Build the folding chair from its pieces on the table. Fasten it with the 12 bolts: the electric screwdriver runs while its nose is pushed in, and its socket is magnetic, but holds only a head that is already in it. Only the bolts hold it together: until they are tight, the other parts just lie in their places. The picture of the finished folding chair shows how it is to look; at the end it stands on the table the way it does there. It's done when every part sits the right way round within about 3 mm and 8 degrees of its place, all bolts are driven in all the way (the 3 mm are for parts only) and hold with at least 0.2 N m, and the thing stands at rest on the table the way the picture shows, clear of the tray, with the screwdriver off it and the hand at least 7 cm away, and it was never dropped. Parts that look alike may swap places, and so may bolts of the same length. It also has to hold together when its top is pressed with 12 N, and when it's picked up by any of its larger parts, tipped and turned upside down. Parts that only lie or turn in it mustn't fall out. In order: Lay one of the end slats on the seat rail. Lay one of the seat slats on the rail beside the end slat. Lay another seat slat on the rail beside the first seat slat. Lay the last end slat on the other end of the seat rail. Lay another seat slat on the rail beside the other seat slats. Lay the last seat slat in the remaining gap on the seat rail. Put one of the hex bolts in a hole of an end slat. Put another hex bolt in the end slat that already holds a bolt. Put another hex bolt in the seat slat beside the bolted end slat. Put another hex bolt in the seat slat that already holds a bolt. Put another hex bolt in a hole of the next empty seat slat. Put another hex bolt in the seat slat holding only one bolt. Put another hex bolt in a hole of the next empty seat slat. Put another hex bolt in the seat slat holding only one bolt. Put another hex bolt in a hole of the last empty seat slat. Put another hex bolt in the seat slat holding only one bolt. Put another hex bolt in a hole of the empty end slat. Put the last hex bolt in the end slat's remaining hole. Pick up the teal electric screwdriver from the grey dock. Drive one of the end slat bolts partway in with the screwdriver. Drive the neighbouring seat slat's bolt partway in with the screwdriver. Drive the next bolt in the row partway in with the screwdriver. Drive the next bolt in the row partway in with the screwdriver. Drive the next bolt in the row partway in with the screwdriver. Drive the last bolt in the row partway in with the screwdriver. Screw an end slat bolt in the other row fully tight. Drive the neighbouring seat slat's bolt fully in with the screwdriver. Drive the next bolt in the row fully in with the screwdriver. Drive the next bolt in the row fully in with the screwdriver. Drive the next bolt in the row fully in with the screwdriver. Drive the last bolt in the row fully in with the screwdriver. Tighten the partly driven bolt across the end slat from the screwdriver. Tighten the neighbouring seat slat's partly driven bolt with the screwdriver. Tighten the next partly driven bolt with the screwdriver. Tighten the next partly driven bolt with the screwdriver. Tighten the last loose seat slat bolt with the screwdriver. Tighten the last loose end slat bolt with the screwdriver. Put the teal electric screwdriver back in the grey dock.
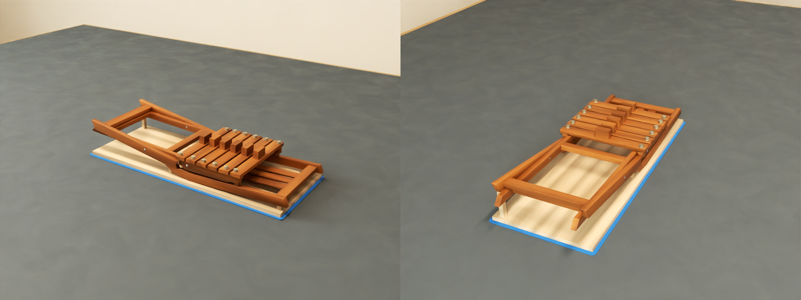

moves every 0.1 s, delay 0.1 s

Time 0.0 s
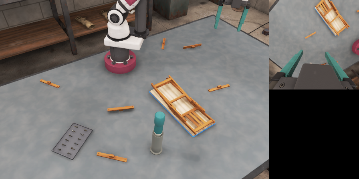C545 R597628468500600500403500525080

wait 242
R500495500
R500486500
R501489497500496501493
R503507493499490503500
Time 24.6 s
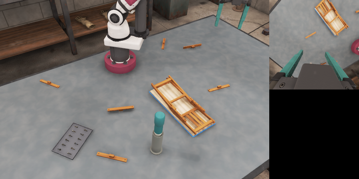C545 R597624468500600500403500524080

R505528490499486505483
R505542489499484504500
R505547489500484503490
R505548489501486502500
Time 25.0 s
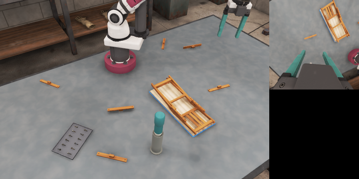C545 R598637464494600498400494504056

R505549489501487500492
R505550489501488499500
R505551489501488498491
R504551489500489498500
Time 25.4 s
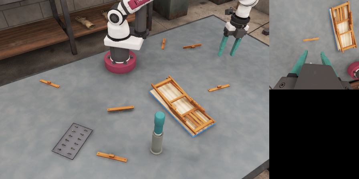C545 R600658459493600499401493485039

R503551490500490497490
R504550490501491496500
R505548490501493496500
R504544491500495496500
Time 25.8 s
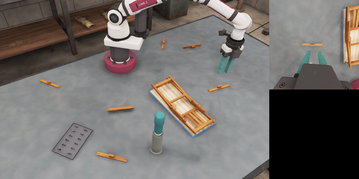C545 R602679455496600500404496471027

R503537494499496497500
R502528497
R501518499
R501508500500500499500
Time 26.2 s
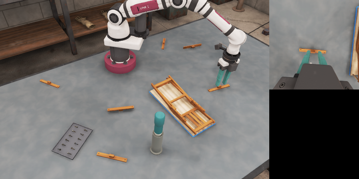C545 R603694453499600499406499466027

hold
hold
hold
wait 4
R500503502
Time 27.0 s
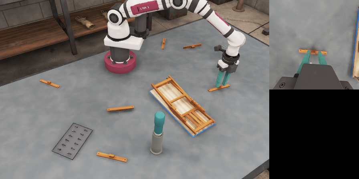C545 R603695453500600499406499466027

R500508505500501500500
R501510505
R501509504
R501507502
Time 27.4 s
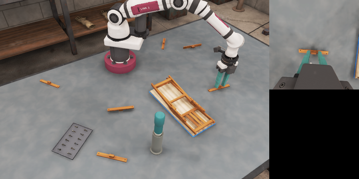C545 R603698455499600499405499467027

R500505501
hold
R500501500
R501500500500500500486
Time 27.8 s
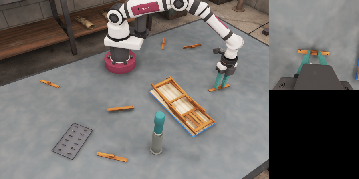C545 R603699455500600500406499467027

hold
R500500500
hold
R500500500500500500493
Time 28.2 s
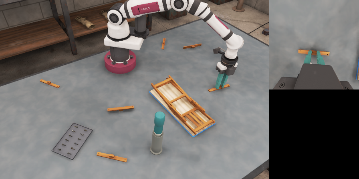C545 R603699455499600499406499467017

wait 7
R500496500
R499485500
R495476495500499500500
R485474484500498501500
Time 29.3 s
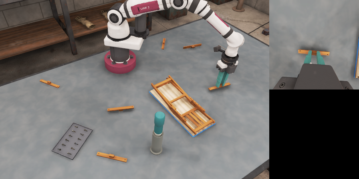C545 R603695455500600499406500467017

R475476474501496501500
R466482468501495501500
R462487467500495501500
R460490467500495502500
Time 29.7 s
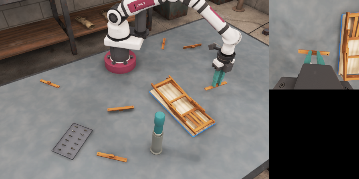C545 R592686444500600500408500462017

R458491469500494502500
R456492471500494501500
R455493473500494501500
R454493475499495501500
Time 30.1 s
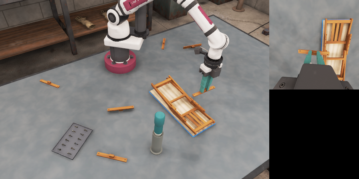C545 R575683432500600501411501454017

R454496477499495501500
R457501482499495501500
R466507488500495501500
R479512493
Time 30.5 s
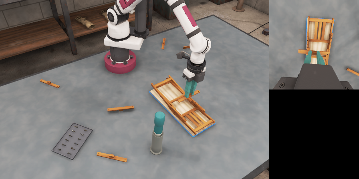C545 R557682423500600500415500448017

R491513497
R497508499
hold
hold
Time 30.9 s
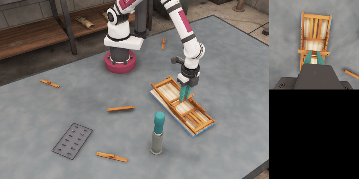C545 R553686422500600500416500446017

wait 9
R500501502
R499502505500500499500
R499506506
R499510503
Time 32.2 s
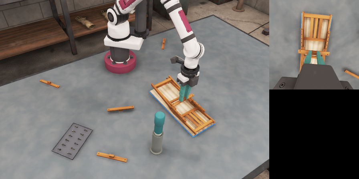C545 R553686423500600500416500446017

R500510501
R500508501
R500506501
R500504500
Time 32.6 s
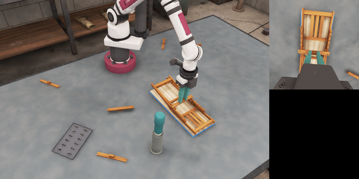C545 R553690424500600500416500446017

R500502500
R500501500
hold
hold
hold
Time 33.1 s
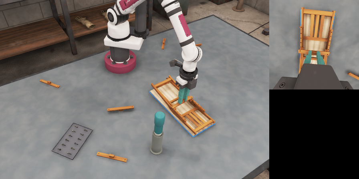C545 R553691424500600500416500446017

hold
hold
hold
R499500500501500500500
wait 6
R500501500500500500514
R500501500500500500510
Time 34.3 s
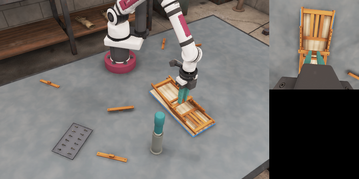C545 R553691424500600501416501446017

hold
hold
hold
hold
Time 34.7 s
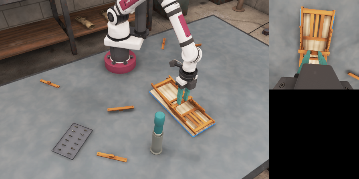C545 R553691424500600501416501446027

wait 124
R500499500
R500494500
R500488499
R493483496500502500500
R483480493500503501500
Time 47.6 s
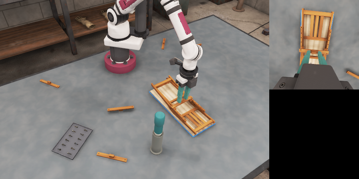C545 R552688424500600501415501447027

R469484490500505501500
R456492489500507500500
R449498490500508500500
R447501492500509501500
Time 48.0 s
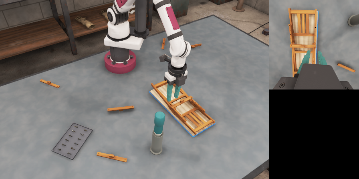C545 R538682420501600501411501454027

R446503495500509502500
R446504499500509502500
R446503503500509501500
R446504505500510501500
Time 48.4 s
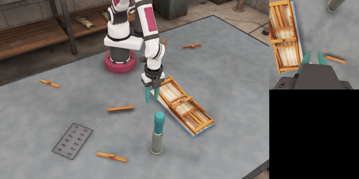C545 R516683418501600500406501465027

R446505508500510501500
R448507512500510502500
R453512514500509502500
R462518515500508502500
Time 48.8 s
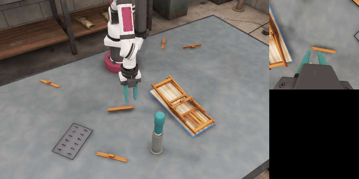C545 R494686422501600500402501479027

R476521510500505501500
R490520504500502501500
R497513501
hold
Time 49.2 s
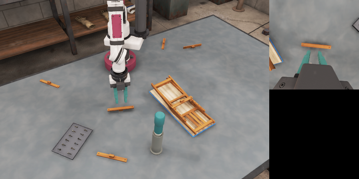C545 R486694426501600500401501485027

R500501500
hold
hold
hold
hold
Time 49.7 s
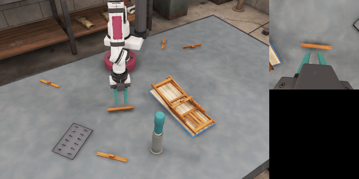C545 R486694426500600500401500485027

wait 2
R499505499500501500500
R498512497
R498513497
R498510498
R499506499
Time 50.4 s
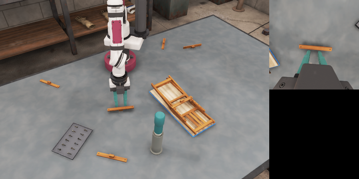C545 R485698425500600500401500486027

R499504500
R499502499
R500500497
R500498496
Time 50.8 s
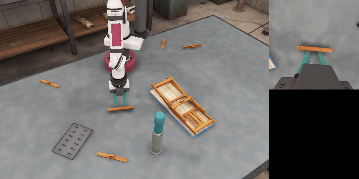C545 R485700424500600500401500486027

R500497496
R500497495
R501497495
R502498494
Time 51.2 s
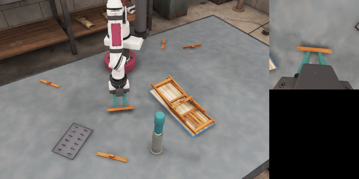C545 R485699423500600500401500486027

R502499493
R501500492
R501500491
R501500490
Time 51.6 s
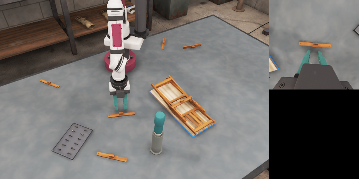C545 R485699420500600500401500486027

R502500489
R502500488
R502501486
R501502490
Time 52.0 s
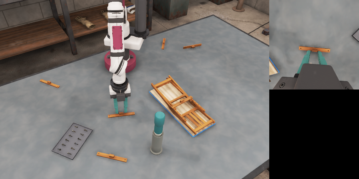C545 R486699415500600500401500486027

hold
hold
hold
hold
hold
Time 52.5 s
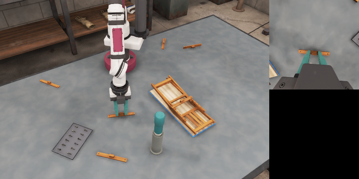C545 R486699413500600500401500486027

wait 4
R500501500
R500501501500500500486
hold
hold
hold
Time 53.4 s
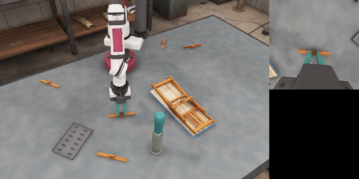C545 R486699413500600500401500486017

hold
R500500500500500500494
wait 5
R500498500
R500488500
R504478499
R517473496500497500500
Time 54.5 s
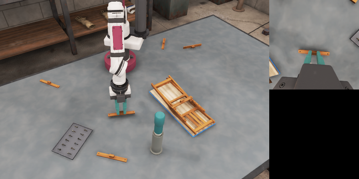C545 R486696413500600500401500486017

R531475493501494500500
R542482493501492500500
R548488494500491499500
R551492497500491499500
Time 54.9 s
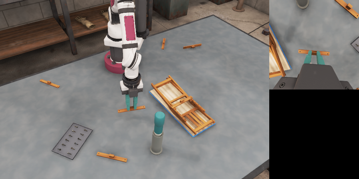C545 R500687410499600500403499477017

R553493500500491499500
R552494502500491499500
R551494504500491498500
R551493507500491498500
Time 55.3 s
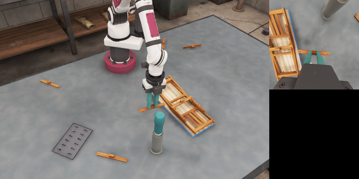C545 R521684410498600500406498465017

R551492510500491498500
R551493513501491499500
R549496516501492499500
R544502517500492499500
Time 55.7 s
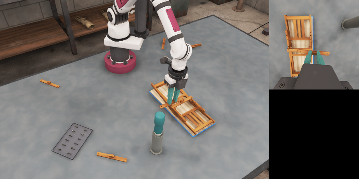C545 R542681415499600500411499454017

R536508515500493498500
R523513510
R511514505
R504510502
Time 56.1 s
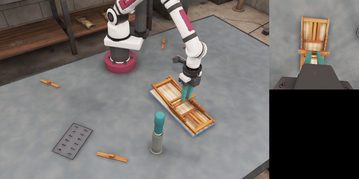C545 R555684420500600500415500447017

hold
hold
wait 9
R499501501
R499503501500499501500
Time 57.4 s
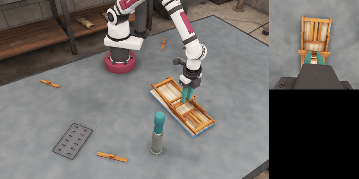C545 R555686420501600500415501447017

R499506501
R500509500
R500509500
R500508500
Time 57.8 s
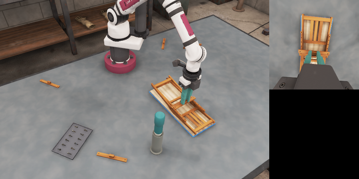C545 R555689420500600500416500446017

R500506500
hold
R500501500
hold
hold
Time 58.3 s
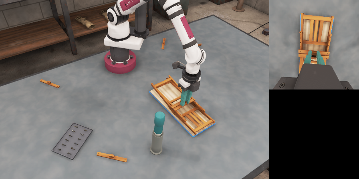C545 R555691420500600500416500446017

hold
hold
hold
R500500500500500500514
R500500500500500500510
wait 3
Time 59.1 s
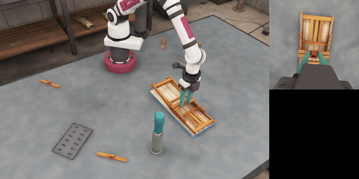C545 R555691420500600500416500446027

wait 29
R500496500
R500490500
R496483497500501500500
R490478492501504500500
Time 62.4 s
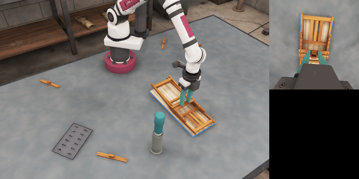C545 R555689420500600500416500447027

R481477484501507501500
R470480477502510502500
R462484473502513502500
R457488472502514503500
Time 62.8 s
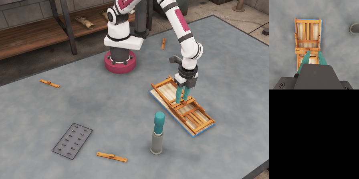C545 R547680414499600502411500455027

R456489474503514503500
R455490476503515502500
R454491477502515502500
R454493476502515502500
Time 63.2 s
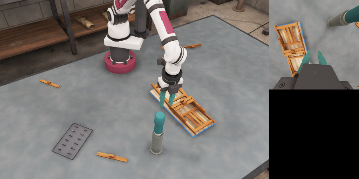C545 R529675404498600506403499474027

R455497475502515502500
R454501473501514502500
R455505470500513502500
R458508467500513501500
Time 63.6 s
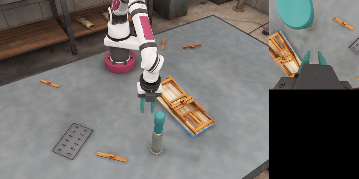C545 R510673393498599510400498495027

R462512464499512501500
R465517462497510501500
R467521461495509500500
R469523462494509500500
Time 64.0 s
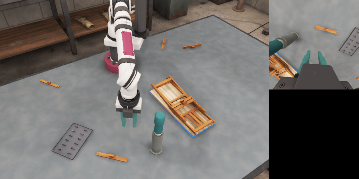C545 R494678379499600510401498512027

R471526466494508501500
R475528471494506501500
R482527479494504500500
R491524488496502500500
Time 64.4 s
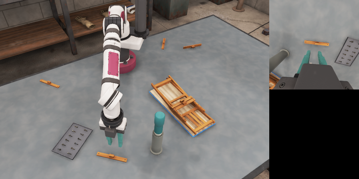C545 R482688366500600504403499523027

R497517495
hold
hold
R500500499
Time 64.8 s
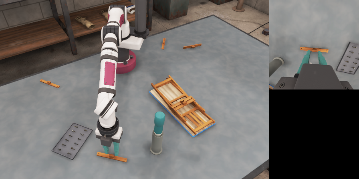C545 R479695363500600501403500525027

hold
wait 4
R500502500
R500506499
R499510498500501500500
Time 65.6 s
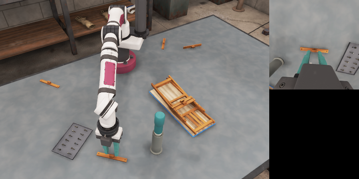C545 R479695362500600500403500525027

R499511498
R499509499
R500505499
R500503500
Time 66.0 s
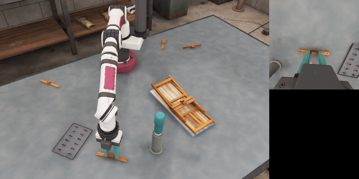C545 R479699362500600500403500526027

hold
hold
hold
R500500500500500500486
hold
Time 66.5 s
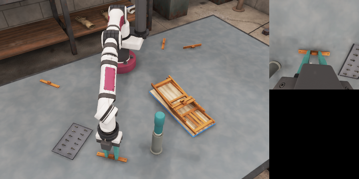C545 R479700362500600500403500526027

hold
hold
hold
hold
R500500500500500500494
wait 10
R500492500
R501479500
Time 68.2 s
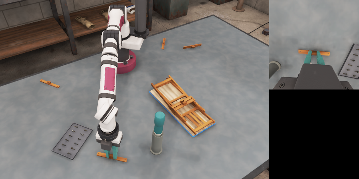C545 R479700362500600500403500526017

R508470506502498500500
R518466517504495500500
R527468528505493500500
R532472535506492500500
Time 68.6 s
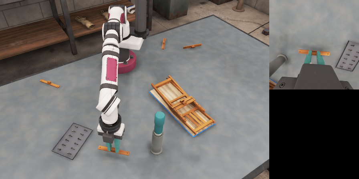C545 R483689365499600502403499523017

R534475538507491500500
R534477540506491500500
R536481539504489500500
R541485538503488500500
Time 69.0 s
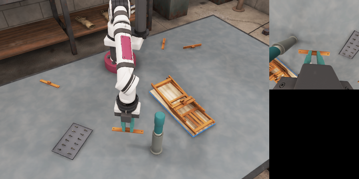C545 R496678379498600508401498510017

R545490535502487500500
R548494531501486500500
R549499527500485499500
R550502525499484498500
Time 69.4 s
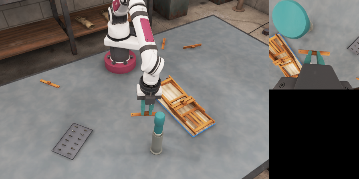C545 R514673393496600508400497492017

R550504523498484497500
R550507522497484497500
R549509522497485497500
R549510524498485497500
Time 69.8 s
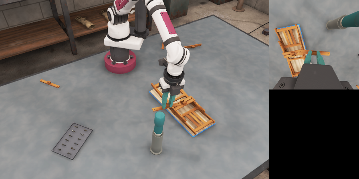C545 R535675403496600504405498469017

R545514525498486497500
R541518525498487497500
R530520520499491498500
R516520512500495499500
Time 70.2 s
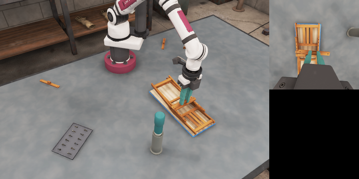C545 R553680413499600500413499451017

R506515505500498499500
R502507502
hold
hold
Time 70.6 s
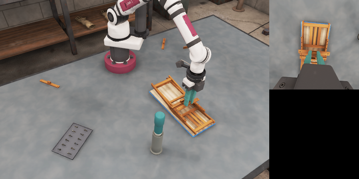C545 R558686416500600500415500447017

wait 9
R499501501
R499504502
R499508501
R499510501
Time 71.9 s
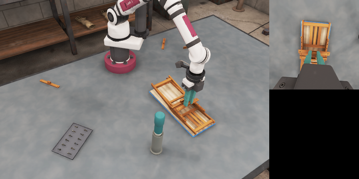C545 R557687417500600500415500447017

R499509501
R500507501
R500505500
R500503500
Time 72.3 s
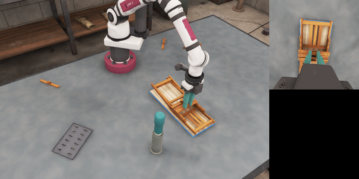C545 R557691417500600500415500447017

hold
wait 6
R501500501501500500500
hold
hold
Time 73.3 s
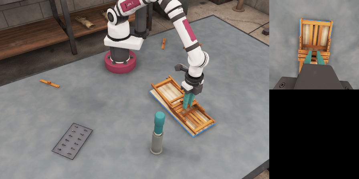C545 R557691417500600501415500447017

hold
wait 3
R500500500500500500514
R500500500500500500510
hold
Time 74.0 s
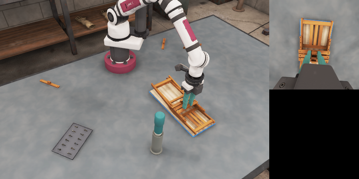C545 R557691417500600501415500447029

hold
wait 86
R500501500500498500500
R500501500500496500486
R500500500500496500500
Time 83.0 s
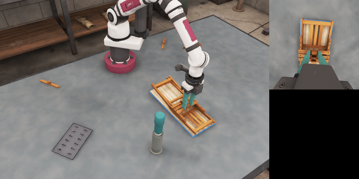C545 R557691417500600501416500446027

hold
hold
hold
R500500500500500500494
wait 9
R500499500
R500499501500503500500
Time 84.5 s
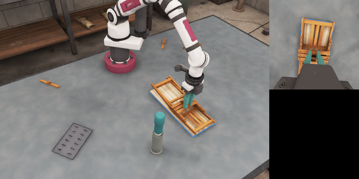C545 R557691417500600501418500443017

R499499502500505500500
R499500501500504500500
R499501500
R500501500
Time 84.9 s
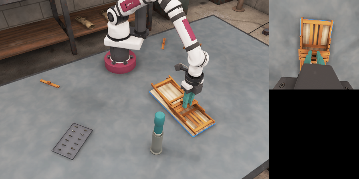C545 R557691418500600501415500447017

hold
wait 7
R500500500500500500515
R500500500500500500510
hold
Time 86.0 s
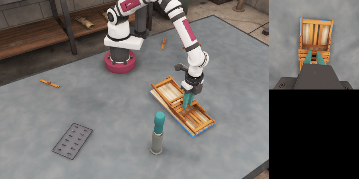C545 R557691418500600501415500447017

hold
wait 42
R500498500
R500493500
R501486502
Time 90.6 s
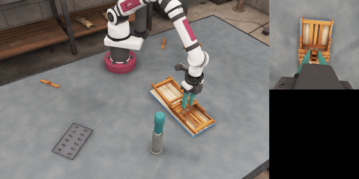C545 R557691418500600501415500447027

R508481508500501500500
R516481517
R526486528500502500500
R533493537500503500500
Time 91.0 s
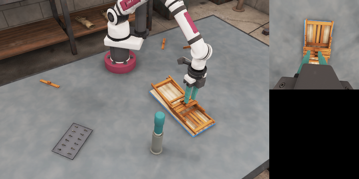C545 R560684421500600500414500448027

R534497543501504500500
R532500545501504500500
R530501547501503500500
R528502549501503500500
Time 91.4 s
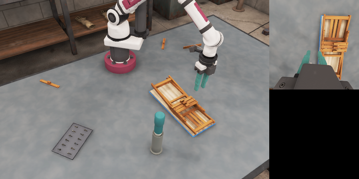C545 R574682438499600500412499452027

R526503552501503500500
R525504553501503499500
R523504554501503499500
R520503555501504499500
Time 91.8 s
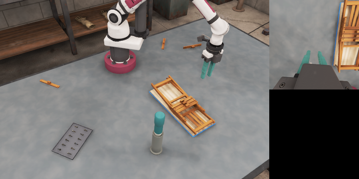C545 R585683459499600500410499456027

R517503554500504500500
R513503553501503500500
R509502554501503499500
R506502556501503499500
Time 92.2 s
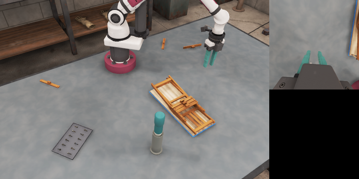C545 R592684481499600499408498461027

R503502555501503500500
R500502554501504500500
R498502555501504499500
R496502556501503499500
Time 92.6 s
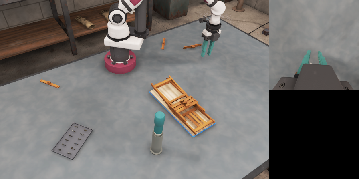C545 R594685504499600498406499465027

R492504556501503500500
R489507554501503500500
R488512549502503500500
R490517540
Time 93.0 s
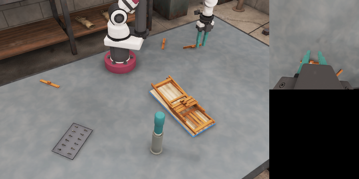C545 R591687527500600498405500470027

R493521524501501500500
R497519510501501500500
R499512502
hold
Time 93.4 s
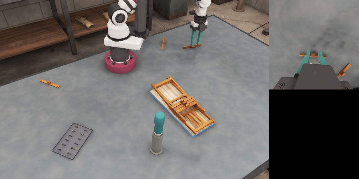C545 R588694538500600499404500472027

hold
hold
hold
hold
hold
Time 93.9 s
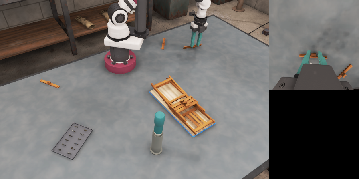C545 R588695538500600500404500472027

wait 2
R499502502
R499505504
R499508505
R500508504
R500506502
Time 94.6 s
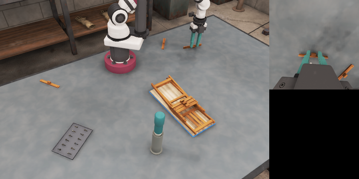C545 R587697539500600500404500472027

R500504500
R499502501
R499500503
R499498505
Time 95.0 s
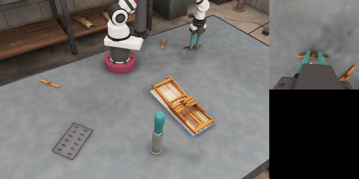C545 R587699540500600500404500472027

R499498505
R498499504
R498500504
R498501506
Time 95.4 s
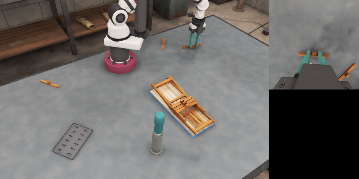C545 R587698542500600500404500472027

R497502509
R497502508
hold
hold
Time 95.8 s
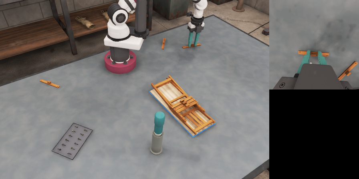C545 R586699545500600499404500472027

hold
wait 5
R500500501
R500501503
R499501503500500500486
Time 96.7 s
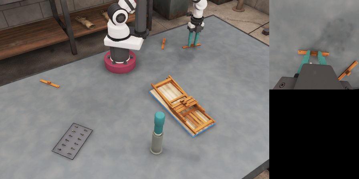C545 R586699545500600500404500472027

hold
hold
hold
hold
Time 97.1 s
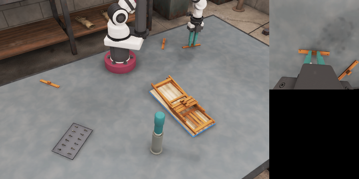C545 R585699546500600500404500472017

hold
R500500500500500500494
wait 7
R501494500
R501483500
R505475491
R512474475500499501500
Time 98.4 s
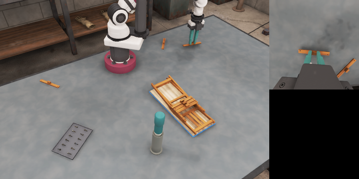C545 R586695546500600500404500472017

R518479460499497501500
R520487451499497500500
R519493446499497500500
R516496444499497500500
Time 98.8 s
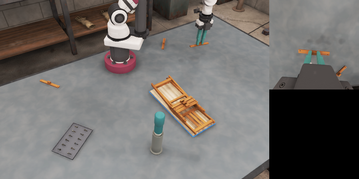C545 R593687529500600500405500469017

R513497444499497500500
R510497445499497500500
R508496445499497500500
R506496444499497500500
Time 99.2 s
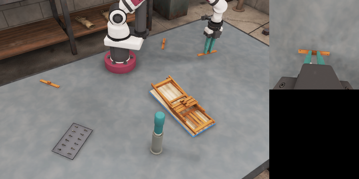C545 R598685506499600501407499464017

R503496442499497500500
R500497441499497500500
R496498442499497500500
R493498443498497500500
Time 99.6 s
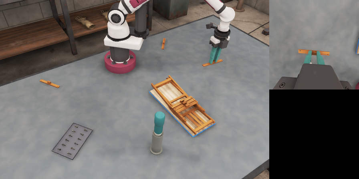C545 R599684482499600501408499460017

R490498444499497500500
R489496445499497500500
R487495445499497500500
R483495446499497501500
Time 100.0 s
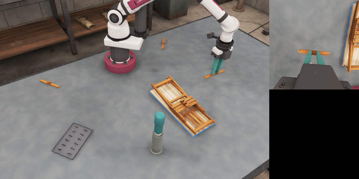C545 R595682459499600501410500456017

R479496446499497501500
R477497447499497500500
R475498448499497500500
R473497450499497500500
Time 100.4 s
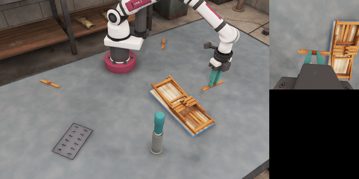C545 R586680437499600501412500452017

R471496451
R468497453499498500500
R467502456499497501500
R468507460499497501500
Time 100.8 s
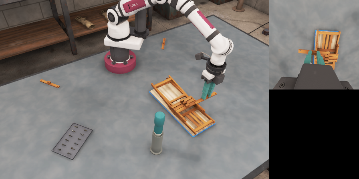C545 R573679417500600501414500449017

R473513469
R484517481499499500500
R493515492
R498508497
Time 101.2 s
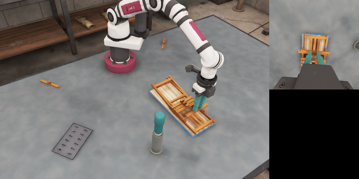C545 R564685406499600501415500447017

hold
hold
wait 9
R499501502
R499503503
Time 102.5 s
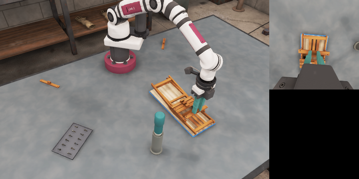C545 R564686405499600500415499447017

R500506502
R500510501
R500510501
R500509501
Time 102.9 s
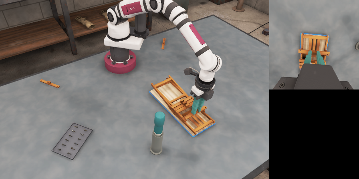C545 R564688406499600500415499447017

R500506501
R500503500
R500501500
hold
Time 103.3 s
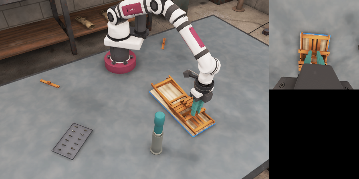C545 R564691407499600500415499447017

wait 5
R500500500500500500514
R500500500500500500510
hold
hold
hold
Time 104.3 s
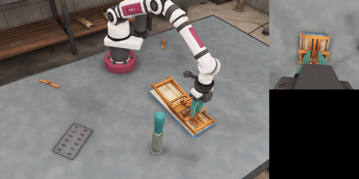C545 R564691407499600500415500447027

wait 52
R500499500
R500494500
R501487502
R507481509500499500500
R514479518500497500500
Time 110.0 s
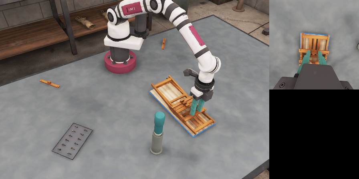C545 R564688407499600500415499447027

R522484529499495500500
R528492538500494500500
R530497543500493500500
R528499545500493500500
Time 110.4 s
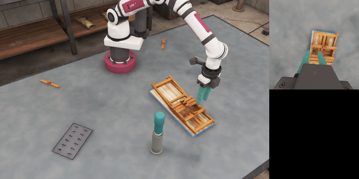C545 R573682418499600499418499442027

R526501547500493499500
R525501548501493499500
R523501549501493499500
R521501551501493499500
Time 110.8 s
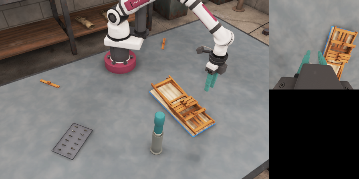C545 R584682437500600498425499434027

R518501553501493499500
R514502553501493499500
R510502554501492499500
R506502555501492499500
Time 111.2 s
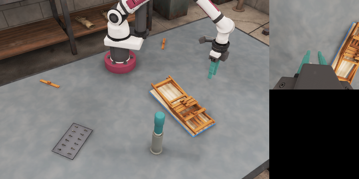C545 R591682459501600498432499427027

R503502556501493500500
R501502555501493500500
R497502555501493500500
R493502554501493500500
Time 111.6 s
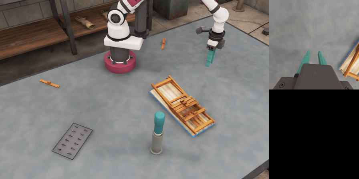C545 R593683482502600498440499420027

R489502554501492500500
R486503554502492500500
R482503553502493501500
R478502551502493501500
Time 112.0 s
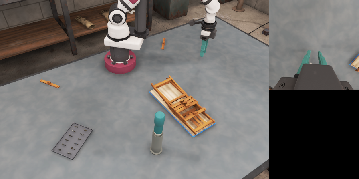C545 R589684504503600498450500414027

R475502548501492501500
R472503546501492501500
R469502543501492501500
R465502541501493501500
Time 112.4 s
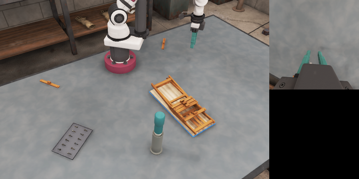C545 R579685525502600499459500409027

R461502538501493502500
R459502536501492502500
R456503534501491502500
R454504531501492502500
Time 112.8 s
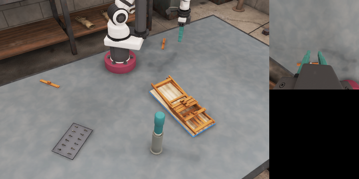C545 R564685541502600499470499405027

R457510525501493502500
R464517519501494501500
R479521511501496501500
R493519504
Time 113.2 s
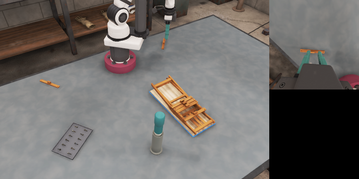C545 R547689552501600499480499402027

R499511501
R500504500
hold
hold
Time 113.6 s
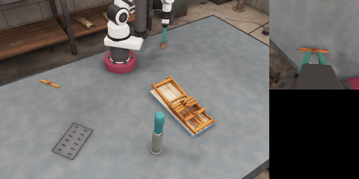C545 R545694553500600499481499402027

hold
hold
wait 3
R500503500
R501508501
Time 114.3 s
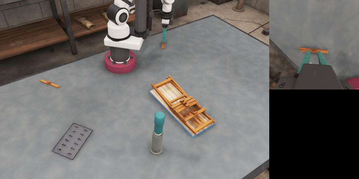C545 R545695553500600500481500402027

R501511501500501500500
R500510500
R500507500
R500504500
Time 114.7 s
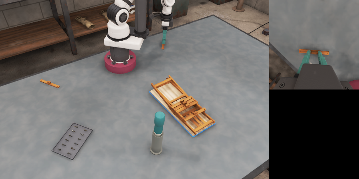C545 R545698553500600500480500402027

hold
hold
R500500500500500500486
hold
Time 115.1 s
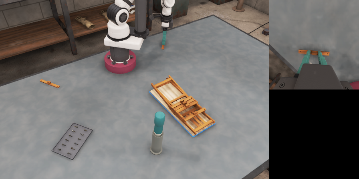C545 R545699553500600500481500402027

hold
hold
hold
R500500500500500500494
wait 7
R501496500
R501485500
R506475497500501500500
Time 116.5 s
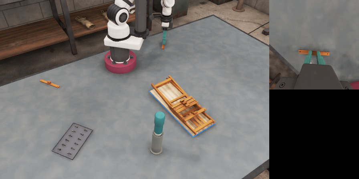C545 R545699553500600500481500402017

R521473489500504500500
R535477480500507500500
R544485471500508499500
R545491465500509498500
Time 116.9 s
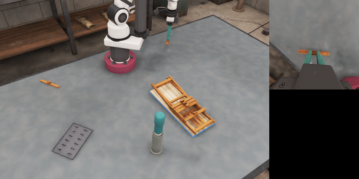C545 R553689549500600501476501403017

R544494460499509498500
R541495457499509498500
R538496455499509498500
R534496453498508498500
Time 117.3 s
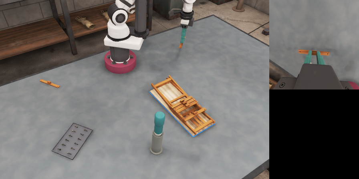C545 R571685533501600501464502407017

R529496451498508498500
R525497448498509498500
R521498446499509499500
R517499445499508499500
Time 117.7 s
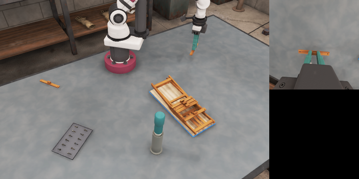C545 R583684513503600501453502412017

R514498444498508499500
R510498444498508500500
R505497443498508500500
R500497443498508500500
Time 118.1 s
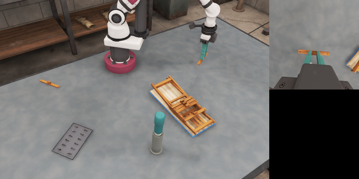C545 R589683490503600500443502418017

R496496442499508500500
R493496441499508501500
R490496442499508501500
R486497444498508501500
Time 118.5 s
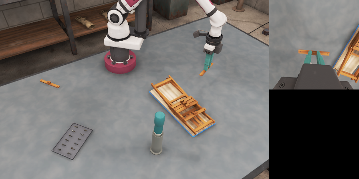C545 R588681467503600500434501425017

R482498445499508501500
R479498446499508501500
R476498446499508501500
R473498447499508501500
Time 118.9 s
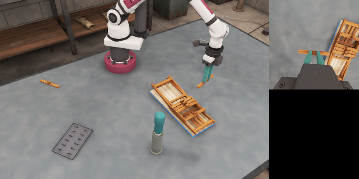C545 R580680444501600499426501433017

R468499450500508501500
R466501453500508501500
R468506457499507502500
R472511464499506502500
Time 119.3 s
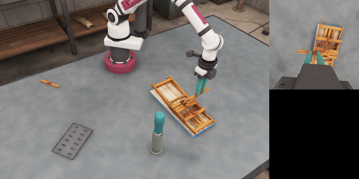C545 R568680423501600500419501442017

R482515477499504501500
R491516490
R498510497
hold
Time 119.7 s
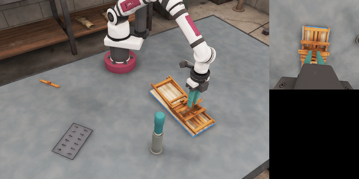C545 R560685413499600500416499446017

R500500499
hold
hold
hold
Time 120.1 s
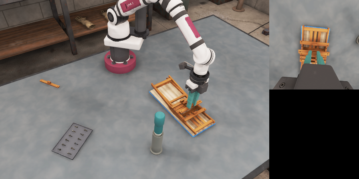C545 R560686413499600499416499447017

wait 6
R499501501501501499500
R499502502
R499505501
R499509501
R499510500
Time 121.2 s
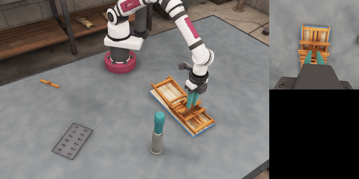C545 R560687413500600500415500447017

R500508500
R500506500
R500504501
hold
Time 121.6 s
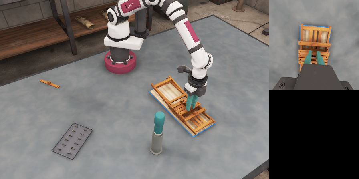C545 R559690413500600500415500447017

hold
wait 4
R500500500500500500515
R500500500500500500510
hold
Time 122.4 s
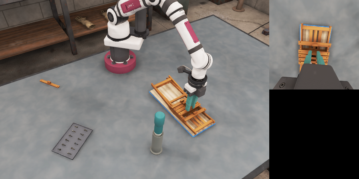C545 R559691413500600500415500447019

hold
hold
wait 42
R500496500
R500490500
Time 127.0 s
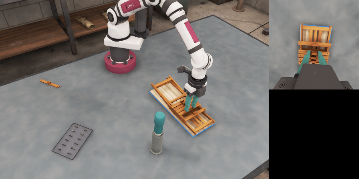C545 R559691414500600500415500447027

R495484497
R486480491500502500500
R474482483500504500500
R461488476500506500500
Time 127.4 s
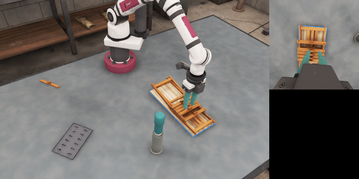C545 R556684411500600500414500449027

R453495474500507501500
R450499476500507501500
R449501480500507501500
R448501482500507501500
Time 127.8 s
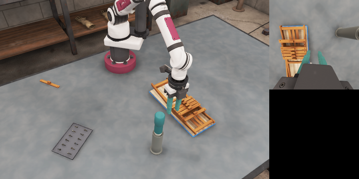C545 R536682401501600500410501457027

R447501484500508501500
R446501486500508501500
R445501488500508501500
R445501490500507501500
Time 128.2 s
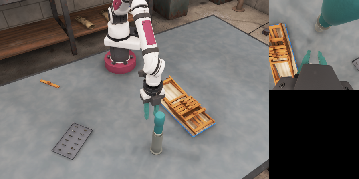C545 R514682395501600501405501468027

R444502495500508501500
R445503500500508501500
R445502502500508502500
R444501504500508502500
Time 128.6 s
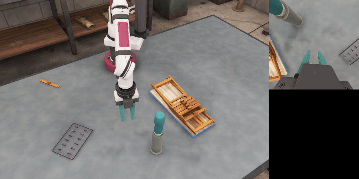C545 R491683393501600501402501479027

R445502507500508501500
R445503510500508501500
R445502513500508501500
R446501515500508501500
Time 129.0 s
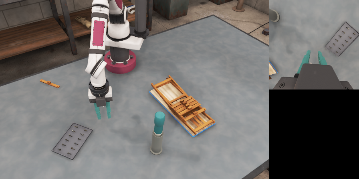C545 R468683396501600500401501490027

R447501518501508502500
R448502522501508502500
R450502525500508501500
R451501528500508501500
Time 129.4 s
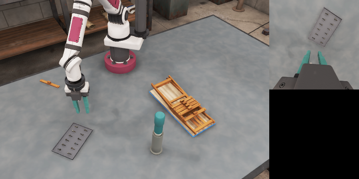C545 R446684404501600500400501502027

R452500531501508501500
R453501533501509501500
R455502535501509501500
R457502537501508501500
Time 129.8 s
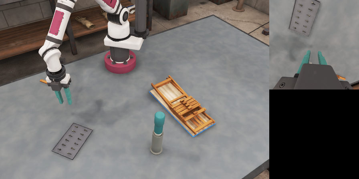C545 R426684417501600500401501514027

R460501540501508501500
R464501542501509502500
R466501544501509502500
R468502546501509501500
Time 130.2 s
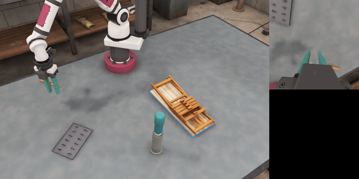C545 R410684434501600500403501526027

R471503546501509501500
R474504547501509501500
R478508545501508501500
R482515541501507500500
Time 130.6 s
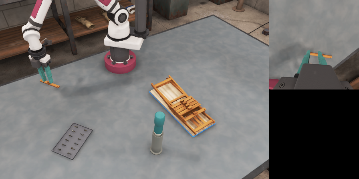C545 R398686453500600499408501538027

R488520530501505500500
R494522515501503501500
R499516505
R500508501
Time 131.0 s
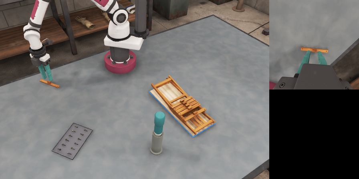C545 R394694464500600499410501544027

R500502500
hold
hold
hold
hold
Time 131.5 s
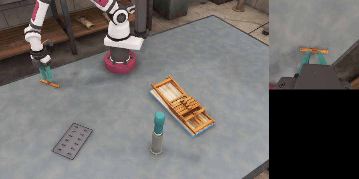C545 R394695464500600500410500544027

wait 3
R500504500
R500509499
R499510499500501500500
R499508499
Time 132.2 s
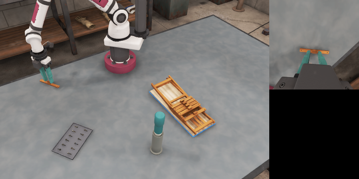C545 R394697463500600500410500544027

R500506500
R500504500
hold
hold
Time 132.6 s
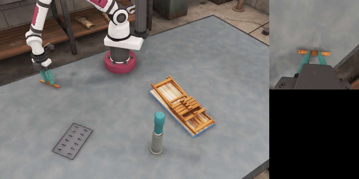C545 R394699463500600500410500545027

R500500500500500500486
hold
hold
hold
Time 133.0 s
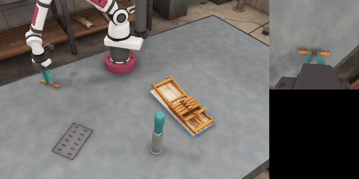C545 R394699463500600500410500545017

hold
R499500500500500500494
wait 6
R501495500
R501484500
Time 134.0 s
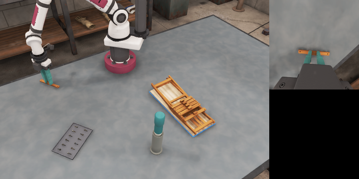C545 R394699463500600500410500545017

R503475493500499500500
R508474478501496499500
R513479463501493499500
R518486454500491499500
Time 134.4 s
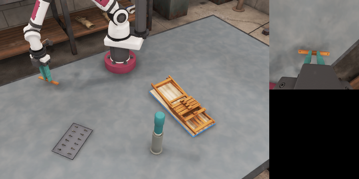C545 R396691460500600501409499543017

R523492452499491499500
R527495451499491499500
R530497452499491499500
R533499454499491499500
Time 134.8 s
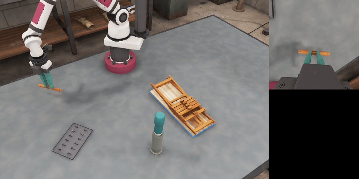C545 R404686440500600502405499531017

R535499457499492499500
R538498458499492499500
R541497459499491499500
R542496461499491499500
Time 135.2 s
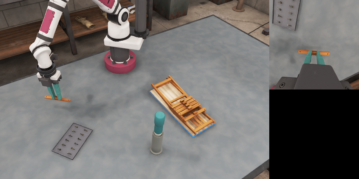C545 R419685422500600502402499519017

R543496464499492499500
R545497467499492499500
R547498470499492499500
R548498472499491499500
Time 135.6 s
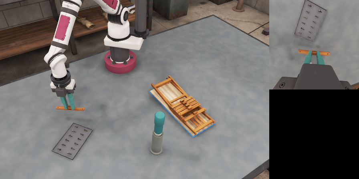C545 R436684407499600502400499507017

R550499475499491499500
R552499478499492499500
R554498482500492499500
R555497484500492499500
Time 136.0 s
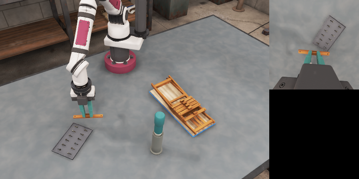C545 R457683396499600501400499495017

R555497486500492498500
R555498489499493498500
R556499492499493499500
R557500495500492499500
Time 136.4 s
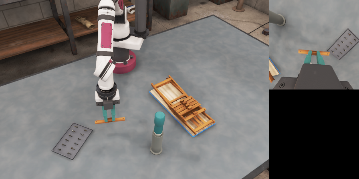C545 R479682390499600501401499484017

R557499498500492499500
R556498501500492499500
R555497503500492498500
R555497506500493498500
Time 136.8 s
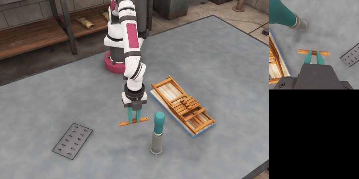C545 R503681389498600501404498473017

R555497509500493499500
R555498512500493499500
R554498514500493499500
R553498517500493499500
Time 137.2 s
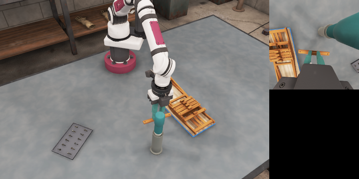C545 R525680393499600500407499463017

R552498519500492499500
R551499522500492498500
R548503524500493498500
R544508524500494499500
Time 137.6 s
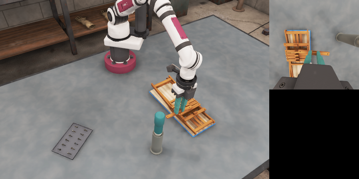C545 R547679400499600500412499453017

R536512521501495499500
R522516514
R510516507
R504510503500499499500
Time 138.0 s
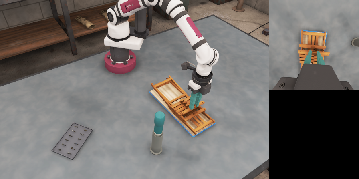C545 R561683408499600500415500447017

hold
hold
hold
hold
hold
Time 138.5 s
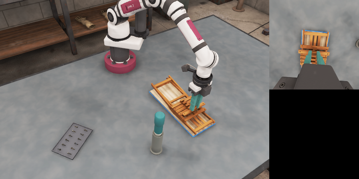C545 R562686409500600500415500447017

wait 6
R499501501
R499502502
R499505502
R499508501
R499510500
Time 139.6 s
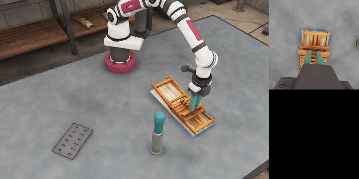C545 R562687410500600500415500447017

R499510500
R500507500
R500504500
R500502500
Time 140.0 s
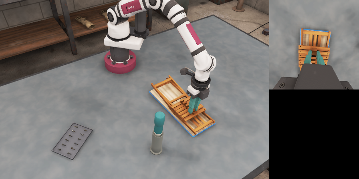C545 R562691410500600500415500447017

hold
hold
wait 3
R500500500501501500514
R500500500501501500510
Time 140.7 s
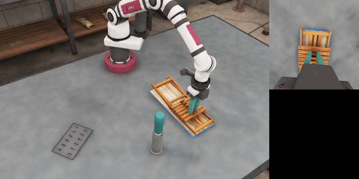C545 R562691410500600500415500447017

R500500500500500500500
hold
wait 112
R500499500
R500493500
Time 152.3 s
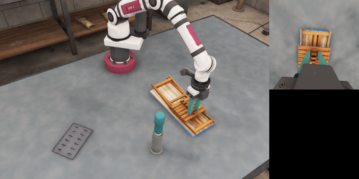C545 R562691410500600501415501447027

R498485499500501500500
R493479494500506500500
R485475488499512500503
R475475481498520500500
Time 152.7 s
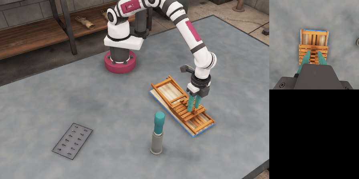C545 R560686409500600500413501450027

R465478476498527500495
R459482474498531500500
R456486473497533500493
R454490474498533501500
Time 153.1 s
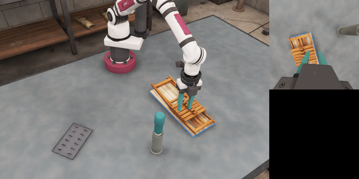C545 R547676400501600497401500483025

R452493475498534501500
R452496477498534501500
R451498480498534501497
R450500483499534501500
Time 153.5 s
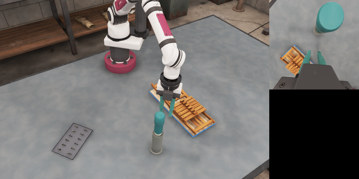C545 R527673390499600495405501532023

R448502485499534501500
R448503488499534501500
R447504491499534501497
R447506494499534502500
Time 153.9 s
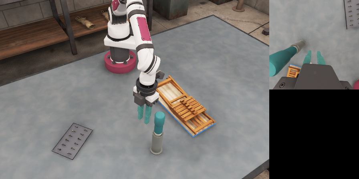C545 R506673384496600495432501573020

R447507496499534502500
R447508498499533502500
R447511500500533502500
R448514503500533502500
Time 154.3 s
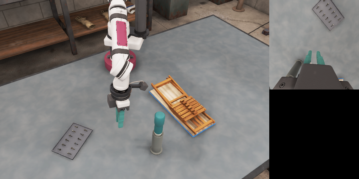C545 R484676382493600497474501597017

R449517505500533502496
R451521506501531502500
R454524506501529502500
R461528506501526503500
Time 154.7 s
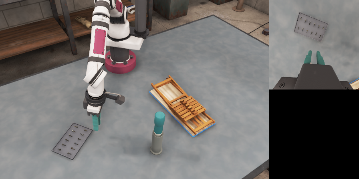C545 R462683384490600502521500598014

R469529506501521503500
R481525504501512502500
R491519502500505501500
R497511501
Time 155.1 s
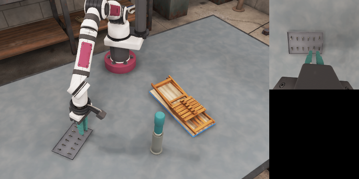C545 R449694387489599507549499587013

hold
hold
hold
hold
hold
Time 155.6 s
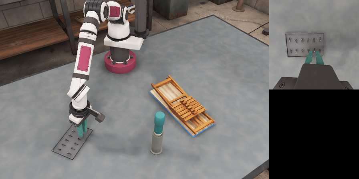C545 R449696387489599506550500587013

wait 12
R500501500
R500503501500499500500
R500505501
R500505500
R500505500
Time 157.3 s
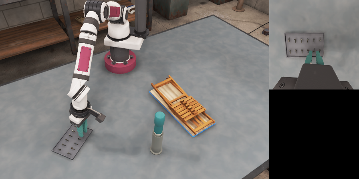C545 R449697387489599506549500587013

R500505500
R500504500
R500504500
R500504500
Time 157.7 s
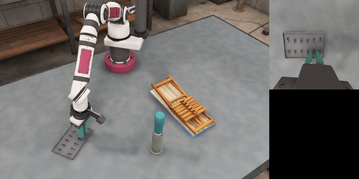C545 R449699387489599506549500587013

R500503500
hold
R500500500
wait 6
R500500500500500500487
hold
hold
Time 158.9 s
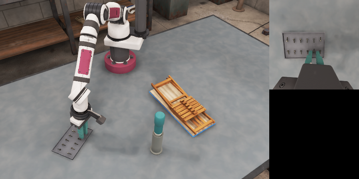C545 R449700387489599506549500587008

hold
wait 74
R500499500
R500495500
R501488500500499500500
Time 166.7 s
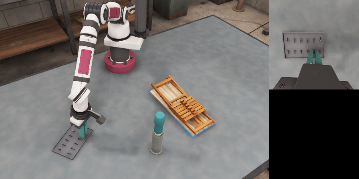C545 R449700387489599506549500587006

R504476499500495501500
R509466497500490503500
R515459496499483505500
R521457495499475507500
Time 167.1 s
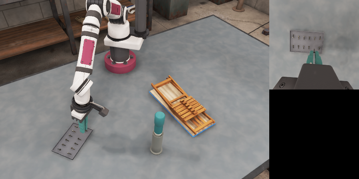C545 R451688386485599504539502592006

R527462494501468510500
R532470492504464512500
R534478492505463512500
R535484492506463512500
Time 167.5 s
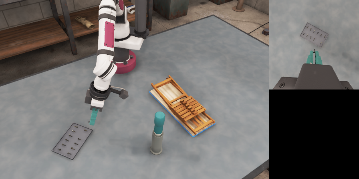C545 R463673383471595495493503600006

R535487494507463513500
R535489495508463514500
R535490497508464514500
R535492498508464515500
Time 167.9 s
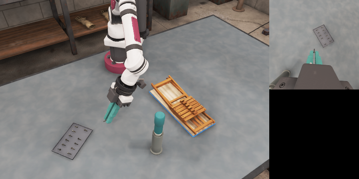C545 R477668380457589485443486581006

R535493499509465516500
R536494499509465517500
R537494500509466517500
R537495501509466518500
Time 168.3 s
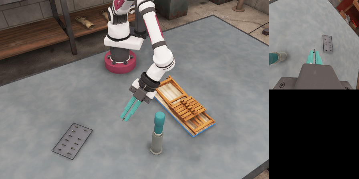C545 R493665379448580471417461541006

R537495503510466519500
R536496504510467520500
R536496505509468520500
R536496506508468521500
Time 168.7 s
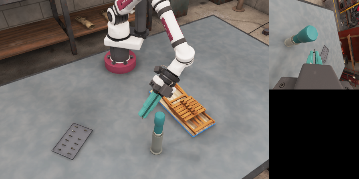C545 R508662380444570455424435493006

R537496507508468522500
R537497508508468523500
R537498508507469524500
R536498509507470524500
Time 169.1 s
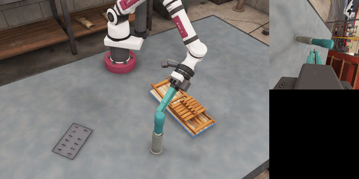C545 R524661384448558437461419457006

R536498512506470525500
R536498514505470526500
R535499515504471527500
R535499516504471527500
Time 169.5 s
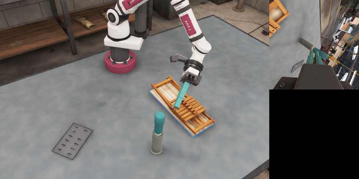C545 R540660389460546421516418444006

R535500517503472528500
R535502518502472528500
R534504520501472528500
R535505522500472529500
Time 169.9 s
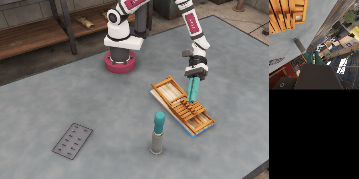C545 R555661396478536409567438459006

R536509524499473529500
R535516524499474529500
R530528523499476528500
R524539520499479526500
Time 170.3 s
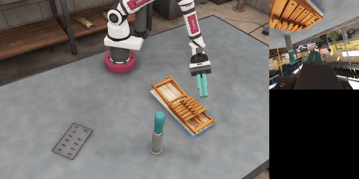C545 R569666407500530405596473492006

R519542516499484520500
R513538511500489513500
R506528505501494506500
R501519501501498502500
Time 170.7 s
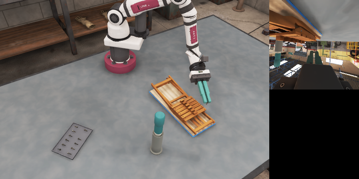C545 R576682413512530405599500512006

hold
hold
R500500500
hold
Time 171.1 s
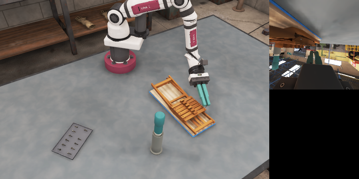C545 R576685413512530406599500513006

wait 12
R499502499
R497506498
R497507498
R498505498
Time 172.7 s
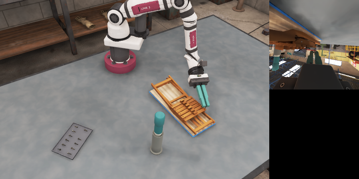C545 R576687412512530406599500513006

R500503499
R500502500
R500503500
hold
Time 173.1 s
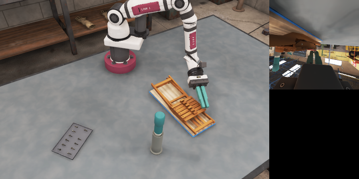C545 R576688412512530405599500513006

hold
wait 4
R500502500
R499501500
R500501500
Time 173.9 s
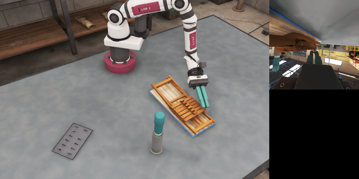C545 R576688412512530405599500513006

hold
R501502500
R501503500
hold
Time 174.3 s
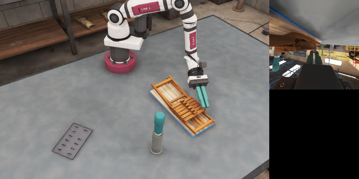C545 R576688412512530405599500512006

R500503500
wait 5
R500502500
R500501500
hold
R500501501
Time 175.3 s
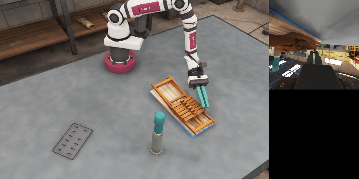C545 R576688412512530405599500513006

hold
R500502501
R500502500
hold
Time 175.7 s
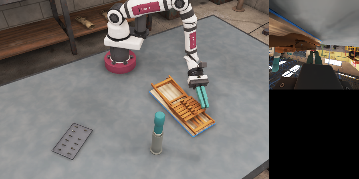C545 R576688412512530406599500513006

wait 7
R500501500
hold
R500502500
hold
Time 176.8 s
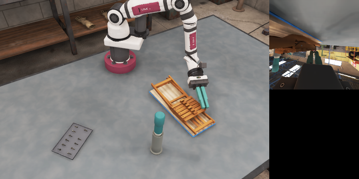C545 R576689412512530406599500513006

R499501499
hold
R499500499
R499500499
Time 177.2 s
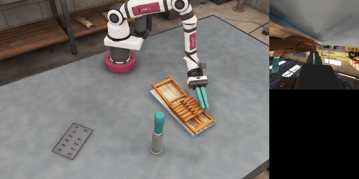C545 R575689412512530406599500513006

hold
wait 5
R500500501
R501500502
hold
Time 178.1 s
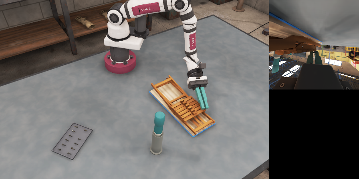C545 R575689412512530406599500513006

hold
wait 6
R501500501
hold
hold
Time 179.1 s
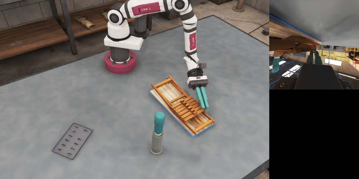C545 R576689412512530406599500513006

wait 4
R500500500500500500515
R500500500500500500506
hold
hold
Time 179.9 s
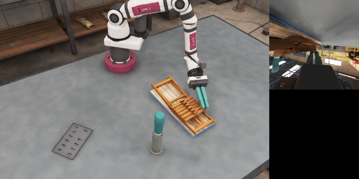C545 R576689413512530406599500513008

hold
hold
hold
hold
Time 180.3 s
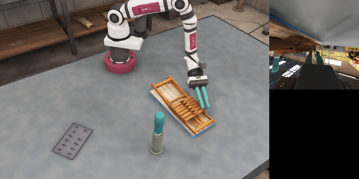C545 R576689413512530406599500513012

hold
hold
hold
hold
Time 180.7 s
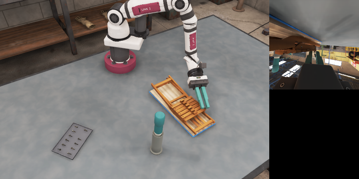C545 R576689413512530406599500513012

hold
hold
hold
hold
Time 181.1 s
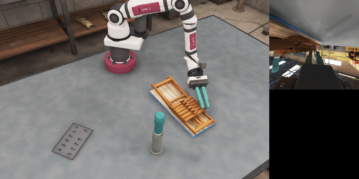C545 R576689413512530406599500513012

hold
hold
hold
hold
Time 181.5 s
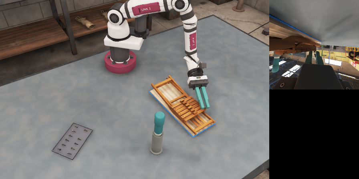C545 R576689413512530406599500513012

hold
hold
hold
hold
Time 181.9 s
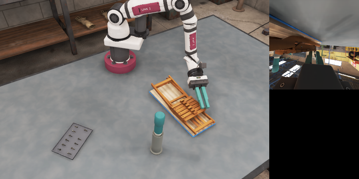C545 R576689413512530406599500513012

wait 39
R500496500
R500489500
R494483498500502501500
R485478495500505502500
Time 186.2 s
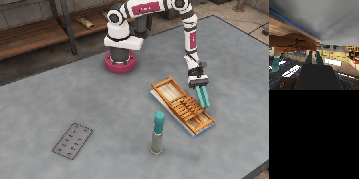C545 R576687413512531406599500513012

R472476492501510504500
R460475490502515505500
R452478490503518506500
R449482491504520506500
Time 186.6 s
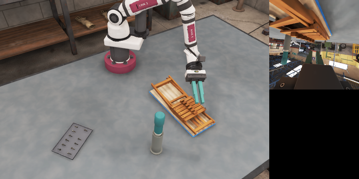C545 R565677410499533405600505500012

R448486490505522504500
R448488489506525502500
R448491487507527500500
R449495485508529498500
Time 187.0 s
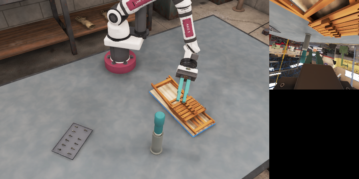C545 R543671405469538413595511472012

R449497483509530496500
R448498483510531493500
R448499484510531490500
R449500485510531488500
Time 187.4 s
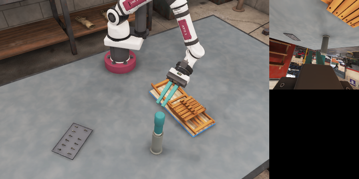C545 R522669399441551438576512437012

R450501486510529486500
R449503486509528484500
R449504487507527483500
R451504488506526483500
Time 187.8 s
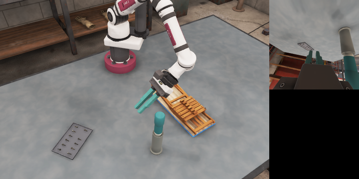C545 R500670393434571475546511412012

R452505489505524482500
R451506489504522482500
R451508489502520482500
R452510489500519482500
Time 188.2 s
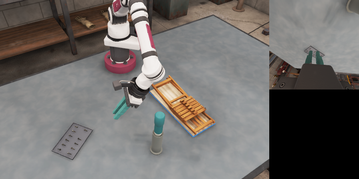C545 R480672388451587503515511402012

R453512489499518482500
R454513488497517483500
R454515488496515484500
R454517486494514486500
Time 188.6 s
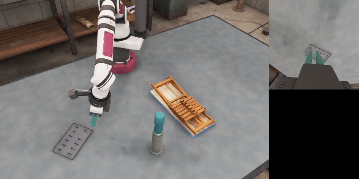C545 R460677383479597512491510401012

R453520486493513487500
R454522487492512488500
R457524488491510489500
R462526490492509491500
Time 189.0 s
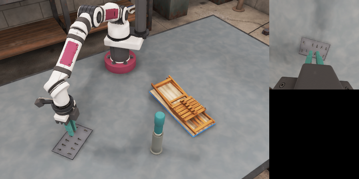C545 R441685378501600506473506404012

R474525493494506494500
R487522496496503498500
R495515498
R499507499
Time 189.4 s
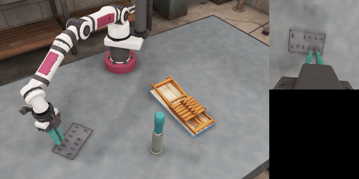C545 R430695375511599497465501406012

hold
hold
hold
hold
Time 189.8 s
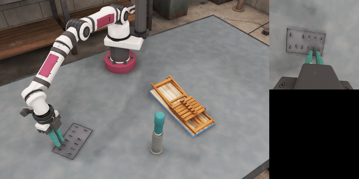C545 R429697375510599496465500406012

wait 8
R502502500
R503503500
R503503500
R501503501
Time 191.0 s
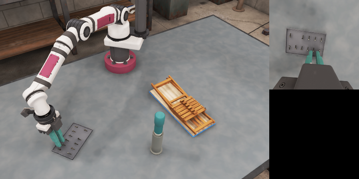C545 R430697375510599496465500406012

R500504501
R500504500
R500504500
R500504500
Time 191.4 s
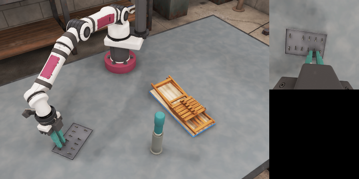C545 R430699375510599496465500406012

R500503500
hold
R500501500
hold
hold
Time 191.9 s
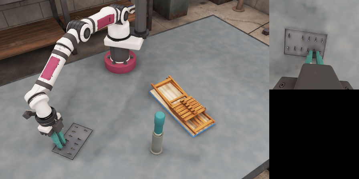C545 R430700375510599496465500406012

hold
R500500500500500499488
hold
hold
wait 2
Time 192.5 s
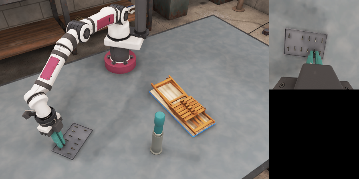C545 R430700375511599496465501406006

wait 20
R501496500
R502491500500501500500
R509483501500505496500
R519477501500511491500
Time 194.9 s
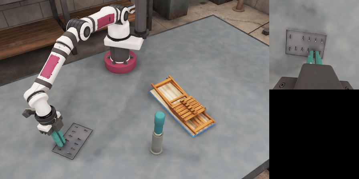C545 R431698375512599496463501407006

R533475503502518484500
R545477505503524478500
R550481507506528474500
R549484508508529473500
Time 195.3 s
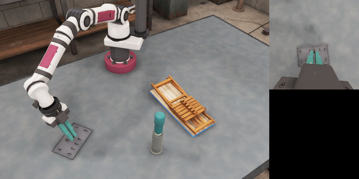C545 R446688376533594492440514421006

R547485510510528473500
R545484512512528473500
R543484513515527473500
R541485513516526473500
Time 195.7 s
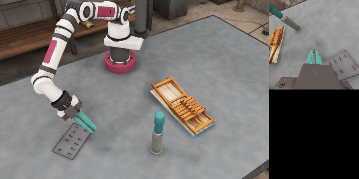C545 R465681381560578485425549455006

R539487512518525474500
R537488511519525474500
R537491511521524475500
R536492510522523475500
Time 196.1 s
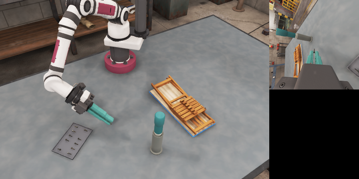C545 R481676385578558477440580498006

R536493509523522476500
R536493508524522476500
R537495508525521477500
R538497508526520477500
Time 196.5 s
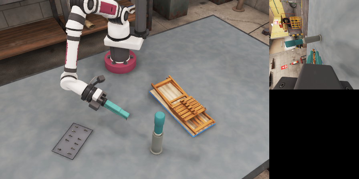C545 R497674389585540466475588541006

R541499508527520478500
R543500507528519479500
R547502506528518480500
R550505506528518480500
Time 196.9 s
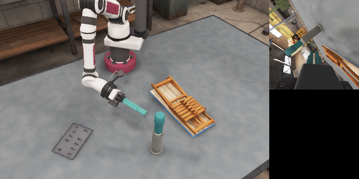C545 R514673392584530455516566573006

R552508507528517482500
R552509508527515483500
R552509510524513485500
R550510511522512486500
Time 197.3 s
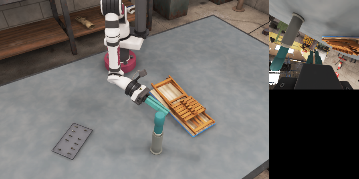C545 R536676395580528447547526584006

R544513512518511489500
R535517511513508492500
R521517508508505495500
R509515504
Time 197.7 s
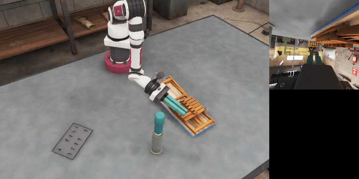C545 R553682400576530443560499580006

R503510501
hold
hold
hold
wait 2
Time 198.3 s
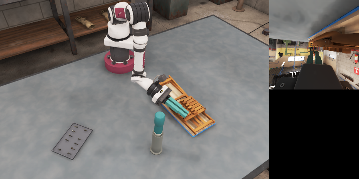C545 R554685400576530443561497579006

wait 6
R500501500
R500504499
R499506499
R499504500
R500503500
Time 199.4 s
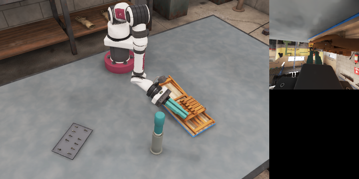C545 R554687400576530443561497579006

R500503500
R500502500
hold
hold
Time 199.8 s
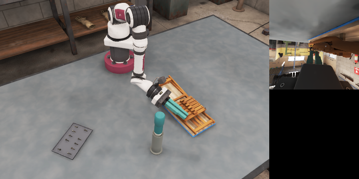C545 R554688400576530443561497579006

hold
hold
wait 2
R500501501
R500502502
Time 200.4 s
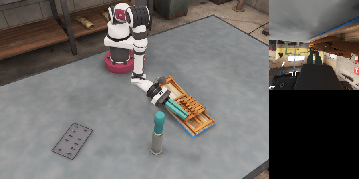C545 R554688400576530443561497579006

hold
hold
hold
hold
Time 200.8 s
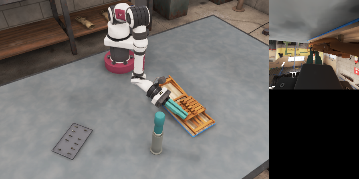C545 R554688401576530443561497579006

hold
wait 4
R500501500
hold
R500502500
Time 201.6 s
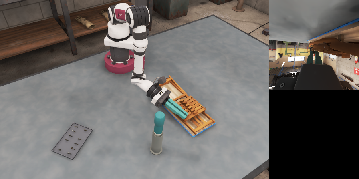C545 R554688401576530443561497579006

hold
R500501499
hold
hold
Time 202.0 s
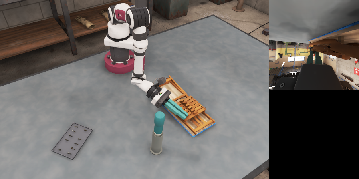C545 R554689400576530443561497579006

R499500500
hold
hold
hold
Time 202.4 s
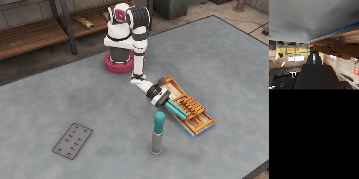C545 R554689400576530443561497579006

hold
hold
R500500500501499499500
hold
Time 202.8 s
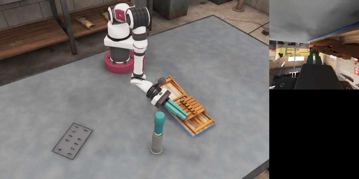C545 R554689400576530443561497579006

hold
hold
hold
hold
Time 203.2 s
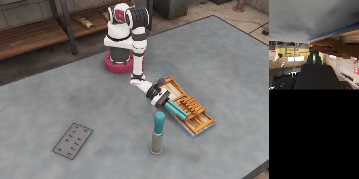C545 R554689400577530444560496580006

hold
hold
R500500500500500500514
R500500500500500500506
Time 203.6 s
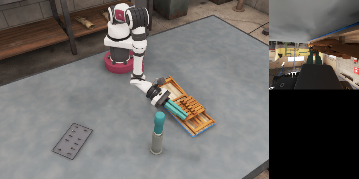C545 R554689400577530444560496580006

hold
hold
hold
hold
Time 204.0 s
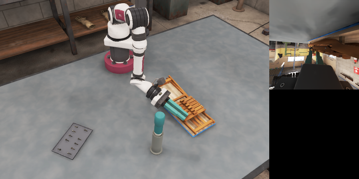C545 R554689400577530444560496580012

hold
hold
hold
hold
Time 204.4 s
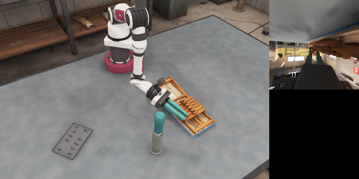C545 R554689400577530444560496580012

hold
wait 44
R500497500
R501491501
R497485500499499501500
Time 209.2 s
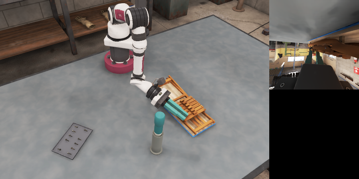C545 R554689400577530444560496580012

R487479498496497503500
R474477495491494506500
R461480493485490511500
R451484493481487514500
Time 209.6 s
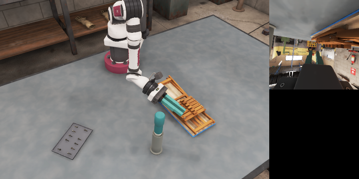C545 R548681400578530445557504582012

R446488495478485516500
R445490497476483517500
R447491500474482519500
R450492500472480521500
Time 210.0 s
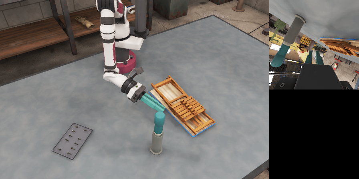C545 R527675398582532452534540585012

R454495498473479522500
R458498497474479523500
R461500496474478523500
R463501495475477523500
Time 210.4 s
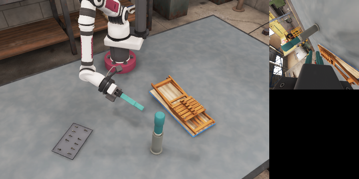C545 R507672397583540462494575566012

R465503494477476523500
R467505493478476524500
R467507491478475524500
R467508490480474525500
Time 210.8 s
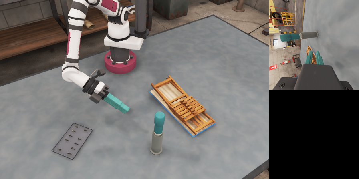C545 R492673395579556474451582529012

R466510489481473525500
R466511489482473525500
R465513488484472525500
R464514488486471525500
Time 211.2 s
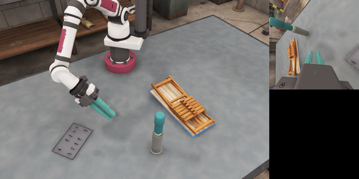C545 R478677390564575483423562483012

R463514488487470525500
R462514490488470525500
R460515490491469525500
R459518491493469524500
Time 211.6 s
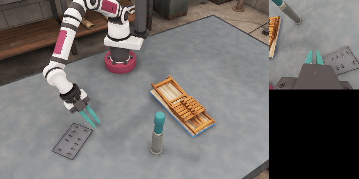C545 R463683386541591490425528440012

R461522492495471522500
R467525494497476519500
R479524497499485512500
R490518499499493506500
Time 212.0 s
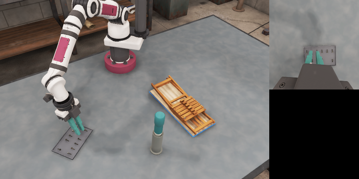C545 R447691383515599495451503413012

R496510499
hold
hold
hold
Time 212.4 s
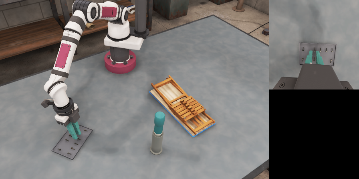C545 R444696382511599495456500410012

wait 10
R501501500
R501503499
R501505498500499500500
R500505498
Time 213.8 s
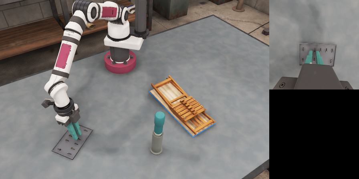C545 R445697382511599495456500410012

R500505499
R500505500
R500504500
R500504499
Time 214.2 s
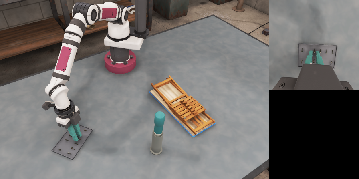C545 R445699382511599495457500410012

R499504499
hold
hold
hold
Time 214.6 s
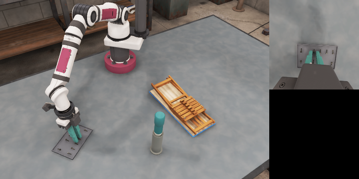C545 R445700382511599495457500410012

hold
hold
hold
R500501500500500500488
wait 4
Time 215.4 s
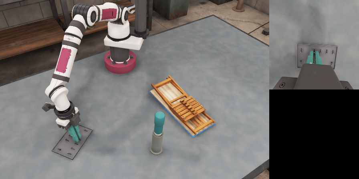C545 R445700382511599495457500410006

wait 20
R500500500
R501496500
R502490500
R508483501502497503500
R517478502504493506500
R530476502505488510500
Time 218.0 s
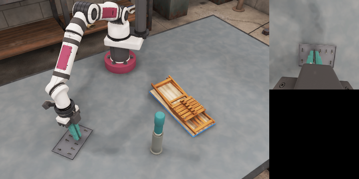C545 R446696382509599496458500409006

R541478502506484513500
R547481505506482515500
R549483508505482516500
R549484511504481517500
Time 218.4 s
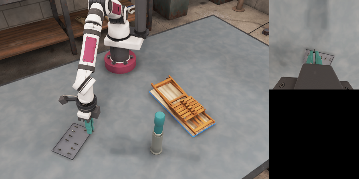C545 R461687383491600503478501402006

R548485513503480518500
R547486515501479518500
R547487516500478519500
R547487517498477519500
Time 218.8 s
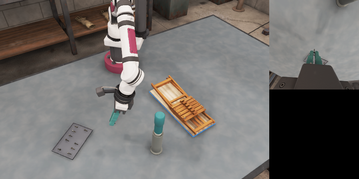C545 R481680388465594499507502400006

R548488517497475519500
R549490516495474519500
R551491514492473519500
R552494513490471518500
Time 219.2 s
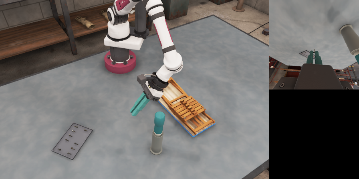C545 R501675395443579478541504409006

R552498513490470516500
R552500512489470514500
R553502511488470512500
R553504511488470509500
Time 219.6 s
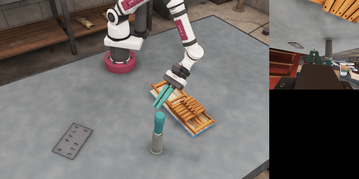C545 R523673400444559442574505434006

R553505511488471506500
R553506513489472503500
R553508515490473501500
R552510517492474499500
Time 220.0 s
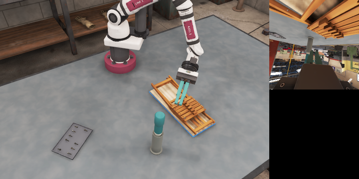C545 R546675405469541414595505469006

R551512519494475498500
R544516518496478497500
R535519516497482496500
R520519510498489497500
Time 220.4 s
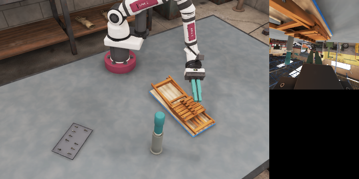C545 R568680413502532405600501503006

R508517504
R501511500
hold
hold
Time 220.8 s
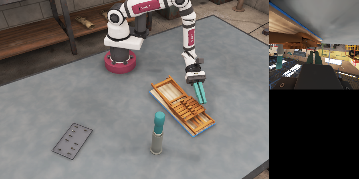C545 R573686416512529405599499513006

hold
hold
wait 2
R500500500500499500500
hold
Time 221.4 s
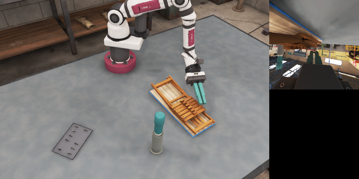C545 R573686416512530405599499513006

R500500500500500500500
hold
hold
hold
R499503500
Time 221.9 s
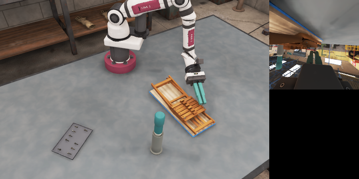C545 R573686416513530405599499513006

R499504501
R500504501
R500503500
R500502500
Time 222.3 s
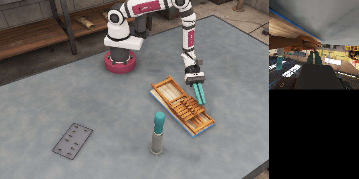C545 R573688416513530405599499513006

R500502500
hold
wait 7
R499501500
hold
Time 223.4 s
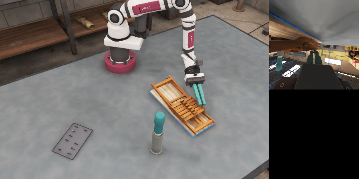C545 R573688416513530405599499513006

R500502500
hold
hold
R499500500
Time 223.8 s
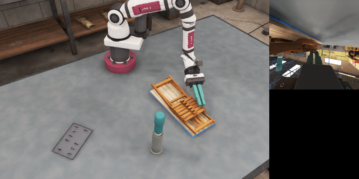C545 R573689416513530405599499513006

hold
hold
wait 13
R501500501
hold
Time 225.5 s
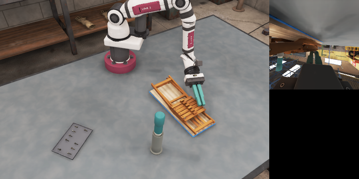C545 R573689416513530405599499513006

R501500501
hold
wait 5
R500500500500500500514
R500500500500500500506
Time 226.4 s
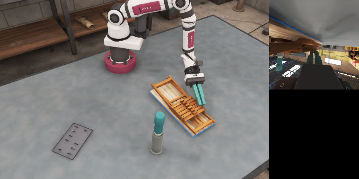C545 R573689417513530405599499513006

hold
hold
hold
hold
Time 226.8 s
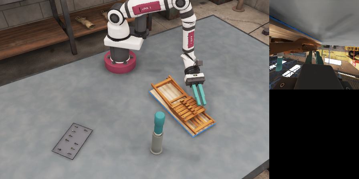C545 R573689417513530405599499513012

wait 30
R500496500
R500490500
R495483498500502501500
R486477496501505502500
R474475493501510503500
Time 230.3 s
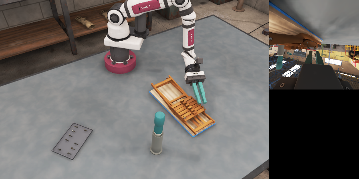C545 R572685417512530405599499512012

R462475490502515504500
R453478489503520505500
R450481489504522505500
R448485488505525503500
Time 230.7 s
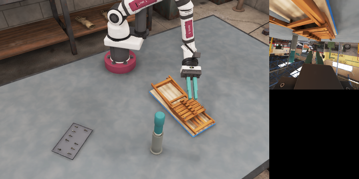C545 R558675413492533406600505493012

R448488487507528500500
R448491485508531497500
R448494482509534494500
R448497481510535491500
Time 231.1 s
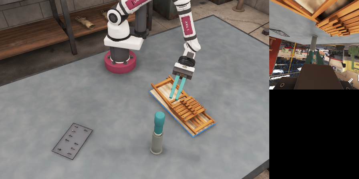C545 R536670407459542419590507458012

R449498481510535488500
R450500481510534486500
R451501480510532484500
R451503479509531482500
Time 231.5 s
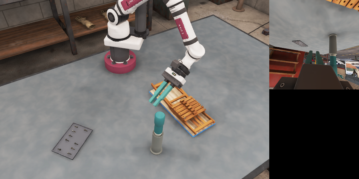C545 R515669399435561454560505420012

R451505480507529481500
R451507482506527481500
R452507484505525480500
R453507484503524480500
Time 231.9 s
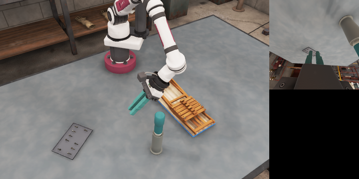C545 R494671391443581490523504403012

R454508484501522481500
R455511484499520481500
R455513483498519482500
R455515482496517483500
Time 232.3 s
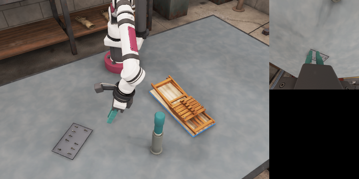C545 R475675385469595508491506401012

R455519481495515484500
R455521481493514486500
R456522481492513487500
R459523482492511488500
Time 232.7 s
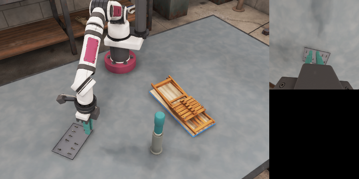C545 R456682377494600507469505405012

R463525486492509490500
R472525490493507493500
R485523495496504497500
R495517498
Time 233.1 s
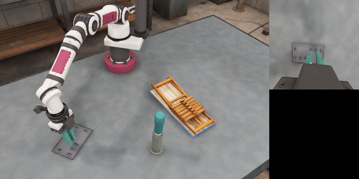C545 R441692371510599497457502410012

hold
R500502499
hold
hold
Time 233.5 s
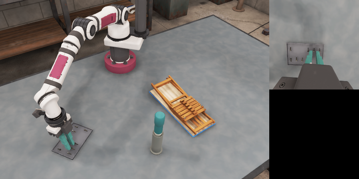C545 R440696371510599496456501410012

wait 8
R500501500
R500503500500499500500
R500504500500497500500
R500505500
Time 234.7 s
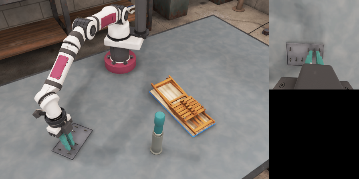C545 R440697371510599496456500410012

R500505500
R500504500
R499503501
R499504501
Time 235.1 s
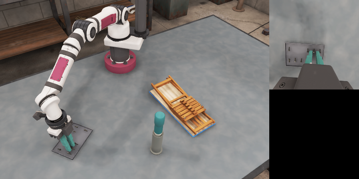C545 R440699371510599496458501409012

R500504500
hold
hold
hold
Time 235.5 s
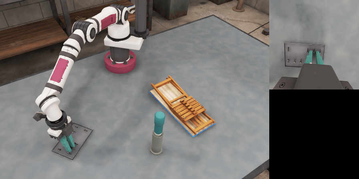C545 R440700371510599496458500409012

hold
hold
hold
R500500500500500500488
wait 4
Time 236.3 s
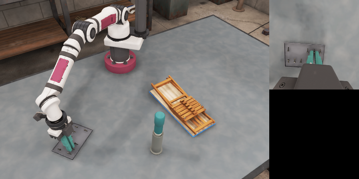C545 R440700371510599496458500409006

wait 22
R500498500
R500493501
R506486502500503497500
R515478503500509492500
R528475506502516485500
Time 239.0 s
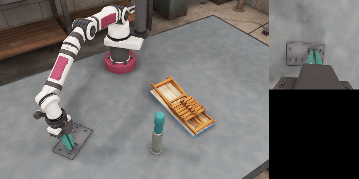C545 R441697371511599495457501410006

R540476510505523478500
R547479513507528473500
R549481514509529472500
R548483515512528472500
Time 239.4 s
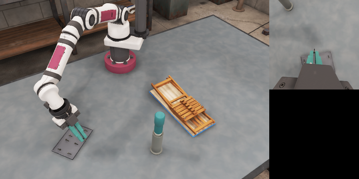C545 R456687375536593493434520428006

R545484516515528472500
R541485517517528472500
R538486518518527473500
R537488517519526473500
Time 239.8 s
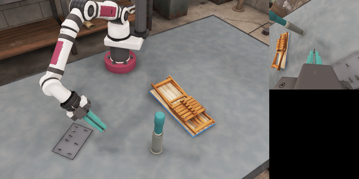C545 R474681381564576488426557466006

R536489514520525474500
R535490513522525474500
R534491513524524474500
R533493512525523475500
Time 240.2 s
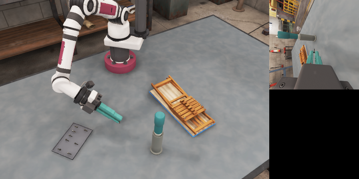C545 R489676388582553478448585511006

R534494511525522476500
R535495511527522477500
R536497511528521478500
R539500510528520478500
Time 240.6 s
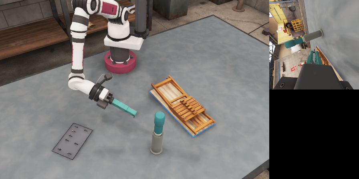C545 R504674392587535465489583554006

R544502509529520479500
R548504507530519480500
R552506507529518481500
R554509509527517483500
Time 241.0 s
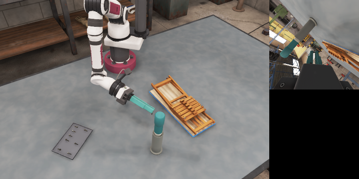C545 R522674396584527452529552581006

R553510512525515485500
R549513513522513488500
R542518512517510490500
R530520509511507493500
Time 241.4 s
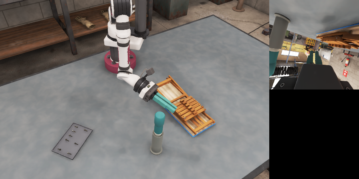C545 R544678400578528444555512583006

R516519505
R506514502502501499500
R502507501
hold
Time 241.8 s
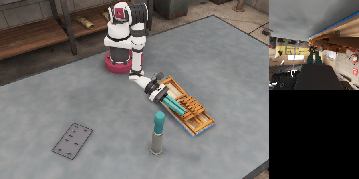C545 R552686403576529442561500580006

hold
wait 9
R500501500
R500503500
R500505500
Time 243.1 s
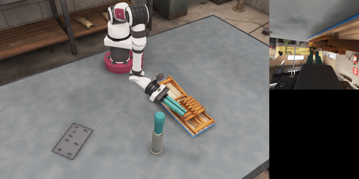C545 R552686403576529442561500580006

hold
R500503501
R500502501
R500502501
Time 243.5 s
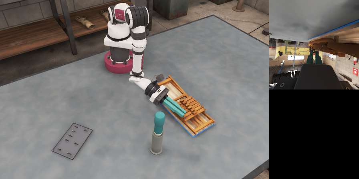C545 R552688403576529442561500580006

hold
hold
hold
hold
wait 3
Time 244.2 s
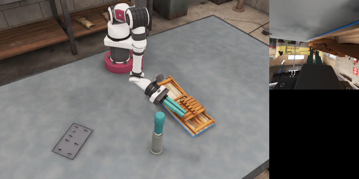C545 R552688403576529442561500579006

R500500501
hold
hold
R501500501
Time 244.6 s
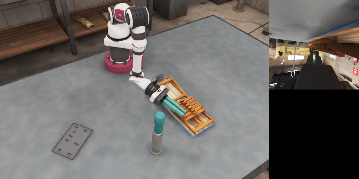C545 R552688403576529442561500580006

R501501501
R500501500
hold
hold
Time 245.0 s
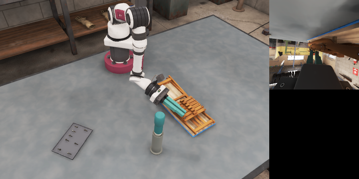C545 R552688403576529442561500580006

hold
hold
hold
hold
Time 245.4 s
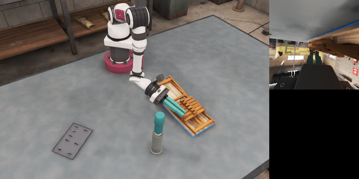C545 R552688403576529442561500580006

hold
R500501500
hold
R500502500
R500502500
R500502500
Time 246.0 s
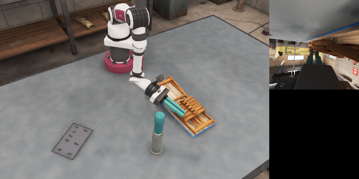C545 R552689403576529442561500580006

hold
R499501499
hold
R500500500
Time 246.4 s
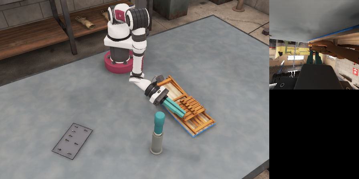C545 R552689403576529442561500580006

hold
hold
hold
hold
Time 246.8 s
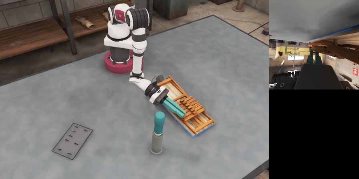C545 R552689403576529442561500580006

R500500500500500500515
R500500500500500500506
hold
hold
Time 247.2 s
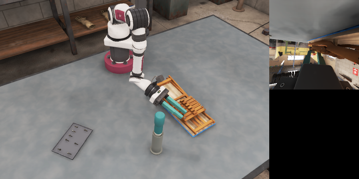C545 R552689403576529442561500580021

hold
hold
hold
hold
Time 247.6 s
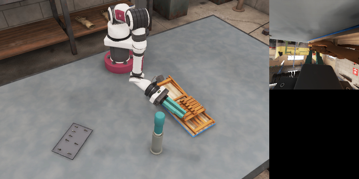C545 R552689403576529442561500580012

hold
hold
hold
hold
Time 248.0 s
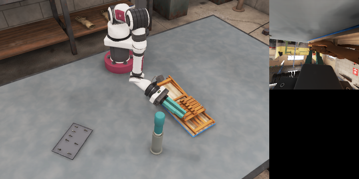C545 R552689403576529442561500580012

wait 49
R500495500
R499489499
R493484494497498502500
R484482487492495504500
R472486479485491508500
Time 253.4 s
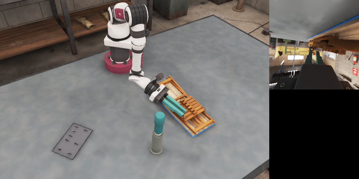C545 R551685402576529442560502580012

R462494474478487511500
R457500473473484514500
R456503474471483516500
R456504477470483517500
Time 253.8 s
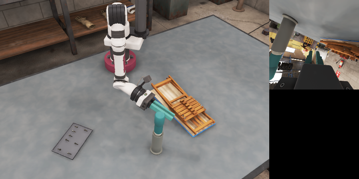C545 R537682392582525449542534584012

R457504480470483518500
R460503483471483520500
R461502483472483521500
R462502485473482522500
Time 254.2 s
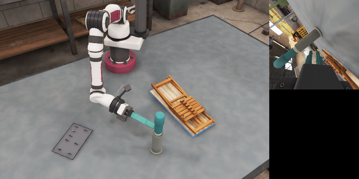C545 R518683384588526460508575566012

R463504487473482522500
R463504489474481523500
R463504491475481524500
R464503492477480524500
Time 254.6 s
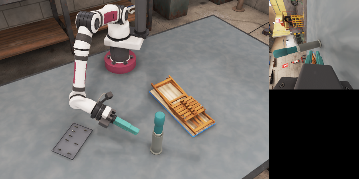C545 R502685378587540471468590529012

R464502492478479525500
R463502493479478525500
R462502494481478526500
R461503496482476526500
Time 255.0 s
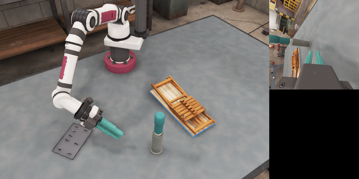C545 R486686375576561479436575485012

R462503498484475526500
R461503500487475527500
R459503502488474527500
R457504503491472527500
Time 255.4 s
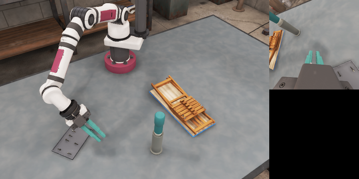C545 R469687374555582486426540445012

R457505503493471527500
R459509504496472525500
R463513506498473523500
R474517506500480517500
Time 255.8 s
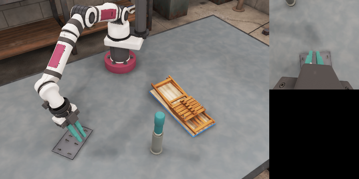C545 R450689375526596493447508416012

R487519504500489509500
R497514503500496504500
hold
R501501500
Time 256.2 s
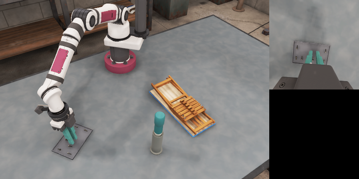C545 R442696377511599496464500407012

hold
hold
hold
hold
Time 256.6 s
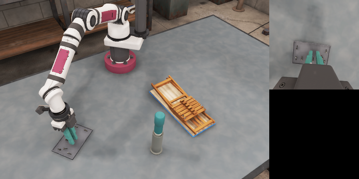C545 R442696377511599496464500407012

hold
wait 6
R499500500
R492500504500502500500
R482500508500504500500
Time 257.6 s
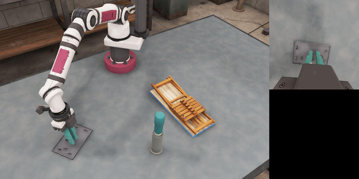C545 R442696377511599496464500407012

R478500510500504500500
R481501509501503500500
R488500506
R495500503500501500500
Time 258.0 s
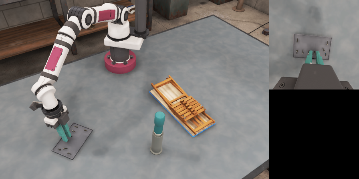C545 R435696380511599496459500409012

hold
hold
hold
hold
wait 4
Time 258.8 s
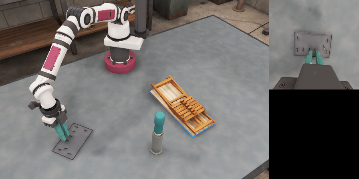C545 R433696381511599495458500409012

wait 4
R499501500
R499503499
R499505499
R500505499
R499505499
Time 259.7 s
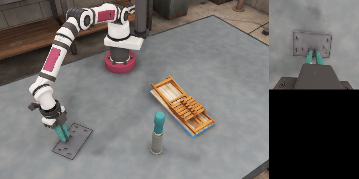C545 R433698381511599496458501409012

R499504499
R500504500
R500504500
R500503500
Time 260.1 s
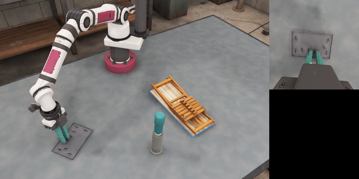C545 R433700381511599496458500409012

R500502500
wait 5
R500501500500500500488
hold
hold
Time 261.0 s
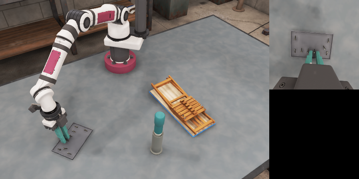C545 R433700381511599495458500409009

hold
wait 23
R500498500
R501493501
R507486500501498502500
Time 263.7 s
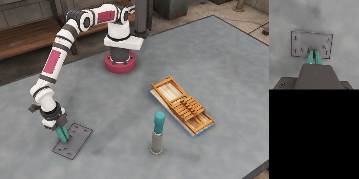C545 R433699381511599495458500409006

R516479499503495504500
R529477500506492507500
R541480501507488511500
R547483503507486513500
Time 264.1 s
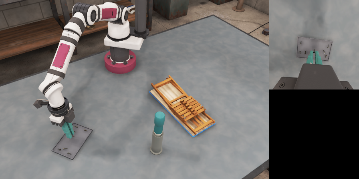C545 R441691381503600501466502406006

R549484505507485514500
R549485508507484515500
R548486510505484516500
R548486512504483517500
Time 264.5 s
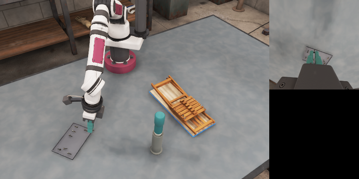C545 R462685383480598507488505401006

R548485513503482517500
R549486514501481518500
R549488516499480518500
R549490516498478518500
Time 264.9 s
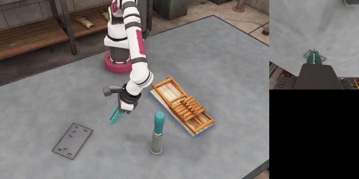C545 R482678388454589500513507401006

R549491516497477518500
R549493515495476518500
R549494514493474518500
R550496513491472517500
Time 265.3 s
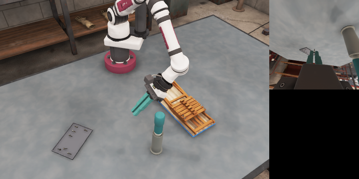C545 R502675395436573475544508411006

R551497514490471515500
R553500515489471512500
R554501517489470510500
R553503517489471508500
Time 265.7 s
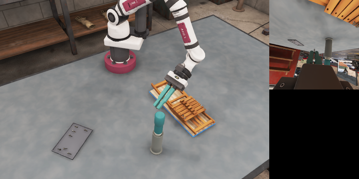C545 R524673401441552438576508435006

R553506516489471506500
R552508516490472503500
R551508518492472500500
R550509520493473498500
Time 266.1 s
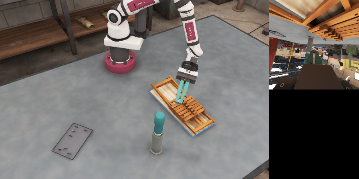C545 R547676408470537412595507470006

R550510522494474497500
R544513521496477497500
R534518518498481496500
R521519512499487497500
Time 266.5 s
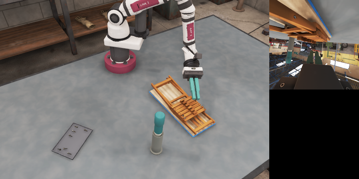C545 R567680417503530405600503504006

R510517506500493498500
R503511501
R500505499
hold
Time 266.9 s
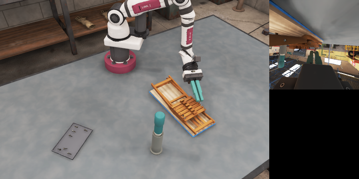C545 R571686420513529405599500513006

hold
hold
R500500500
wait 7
R499502500
R499504500
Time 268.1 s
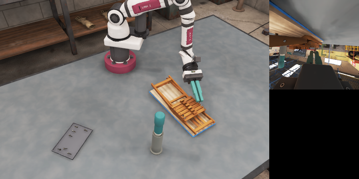C545 R571686420513530405599500513006

R500504500
R500503500
R500502501
R500502500
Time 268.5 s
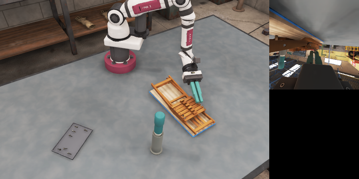C545 R571688420513530405599500513006

R500502500
hold
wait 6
R500501500
hold
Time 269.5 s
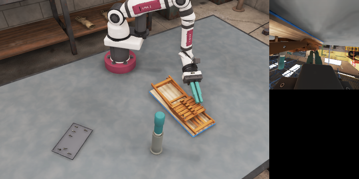C545 R571688420513530405599500513006

R500502500
R500502500
hold
hold
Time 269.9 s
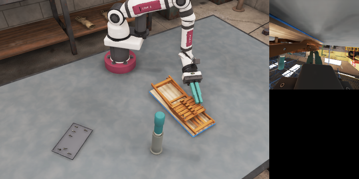C545 R571689420513530405599500513006

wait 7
R500500500501500500500
R499501500502500500500
hold
R500500500
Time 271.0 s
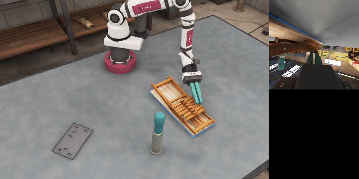C545 R571689420513531406599500513006

hold
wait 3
R500500500500500500515
R500500500500500500506
hold
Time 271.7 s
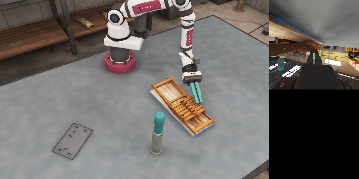C545 R571689420513531406599500513011

hold
hold
hold
hold
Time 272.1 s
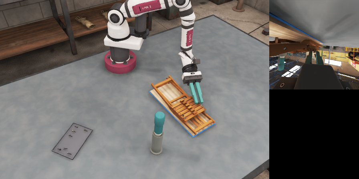C545 R571689420513531406599500513012

hold
hold
hold
hold
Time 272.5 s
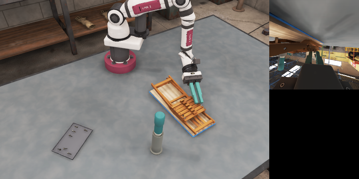C545 R571689420513531406599500513012

hold
hold
hold
hold
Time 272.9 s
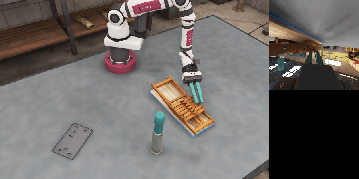C545 R571689420513531406599500513012

hold
hold
hold
hold
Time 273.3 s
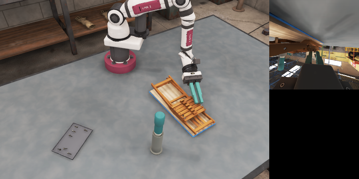C545 R571689420513531406599500513012

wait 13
R500496500
R500489500
R497482497500503500500
R492475491500507500500
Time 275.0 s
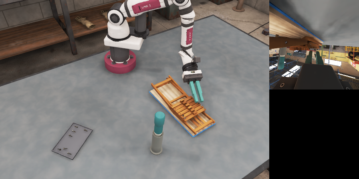C545 R570686420512531406599500513012

R483471482500512499500
R474469474501518498500
R468470470502522497500
R465472469503524496500
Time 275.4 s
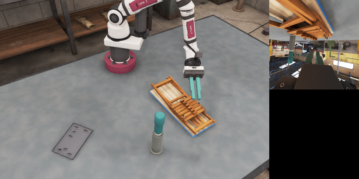C545 R562674411494533406600498493012

R462476469505525494500
R459480470506526493500
R456484471507526492500
R452488473508526491500
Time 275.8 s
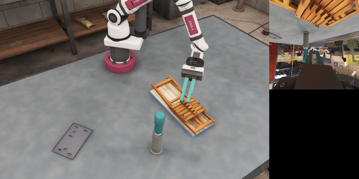C545 R546665398465542416590491458012

R450492475509526489500
R449495476509525489500
R449497478509524488500
R449500481509523487500
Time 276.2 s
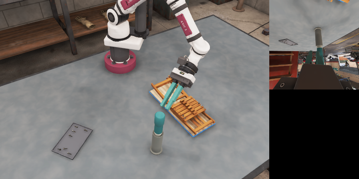C545 R525662388446559439567487427012

R449502483509522485500
R449503485508521485500
R449503488508520485500
R449504492507519484500
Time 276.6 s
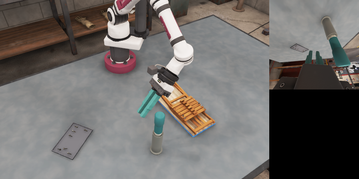C545 R503663381446577466538486409012

R448505494506518484500
R448507495505518484500
R448510496504517484500
R448512498503516484500
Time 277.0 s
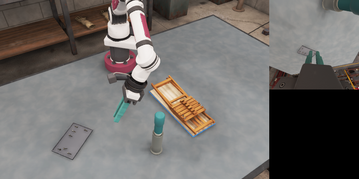C545 R482665379460591486509489401012

R449515501502516484500
R452516503501516484500
R453520506500515485500
R454525509500514486500
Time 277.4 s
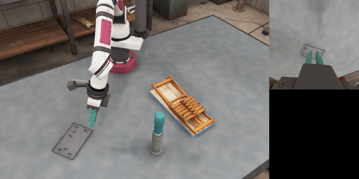C545 R461672379481598496484493402012

R456529511500514486500
R459530511499514486500
R464532510498513488500
R469533510498512490500
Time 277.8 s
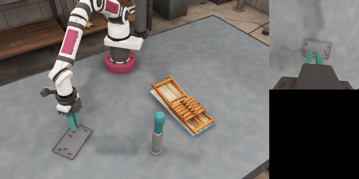C545 R443684384502600497463498407012

R477529508499508493500
R487523504499504497500
R495515501
hold
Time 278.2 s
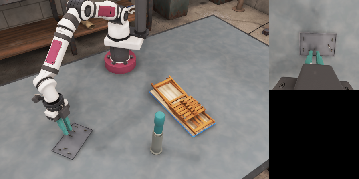C545 R435695386511599495454501411012

R500501500500500500500
hold
hold
hold
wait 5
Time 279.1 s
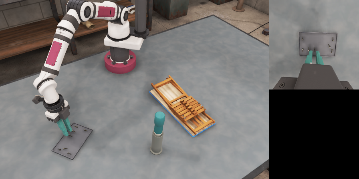C545 R435696386510599495454501411012

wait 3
R501501500500501500500
R501503499500502500500
R501505499500502500500
R500506499
R500506500
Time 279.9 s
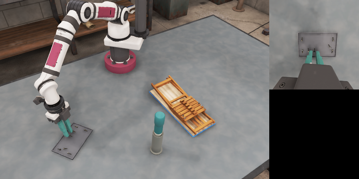C545 R435698386510599495452501412012

R500507500
R501506500
hold
R500501500
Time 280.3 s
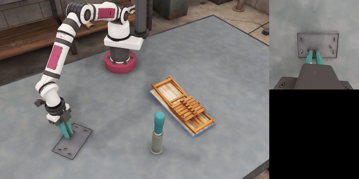C545 R435700386510599495452501412012

hold
R500501500500500500488
hold
hold
hold
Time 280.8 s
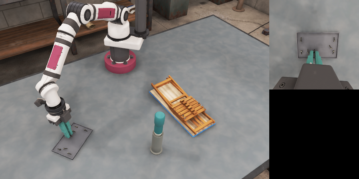C545 R435700386510599495452500412006

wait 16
R500497500
R501492500
R508486498500505496500
R518482496499512491500
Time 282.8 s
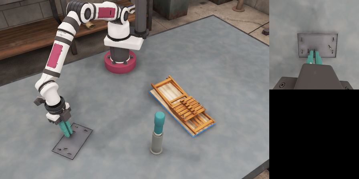C545 R436698386511599495451501413006

R530482493500521484500
R539485491502527478500
R544489490504529475500
R546492491505530473500
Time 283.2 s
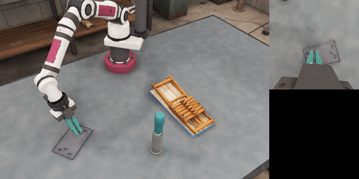C545 R449691383531595489428516432006

R546494493508529472500
R546495495510528472500
R546495497512527472500
R545495499514526472500
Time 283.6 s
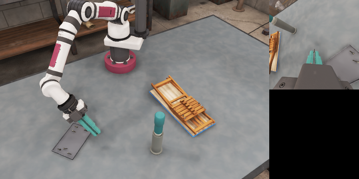C545 R468689380558579481420551469006

R543495501516525472500
R542495502518524472500
R542495503520523473500
R542495504521523473500
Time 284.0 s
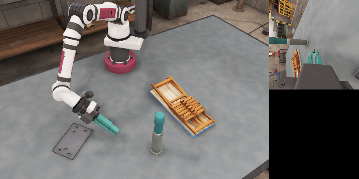C545 R486687381577558473443581511006

R541495507522522474500
R541495509524520474500
R541495510525520475500
R542495512526519475500
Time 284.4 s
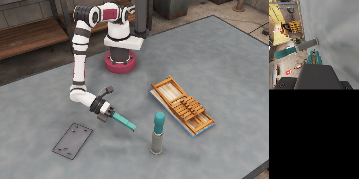C545 R504685383585539464483584552006

R543495515527519476500
R544494517528518477500
R545494520529518479500
R547495524529517480500
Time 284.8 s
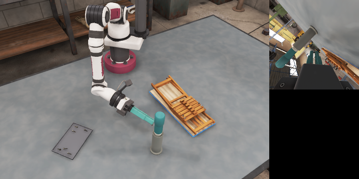C545 R522682390584528453526556579006

R547497527527516482500
R546497529525515484500
R541501528521512487500
R534507525517509490500
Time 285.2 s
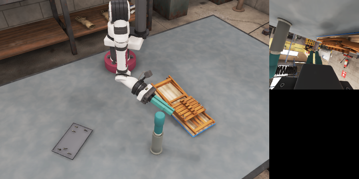C545 R541681401578528444554514583006

R523512517510506494500
R511514508505503497500
R503511502
hold
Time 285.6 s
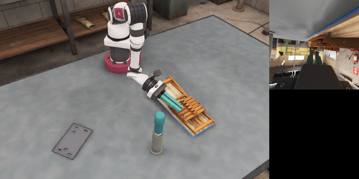C545 R549686407576530442561499579006

hold
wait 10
R500501500
R500503499
R501504499
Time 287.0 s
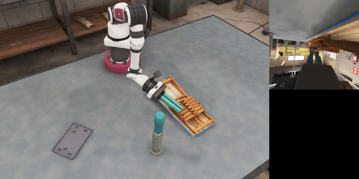C545 R549686407576530442561499579006

R501504500
R500503500
R500502500
R500502500
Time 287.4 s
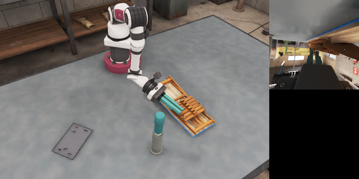C545 R550688407576530442561499579006

R500501500
hold
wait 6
R500501500
hold
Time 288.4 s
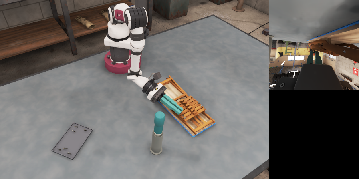C545 R550688407576530442561499579006

R500502500
R500502500
R500502500
hold
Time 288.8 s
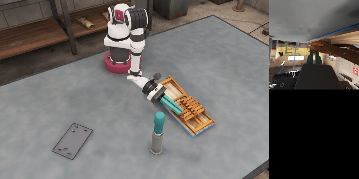C545 R550689407576530442561499579006

hold
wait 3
R500500500500500500514
R500500500500500500506
hold
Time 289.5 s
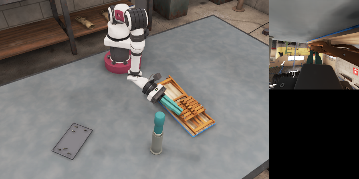C545 R550689407576530442561499579008

hold
hold
hold
hold
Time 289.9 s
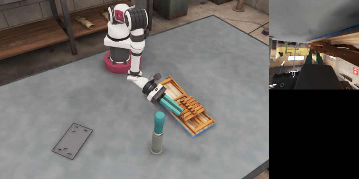C545 R550689407576530442561499579012

hold
hold
hold
hold
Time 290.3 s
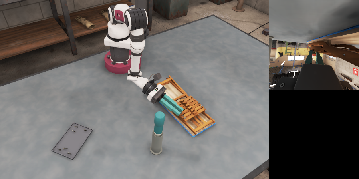C545 R550689407576530442561499579012

hold
hold
hold
hold
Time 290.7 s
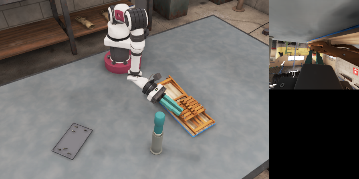C545 R550689407576530442561499579012

hold
hold
hold
hold
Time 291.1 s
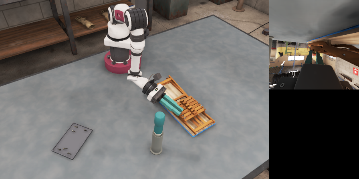C545 R550689407576530442561499579012

hold
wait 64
R500499500
R500494500
R499487499
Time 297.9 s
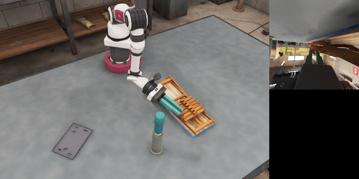C545 R550689407576530442561499579012

R492483494496498502500
R482483487491495505500
R470487481485491509500
R459493476479487513500
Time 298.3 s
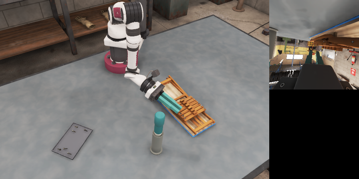C545 R546683404577529443558506581012

R452499475474485516500
R450503476472484518500
R452505479471483519500
R454505483471482520500
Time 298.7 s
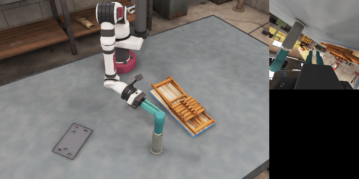C545 R527682394582527450535545582012

R456505486472482522500
R459504487473482523500
R461503489474482523500
R462502491475481524500
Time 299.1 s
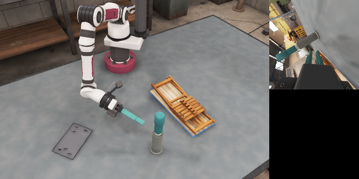C545 R508684388586534461496580559012

R462502493475480525500
R462502495476479525500
R462503497478478525500
R462503497480478526500
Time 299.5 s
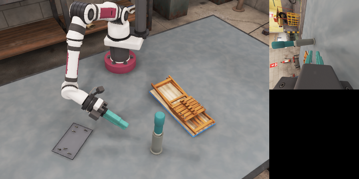C545 R491685385581550470454587520012

R462503498481477526500
R462502499482475527500
R463502501484474527500
R462502503486473527500
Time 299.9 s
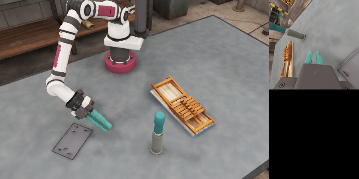C545 R474686384567571479426563476012

R461502505488472526500
R461503507490471526500
R461503508493470525500
R461505509495469525500
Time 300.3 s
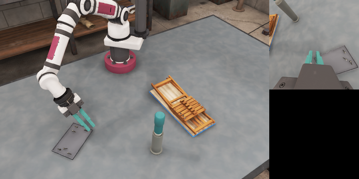C545 R457687386544589486427527437012

R462509510497469523500
R466513511499471521500
R477517508500480515500
R490518505500489508500
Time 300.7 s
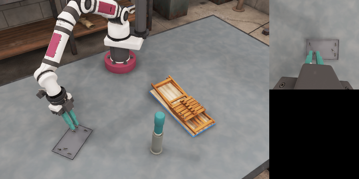C545 R440691390518598495457503410012

R498513503
hold
R501501500
hold
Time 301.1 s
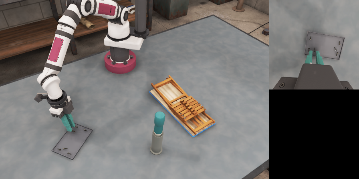C545 R437696392511599496466500406012

hold
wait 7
R500502499
R501504498500501500500
R501505499
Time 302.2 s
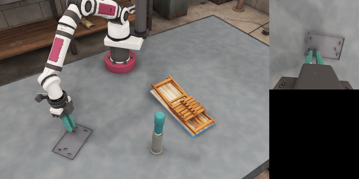C545 R437696392511599496466500406012

R500505500500501500500
R499506500
R500507500
R500506500
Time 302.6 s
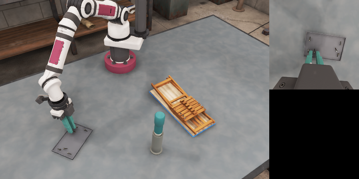C545 R438699391511599496465501406012

hold
hold
R500500500500500500488
hold
hold
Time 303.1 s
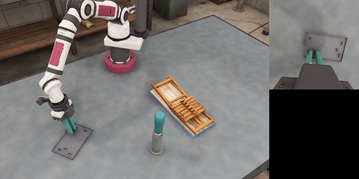C545 R438700391511599496465500406012

hold
hold
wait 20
R500498500
R500494500
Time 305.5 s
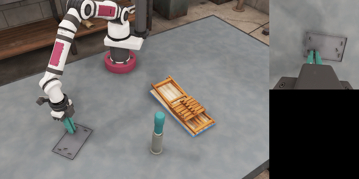C545 R438700391511599496465501406006

R503487499500499501500
R510479496502496504500
R521475493503492507500
R533474490504488510500
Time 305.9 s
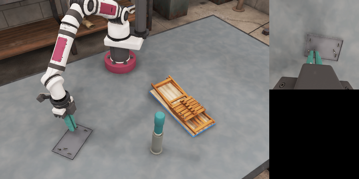C545 R440693390507600498468500405006

R542476488504485513500
R547478489503484515500
R549480491502484515500
R549481493501484515500
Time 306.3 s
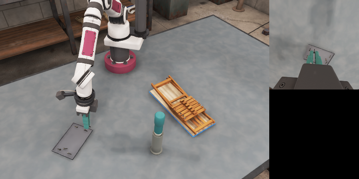C545 R458683386487599502489500401006

R549482495499483516500
R549482497498483516500
R550483499497484516500
R551484500495483517500
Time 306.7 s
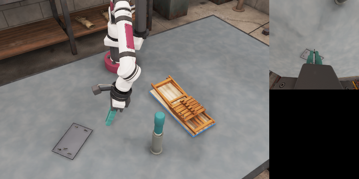C545 R478675384464593494514499401006

R551487502494482517500
R552488505493482516500
R552490509493481515500
R553492512492480515500
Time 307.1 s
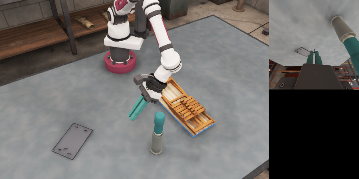C545 R500670385447580474540496408006

R552496514490479515500
R550499516489478514500
R549502518490477513500
R548506521490476513500
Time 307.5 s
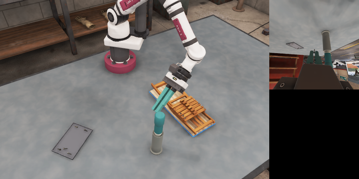C545 R522668391444562445567495426006

R547509524489475511500
R547510526490474510500
R547511527490474508500
R544512529491473506500
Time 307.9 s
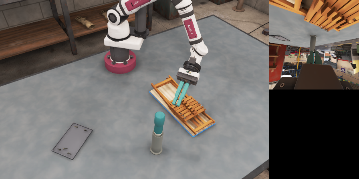C545 R543671401460543419590499456006

R542514531493472504500
R540516533494473503500
R537520533495475501500
R529522529497479500500
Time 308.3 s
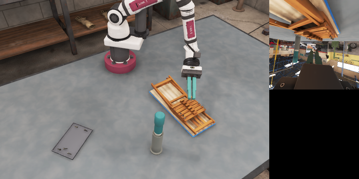C545 R561677415493531405600501493006

R521522521499484499500
R511520511501491499500
R503515503501497500500
R500508500
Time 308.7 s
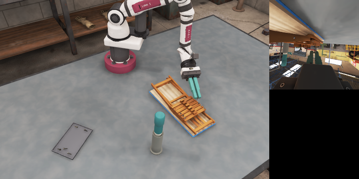C545 R569685423512530405599500513006

R499503500500500500500
hold
hold
hold
hold
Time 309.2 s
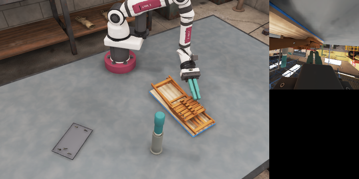C545 R569687423513530405599500513006

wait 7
R499502501
R499504501
R500504501
hold
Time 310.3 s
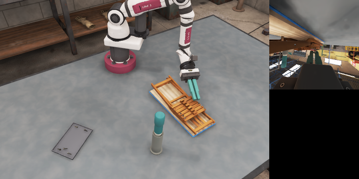C545 R568688423512530405599500513006

R501502500
R500502500
hold
hold
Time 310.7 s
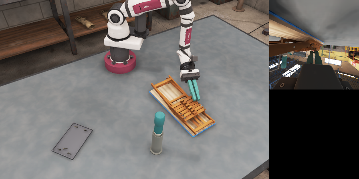C545 R568688423512530405599500513006

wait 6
R500501501
R500502501
R500502500
R500502499
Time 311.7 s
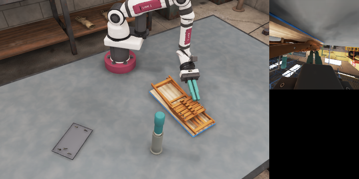C545 R568689424512530405599500513006

hold
R500500500
hold
hold
hold
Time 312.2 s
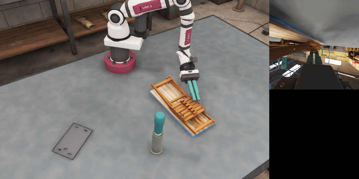C545 R568689423512530405599500513006

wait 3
R500500500500500500514
R500500500500500500506
hold
hold
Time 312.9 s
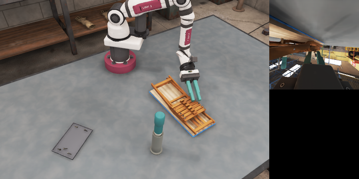C545 R568689423512530405599500513012

hold
hold
hold
hold
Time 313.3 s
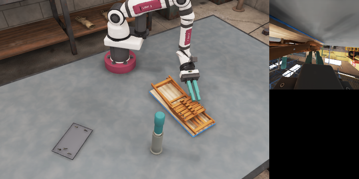C545 R568689423512530405599500513012

hold
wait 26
R500499500
R500493500
R498486500
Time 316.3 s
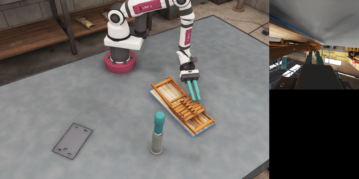C545 R568689423512530405599500513012

R490479497500504503500
R479474493500508506500
R466473489500513508500
R456476486501518510500
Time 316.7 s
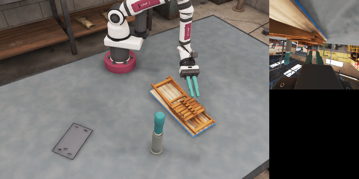C545 R564681422507531405600504508012

R450479485503521511500
R448482484505524510500
R448486482508528507500
R449491479510531504500
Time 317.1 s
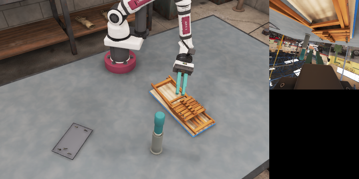C545 R544672416476534409597518481012

R450494477512533500500
R449495476513533496500
R449498475514533492500
R450501475515532489500
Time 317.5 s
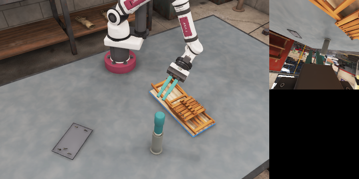C545 R523669407440547435579525445012

R452503476514529487500
R453503477513526485500
R453505479511524483500
R453506480509522481500
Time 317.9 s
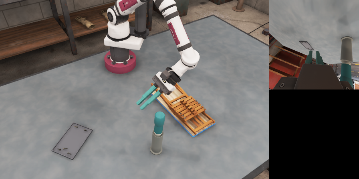C545 R503670397431569476555528421012

R452507481507520481500
R452508481506518481500
R452509482503516481500
R451511483501514481500
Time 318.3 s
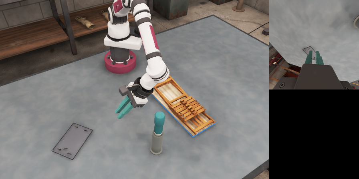C545 R483673389450587505536526410012

R451512481499512481500
R452514479497511482500
R452516479495510484500
R452518480493508486500
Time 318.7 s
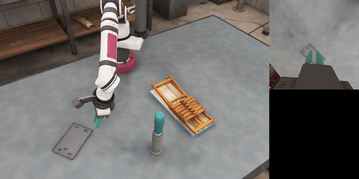C545 R463678381478597512525517405012

R452519479492507487500
R454520479491507488500
R458523483490505490500
R463525487491504492500
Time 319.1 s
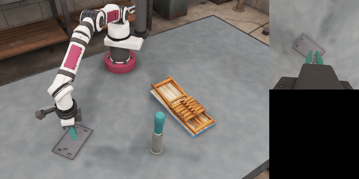C545 R444685373499600504515504401012

R475525492494503495500
R488521496496501498500
R496513498
hold
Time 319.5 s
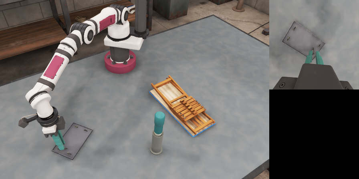C545 R433695370508600495512494401012

R500501500
hold
hold
hold
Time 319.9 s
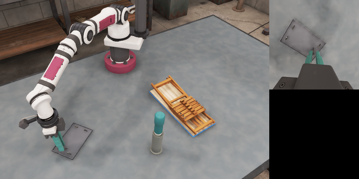C545 R433696370507600494512494401012

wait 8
R500501500502500500500
R501503501505500501500
R501505502506499501500
R501506502504499501500
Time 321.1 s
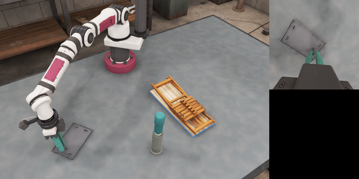C545 R433696370507600498512497401012

R500506501
R500505500
R500504500
R501504500
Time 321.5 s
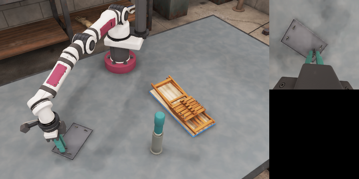C545 R433699370506600501513501401012

R500504500
R500503500
hold
hold
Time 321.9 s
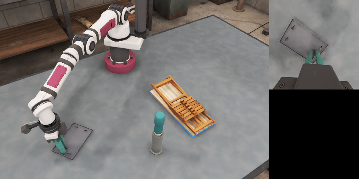C545 R433700370506600501513500401012

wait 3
R500501500500500500488
hold
hold
R500501500
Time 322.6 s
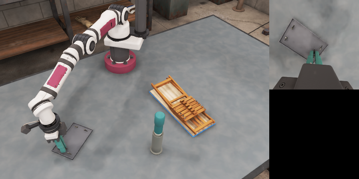C545 R433700370506600501513500401006

hold
hold
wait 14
R500497500
R502491500500501499500
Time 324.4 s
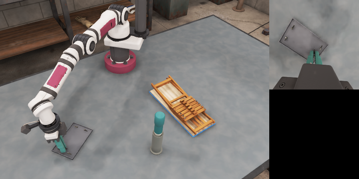C545 R433700370506600501513500401006

R511484499500506495500
R522480498500512489500
R535482498501519482500
R544486498502525476500
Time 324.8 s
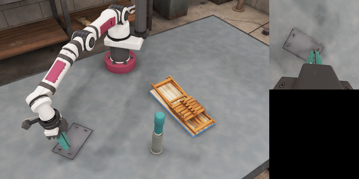C545 R439693369516599500501500400006

R548490499505528473500
R548492500508527472500
R547495502511526471500
R546496503513526472500
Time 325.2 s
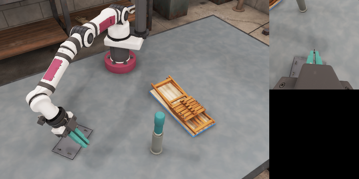C545 R459690369549587495465514408006

R544495504516525472500
R542494505518523472500
R540495507520522473500
R538496509522521474500
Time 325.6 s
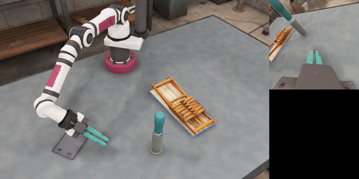C545 R477688370576564490448551431006

R537496510524520474500
R536496510525518475500
R534497510527517476500
R533497510528517477500
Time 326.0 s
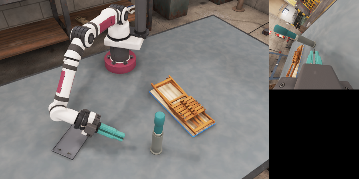C545 R493686374591538483458586470006

R532497511529516477500
R531497513529515478500
R531496515530514479500
R531496516531514480500
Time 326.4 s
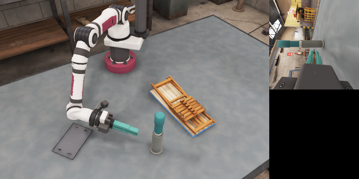C545 R506685379595518473486598516006

R532496517532514481500
R533496518532513481500
R533496520532512482500
R533496522533512483500
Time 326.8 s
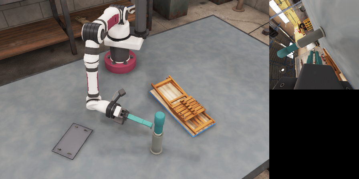C545 R520683387591508459519580558006

R533495523534513485500
R535495525534512486500
R537496530533512487500
R538497534532512488500
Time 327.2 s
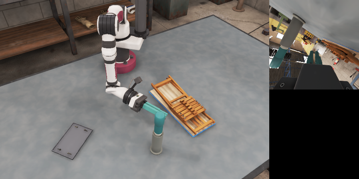C545 R534681397584513447545537581006

R532503533527511490500
R526510528520508493500
R516514517512505496500
R507514507
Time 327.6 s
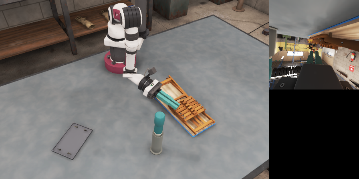C545 R547683410577524441560502580006

R501510502
hold
hold
hold
hold
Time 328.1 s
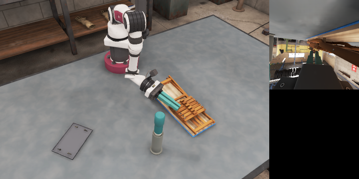C545 R547687411577524441561500579006

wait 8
R500502500
R500503499
R500504499
R500503500
R500502500
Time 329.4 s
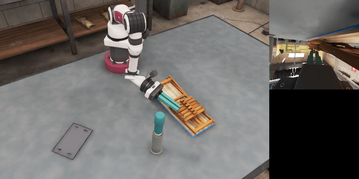C545 R547688410577524441561500579006

R500502500
hold
hold
hold
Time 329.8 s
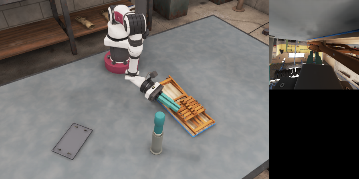C545 R547688410577524441561500579006

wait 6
R500501500
R500502500
R500502500
hold
hold
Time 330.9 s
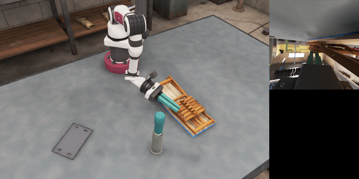C545 R547689410577524441561500579006

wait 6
R500500499
hold
R500500499
hold
hold
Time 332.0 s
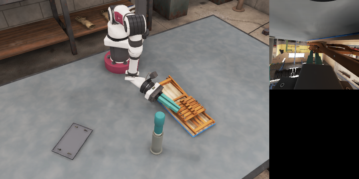C545 R547689410577524441561500579006

hold
hold
hold
hold
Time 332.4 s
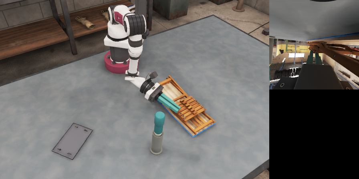C545 R547689410577524441561500579006

R500500500501500500514
R500500500501500500506
R500500500500500500500
hold
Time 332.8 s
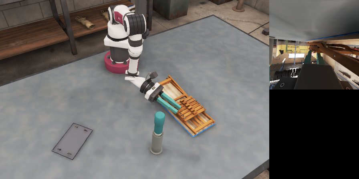C545 R547689410577525441561499579017

hold
hold
hold
hold
hold
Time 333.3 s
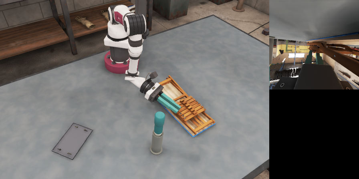C545 R548689410577525441561499579012

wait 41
R500498500
R500492500
R498486499499500500500
R491482493496497501500
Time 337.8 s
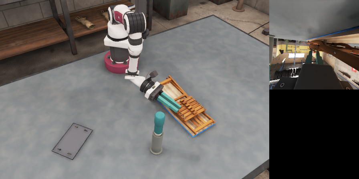C545 R547687410577525441561500579012

R481483487491494503500
R469489480484490506500
R461495477478487509500
R456501477473484512500
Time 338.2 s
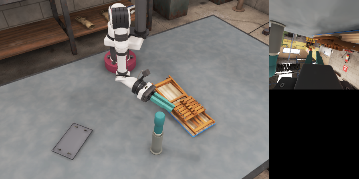C545 R538681404582520446551517584012

R456503479471483514500
R458505482470483516500
R460505485471483517500
R463504488472482519500
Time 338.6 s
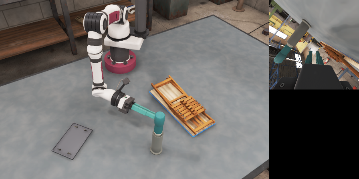C545 R520683395590517460523560577012

R465503490472482520500
R467503491473482521500
R468503491474481522500
R468502492476480523500
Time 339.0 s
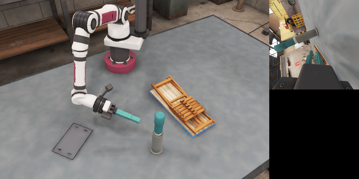C545 R504684391592531476484587547012

R468502493477479523500
R468502495478478523500
R468502497479478524500
R468502498481477524500
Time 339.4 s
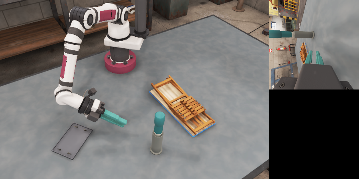C545 R490685389583554489446584506012

R467501499482475524500
R467502500484474524500
R466502501486473525500
R466502502489472524500
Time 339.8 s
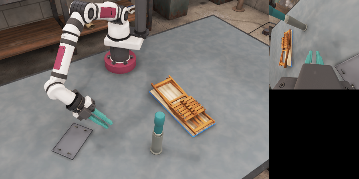C545 R475686388563578499427558464012

R465503503490470524500
R466505505492469524500
R466507507495469523500
R468510508498470520500
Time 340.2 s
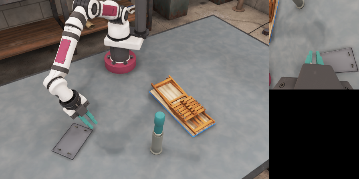C545 R459688390531595507437526427012

R473514507499474517500
R484518505500483512500
R494518503501492506500
R500512502501497502500
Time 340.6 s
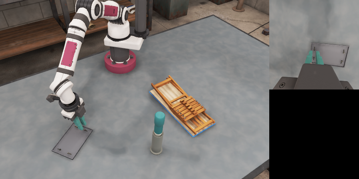C545 R449694392508599512458514410012

R501504501500499501500
hold
hold
hold
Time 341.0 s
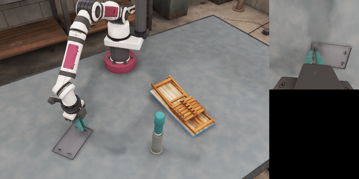C545 R449696392507599512460514410012

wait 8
R501502500
R501505500500501500500
R501506500
R500505500
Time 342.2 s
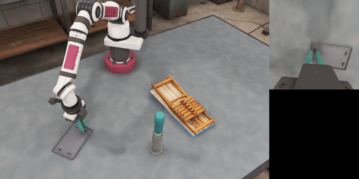C545 R449697393507599513459514410012

R500504499
R500503499
R500503500
R500504500
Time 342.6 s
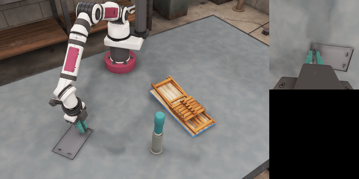C545 R449699392507599513459514410012

hold
hold
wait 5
R500501500500500500488
hold
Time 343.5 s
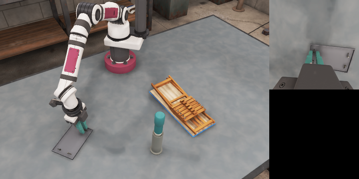C545 R449700392507599512459514410012

hold
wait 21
R500499500
R500495500
R503488499500499501500
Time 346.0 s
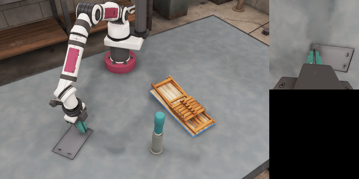C545 R449700392507599512459514410006

R511479497501496504500
R521473495502492507500
R533473494502487511500
R542475494502484515500
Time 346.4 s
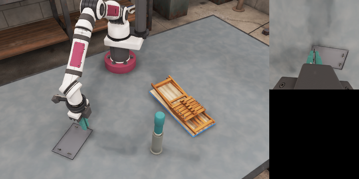C545 R453692391500599513463513408006

R546477494501483517500
R546479495500483517500
R546479497499483517500
R547479499497483517500
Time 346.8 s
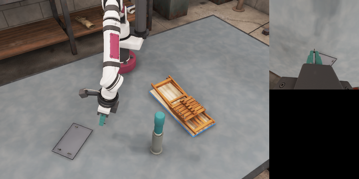C545 R472682389474596511484507401006

R548480501495482517500
R549482504495481517500
R550484506494481517500
R549486508492481517500
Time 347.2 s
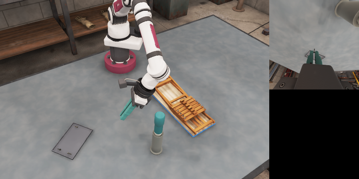C545 R492673389449586495510500401006

R548489511491479517500
R549492513490478517500
R550496515490477516500
R550500518489476515500
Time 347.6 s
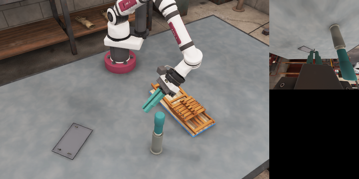C545 R512668393435568466540493409006

R549503522489475515500
R548506524489474514500
R547509526489473513500
R545512528489471511500
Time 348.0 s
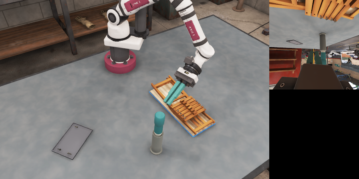C545 R534668402441546434572492431006

R543514530490470510500
R541515531491471508500
R540517532493471506500
R536519531494472504500
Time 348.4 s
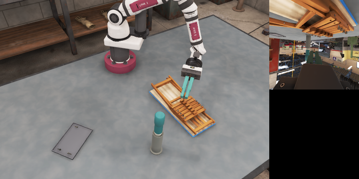C545 R553674414470526408595496468006

R529522528496476503500
R520523521498483502500
R509520511500491501500
R502515503
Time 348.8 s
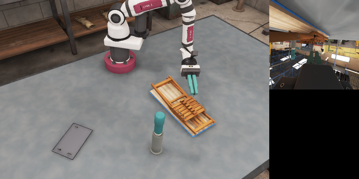C545 R566682426502519402600500502006

R500508500
hold
hold
hold
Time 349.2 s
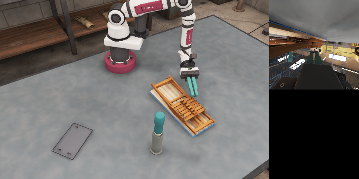C545 R566686427504519402600500505006

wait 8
R499501500
R499503500
R499504500
R500503500
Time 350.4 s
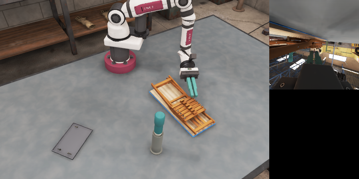C545 R566687427504519402600500504006

R500502500
R500502500
hold
hold
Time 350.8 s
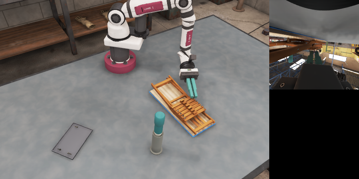C545 R566688427504519402600500504006

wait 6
R501501500
hold
R501502500
hold
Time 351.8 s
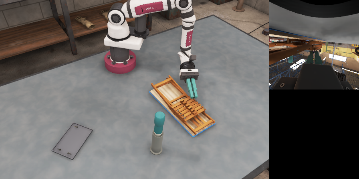C545 R566688427504519402600500504006

R500501500
hold
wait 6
R500500500500501501500
hold
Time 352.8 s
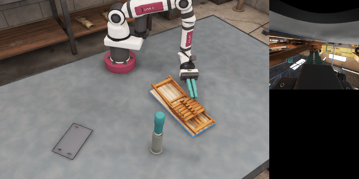C545 R566689427504519402600500504006

hold
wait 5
R499500500500501500500
R499500500500502501500
hold
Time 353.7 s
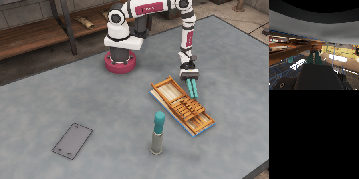C545 R566689427503519402600501503006

hold
hold
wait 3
R500500500500500500514
R500500500500500500506
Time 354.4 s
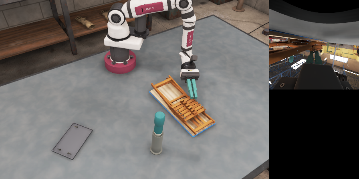C545 R566689427501519402600502502006

hold
hold
hold
hold
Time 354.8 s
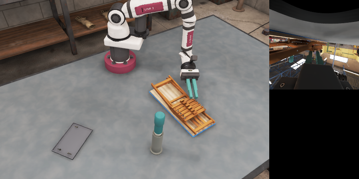C545 R566689427501519402600502502012

hold
hold
hold
hold
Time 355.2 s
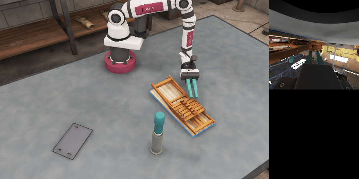C545 R566689427501519402600502502012

hold
hold
hold
hold
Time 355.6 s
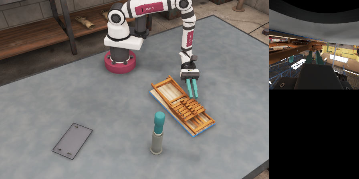C545 R566689427501519402600502502012

hold
hold
hold
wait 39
R500498500
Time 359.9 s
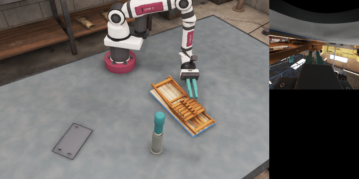C545 R566689427501519402600502502012

R500492500
R498486499500501500500
R490479495501504501500
R480475491502509503500
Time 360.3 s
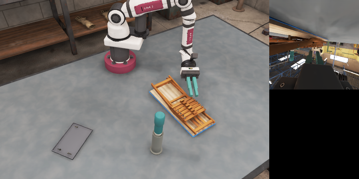C545 R565685427500520402600502501012

R467475489504515504500
R457476487506520504500
R451479485508524502500
R450483484509527500500
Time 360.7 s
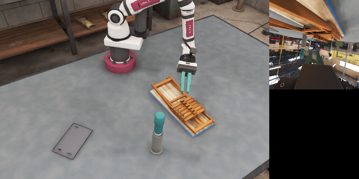C545 R551674422478526406597508479012

R451486481511530496500
R453489477512532492500
R454493475512533489500
R454497474512532486500
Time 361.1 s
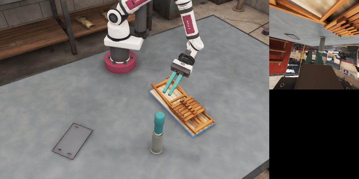C545 R530669413445544429581507442012

R454500474511530484500
R454502473510529483500
R454503474509527482500
R455504475507525482500
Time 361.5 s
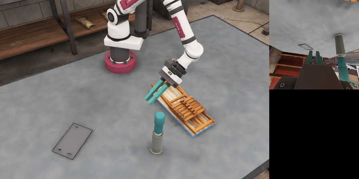C545 R511669402434567465550504413012

R456504475505523482500
R456505475504521482500
R456507476502520482500
R455508478501518482500
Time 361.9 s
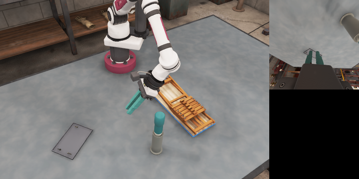C545 R492671392448585492520503402012

R455509478499517483500
R455511478497516484500
R455512477496514486500
R454512477495513487500
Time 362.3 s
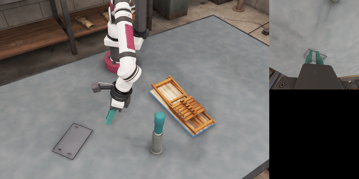C545 R474675383469595501496500400012

R454515476494512488500
R454518476492511489500
R454520476492510490500
R455521477491509491500
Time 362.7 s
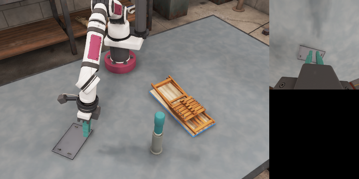C545 R455682374486599497478494403012

R459524480491508493500
R464525483492507495500
R477524490495504497500
R490521495497502499500
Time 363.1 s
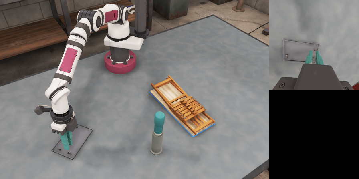C545 R439691366496599489467488406012

R497512498
R499505499
hold
R500500500
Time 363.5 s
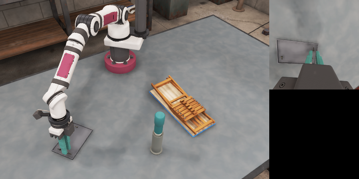C545 R438696366496599487466487407012

hold
hold
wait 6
R500502500
R501504500500502500500
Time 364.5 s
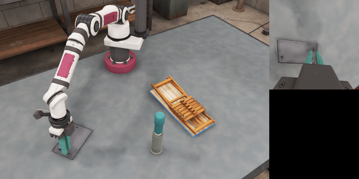C545 R438696366496599487466486407012

R501505501
R500505501
R500505500500501500500
R500504500
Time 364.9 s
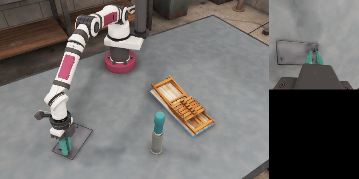C545 R438698366496599487464486408012

R500504500
R500505500
R500504500
hold
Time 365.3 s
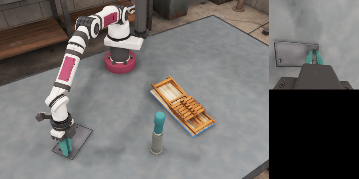C545 R438700366496599487463486408012

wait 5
R500501500500500500488
hold
hold
hold
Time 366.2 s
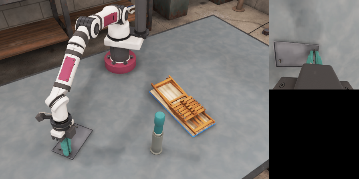C545 R438700366496599487463486408006

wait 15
R500497500
R501492501500500499500
R510485501500504495500
R521480500500510490500
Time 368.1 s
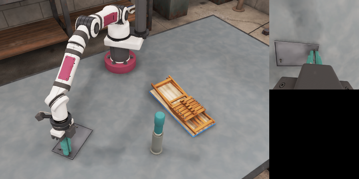C545 R438698366496599487463486408006

R536481500501517483500
R547485501503522477500
R554490503506525473500
R556492505508526471500
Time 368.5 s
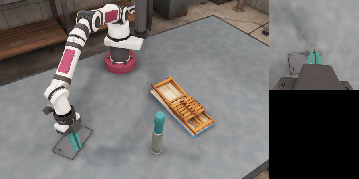C545 R451691366514598487442498419006

R555494508511526470500
R554495509513526470500
R552495512516525470500
R549494514518524471500
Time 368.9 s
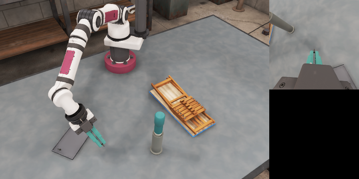C545 R474689369547587489422535447006

R545493515520523472500
R544493516521522472500
R542494517523521473500
R540494517525520473500
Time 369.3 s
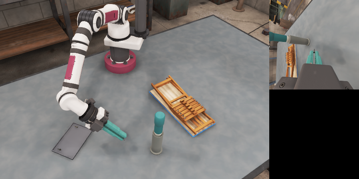C545 R494686375574566489433573488006

R539494518526519474500
R538494519527518475500
R536494521529517476500
R533495522530517477500
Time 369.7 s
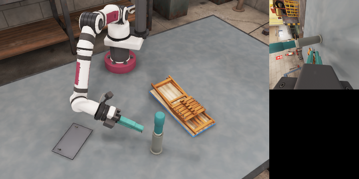C545 R510684383590541485466588534006

R532495524531517479500
R532496525532516480500
R532496526532515481500
R532496528533515482500
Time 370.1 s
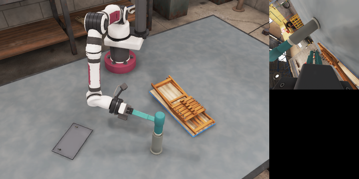C545 R524682392594522475504568573006

R532496531534515483500
R531497532534515485500
R529502531531513488500
R525509529526511491500
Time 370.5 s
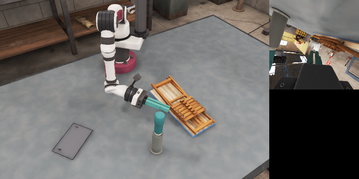C545 R538680405591515461535522591006

R516513520517507494500
R507515510508503497500
R502511503
hold
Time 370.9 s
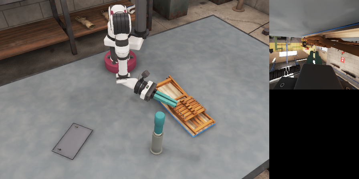C545 R545685414588518455546494589006

hold
hold
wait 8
R500501500
R500504500
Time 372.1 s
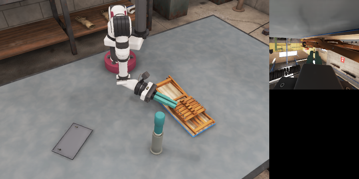C545 R545686414588518456546494589006

R500505500
R500503500
R500502500
R500502500
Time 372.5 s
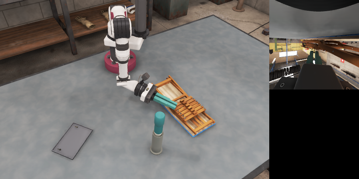C545 R545687414588518456546494589006

R500502500
hold
hold
hold
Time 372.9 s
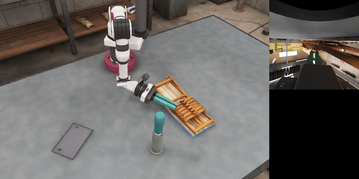C545 R545688414588518456546494589006

hold
hold
hold
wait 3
R500502500
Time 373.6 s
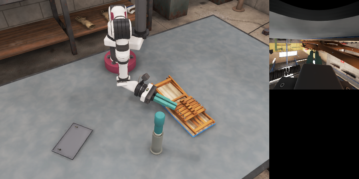C545 R545688414588518456546494589006

R500503500
hold
R500501500
hold
hold
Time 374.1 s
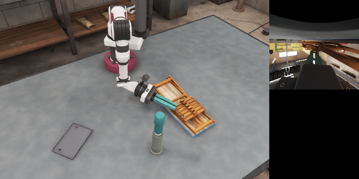C545 R545689414588518456546494589006

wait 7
R500500500500500500514
R500500500500500500506
hold
hold
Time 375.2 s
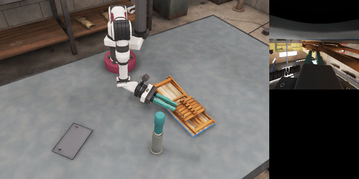C545 R545689414588518456546494589012

hold
hold
hold
hold
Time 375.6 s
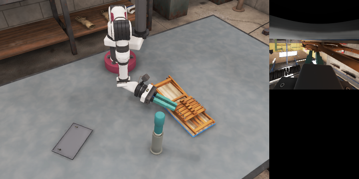C545 R545689414588518456546494589012

hold
hold
hold
hold
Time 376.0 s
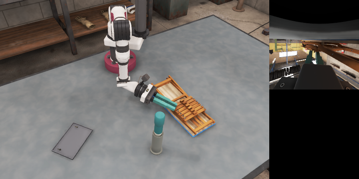C545 R545689414588518456546494589012

hold
hold
hold
hold
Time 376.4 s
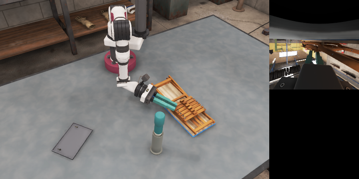C545 R545689414588518456546494589012

hold
hold
hold
hold
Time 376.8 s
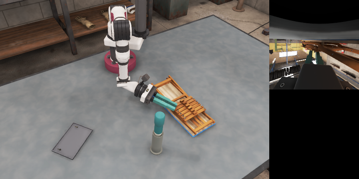C545 R545689414588518456546494589012

hold
R500496500
R500490500
R495485496502500499500
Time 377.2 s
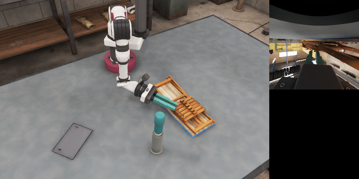C545 R545688414588518456546494589012

R486482489504499496500
R474485482506496494500
R462492475506494493500
R455498473506492496500
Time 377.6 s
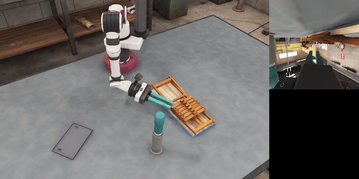C545 R537681408590516460542486590012

R452502475504490501500
R451503479503488507500
R450504481503488512500
R449504483503488517500
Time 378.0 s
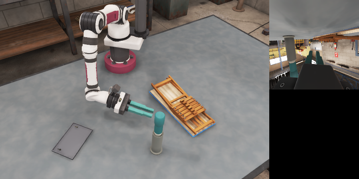C545 R517682399595521476528481594012

R449504485504489521500
R448504488505490525500
R447505491506492528500
R447505493507495530500
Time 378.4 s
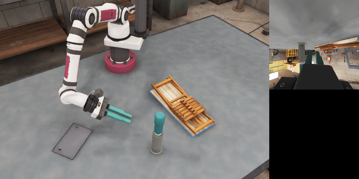C545 R494684393586551493519482597012

R446505496508498532500
R446504498508500532500
R446505501509501532500
R447506504509503532500
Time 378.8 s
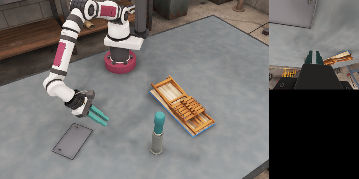C545 R471686392556583502525481595012

R447507507508504532500
R450509508507504529500
R455513509507504526500
R468518508505503519500
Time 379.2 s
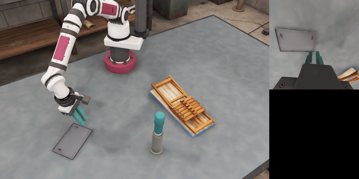C545 R448689395518598510539484591012

R484520505503501511500
R495516502502500505500
R500508501
hold
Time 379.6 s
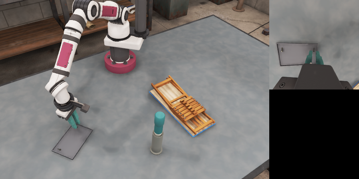C545 R441696396505599514543486589012

hold
hold
R501500500
hold
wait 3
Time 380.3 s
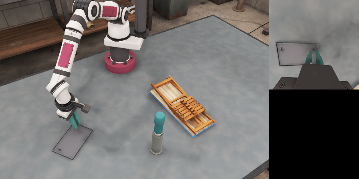C545 R441696397504599514543486589012

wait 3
R500502500
R500504499500499500500
R500505498
R500505499
R500504500
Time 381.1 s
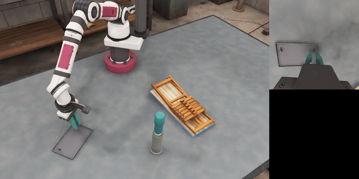C545 R441697396504599514542486590012

R500504500
R500504500
R500504499
hold
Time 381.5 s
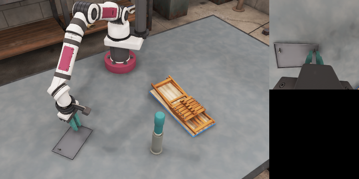C545 R441699396504599514542486590012

hold
R501501500
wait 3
R500501500500500500488
hold
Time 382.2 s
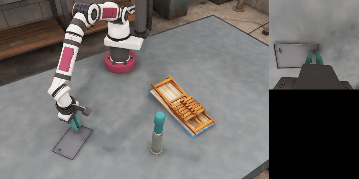C545 R441700396504599514542486590012

hold
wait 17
R501500500
R501495500
R504489499500496500500
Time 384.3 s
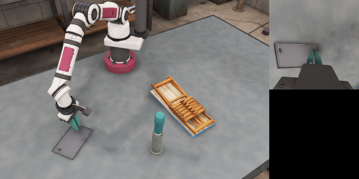C545 R441699396504599514542486590006

R512484497501487502500
R521482495503478505500
R530485493505469507500
R535489492506463507500
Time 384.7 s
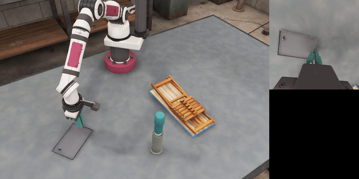C545 R447693394496599516521485597006

R538493492507461507500
R539494494507462508500
R539495496508462509500
R539496498509462509500
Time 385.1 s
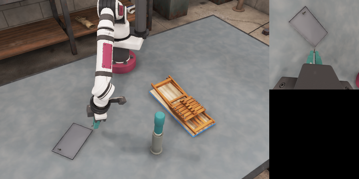C545 R463689391474595517469475592006

R539496499509462509500
R539497500509462510500
R538497501510463510500
R538497502511463511500
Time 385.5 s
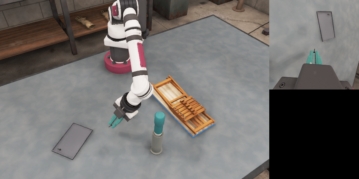C545 R480688390452588509431457558006

R539495503511464512500
R540495504511464513500
R538495506511465514500
R537496507511465515500
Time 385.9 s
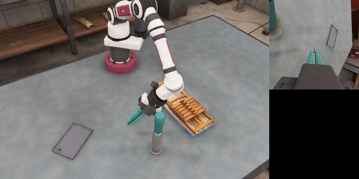C545 R496686391437577492423437508006

R537497508511465516500
R536498510512465518500
R536498511511466519500
R535497512511467519500
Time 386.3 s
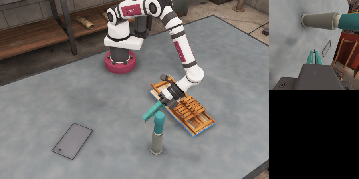C545 R512684395429563469449423462006

R535497513511467520500
R534497515510468521500
R533496517509468522500
R533496518508468523500
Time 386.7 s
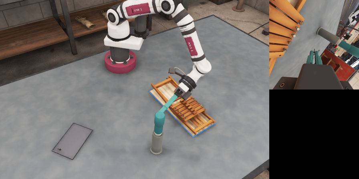C545 R527683401433548443498423437006

R533496519508469524500
R532496520507470525500
R532496521506470525500
R531496522505470526500
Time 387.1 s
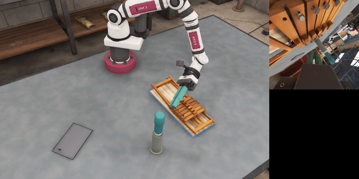C545 R541681409450534420553439441006

R530497524504470527500
R529498526502471527500
R529499527501471527500
R528502527500472526500
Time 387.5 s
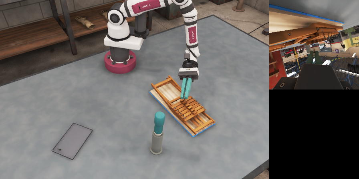C545 R554680420477524406591470471006

R525506525500475523500
R520511520499481518500
R512514512499489511500
R505513504500495504500
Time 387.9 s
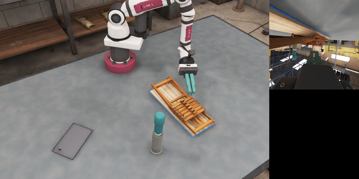C545 R564683430502519402600500502006

R501507500
hold
hold
hold
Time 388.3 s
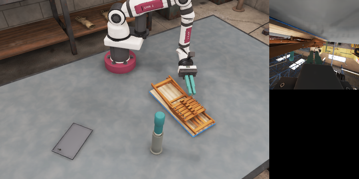C545 R564686430504520402600502505006

R500500500
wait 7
R499501500
R499503500
R499504500
R499504500
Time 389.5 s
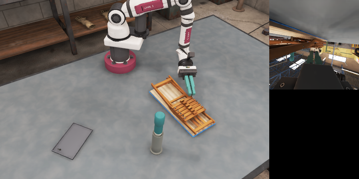C545 R564687430504520402600501504006

R500503500
R500503500
hold
hold
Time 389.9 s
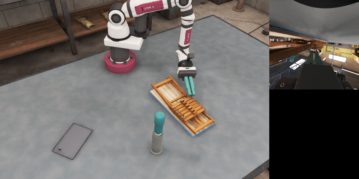C545 R564688430504520402600502504006

hold
hold
hold
hold
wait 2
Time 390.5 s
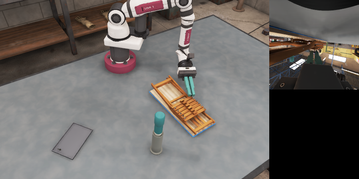C545 R564688430504520402600502504006

R500501500
hold
R501502500
R501502500
hold
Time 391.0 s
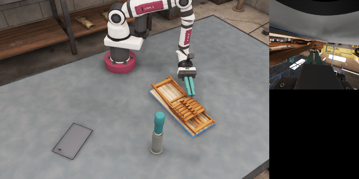C545 R564688430504520402600501504006

R500501500
hold
hold
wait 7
R500500500499501501500
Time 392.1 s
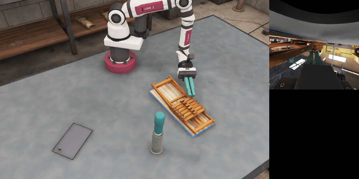C545 R564689430504520402600502504006

hold
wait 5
R500500500500500500515
R500500500500500500506
hold
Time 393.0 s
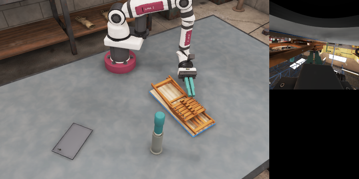C545 R564689430503519402600502504006

hold
hold
hold
hold
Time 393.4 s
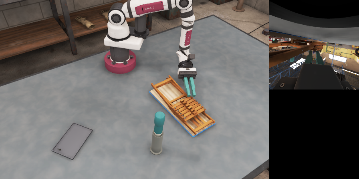C545 R564689430503519402600502504012

hold
hold
hold
hold
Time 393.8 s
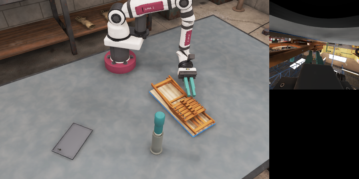C545 R564689430503519402600502504012

hold
hold
hold
hold
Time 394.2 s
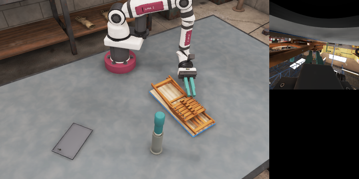C545 R564689430503519402600502504012

hold
hold
hold
hold
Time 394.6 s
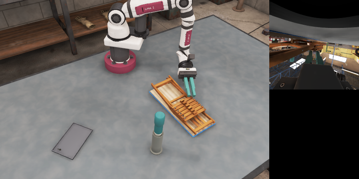C545 R564689430503519402600502504012

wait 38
R500497500
R499490500
R496484497500503498500
R491480491501509492500
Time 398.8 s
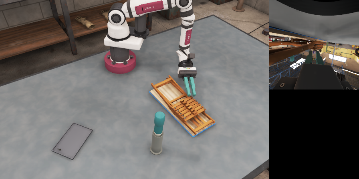C545 R564687430503519402600502504012

R483480484501516485500
R475482479501522478500
R470487477500526474500
R467490477500528473500
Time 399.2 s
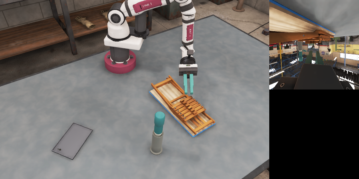C545 R557679424487522403597483483012

R467492478499529473500
R467493480497529473500
R467494482496529474500
R467494483495529475500
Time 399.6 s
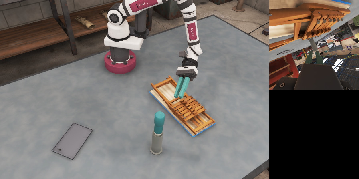C545 R544675415460532414569448449012

R468495484494529475500
R468496485493530475500
R469497485492530476500
R470497485492530477500
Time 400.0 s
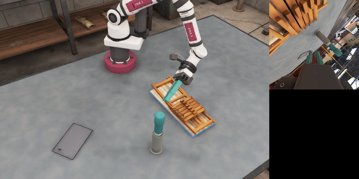C545 R530673407441544433519427435012

R470498484491530478500
R470499484490531479500
R470500485489531480500
R469501485489531480500
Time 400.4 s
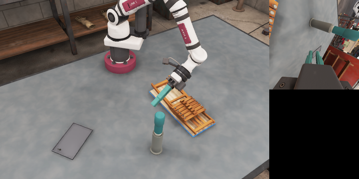C545 R517672401432558455466421448012

R469502485489531481500
R469502484488532482500
R469503483488532483500
R469504481488532483500
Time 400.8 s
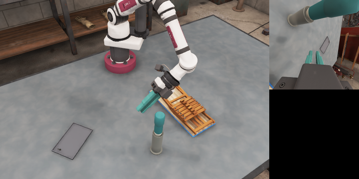C545 R503673394435572476429431486012

R468504481488533484500
R466504482487533485500
R464506483487533486500
R462508482487533487500
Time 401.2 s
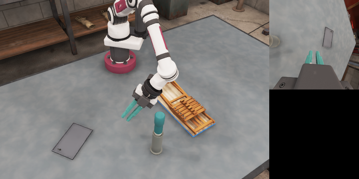C545 R489675387446583491420451534012

R461508481488534487500
R460508481487534487500
R459508482487534488500
R459509483487534488500
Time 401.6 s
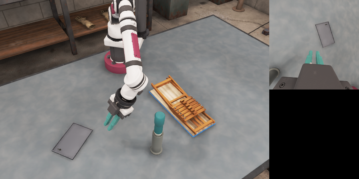C545 R473679380461592500441475577012

R457510484488534489500
R454510486488535489500
R453511487488535489500
R451513489488534489500
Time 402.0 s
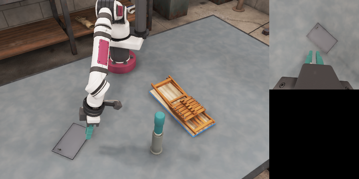C545 R455683373477597499485497599012

R452517491489533490500
R456520493490530492500
R466522496492523494500
R481521498495512497500
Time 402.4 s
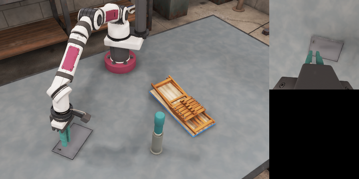C545 R435689370490599492534511594012

R492517500497505499500
hold
R500503500
hold
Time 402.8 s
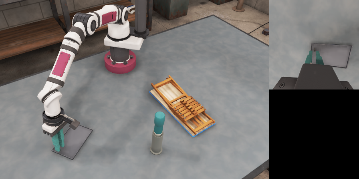C545 R430696370492599488545514588012

hold
hold
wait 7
R500501500
R499502500
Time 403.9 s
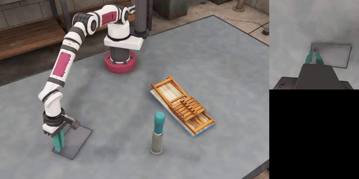C545 R430696369492599488545514588012

R498504500
R499504500
R500504500
R501504500
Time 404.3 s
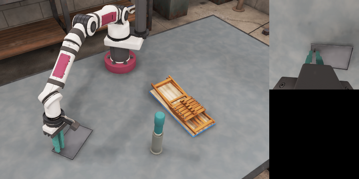C545 R430698369492599488545514588012

R500504500
R500504500
R500504500
hold
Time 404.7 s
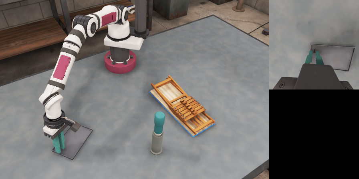C545 R430699369492599488545514588012

hold
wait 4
R500500500500500500488
hold
hold
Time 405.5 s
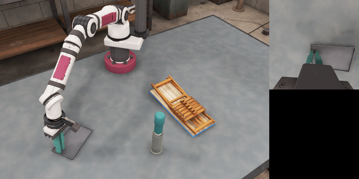C545 R430700370492599488545514588006

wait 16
R500499500
R500494500
R504488500500499498500
R515483499500496495500
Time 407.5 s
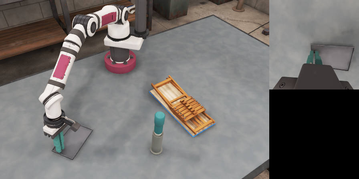C545 R430698370492599488545514588006

R528482498500493490500
R541484498500491485500
R550488499499489481500
R555492502498488478500
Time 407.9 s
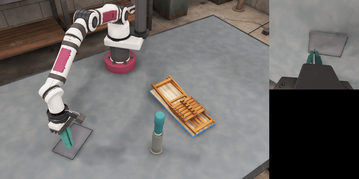C545 R443691369509599488537508592006

R557494505498488476500
R557494508497488476500
R555494510496489475500
R554494512496490474500
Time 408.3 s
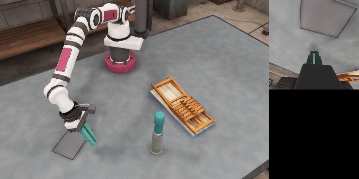C545 R467689371541590488523502597006

R553494514496492473500
R553494516496494472500
R552494518496496472500
R551494521496499472500
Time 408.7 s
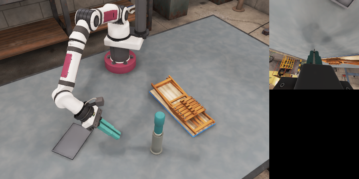C545 R489686377572568489513502599006

R550494524497502473500
R548494527498504474500
R547494529499506475500
R547494531501509478500
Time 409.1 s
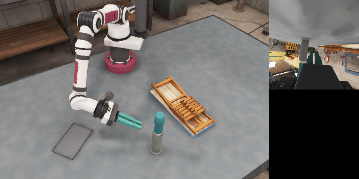C545 R510684387591537483518500598006

R545494533502511482500
R541494534501512487500
R539495536501511491500
R538496539500511497500
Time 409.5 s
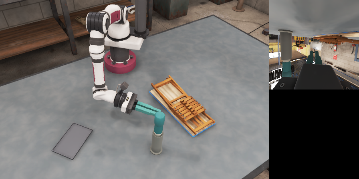C545 R528681401593516468534494594006

R534499539499509501500
R528506535497506505500
R520512527497504506500
R510515515498502504500
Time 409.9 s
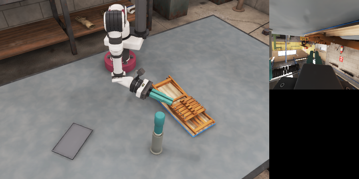C545 R541682416588518456545497589006

R504513506
R501507501
hold
hold
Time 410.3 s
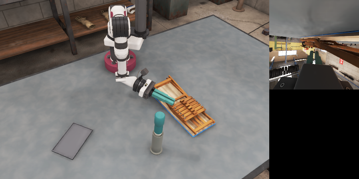C545 R543686418587519455546499589006

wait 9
R499502500
R499504499
R499504499
R500503499
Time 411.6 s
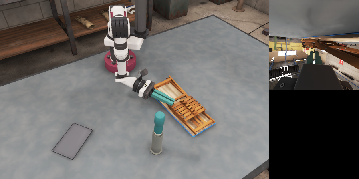C545 R543687418587519455546499589006

R500502500
R500502500
hold
hold
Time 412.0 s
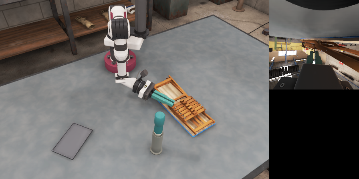C545 R543688418587519455546499589006

hold
hold
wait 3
R499500500
R499499500
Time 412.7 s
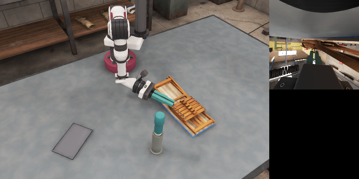C545 R543688418587519455546499589006

R499499501
R499500501
R499501500
R499502500
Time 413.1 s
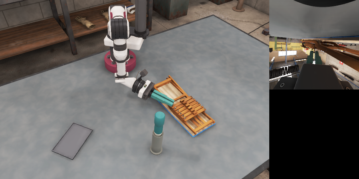C545 R542688418587519455546499589006

hold
R500501500
hold
hold
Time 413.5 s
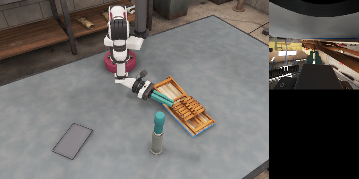C545 R542688418587519455546499589006

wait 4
R500501500
hold
R500502500
R500502500
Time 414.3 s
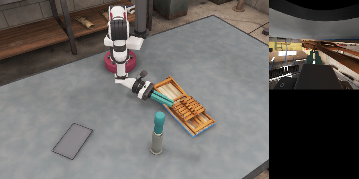C545 R542688418587519455546499589006

hold
hold
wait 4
R500500500500500500515
R500500500500500500506
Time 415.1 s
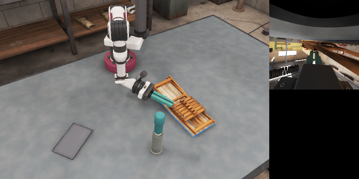C545 R542689418587519455546499589006

hold
hold
hold
hold
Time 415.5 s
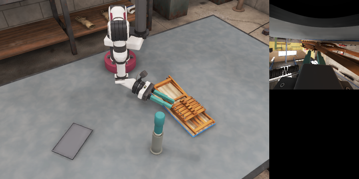C545 R542689418587519455546499589021

hold
hold
hold
hold
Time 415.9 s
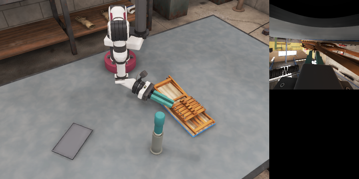C545 R542689418587519455546499589012

hold
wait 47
R500497500
R500490500
R499481497498498499500
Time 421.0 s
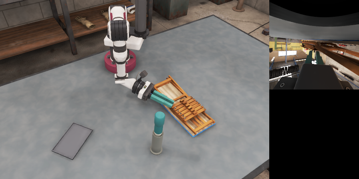C545 R542688418587519455546499589012

R498472492495495498500
R498465485488488498507
R497461477480481498500
R495463473474476501512
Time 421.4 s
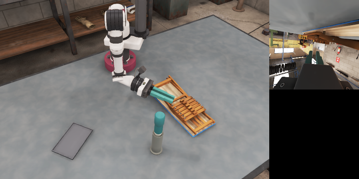C545 R542678415591514461539506592012

R494468475471475505500
R494473478471475509504
R493476479471477512500
R493477479471478515504
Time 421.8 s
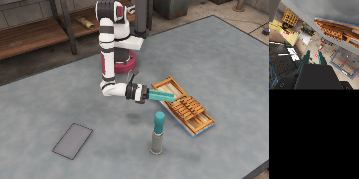C545 R539664404599511491503544590028

R494478480471479517500
R494478480472481519504
R493478480472482520500
R491479479473483522505
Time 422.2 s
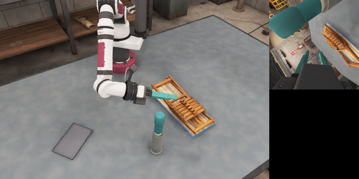C545 R536655395592536513463572559036

R491480479474483524500
R491481478474484525504
R491482477474486527500
R489484476476487528504
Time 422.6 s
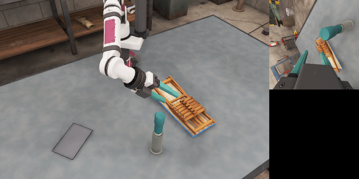C545 R532646386570570513429568517045

R487487474477488530500
R485494473479488530507
R484500472480489531500
R486508476484492527500
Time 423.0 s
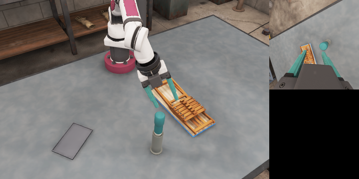C545 R526641375534594495407532484056

R490515483489495519500
R494516491494497511500
hold
hold
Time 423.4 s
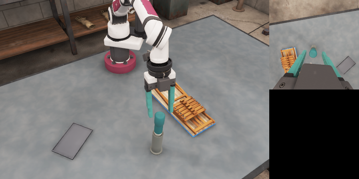C545 R521644367507598480404501472056

hold
hold
R500501500
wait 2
R501503500
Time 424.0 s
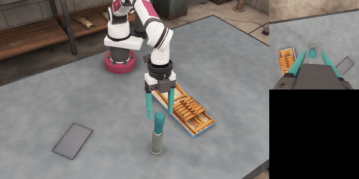C545 R521645367506598480404500472056

R503508499
R505516499500500500496
R504524499
R502530500500500500490
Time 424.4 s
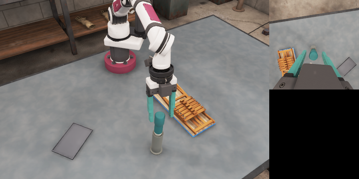C545 R522650367506598480404500472053

R500533501
R500532501500500500497
R500527500
R500519500
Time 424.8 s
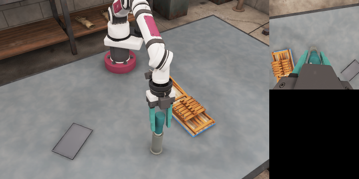C545 R523664367506598481404500472043

R500512500
R500507500
hold
R500500500500500500503
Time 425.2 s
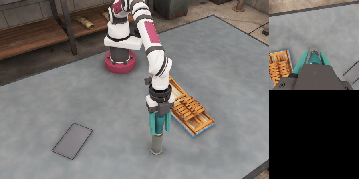C545 R523668367506598480404500472043

R500500500500500500460
R500500500500500500460
R500500500500500500460
R500500500500500500465
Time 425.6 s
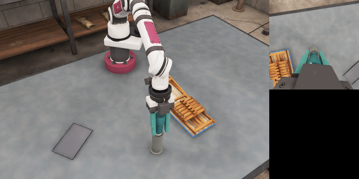C545 R523668367506598480404500472034

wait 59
R500499500
R500494500
R500487500
R500475500
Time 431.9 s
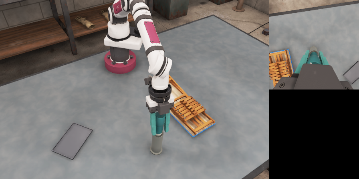C545 R522668367506598480404500472034

R500464501
R500458501
R500457501
R500455501500499501500
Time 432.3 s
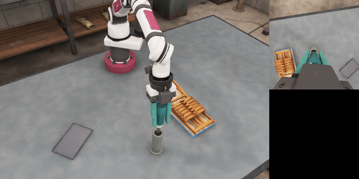C545 R522654367506598480404500472034

R503455504501497501500
R512467517502486501500
R522483533503473501500
R527496543504466501500
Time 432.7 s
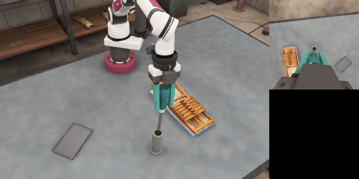C545 R525638370506598482407499464034

R527504546504464501500
R525508546503464500500
R522509547502464500500
R520510548501464499500
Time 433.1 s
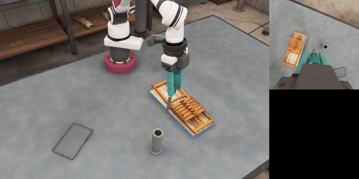C545 R536638388512599490435500424034

R518510549500465498500
R514512547500467497500
R509515543500470497500
R505516531500479498500
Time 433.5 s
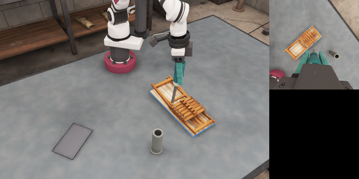C545 R544643408518598497480501402034

R502516519500488499500
R500511509500494500500
hold
hold
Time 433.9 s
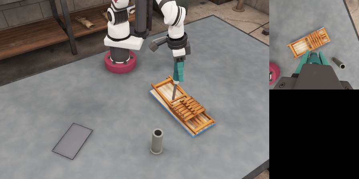C545 R545649417520598501501500400034

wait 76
R500500500
R500504500
R500508501
R500510501
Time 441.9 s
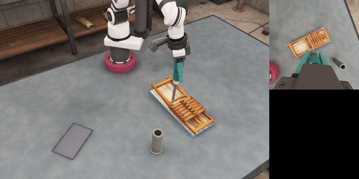C545 R545650417520598501502500400034

R501510502
R501509501
R500508500
R500507500
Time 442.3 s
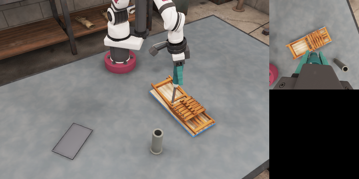C545 R545655418520598501502500400034

R501506501
hold
R500501500
hold
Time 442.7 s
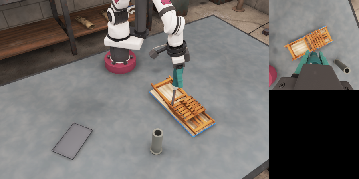C545 R545657418520598501502500400034

hold
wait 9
R500500501
R500501501
R500501500
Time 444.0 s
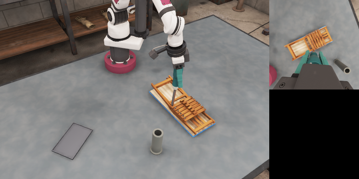C545 R545658418520598501502500400034

R500501500
R500501500
hold
R500500500
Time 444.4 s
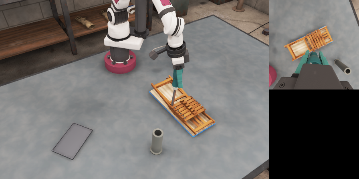C545 R545658418520598501502500400034

R500500500
hold
R500500500
hold
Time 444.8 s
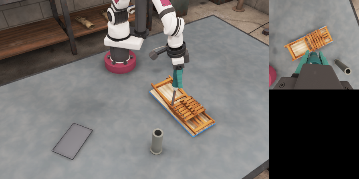C545 R545659418520598501502500400034

hold
hold
hold
hold
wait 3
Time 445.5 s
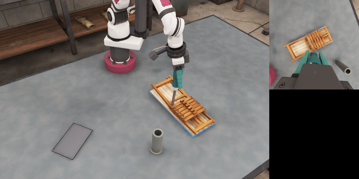C545 R545659418520598501502500400034

hold
hold
hold
hold
R500500500
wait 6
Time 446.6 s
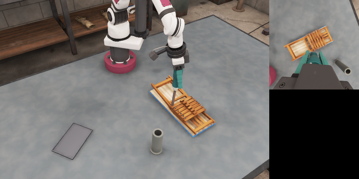C545 R545659418520598501502500400034

hold
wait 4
R500499499
hold
hold
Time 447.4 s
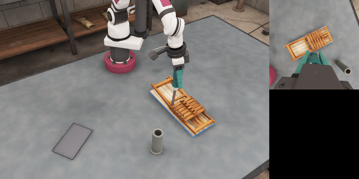C545 R545659418520598501502500400034

R500500500
hold
R500500500
hold
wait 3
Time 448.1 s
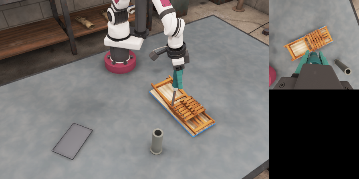C545 R546659418520598501502500400034

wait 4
R500500500
R500502500
R500503500
R499504500
hold
R500504500
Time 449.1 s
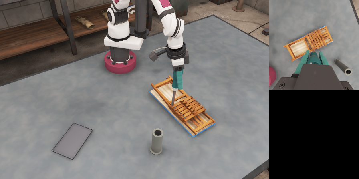C545 R545659418520598501502501400034

hold
hold
hold
hold
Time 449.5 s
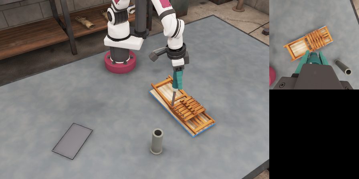C545 R545660418520598501502501400034

hold
R500503500
hold
R500503500
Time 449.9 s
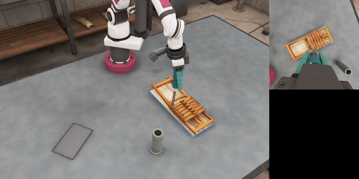C545 R546660418520598501502501400034

hold
hold
hold
hold
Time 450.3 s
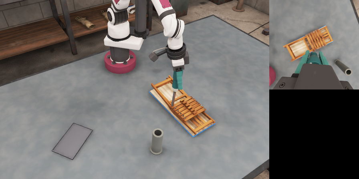C545 R546660418520598501502501400034

R500501500
R500499500
R500498500
R500499500
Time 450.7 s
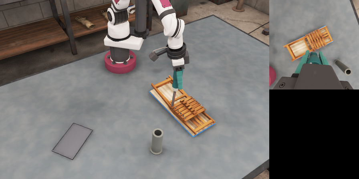C545 R546659418520598501502501400034

hold
hold
hold
hold
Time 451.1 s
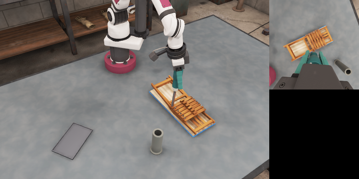C545 R546659418520598501502501400034

hold
hold
hold
hold
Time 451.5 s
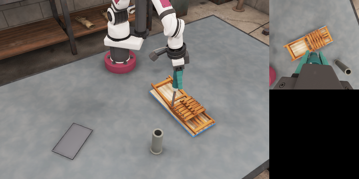C545 R546659418520598501502501400034

hold
hold
hold
hold
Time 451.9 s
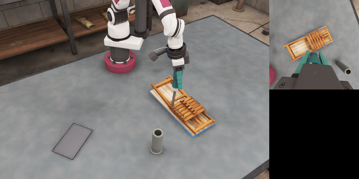C545 R546659418520598501502501400034

hold
hold
hold
hold
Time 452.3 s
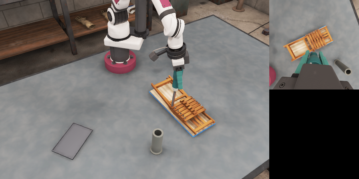C545 R546659418520598501502501400034

hold
hold
hold
hold
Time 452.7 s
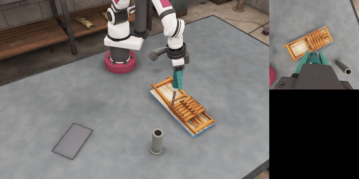C545 R546659418520598501502501400034

hold
hold
hold
hold
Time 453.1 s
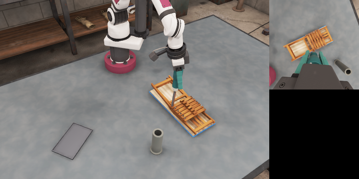C545 R546659418520598501502501400034

hold
hold
hold
hold
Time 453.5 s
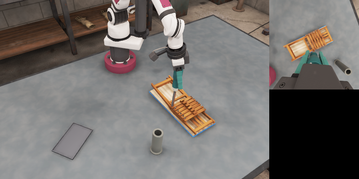C545 R546659418520598501502501400034

hold
hold
hold
hold
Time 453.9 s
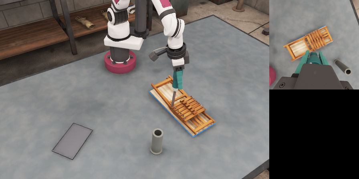C545 R546659418520598501502501400034

hold
hold
hold
hold
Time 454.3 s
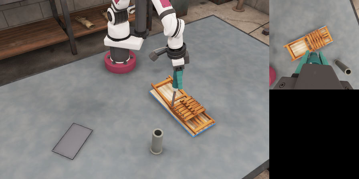C545 R546659418520598501502501400034

hold
hold
hold
hold
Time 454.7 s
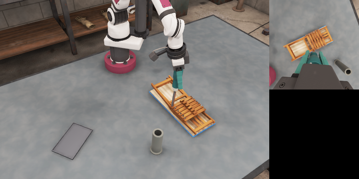C545 R546659418520598501502501400034

hold
hold
hold
hold
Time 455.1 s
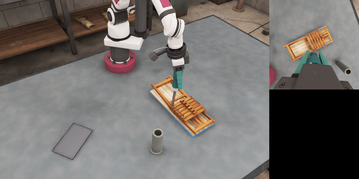C545 R546659418520598501502501400034

hold
R500498500
hold
R500497500
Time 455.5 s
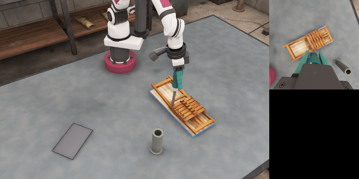C545 R546659418520598501502500400034

R500496500
R500495500
R500495500499500500500
R501494500498500500500
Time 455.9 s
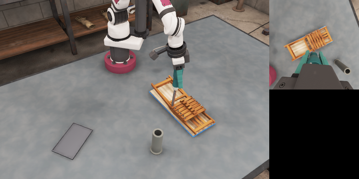C545 R546658418520598501502500400034

R502493501497500500500
R502493502495500499500
R503495502494500499500
R504497502494500499500
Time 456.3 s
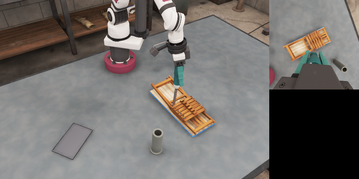C545 R546656419521598495502494400034

R503499502495500500500
R502500502496500500500
hold
hold
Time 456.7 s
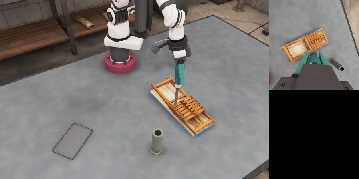C545 R548656419521597488502487401034

hold
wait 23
R499500499500503500500
R499501499500507499500
R500503499500510498500
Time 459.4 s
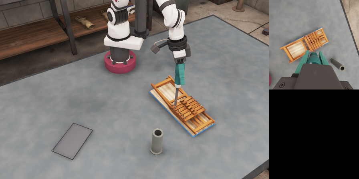C545 R547656419521597488499487401034

R500503499500511499500
R500502498500510499500
R500502499500508499500
R500501499500505499500
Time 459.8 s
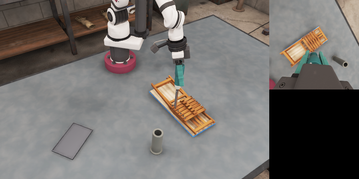C545 R547657418521596484484488402034

hold
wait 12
R500500499
hold
R500500500
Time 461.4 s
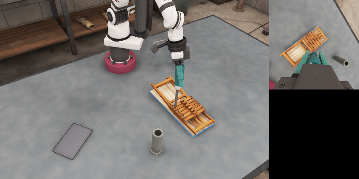C545 R547658418521596484481488403034

hold
R500501500
hold
hold
R500500500
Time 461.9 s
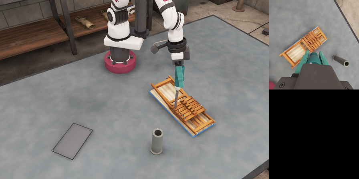C545 R547658418521596484481488403034

hold
R500501500
hold
hold
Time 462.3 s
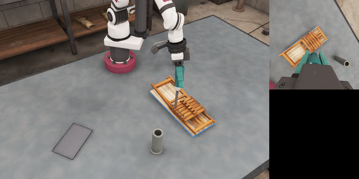C545 R548659418521596484481488403034

hold
hold
hold
hold
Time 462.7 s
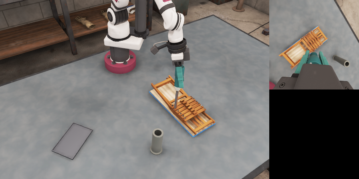C545 R548659418521596484481488403034

hold
hold
hold
hold
hold
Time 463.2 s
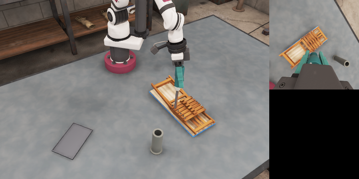C545 R548659418521596484481488403034

R500499499
R501499497503500500500
R501499494505500501500
R501499492506500501500
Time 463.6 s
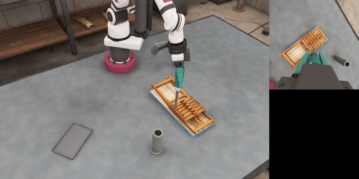C545 R548659417521597487481491402034

R500499492506501500500
R500499493506501500500
R501499494504500500500
R500500497
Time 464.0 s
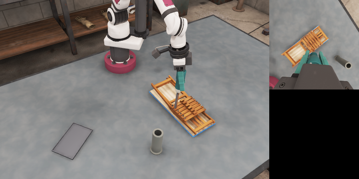C545 R548658414520598495481499402034

R500501499
hold
hold
R500499500500500500500
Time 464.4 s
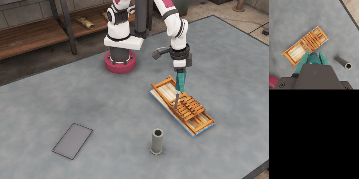C545 R548659413520598496481500402034

hold
hold
hold
hold
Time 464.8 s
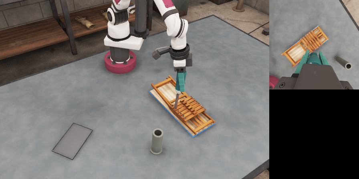C545 R548659413520598496481500402034

hold
hold
hold
hold
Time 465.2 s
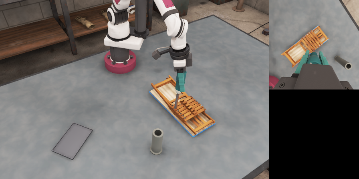C545 R548659413520598496481500402034

R500501500
R500502500
R500503500
R499504501
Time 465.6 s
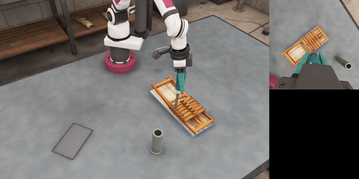C545 R548659413520598496481500402034

R499504500
R500504500
R500504500
hold
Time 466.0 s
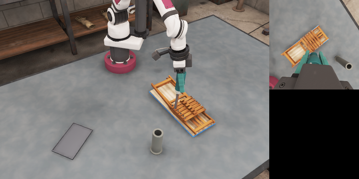C545 R548660413520598496481500402034

hold
hold
hold
R500504500
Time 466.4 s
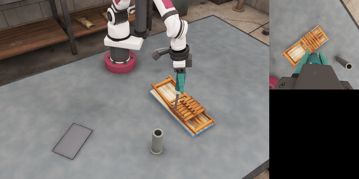C545 R548660413520598496481500402034

hold
hold
hold
hold
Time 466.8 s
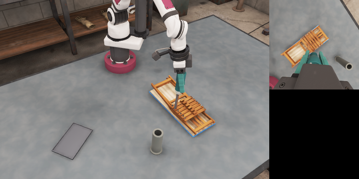C545 R548660413520598496481500402034

hold
hold
R500500500
R500498500
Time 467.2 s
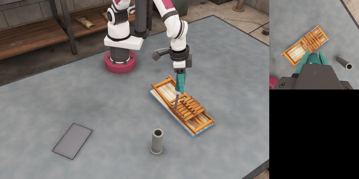C545 R548660413520598496481500402034

R499499500
R499499500
hold
R500499500500500501500
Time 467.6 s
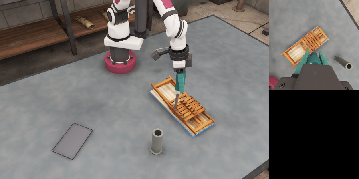C545 R548659413520598496481500402034

hold
hold
hold
hold
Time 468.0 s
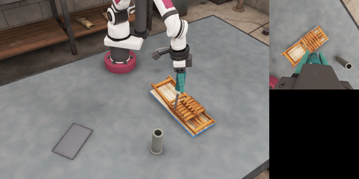C545 R548659413520598496481500402034

hold
hold
hold
hold
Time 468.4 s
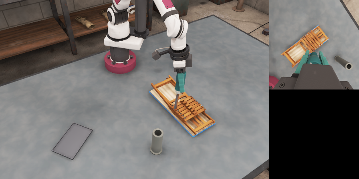C545 R548659413520598496481500402034

hold
hold
hold
hold
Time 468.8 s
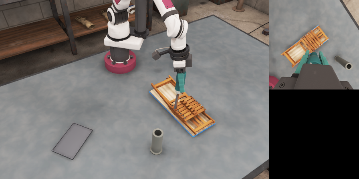C545 R548659413520598496481500402034

hold
hold
R500498500
hold
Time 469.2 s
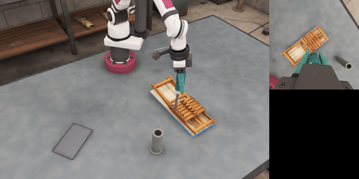C545 R548659413520598496481500402034

R500497500
R500496500
R500495500
R501494499501500500500
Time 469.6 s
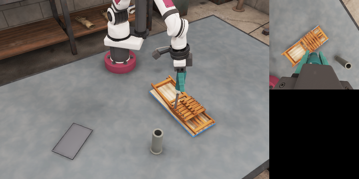C545 R548658413520598496481500402034

R502493496502500501500
R503494491504500501500
R505496487506500501500
R506497485506500502500
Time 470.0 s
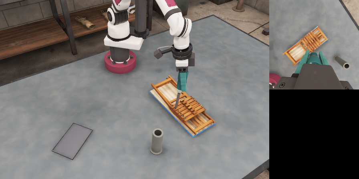C545 R549656411518598500481504402034

R507498486506500502500
R505499489504500501500
R503500493502500500500
R501500497501500500500
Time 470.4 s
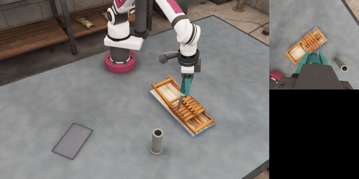C545 R551656406516598508481511403034

hold
hold
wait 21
R500500500500499500500
R500500500500494499500
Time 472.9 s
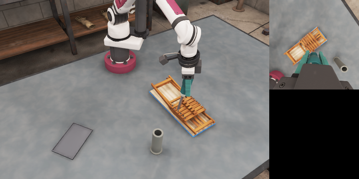C545 R551656405516598509481512403034

R500501501500490498500
R500501502501488498500
R500501502501488499500
R500501501500488499500
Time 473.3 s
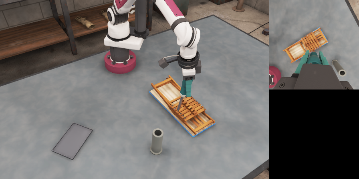C545 R551656406517598512495513401034

R500501501500488499500
R500501502500489498500
R500501502501490498500
R500501501501490499500
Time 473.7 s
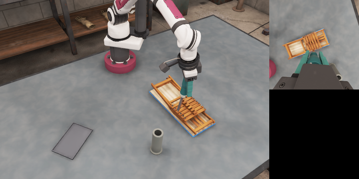C545 R551657407517597515512513402034

R500501501500491499500
R500500501500492499500
R500500501500494499500
R500500500500497500500
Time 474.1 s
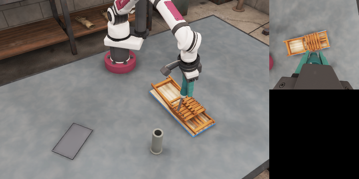C545 R551658407516597518525514404034

hold
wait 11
R500500500
R500501500
R500501500
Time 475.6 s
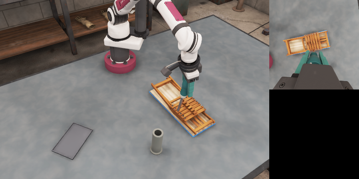C545 R552658407516597518526513404034

R500501500
R499501500
hold
R500500500
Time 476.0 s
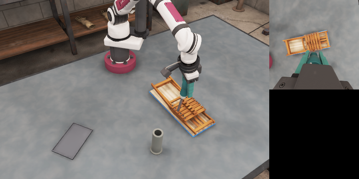C545 R551659407516597518526514404034

hold
R500500500
hold
hold
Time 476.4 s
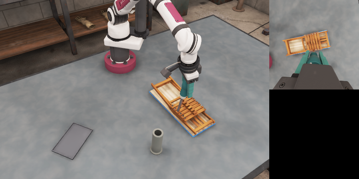C545 R551659407516597518526513404034

hold
hold
hold
hold
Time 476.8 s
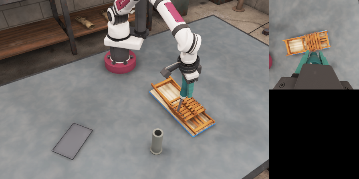C545 R551659407516597518526513404034

hold
hold
hold
R499499502499500500500
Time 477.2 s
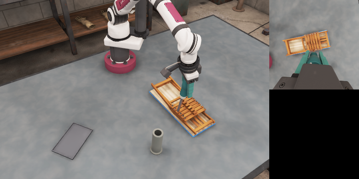C545 R551659407516597518526513404034

R499498505497500499500
R498498507495500499500
R498498508494500499500
R497498508494500498500
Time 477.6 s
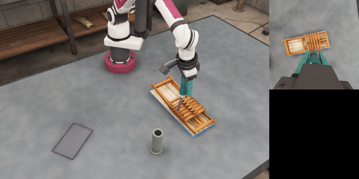C545 R551659409517598512526508404034

R497498508495500498500
R498499506496500499500
R499500502
hold
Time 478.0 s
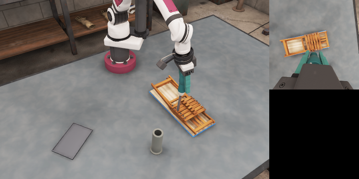C545 R550659412520598505526500403034

R500500499
R500500500
hold
hold
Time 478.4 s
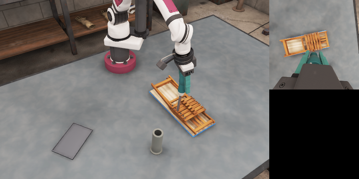C545 R550659412519598505526500403034

hold
hold
hold
hold
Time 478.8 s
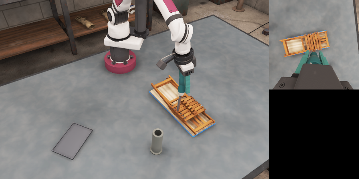C545 R550659412519598505526500403034

hold
hold
R500499500
R501498499
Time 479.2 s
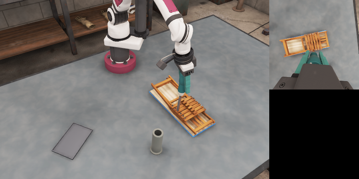C545 R550659412519598505526500403034

R501499499
R500500500
hold
hold
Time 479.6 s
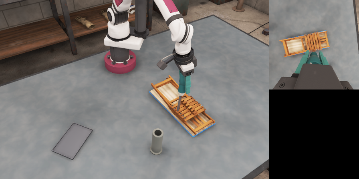C545 R550659412519598505526500403034

R500500500
hold
hold
hold
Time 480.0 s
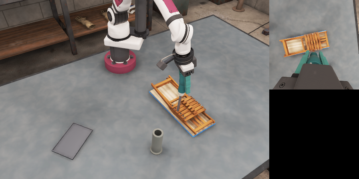C545 R550659412519598505526500403034

hold
hold
hold
hold
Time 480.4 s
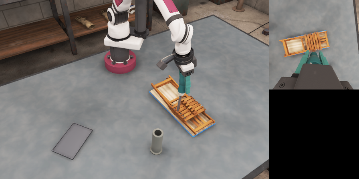C545 R550659412519598505526500403034

hold
hold
hold
R500501500
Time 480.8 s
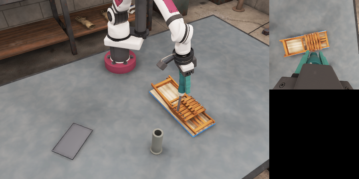C545 R550659412519598505526500403034

R500502500
R500503500
R500504500
hold
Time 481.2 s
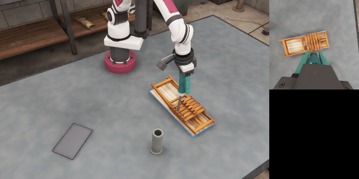C545 R550659412519598505526500403034

R500504500
hold
hold
hold
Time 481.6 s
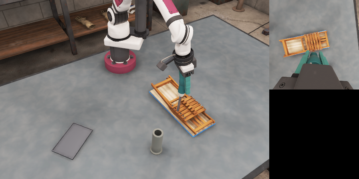C545 R550660412519598505526500403034

R500504500
hold
hold
hold
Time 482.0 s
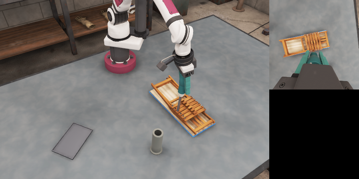C545 R550660412519598505526500403034

hold
hold
hold
hold
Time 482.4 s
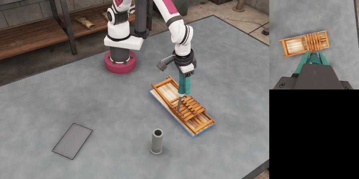C545 R550660412519598505526500403034

R500502500
R500499500
R500497500
hold
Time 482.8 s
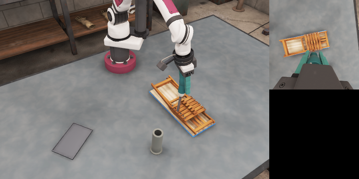C545 R550659412519598505526500403034

hold
hold
hold
hold
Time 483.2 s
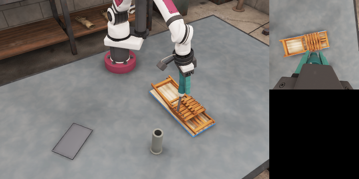C545 R550659412519598505526500403034

hold
hold
hold
hold
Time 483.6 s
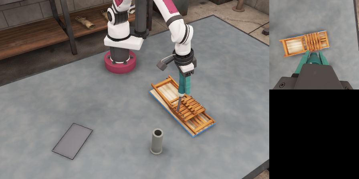C545 R550659412519598505526500403034

hold
hold
hold
hold
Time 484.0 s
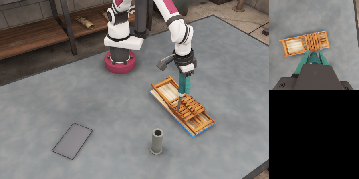C545 R550659412519598505526500403034

hold
hold
hold
hold
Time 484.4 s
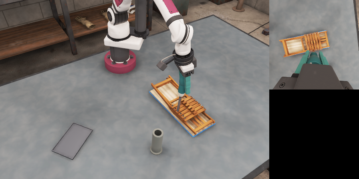C545 R550659412519598505526500403034

hold
hold
hold
hold
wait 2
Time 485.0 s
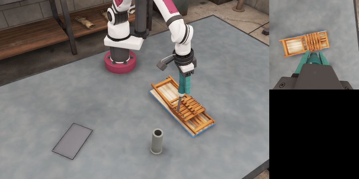C545 R550659412519598505526500403034

hold
hold
hold
hold
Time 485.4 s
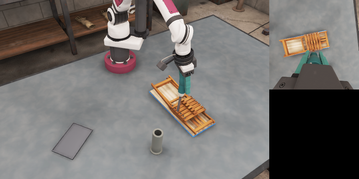C545 R550659412519598505526500403034

hold
hold
hold
hold
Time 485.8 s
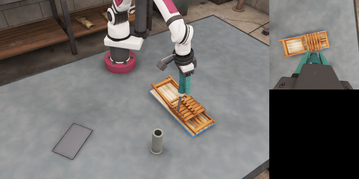C545 R550659412519598505526500403034

hold
hold
hold
hold
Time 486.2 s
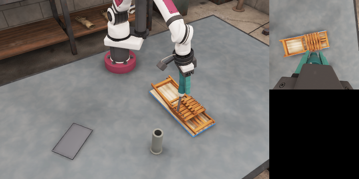C545 R550659412519598505526500403034

hold
hold
hold
hold
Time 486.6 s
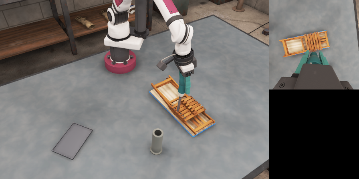C545 R550659412519598505526500403034

hold
hold
hold
hold
hold
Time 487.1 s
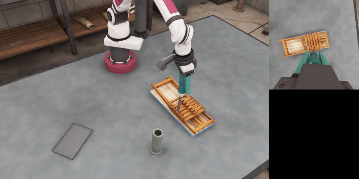C545 R550659412519598505526500403034

hold
hold
R500498500
hold
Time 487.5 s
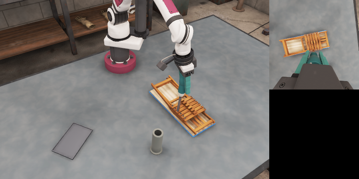C545 R550659412519598505526500403034

R500497500
R500496500
R500495500
R500496500
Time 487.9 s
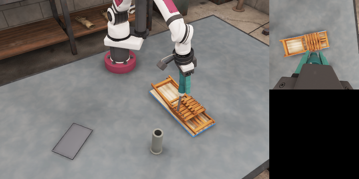C545 R550659412519598505526500403034

R501495498501500501500
R502494496502500501500
R505494491504500502500
R507495487506500503500
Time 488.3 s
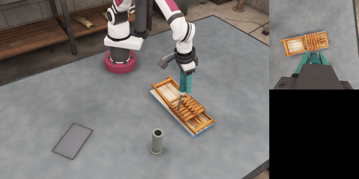C545 R551657411518598507526502403034

R509497486506500504500
R509499486505500504500
R507500490504500502500
R504501494
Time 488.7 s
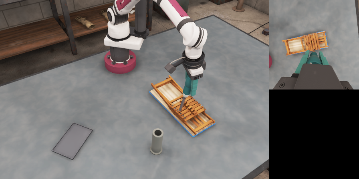C545 R554655405513598515526512404034

R502501497500500500500
hold
hold
hold
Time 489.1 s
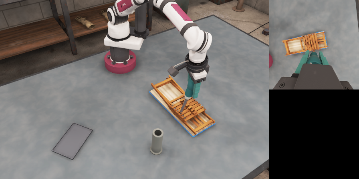C545 R555656404512598517526513404034

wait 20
R500499500500504501500
R500500500500510501500
R500501499499514502500
R500501498499515502500
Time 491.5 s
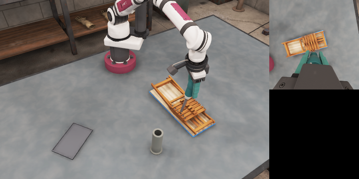C545 R555656404513598516517513402034

R500500498499515502500
R500500499499515502500
R500500499499514502500
R500501499499513502500
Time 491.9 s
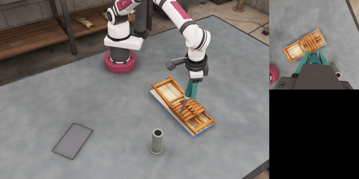C545 R555657403513599511494512401034

R500501498499513502500
R500501498499513502500
R499500498499513501500
R499500499499512501500
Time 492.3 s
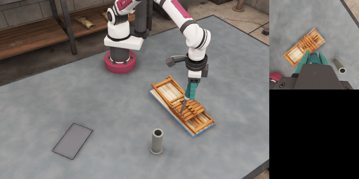C545 R555658402512599507475510404034

R499500499499511501500
R499501499499511502500
R499500499499510502500
R500500499499508501500
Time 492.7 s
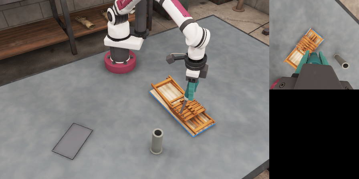C545 R555658401511599504459508409034

R500500500500505500500
R500499500500503500500
R500499500
hold
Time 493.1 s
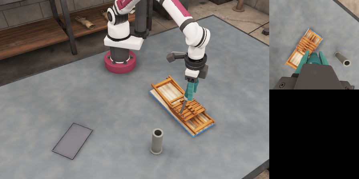C545 R555658401511599502453507412034

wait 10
R499500499
hold
R500500500
hold
R500500500
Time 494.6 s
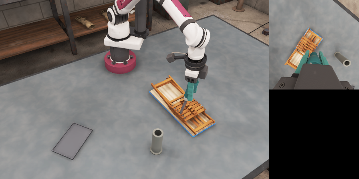C545 R555658401511599502453507412034

hold
R500501500
R500501501
hold
R499500500
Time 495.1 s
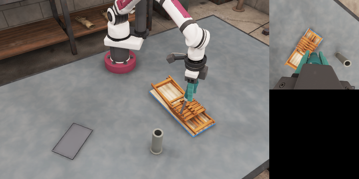C545 R555659401511599502453507412034

hold
R500500500
R500500500
hold
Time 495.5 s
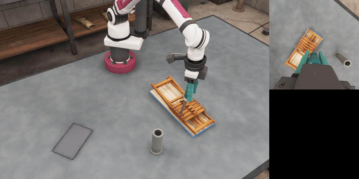C545 R554659401511599502453507412034

hold
hold
hold
hold
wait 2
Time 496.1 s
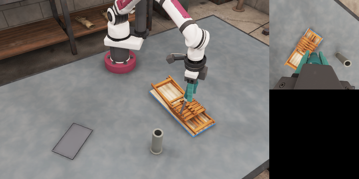C545 R554660401511599502453507412034

hold
hold
R500499501
R499498503498500499500
R497498506496500498500
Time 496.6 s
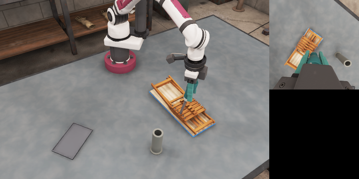C545 R554659401511599502453507412034

R496497508494500497500
R495497508494500496500
R495497507495500497500
R496498506496500498500
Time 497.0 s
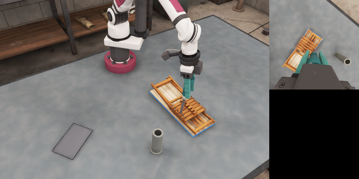C545 R553659404516598493453502412034

R498500503
R500501501
hold
hold
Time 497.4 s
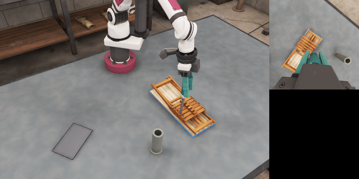C545 R552659405517598491454500411034

hold
hold
hold
hold
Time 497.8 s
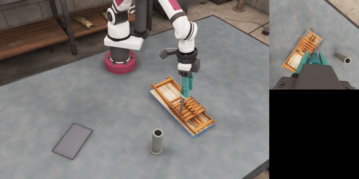C545 R552659405517598490454500411034

hold
hold
hold
hold
R500499500
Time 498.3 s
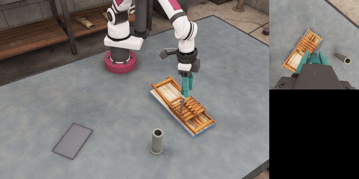C545 R552659405517598490454500411034

hold
hold
hold
R500500500
hold
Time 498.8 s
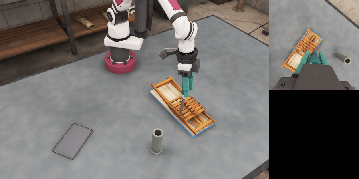C545 R552659405517598491454500411034

hold
hold
hold
hold
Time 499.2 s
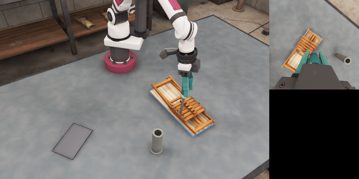C545 R552659405517598491454500411034

hold
hold
hold
hold
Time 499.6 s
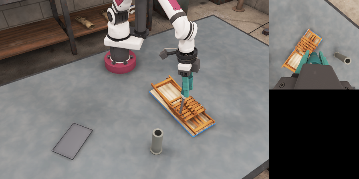C545 R552659405517598491454500411034

hold
hold
R500499500
hold
R500500499
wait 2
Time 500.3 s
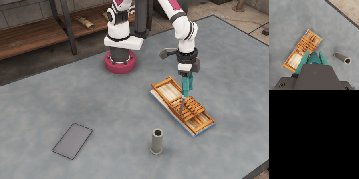C545 R552659405517598491454500411034

hold
hold
hold
hold
hold
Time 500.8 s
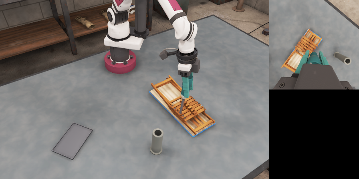C545 R552659405517598491454500411034

hold
hold
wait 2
R499501500
R499502500
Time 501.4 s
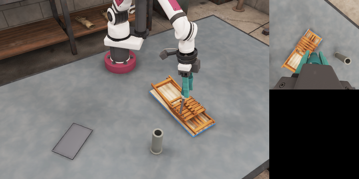C545 R552659405517598491454500411034

R499503500
R500504500
R500504500
R500504500
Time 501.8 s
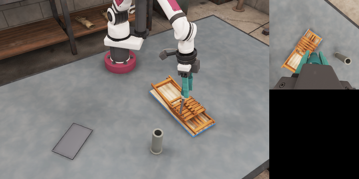C545 R552659405518598491453500411034

hold
R499504501
hold
R500504500
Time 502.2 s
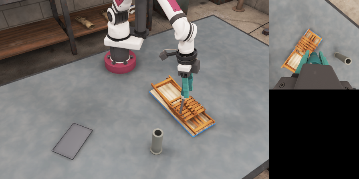C545 R552660405518598491454500411034

R500504500500500500500
hold
hold
hold
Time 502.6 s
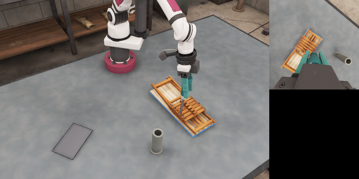C545 R552660405518598490454500411034

hold
hold
hold
hold
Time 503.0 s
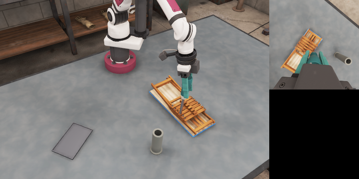C545 R552660405518598490454500411034

R500501500
R500498500
R500498500
hold
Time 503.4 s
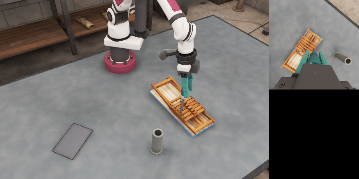C545 R552659405518598490454500411034

hold
hold
hold
hold
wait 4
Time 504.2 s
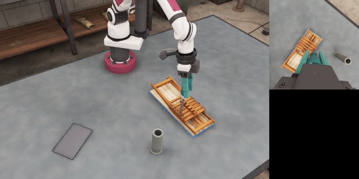C545 R552659405518598490454500411034

hold
hold
hold
hold
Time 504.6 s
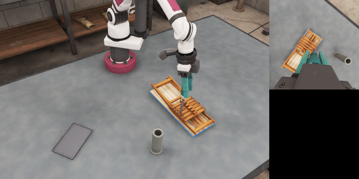C545 R552659405518598490454500411034

hold
R500499500
hold
R500498500
R500497500
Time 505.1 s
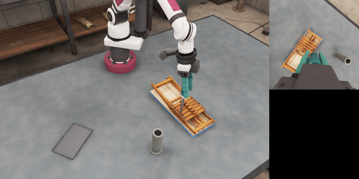C545 R552659405518598490454500411034

R500495500
R500493499
R501493498
R502493497
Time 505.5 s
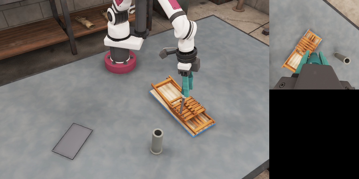C545 R552657405518598490454500411034

R503494496
R504495495
R504496494
R504498494
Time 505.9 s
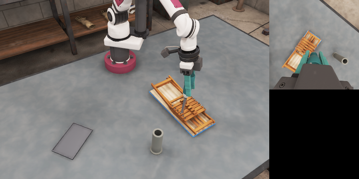C545 R553655403518598490454500411034

hold
R501500498
hold
hold
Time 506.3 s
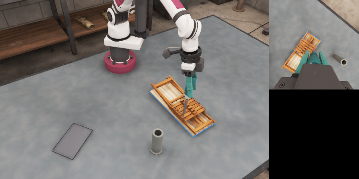C545 R554655402518598490454500411034

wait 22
R500499501500498500500
R501500501500493500500
R501500502500487500500
R500501502500484500500
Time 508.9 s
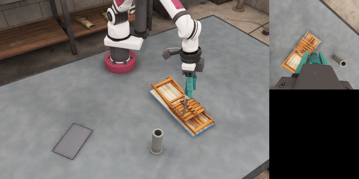C545 R555656402519598492460500408034

R500501502500484500500
R500501501500485500500
R500501501500486500500
R500501501500486500500
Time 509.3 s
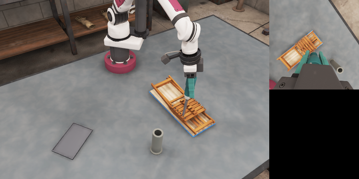C545 R555656403520598496482500402034

R500500502500486500500
R499500502500486500500
R499500502500486500500
R500500502500487500500
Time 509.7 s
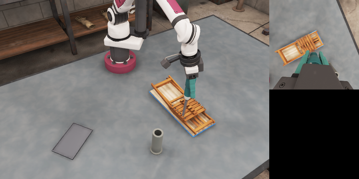C545 R555657404520598500502500400034

R500500501500488500500
R500500501500489500500
R500500501500489500500
R500500501500491500500
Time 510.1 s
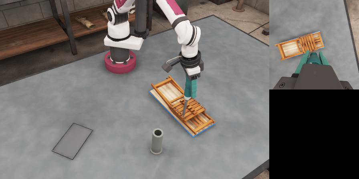C545 R555657404520598504520500402034

R499500501500493500500
R499500501500496500500
hold
hold
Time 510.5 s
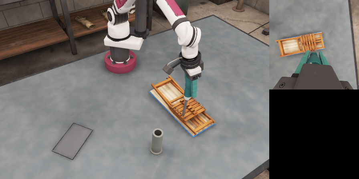C545 R555657405520598506528500404034

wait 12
R500500499
hold
R500500500
R500500500
R500501500
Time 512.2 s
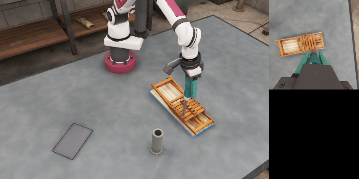C545 R555658405520598506528500404034

R500501500
R500501500
R500501500
hold
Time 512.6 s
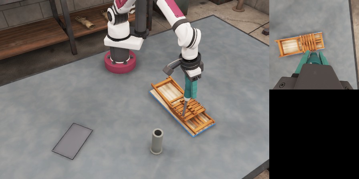C545 R555658405520598506528500404034

R500501500
hold
hold
R500499500
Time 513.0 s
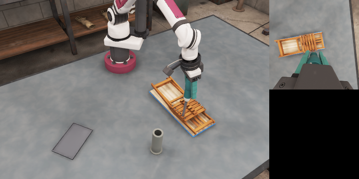C545 R555659405520598506528500404034

hold
hold
hold
hold
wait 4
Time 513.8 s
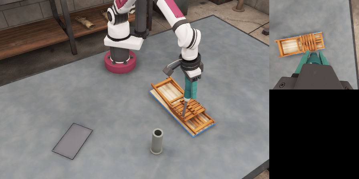C545 R555659405520598506528500404034

R500501500
R500503500
R500504500
R500504500
R500504500
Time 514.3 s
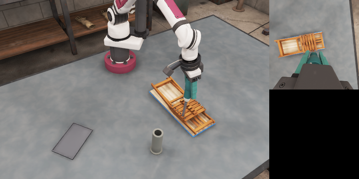C545 R555659405519598506528500404034

R500504500
hold
R500504501
hold
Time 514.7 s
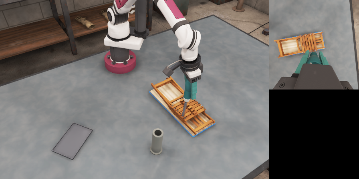C545 R555660405519598506528500404034

R500504500
R500503500
hold
hold
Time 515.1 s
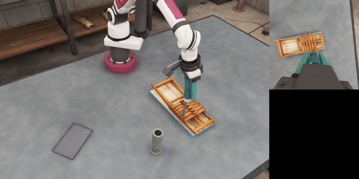C545 R555660405520598506528500404034

hold
hold
hold
hold
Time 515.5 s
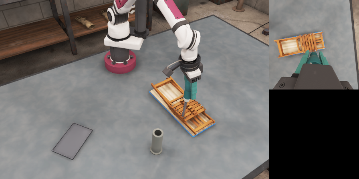C545 R555660405520598506528500404034

R500502500
R500500500
R500498500
hold
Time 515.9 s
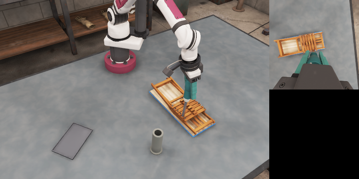C545 R555660405520598506528500404034

R500499500
hold
hold
hold
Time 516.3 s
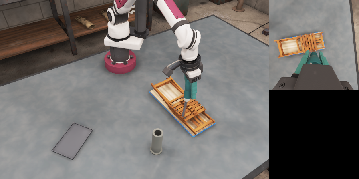C545 R555659405520598506528500404034

hold
hold
hold
hold
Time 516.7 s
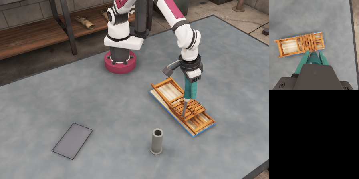C545 R555659405520598506528500404034

hold
hold
hold
hold
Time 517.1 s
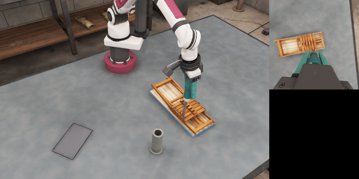C545 R555659405520598506528500404034

hold
hold
hold
hold
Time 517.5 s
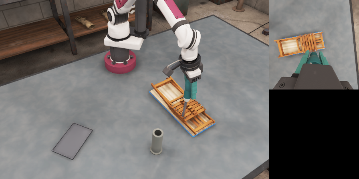C545 R555659405520598506528500404034

hold
hold
hold
hold
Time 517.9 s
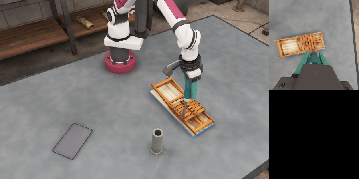C545 R555659405520598506528500404034

hold
hold
hold
hold
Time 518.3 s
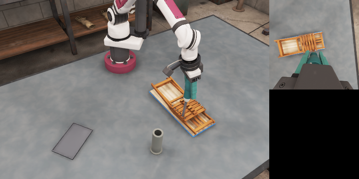C545 R555659405520598506528500404034

hold
hold
hold
hold
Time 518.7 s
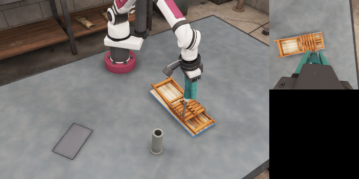C545 R555659405520598506528500404034

hold
hold
hold
hold
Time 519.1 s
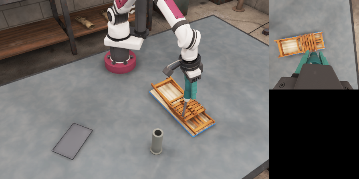C545 R555659405520598506528500404034

hold
hold
hold
hold
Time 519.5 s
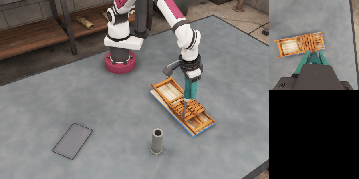C545 R555659405520598506528500404034

hold
hold
hold
hold
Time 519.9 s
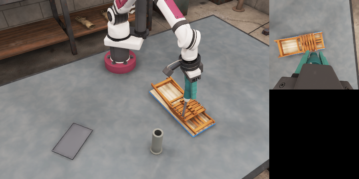C545 R555659405520598506528500404034

hold
hold
hold
hold
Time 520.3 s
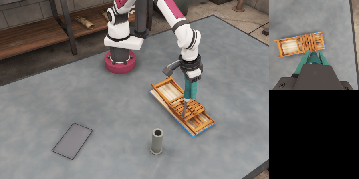C545 R555659405520598506528500404034

R500498500
R500497500
hold
R500496500
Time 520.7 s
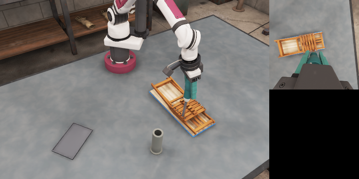C545 R555659405520598506528500404034

R500496500
R499495499
R498493498501500499500
R497492496502500497500
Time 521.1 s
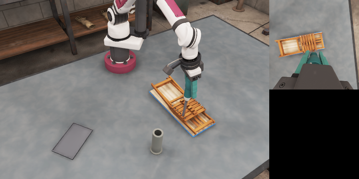C545 R554658405520598506528500404034

R495492493503499494500
R494494491503500492500
R492497490503500492500
R493499491503500494500
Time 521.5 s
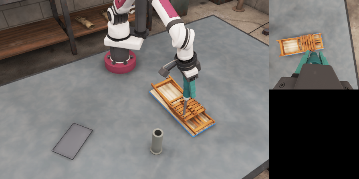C545 R553655402527596510529502404034

R496500494502500496500
hold
R499501499
hold
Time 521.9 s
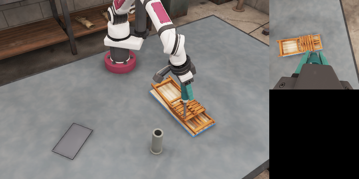C545 R551655400533593513529503404034

hold
R500499500
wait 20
R500499500500503500500
R500500499501509500500
R500501498502514501500
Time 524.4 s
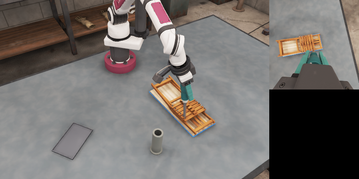C545 R551655399533593512527503404034

R500501498503515501500
R501501498502515501500
R501501499502514501500
R500501499502513501500
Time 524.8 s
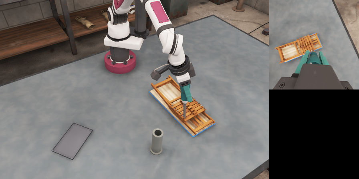C545 R551656398535594508507506400034

R500501499502513501500
R500501499502513501500
R500501499502512501500
R500501499502510501500
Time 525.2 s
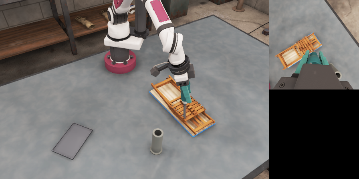C545 R551657398534594504487509401034

R500500499501509501500
R500500499501506500500
R500500500501503500500
hold
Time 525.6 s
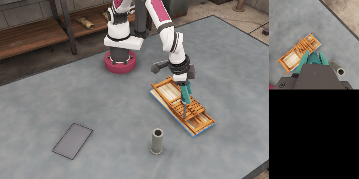C545 R551657397534594501475510404034

hold
R500499500
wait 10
R500500499
hold
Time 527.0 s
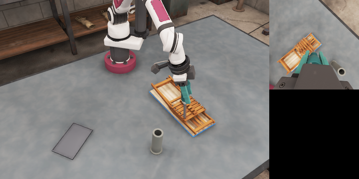C545 R551657397534594501474511404034

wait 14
R500500500
R500501500
R500501501
R500501501
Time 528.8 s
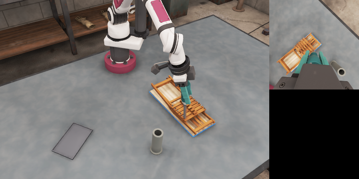C545 R551658397534594502474511404034

R500501500
hold
R500501500
hold
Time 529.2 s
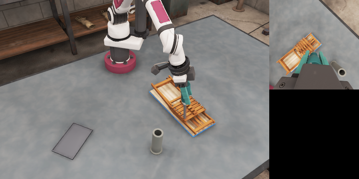C545 R551658397534594502474511404034

hold
hold
hold
hold
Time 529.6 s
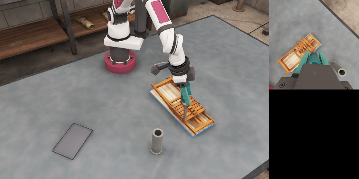C545 R551658397534594501474511404034

hold
hold
hold
hold
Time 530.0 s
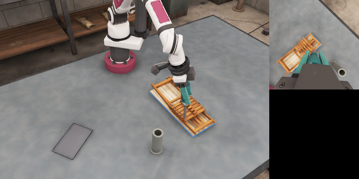C545 R551658397534594501474511404034

hold
hold
R500501500499498500500
R500501501499493500500
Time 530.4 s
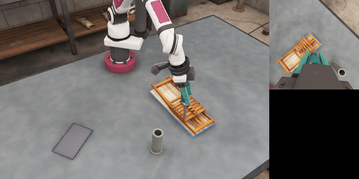C545 R551658397534594501474511404034

R500501501498489500500
R500501502498486500500
R500500502498485499500
R499501502498484499500
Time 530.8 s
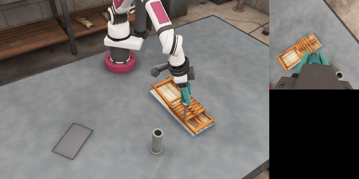C545 R551658398535594504487509401034

R500500502498485500500
R500500502498486500500
R500500502498489500500
R500501501498491499500
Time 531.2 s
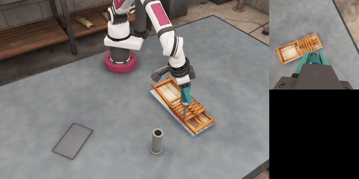C545 R551658399534594509509506401034

R500501500499494499500
hold
hold
hold
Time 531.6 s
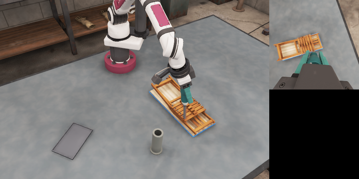C545 R551658399534593511518504402034

hold
hold
hold
hold
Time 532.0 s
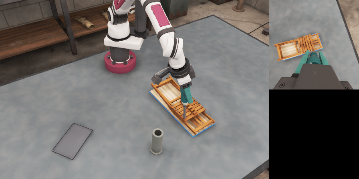C545 R551658399534593511518504402034

hold
hold
hold
R500500500
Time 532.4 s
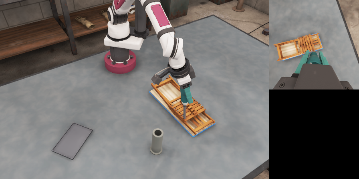C545 R551658399534593511518504402034

hold
R500499500
R500497500
R500494501
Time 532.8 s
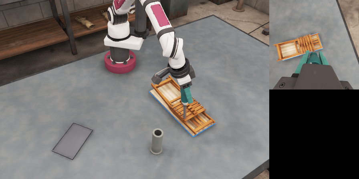C545 R551658399534593511518504402034

R501490501
R501485500
R502482500
R502484500
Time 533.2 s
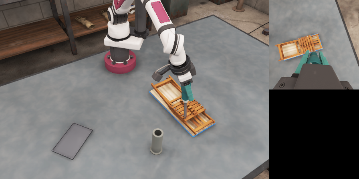C545 R552654399534593510518504402034

R501489500
R500493500
hold
R500499500
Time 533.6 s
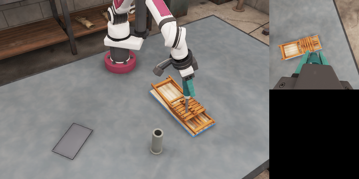C545 R552649399534593510518504402034

hold
hold
hold
hold
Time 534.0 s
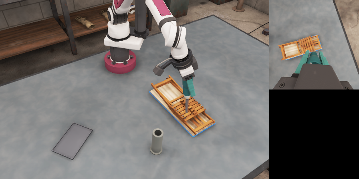C545 R552649399534593510518504402034

hold
hold
hold
hold
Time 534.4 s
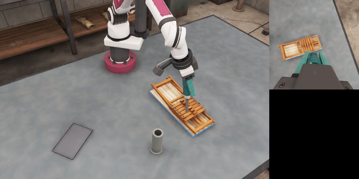C545 R552649399534593510518504402034

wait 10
R500501499501504502500
R501504498502510503500
R502506497503512503500
R502507497503512503500
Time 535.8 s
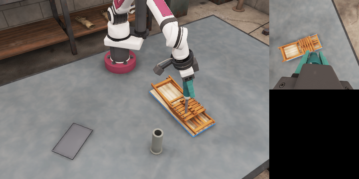C545 R552651399533594509509507401034

R502507496502512503500
R502506496501512503500
R502506497502512504500
R503505498502511504500
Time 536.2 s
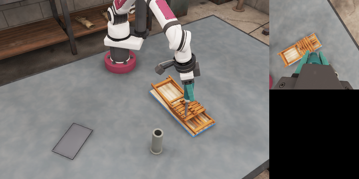C545 R553654397530595507491510401034

R503505498502510503500
R501505498501509502500
R501505498501509502500
R501504499501508502500
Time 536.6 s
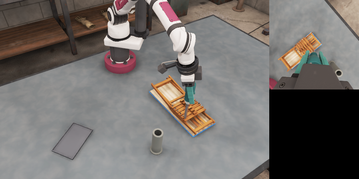C545 R554656396527596505477511403034

R501502499501505502500
hold
hold
hold
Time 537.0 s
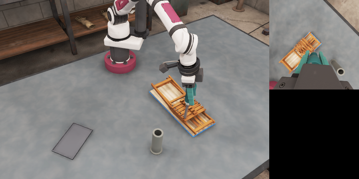C545 R554657396525597504470512405034

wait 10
R500500500
R500501501
R500502501
R500501500
hold
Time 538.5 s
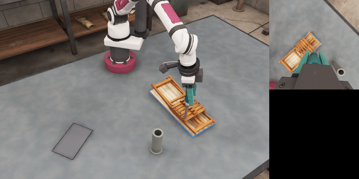C545 R554658396525597504471512405034

R499500500
hold
R500500500
hold
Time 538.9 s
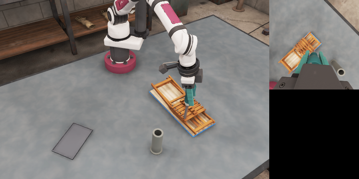C545 R554658396525597504471512405034

hold
hold
hold
hold
hold
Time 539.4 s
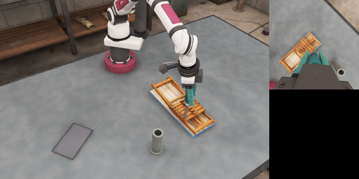C545 R554658396525597504471512405034

hold
hold
hold
hold
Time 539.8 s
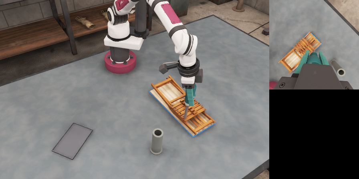C545 R554658396525597504471512405034

hold
R500499500
R500498500
R500497500
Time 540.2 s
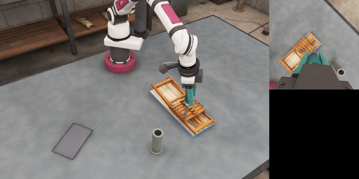C545 R554658396525597504471512405034

R500494501
R500490501
R500487500
R501483500
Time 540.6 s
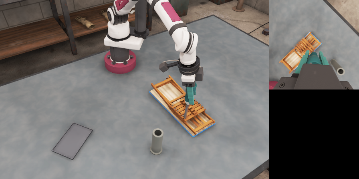C545 R554656396525597504471512405034

R501483501
R500487501
R500493500
R500497500
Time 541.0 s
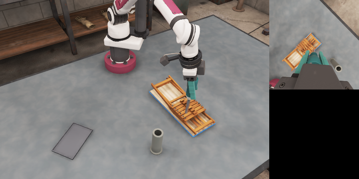C545 R554650396525597504471512405034

hold
hold
hold
hold
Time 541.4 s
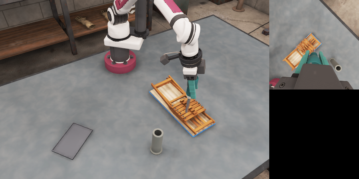C545 R554649396525597504471512405034

hold
hold
hold
hold
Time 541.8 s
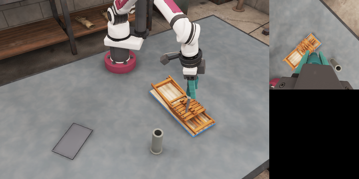C545 R554650396525597504471512405034

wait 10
R500501500
R500506499500502500500
R499509499500503500500
R499510500500504500500
R499509499500504501500
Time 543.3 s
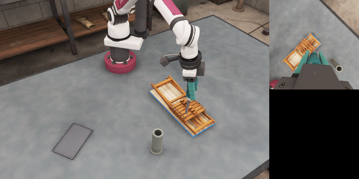C545 R554652396525597504468512406034

R499509499500503501500
R499508499500503500500
R500507499500503500500
R500505500
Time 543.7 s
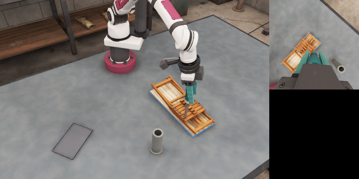C545 R554656396525597503464512408034

hold
hold
hold
hold
hold
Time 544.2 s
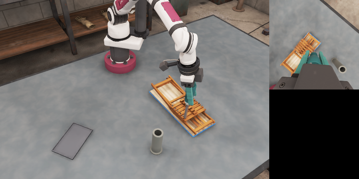C545 R554658396524597502462512408034

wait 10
R500500500
R501501500
hold
R500501501
hold
R500500500
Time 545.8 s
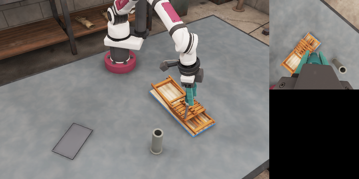C545 R554658396524597502462512408034

R500500500
hold
R500500500
hold
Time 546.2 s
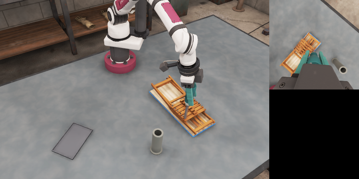C545 R554659396524597502462512408034

hold
hold
hold
hold
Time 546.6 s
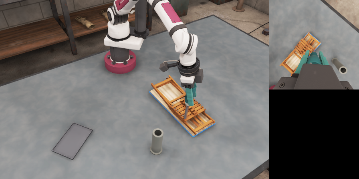C545 R554659396524597502462512408034

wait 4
R501499502499500501500
R502498504497500502500
R502498506495500503500
R503498507495500503500
R504498507495500503500
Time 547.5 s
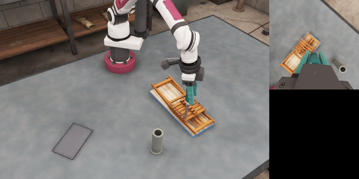C545 R555658397522598498462507408034

R503499505496500502500
R501500503
R500501501499500501500
hold
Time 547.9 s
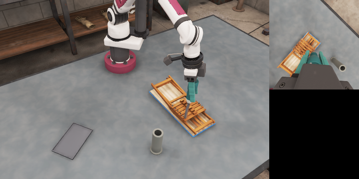C545 R556658399519598493462501407034

hold
hold
hold
hold
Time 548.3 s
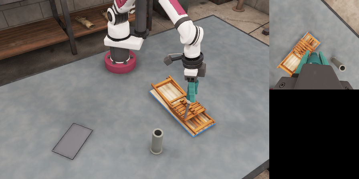C545 R556659399519598492462500407034

hold
hold
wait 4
R501498500
R501499500
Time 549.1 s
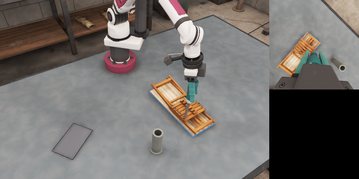C545 R556659399519598492462500407034

hold
R500501500
hold
hold
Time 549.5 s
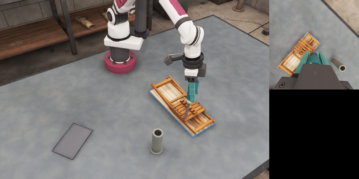C545 R556659399518598492462500407034

hold
hold
hold
hold
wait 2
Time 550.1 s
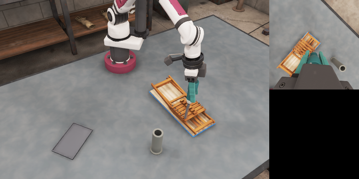C545 R556659399518598492462500407034

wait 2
R500501500
R500502500
R500503500
hold
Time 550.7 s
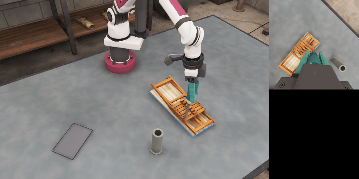C545 R556659399518598492462500407034

R500503500
R500504500
hold
hold
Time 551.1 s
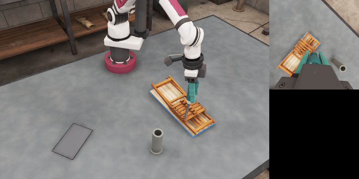C545 R556659399518598492462500407034

R500503500
hold
hold
R500503500
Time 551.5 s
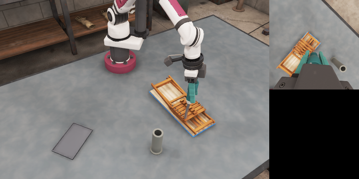C545 R556660399518598492462500407034

hold
hold
R500503500
hold
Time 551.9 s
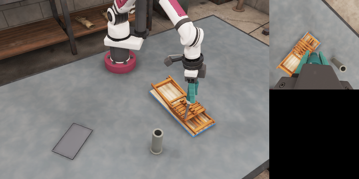C545 R556660399518598492462500407034

hold
R500502500
R500500500
R500497500
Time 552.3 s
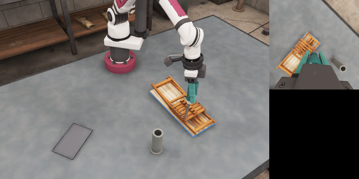C545 R556660399518598492462500407034

hold
hold
hold
hold
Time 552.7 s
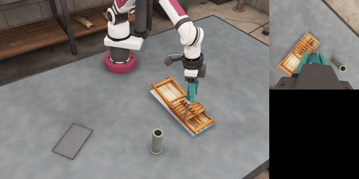C545 R556659399518598492462500407034

hold
hold
hold
hold
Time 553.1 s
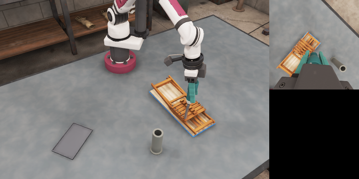C545 R556659399518598492462500407034

hold
hold
hold
hold
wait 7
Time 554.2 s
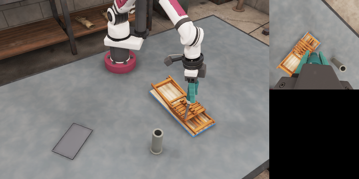C545 R556659399518598492462500407034

hold
hold
hold
hold
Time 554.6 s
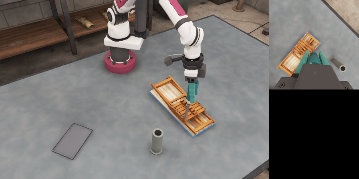C545 R556659399518598492462500407034

hold
hold
hold
hold
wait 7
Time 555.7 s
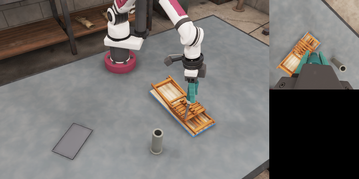C545 R556659399518598492462500407034

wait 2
R500498500
hold
R500497500
hold
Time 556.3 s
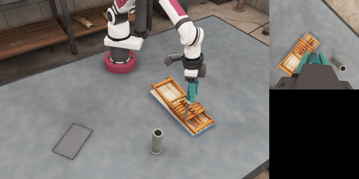C545 R556659399518598492462500407034

R500496500
R500496500
R500496500
R499497500
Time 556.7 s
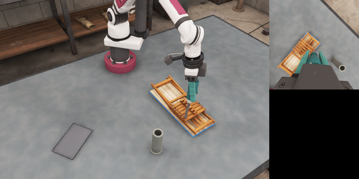C545 R556658399519598492462500407034

R499497500
hold
R500499500
hold
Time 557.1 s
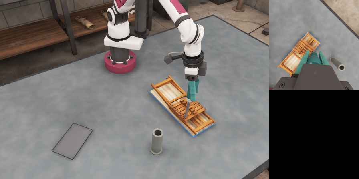C545 R556657399519598492462500407034

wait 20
R500496502
R501493505
R503491514498500499500
R505492524496500498500
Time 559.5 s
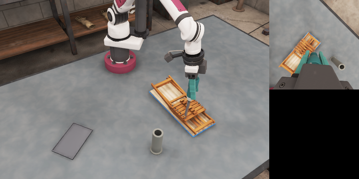C545 R557655401519598492462499407034

R508495537495500497500
R510499548494500496500
R511500553493500495500
R511499554494500496500
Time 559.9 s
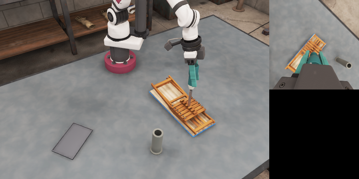C545 R560654417524595482462492408034

R509500546496500497500
R506501535497499497500
R504502522498499498500
R502502511
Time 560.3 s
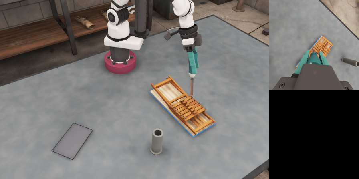C545 R564654435529592475461487409034

R501502504
hold
hold
R500499500
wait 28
R499500500500502500500
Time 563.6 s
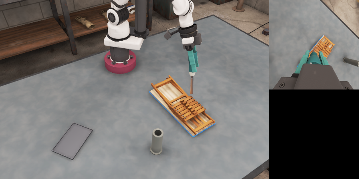C545 R564655436529592475462487409034

R499501499500506499500
R499501499501510498500
R499502499501511498500
R500502499501510498500
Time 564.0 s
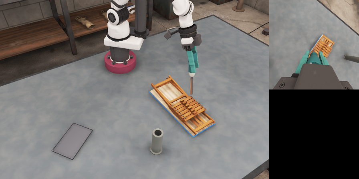C545 R564656436528592473452489413034

R500502499501509498500
R499501499501508498500
R499501499501507499500
R499501500501506499500
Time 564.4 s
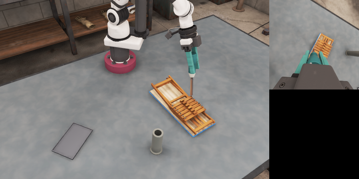C545 R563657435527591470441491419034

hold
hold
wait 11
R499500499
hold
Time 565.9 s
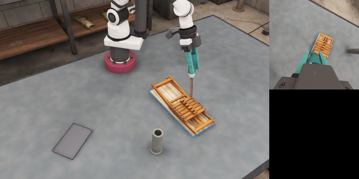C545 R563657435527592470438492422034

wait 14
R500500500
hold
R500501500
R501501500
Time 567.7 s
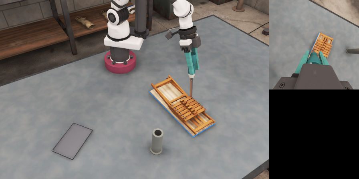C545 R563657435527592470438492422034

R501501500
hold
R500501500
hold
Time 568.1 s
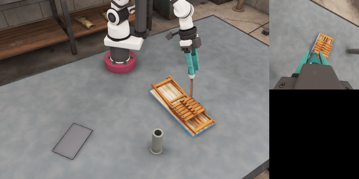C545 R563658435527592470438492422034

hold
hold
hold
hold
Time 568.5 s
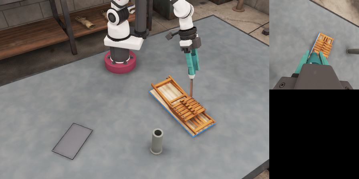C545 R563658435527591470438492422034

hold
hold
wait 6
R500501500500496501500
R501501501499492502500
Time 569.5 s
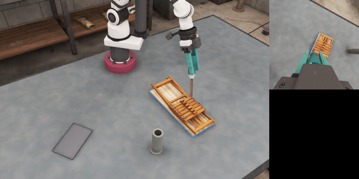C545 R563658435527591470439492421034

R501501502499488502500
R501501502499486503500
R501501502499485503500
R500501502499485503500
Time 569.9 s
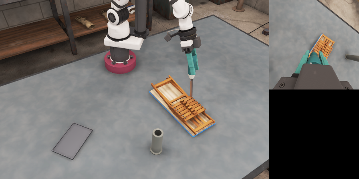C545 R564658435528592473454488412034

R500501501499486503500
R500501501499487503500
R500501501499489502500
R500501501499492501500
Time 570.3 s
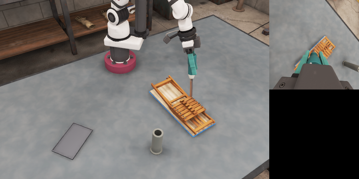C545 R564658436530592477473485405034

R500500501500495501500
hold
hold
hold
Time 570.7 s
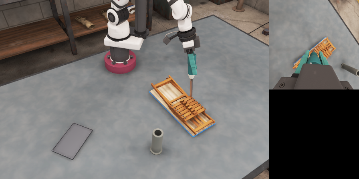C545 R564658436531593478479484404034

hold
hold
hold
hold
hold
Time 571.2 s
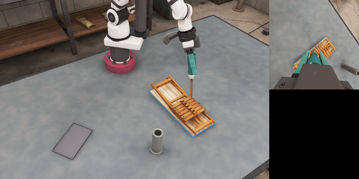C545 R564658436531593478479484404034

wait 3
R500499500
R500498500
R500496500
R500492499
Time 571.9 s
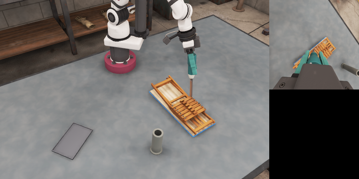C545 R564658437531593479479485403034

R500488499
R500484499
R501482499
R501484499
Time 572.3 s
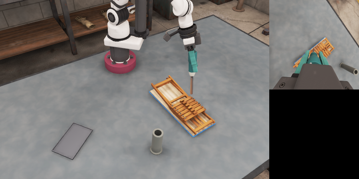C545 R564654436531593478479485403034

R501490499
R500495499
hold
R500499500
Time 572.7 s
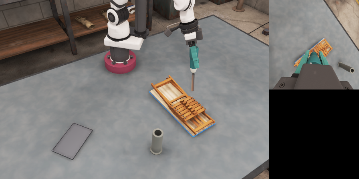C545 R564649436530593478479485404034

hold
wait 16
R500502498501503500500
R500506496504508499500
R499509494507511499500
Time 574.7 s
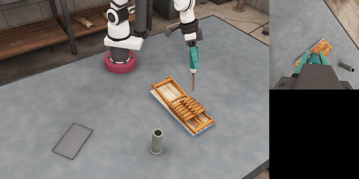C545 R564650435530593479476486404034

R499510493507511499500
R499509493506510500500
R500509494506510500500
R500509494506509500500
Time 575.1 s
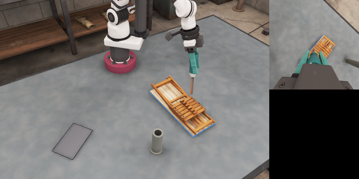C545 R564654432528595484461496408034

R500507495505508499500
R500504496503505499500
hold
hold
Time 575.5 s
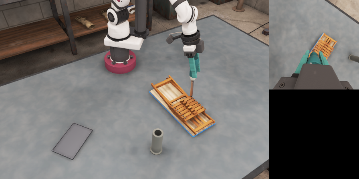C545 R564657430527595487452502412034

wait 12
R500500499
hold
R500500500
hold
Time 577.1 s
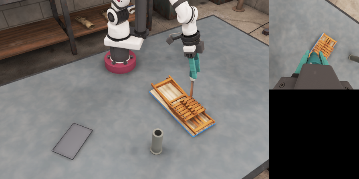C545 R564657430527595487452502412034

R500500500
R500501500
hold
R500500500
R500500499
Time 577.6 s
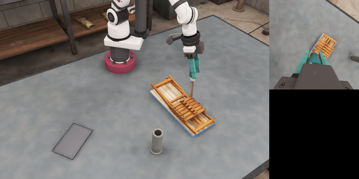C545 R564658430527595487452502412034

hold
R500500500
hold
hold
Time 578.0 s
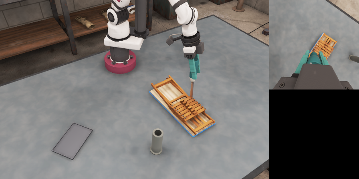C545 R564658430527595487452502412034

hold
hold
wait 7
R500499500500500501500
R502500500501500502500
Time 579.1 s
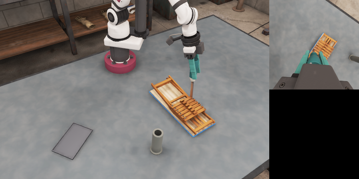C545 R564658430527595487452502412034

R504500499501500504500
R506499498501501505500
R506499497501501504500
R505499498501500504500
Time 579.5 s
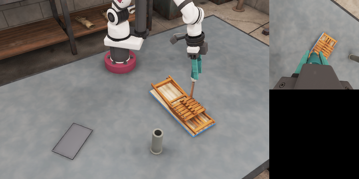C545 R566658430521597488452500413034

R504499499501500504500
R503500499501500502500
R501501500
hold
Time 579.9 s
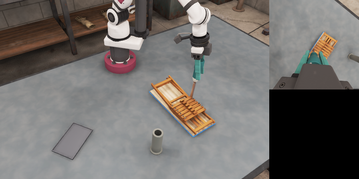C545 R568659429518598490452500412034

hold
hold
hold
hold
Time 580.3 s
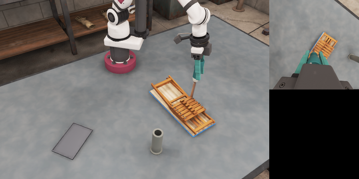C545 R568659429518598490452500412034

hold
hold
hold
hold
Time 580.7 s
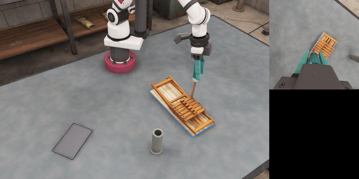C545 R567659429518598490452500412034

hold
R500499500
R500498499
hold
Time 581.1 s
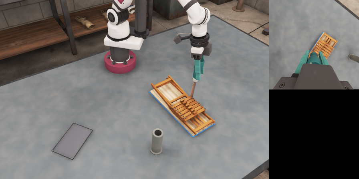C545 R568659429518598490452500412034

R500500500
hold
hold
hold
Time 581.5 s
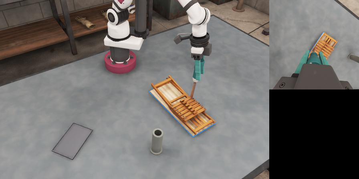C545 R568659429518598490452500412034

hold
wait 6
R500500500
R500502500
R500503500
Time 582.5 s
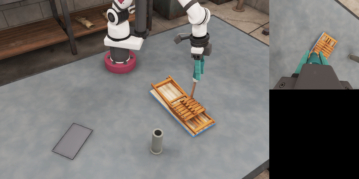C545 R568659429518598490452500412034

R500504500
R500504500
R500504500
R500504500
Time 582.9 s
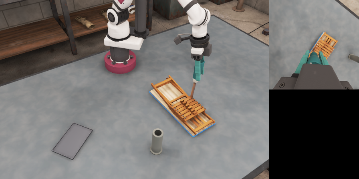C545 R568659429518598490452500412034

R500504500
hold
hold
hold
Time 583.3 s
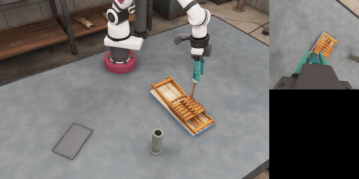C545 R568660429518598490452500412034

hold
hold
hold
hold
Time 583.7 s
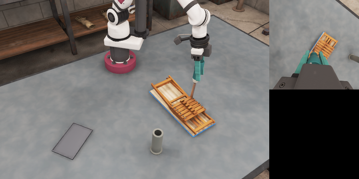C545 R568660429518598490452500412034

R500504499
hold
hold
R500503500
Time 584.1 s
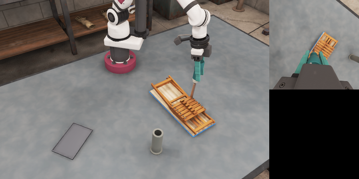C545 R568660429518598491452500412034

hold
hold
hold
R500504500
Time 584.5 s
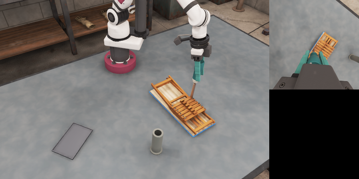C545 R568660429518598490452500412034

hold
hold
R500503501
R500504501
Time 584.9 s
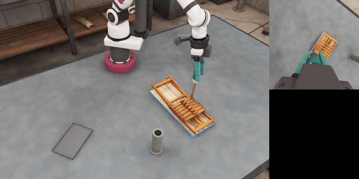C545 R568660429518598490452500412034

hold
hold
hold
R499504500
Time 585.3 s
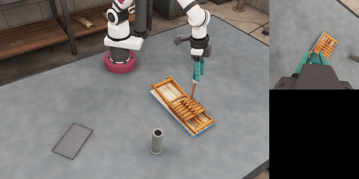C545 R568660429518598490452500412034

hold
hold
R500503500
hold
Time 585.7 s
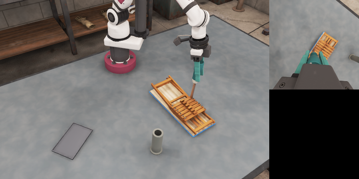C545 R567661429518598490452500412034

hold
hold
hold
hold
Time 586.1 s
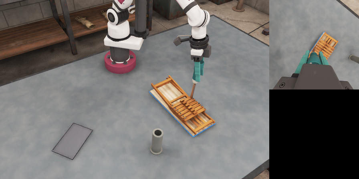C545 R568661429518598490453500412034

hold
hold
hold
hold
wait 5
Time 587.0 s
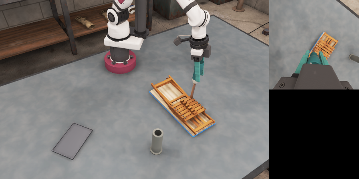C545 R568661429518598490452500412034

hold
hold
hold
hold
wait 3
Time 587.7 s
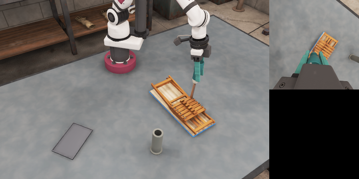C545 R568661429518598490452500412034

hold
hold
hold
hold
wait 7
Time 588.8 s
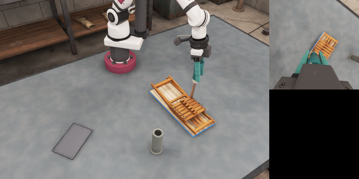C545 R568661429518598490452500412034

hold
hold
hold
hold
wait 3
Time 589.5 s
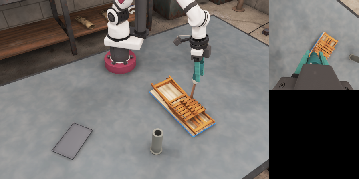C545 R568661429518598490452500412034

hold
hold
hold
hold
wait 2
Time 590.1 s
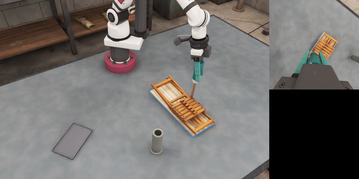C545 R568661429518598490452500412034

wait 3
R500502501500499500500
R500500501500497500500
R500499501500497500500
R500499501500497500500
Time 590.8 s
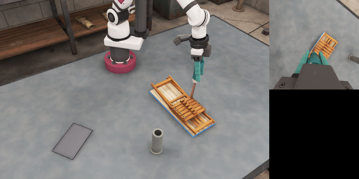C545 R568660429518598490454500411034

R500499501
R500498500
hold
R500497499
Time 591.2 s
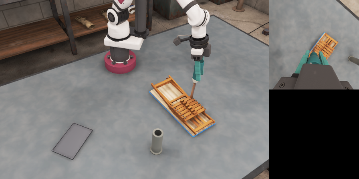C545 R568660429518598491456500410034

R500496500
R500495500
R500493500500501500500
R499491500499504499500
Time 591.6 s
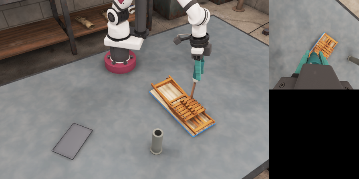C545 R568659429518598491456500410034

R497490500498504497500
R495492500497502495500
R495495499497501494500
R495497499497500494500
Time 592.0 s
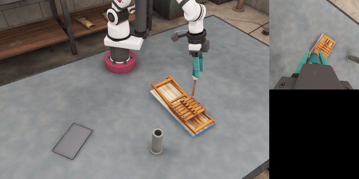C545 R566655429523596487452499412034

R496499500497500496500
R498500500498500497500
hold
hold
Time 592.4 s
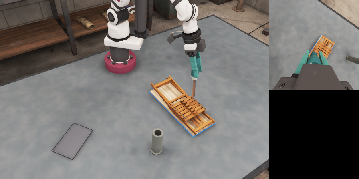C545 R565655429529594483452499412034

hold
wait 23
R500500501499495500500
R500500502498488501500
R500501502498485501500
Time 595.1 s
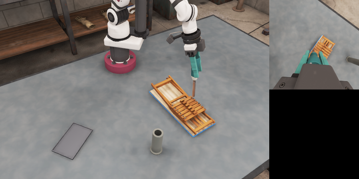C545 R565655429530594484456499410034

R500501501498485501500
R500501501498486501500
R500501501499486501500
R500501501499486501500
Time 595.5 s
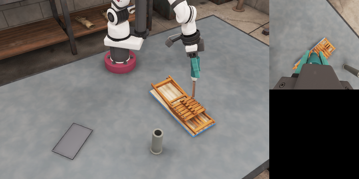C545 R565656430531594488477495403034

R500501501498486501500
R500501501498487501500
R500501501498488501500
R500500501499488501500
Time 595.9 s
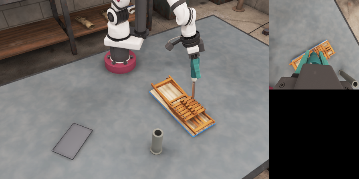C545 R566657430532594492497493400034

R500500501499489501500
R500500501499491501500
R500501501499492501500
R500500500499494500500
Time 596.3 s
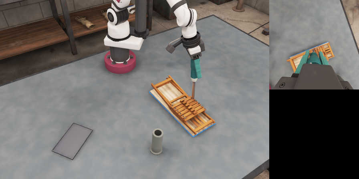C545 R566657431531595496512492401034

hold
hold
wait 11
R500500501
hold
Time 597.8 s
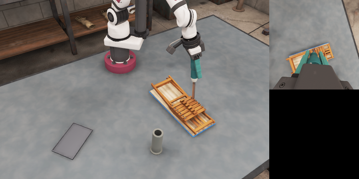C545 R566657431532595496515491402034

hold
R500500500
R500501500
hold
hold
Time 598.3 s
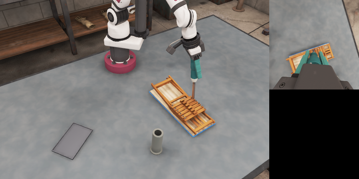C545 R566658431532595496515491402034

R500500500
hold
R500501500
hold
hold
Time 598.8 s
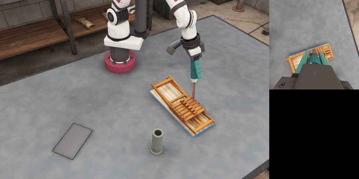C545 R566658431532595496515491402034

hold
hold
hold
hold
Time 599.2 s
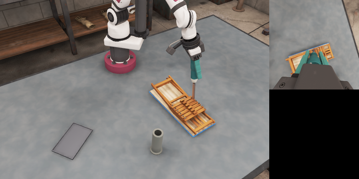C545 R566658431532595496515491402034

hold
hold
hold
hold
hold
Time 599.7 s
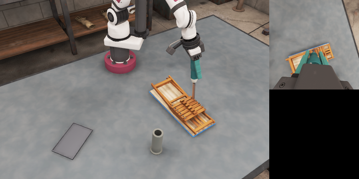C545 R566658431532595496515491402034

hold
R500499500
R500498500
R500497500
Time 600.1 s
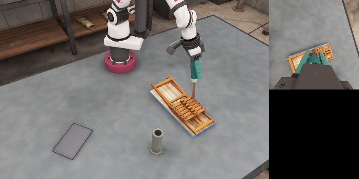C545 R566658431532595496515491402034

R500495500
R500490500
R500486500
R500483499
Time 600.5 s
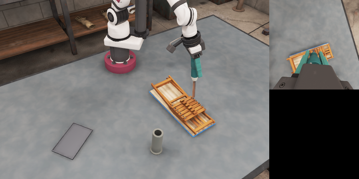C545 R566655431532595496515491402034

R501484499
R501487499
R501493500
R501497500
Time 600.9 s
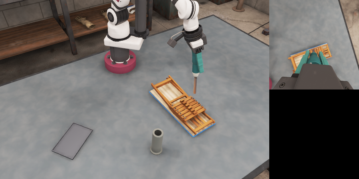C545 R566650431532595496515491402034

hold
R500499500
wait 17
R500503500
R500508500
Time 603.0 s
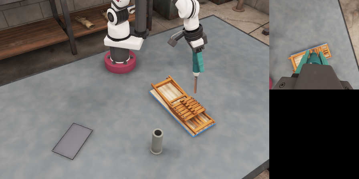C545 R566649431532595496515491402034

R499510501
R498509501
R498509501
R499509500
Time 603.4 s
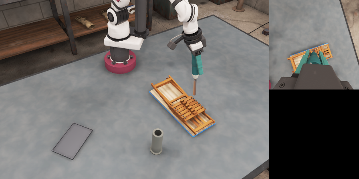C545 R566653431532595496515491402034

R499508500
R499506500
R499504500
R500501500
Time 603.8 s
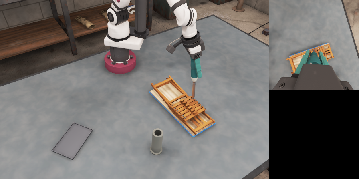C545 R565657431532595496515491402034

hold
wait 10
R500500500
R500501500
R500501500
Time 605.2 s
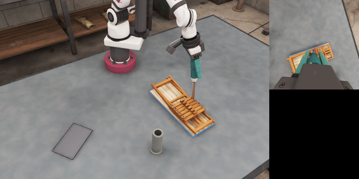C545 R566657431532595496515491402034

R500501500
R500501500
hold
R500500500
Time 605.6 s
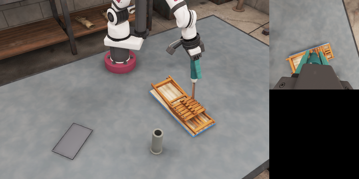C545 R566658431532595496515491402034

R500501500
hold
hold
hold
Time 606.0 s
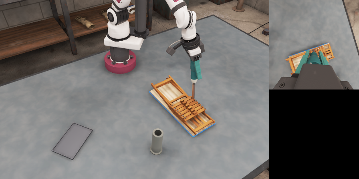C545 R566659431532595496515491402034

R500499500500500501500
hold
hold
hold
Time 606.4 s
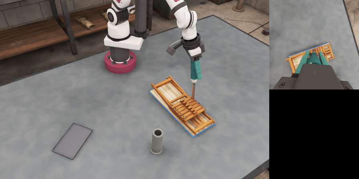C545 R566659431531595496515491402034

hold
hold
hold
hold
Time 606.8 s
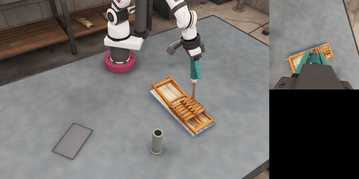C545 R566659431531595496515491402034

hold
hold
R502499498501500503500
R505499497503500505500
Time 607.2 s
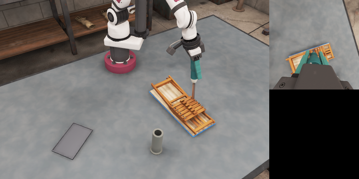C545 R566659431531595496515491402034

R507499496503500506500
R507499495503500506500
R507499496503500505500
R505500496502500504500
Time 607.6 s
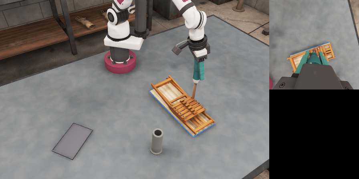C545 R568658430524597501516497401034

R503501498
R501501499500500501500
R500500500
hold
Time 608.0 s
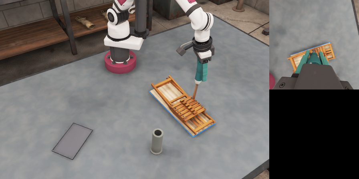C545 R570659429520598503516500401034

hold
hold
hold
hold
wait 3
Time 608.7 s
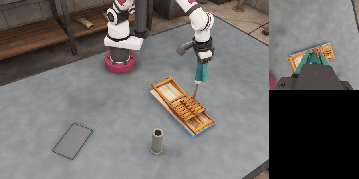C545 R570659429520598503516500401034

hold
R500501500
R500502500
R500503500
R500504500
hold
R499503500
R499503500
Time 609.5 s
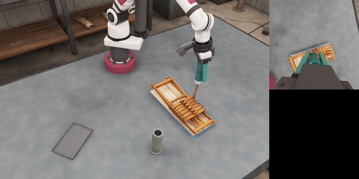C545 R570659429520598503516500401034

R500504500
hold
hold
hold
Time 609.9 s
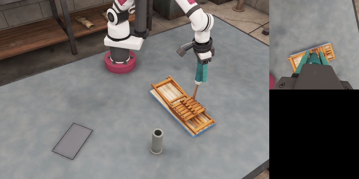C545 R570660429520598503516500401034

hold
hold
hold
R500504500
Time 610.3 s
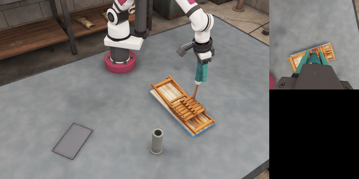C545 R570660429520598503516500401034

hold
hold
R499503501
hold
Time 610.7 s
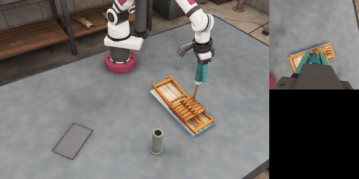C545 R570660429520598503516500401034

hold
R500504500
hold
hold
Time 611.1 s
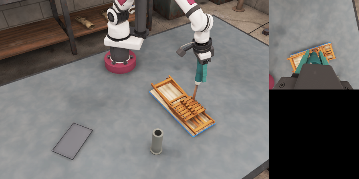C545 R570660429520598503516500401034

hold
hold
hold
hold
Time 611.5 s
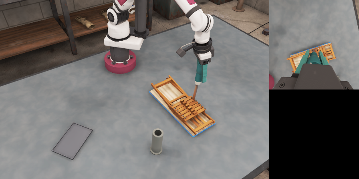C545 R570660429520598503516500401034

R500504500
hold
hold
hold
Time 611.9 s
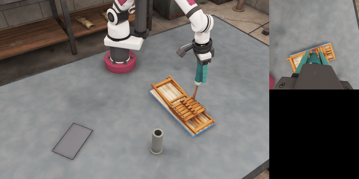C545 R570661429520598503516500401034

hold
hold
hold
hold
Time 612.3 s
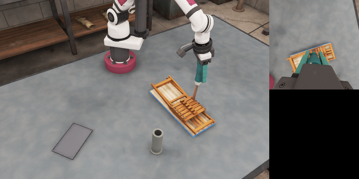C545 R570661429520598503516500401034

hold
hold
hold
hold
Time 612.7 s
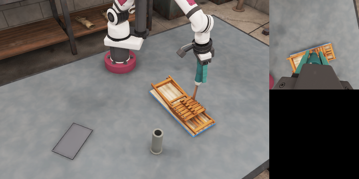C545 R570661429520598503516500401034

hold
hold
hold
hold
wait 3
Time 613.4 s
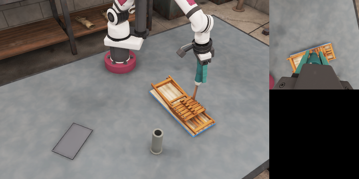C545 R570661429520598503516500401034

hold
hold
hold
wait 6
R500501500500499500500
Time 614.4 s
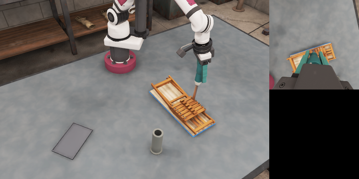C545 R570661429520598503516500401034

R500499500500497500500
R500498501500497500500
R500498501500498500500
R500498500
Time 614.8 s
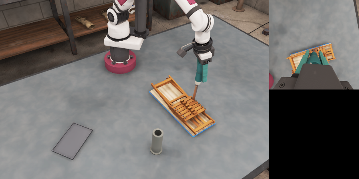C545 R570660429520598504519500402034

R500497500
hold
R499496500
R499496500
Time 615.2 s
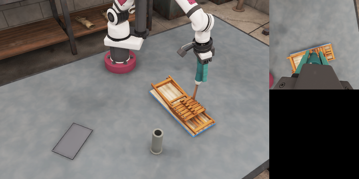C545 R570659429519598504520500402034

R500495500
R501493499500502500500
R502491498500504500500
R503491496
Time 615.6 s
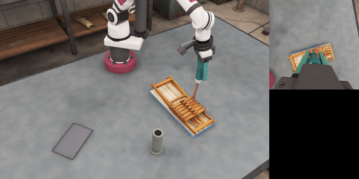C545 R570657428520598504518500402034

R504494494
R503497493
R502498494
R502499496
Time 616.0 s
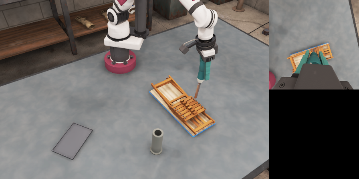C545 R571655426520598504516500401034

hold
hold
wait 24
R500500499500502500500
R500502499500505500500
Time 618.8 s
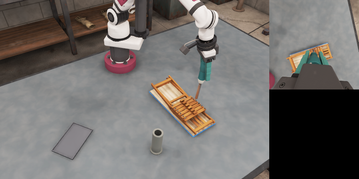C545 R572655425520598503516500401034

R500503499500508500500
R500503499500508500500
R501502499500507500500
R501502499500506500500
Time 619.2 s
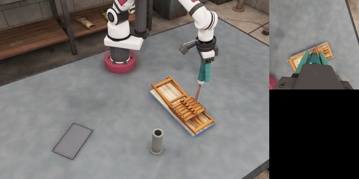C545 R572656425520598502507500400034

R500501499500505500500
hold
hold
hold
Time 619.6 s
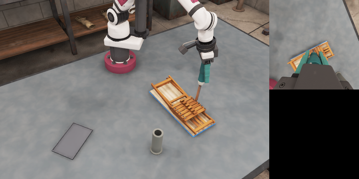C545 R572657425520598500500500400034

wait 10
R500500500
hold
R500501500
hold
hold
R500500500
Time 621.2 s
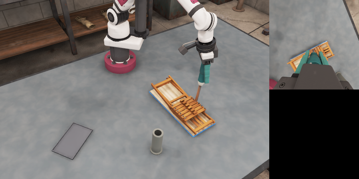C545 R572658425520598500500500400034

hold
R500501500
hold
hold
R499500500
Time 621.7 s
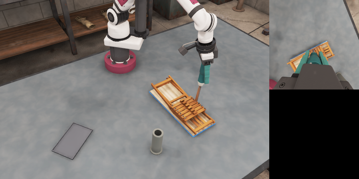C545 R572658425520598500500500400034

R499501500
R500501500
hold
hold
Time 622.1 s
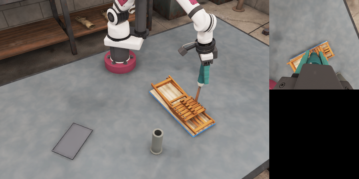C545 R572659425521598500500500400034

hold
hold
hold
hold
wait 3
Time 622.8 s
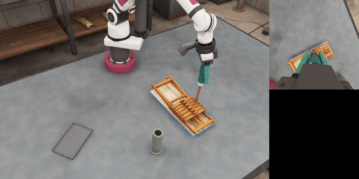C545 R572659425520598500500500400034

R500501500
R500502501
R500503501
R500504501
R500504500
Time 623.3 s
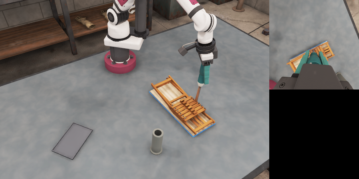C545 R572659425520598500500500400034

R500504500
hold
hold
hold
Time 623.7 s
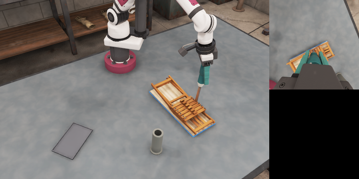C545 R572660424520598500500500400034

R500504500
hold
hold
hold
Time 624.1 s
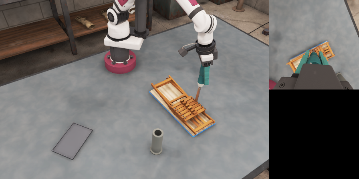C545 R572660424520598500500500400034

R500504501
hold
hold
hold
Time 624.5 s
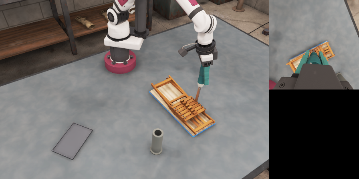C545 R572660425520598500500500400034

R500504500
hold
hold
hold
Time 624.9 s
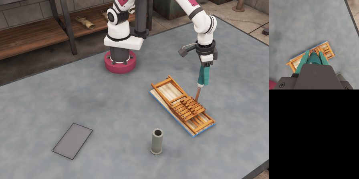C545 R572660424520598500500500400034

hold
hold
R499504501
hold
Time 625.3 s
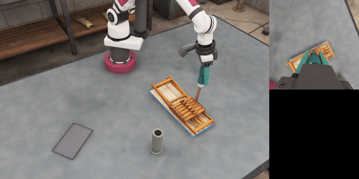C545 R572660424520598500500500400034

hold
R500504500
hold
hold
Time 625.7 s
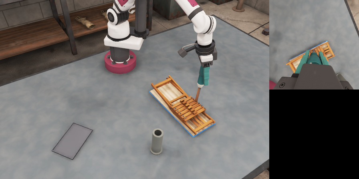C545 R572661424520598500500500400034

hold
hold
hold
R500503501
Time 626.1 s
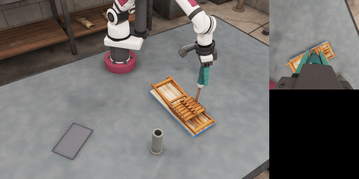C545 R572661424520598500500500400034

hold
hold
hold
hold
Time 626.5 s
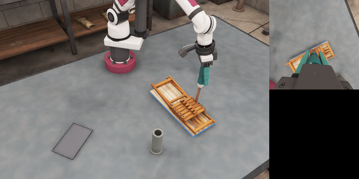C545 R572661425520598500501500400034

hold
hold
hold
hold
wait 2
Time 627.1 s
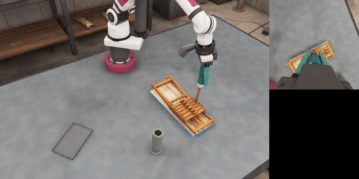C545 R572661425520598500500500400034

hold
hold
hold
hold
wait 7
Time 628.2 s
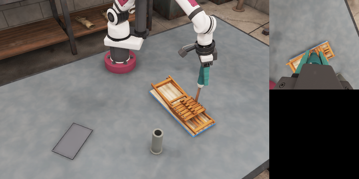C545 R572661425520598500500500400034

hold
hold
hold
hold
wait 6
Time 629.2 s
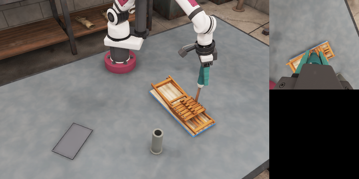C545 R572661425520598500500500400034

hold
hold
hold
hold
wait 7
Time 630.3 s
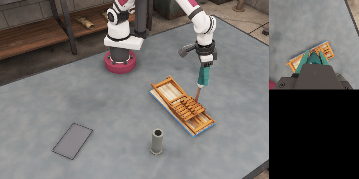C545 R572661425520598500500500400034

hold
hold
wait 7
R500501501500498500500
R500499501500497500500
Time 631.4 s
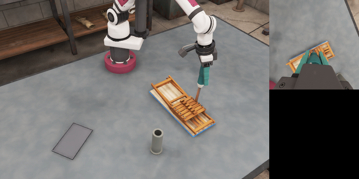C545 R572661425520598500500500400034

R500499501501497500500
R500499500501498500500
R500499501
R500498501
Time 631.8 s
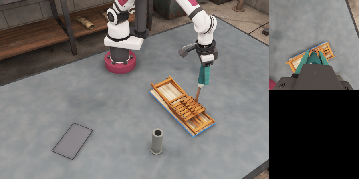C545 R572660425520598501504500400034

R500497501
R500496500
R500495500
R500494499
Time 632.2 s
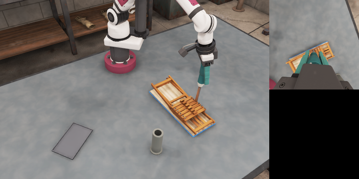C545 R572659425520598501504500400034

R500492499500503500500
R501490497499504500500
R502491496
R503494494500501500500
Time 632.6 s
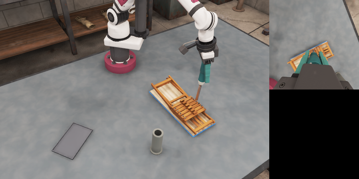C545 R572656424520598500501500400034

R504497494
R505498494
R503500496
R501501498
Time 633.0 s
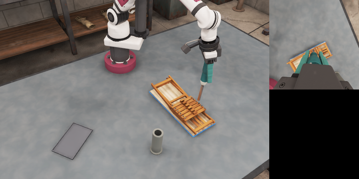C545 R574655422520598500500500400034

hold
hold
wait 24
R500500500500501500500
R500502499500503500500
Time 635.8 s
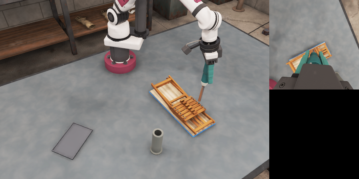C545 R574655421520598500500500400034

R500503499500506500500
R500504500500507500500
R500503500500506500500
hold
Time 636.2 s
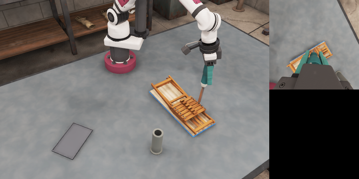C545 R574657421520598498492500400034

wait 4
R500500500
hold
hold
hold
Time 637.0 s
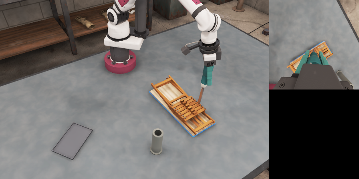C545 R574657421520598498490500400034

hold
hold
hold
hold
hold
R500499499
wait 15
R500500500
R500501500
R500501500
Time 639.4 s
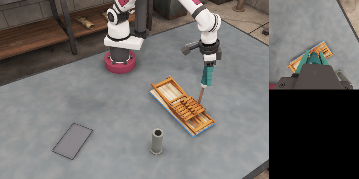C545 R574658421520598498490500400034

R500501500
hold
R500501500
hold
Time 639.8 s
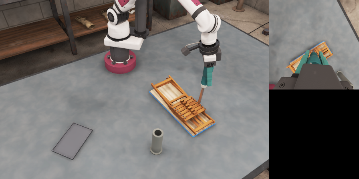C545 R574658421520598498490500400034

R499500500
R500500500
R500500500
hold
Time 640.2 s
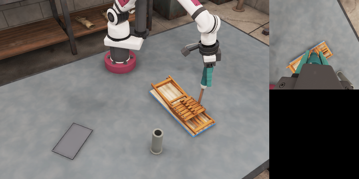C545 R574659421520598498490500400034

hold
hold
hold
hold
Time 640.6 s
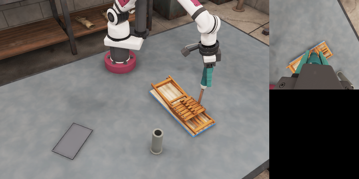C545 R574659421520598498490500400034

hold
hold
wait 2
R500499500
R500501500
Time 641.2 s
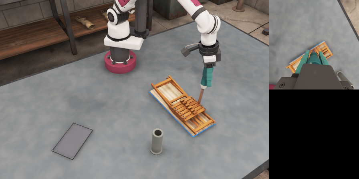C545 R574659421520598498490500400034

R500502500
R500503500
R500504500
R500504500
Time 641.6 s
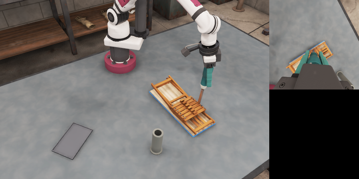C545 R574659421520598498490500400034

hold
R499504500
hold
hold
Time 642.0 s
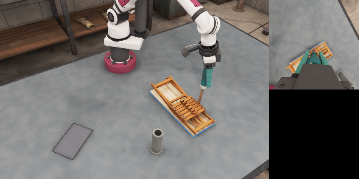C545 R574660421520598498490500400034

hold
hold
R500504500
hold
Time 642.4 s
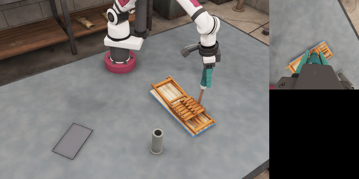C545 R574660421521598498490500400034

hold
hold
hold
R500504500
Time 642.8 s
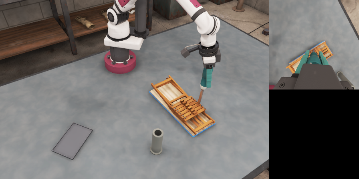C545 R574660421520598498490500400034

hold
hold
R500504500
hold
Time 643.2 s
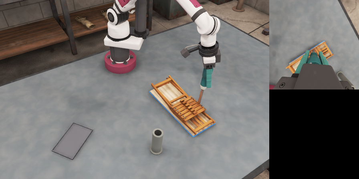C545 R574660421520598498490500400034

hold
hold
hold
hold
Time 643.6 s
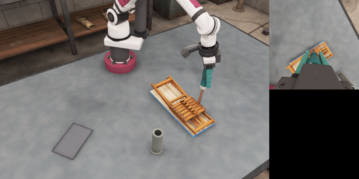C545 R574660421520598498490500400034

hold
R500504500
hold
hold
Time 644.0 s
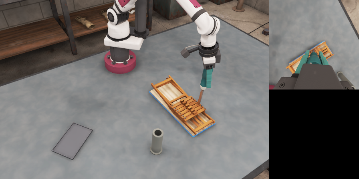C545 R574660421520598498490500400034

R500504501
hold
hold
hold
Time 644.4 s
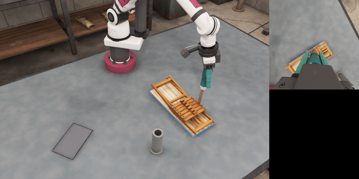C545 R574661421520598498490500400034

R500504500
hold
hold
hold
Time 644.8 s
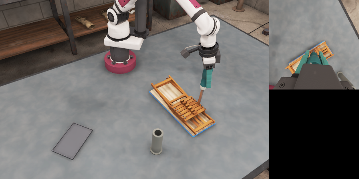C545 R574661421520598498490500400034

hold
hold
hold
hold
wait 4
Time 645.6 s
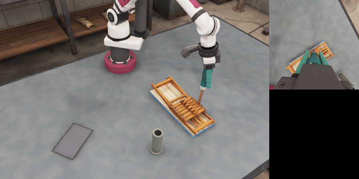C545 R574661421520598498490500400034

hold
hold
hold
hold
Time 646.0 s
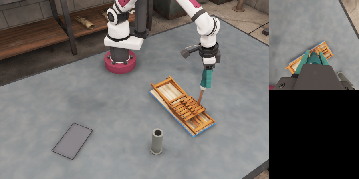C545 R574661421520598498490500400034

hold
hold
hold
hold
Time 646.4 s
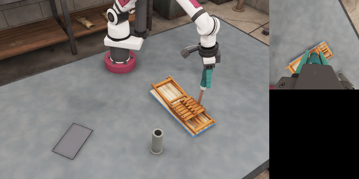C545 R574661421520598498490500400034

hold
R500502500500499500500
R500500501500498500500
R500499501500497500500
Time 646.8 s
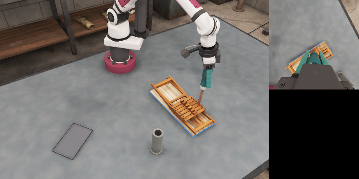C545 R574661421520598498491500400034

R500499500500497500500
R500499500
hold
R500498500
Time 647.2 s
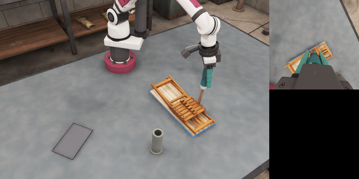C545 R574660421520598499494500400034

R500497500
R500496500
R500495500
R500493499500501500500
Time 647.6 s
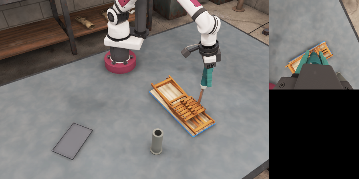C545 R574659421520598499494500400034

R500491498500504500500
R502491497500504500500
R504492495
R504495493
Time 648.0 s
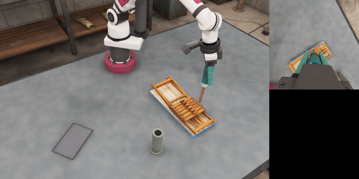C545 R575656420520598498490500400034

R504497493
R503499495
R502500497
R501500498
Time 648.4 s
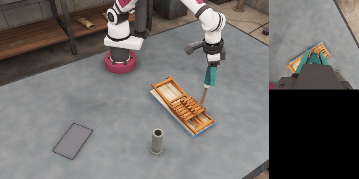C545 R576655417520598498490500400034

hold
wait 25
R500499500500501500500
R500500499500506500500
R500501499500510500500
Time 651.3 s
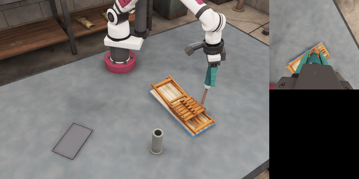C545 R577655417520598498490500401034

R500502499500512500500
R500502499500512500500
R499501499500512500500
R499501498500511500500
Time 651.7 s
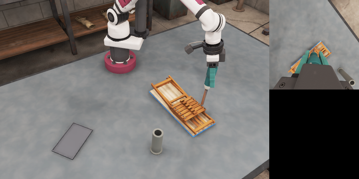C545 R577656417520598495474500403034

R500501498500511500500
R500501499500510500500
R500500500500508500500
R500500500500507500500
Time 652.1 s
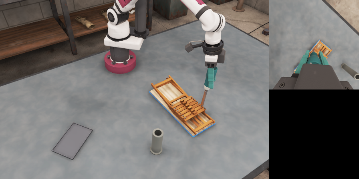C545 R576657416519598491459500409034

hold
hold
hold
hold
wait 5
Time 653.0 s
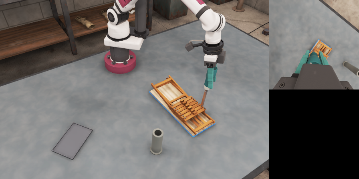C545 R576657416518598490453500412034

hold
hold
hold
hold
R499499500
R499500499
R499500499
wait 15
R500500500
R500501500
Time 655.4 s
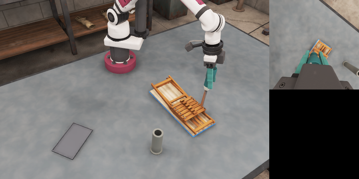C545 R576658415518598490453500412034

hold
R500501500
hold
R499501500
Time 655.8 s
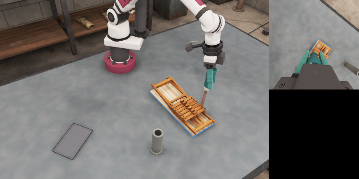C545 R576658416518598490453500412034

hold
R500500500
hold
hold
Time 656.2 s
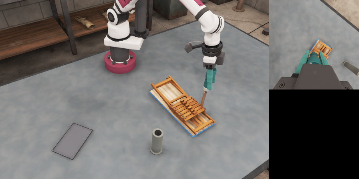C545 R576659416518598490453500412034

hold
hold
hold
hold
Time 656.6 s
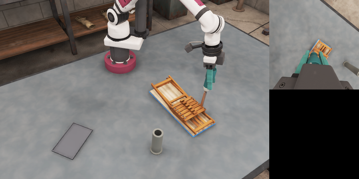C545 R576659416518598490453500412034

hold
hold
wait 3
R500499501
hold
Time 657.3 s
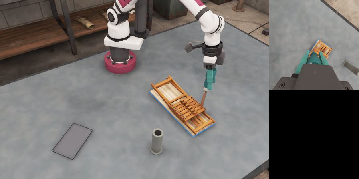C545 R576659416518598490453500412034

R500500501
hold
R500500500
hold
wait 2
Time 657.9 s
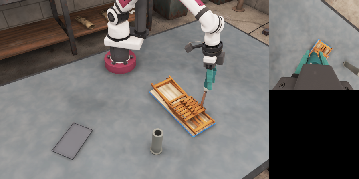C545 R576659416518598490453500412034

hold
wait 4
R500500500
R500502500
R500503500
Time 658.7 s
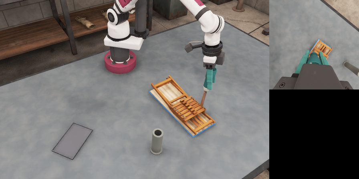C545 R576659416518598490453500412034

R500503501
R500504501
R500504500
R500504500
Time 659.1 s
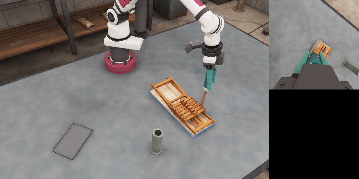C545 R576659416518598490453500412034

hold
R499504500
hold
hold
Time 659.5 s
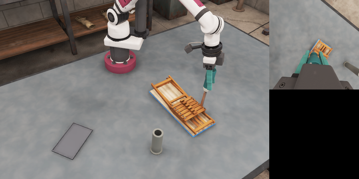C545 R576660416518598490453500412034

hold
hold
R500504501
hold
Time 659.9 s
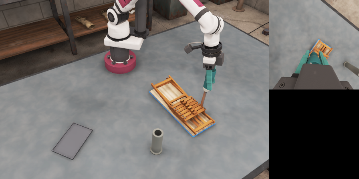C545 R576660416519598490453500412034

hold
hold
R500504500
hold
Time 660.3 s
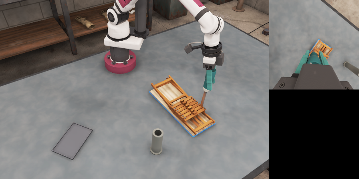C545 R576660416518598490453500412034

hold
hold
hold
R500504500
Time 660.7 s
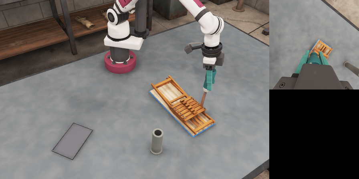C545 R576660416518598490453500412034

hold
hold
R500504500
hold
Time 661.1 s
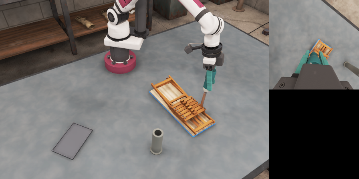C545 R576660416518598490453500412034

R499504500
hold
hold
hold
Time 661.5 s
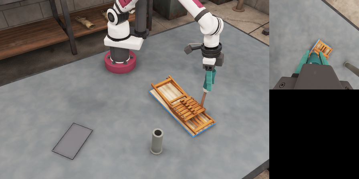C545 R576660416519598490453500412034

R500504500
hold
hold
hold
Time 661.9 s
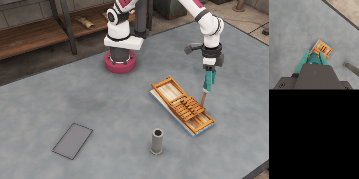C545 R576661416518598490453500412034

hold
hold
hold
hold
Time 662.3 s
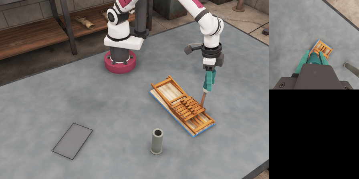C545 R576661416519598491454500411034

hold
hold
hold
hold
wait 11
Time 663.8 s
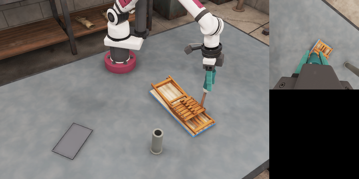C545 R576661416518598490453500412034

hold
hold
hold
hold
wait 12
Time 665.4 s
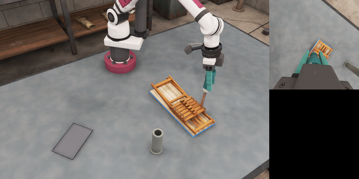C545 R576661416518598490453500412034

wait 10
R500503500
R500501500500498501500
R500499501500497501500
R500499501500497500500
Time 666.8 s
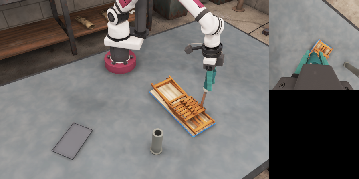C545 R576660416518598491455500411034

R499500500500498500500
R499499500
R500498500
R500497500
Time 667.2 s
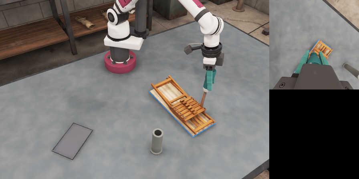C545 R576660416519598491457500410034

R500496500
R499495500
R500494500
R501492498500503500500
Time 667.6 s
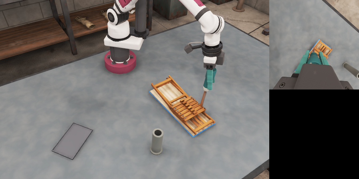C545 R576659416518598491457500410034

R503491497500504500500
R504493495500503500500
R504494493
R504496493
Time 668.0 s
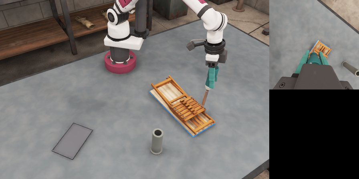C545 R577656414518598491453500412034

R504498494
R503499495
hold
hold
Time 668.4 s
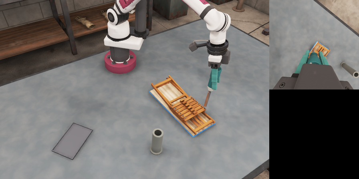C545 R579655412518598490453500412034

R500500500
hold
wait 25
R500500501500495500500
R500501502500490500500
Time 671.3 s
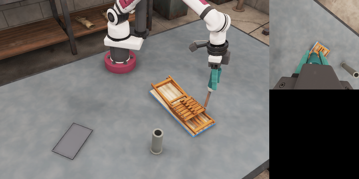C545 R579655412518598490453500412034

R500502502500487500500
R500502501500487500500
R500501501500488500500
R500500501500488500500
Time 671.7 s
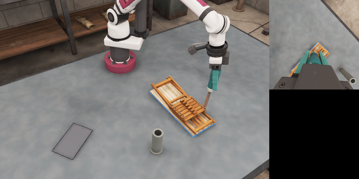C545 R579656412519598493469500405034

R500500501500488500500
R500501501500489500500
R500501501500491500500
R500501501500492500500
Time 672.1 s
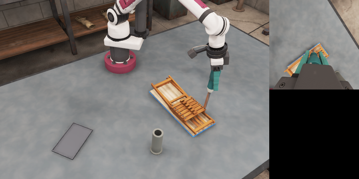C545 R579657413520598497485500401034

R500501501500495500500
R500500500
hold
hold
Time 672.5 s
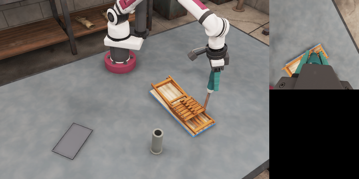C545 R579657413520598499493500400034

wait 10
R500500500
hold
R500500500
R500500500
R500501500
hold
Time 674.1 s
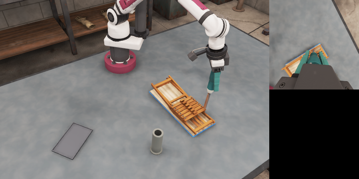C545 R579658413520598499492500400034

R500500500
R500500500
R500501500
hold
R500500500
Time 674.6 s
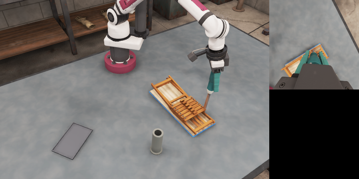C545 R579658413521598499492500400034

hold
hold
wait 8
R500500500
R500502500
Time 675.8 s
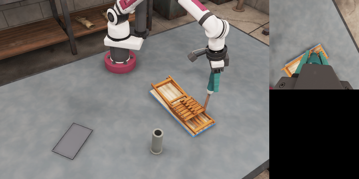C545 R579659413520598499492500400034

R500503501
R500503500
R500504500
R500504500
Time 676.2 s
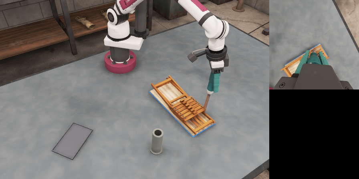C545 R579659413520598499492500400034

hold
R500504501
hold
hold
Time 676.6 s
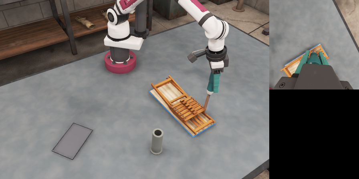C545 R579660413521598498492500400034

hold
R500504500
hold
hold
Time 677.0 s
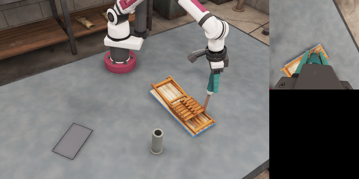C545 R579660413520598498492500400034

hold
hold
R499504500
hold
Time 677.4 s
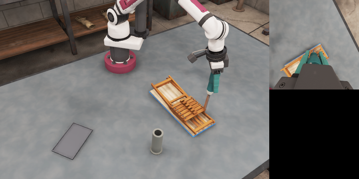C545 R579660413520598498492500400034

hold
R500503500500500501500
R500504500
hold
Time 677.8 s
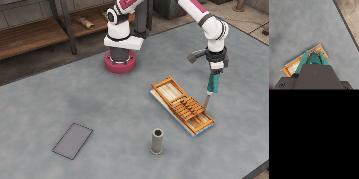C545 R579660413521598499493500400034

hold
hold
hold
hold
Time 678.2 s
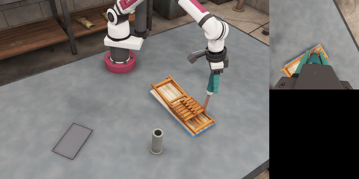C545 R579660413521598499493500400034

R500504501
hold
hold
hold
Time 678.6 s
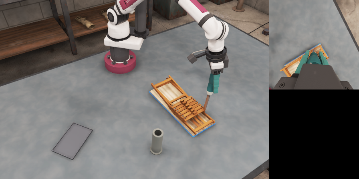C545 R579660413520598498493500400034

R500504500
hold
hold
hold
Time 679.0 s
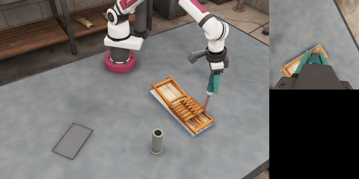C545 R579661413520598498493500400034

hold
hold
hold
hold
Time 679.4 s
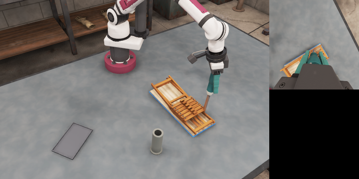C545 R579661413520598498493500400034

hold
hold
hold
hold
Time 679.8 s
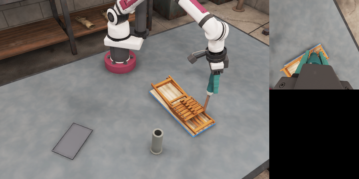C545 R579661413520598498493500400034

hold
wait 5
R500502500500499500500
R500500501500497500500
R500499501500497500500
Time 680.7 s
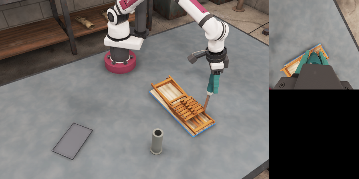C545 R579660413520598498493500400034

R500500500500497500500
R500499500
hold
R500498500
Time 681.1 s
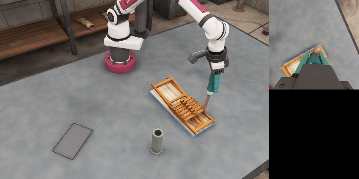C545 R579660413520598499497500400034

R500497500
R500495500
R500494500
R500495500500502500500
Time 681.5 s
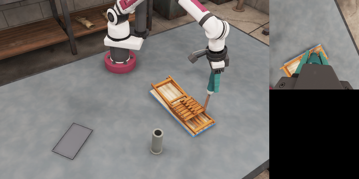C545 R579659413520598499497500400034

R499497500500504500500
R499498500500504500500
hold
R500499500
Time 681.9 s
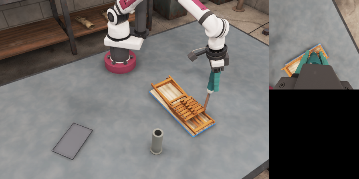C545 R579658413520598498493500400034

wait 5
R500498500
R499494499
R496490498
R490490495
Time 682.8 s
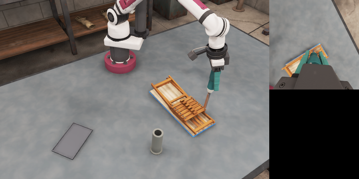C545 R579657413520598498493500400034

R483494491
R475497485
R469499482
R466499481500500501500
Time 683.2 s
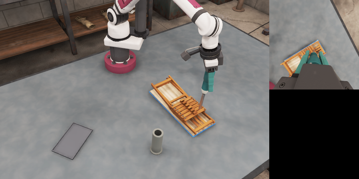C545 R571654408521598499493500400034

R468500482
R475503486
R482507490
R490508495
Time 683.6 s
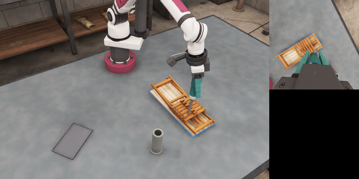C545 R559656402520598499493500400034

R495507498
hold
hold
hold
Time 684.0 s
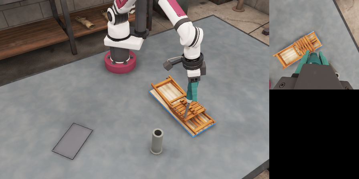C545 R557658401520598499493500400034

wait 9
R500500499
R500501499
R500501499
R500502499
R500502500
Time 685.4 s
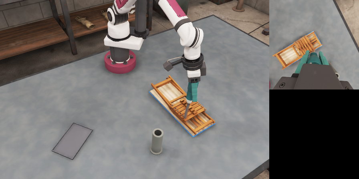C545 R557659401520598499493500400034

R500503500
R500504500
R500505500
R500505500
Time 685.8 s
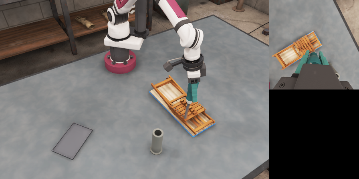C545 R557659400520598499493500400034

hold
hold
hold
hold
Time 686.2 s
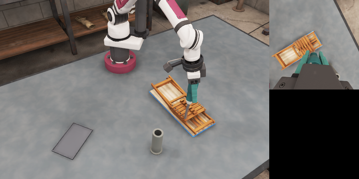C545 R557660400520598499493500400034

hold
R500503500
hold
R500503501
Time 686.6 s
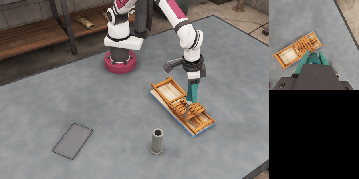C545 R557660400520598499493500400034

hold
R500503500
hold
hold
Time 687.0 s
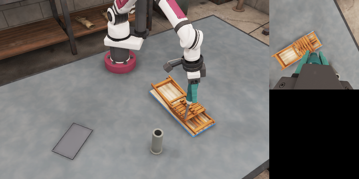C545 R557660401520598498493500400034

R500503501
R500504501
hold
hold
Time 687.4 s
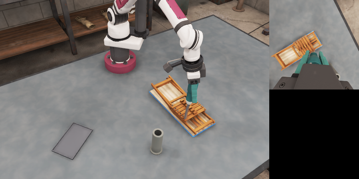C545 R557660401520598498493500400034

hold
R499504500
hold
hold
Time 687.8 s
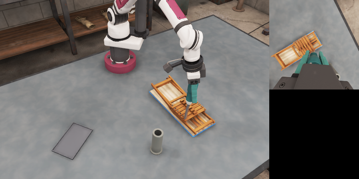C545 R557661401520598498493500400034

hold
hold
hold
hold
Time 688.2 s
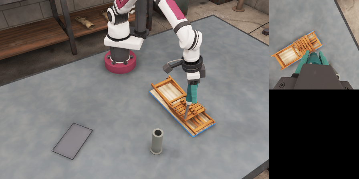C545 R557661401520598499494500400034

hold
hold
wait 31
R500502501500499500500
R500500501500498500500
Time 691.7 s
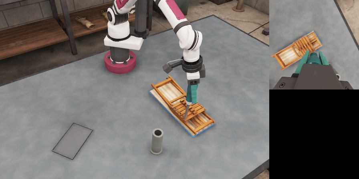C545 R557661400520598499493500400034

R500499501500497501500
R500499501500497501500
R500499501
hold
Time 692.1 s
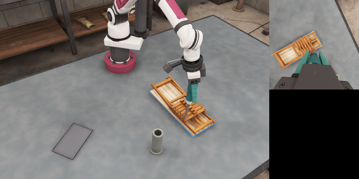C545 R557660401520598499496500400034

R500498500
R499497500
R499496500
R500495500
R500495501500501500500
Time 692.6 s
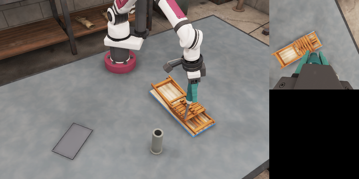C545 R556659401520598499497500400034

R499495502500503500500
R497496504500504500500
R496498507
R496499506
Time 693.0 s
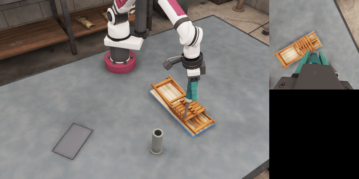C545 R556658402520598498493500400034

R497500504
hold
hold
hold
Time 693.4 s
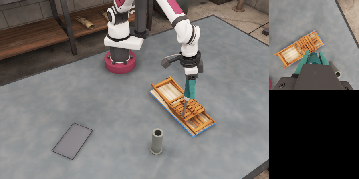C545 R555658403520598498493500400034

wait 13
R500500500
R500501500
R500501500
R500502500
R500502500
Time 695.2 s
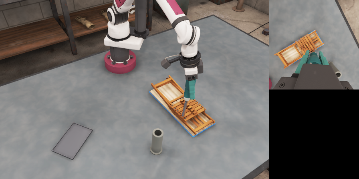C545 R555658403520598498493500400034

R500503500
R500504500
R500504500
R500504500
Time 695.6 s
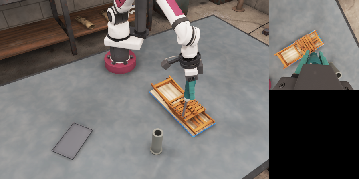C545 R555659403520598498493500400034

R500504500
hold
R500503500
hold
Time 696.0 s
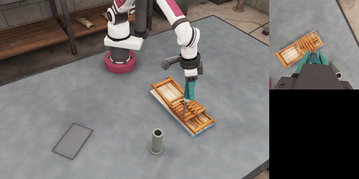C545 R555660403520598498493500400034

R499503500
hold
hold
R500503501
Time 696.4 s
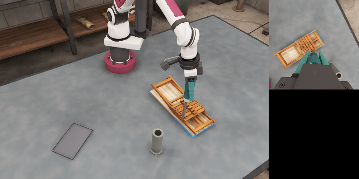C545 R555660403520598498493500400034

hold
R500503500
hold
R499503500
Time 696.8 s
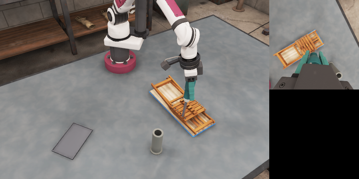C545 R555660403520598498493500400034

R499504500
R500504500
hold
R500504500
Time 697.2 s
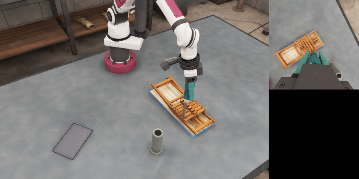C545 R555660403520598498493500400034

hold
hold
hold
hold
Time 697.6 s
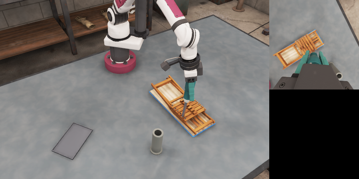C545 R555661403520598498493500400034

hold
hold
hold
hold
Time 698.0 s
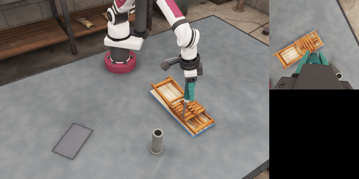C545 R555661403520598498493500400034

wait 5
R500502500500499500500
R500500501500498500500
R500499501500497500500
R500499501500497500500
R500499501
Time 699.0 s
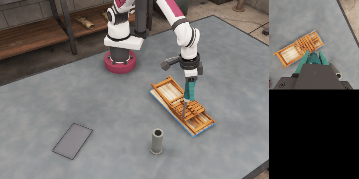C545 R555660404520598499495500400034

R500498500
hold
R500497500
R500496500
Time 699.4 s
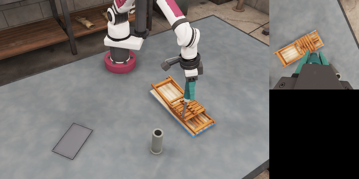C545 R555660404520598499497500400034

R500494500
R499495501500501500500
R498495502500503500500
R496496505500504500500
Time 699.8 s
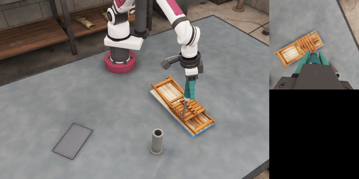C545 R555658404520598499496500400034

R495498508
R495500508
R497500505
R498500502
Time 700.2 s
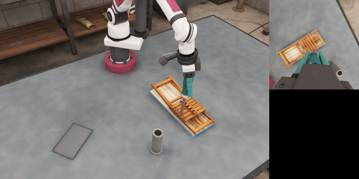C545 R553658406520598498493499400034

hold
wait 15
R500500500
R500502500
R500502500
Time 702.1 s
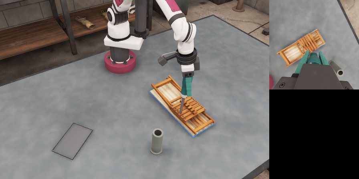C545 R553658407520598498493500400034

R500502500
R500502500
R500504500
R500505501
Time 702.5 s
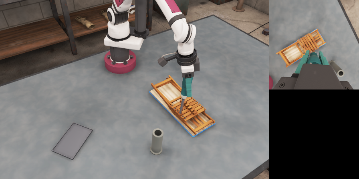C545 R553659407520598498493500400034

R500505501
hold
hold
R500503500
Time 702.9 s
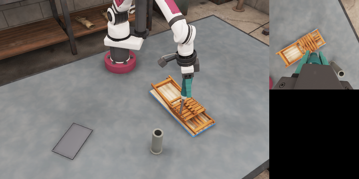C545 R553660407520598498493500400034

hold
hold
R500504500
hold
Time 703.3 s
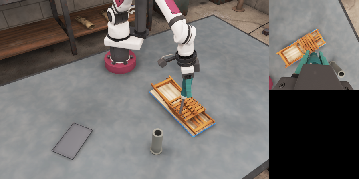C545 R553660407520598498493500400034

R500504500
hold
hold
hold
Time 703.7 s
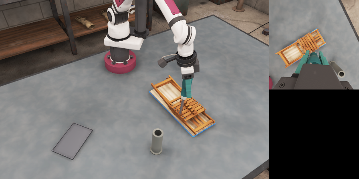C545 R553660407520598498493500400034

R500504500
hold
R500504500
hold
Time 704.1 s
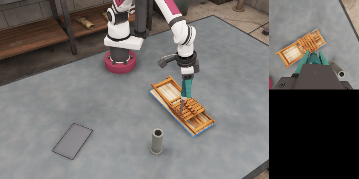C545 R553660407520598498493500400034

R500504500
hold
R500504500
hold
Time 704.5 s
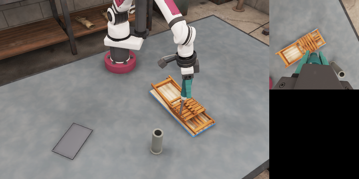C545 R553661407520598498493500400034

hold
hold
hold
hold
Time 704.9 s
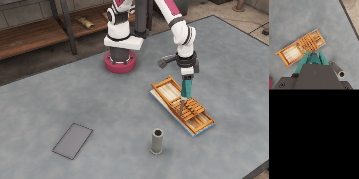C545 R553661407520598498493500400034

hold
hold
hold
hold
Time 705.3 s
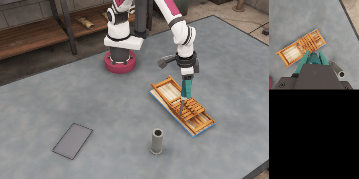C545 R553661407520598498493500400034

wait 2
R499502500500499500500
R499500501500498500500
R499499501500497500500
R500499501500497501500
R500499501
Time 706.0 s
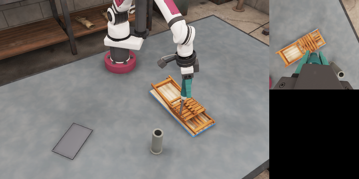C545 R552660407521598499495500400034

R500498501
hold
R499497500
R499496500
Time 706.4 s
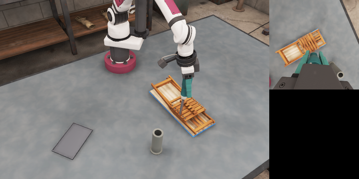C545 R553660407520598499497499400034

R500495500
R500495501500501500500
R498495502500503500500
R496496504500504500500
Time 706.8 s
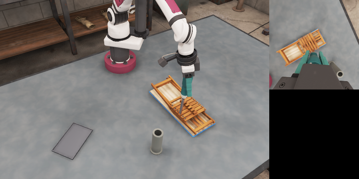C545 R553658407520598499496500400034

R495498507
R495500508
R497500506
R498500503
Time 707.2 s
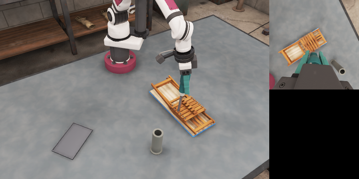C545 R551658410520598498493500400034

hold
hold
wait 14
R501500500
R501502500
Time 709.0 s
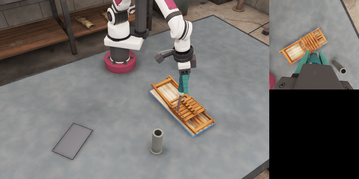C545 R550658410520598498493500400034

R500503500
R500502499
R500503500
R500503500
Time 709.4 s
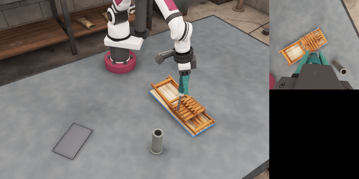C545 R550659410520598499493500400034

R500504500
R500505500
hold
hold
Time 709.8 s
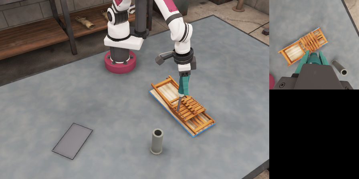C545 R550660410520598498493500400034

hold
R500503500
hold
R500503500
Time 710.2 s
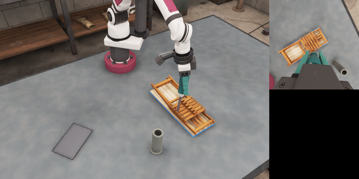C545 R550660410520598499493500400034

hold
R500503500
hold
R500503500
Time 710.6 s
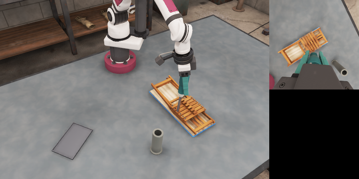C545 R551660410520598499493500400034

hold
R500504500
hold
hold
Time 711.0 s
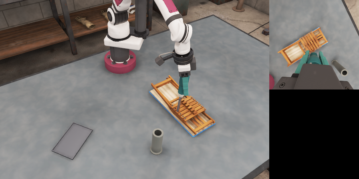C545 R551661410520598499493500400034

hold
hold
hold
R500503500
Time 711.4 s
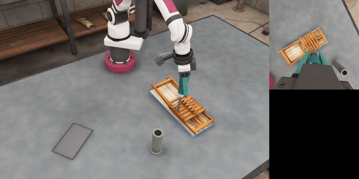C545 R551661410520598499493500400034

hold
hold
hold
hold
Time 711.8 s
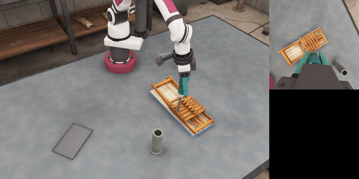C545 R550661410520598499493500400034

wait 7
R500502500500499500500
R500500501500498500500
R500499501500497500500
R500498501500497500500
hold
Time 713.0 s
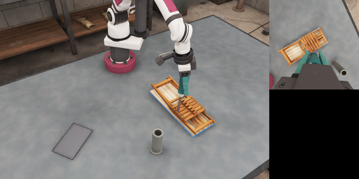C545 R551660410520598499495500400034

R501498500
hold
R500497500
R500496500
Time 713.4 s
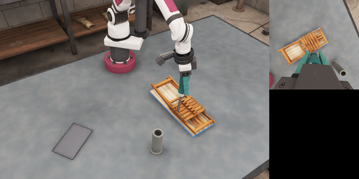C545 R551660410519598499497500400034

R500495500
R499495501500501499500
R497495503500503500500
R496497506500504500500
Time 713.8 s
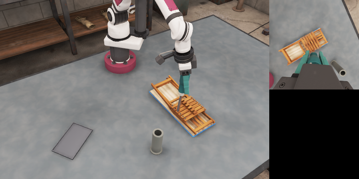C545 R551658411520598499496500400034

R495498508
R495500507
R496501505
hold
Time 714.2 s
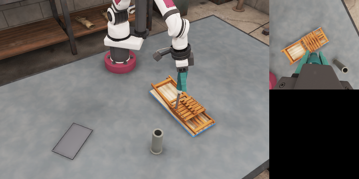C545 R549658413520598498493500400034

hold
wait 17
R499500500
R499502500
R500502500
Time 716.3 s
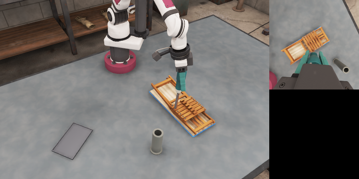C545 R548658414520598498493500400034

R501502500
R500502501
R500504501
R500505500
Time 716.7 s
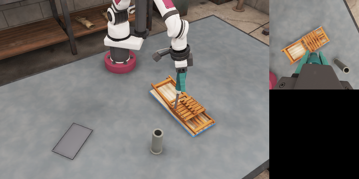C545 R548659414520598498493500400034

R500505500
hold
hold
R500503500
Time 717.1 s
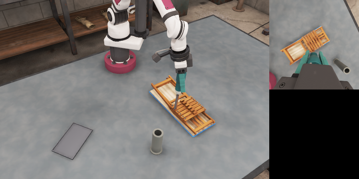C545 R548660414520598498493500400034

hold
R500503500
hold
R500504500
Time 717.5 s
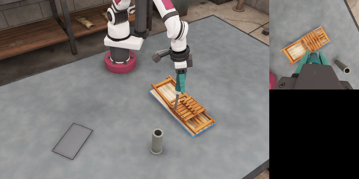C545 R548660414520598498493500400034

hold
hold
hold
hold
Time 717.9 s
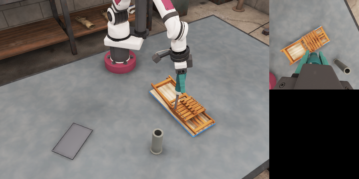C545 R548660414520598499493500400034

hold
hold
R500504500
hold
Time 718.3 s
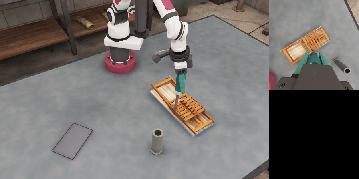C545 R548660414520598499493500400034

hold
hold
hold
R500504500
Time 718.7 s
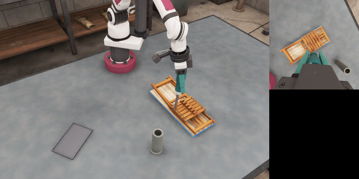C545 R548661414520598499493500400034

R500504500500500500500
hold
hold
hold
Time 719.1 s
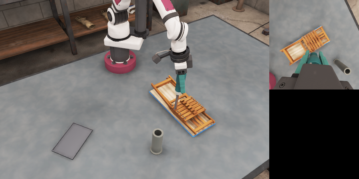C545 R548661414520598499493500400034

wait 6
R500501501500499500500
R500499501500497500500
R500499501500497500500
R500499501500498500500
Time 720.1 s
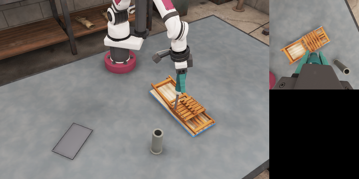C545 R548660414520598499495500400034

R500499500
R500498500500499500500
R500497500
hold
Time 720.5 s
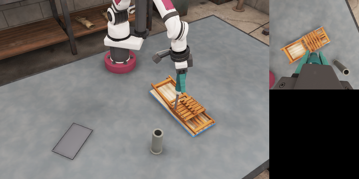C545 R548660414520598499497500400034

R500496500
R500495500
R499494501500502500500
R498495503500504500500
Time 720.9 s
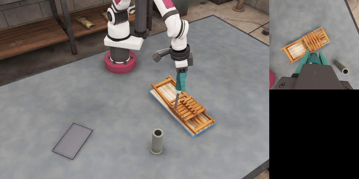C545 R548658414520598499497500400034

R495497507501504500500
R493499510
R494500508500500500500
R497501505
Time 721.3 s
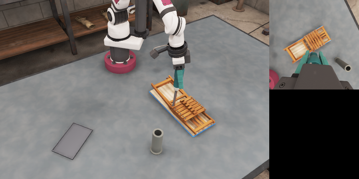C545 R546658417520598499492500400034

hold
R500499501
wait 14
R500500500
R500502499
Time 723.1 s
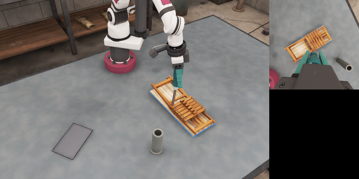C545 R546658418520598499493500400034

R499502499
R499502500
R500503501
R500504501
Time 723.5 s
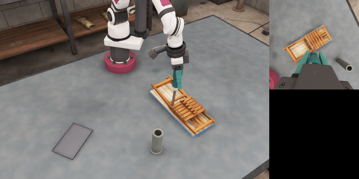C545 R545659418520598498493500400034

R500504501
R500505501
hold
R500504500
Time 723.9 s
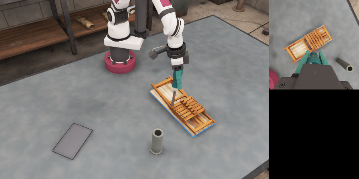C545 R546660418520598498493500400034

hold
hold
hold
R499503501
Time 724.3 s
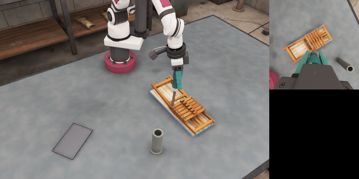C545 R546660418520598499493500400034

hold
R500503500
hold
R500504500
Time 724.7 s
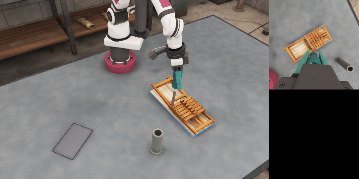C545 R545660418520598499493500400034

hold
hold
R500504500
hold
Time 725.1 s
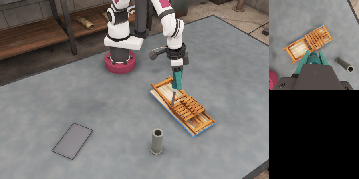C545 R545660418520598499493500400034

hold
hold
R500504501
hold
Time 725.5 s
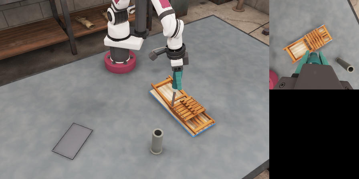C545 R545660418520598499493500400034

hold
hold
hold
hold
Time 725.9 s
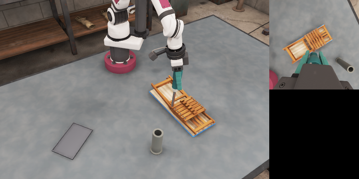C545 R545661418520598499494500400034

hold
hold
hold
hold
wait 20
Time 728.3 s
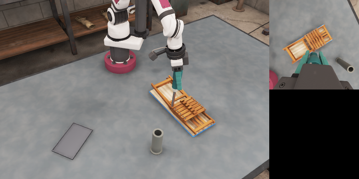C545 R545661418520598498493500400034

hold
hold
hold
hold
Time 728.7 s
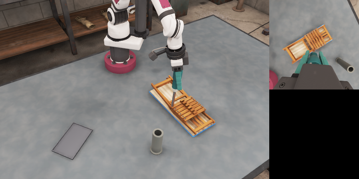C545 R545661418520598498493500400034

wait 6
R500501501500499500500
R500499501500497500500
R500499501500497500500
R501500500500498500500
R501499500
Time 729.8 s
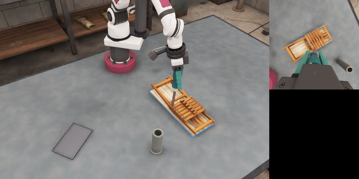C545 R545660418520598499496500400034

R500498500500499500500
R500497500
hold
R500495500
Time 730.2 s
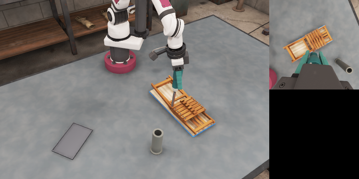C545 R546660418520598499497500400034

R500495500
R500496500500502500500
R500497500500504500500
R500498500500504500500
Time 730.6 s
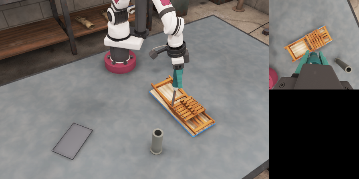C545 R546658418520598499496500400034

hold
hold
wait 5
R499498500
R499494500
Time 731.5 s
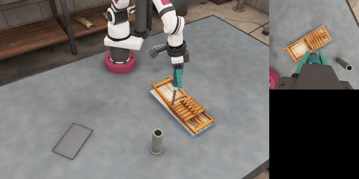C545 R546658418520598498493500400034

R500489500
R500479499
R499471497501502500500
R496467482502510502500
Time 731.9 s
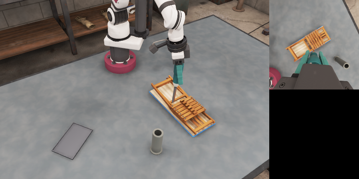C545 R545652418520598498492500400034

R494469466502520503500
R489476455502527503500
R485483451501530502500
R482487450500532502500
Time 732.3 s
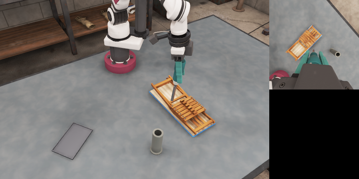C545 R542640403516599497463503407034

R481488450499533502500
R479488450498534502500
R476489452497534501500
R474493454496534499500
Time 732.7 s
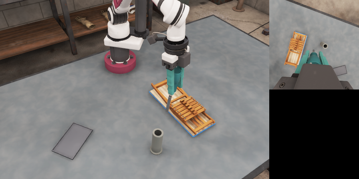C545 R533635383509599490424501435034

R473499457495532499500
R479509468495524499500
R487518482496514499500
R494522493498506500500
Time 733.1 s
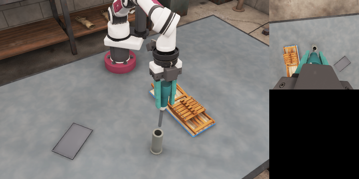C545 R523636368506598482405500469034

R498523498
R500525501
R500528501
R500530501
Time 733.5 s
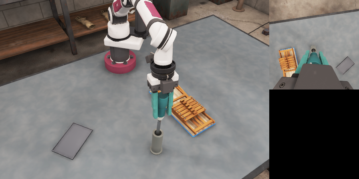C545 R523647367505598480404499472034

R499532501
R500530501
R501527501
R501521500
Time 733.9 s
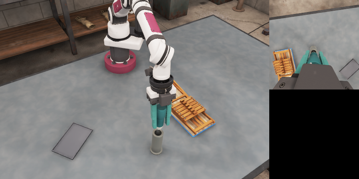C545 R523660367505598480404499472034

R500516500
R500511500
R499508500
R500505500
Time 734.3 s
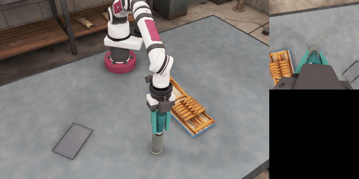C545 R523667367505598480404499471034

R500503500
hold
R500501500
hold
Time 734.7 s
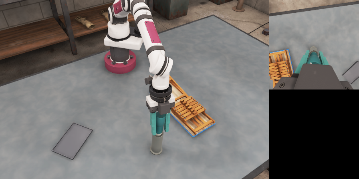C545 R522668367505598480404499471034

hold
hold
R501500500500500499522
hold
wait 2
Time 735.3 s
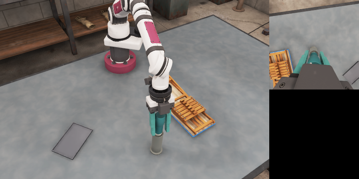C545 R523668367506598480404500471047

R500499500
R500494500
R500486500
R500477500
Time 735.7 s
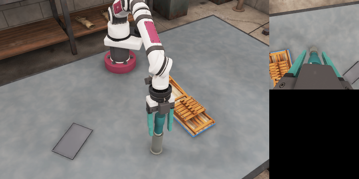C545 R523667367506598480404500471056

R500469500
R500464501
R500464502
R500469501
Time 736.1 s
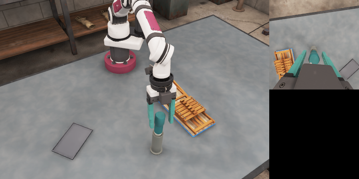C545 R523655367506598480404500471056

R500477500
R500486500
R500492500
hold
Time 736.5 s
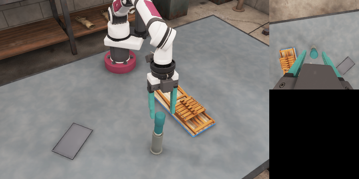C545 R523645367506598480404500472056

R500499500
hold
hold
hold
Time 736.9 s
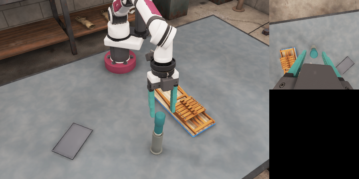C545 R523644367506598480404500472056

hold
hold
hold
hold
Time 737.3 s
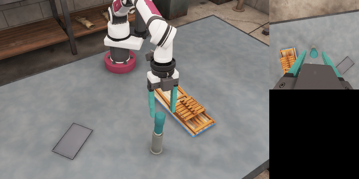C545 R523644367506598480404500472056

hold
hold
hold
hold
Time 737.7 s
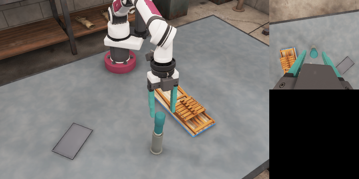C545 R523644367506598480404500472056

done
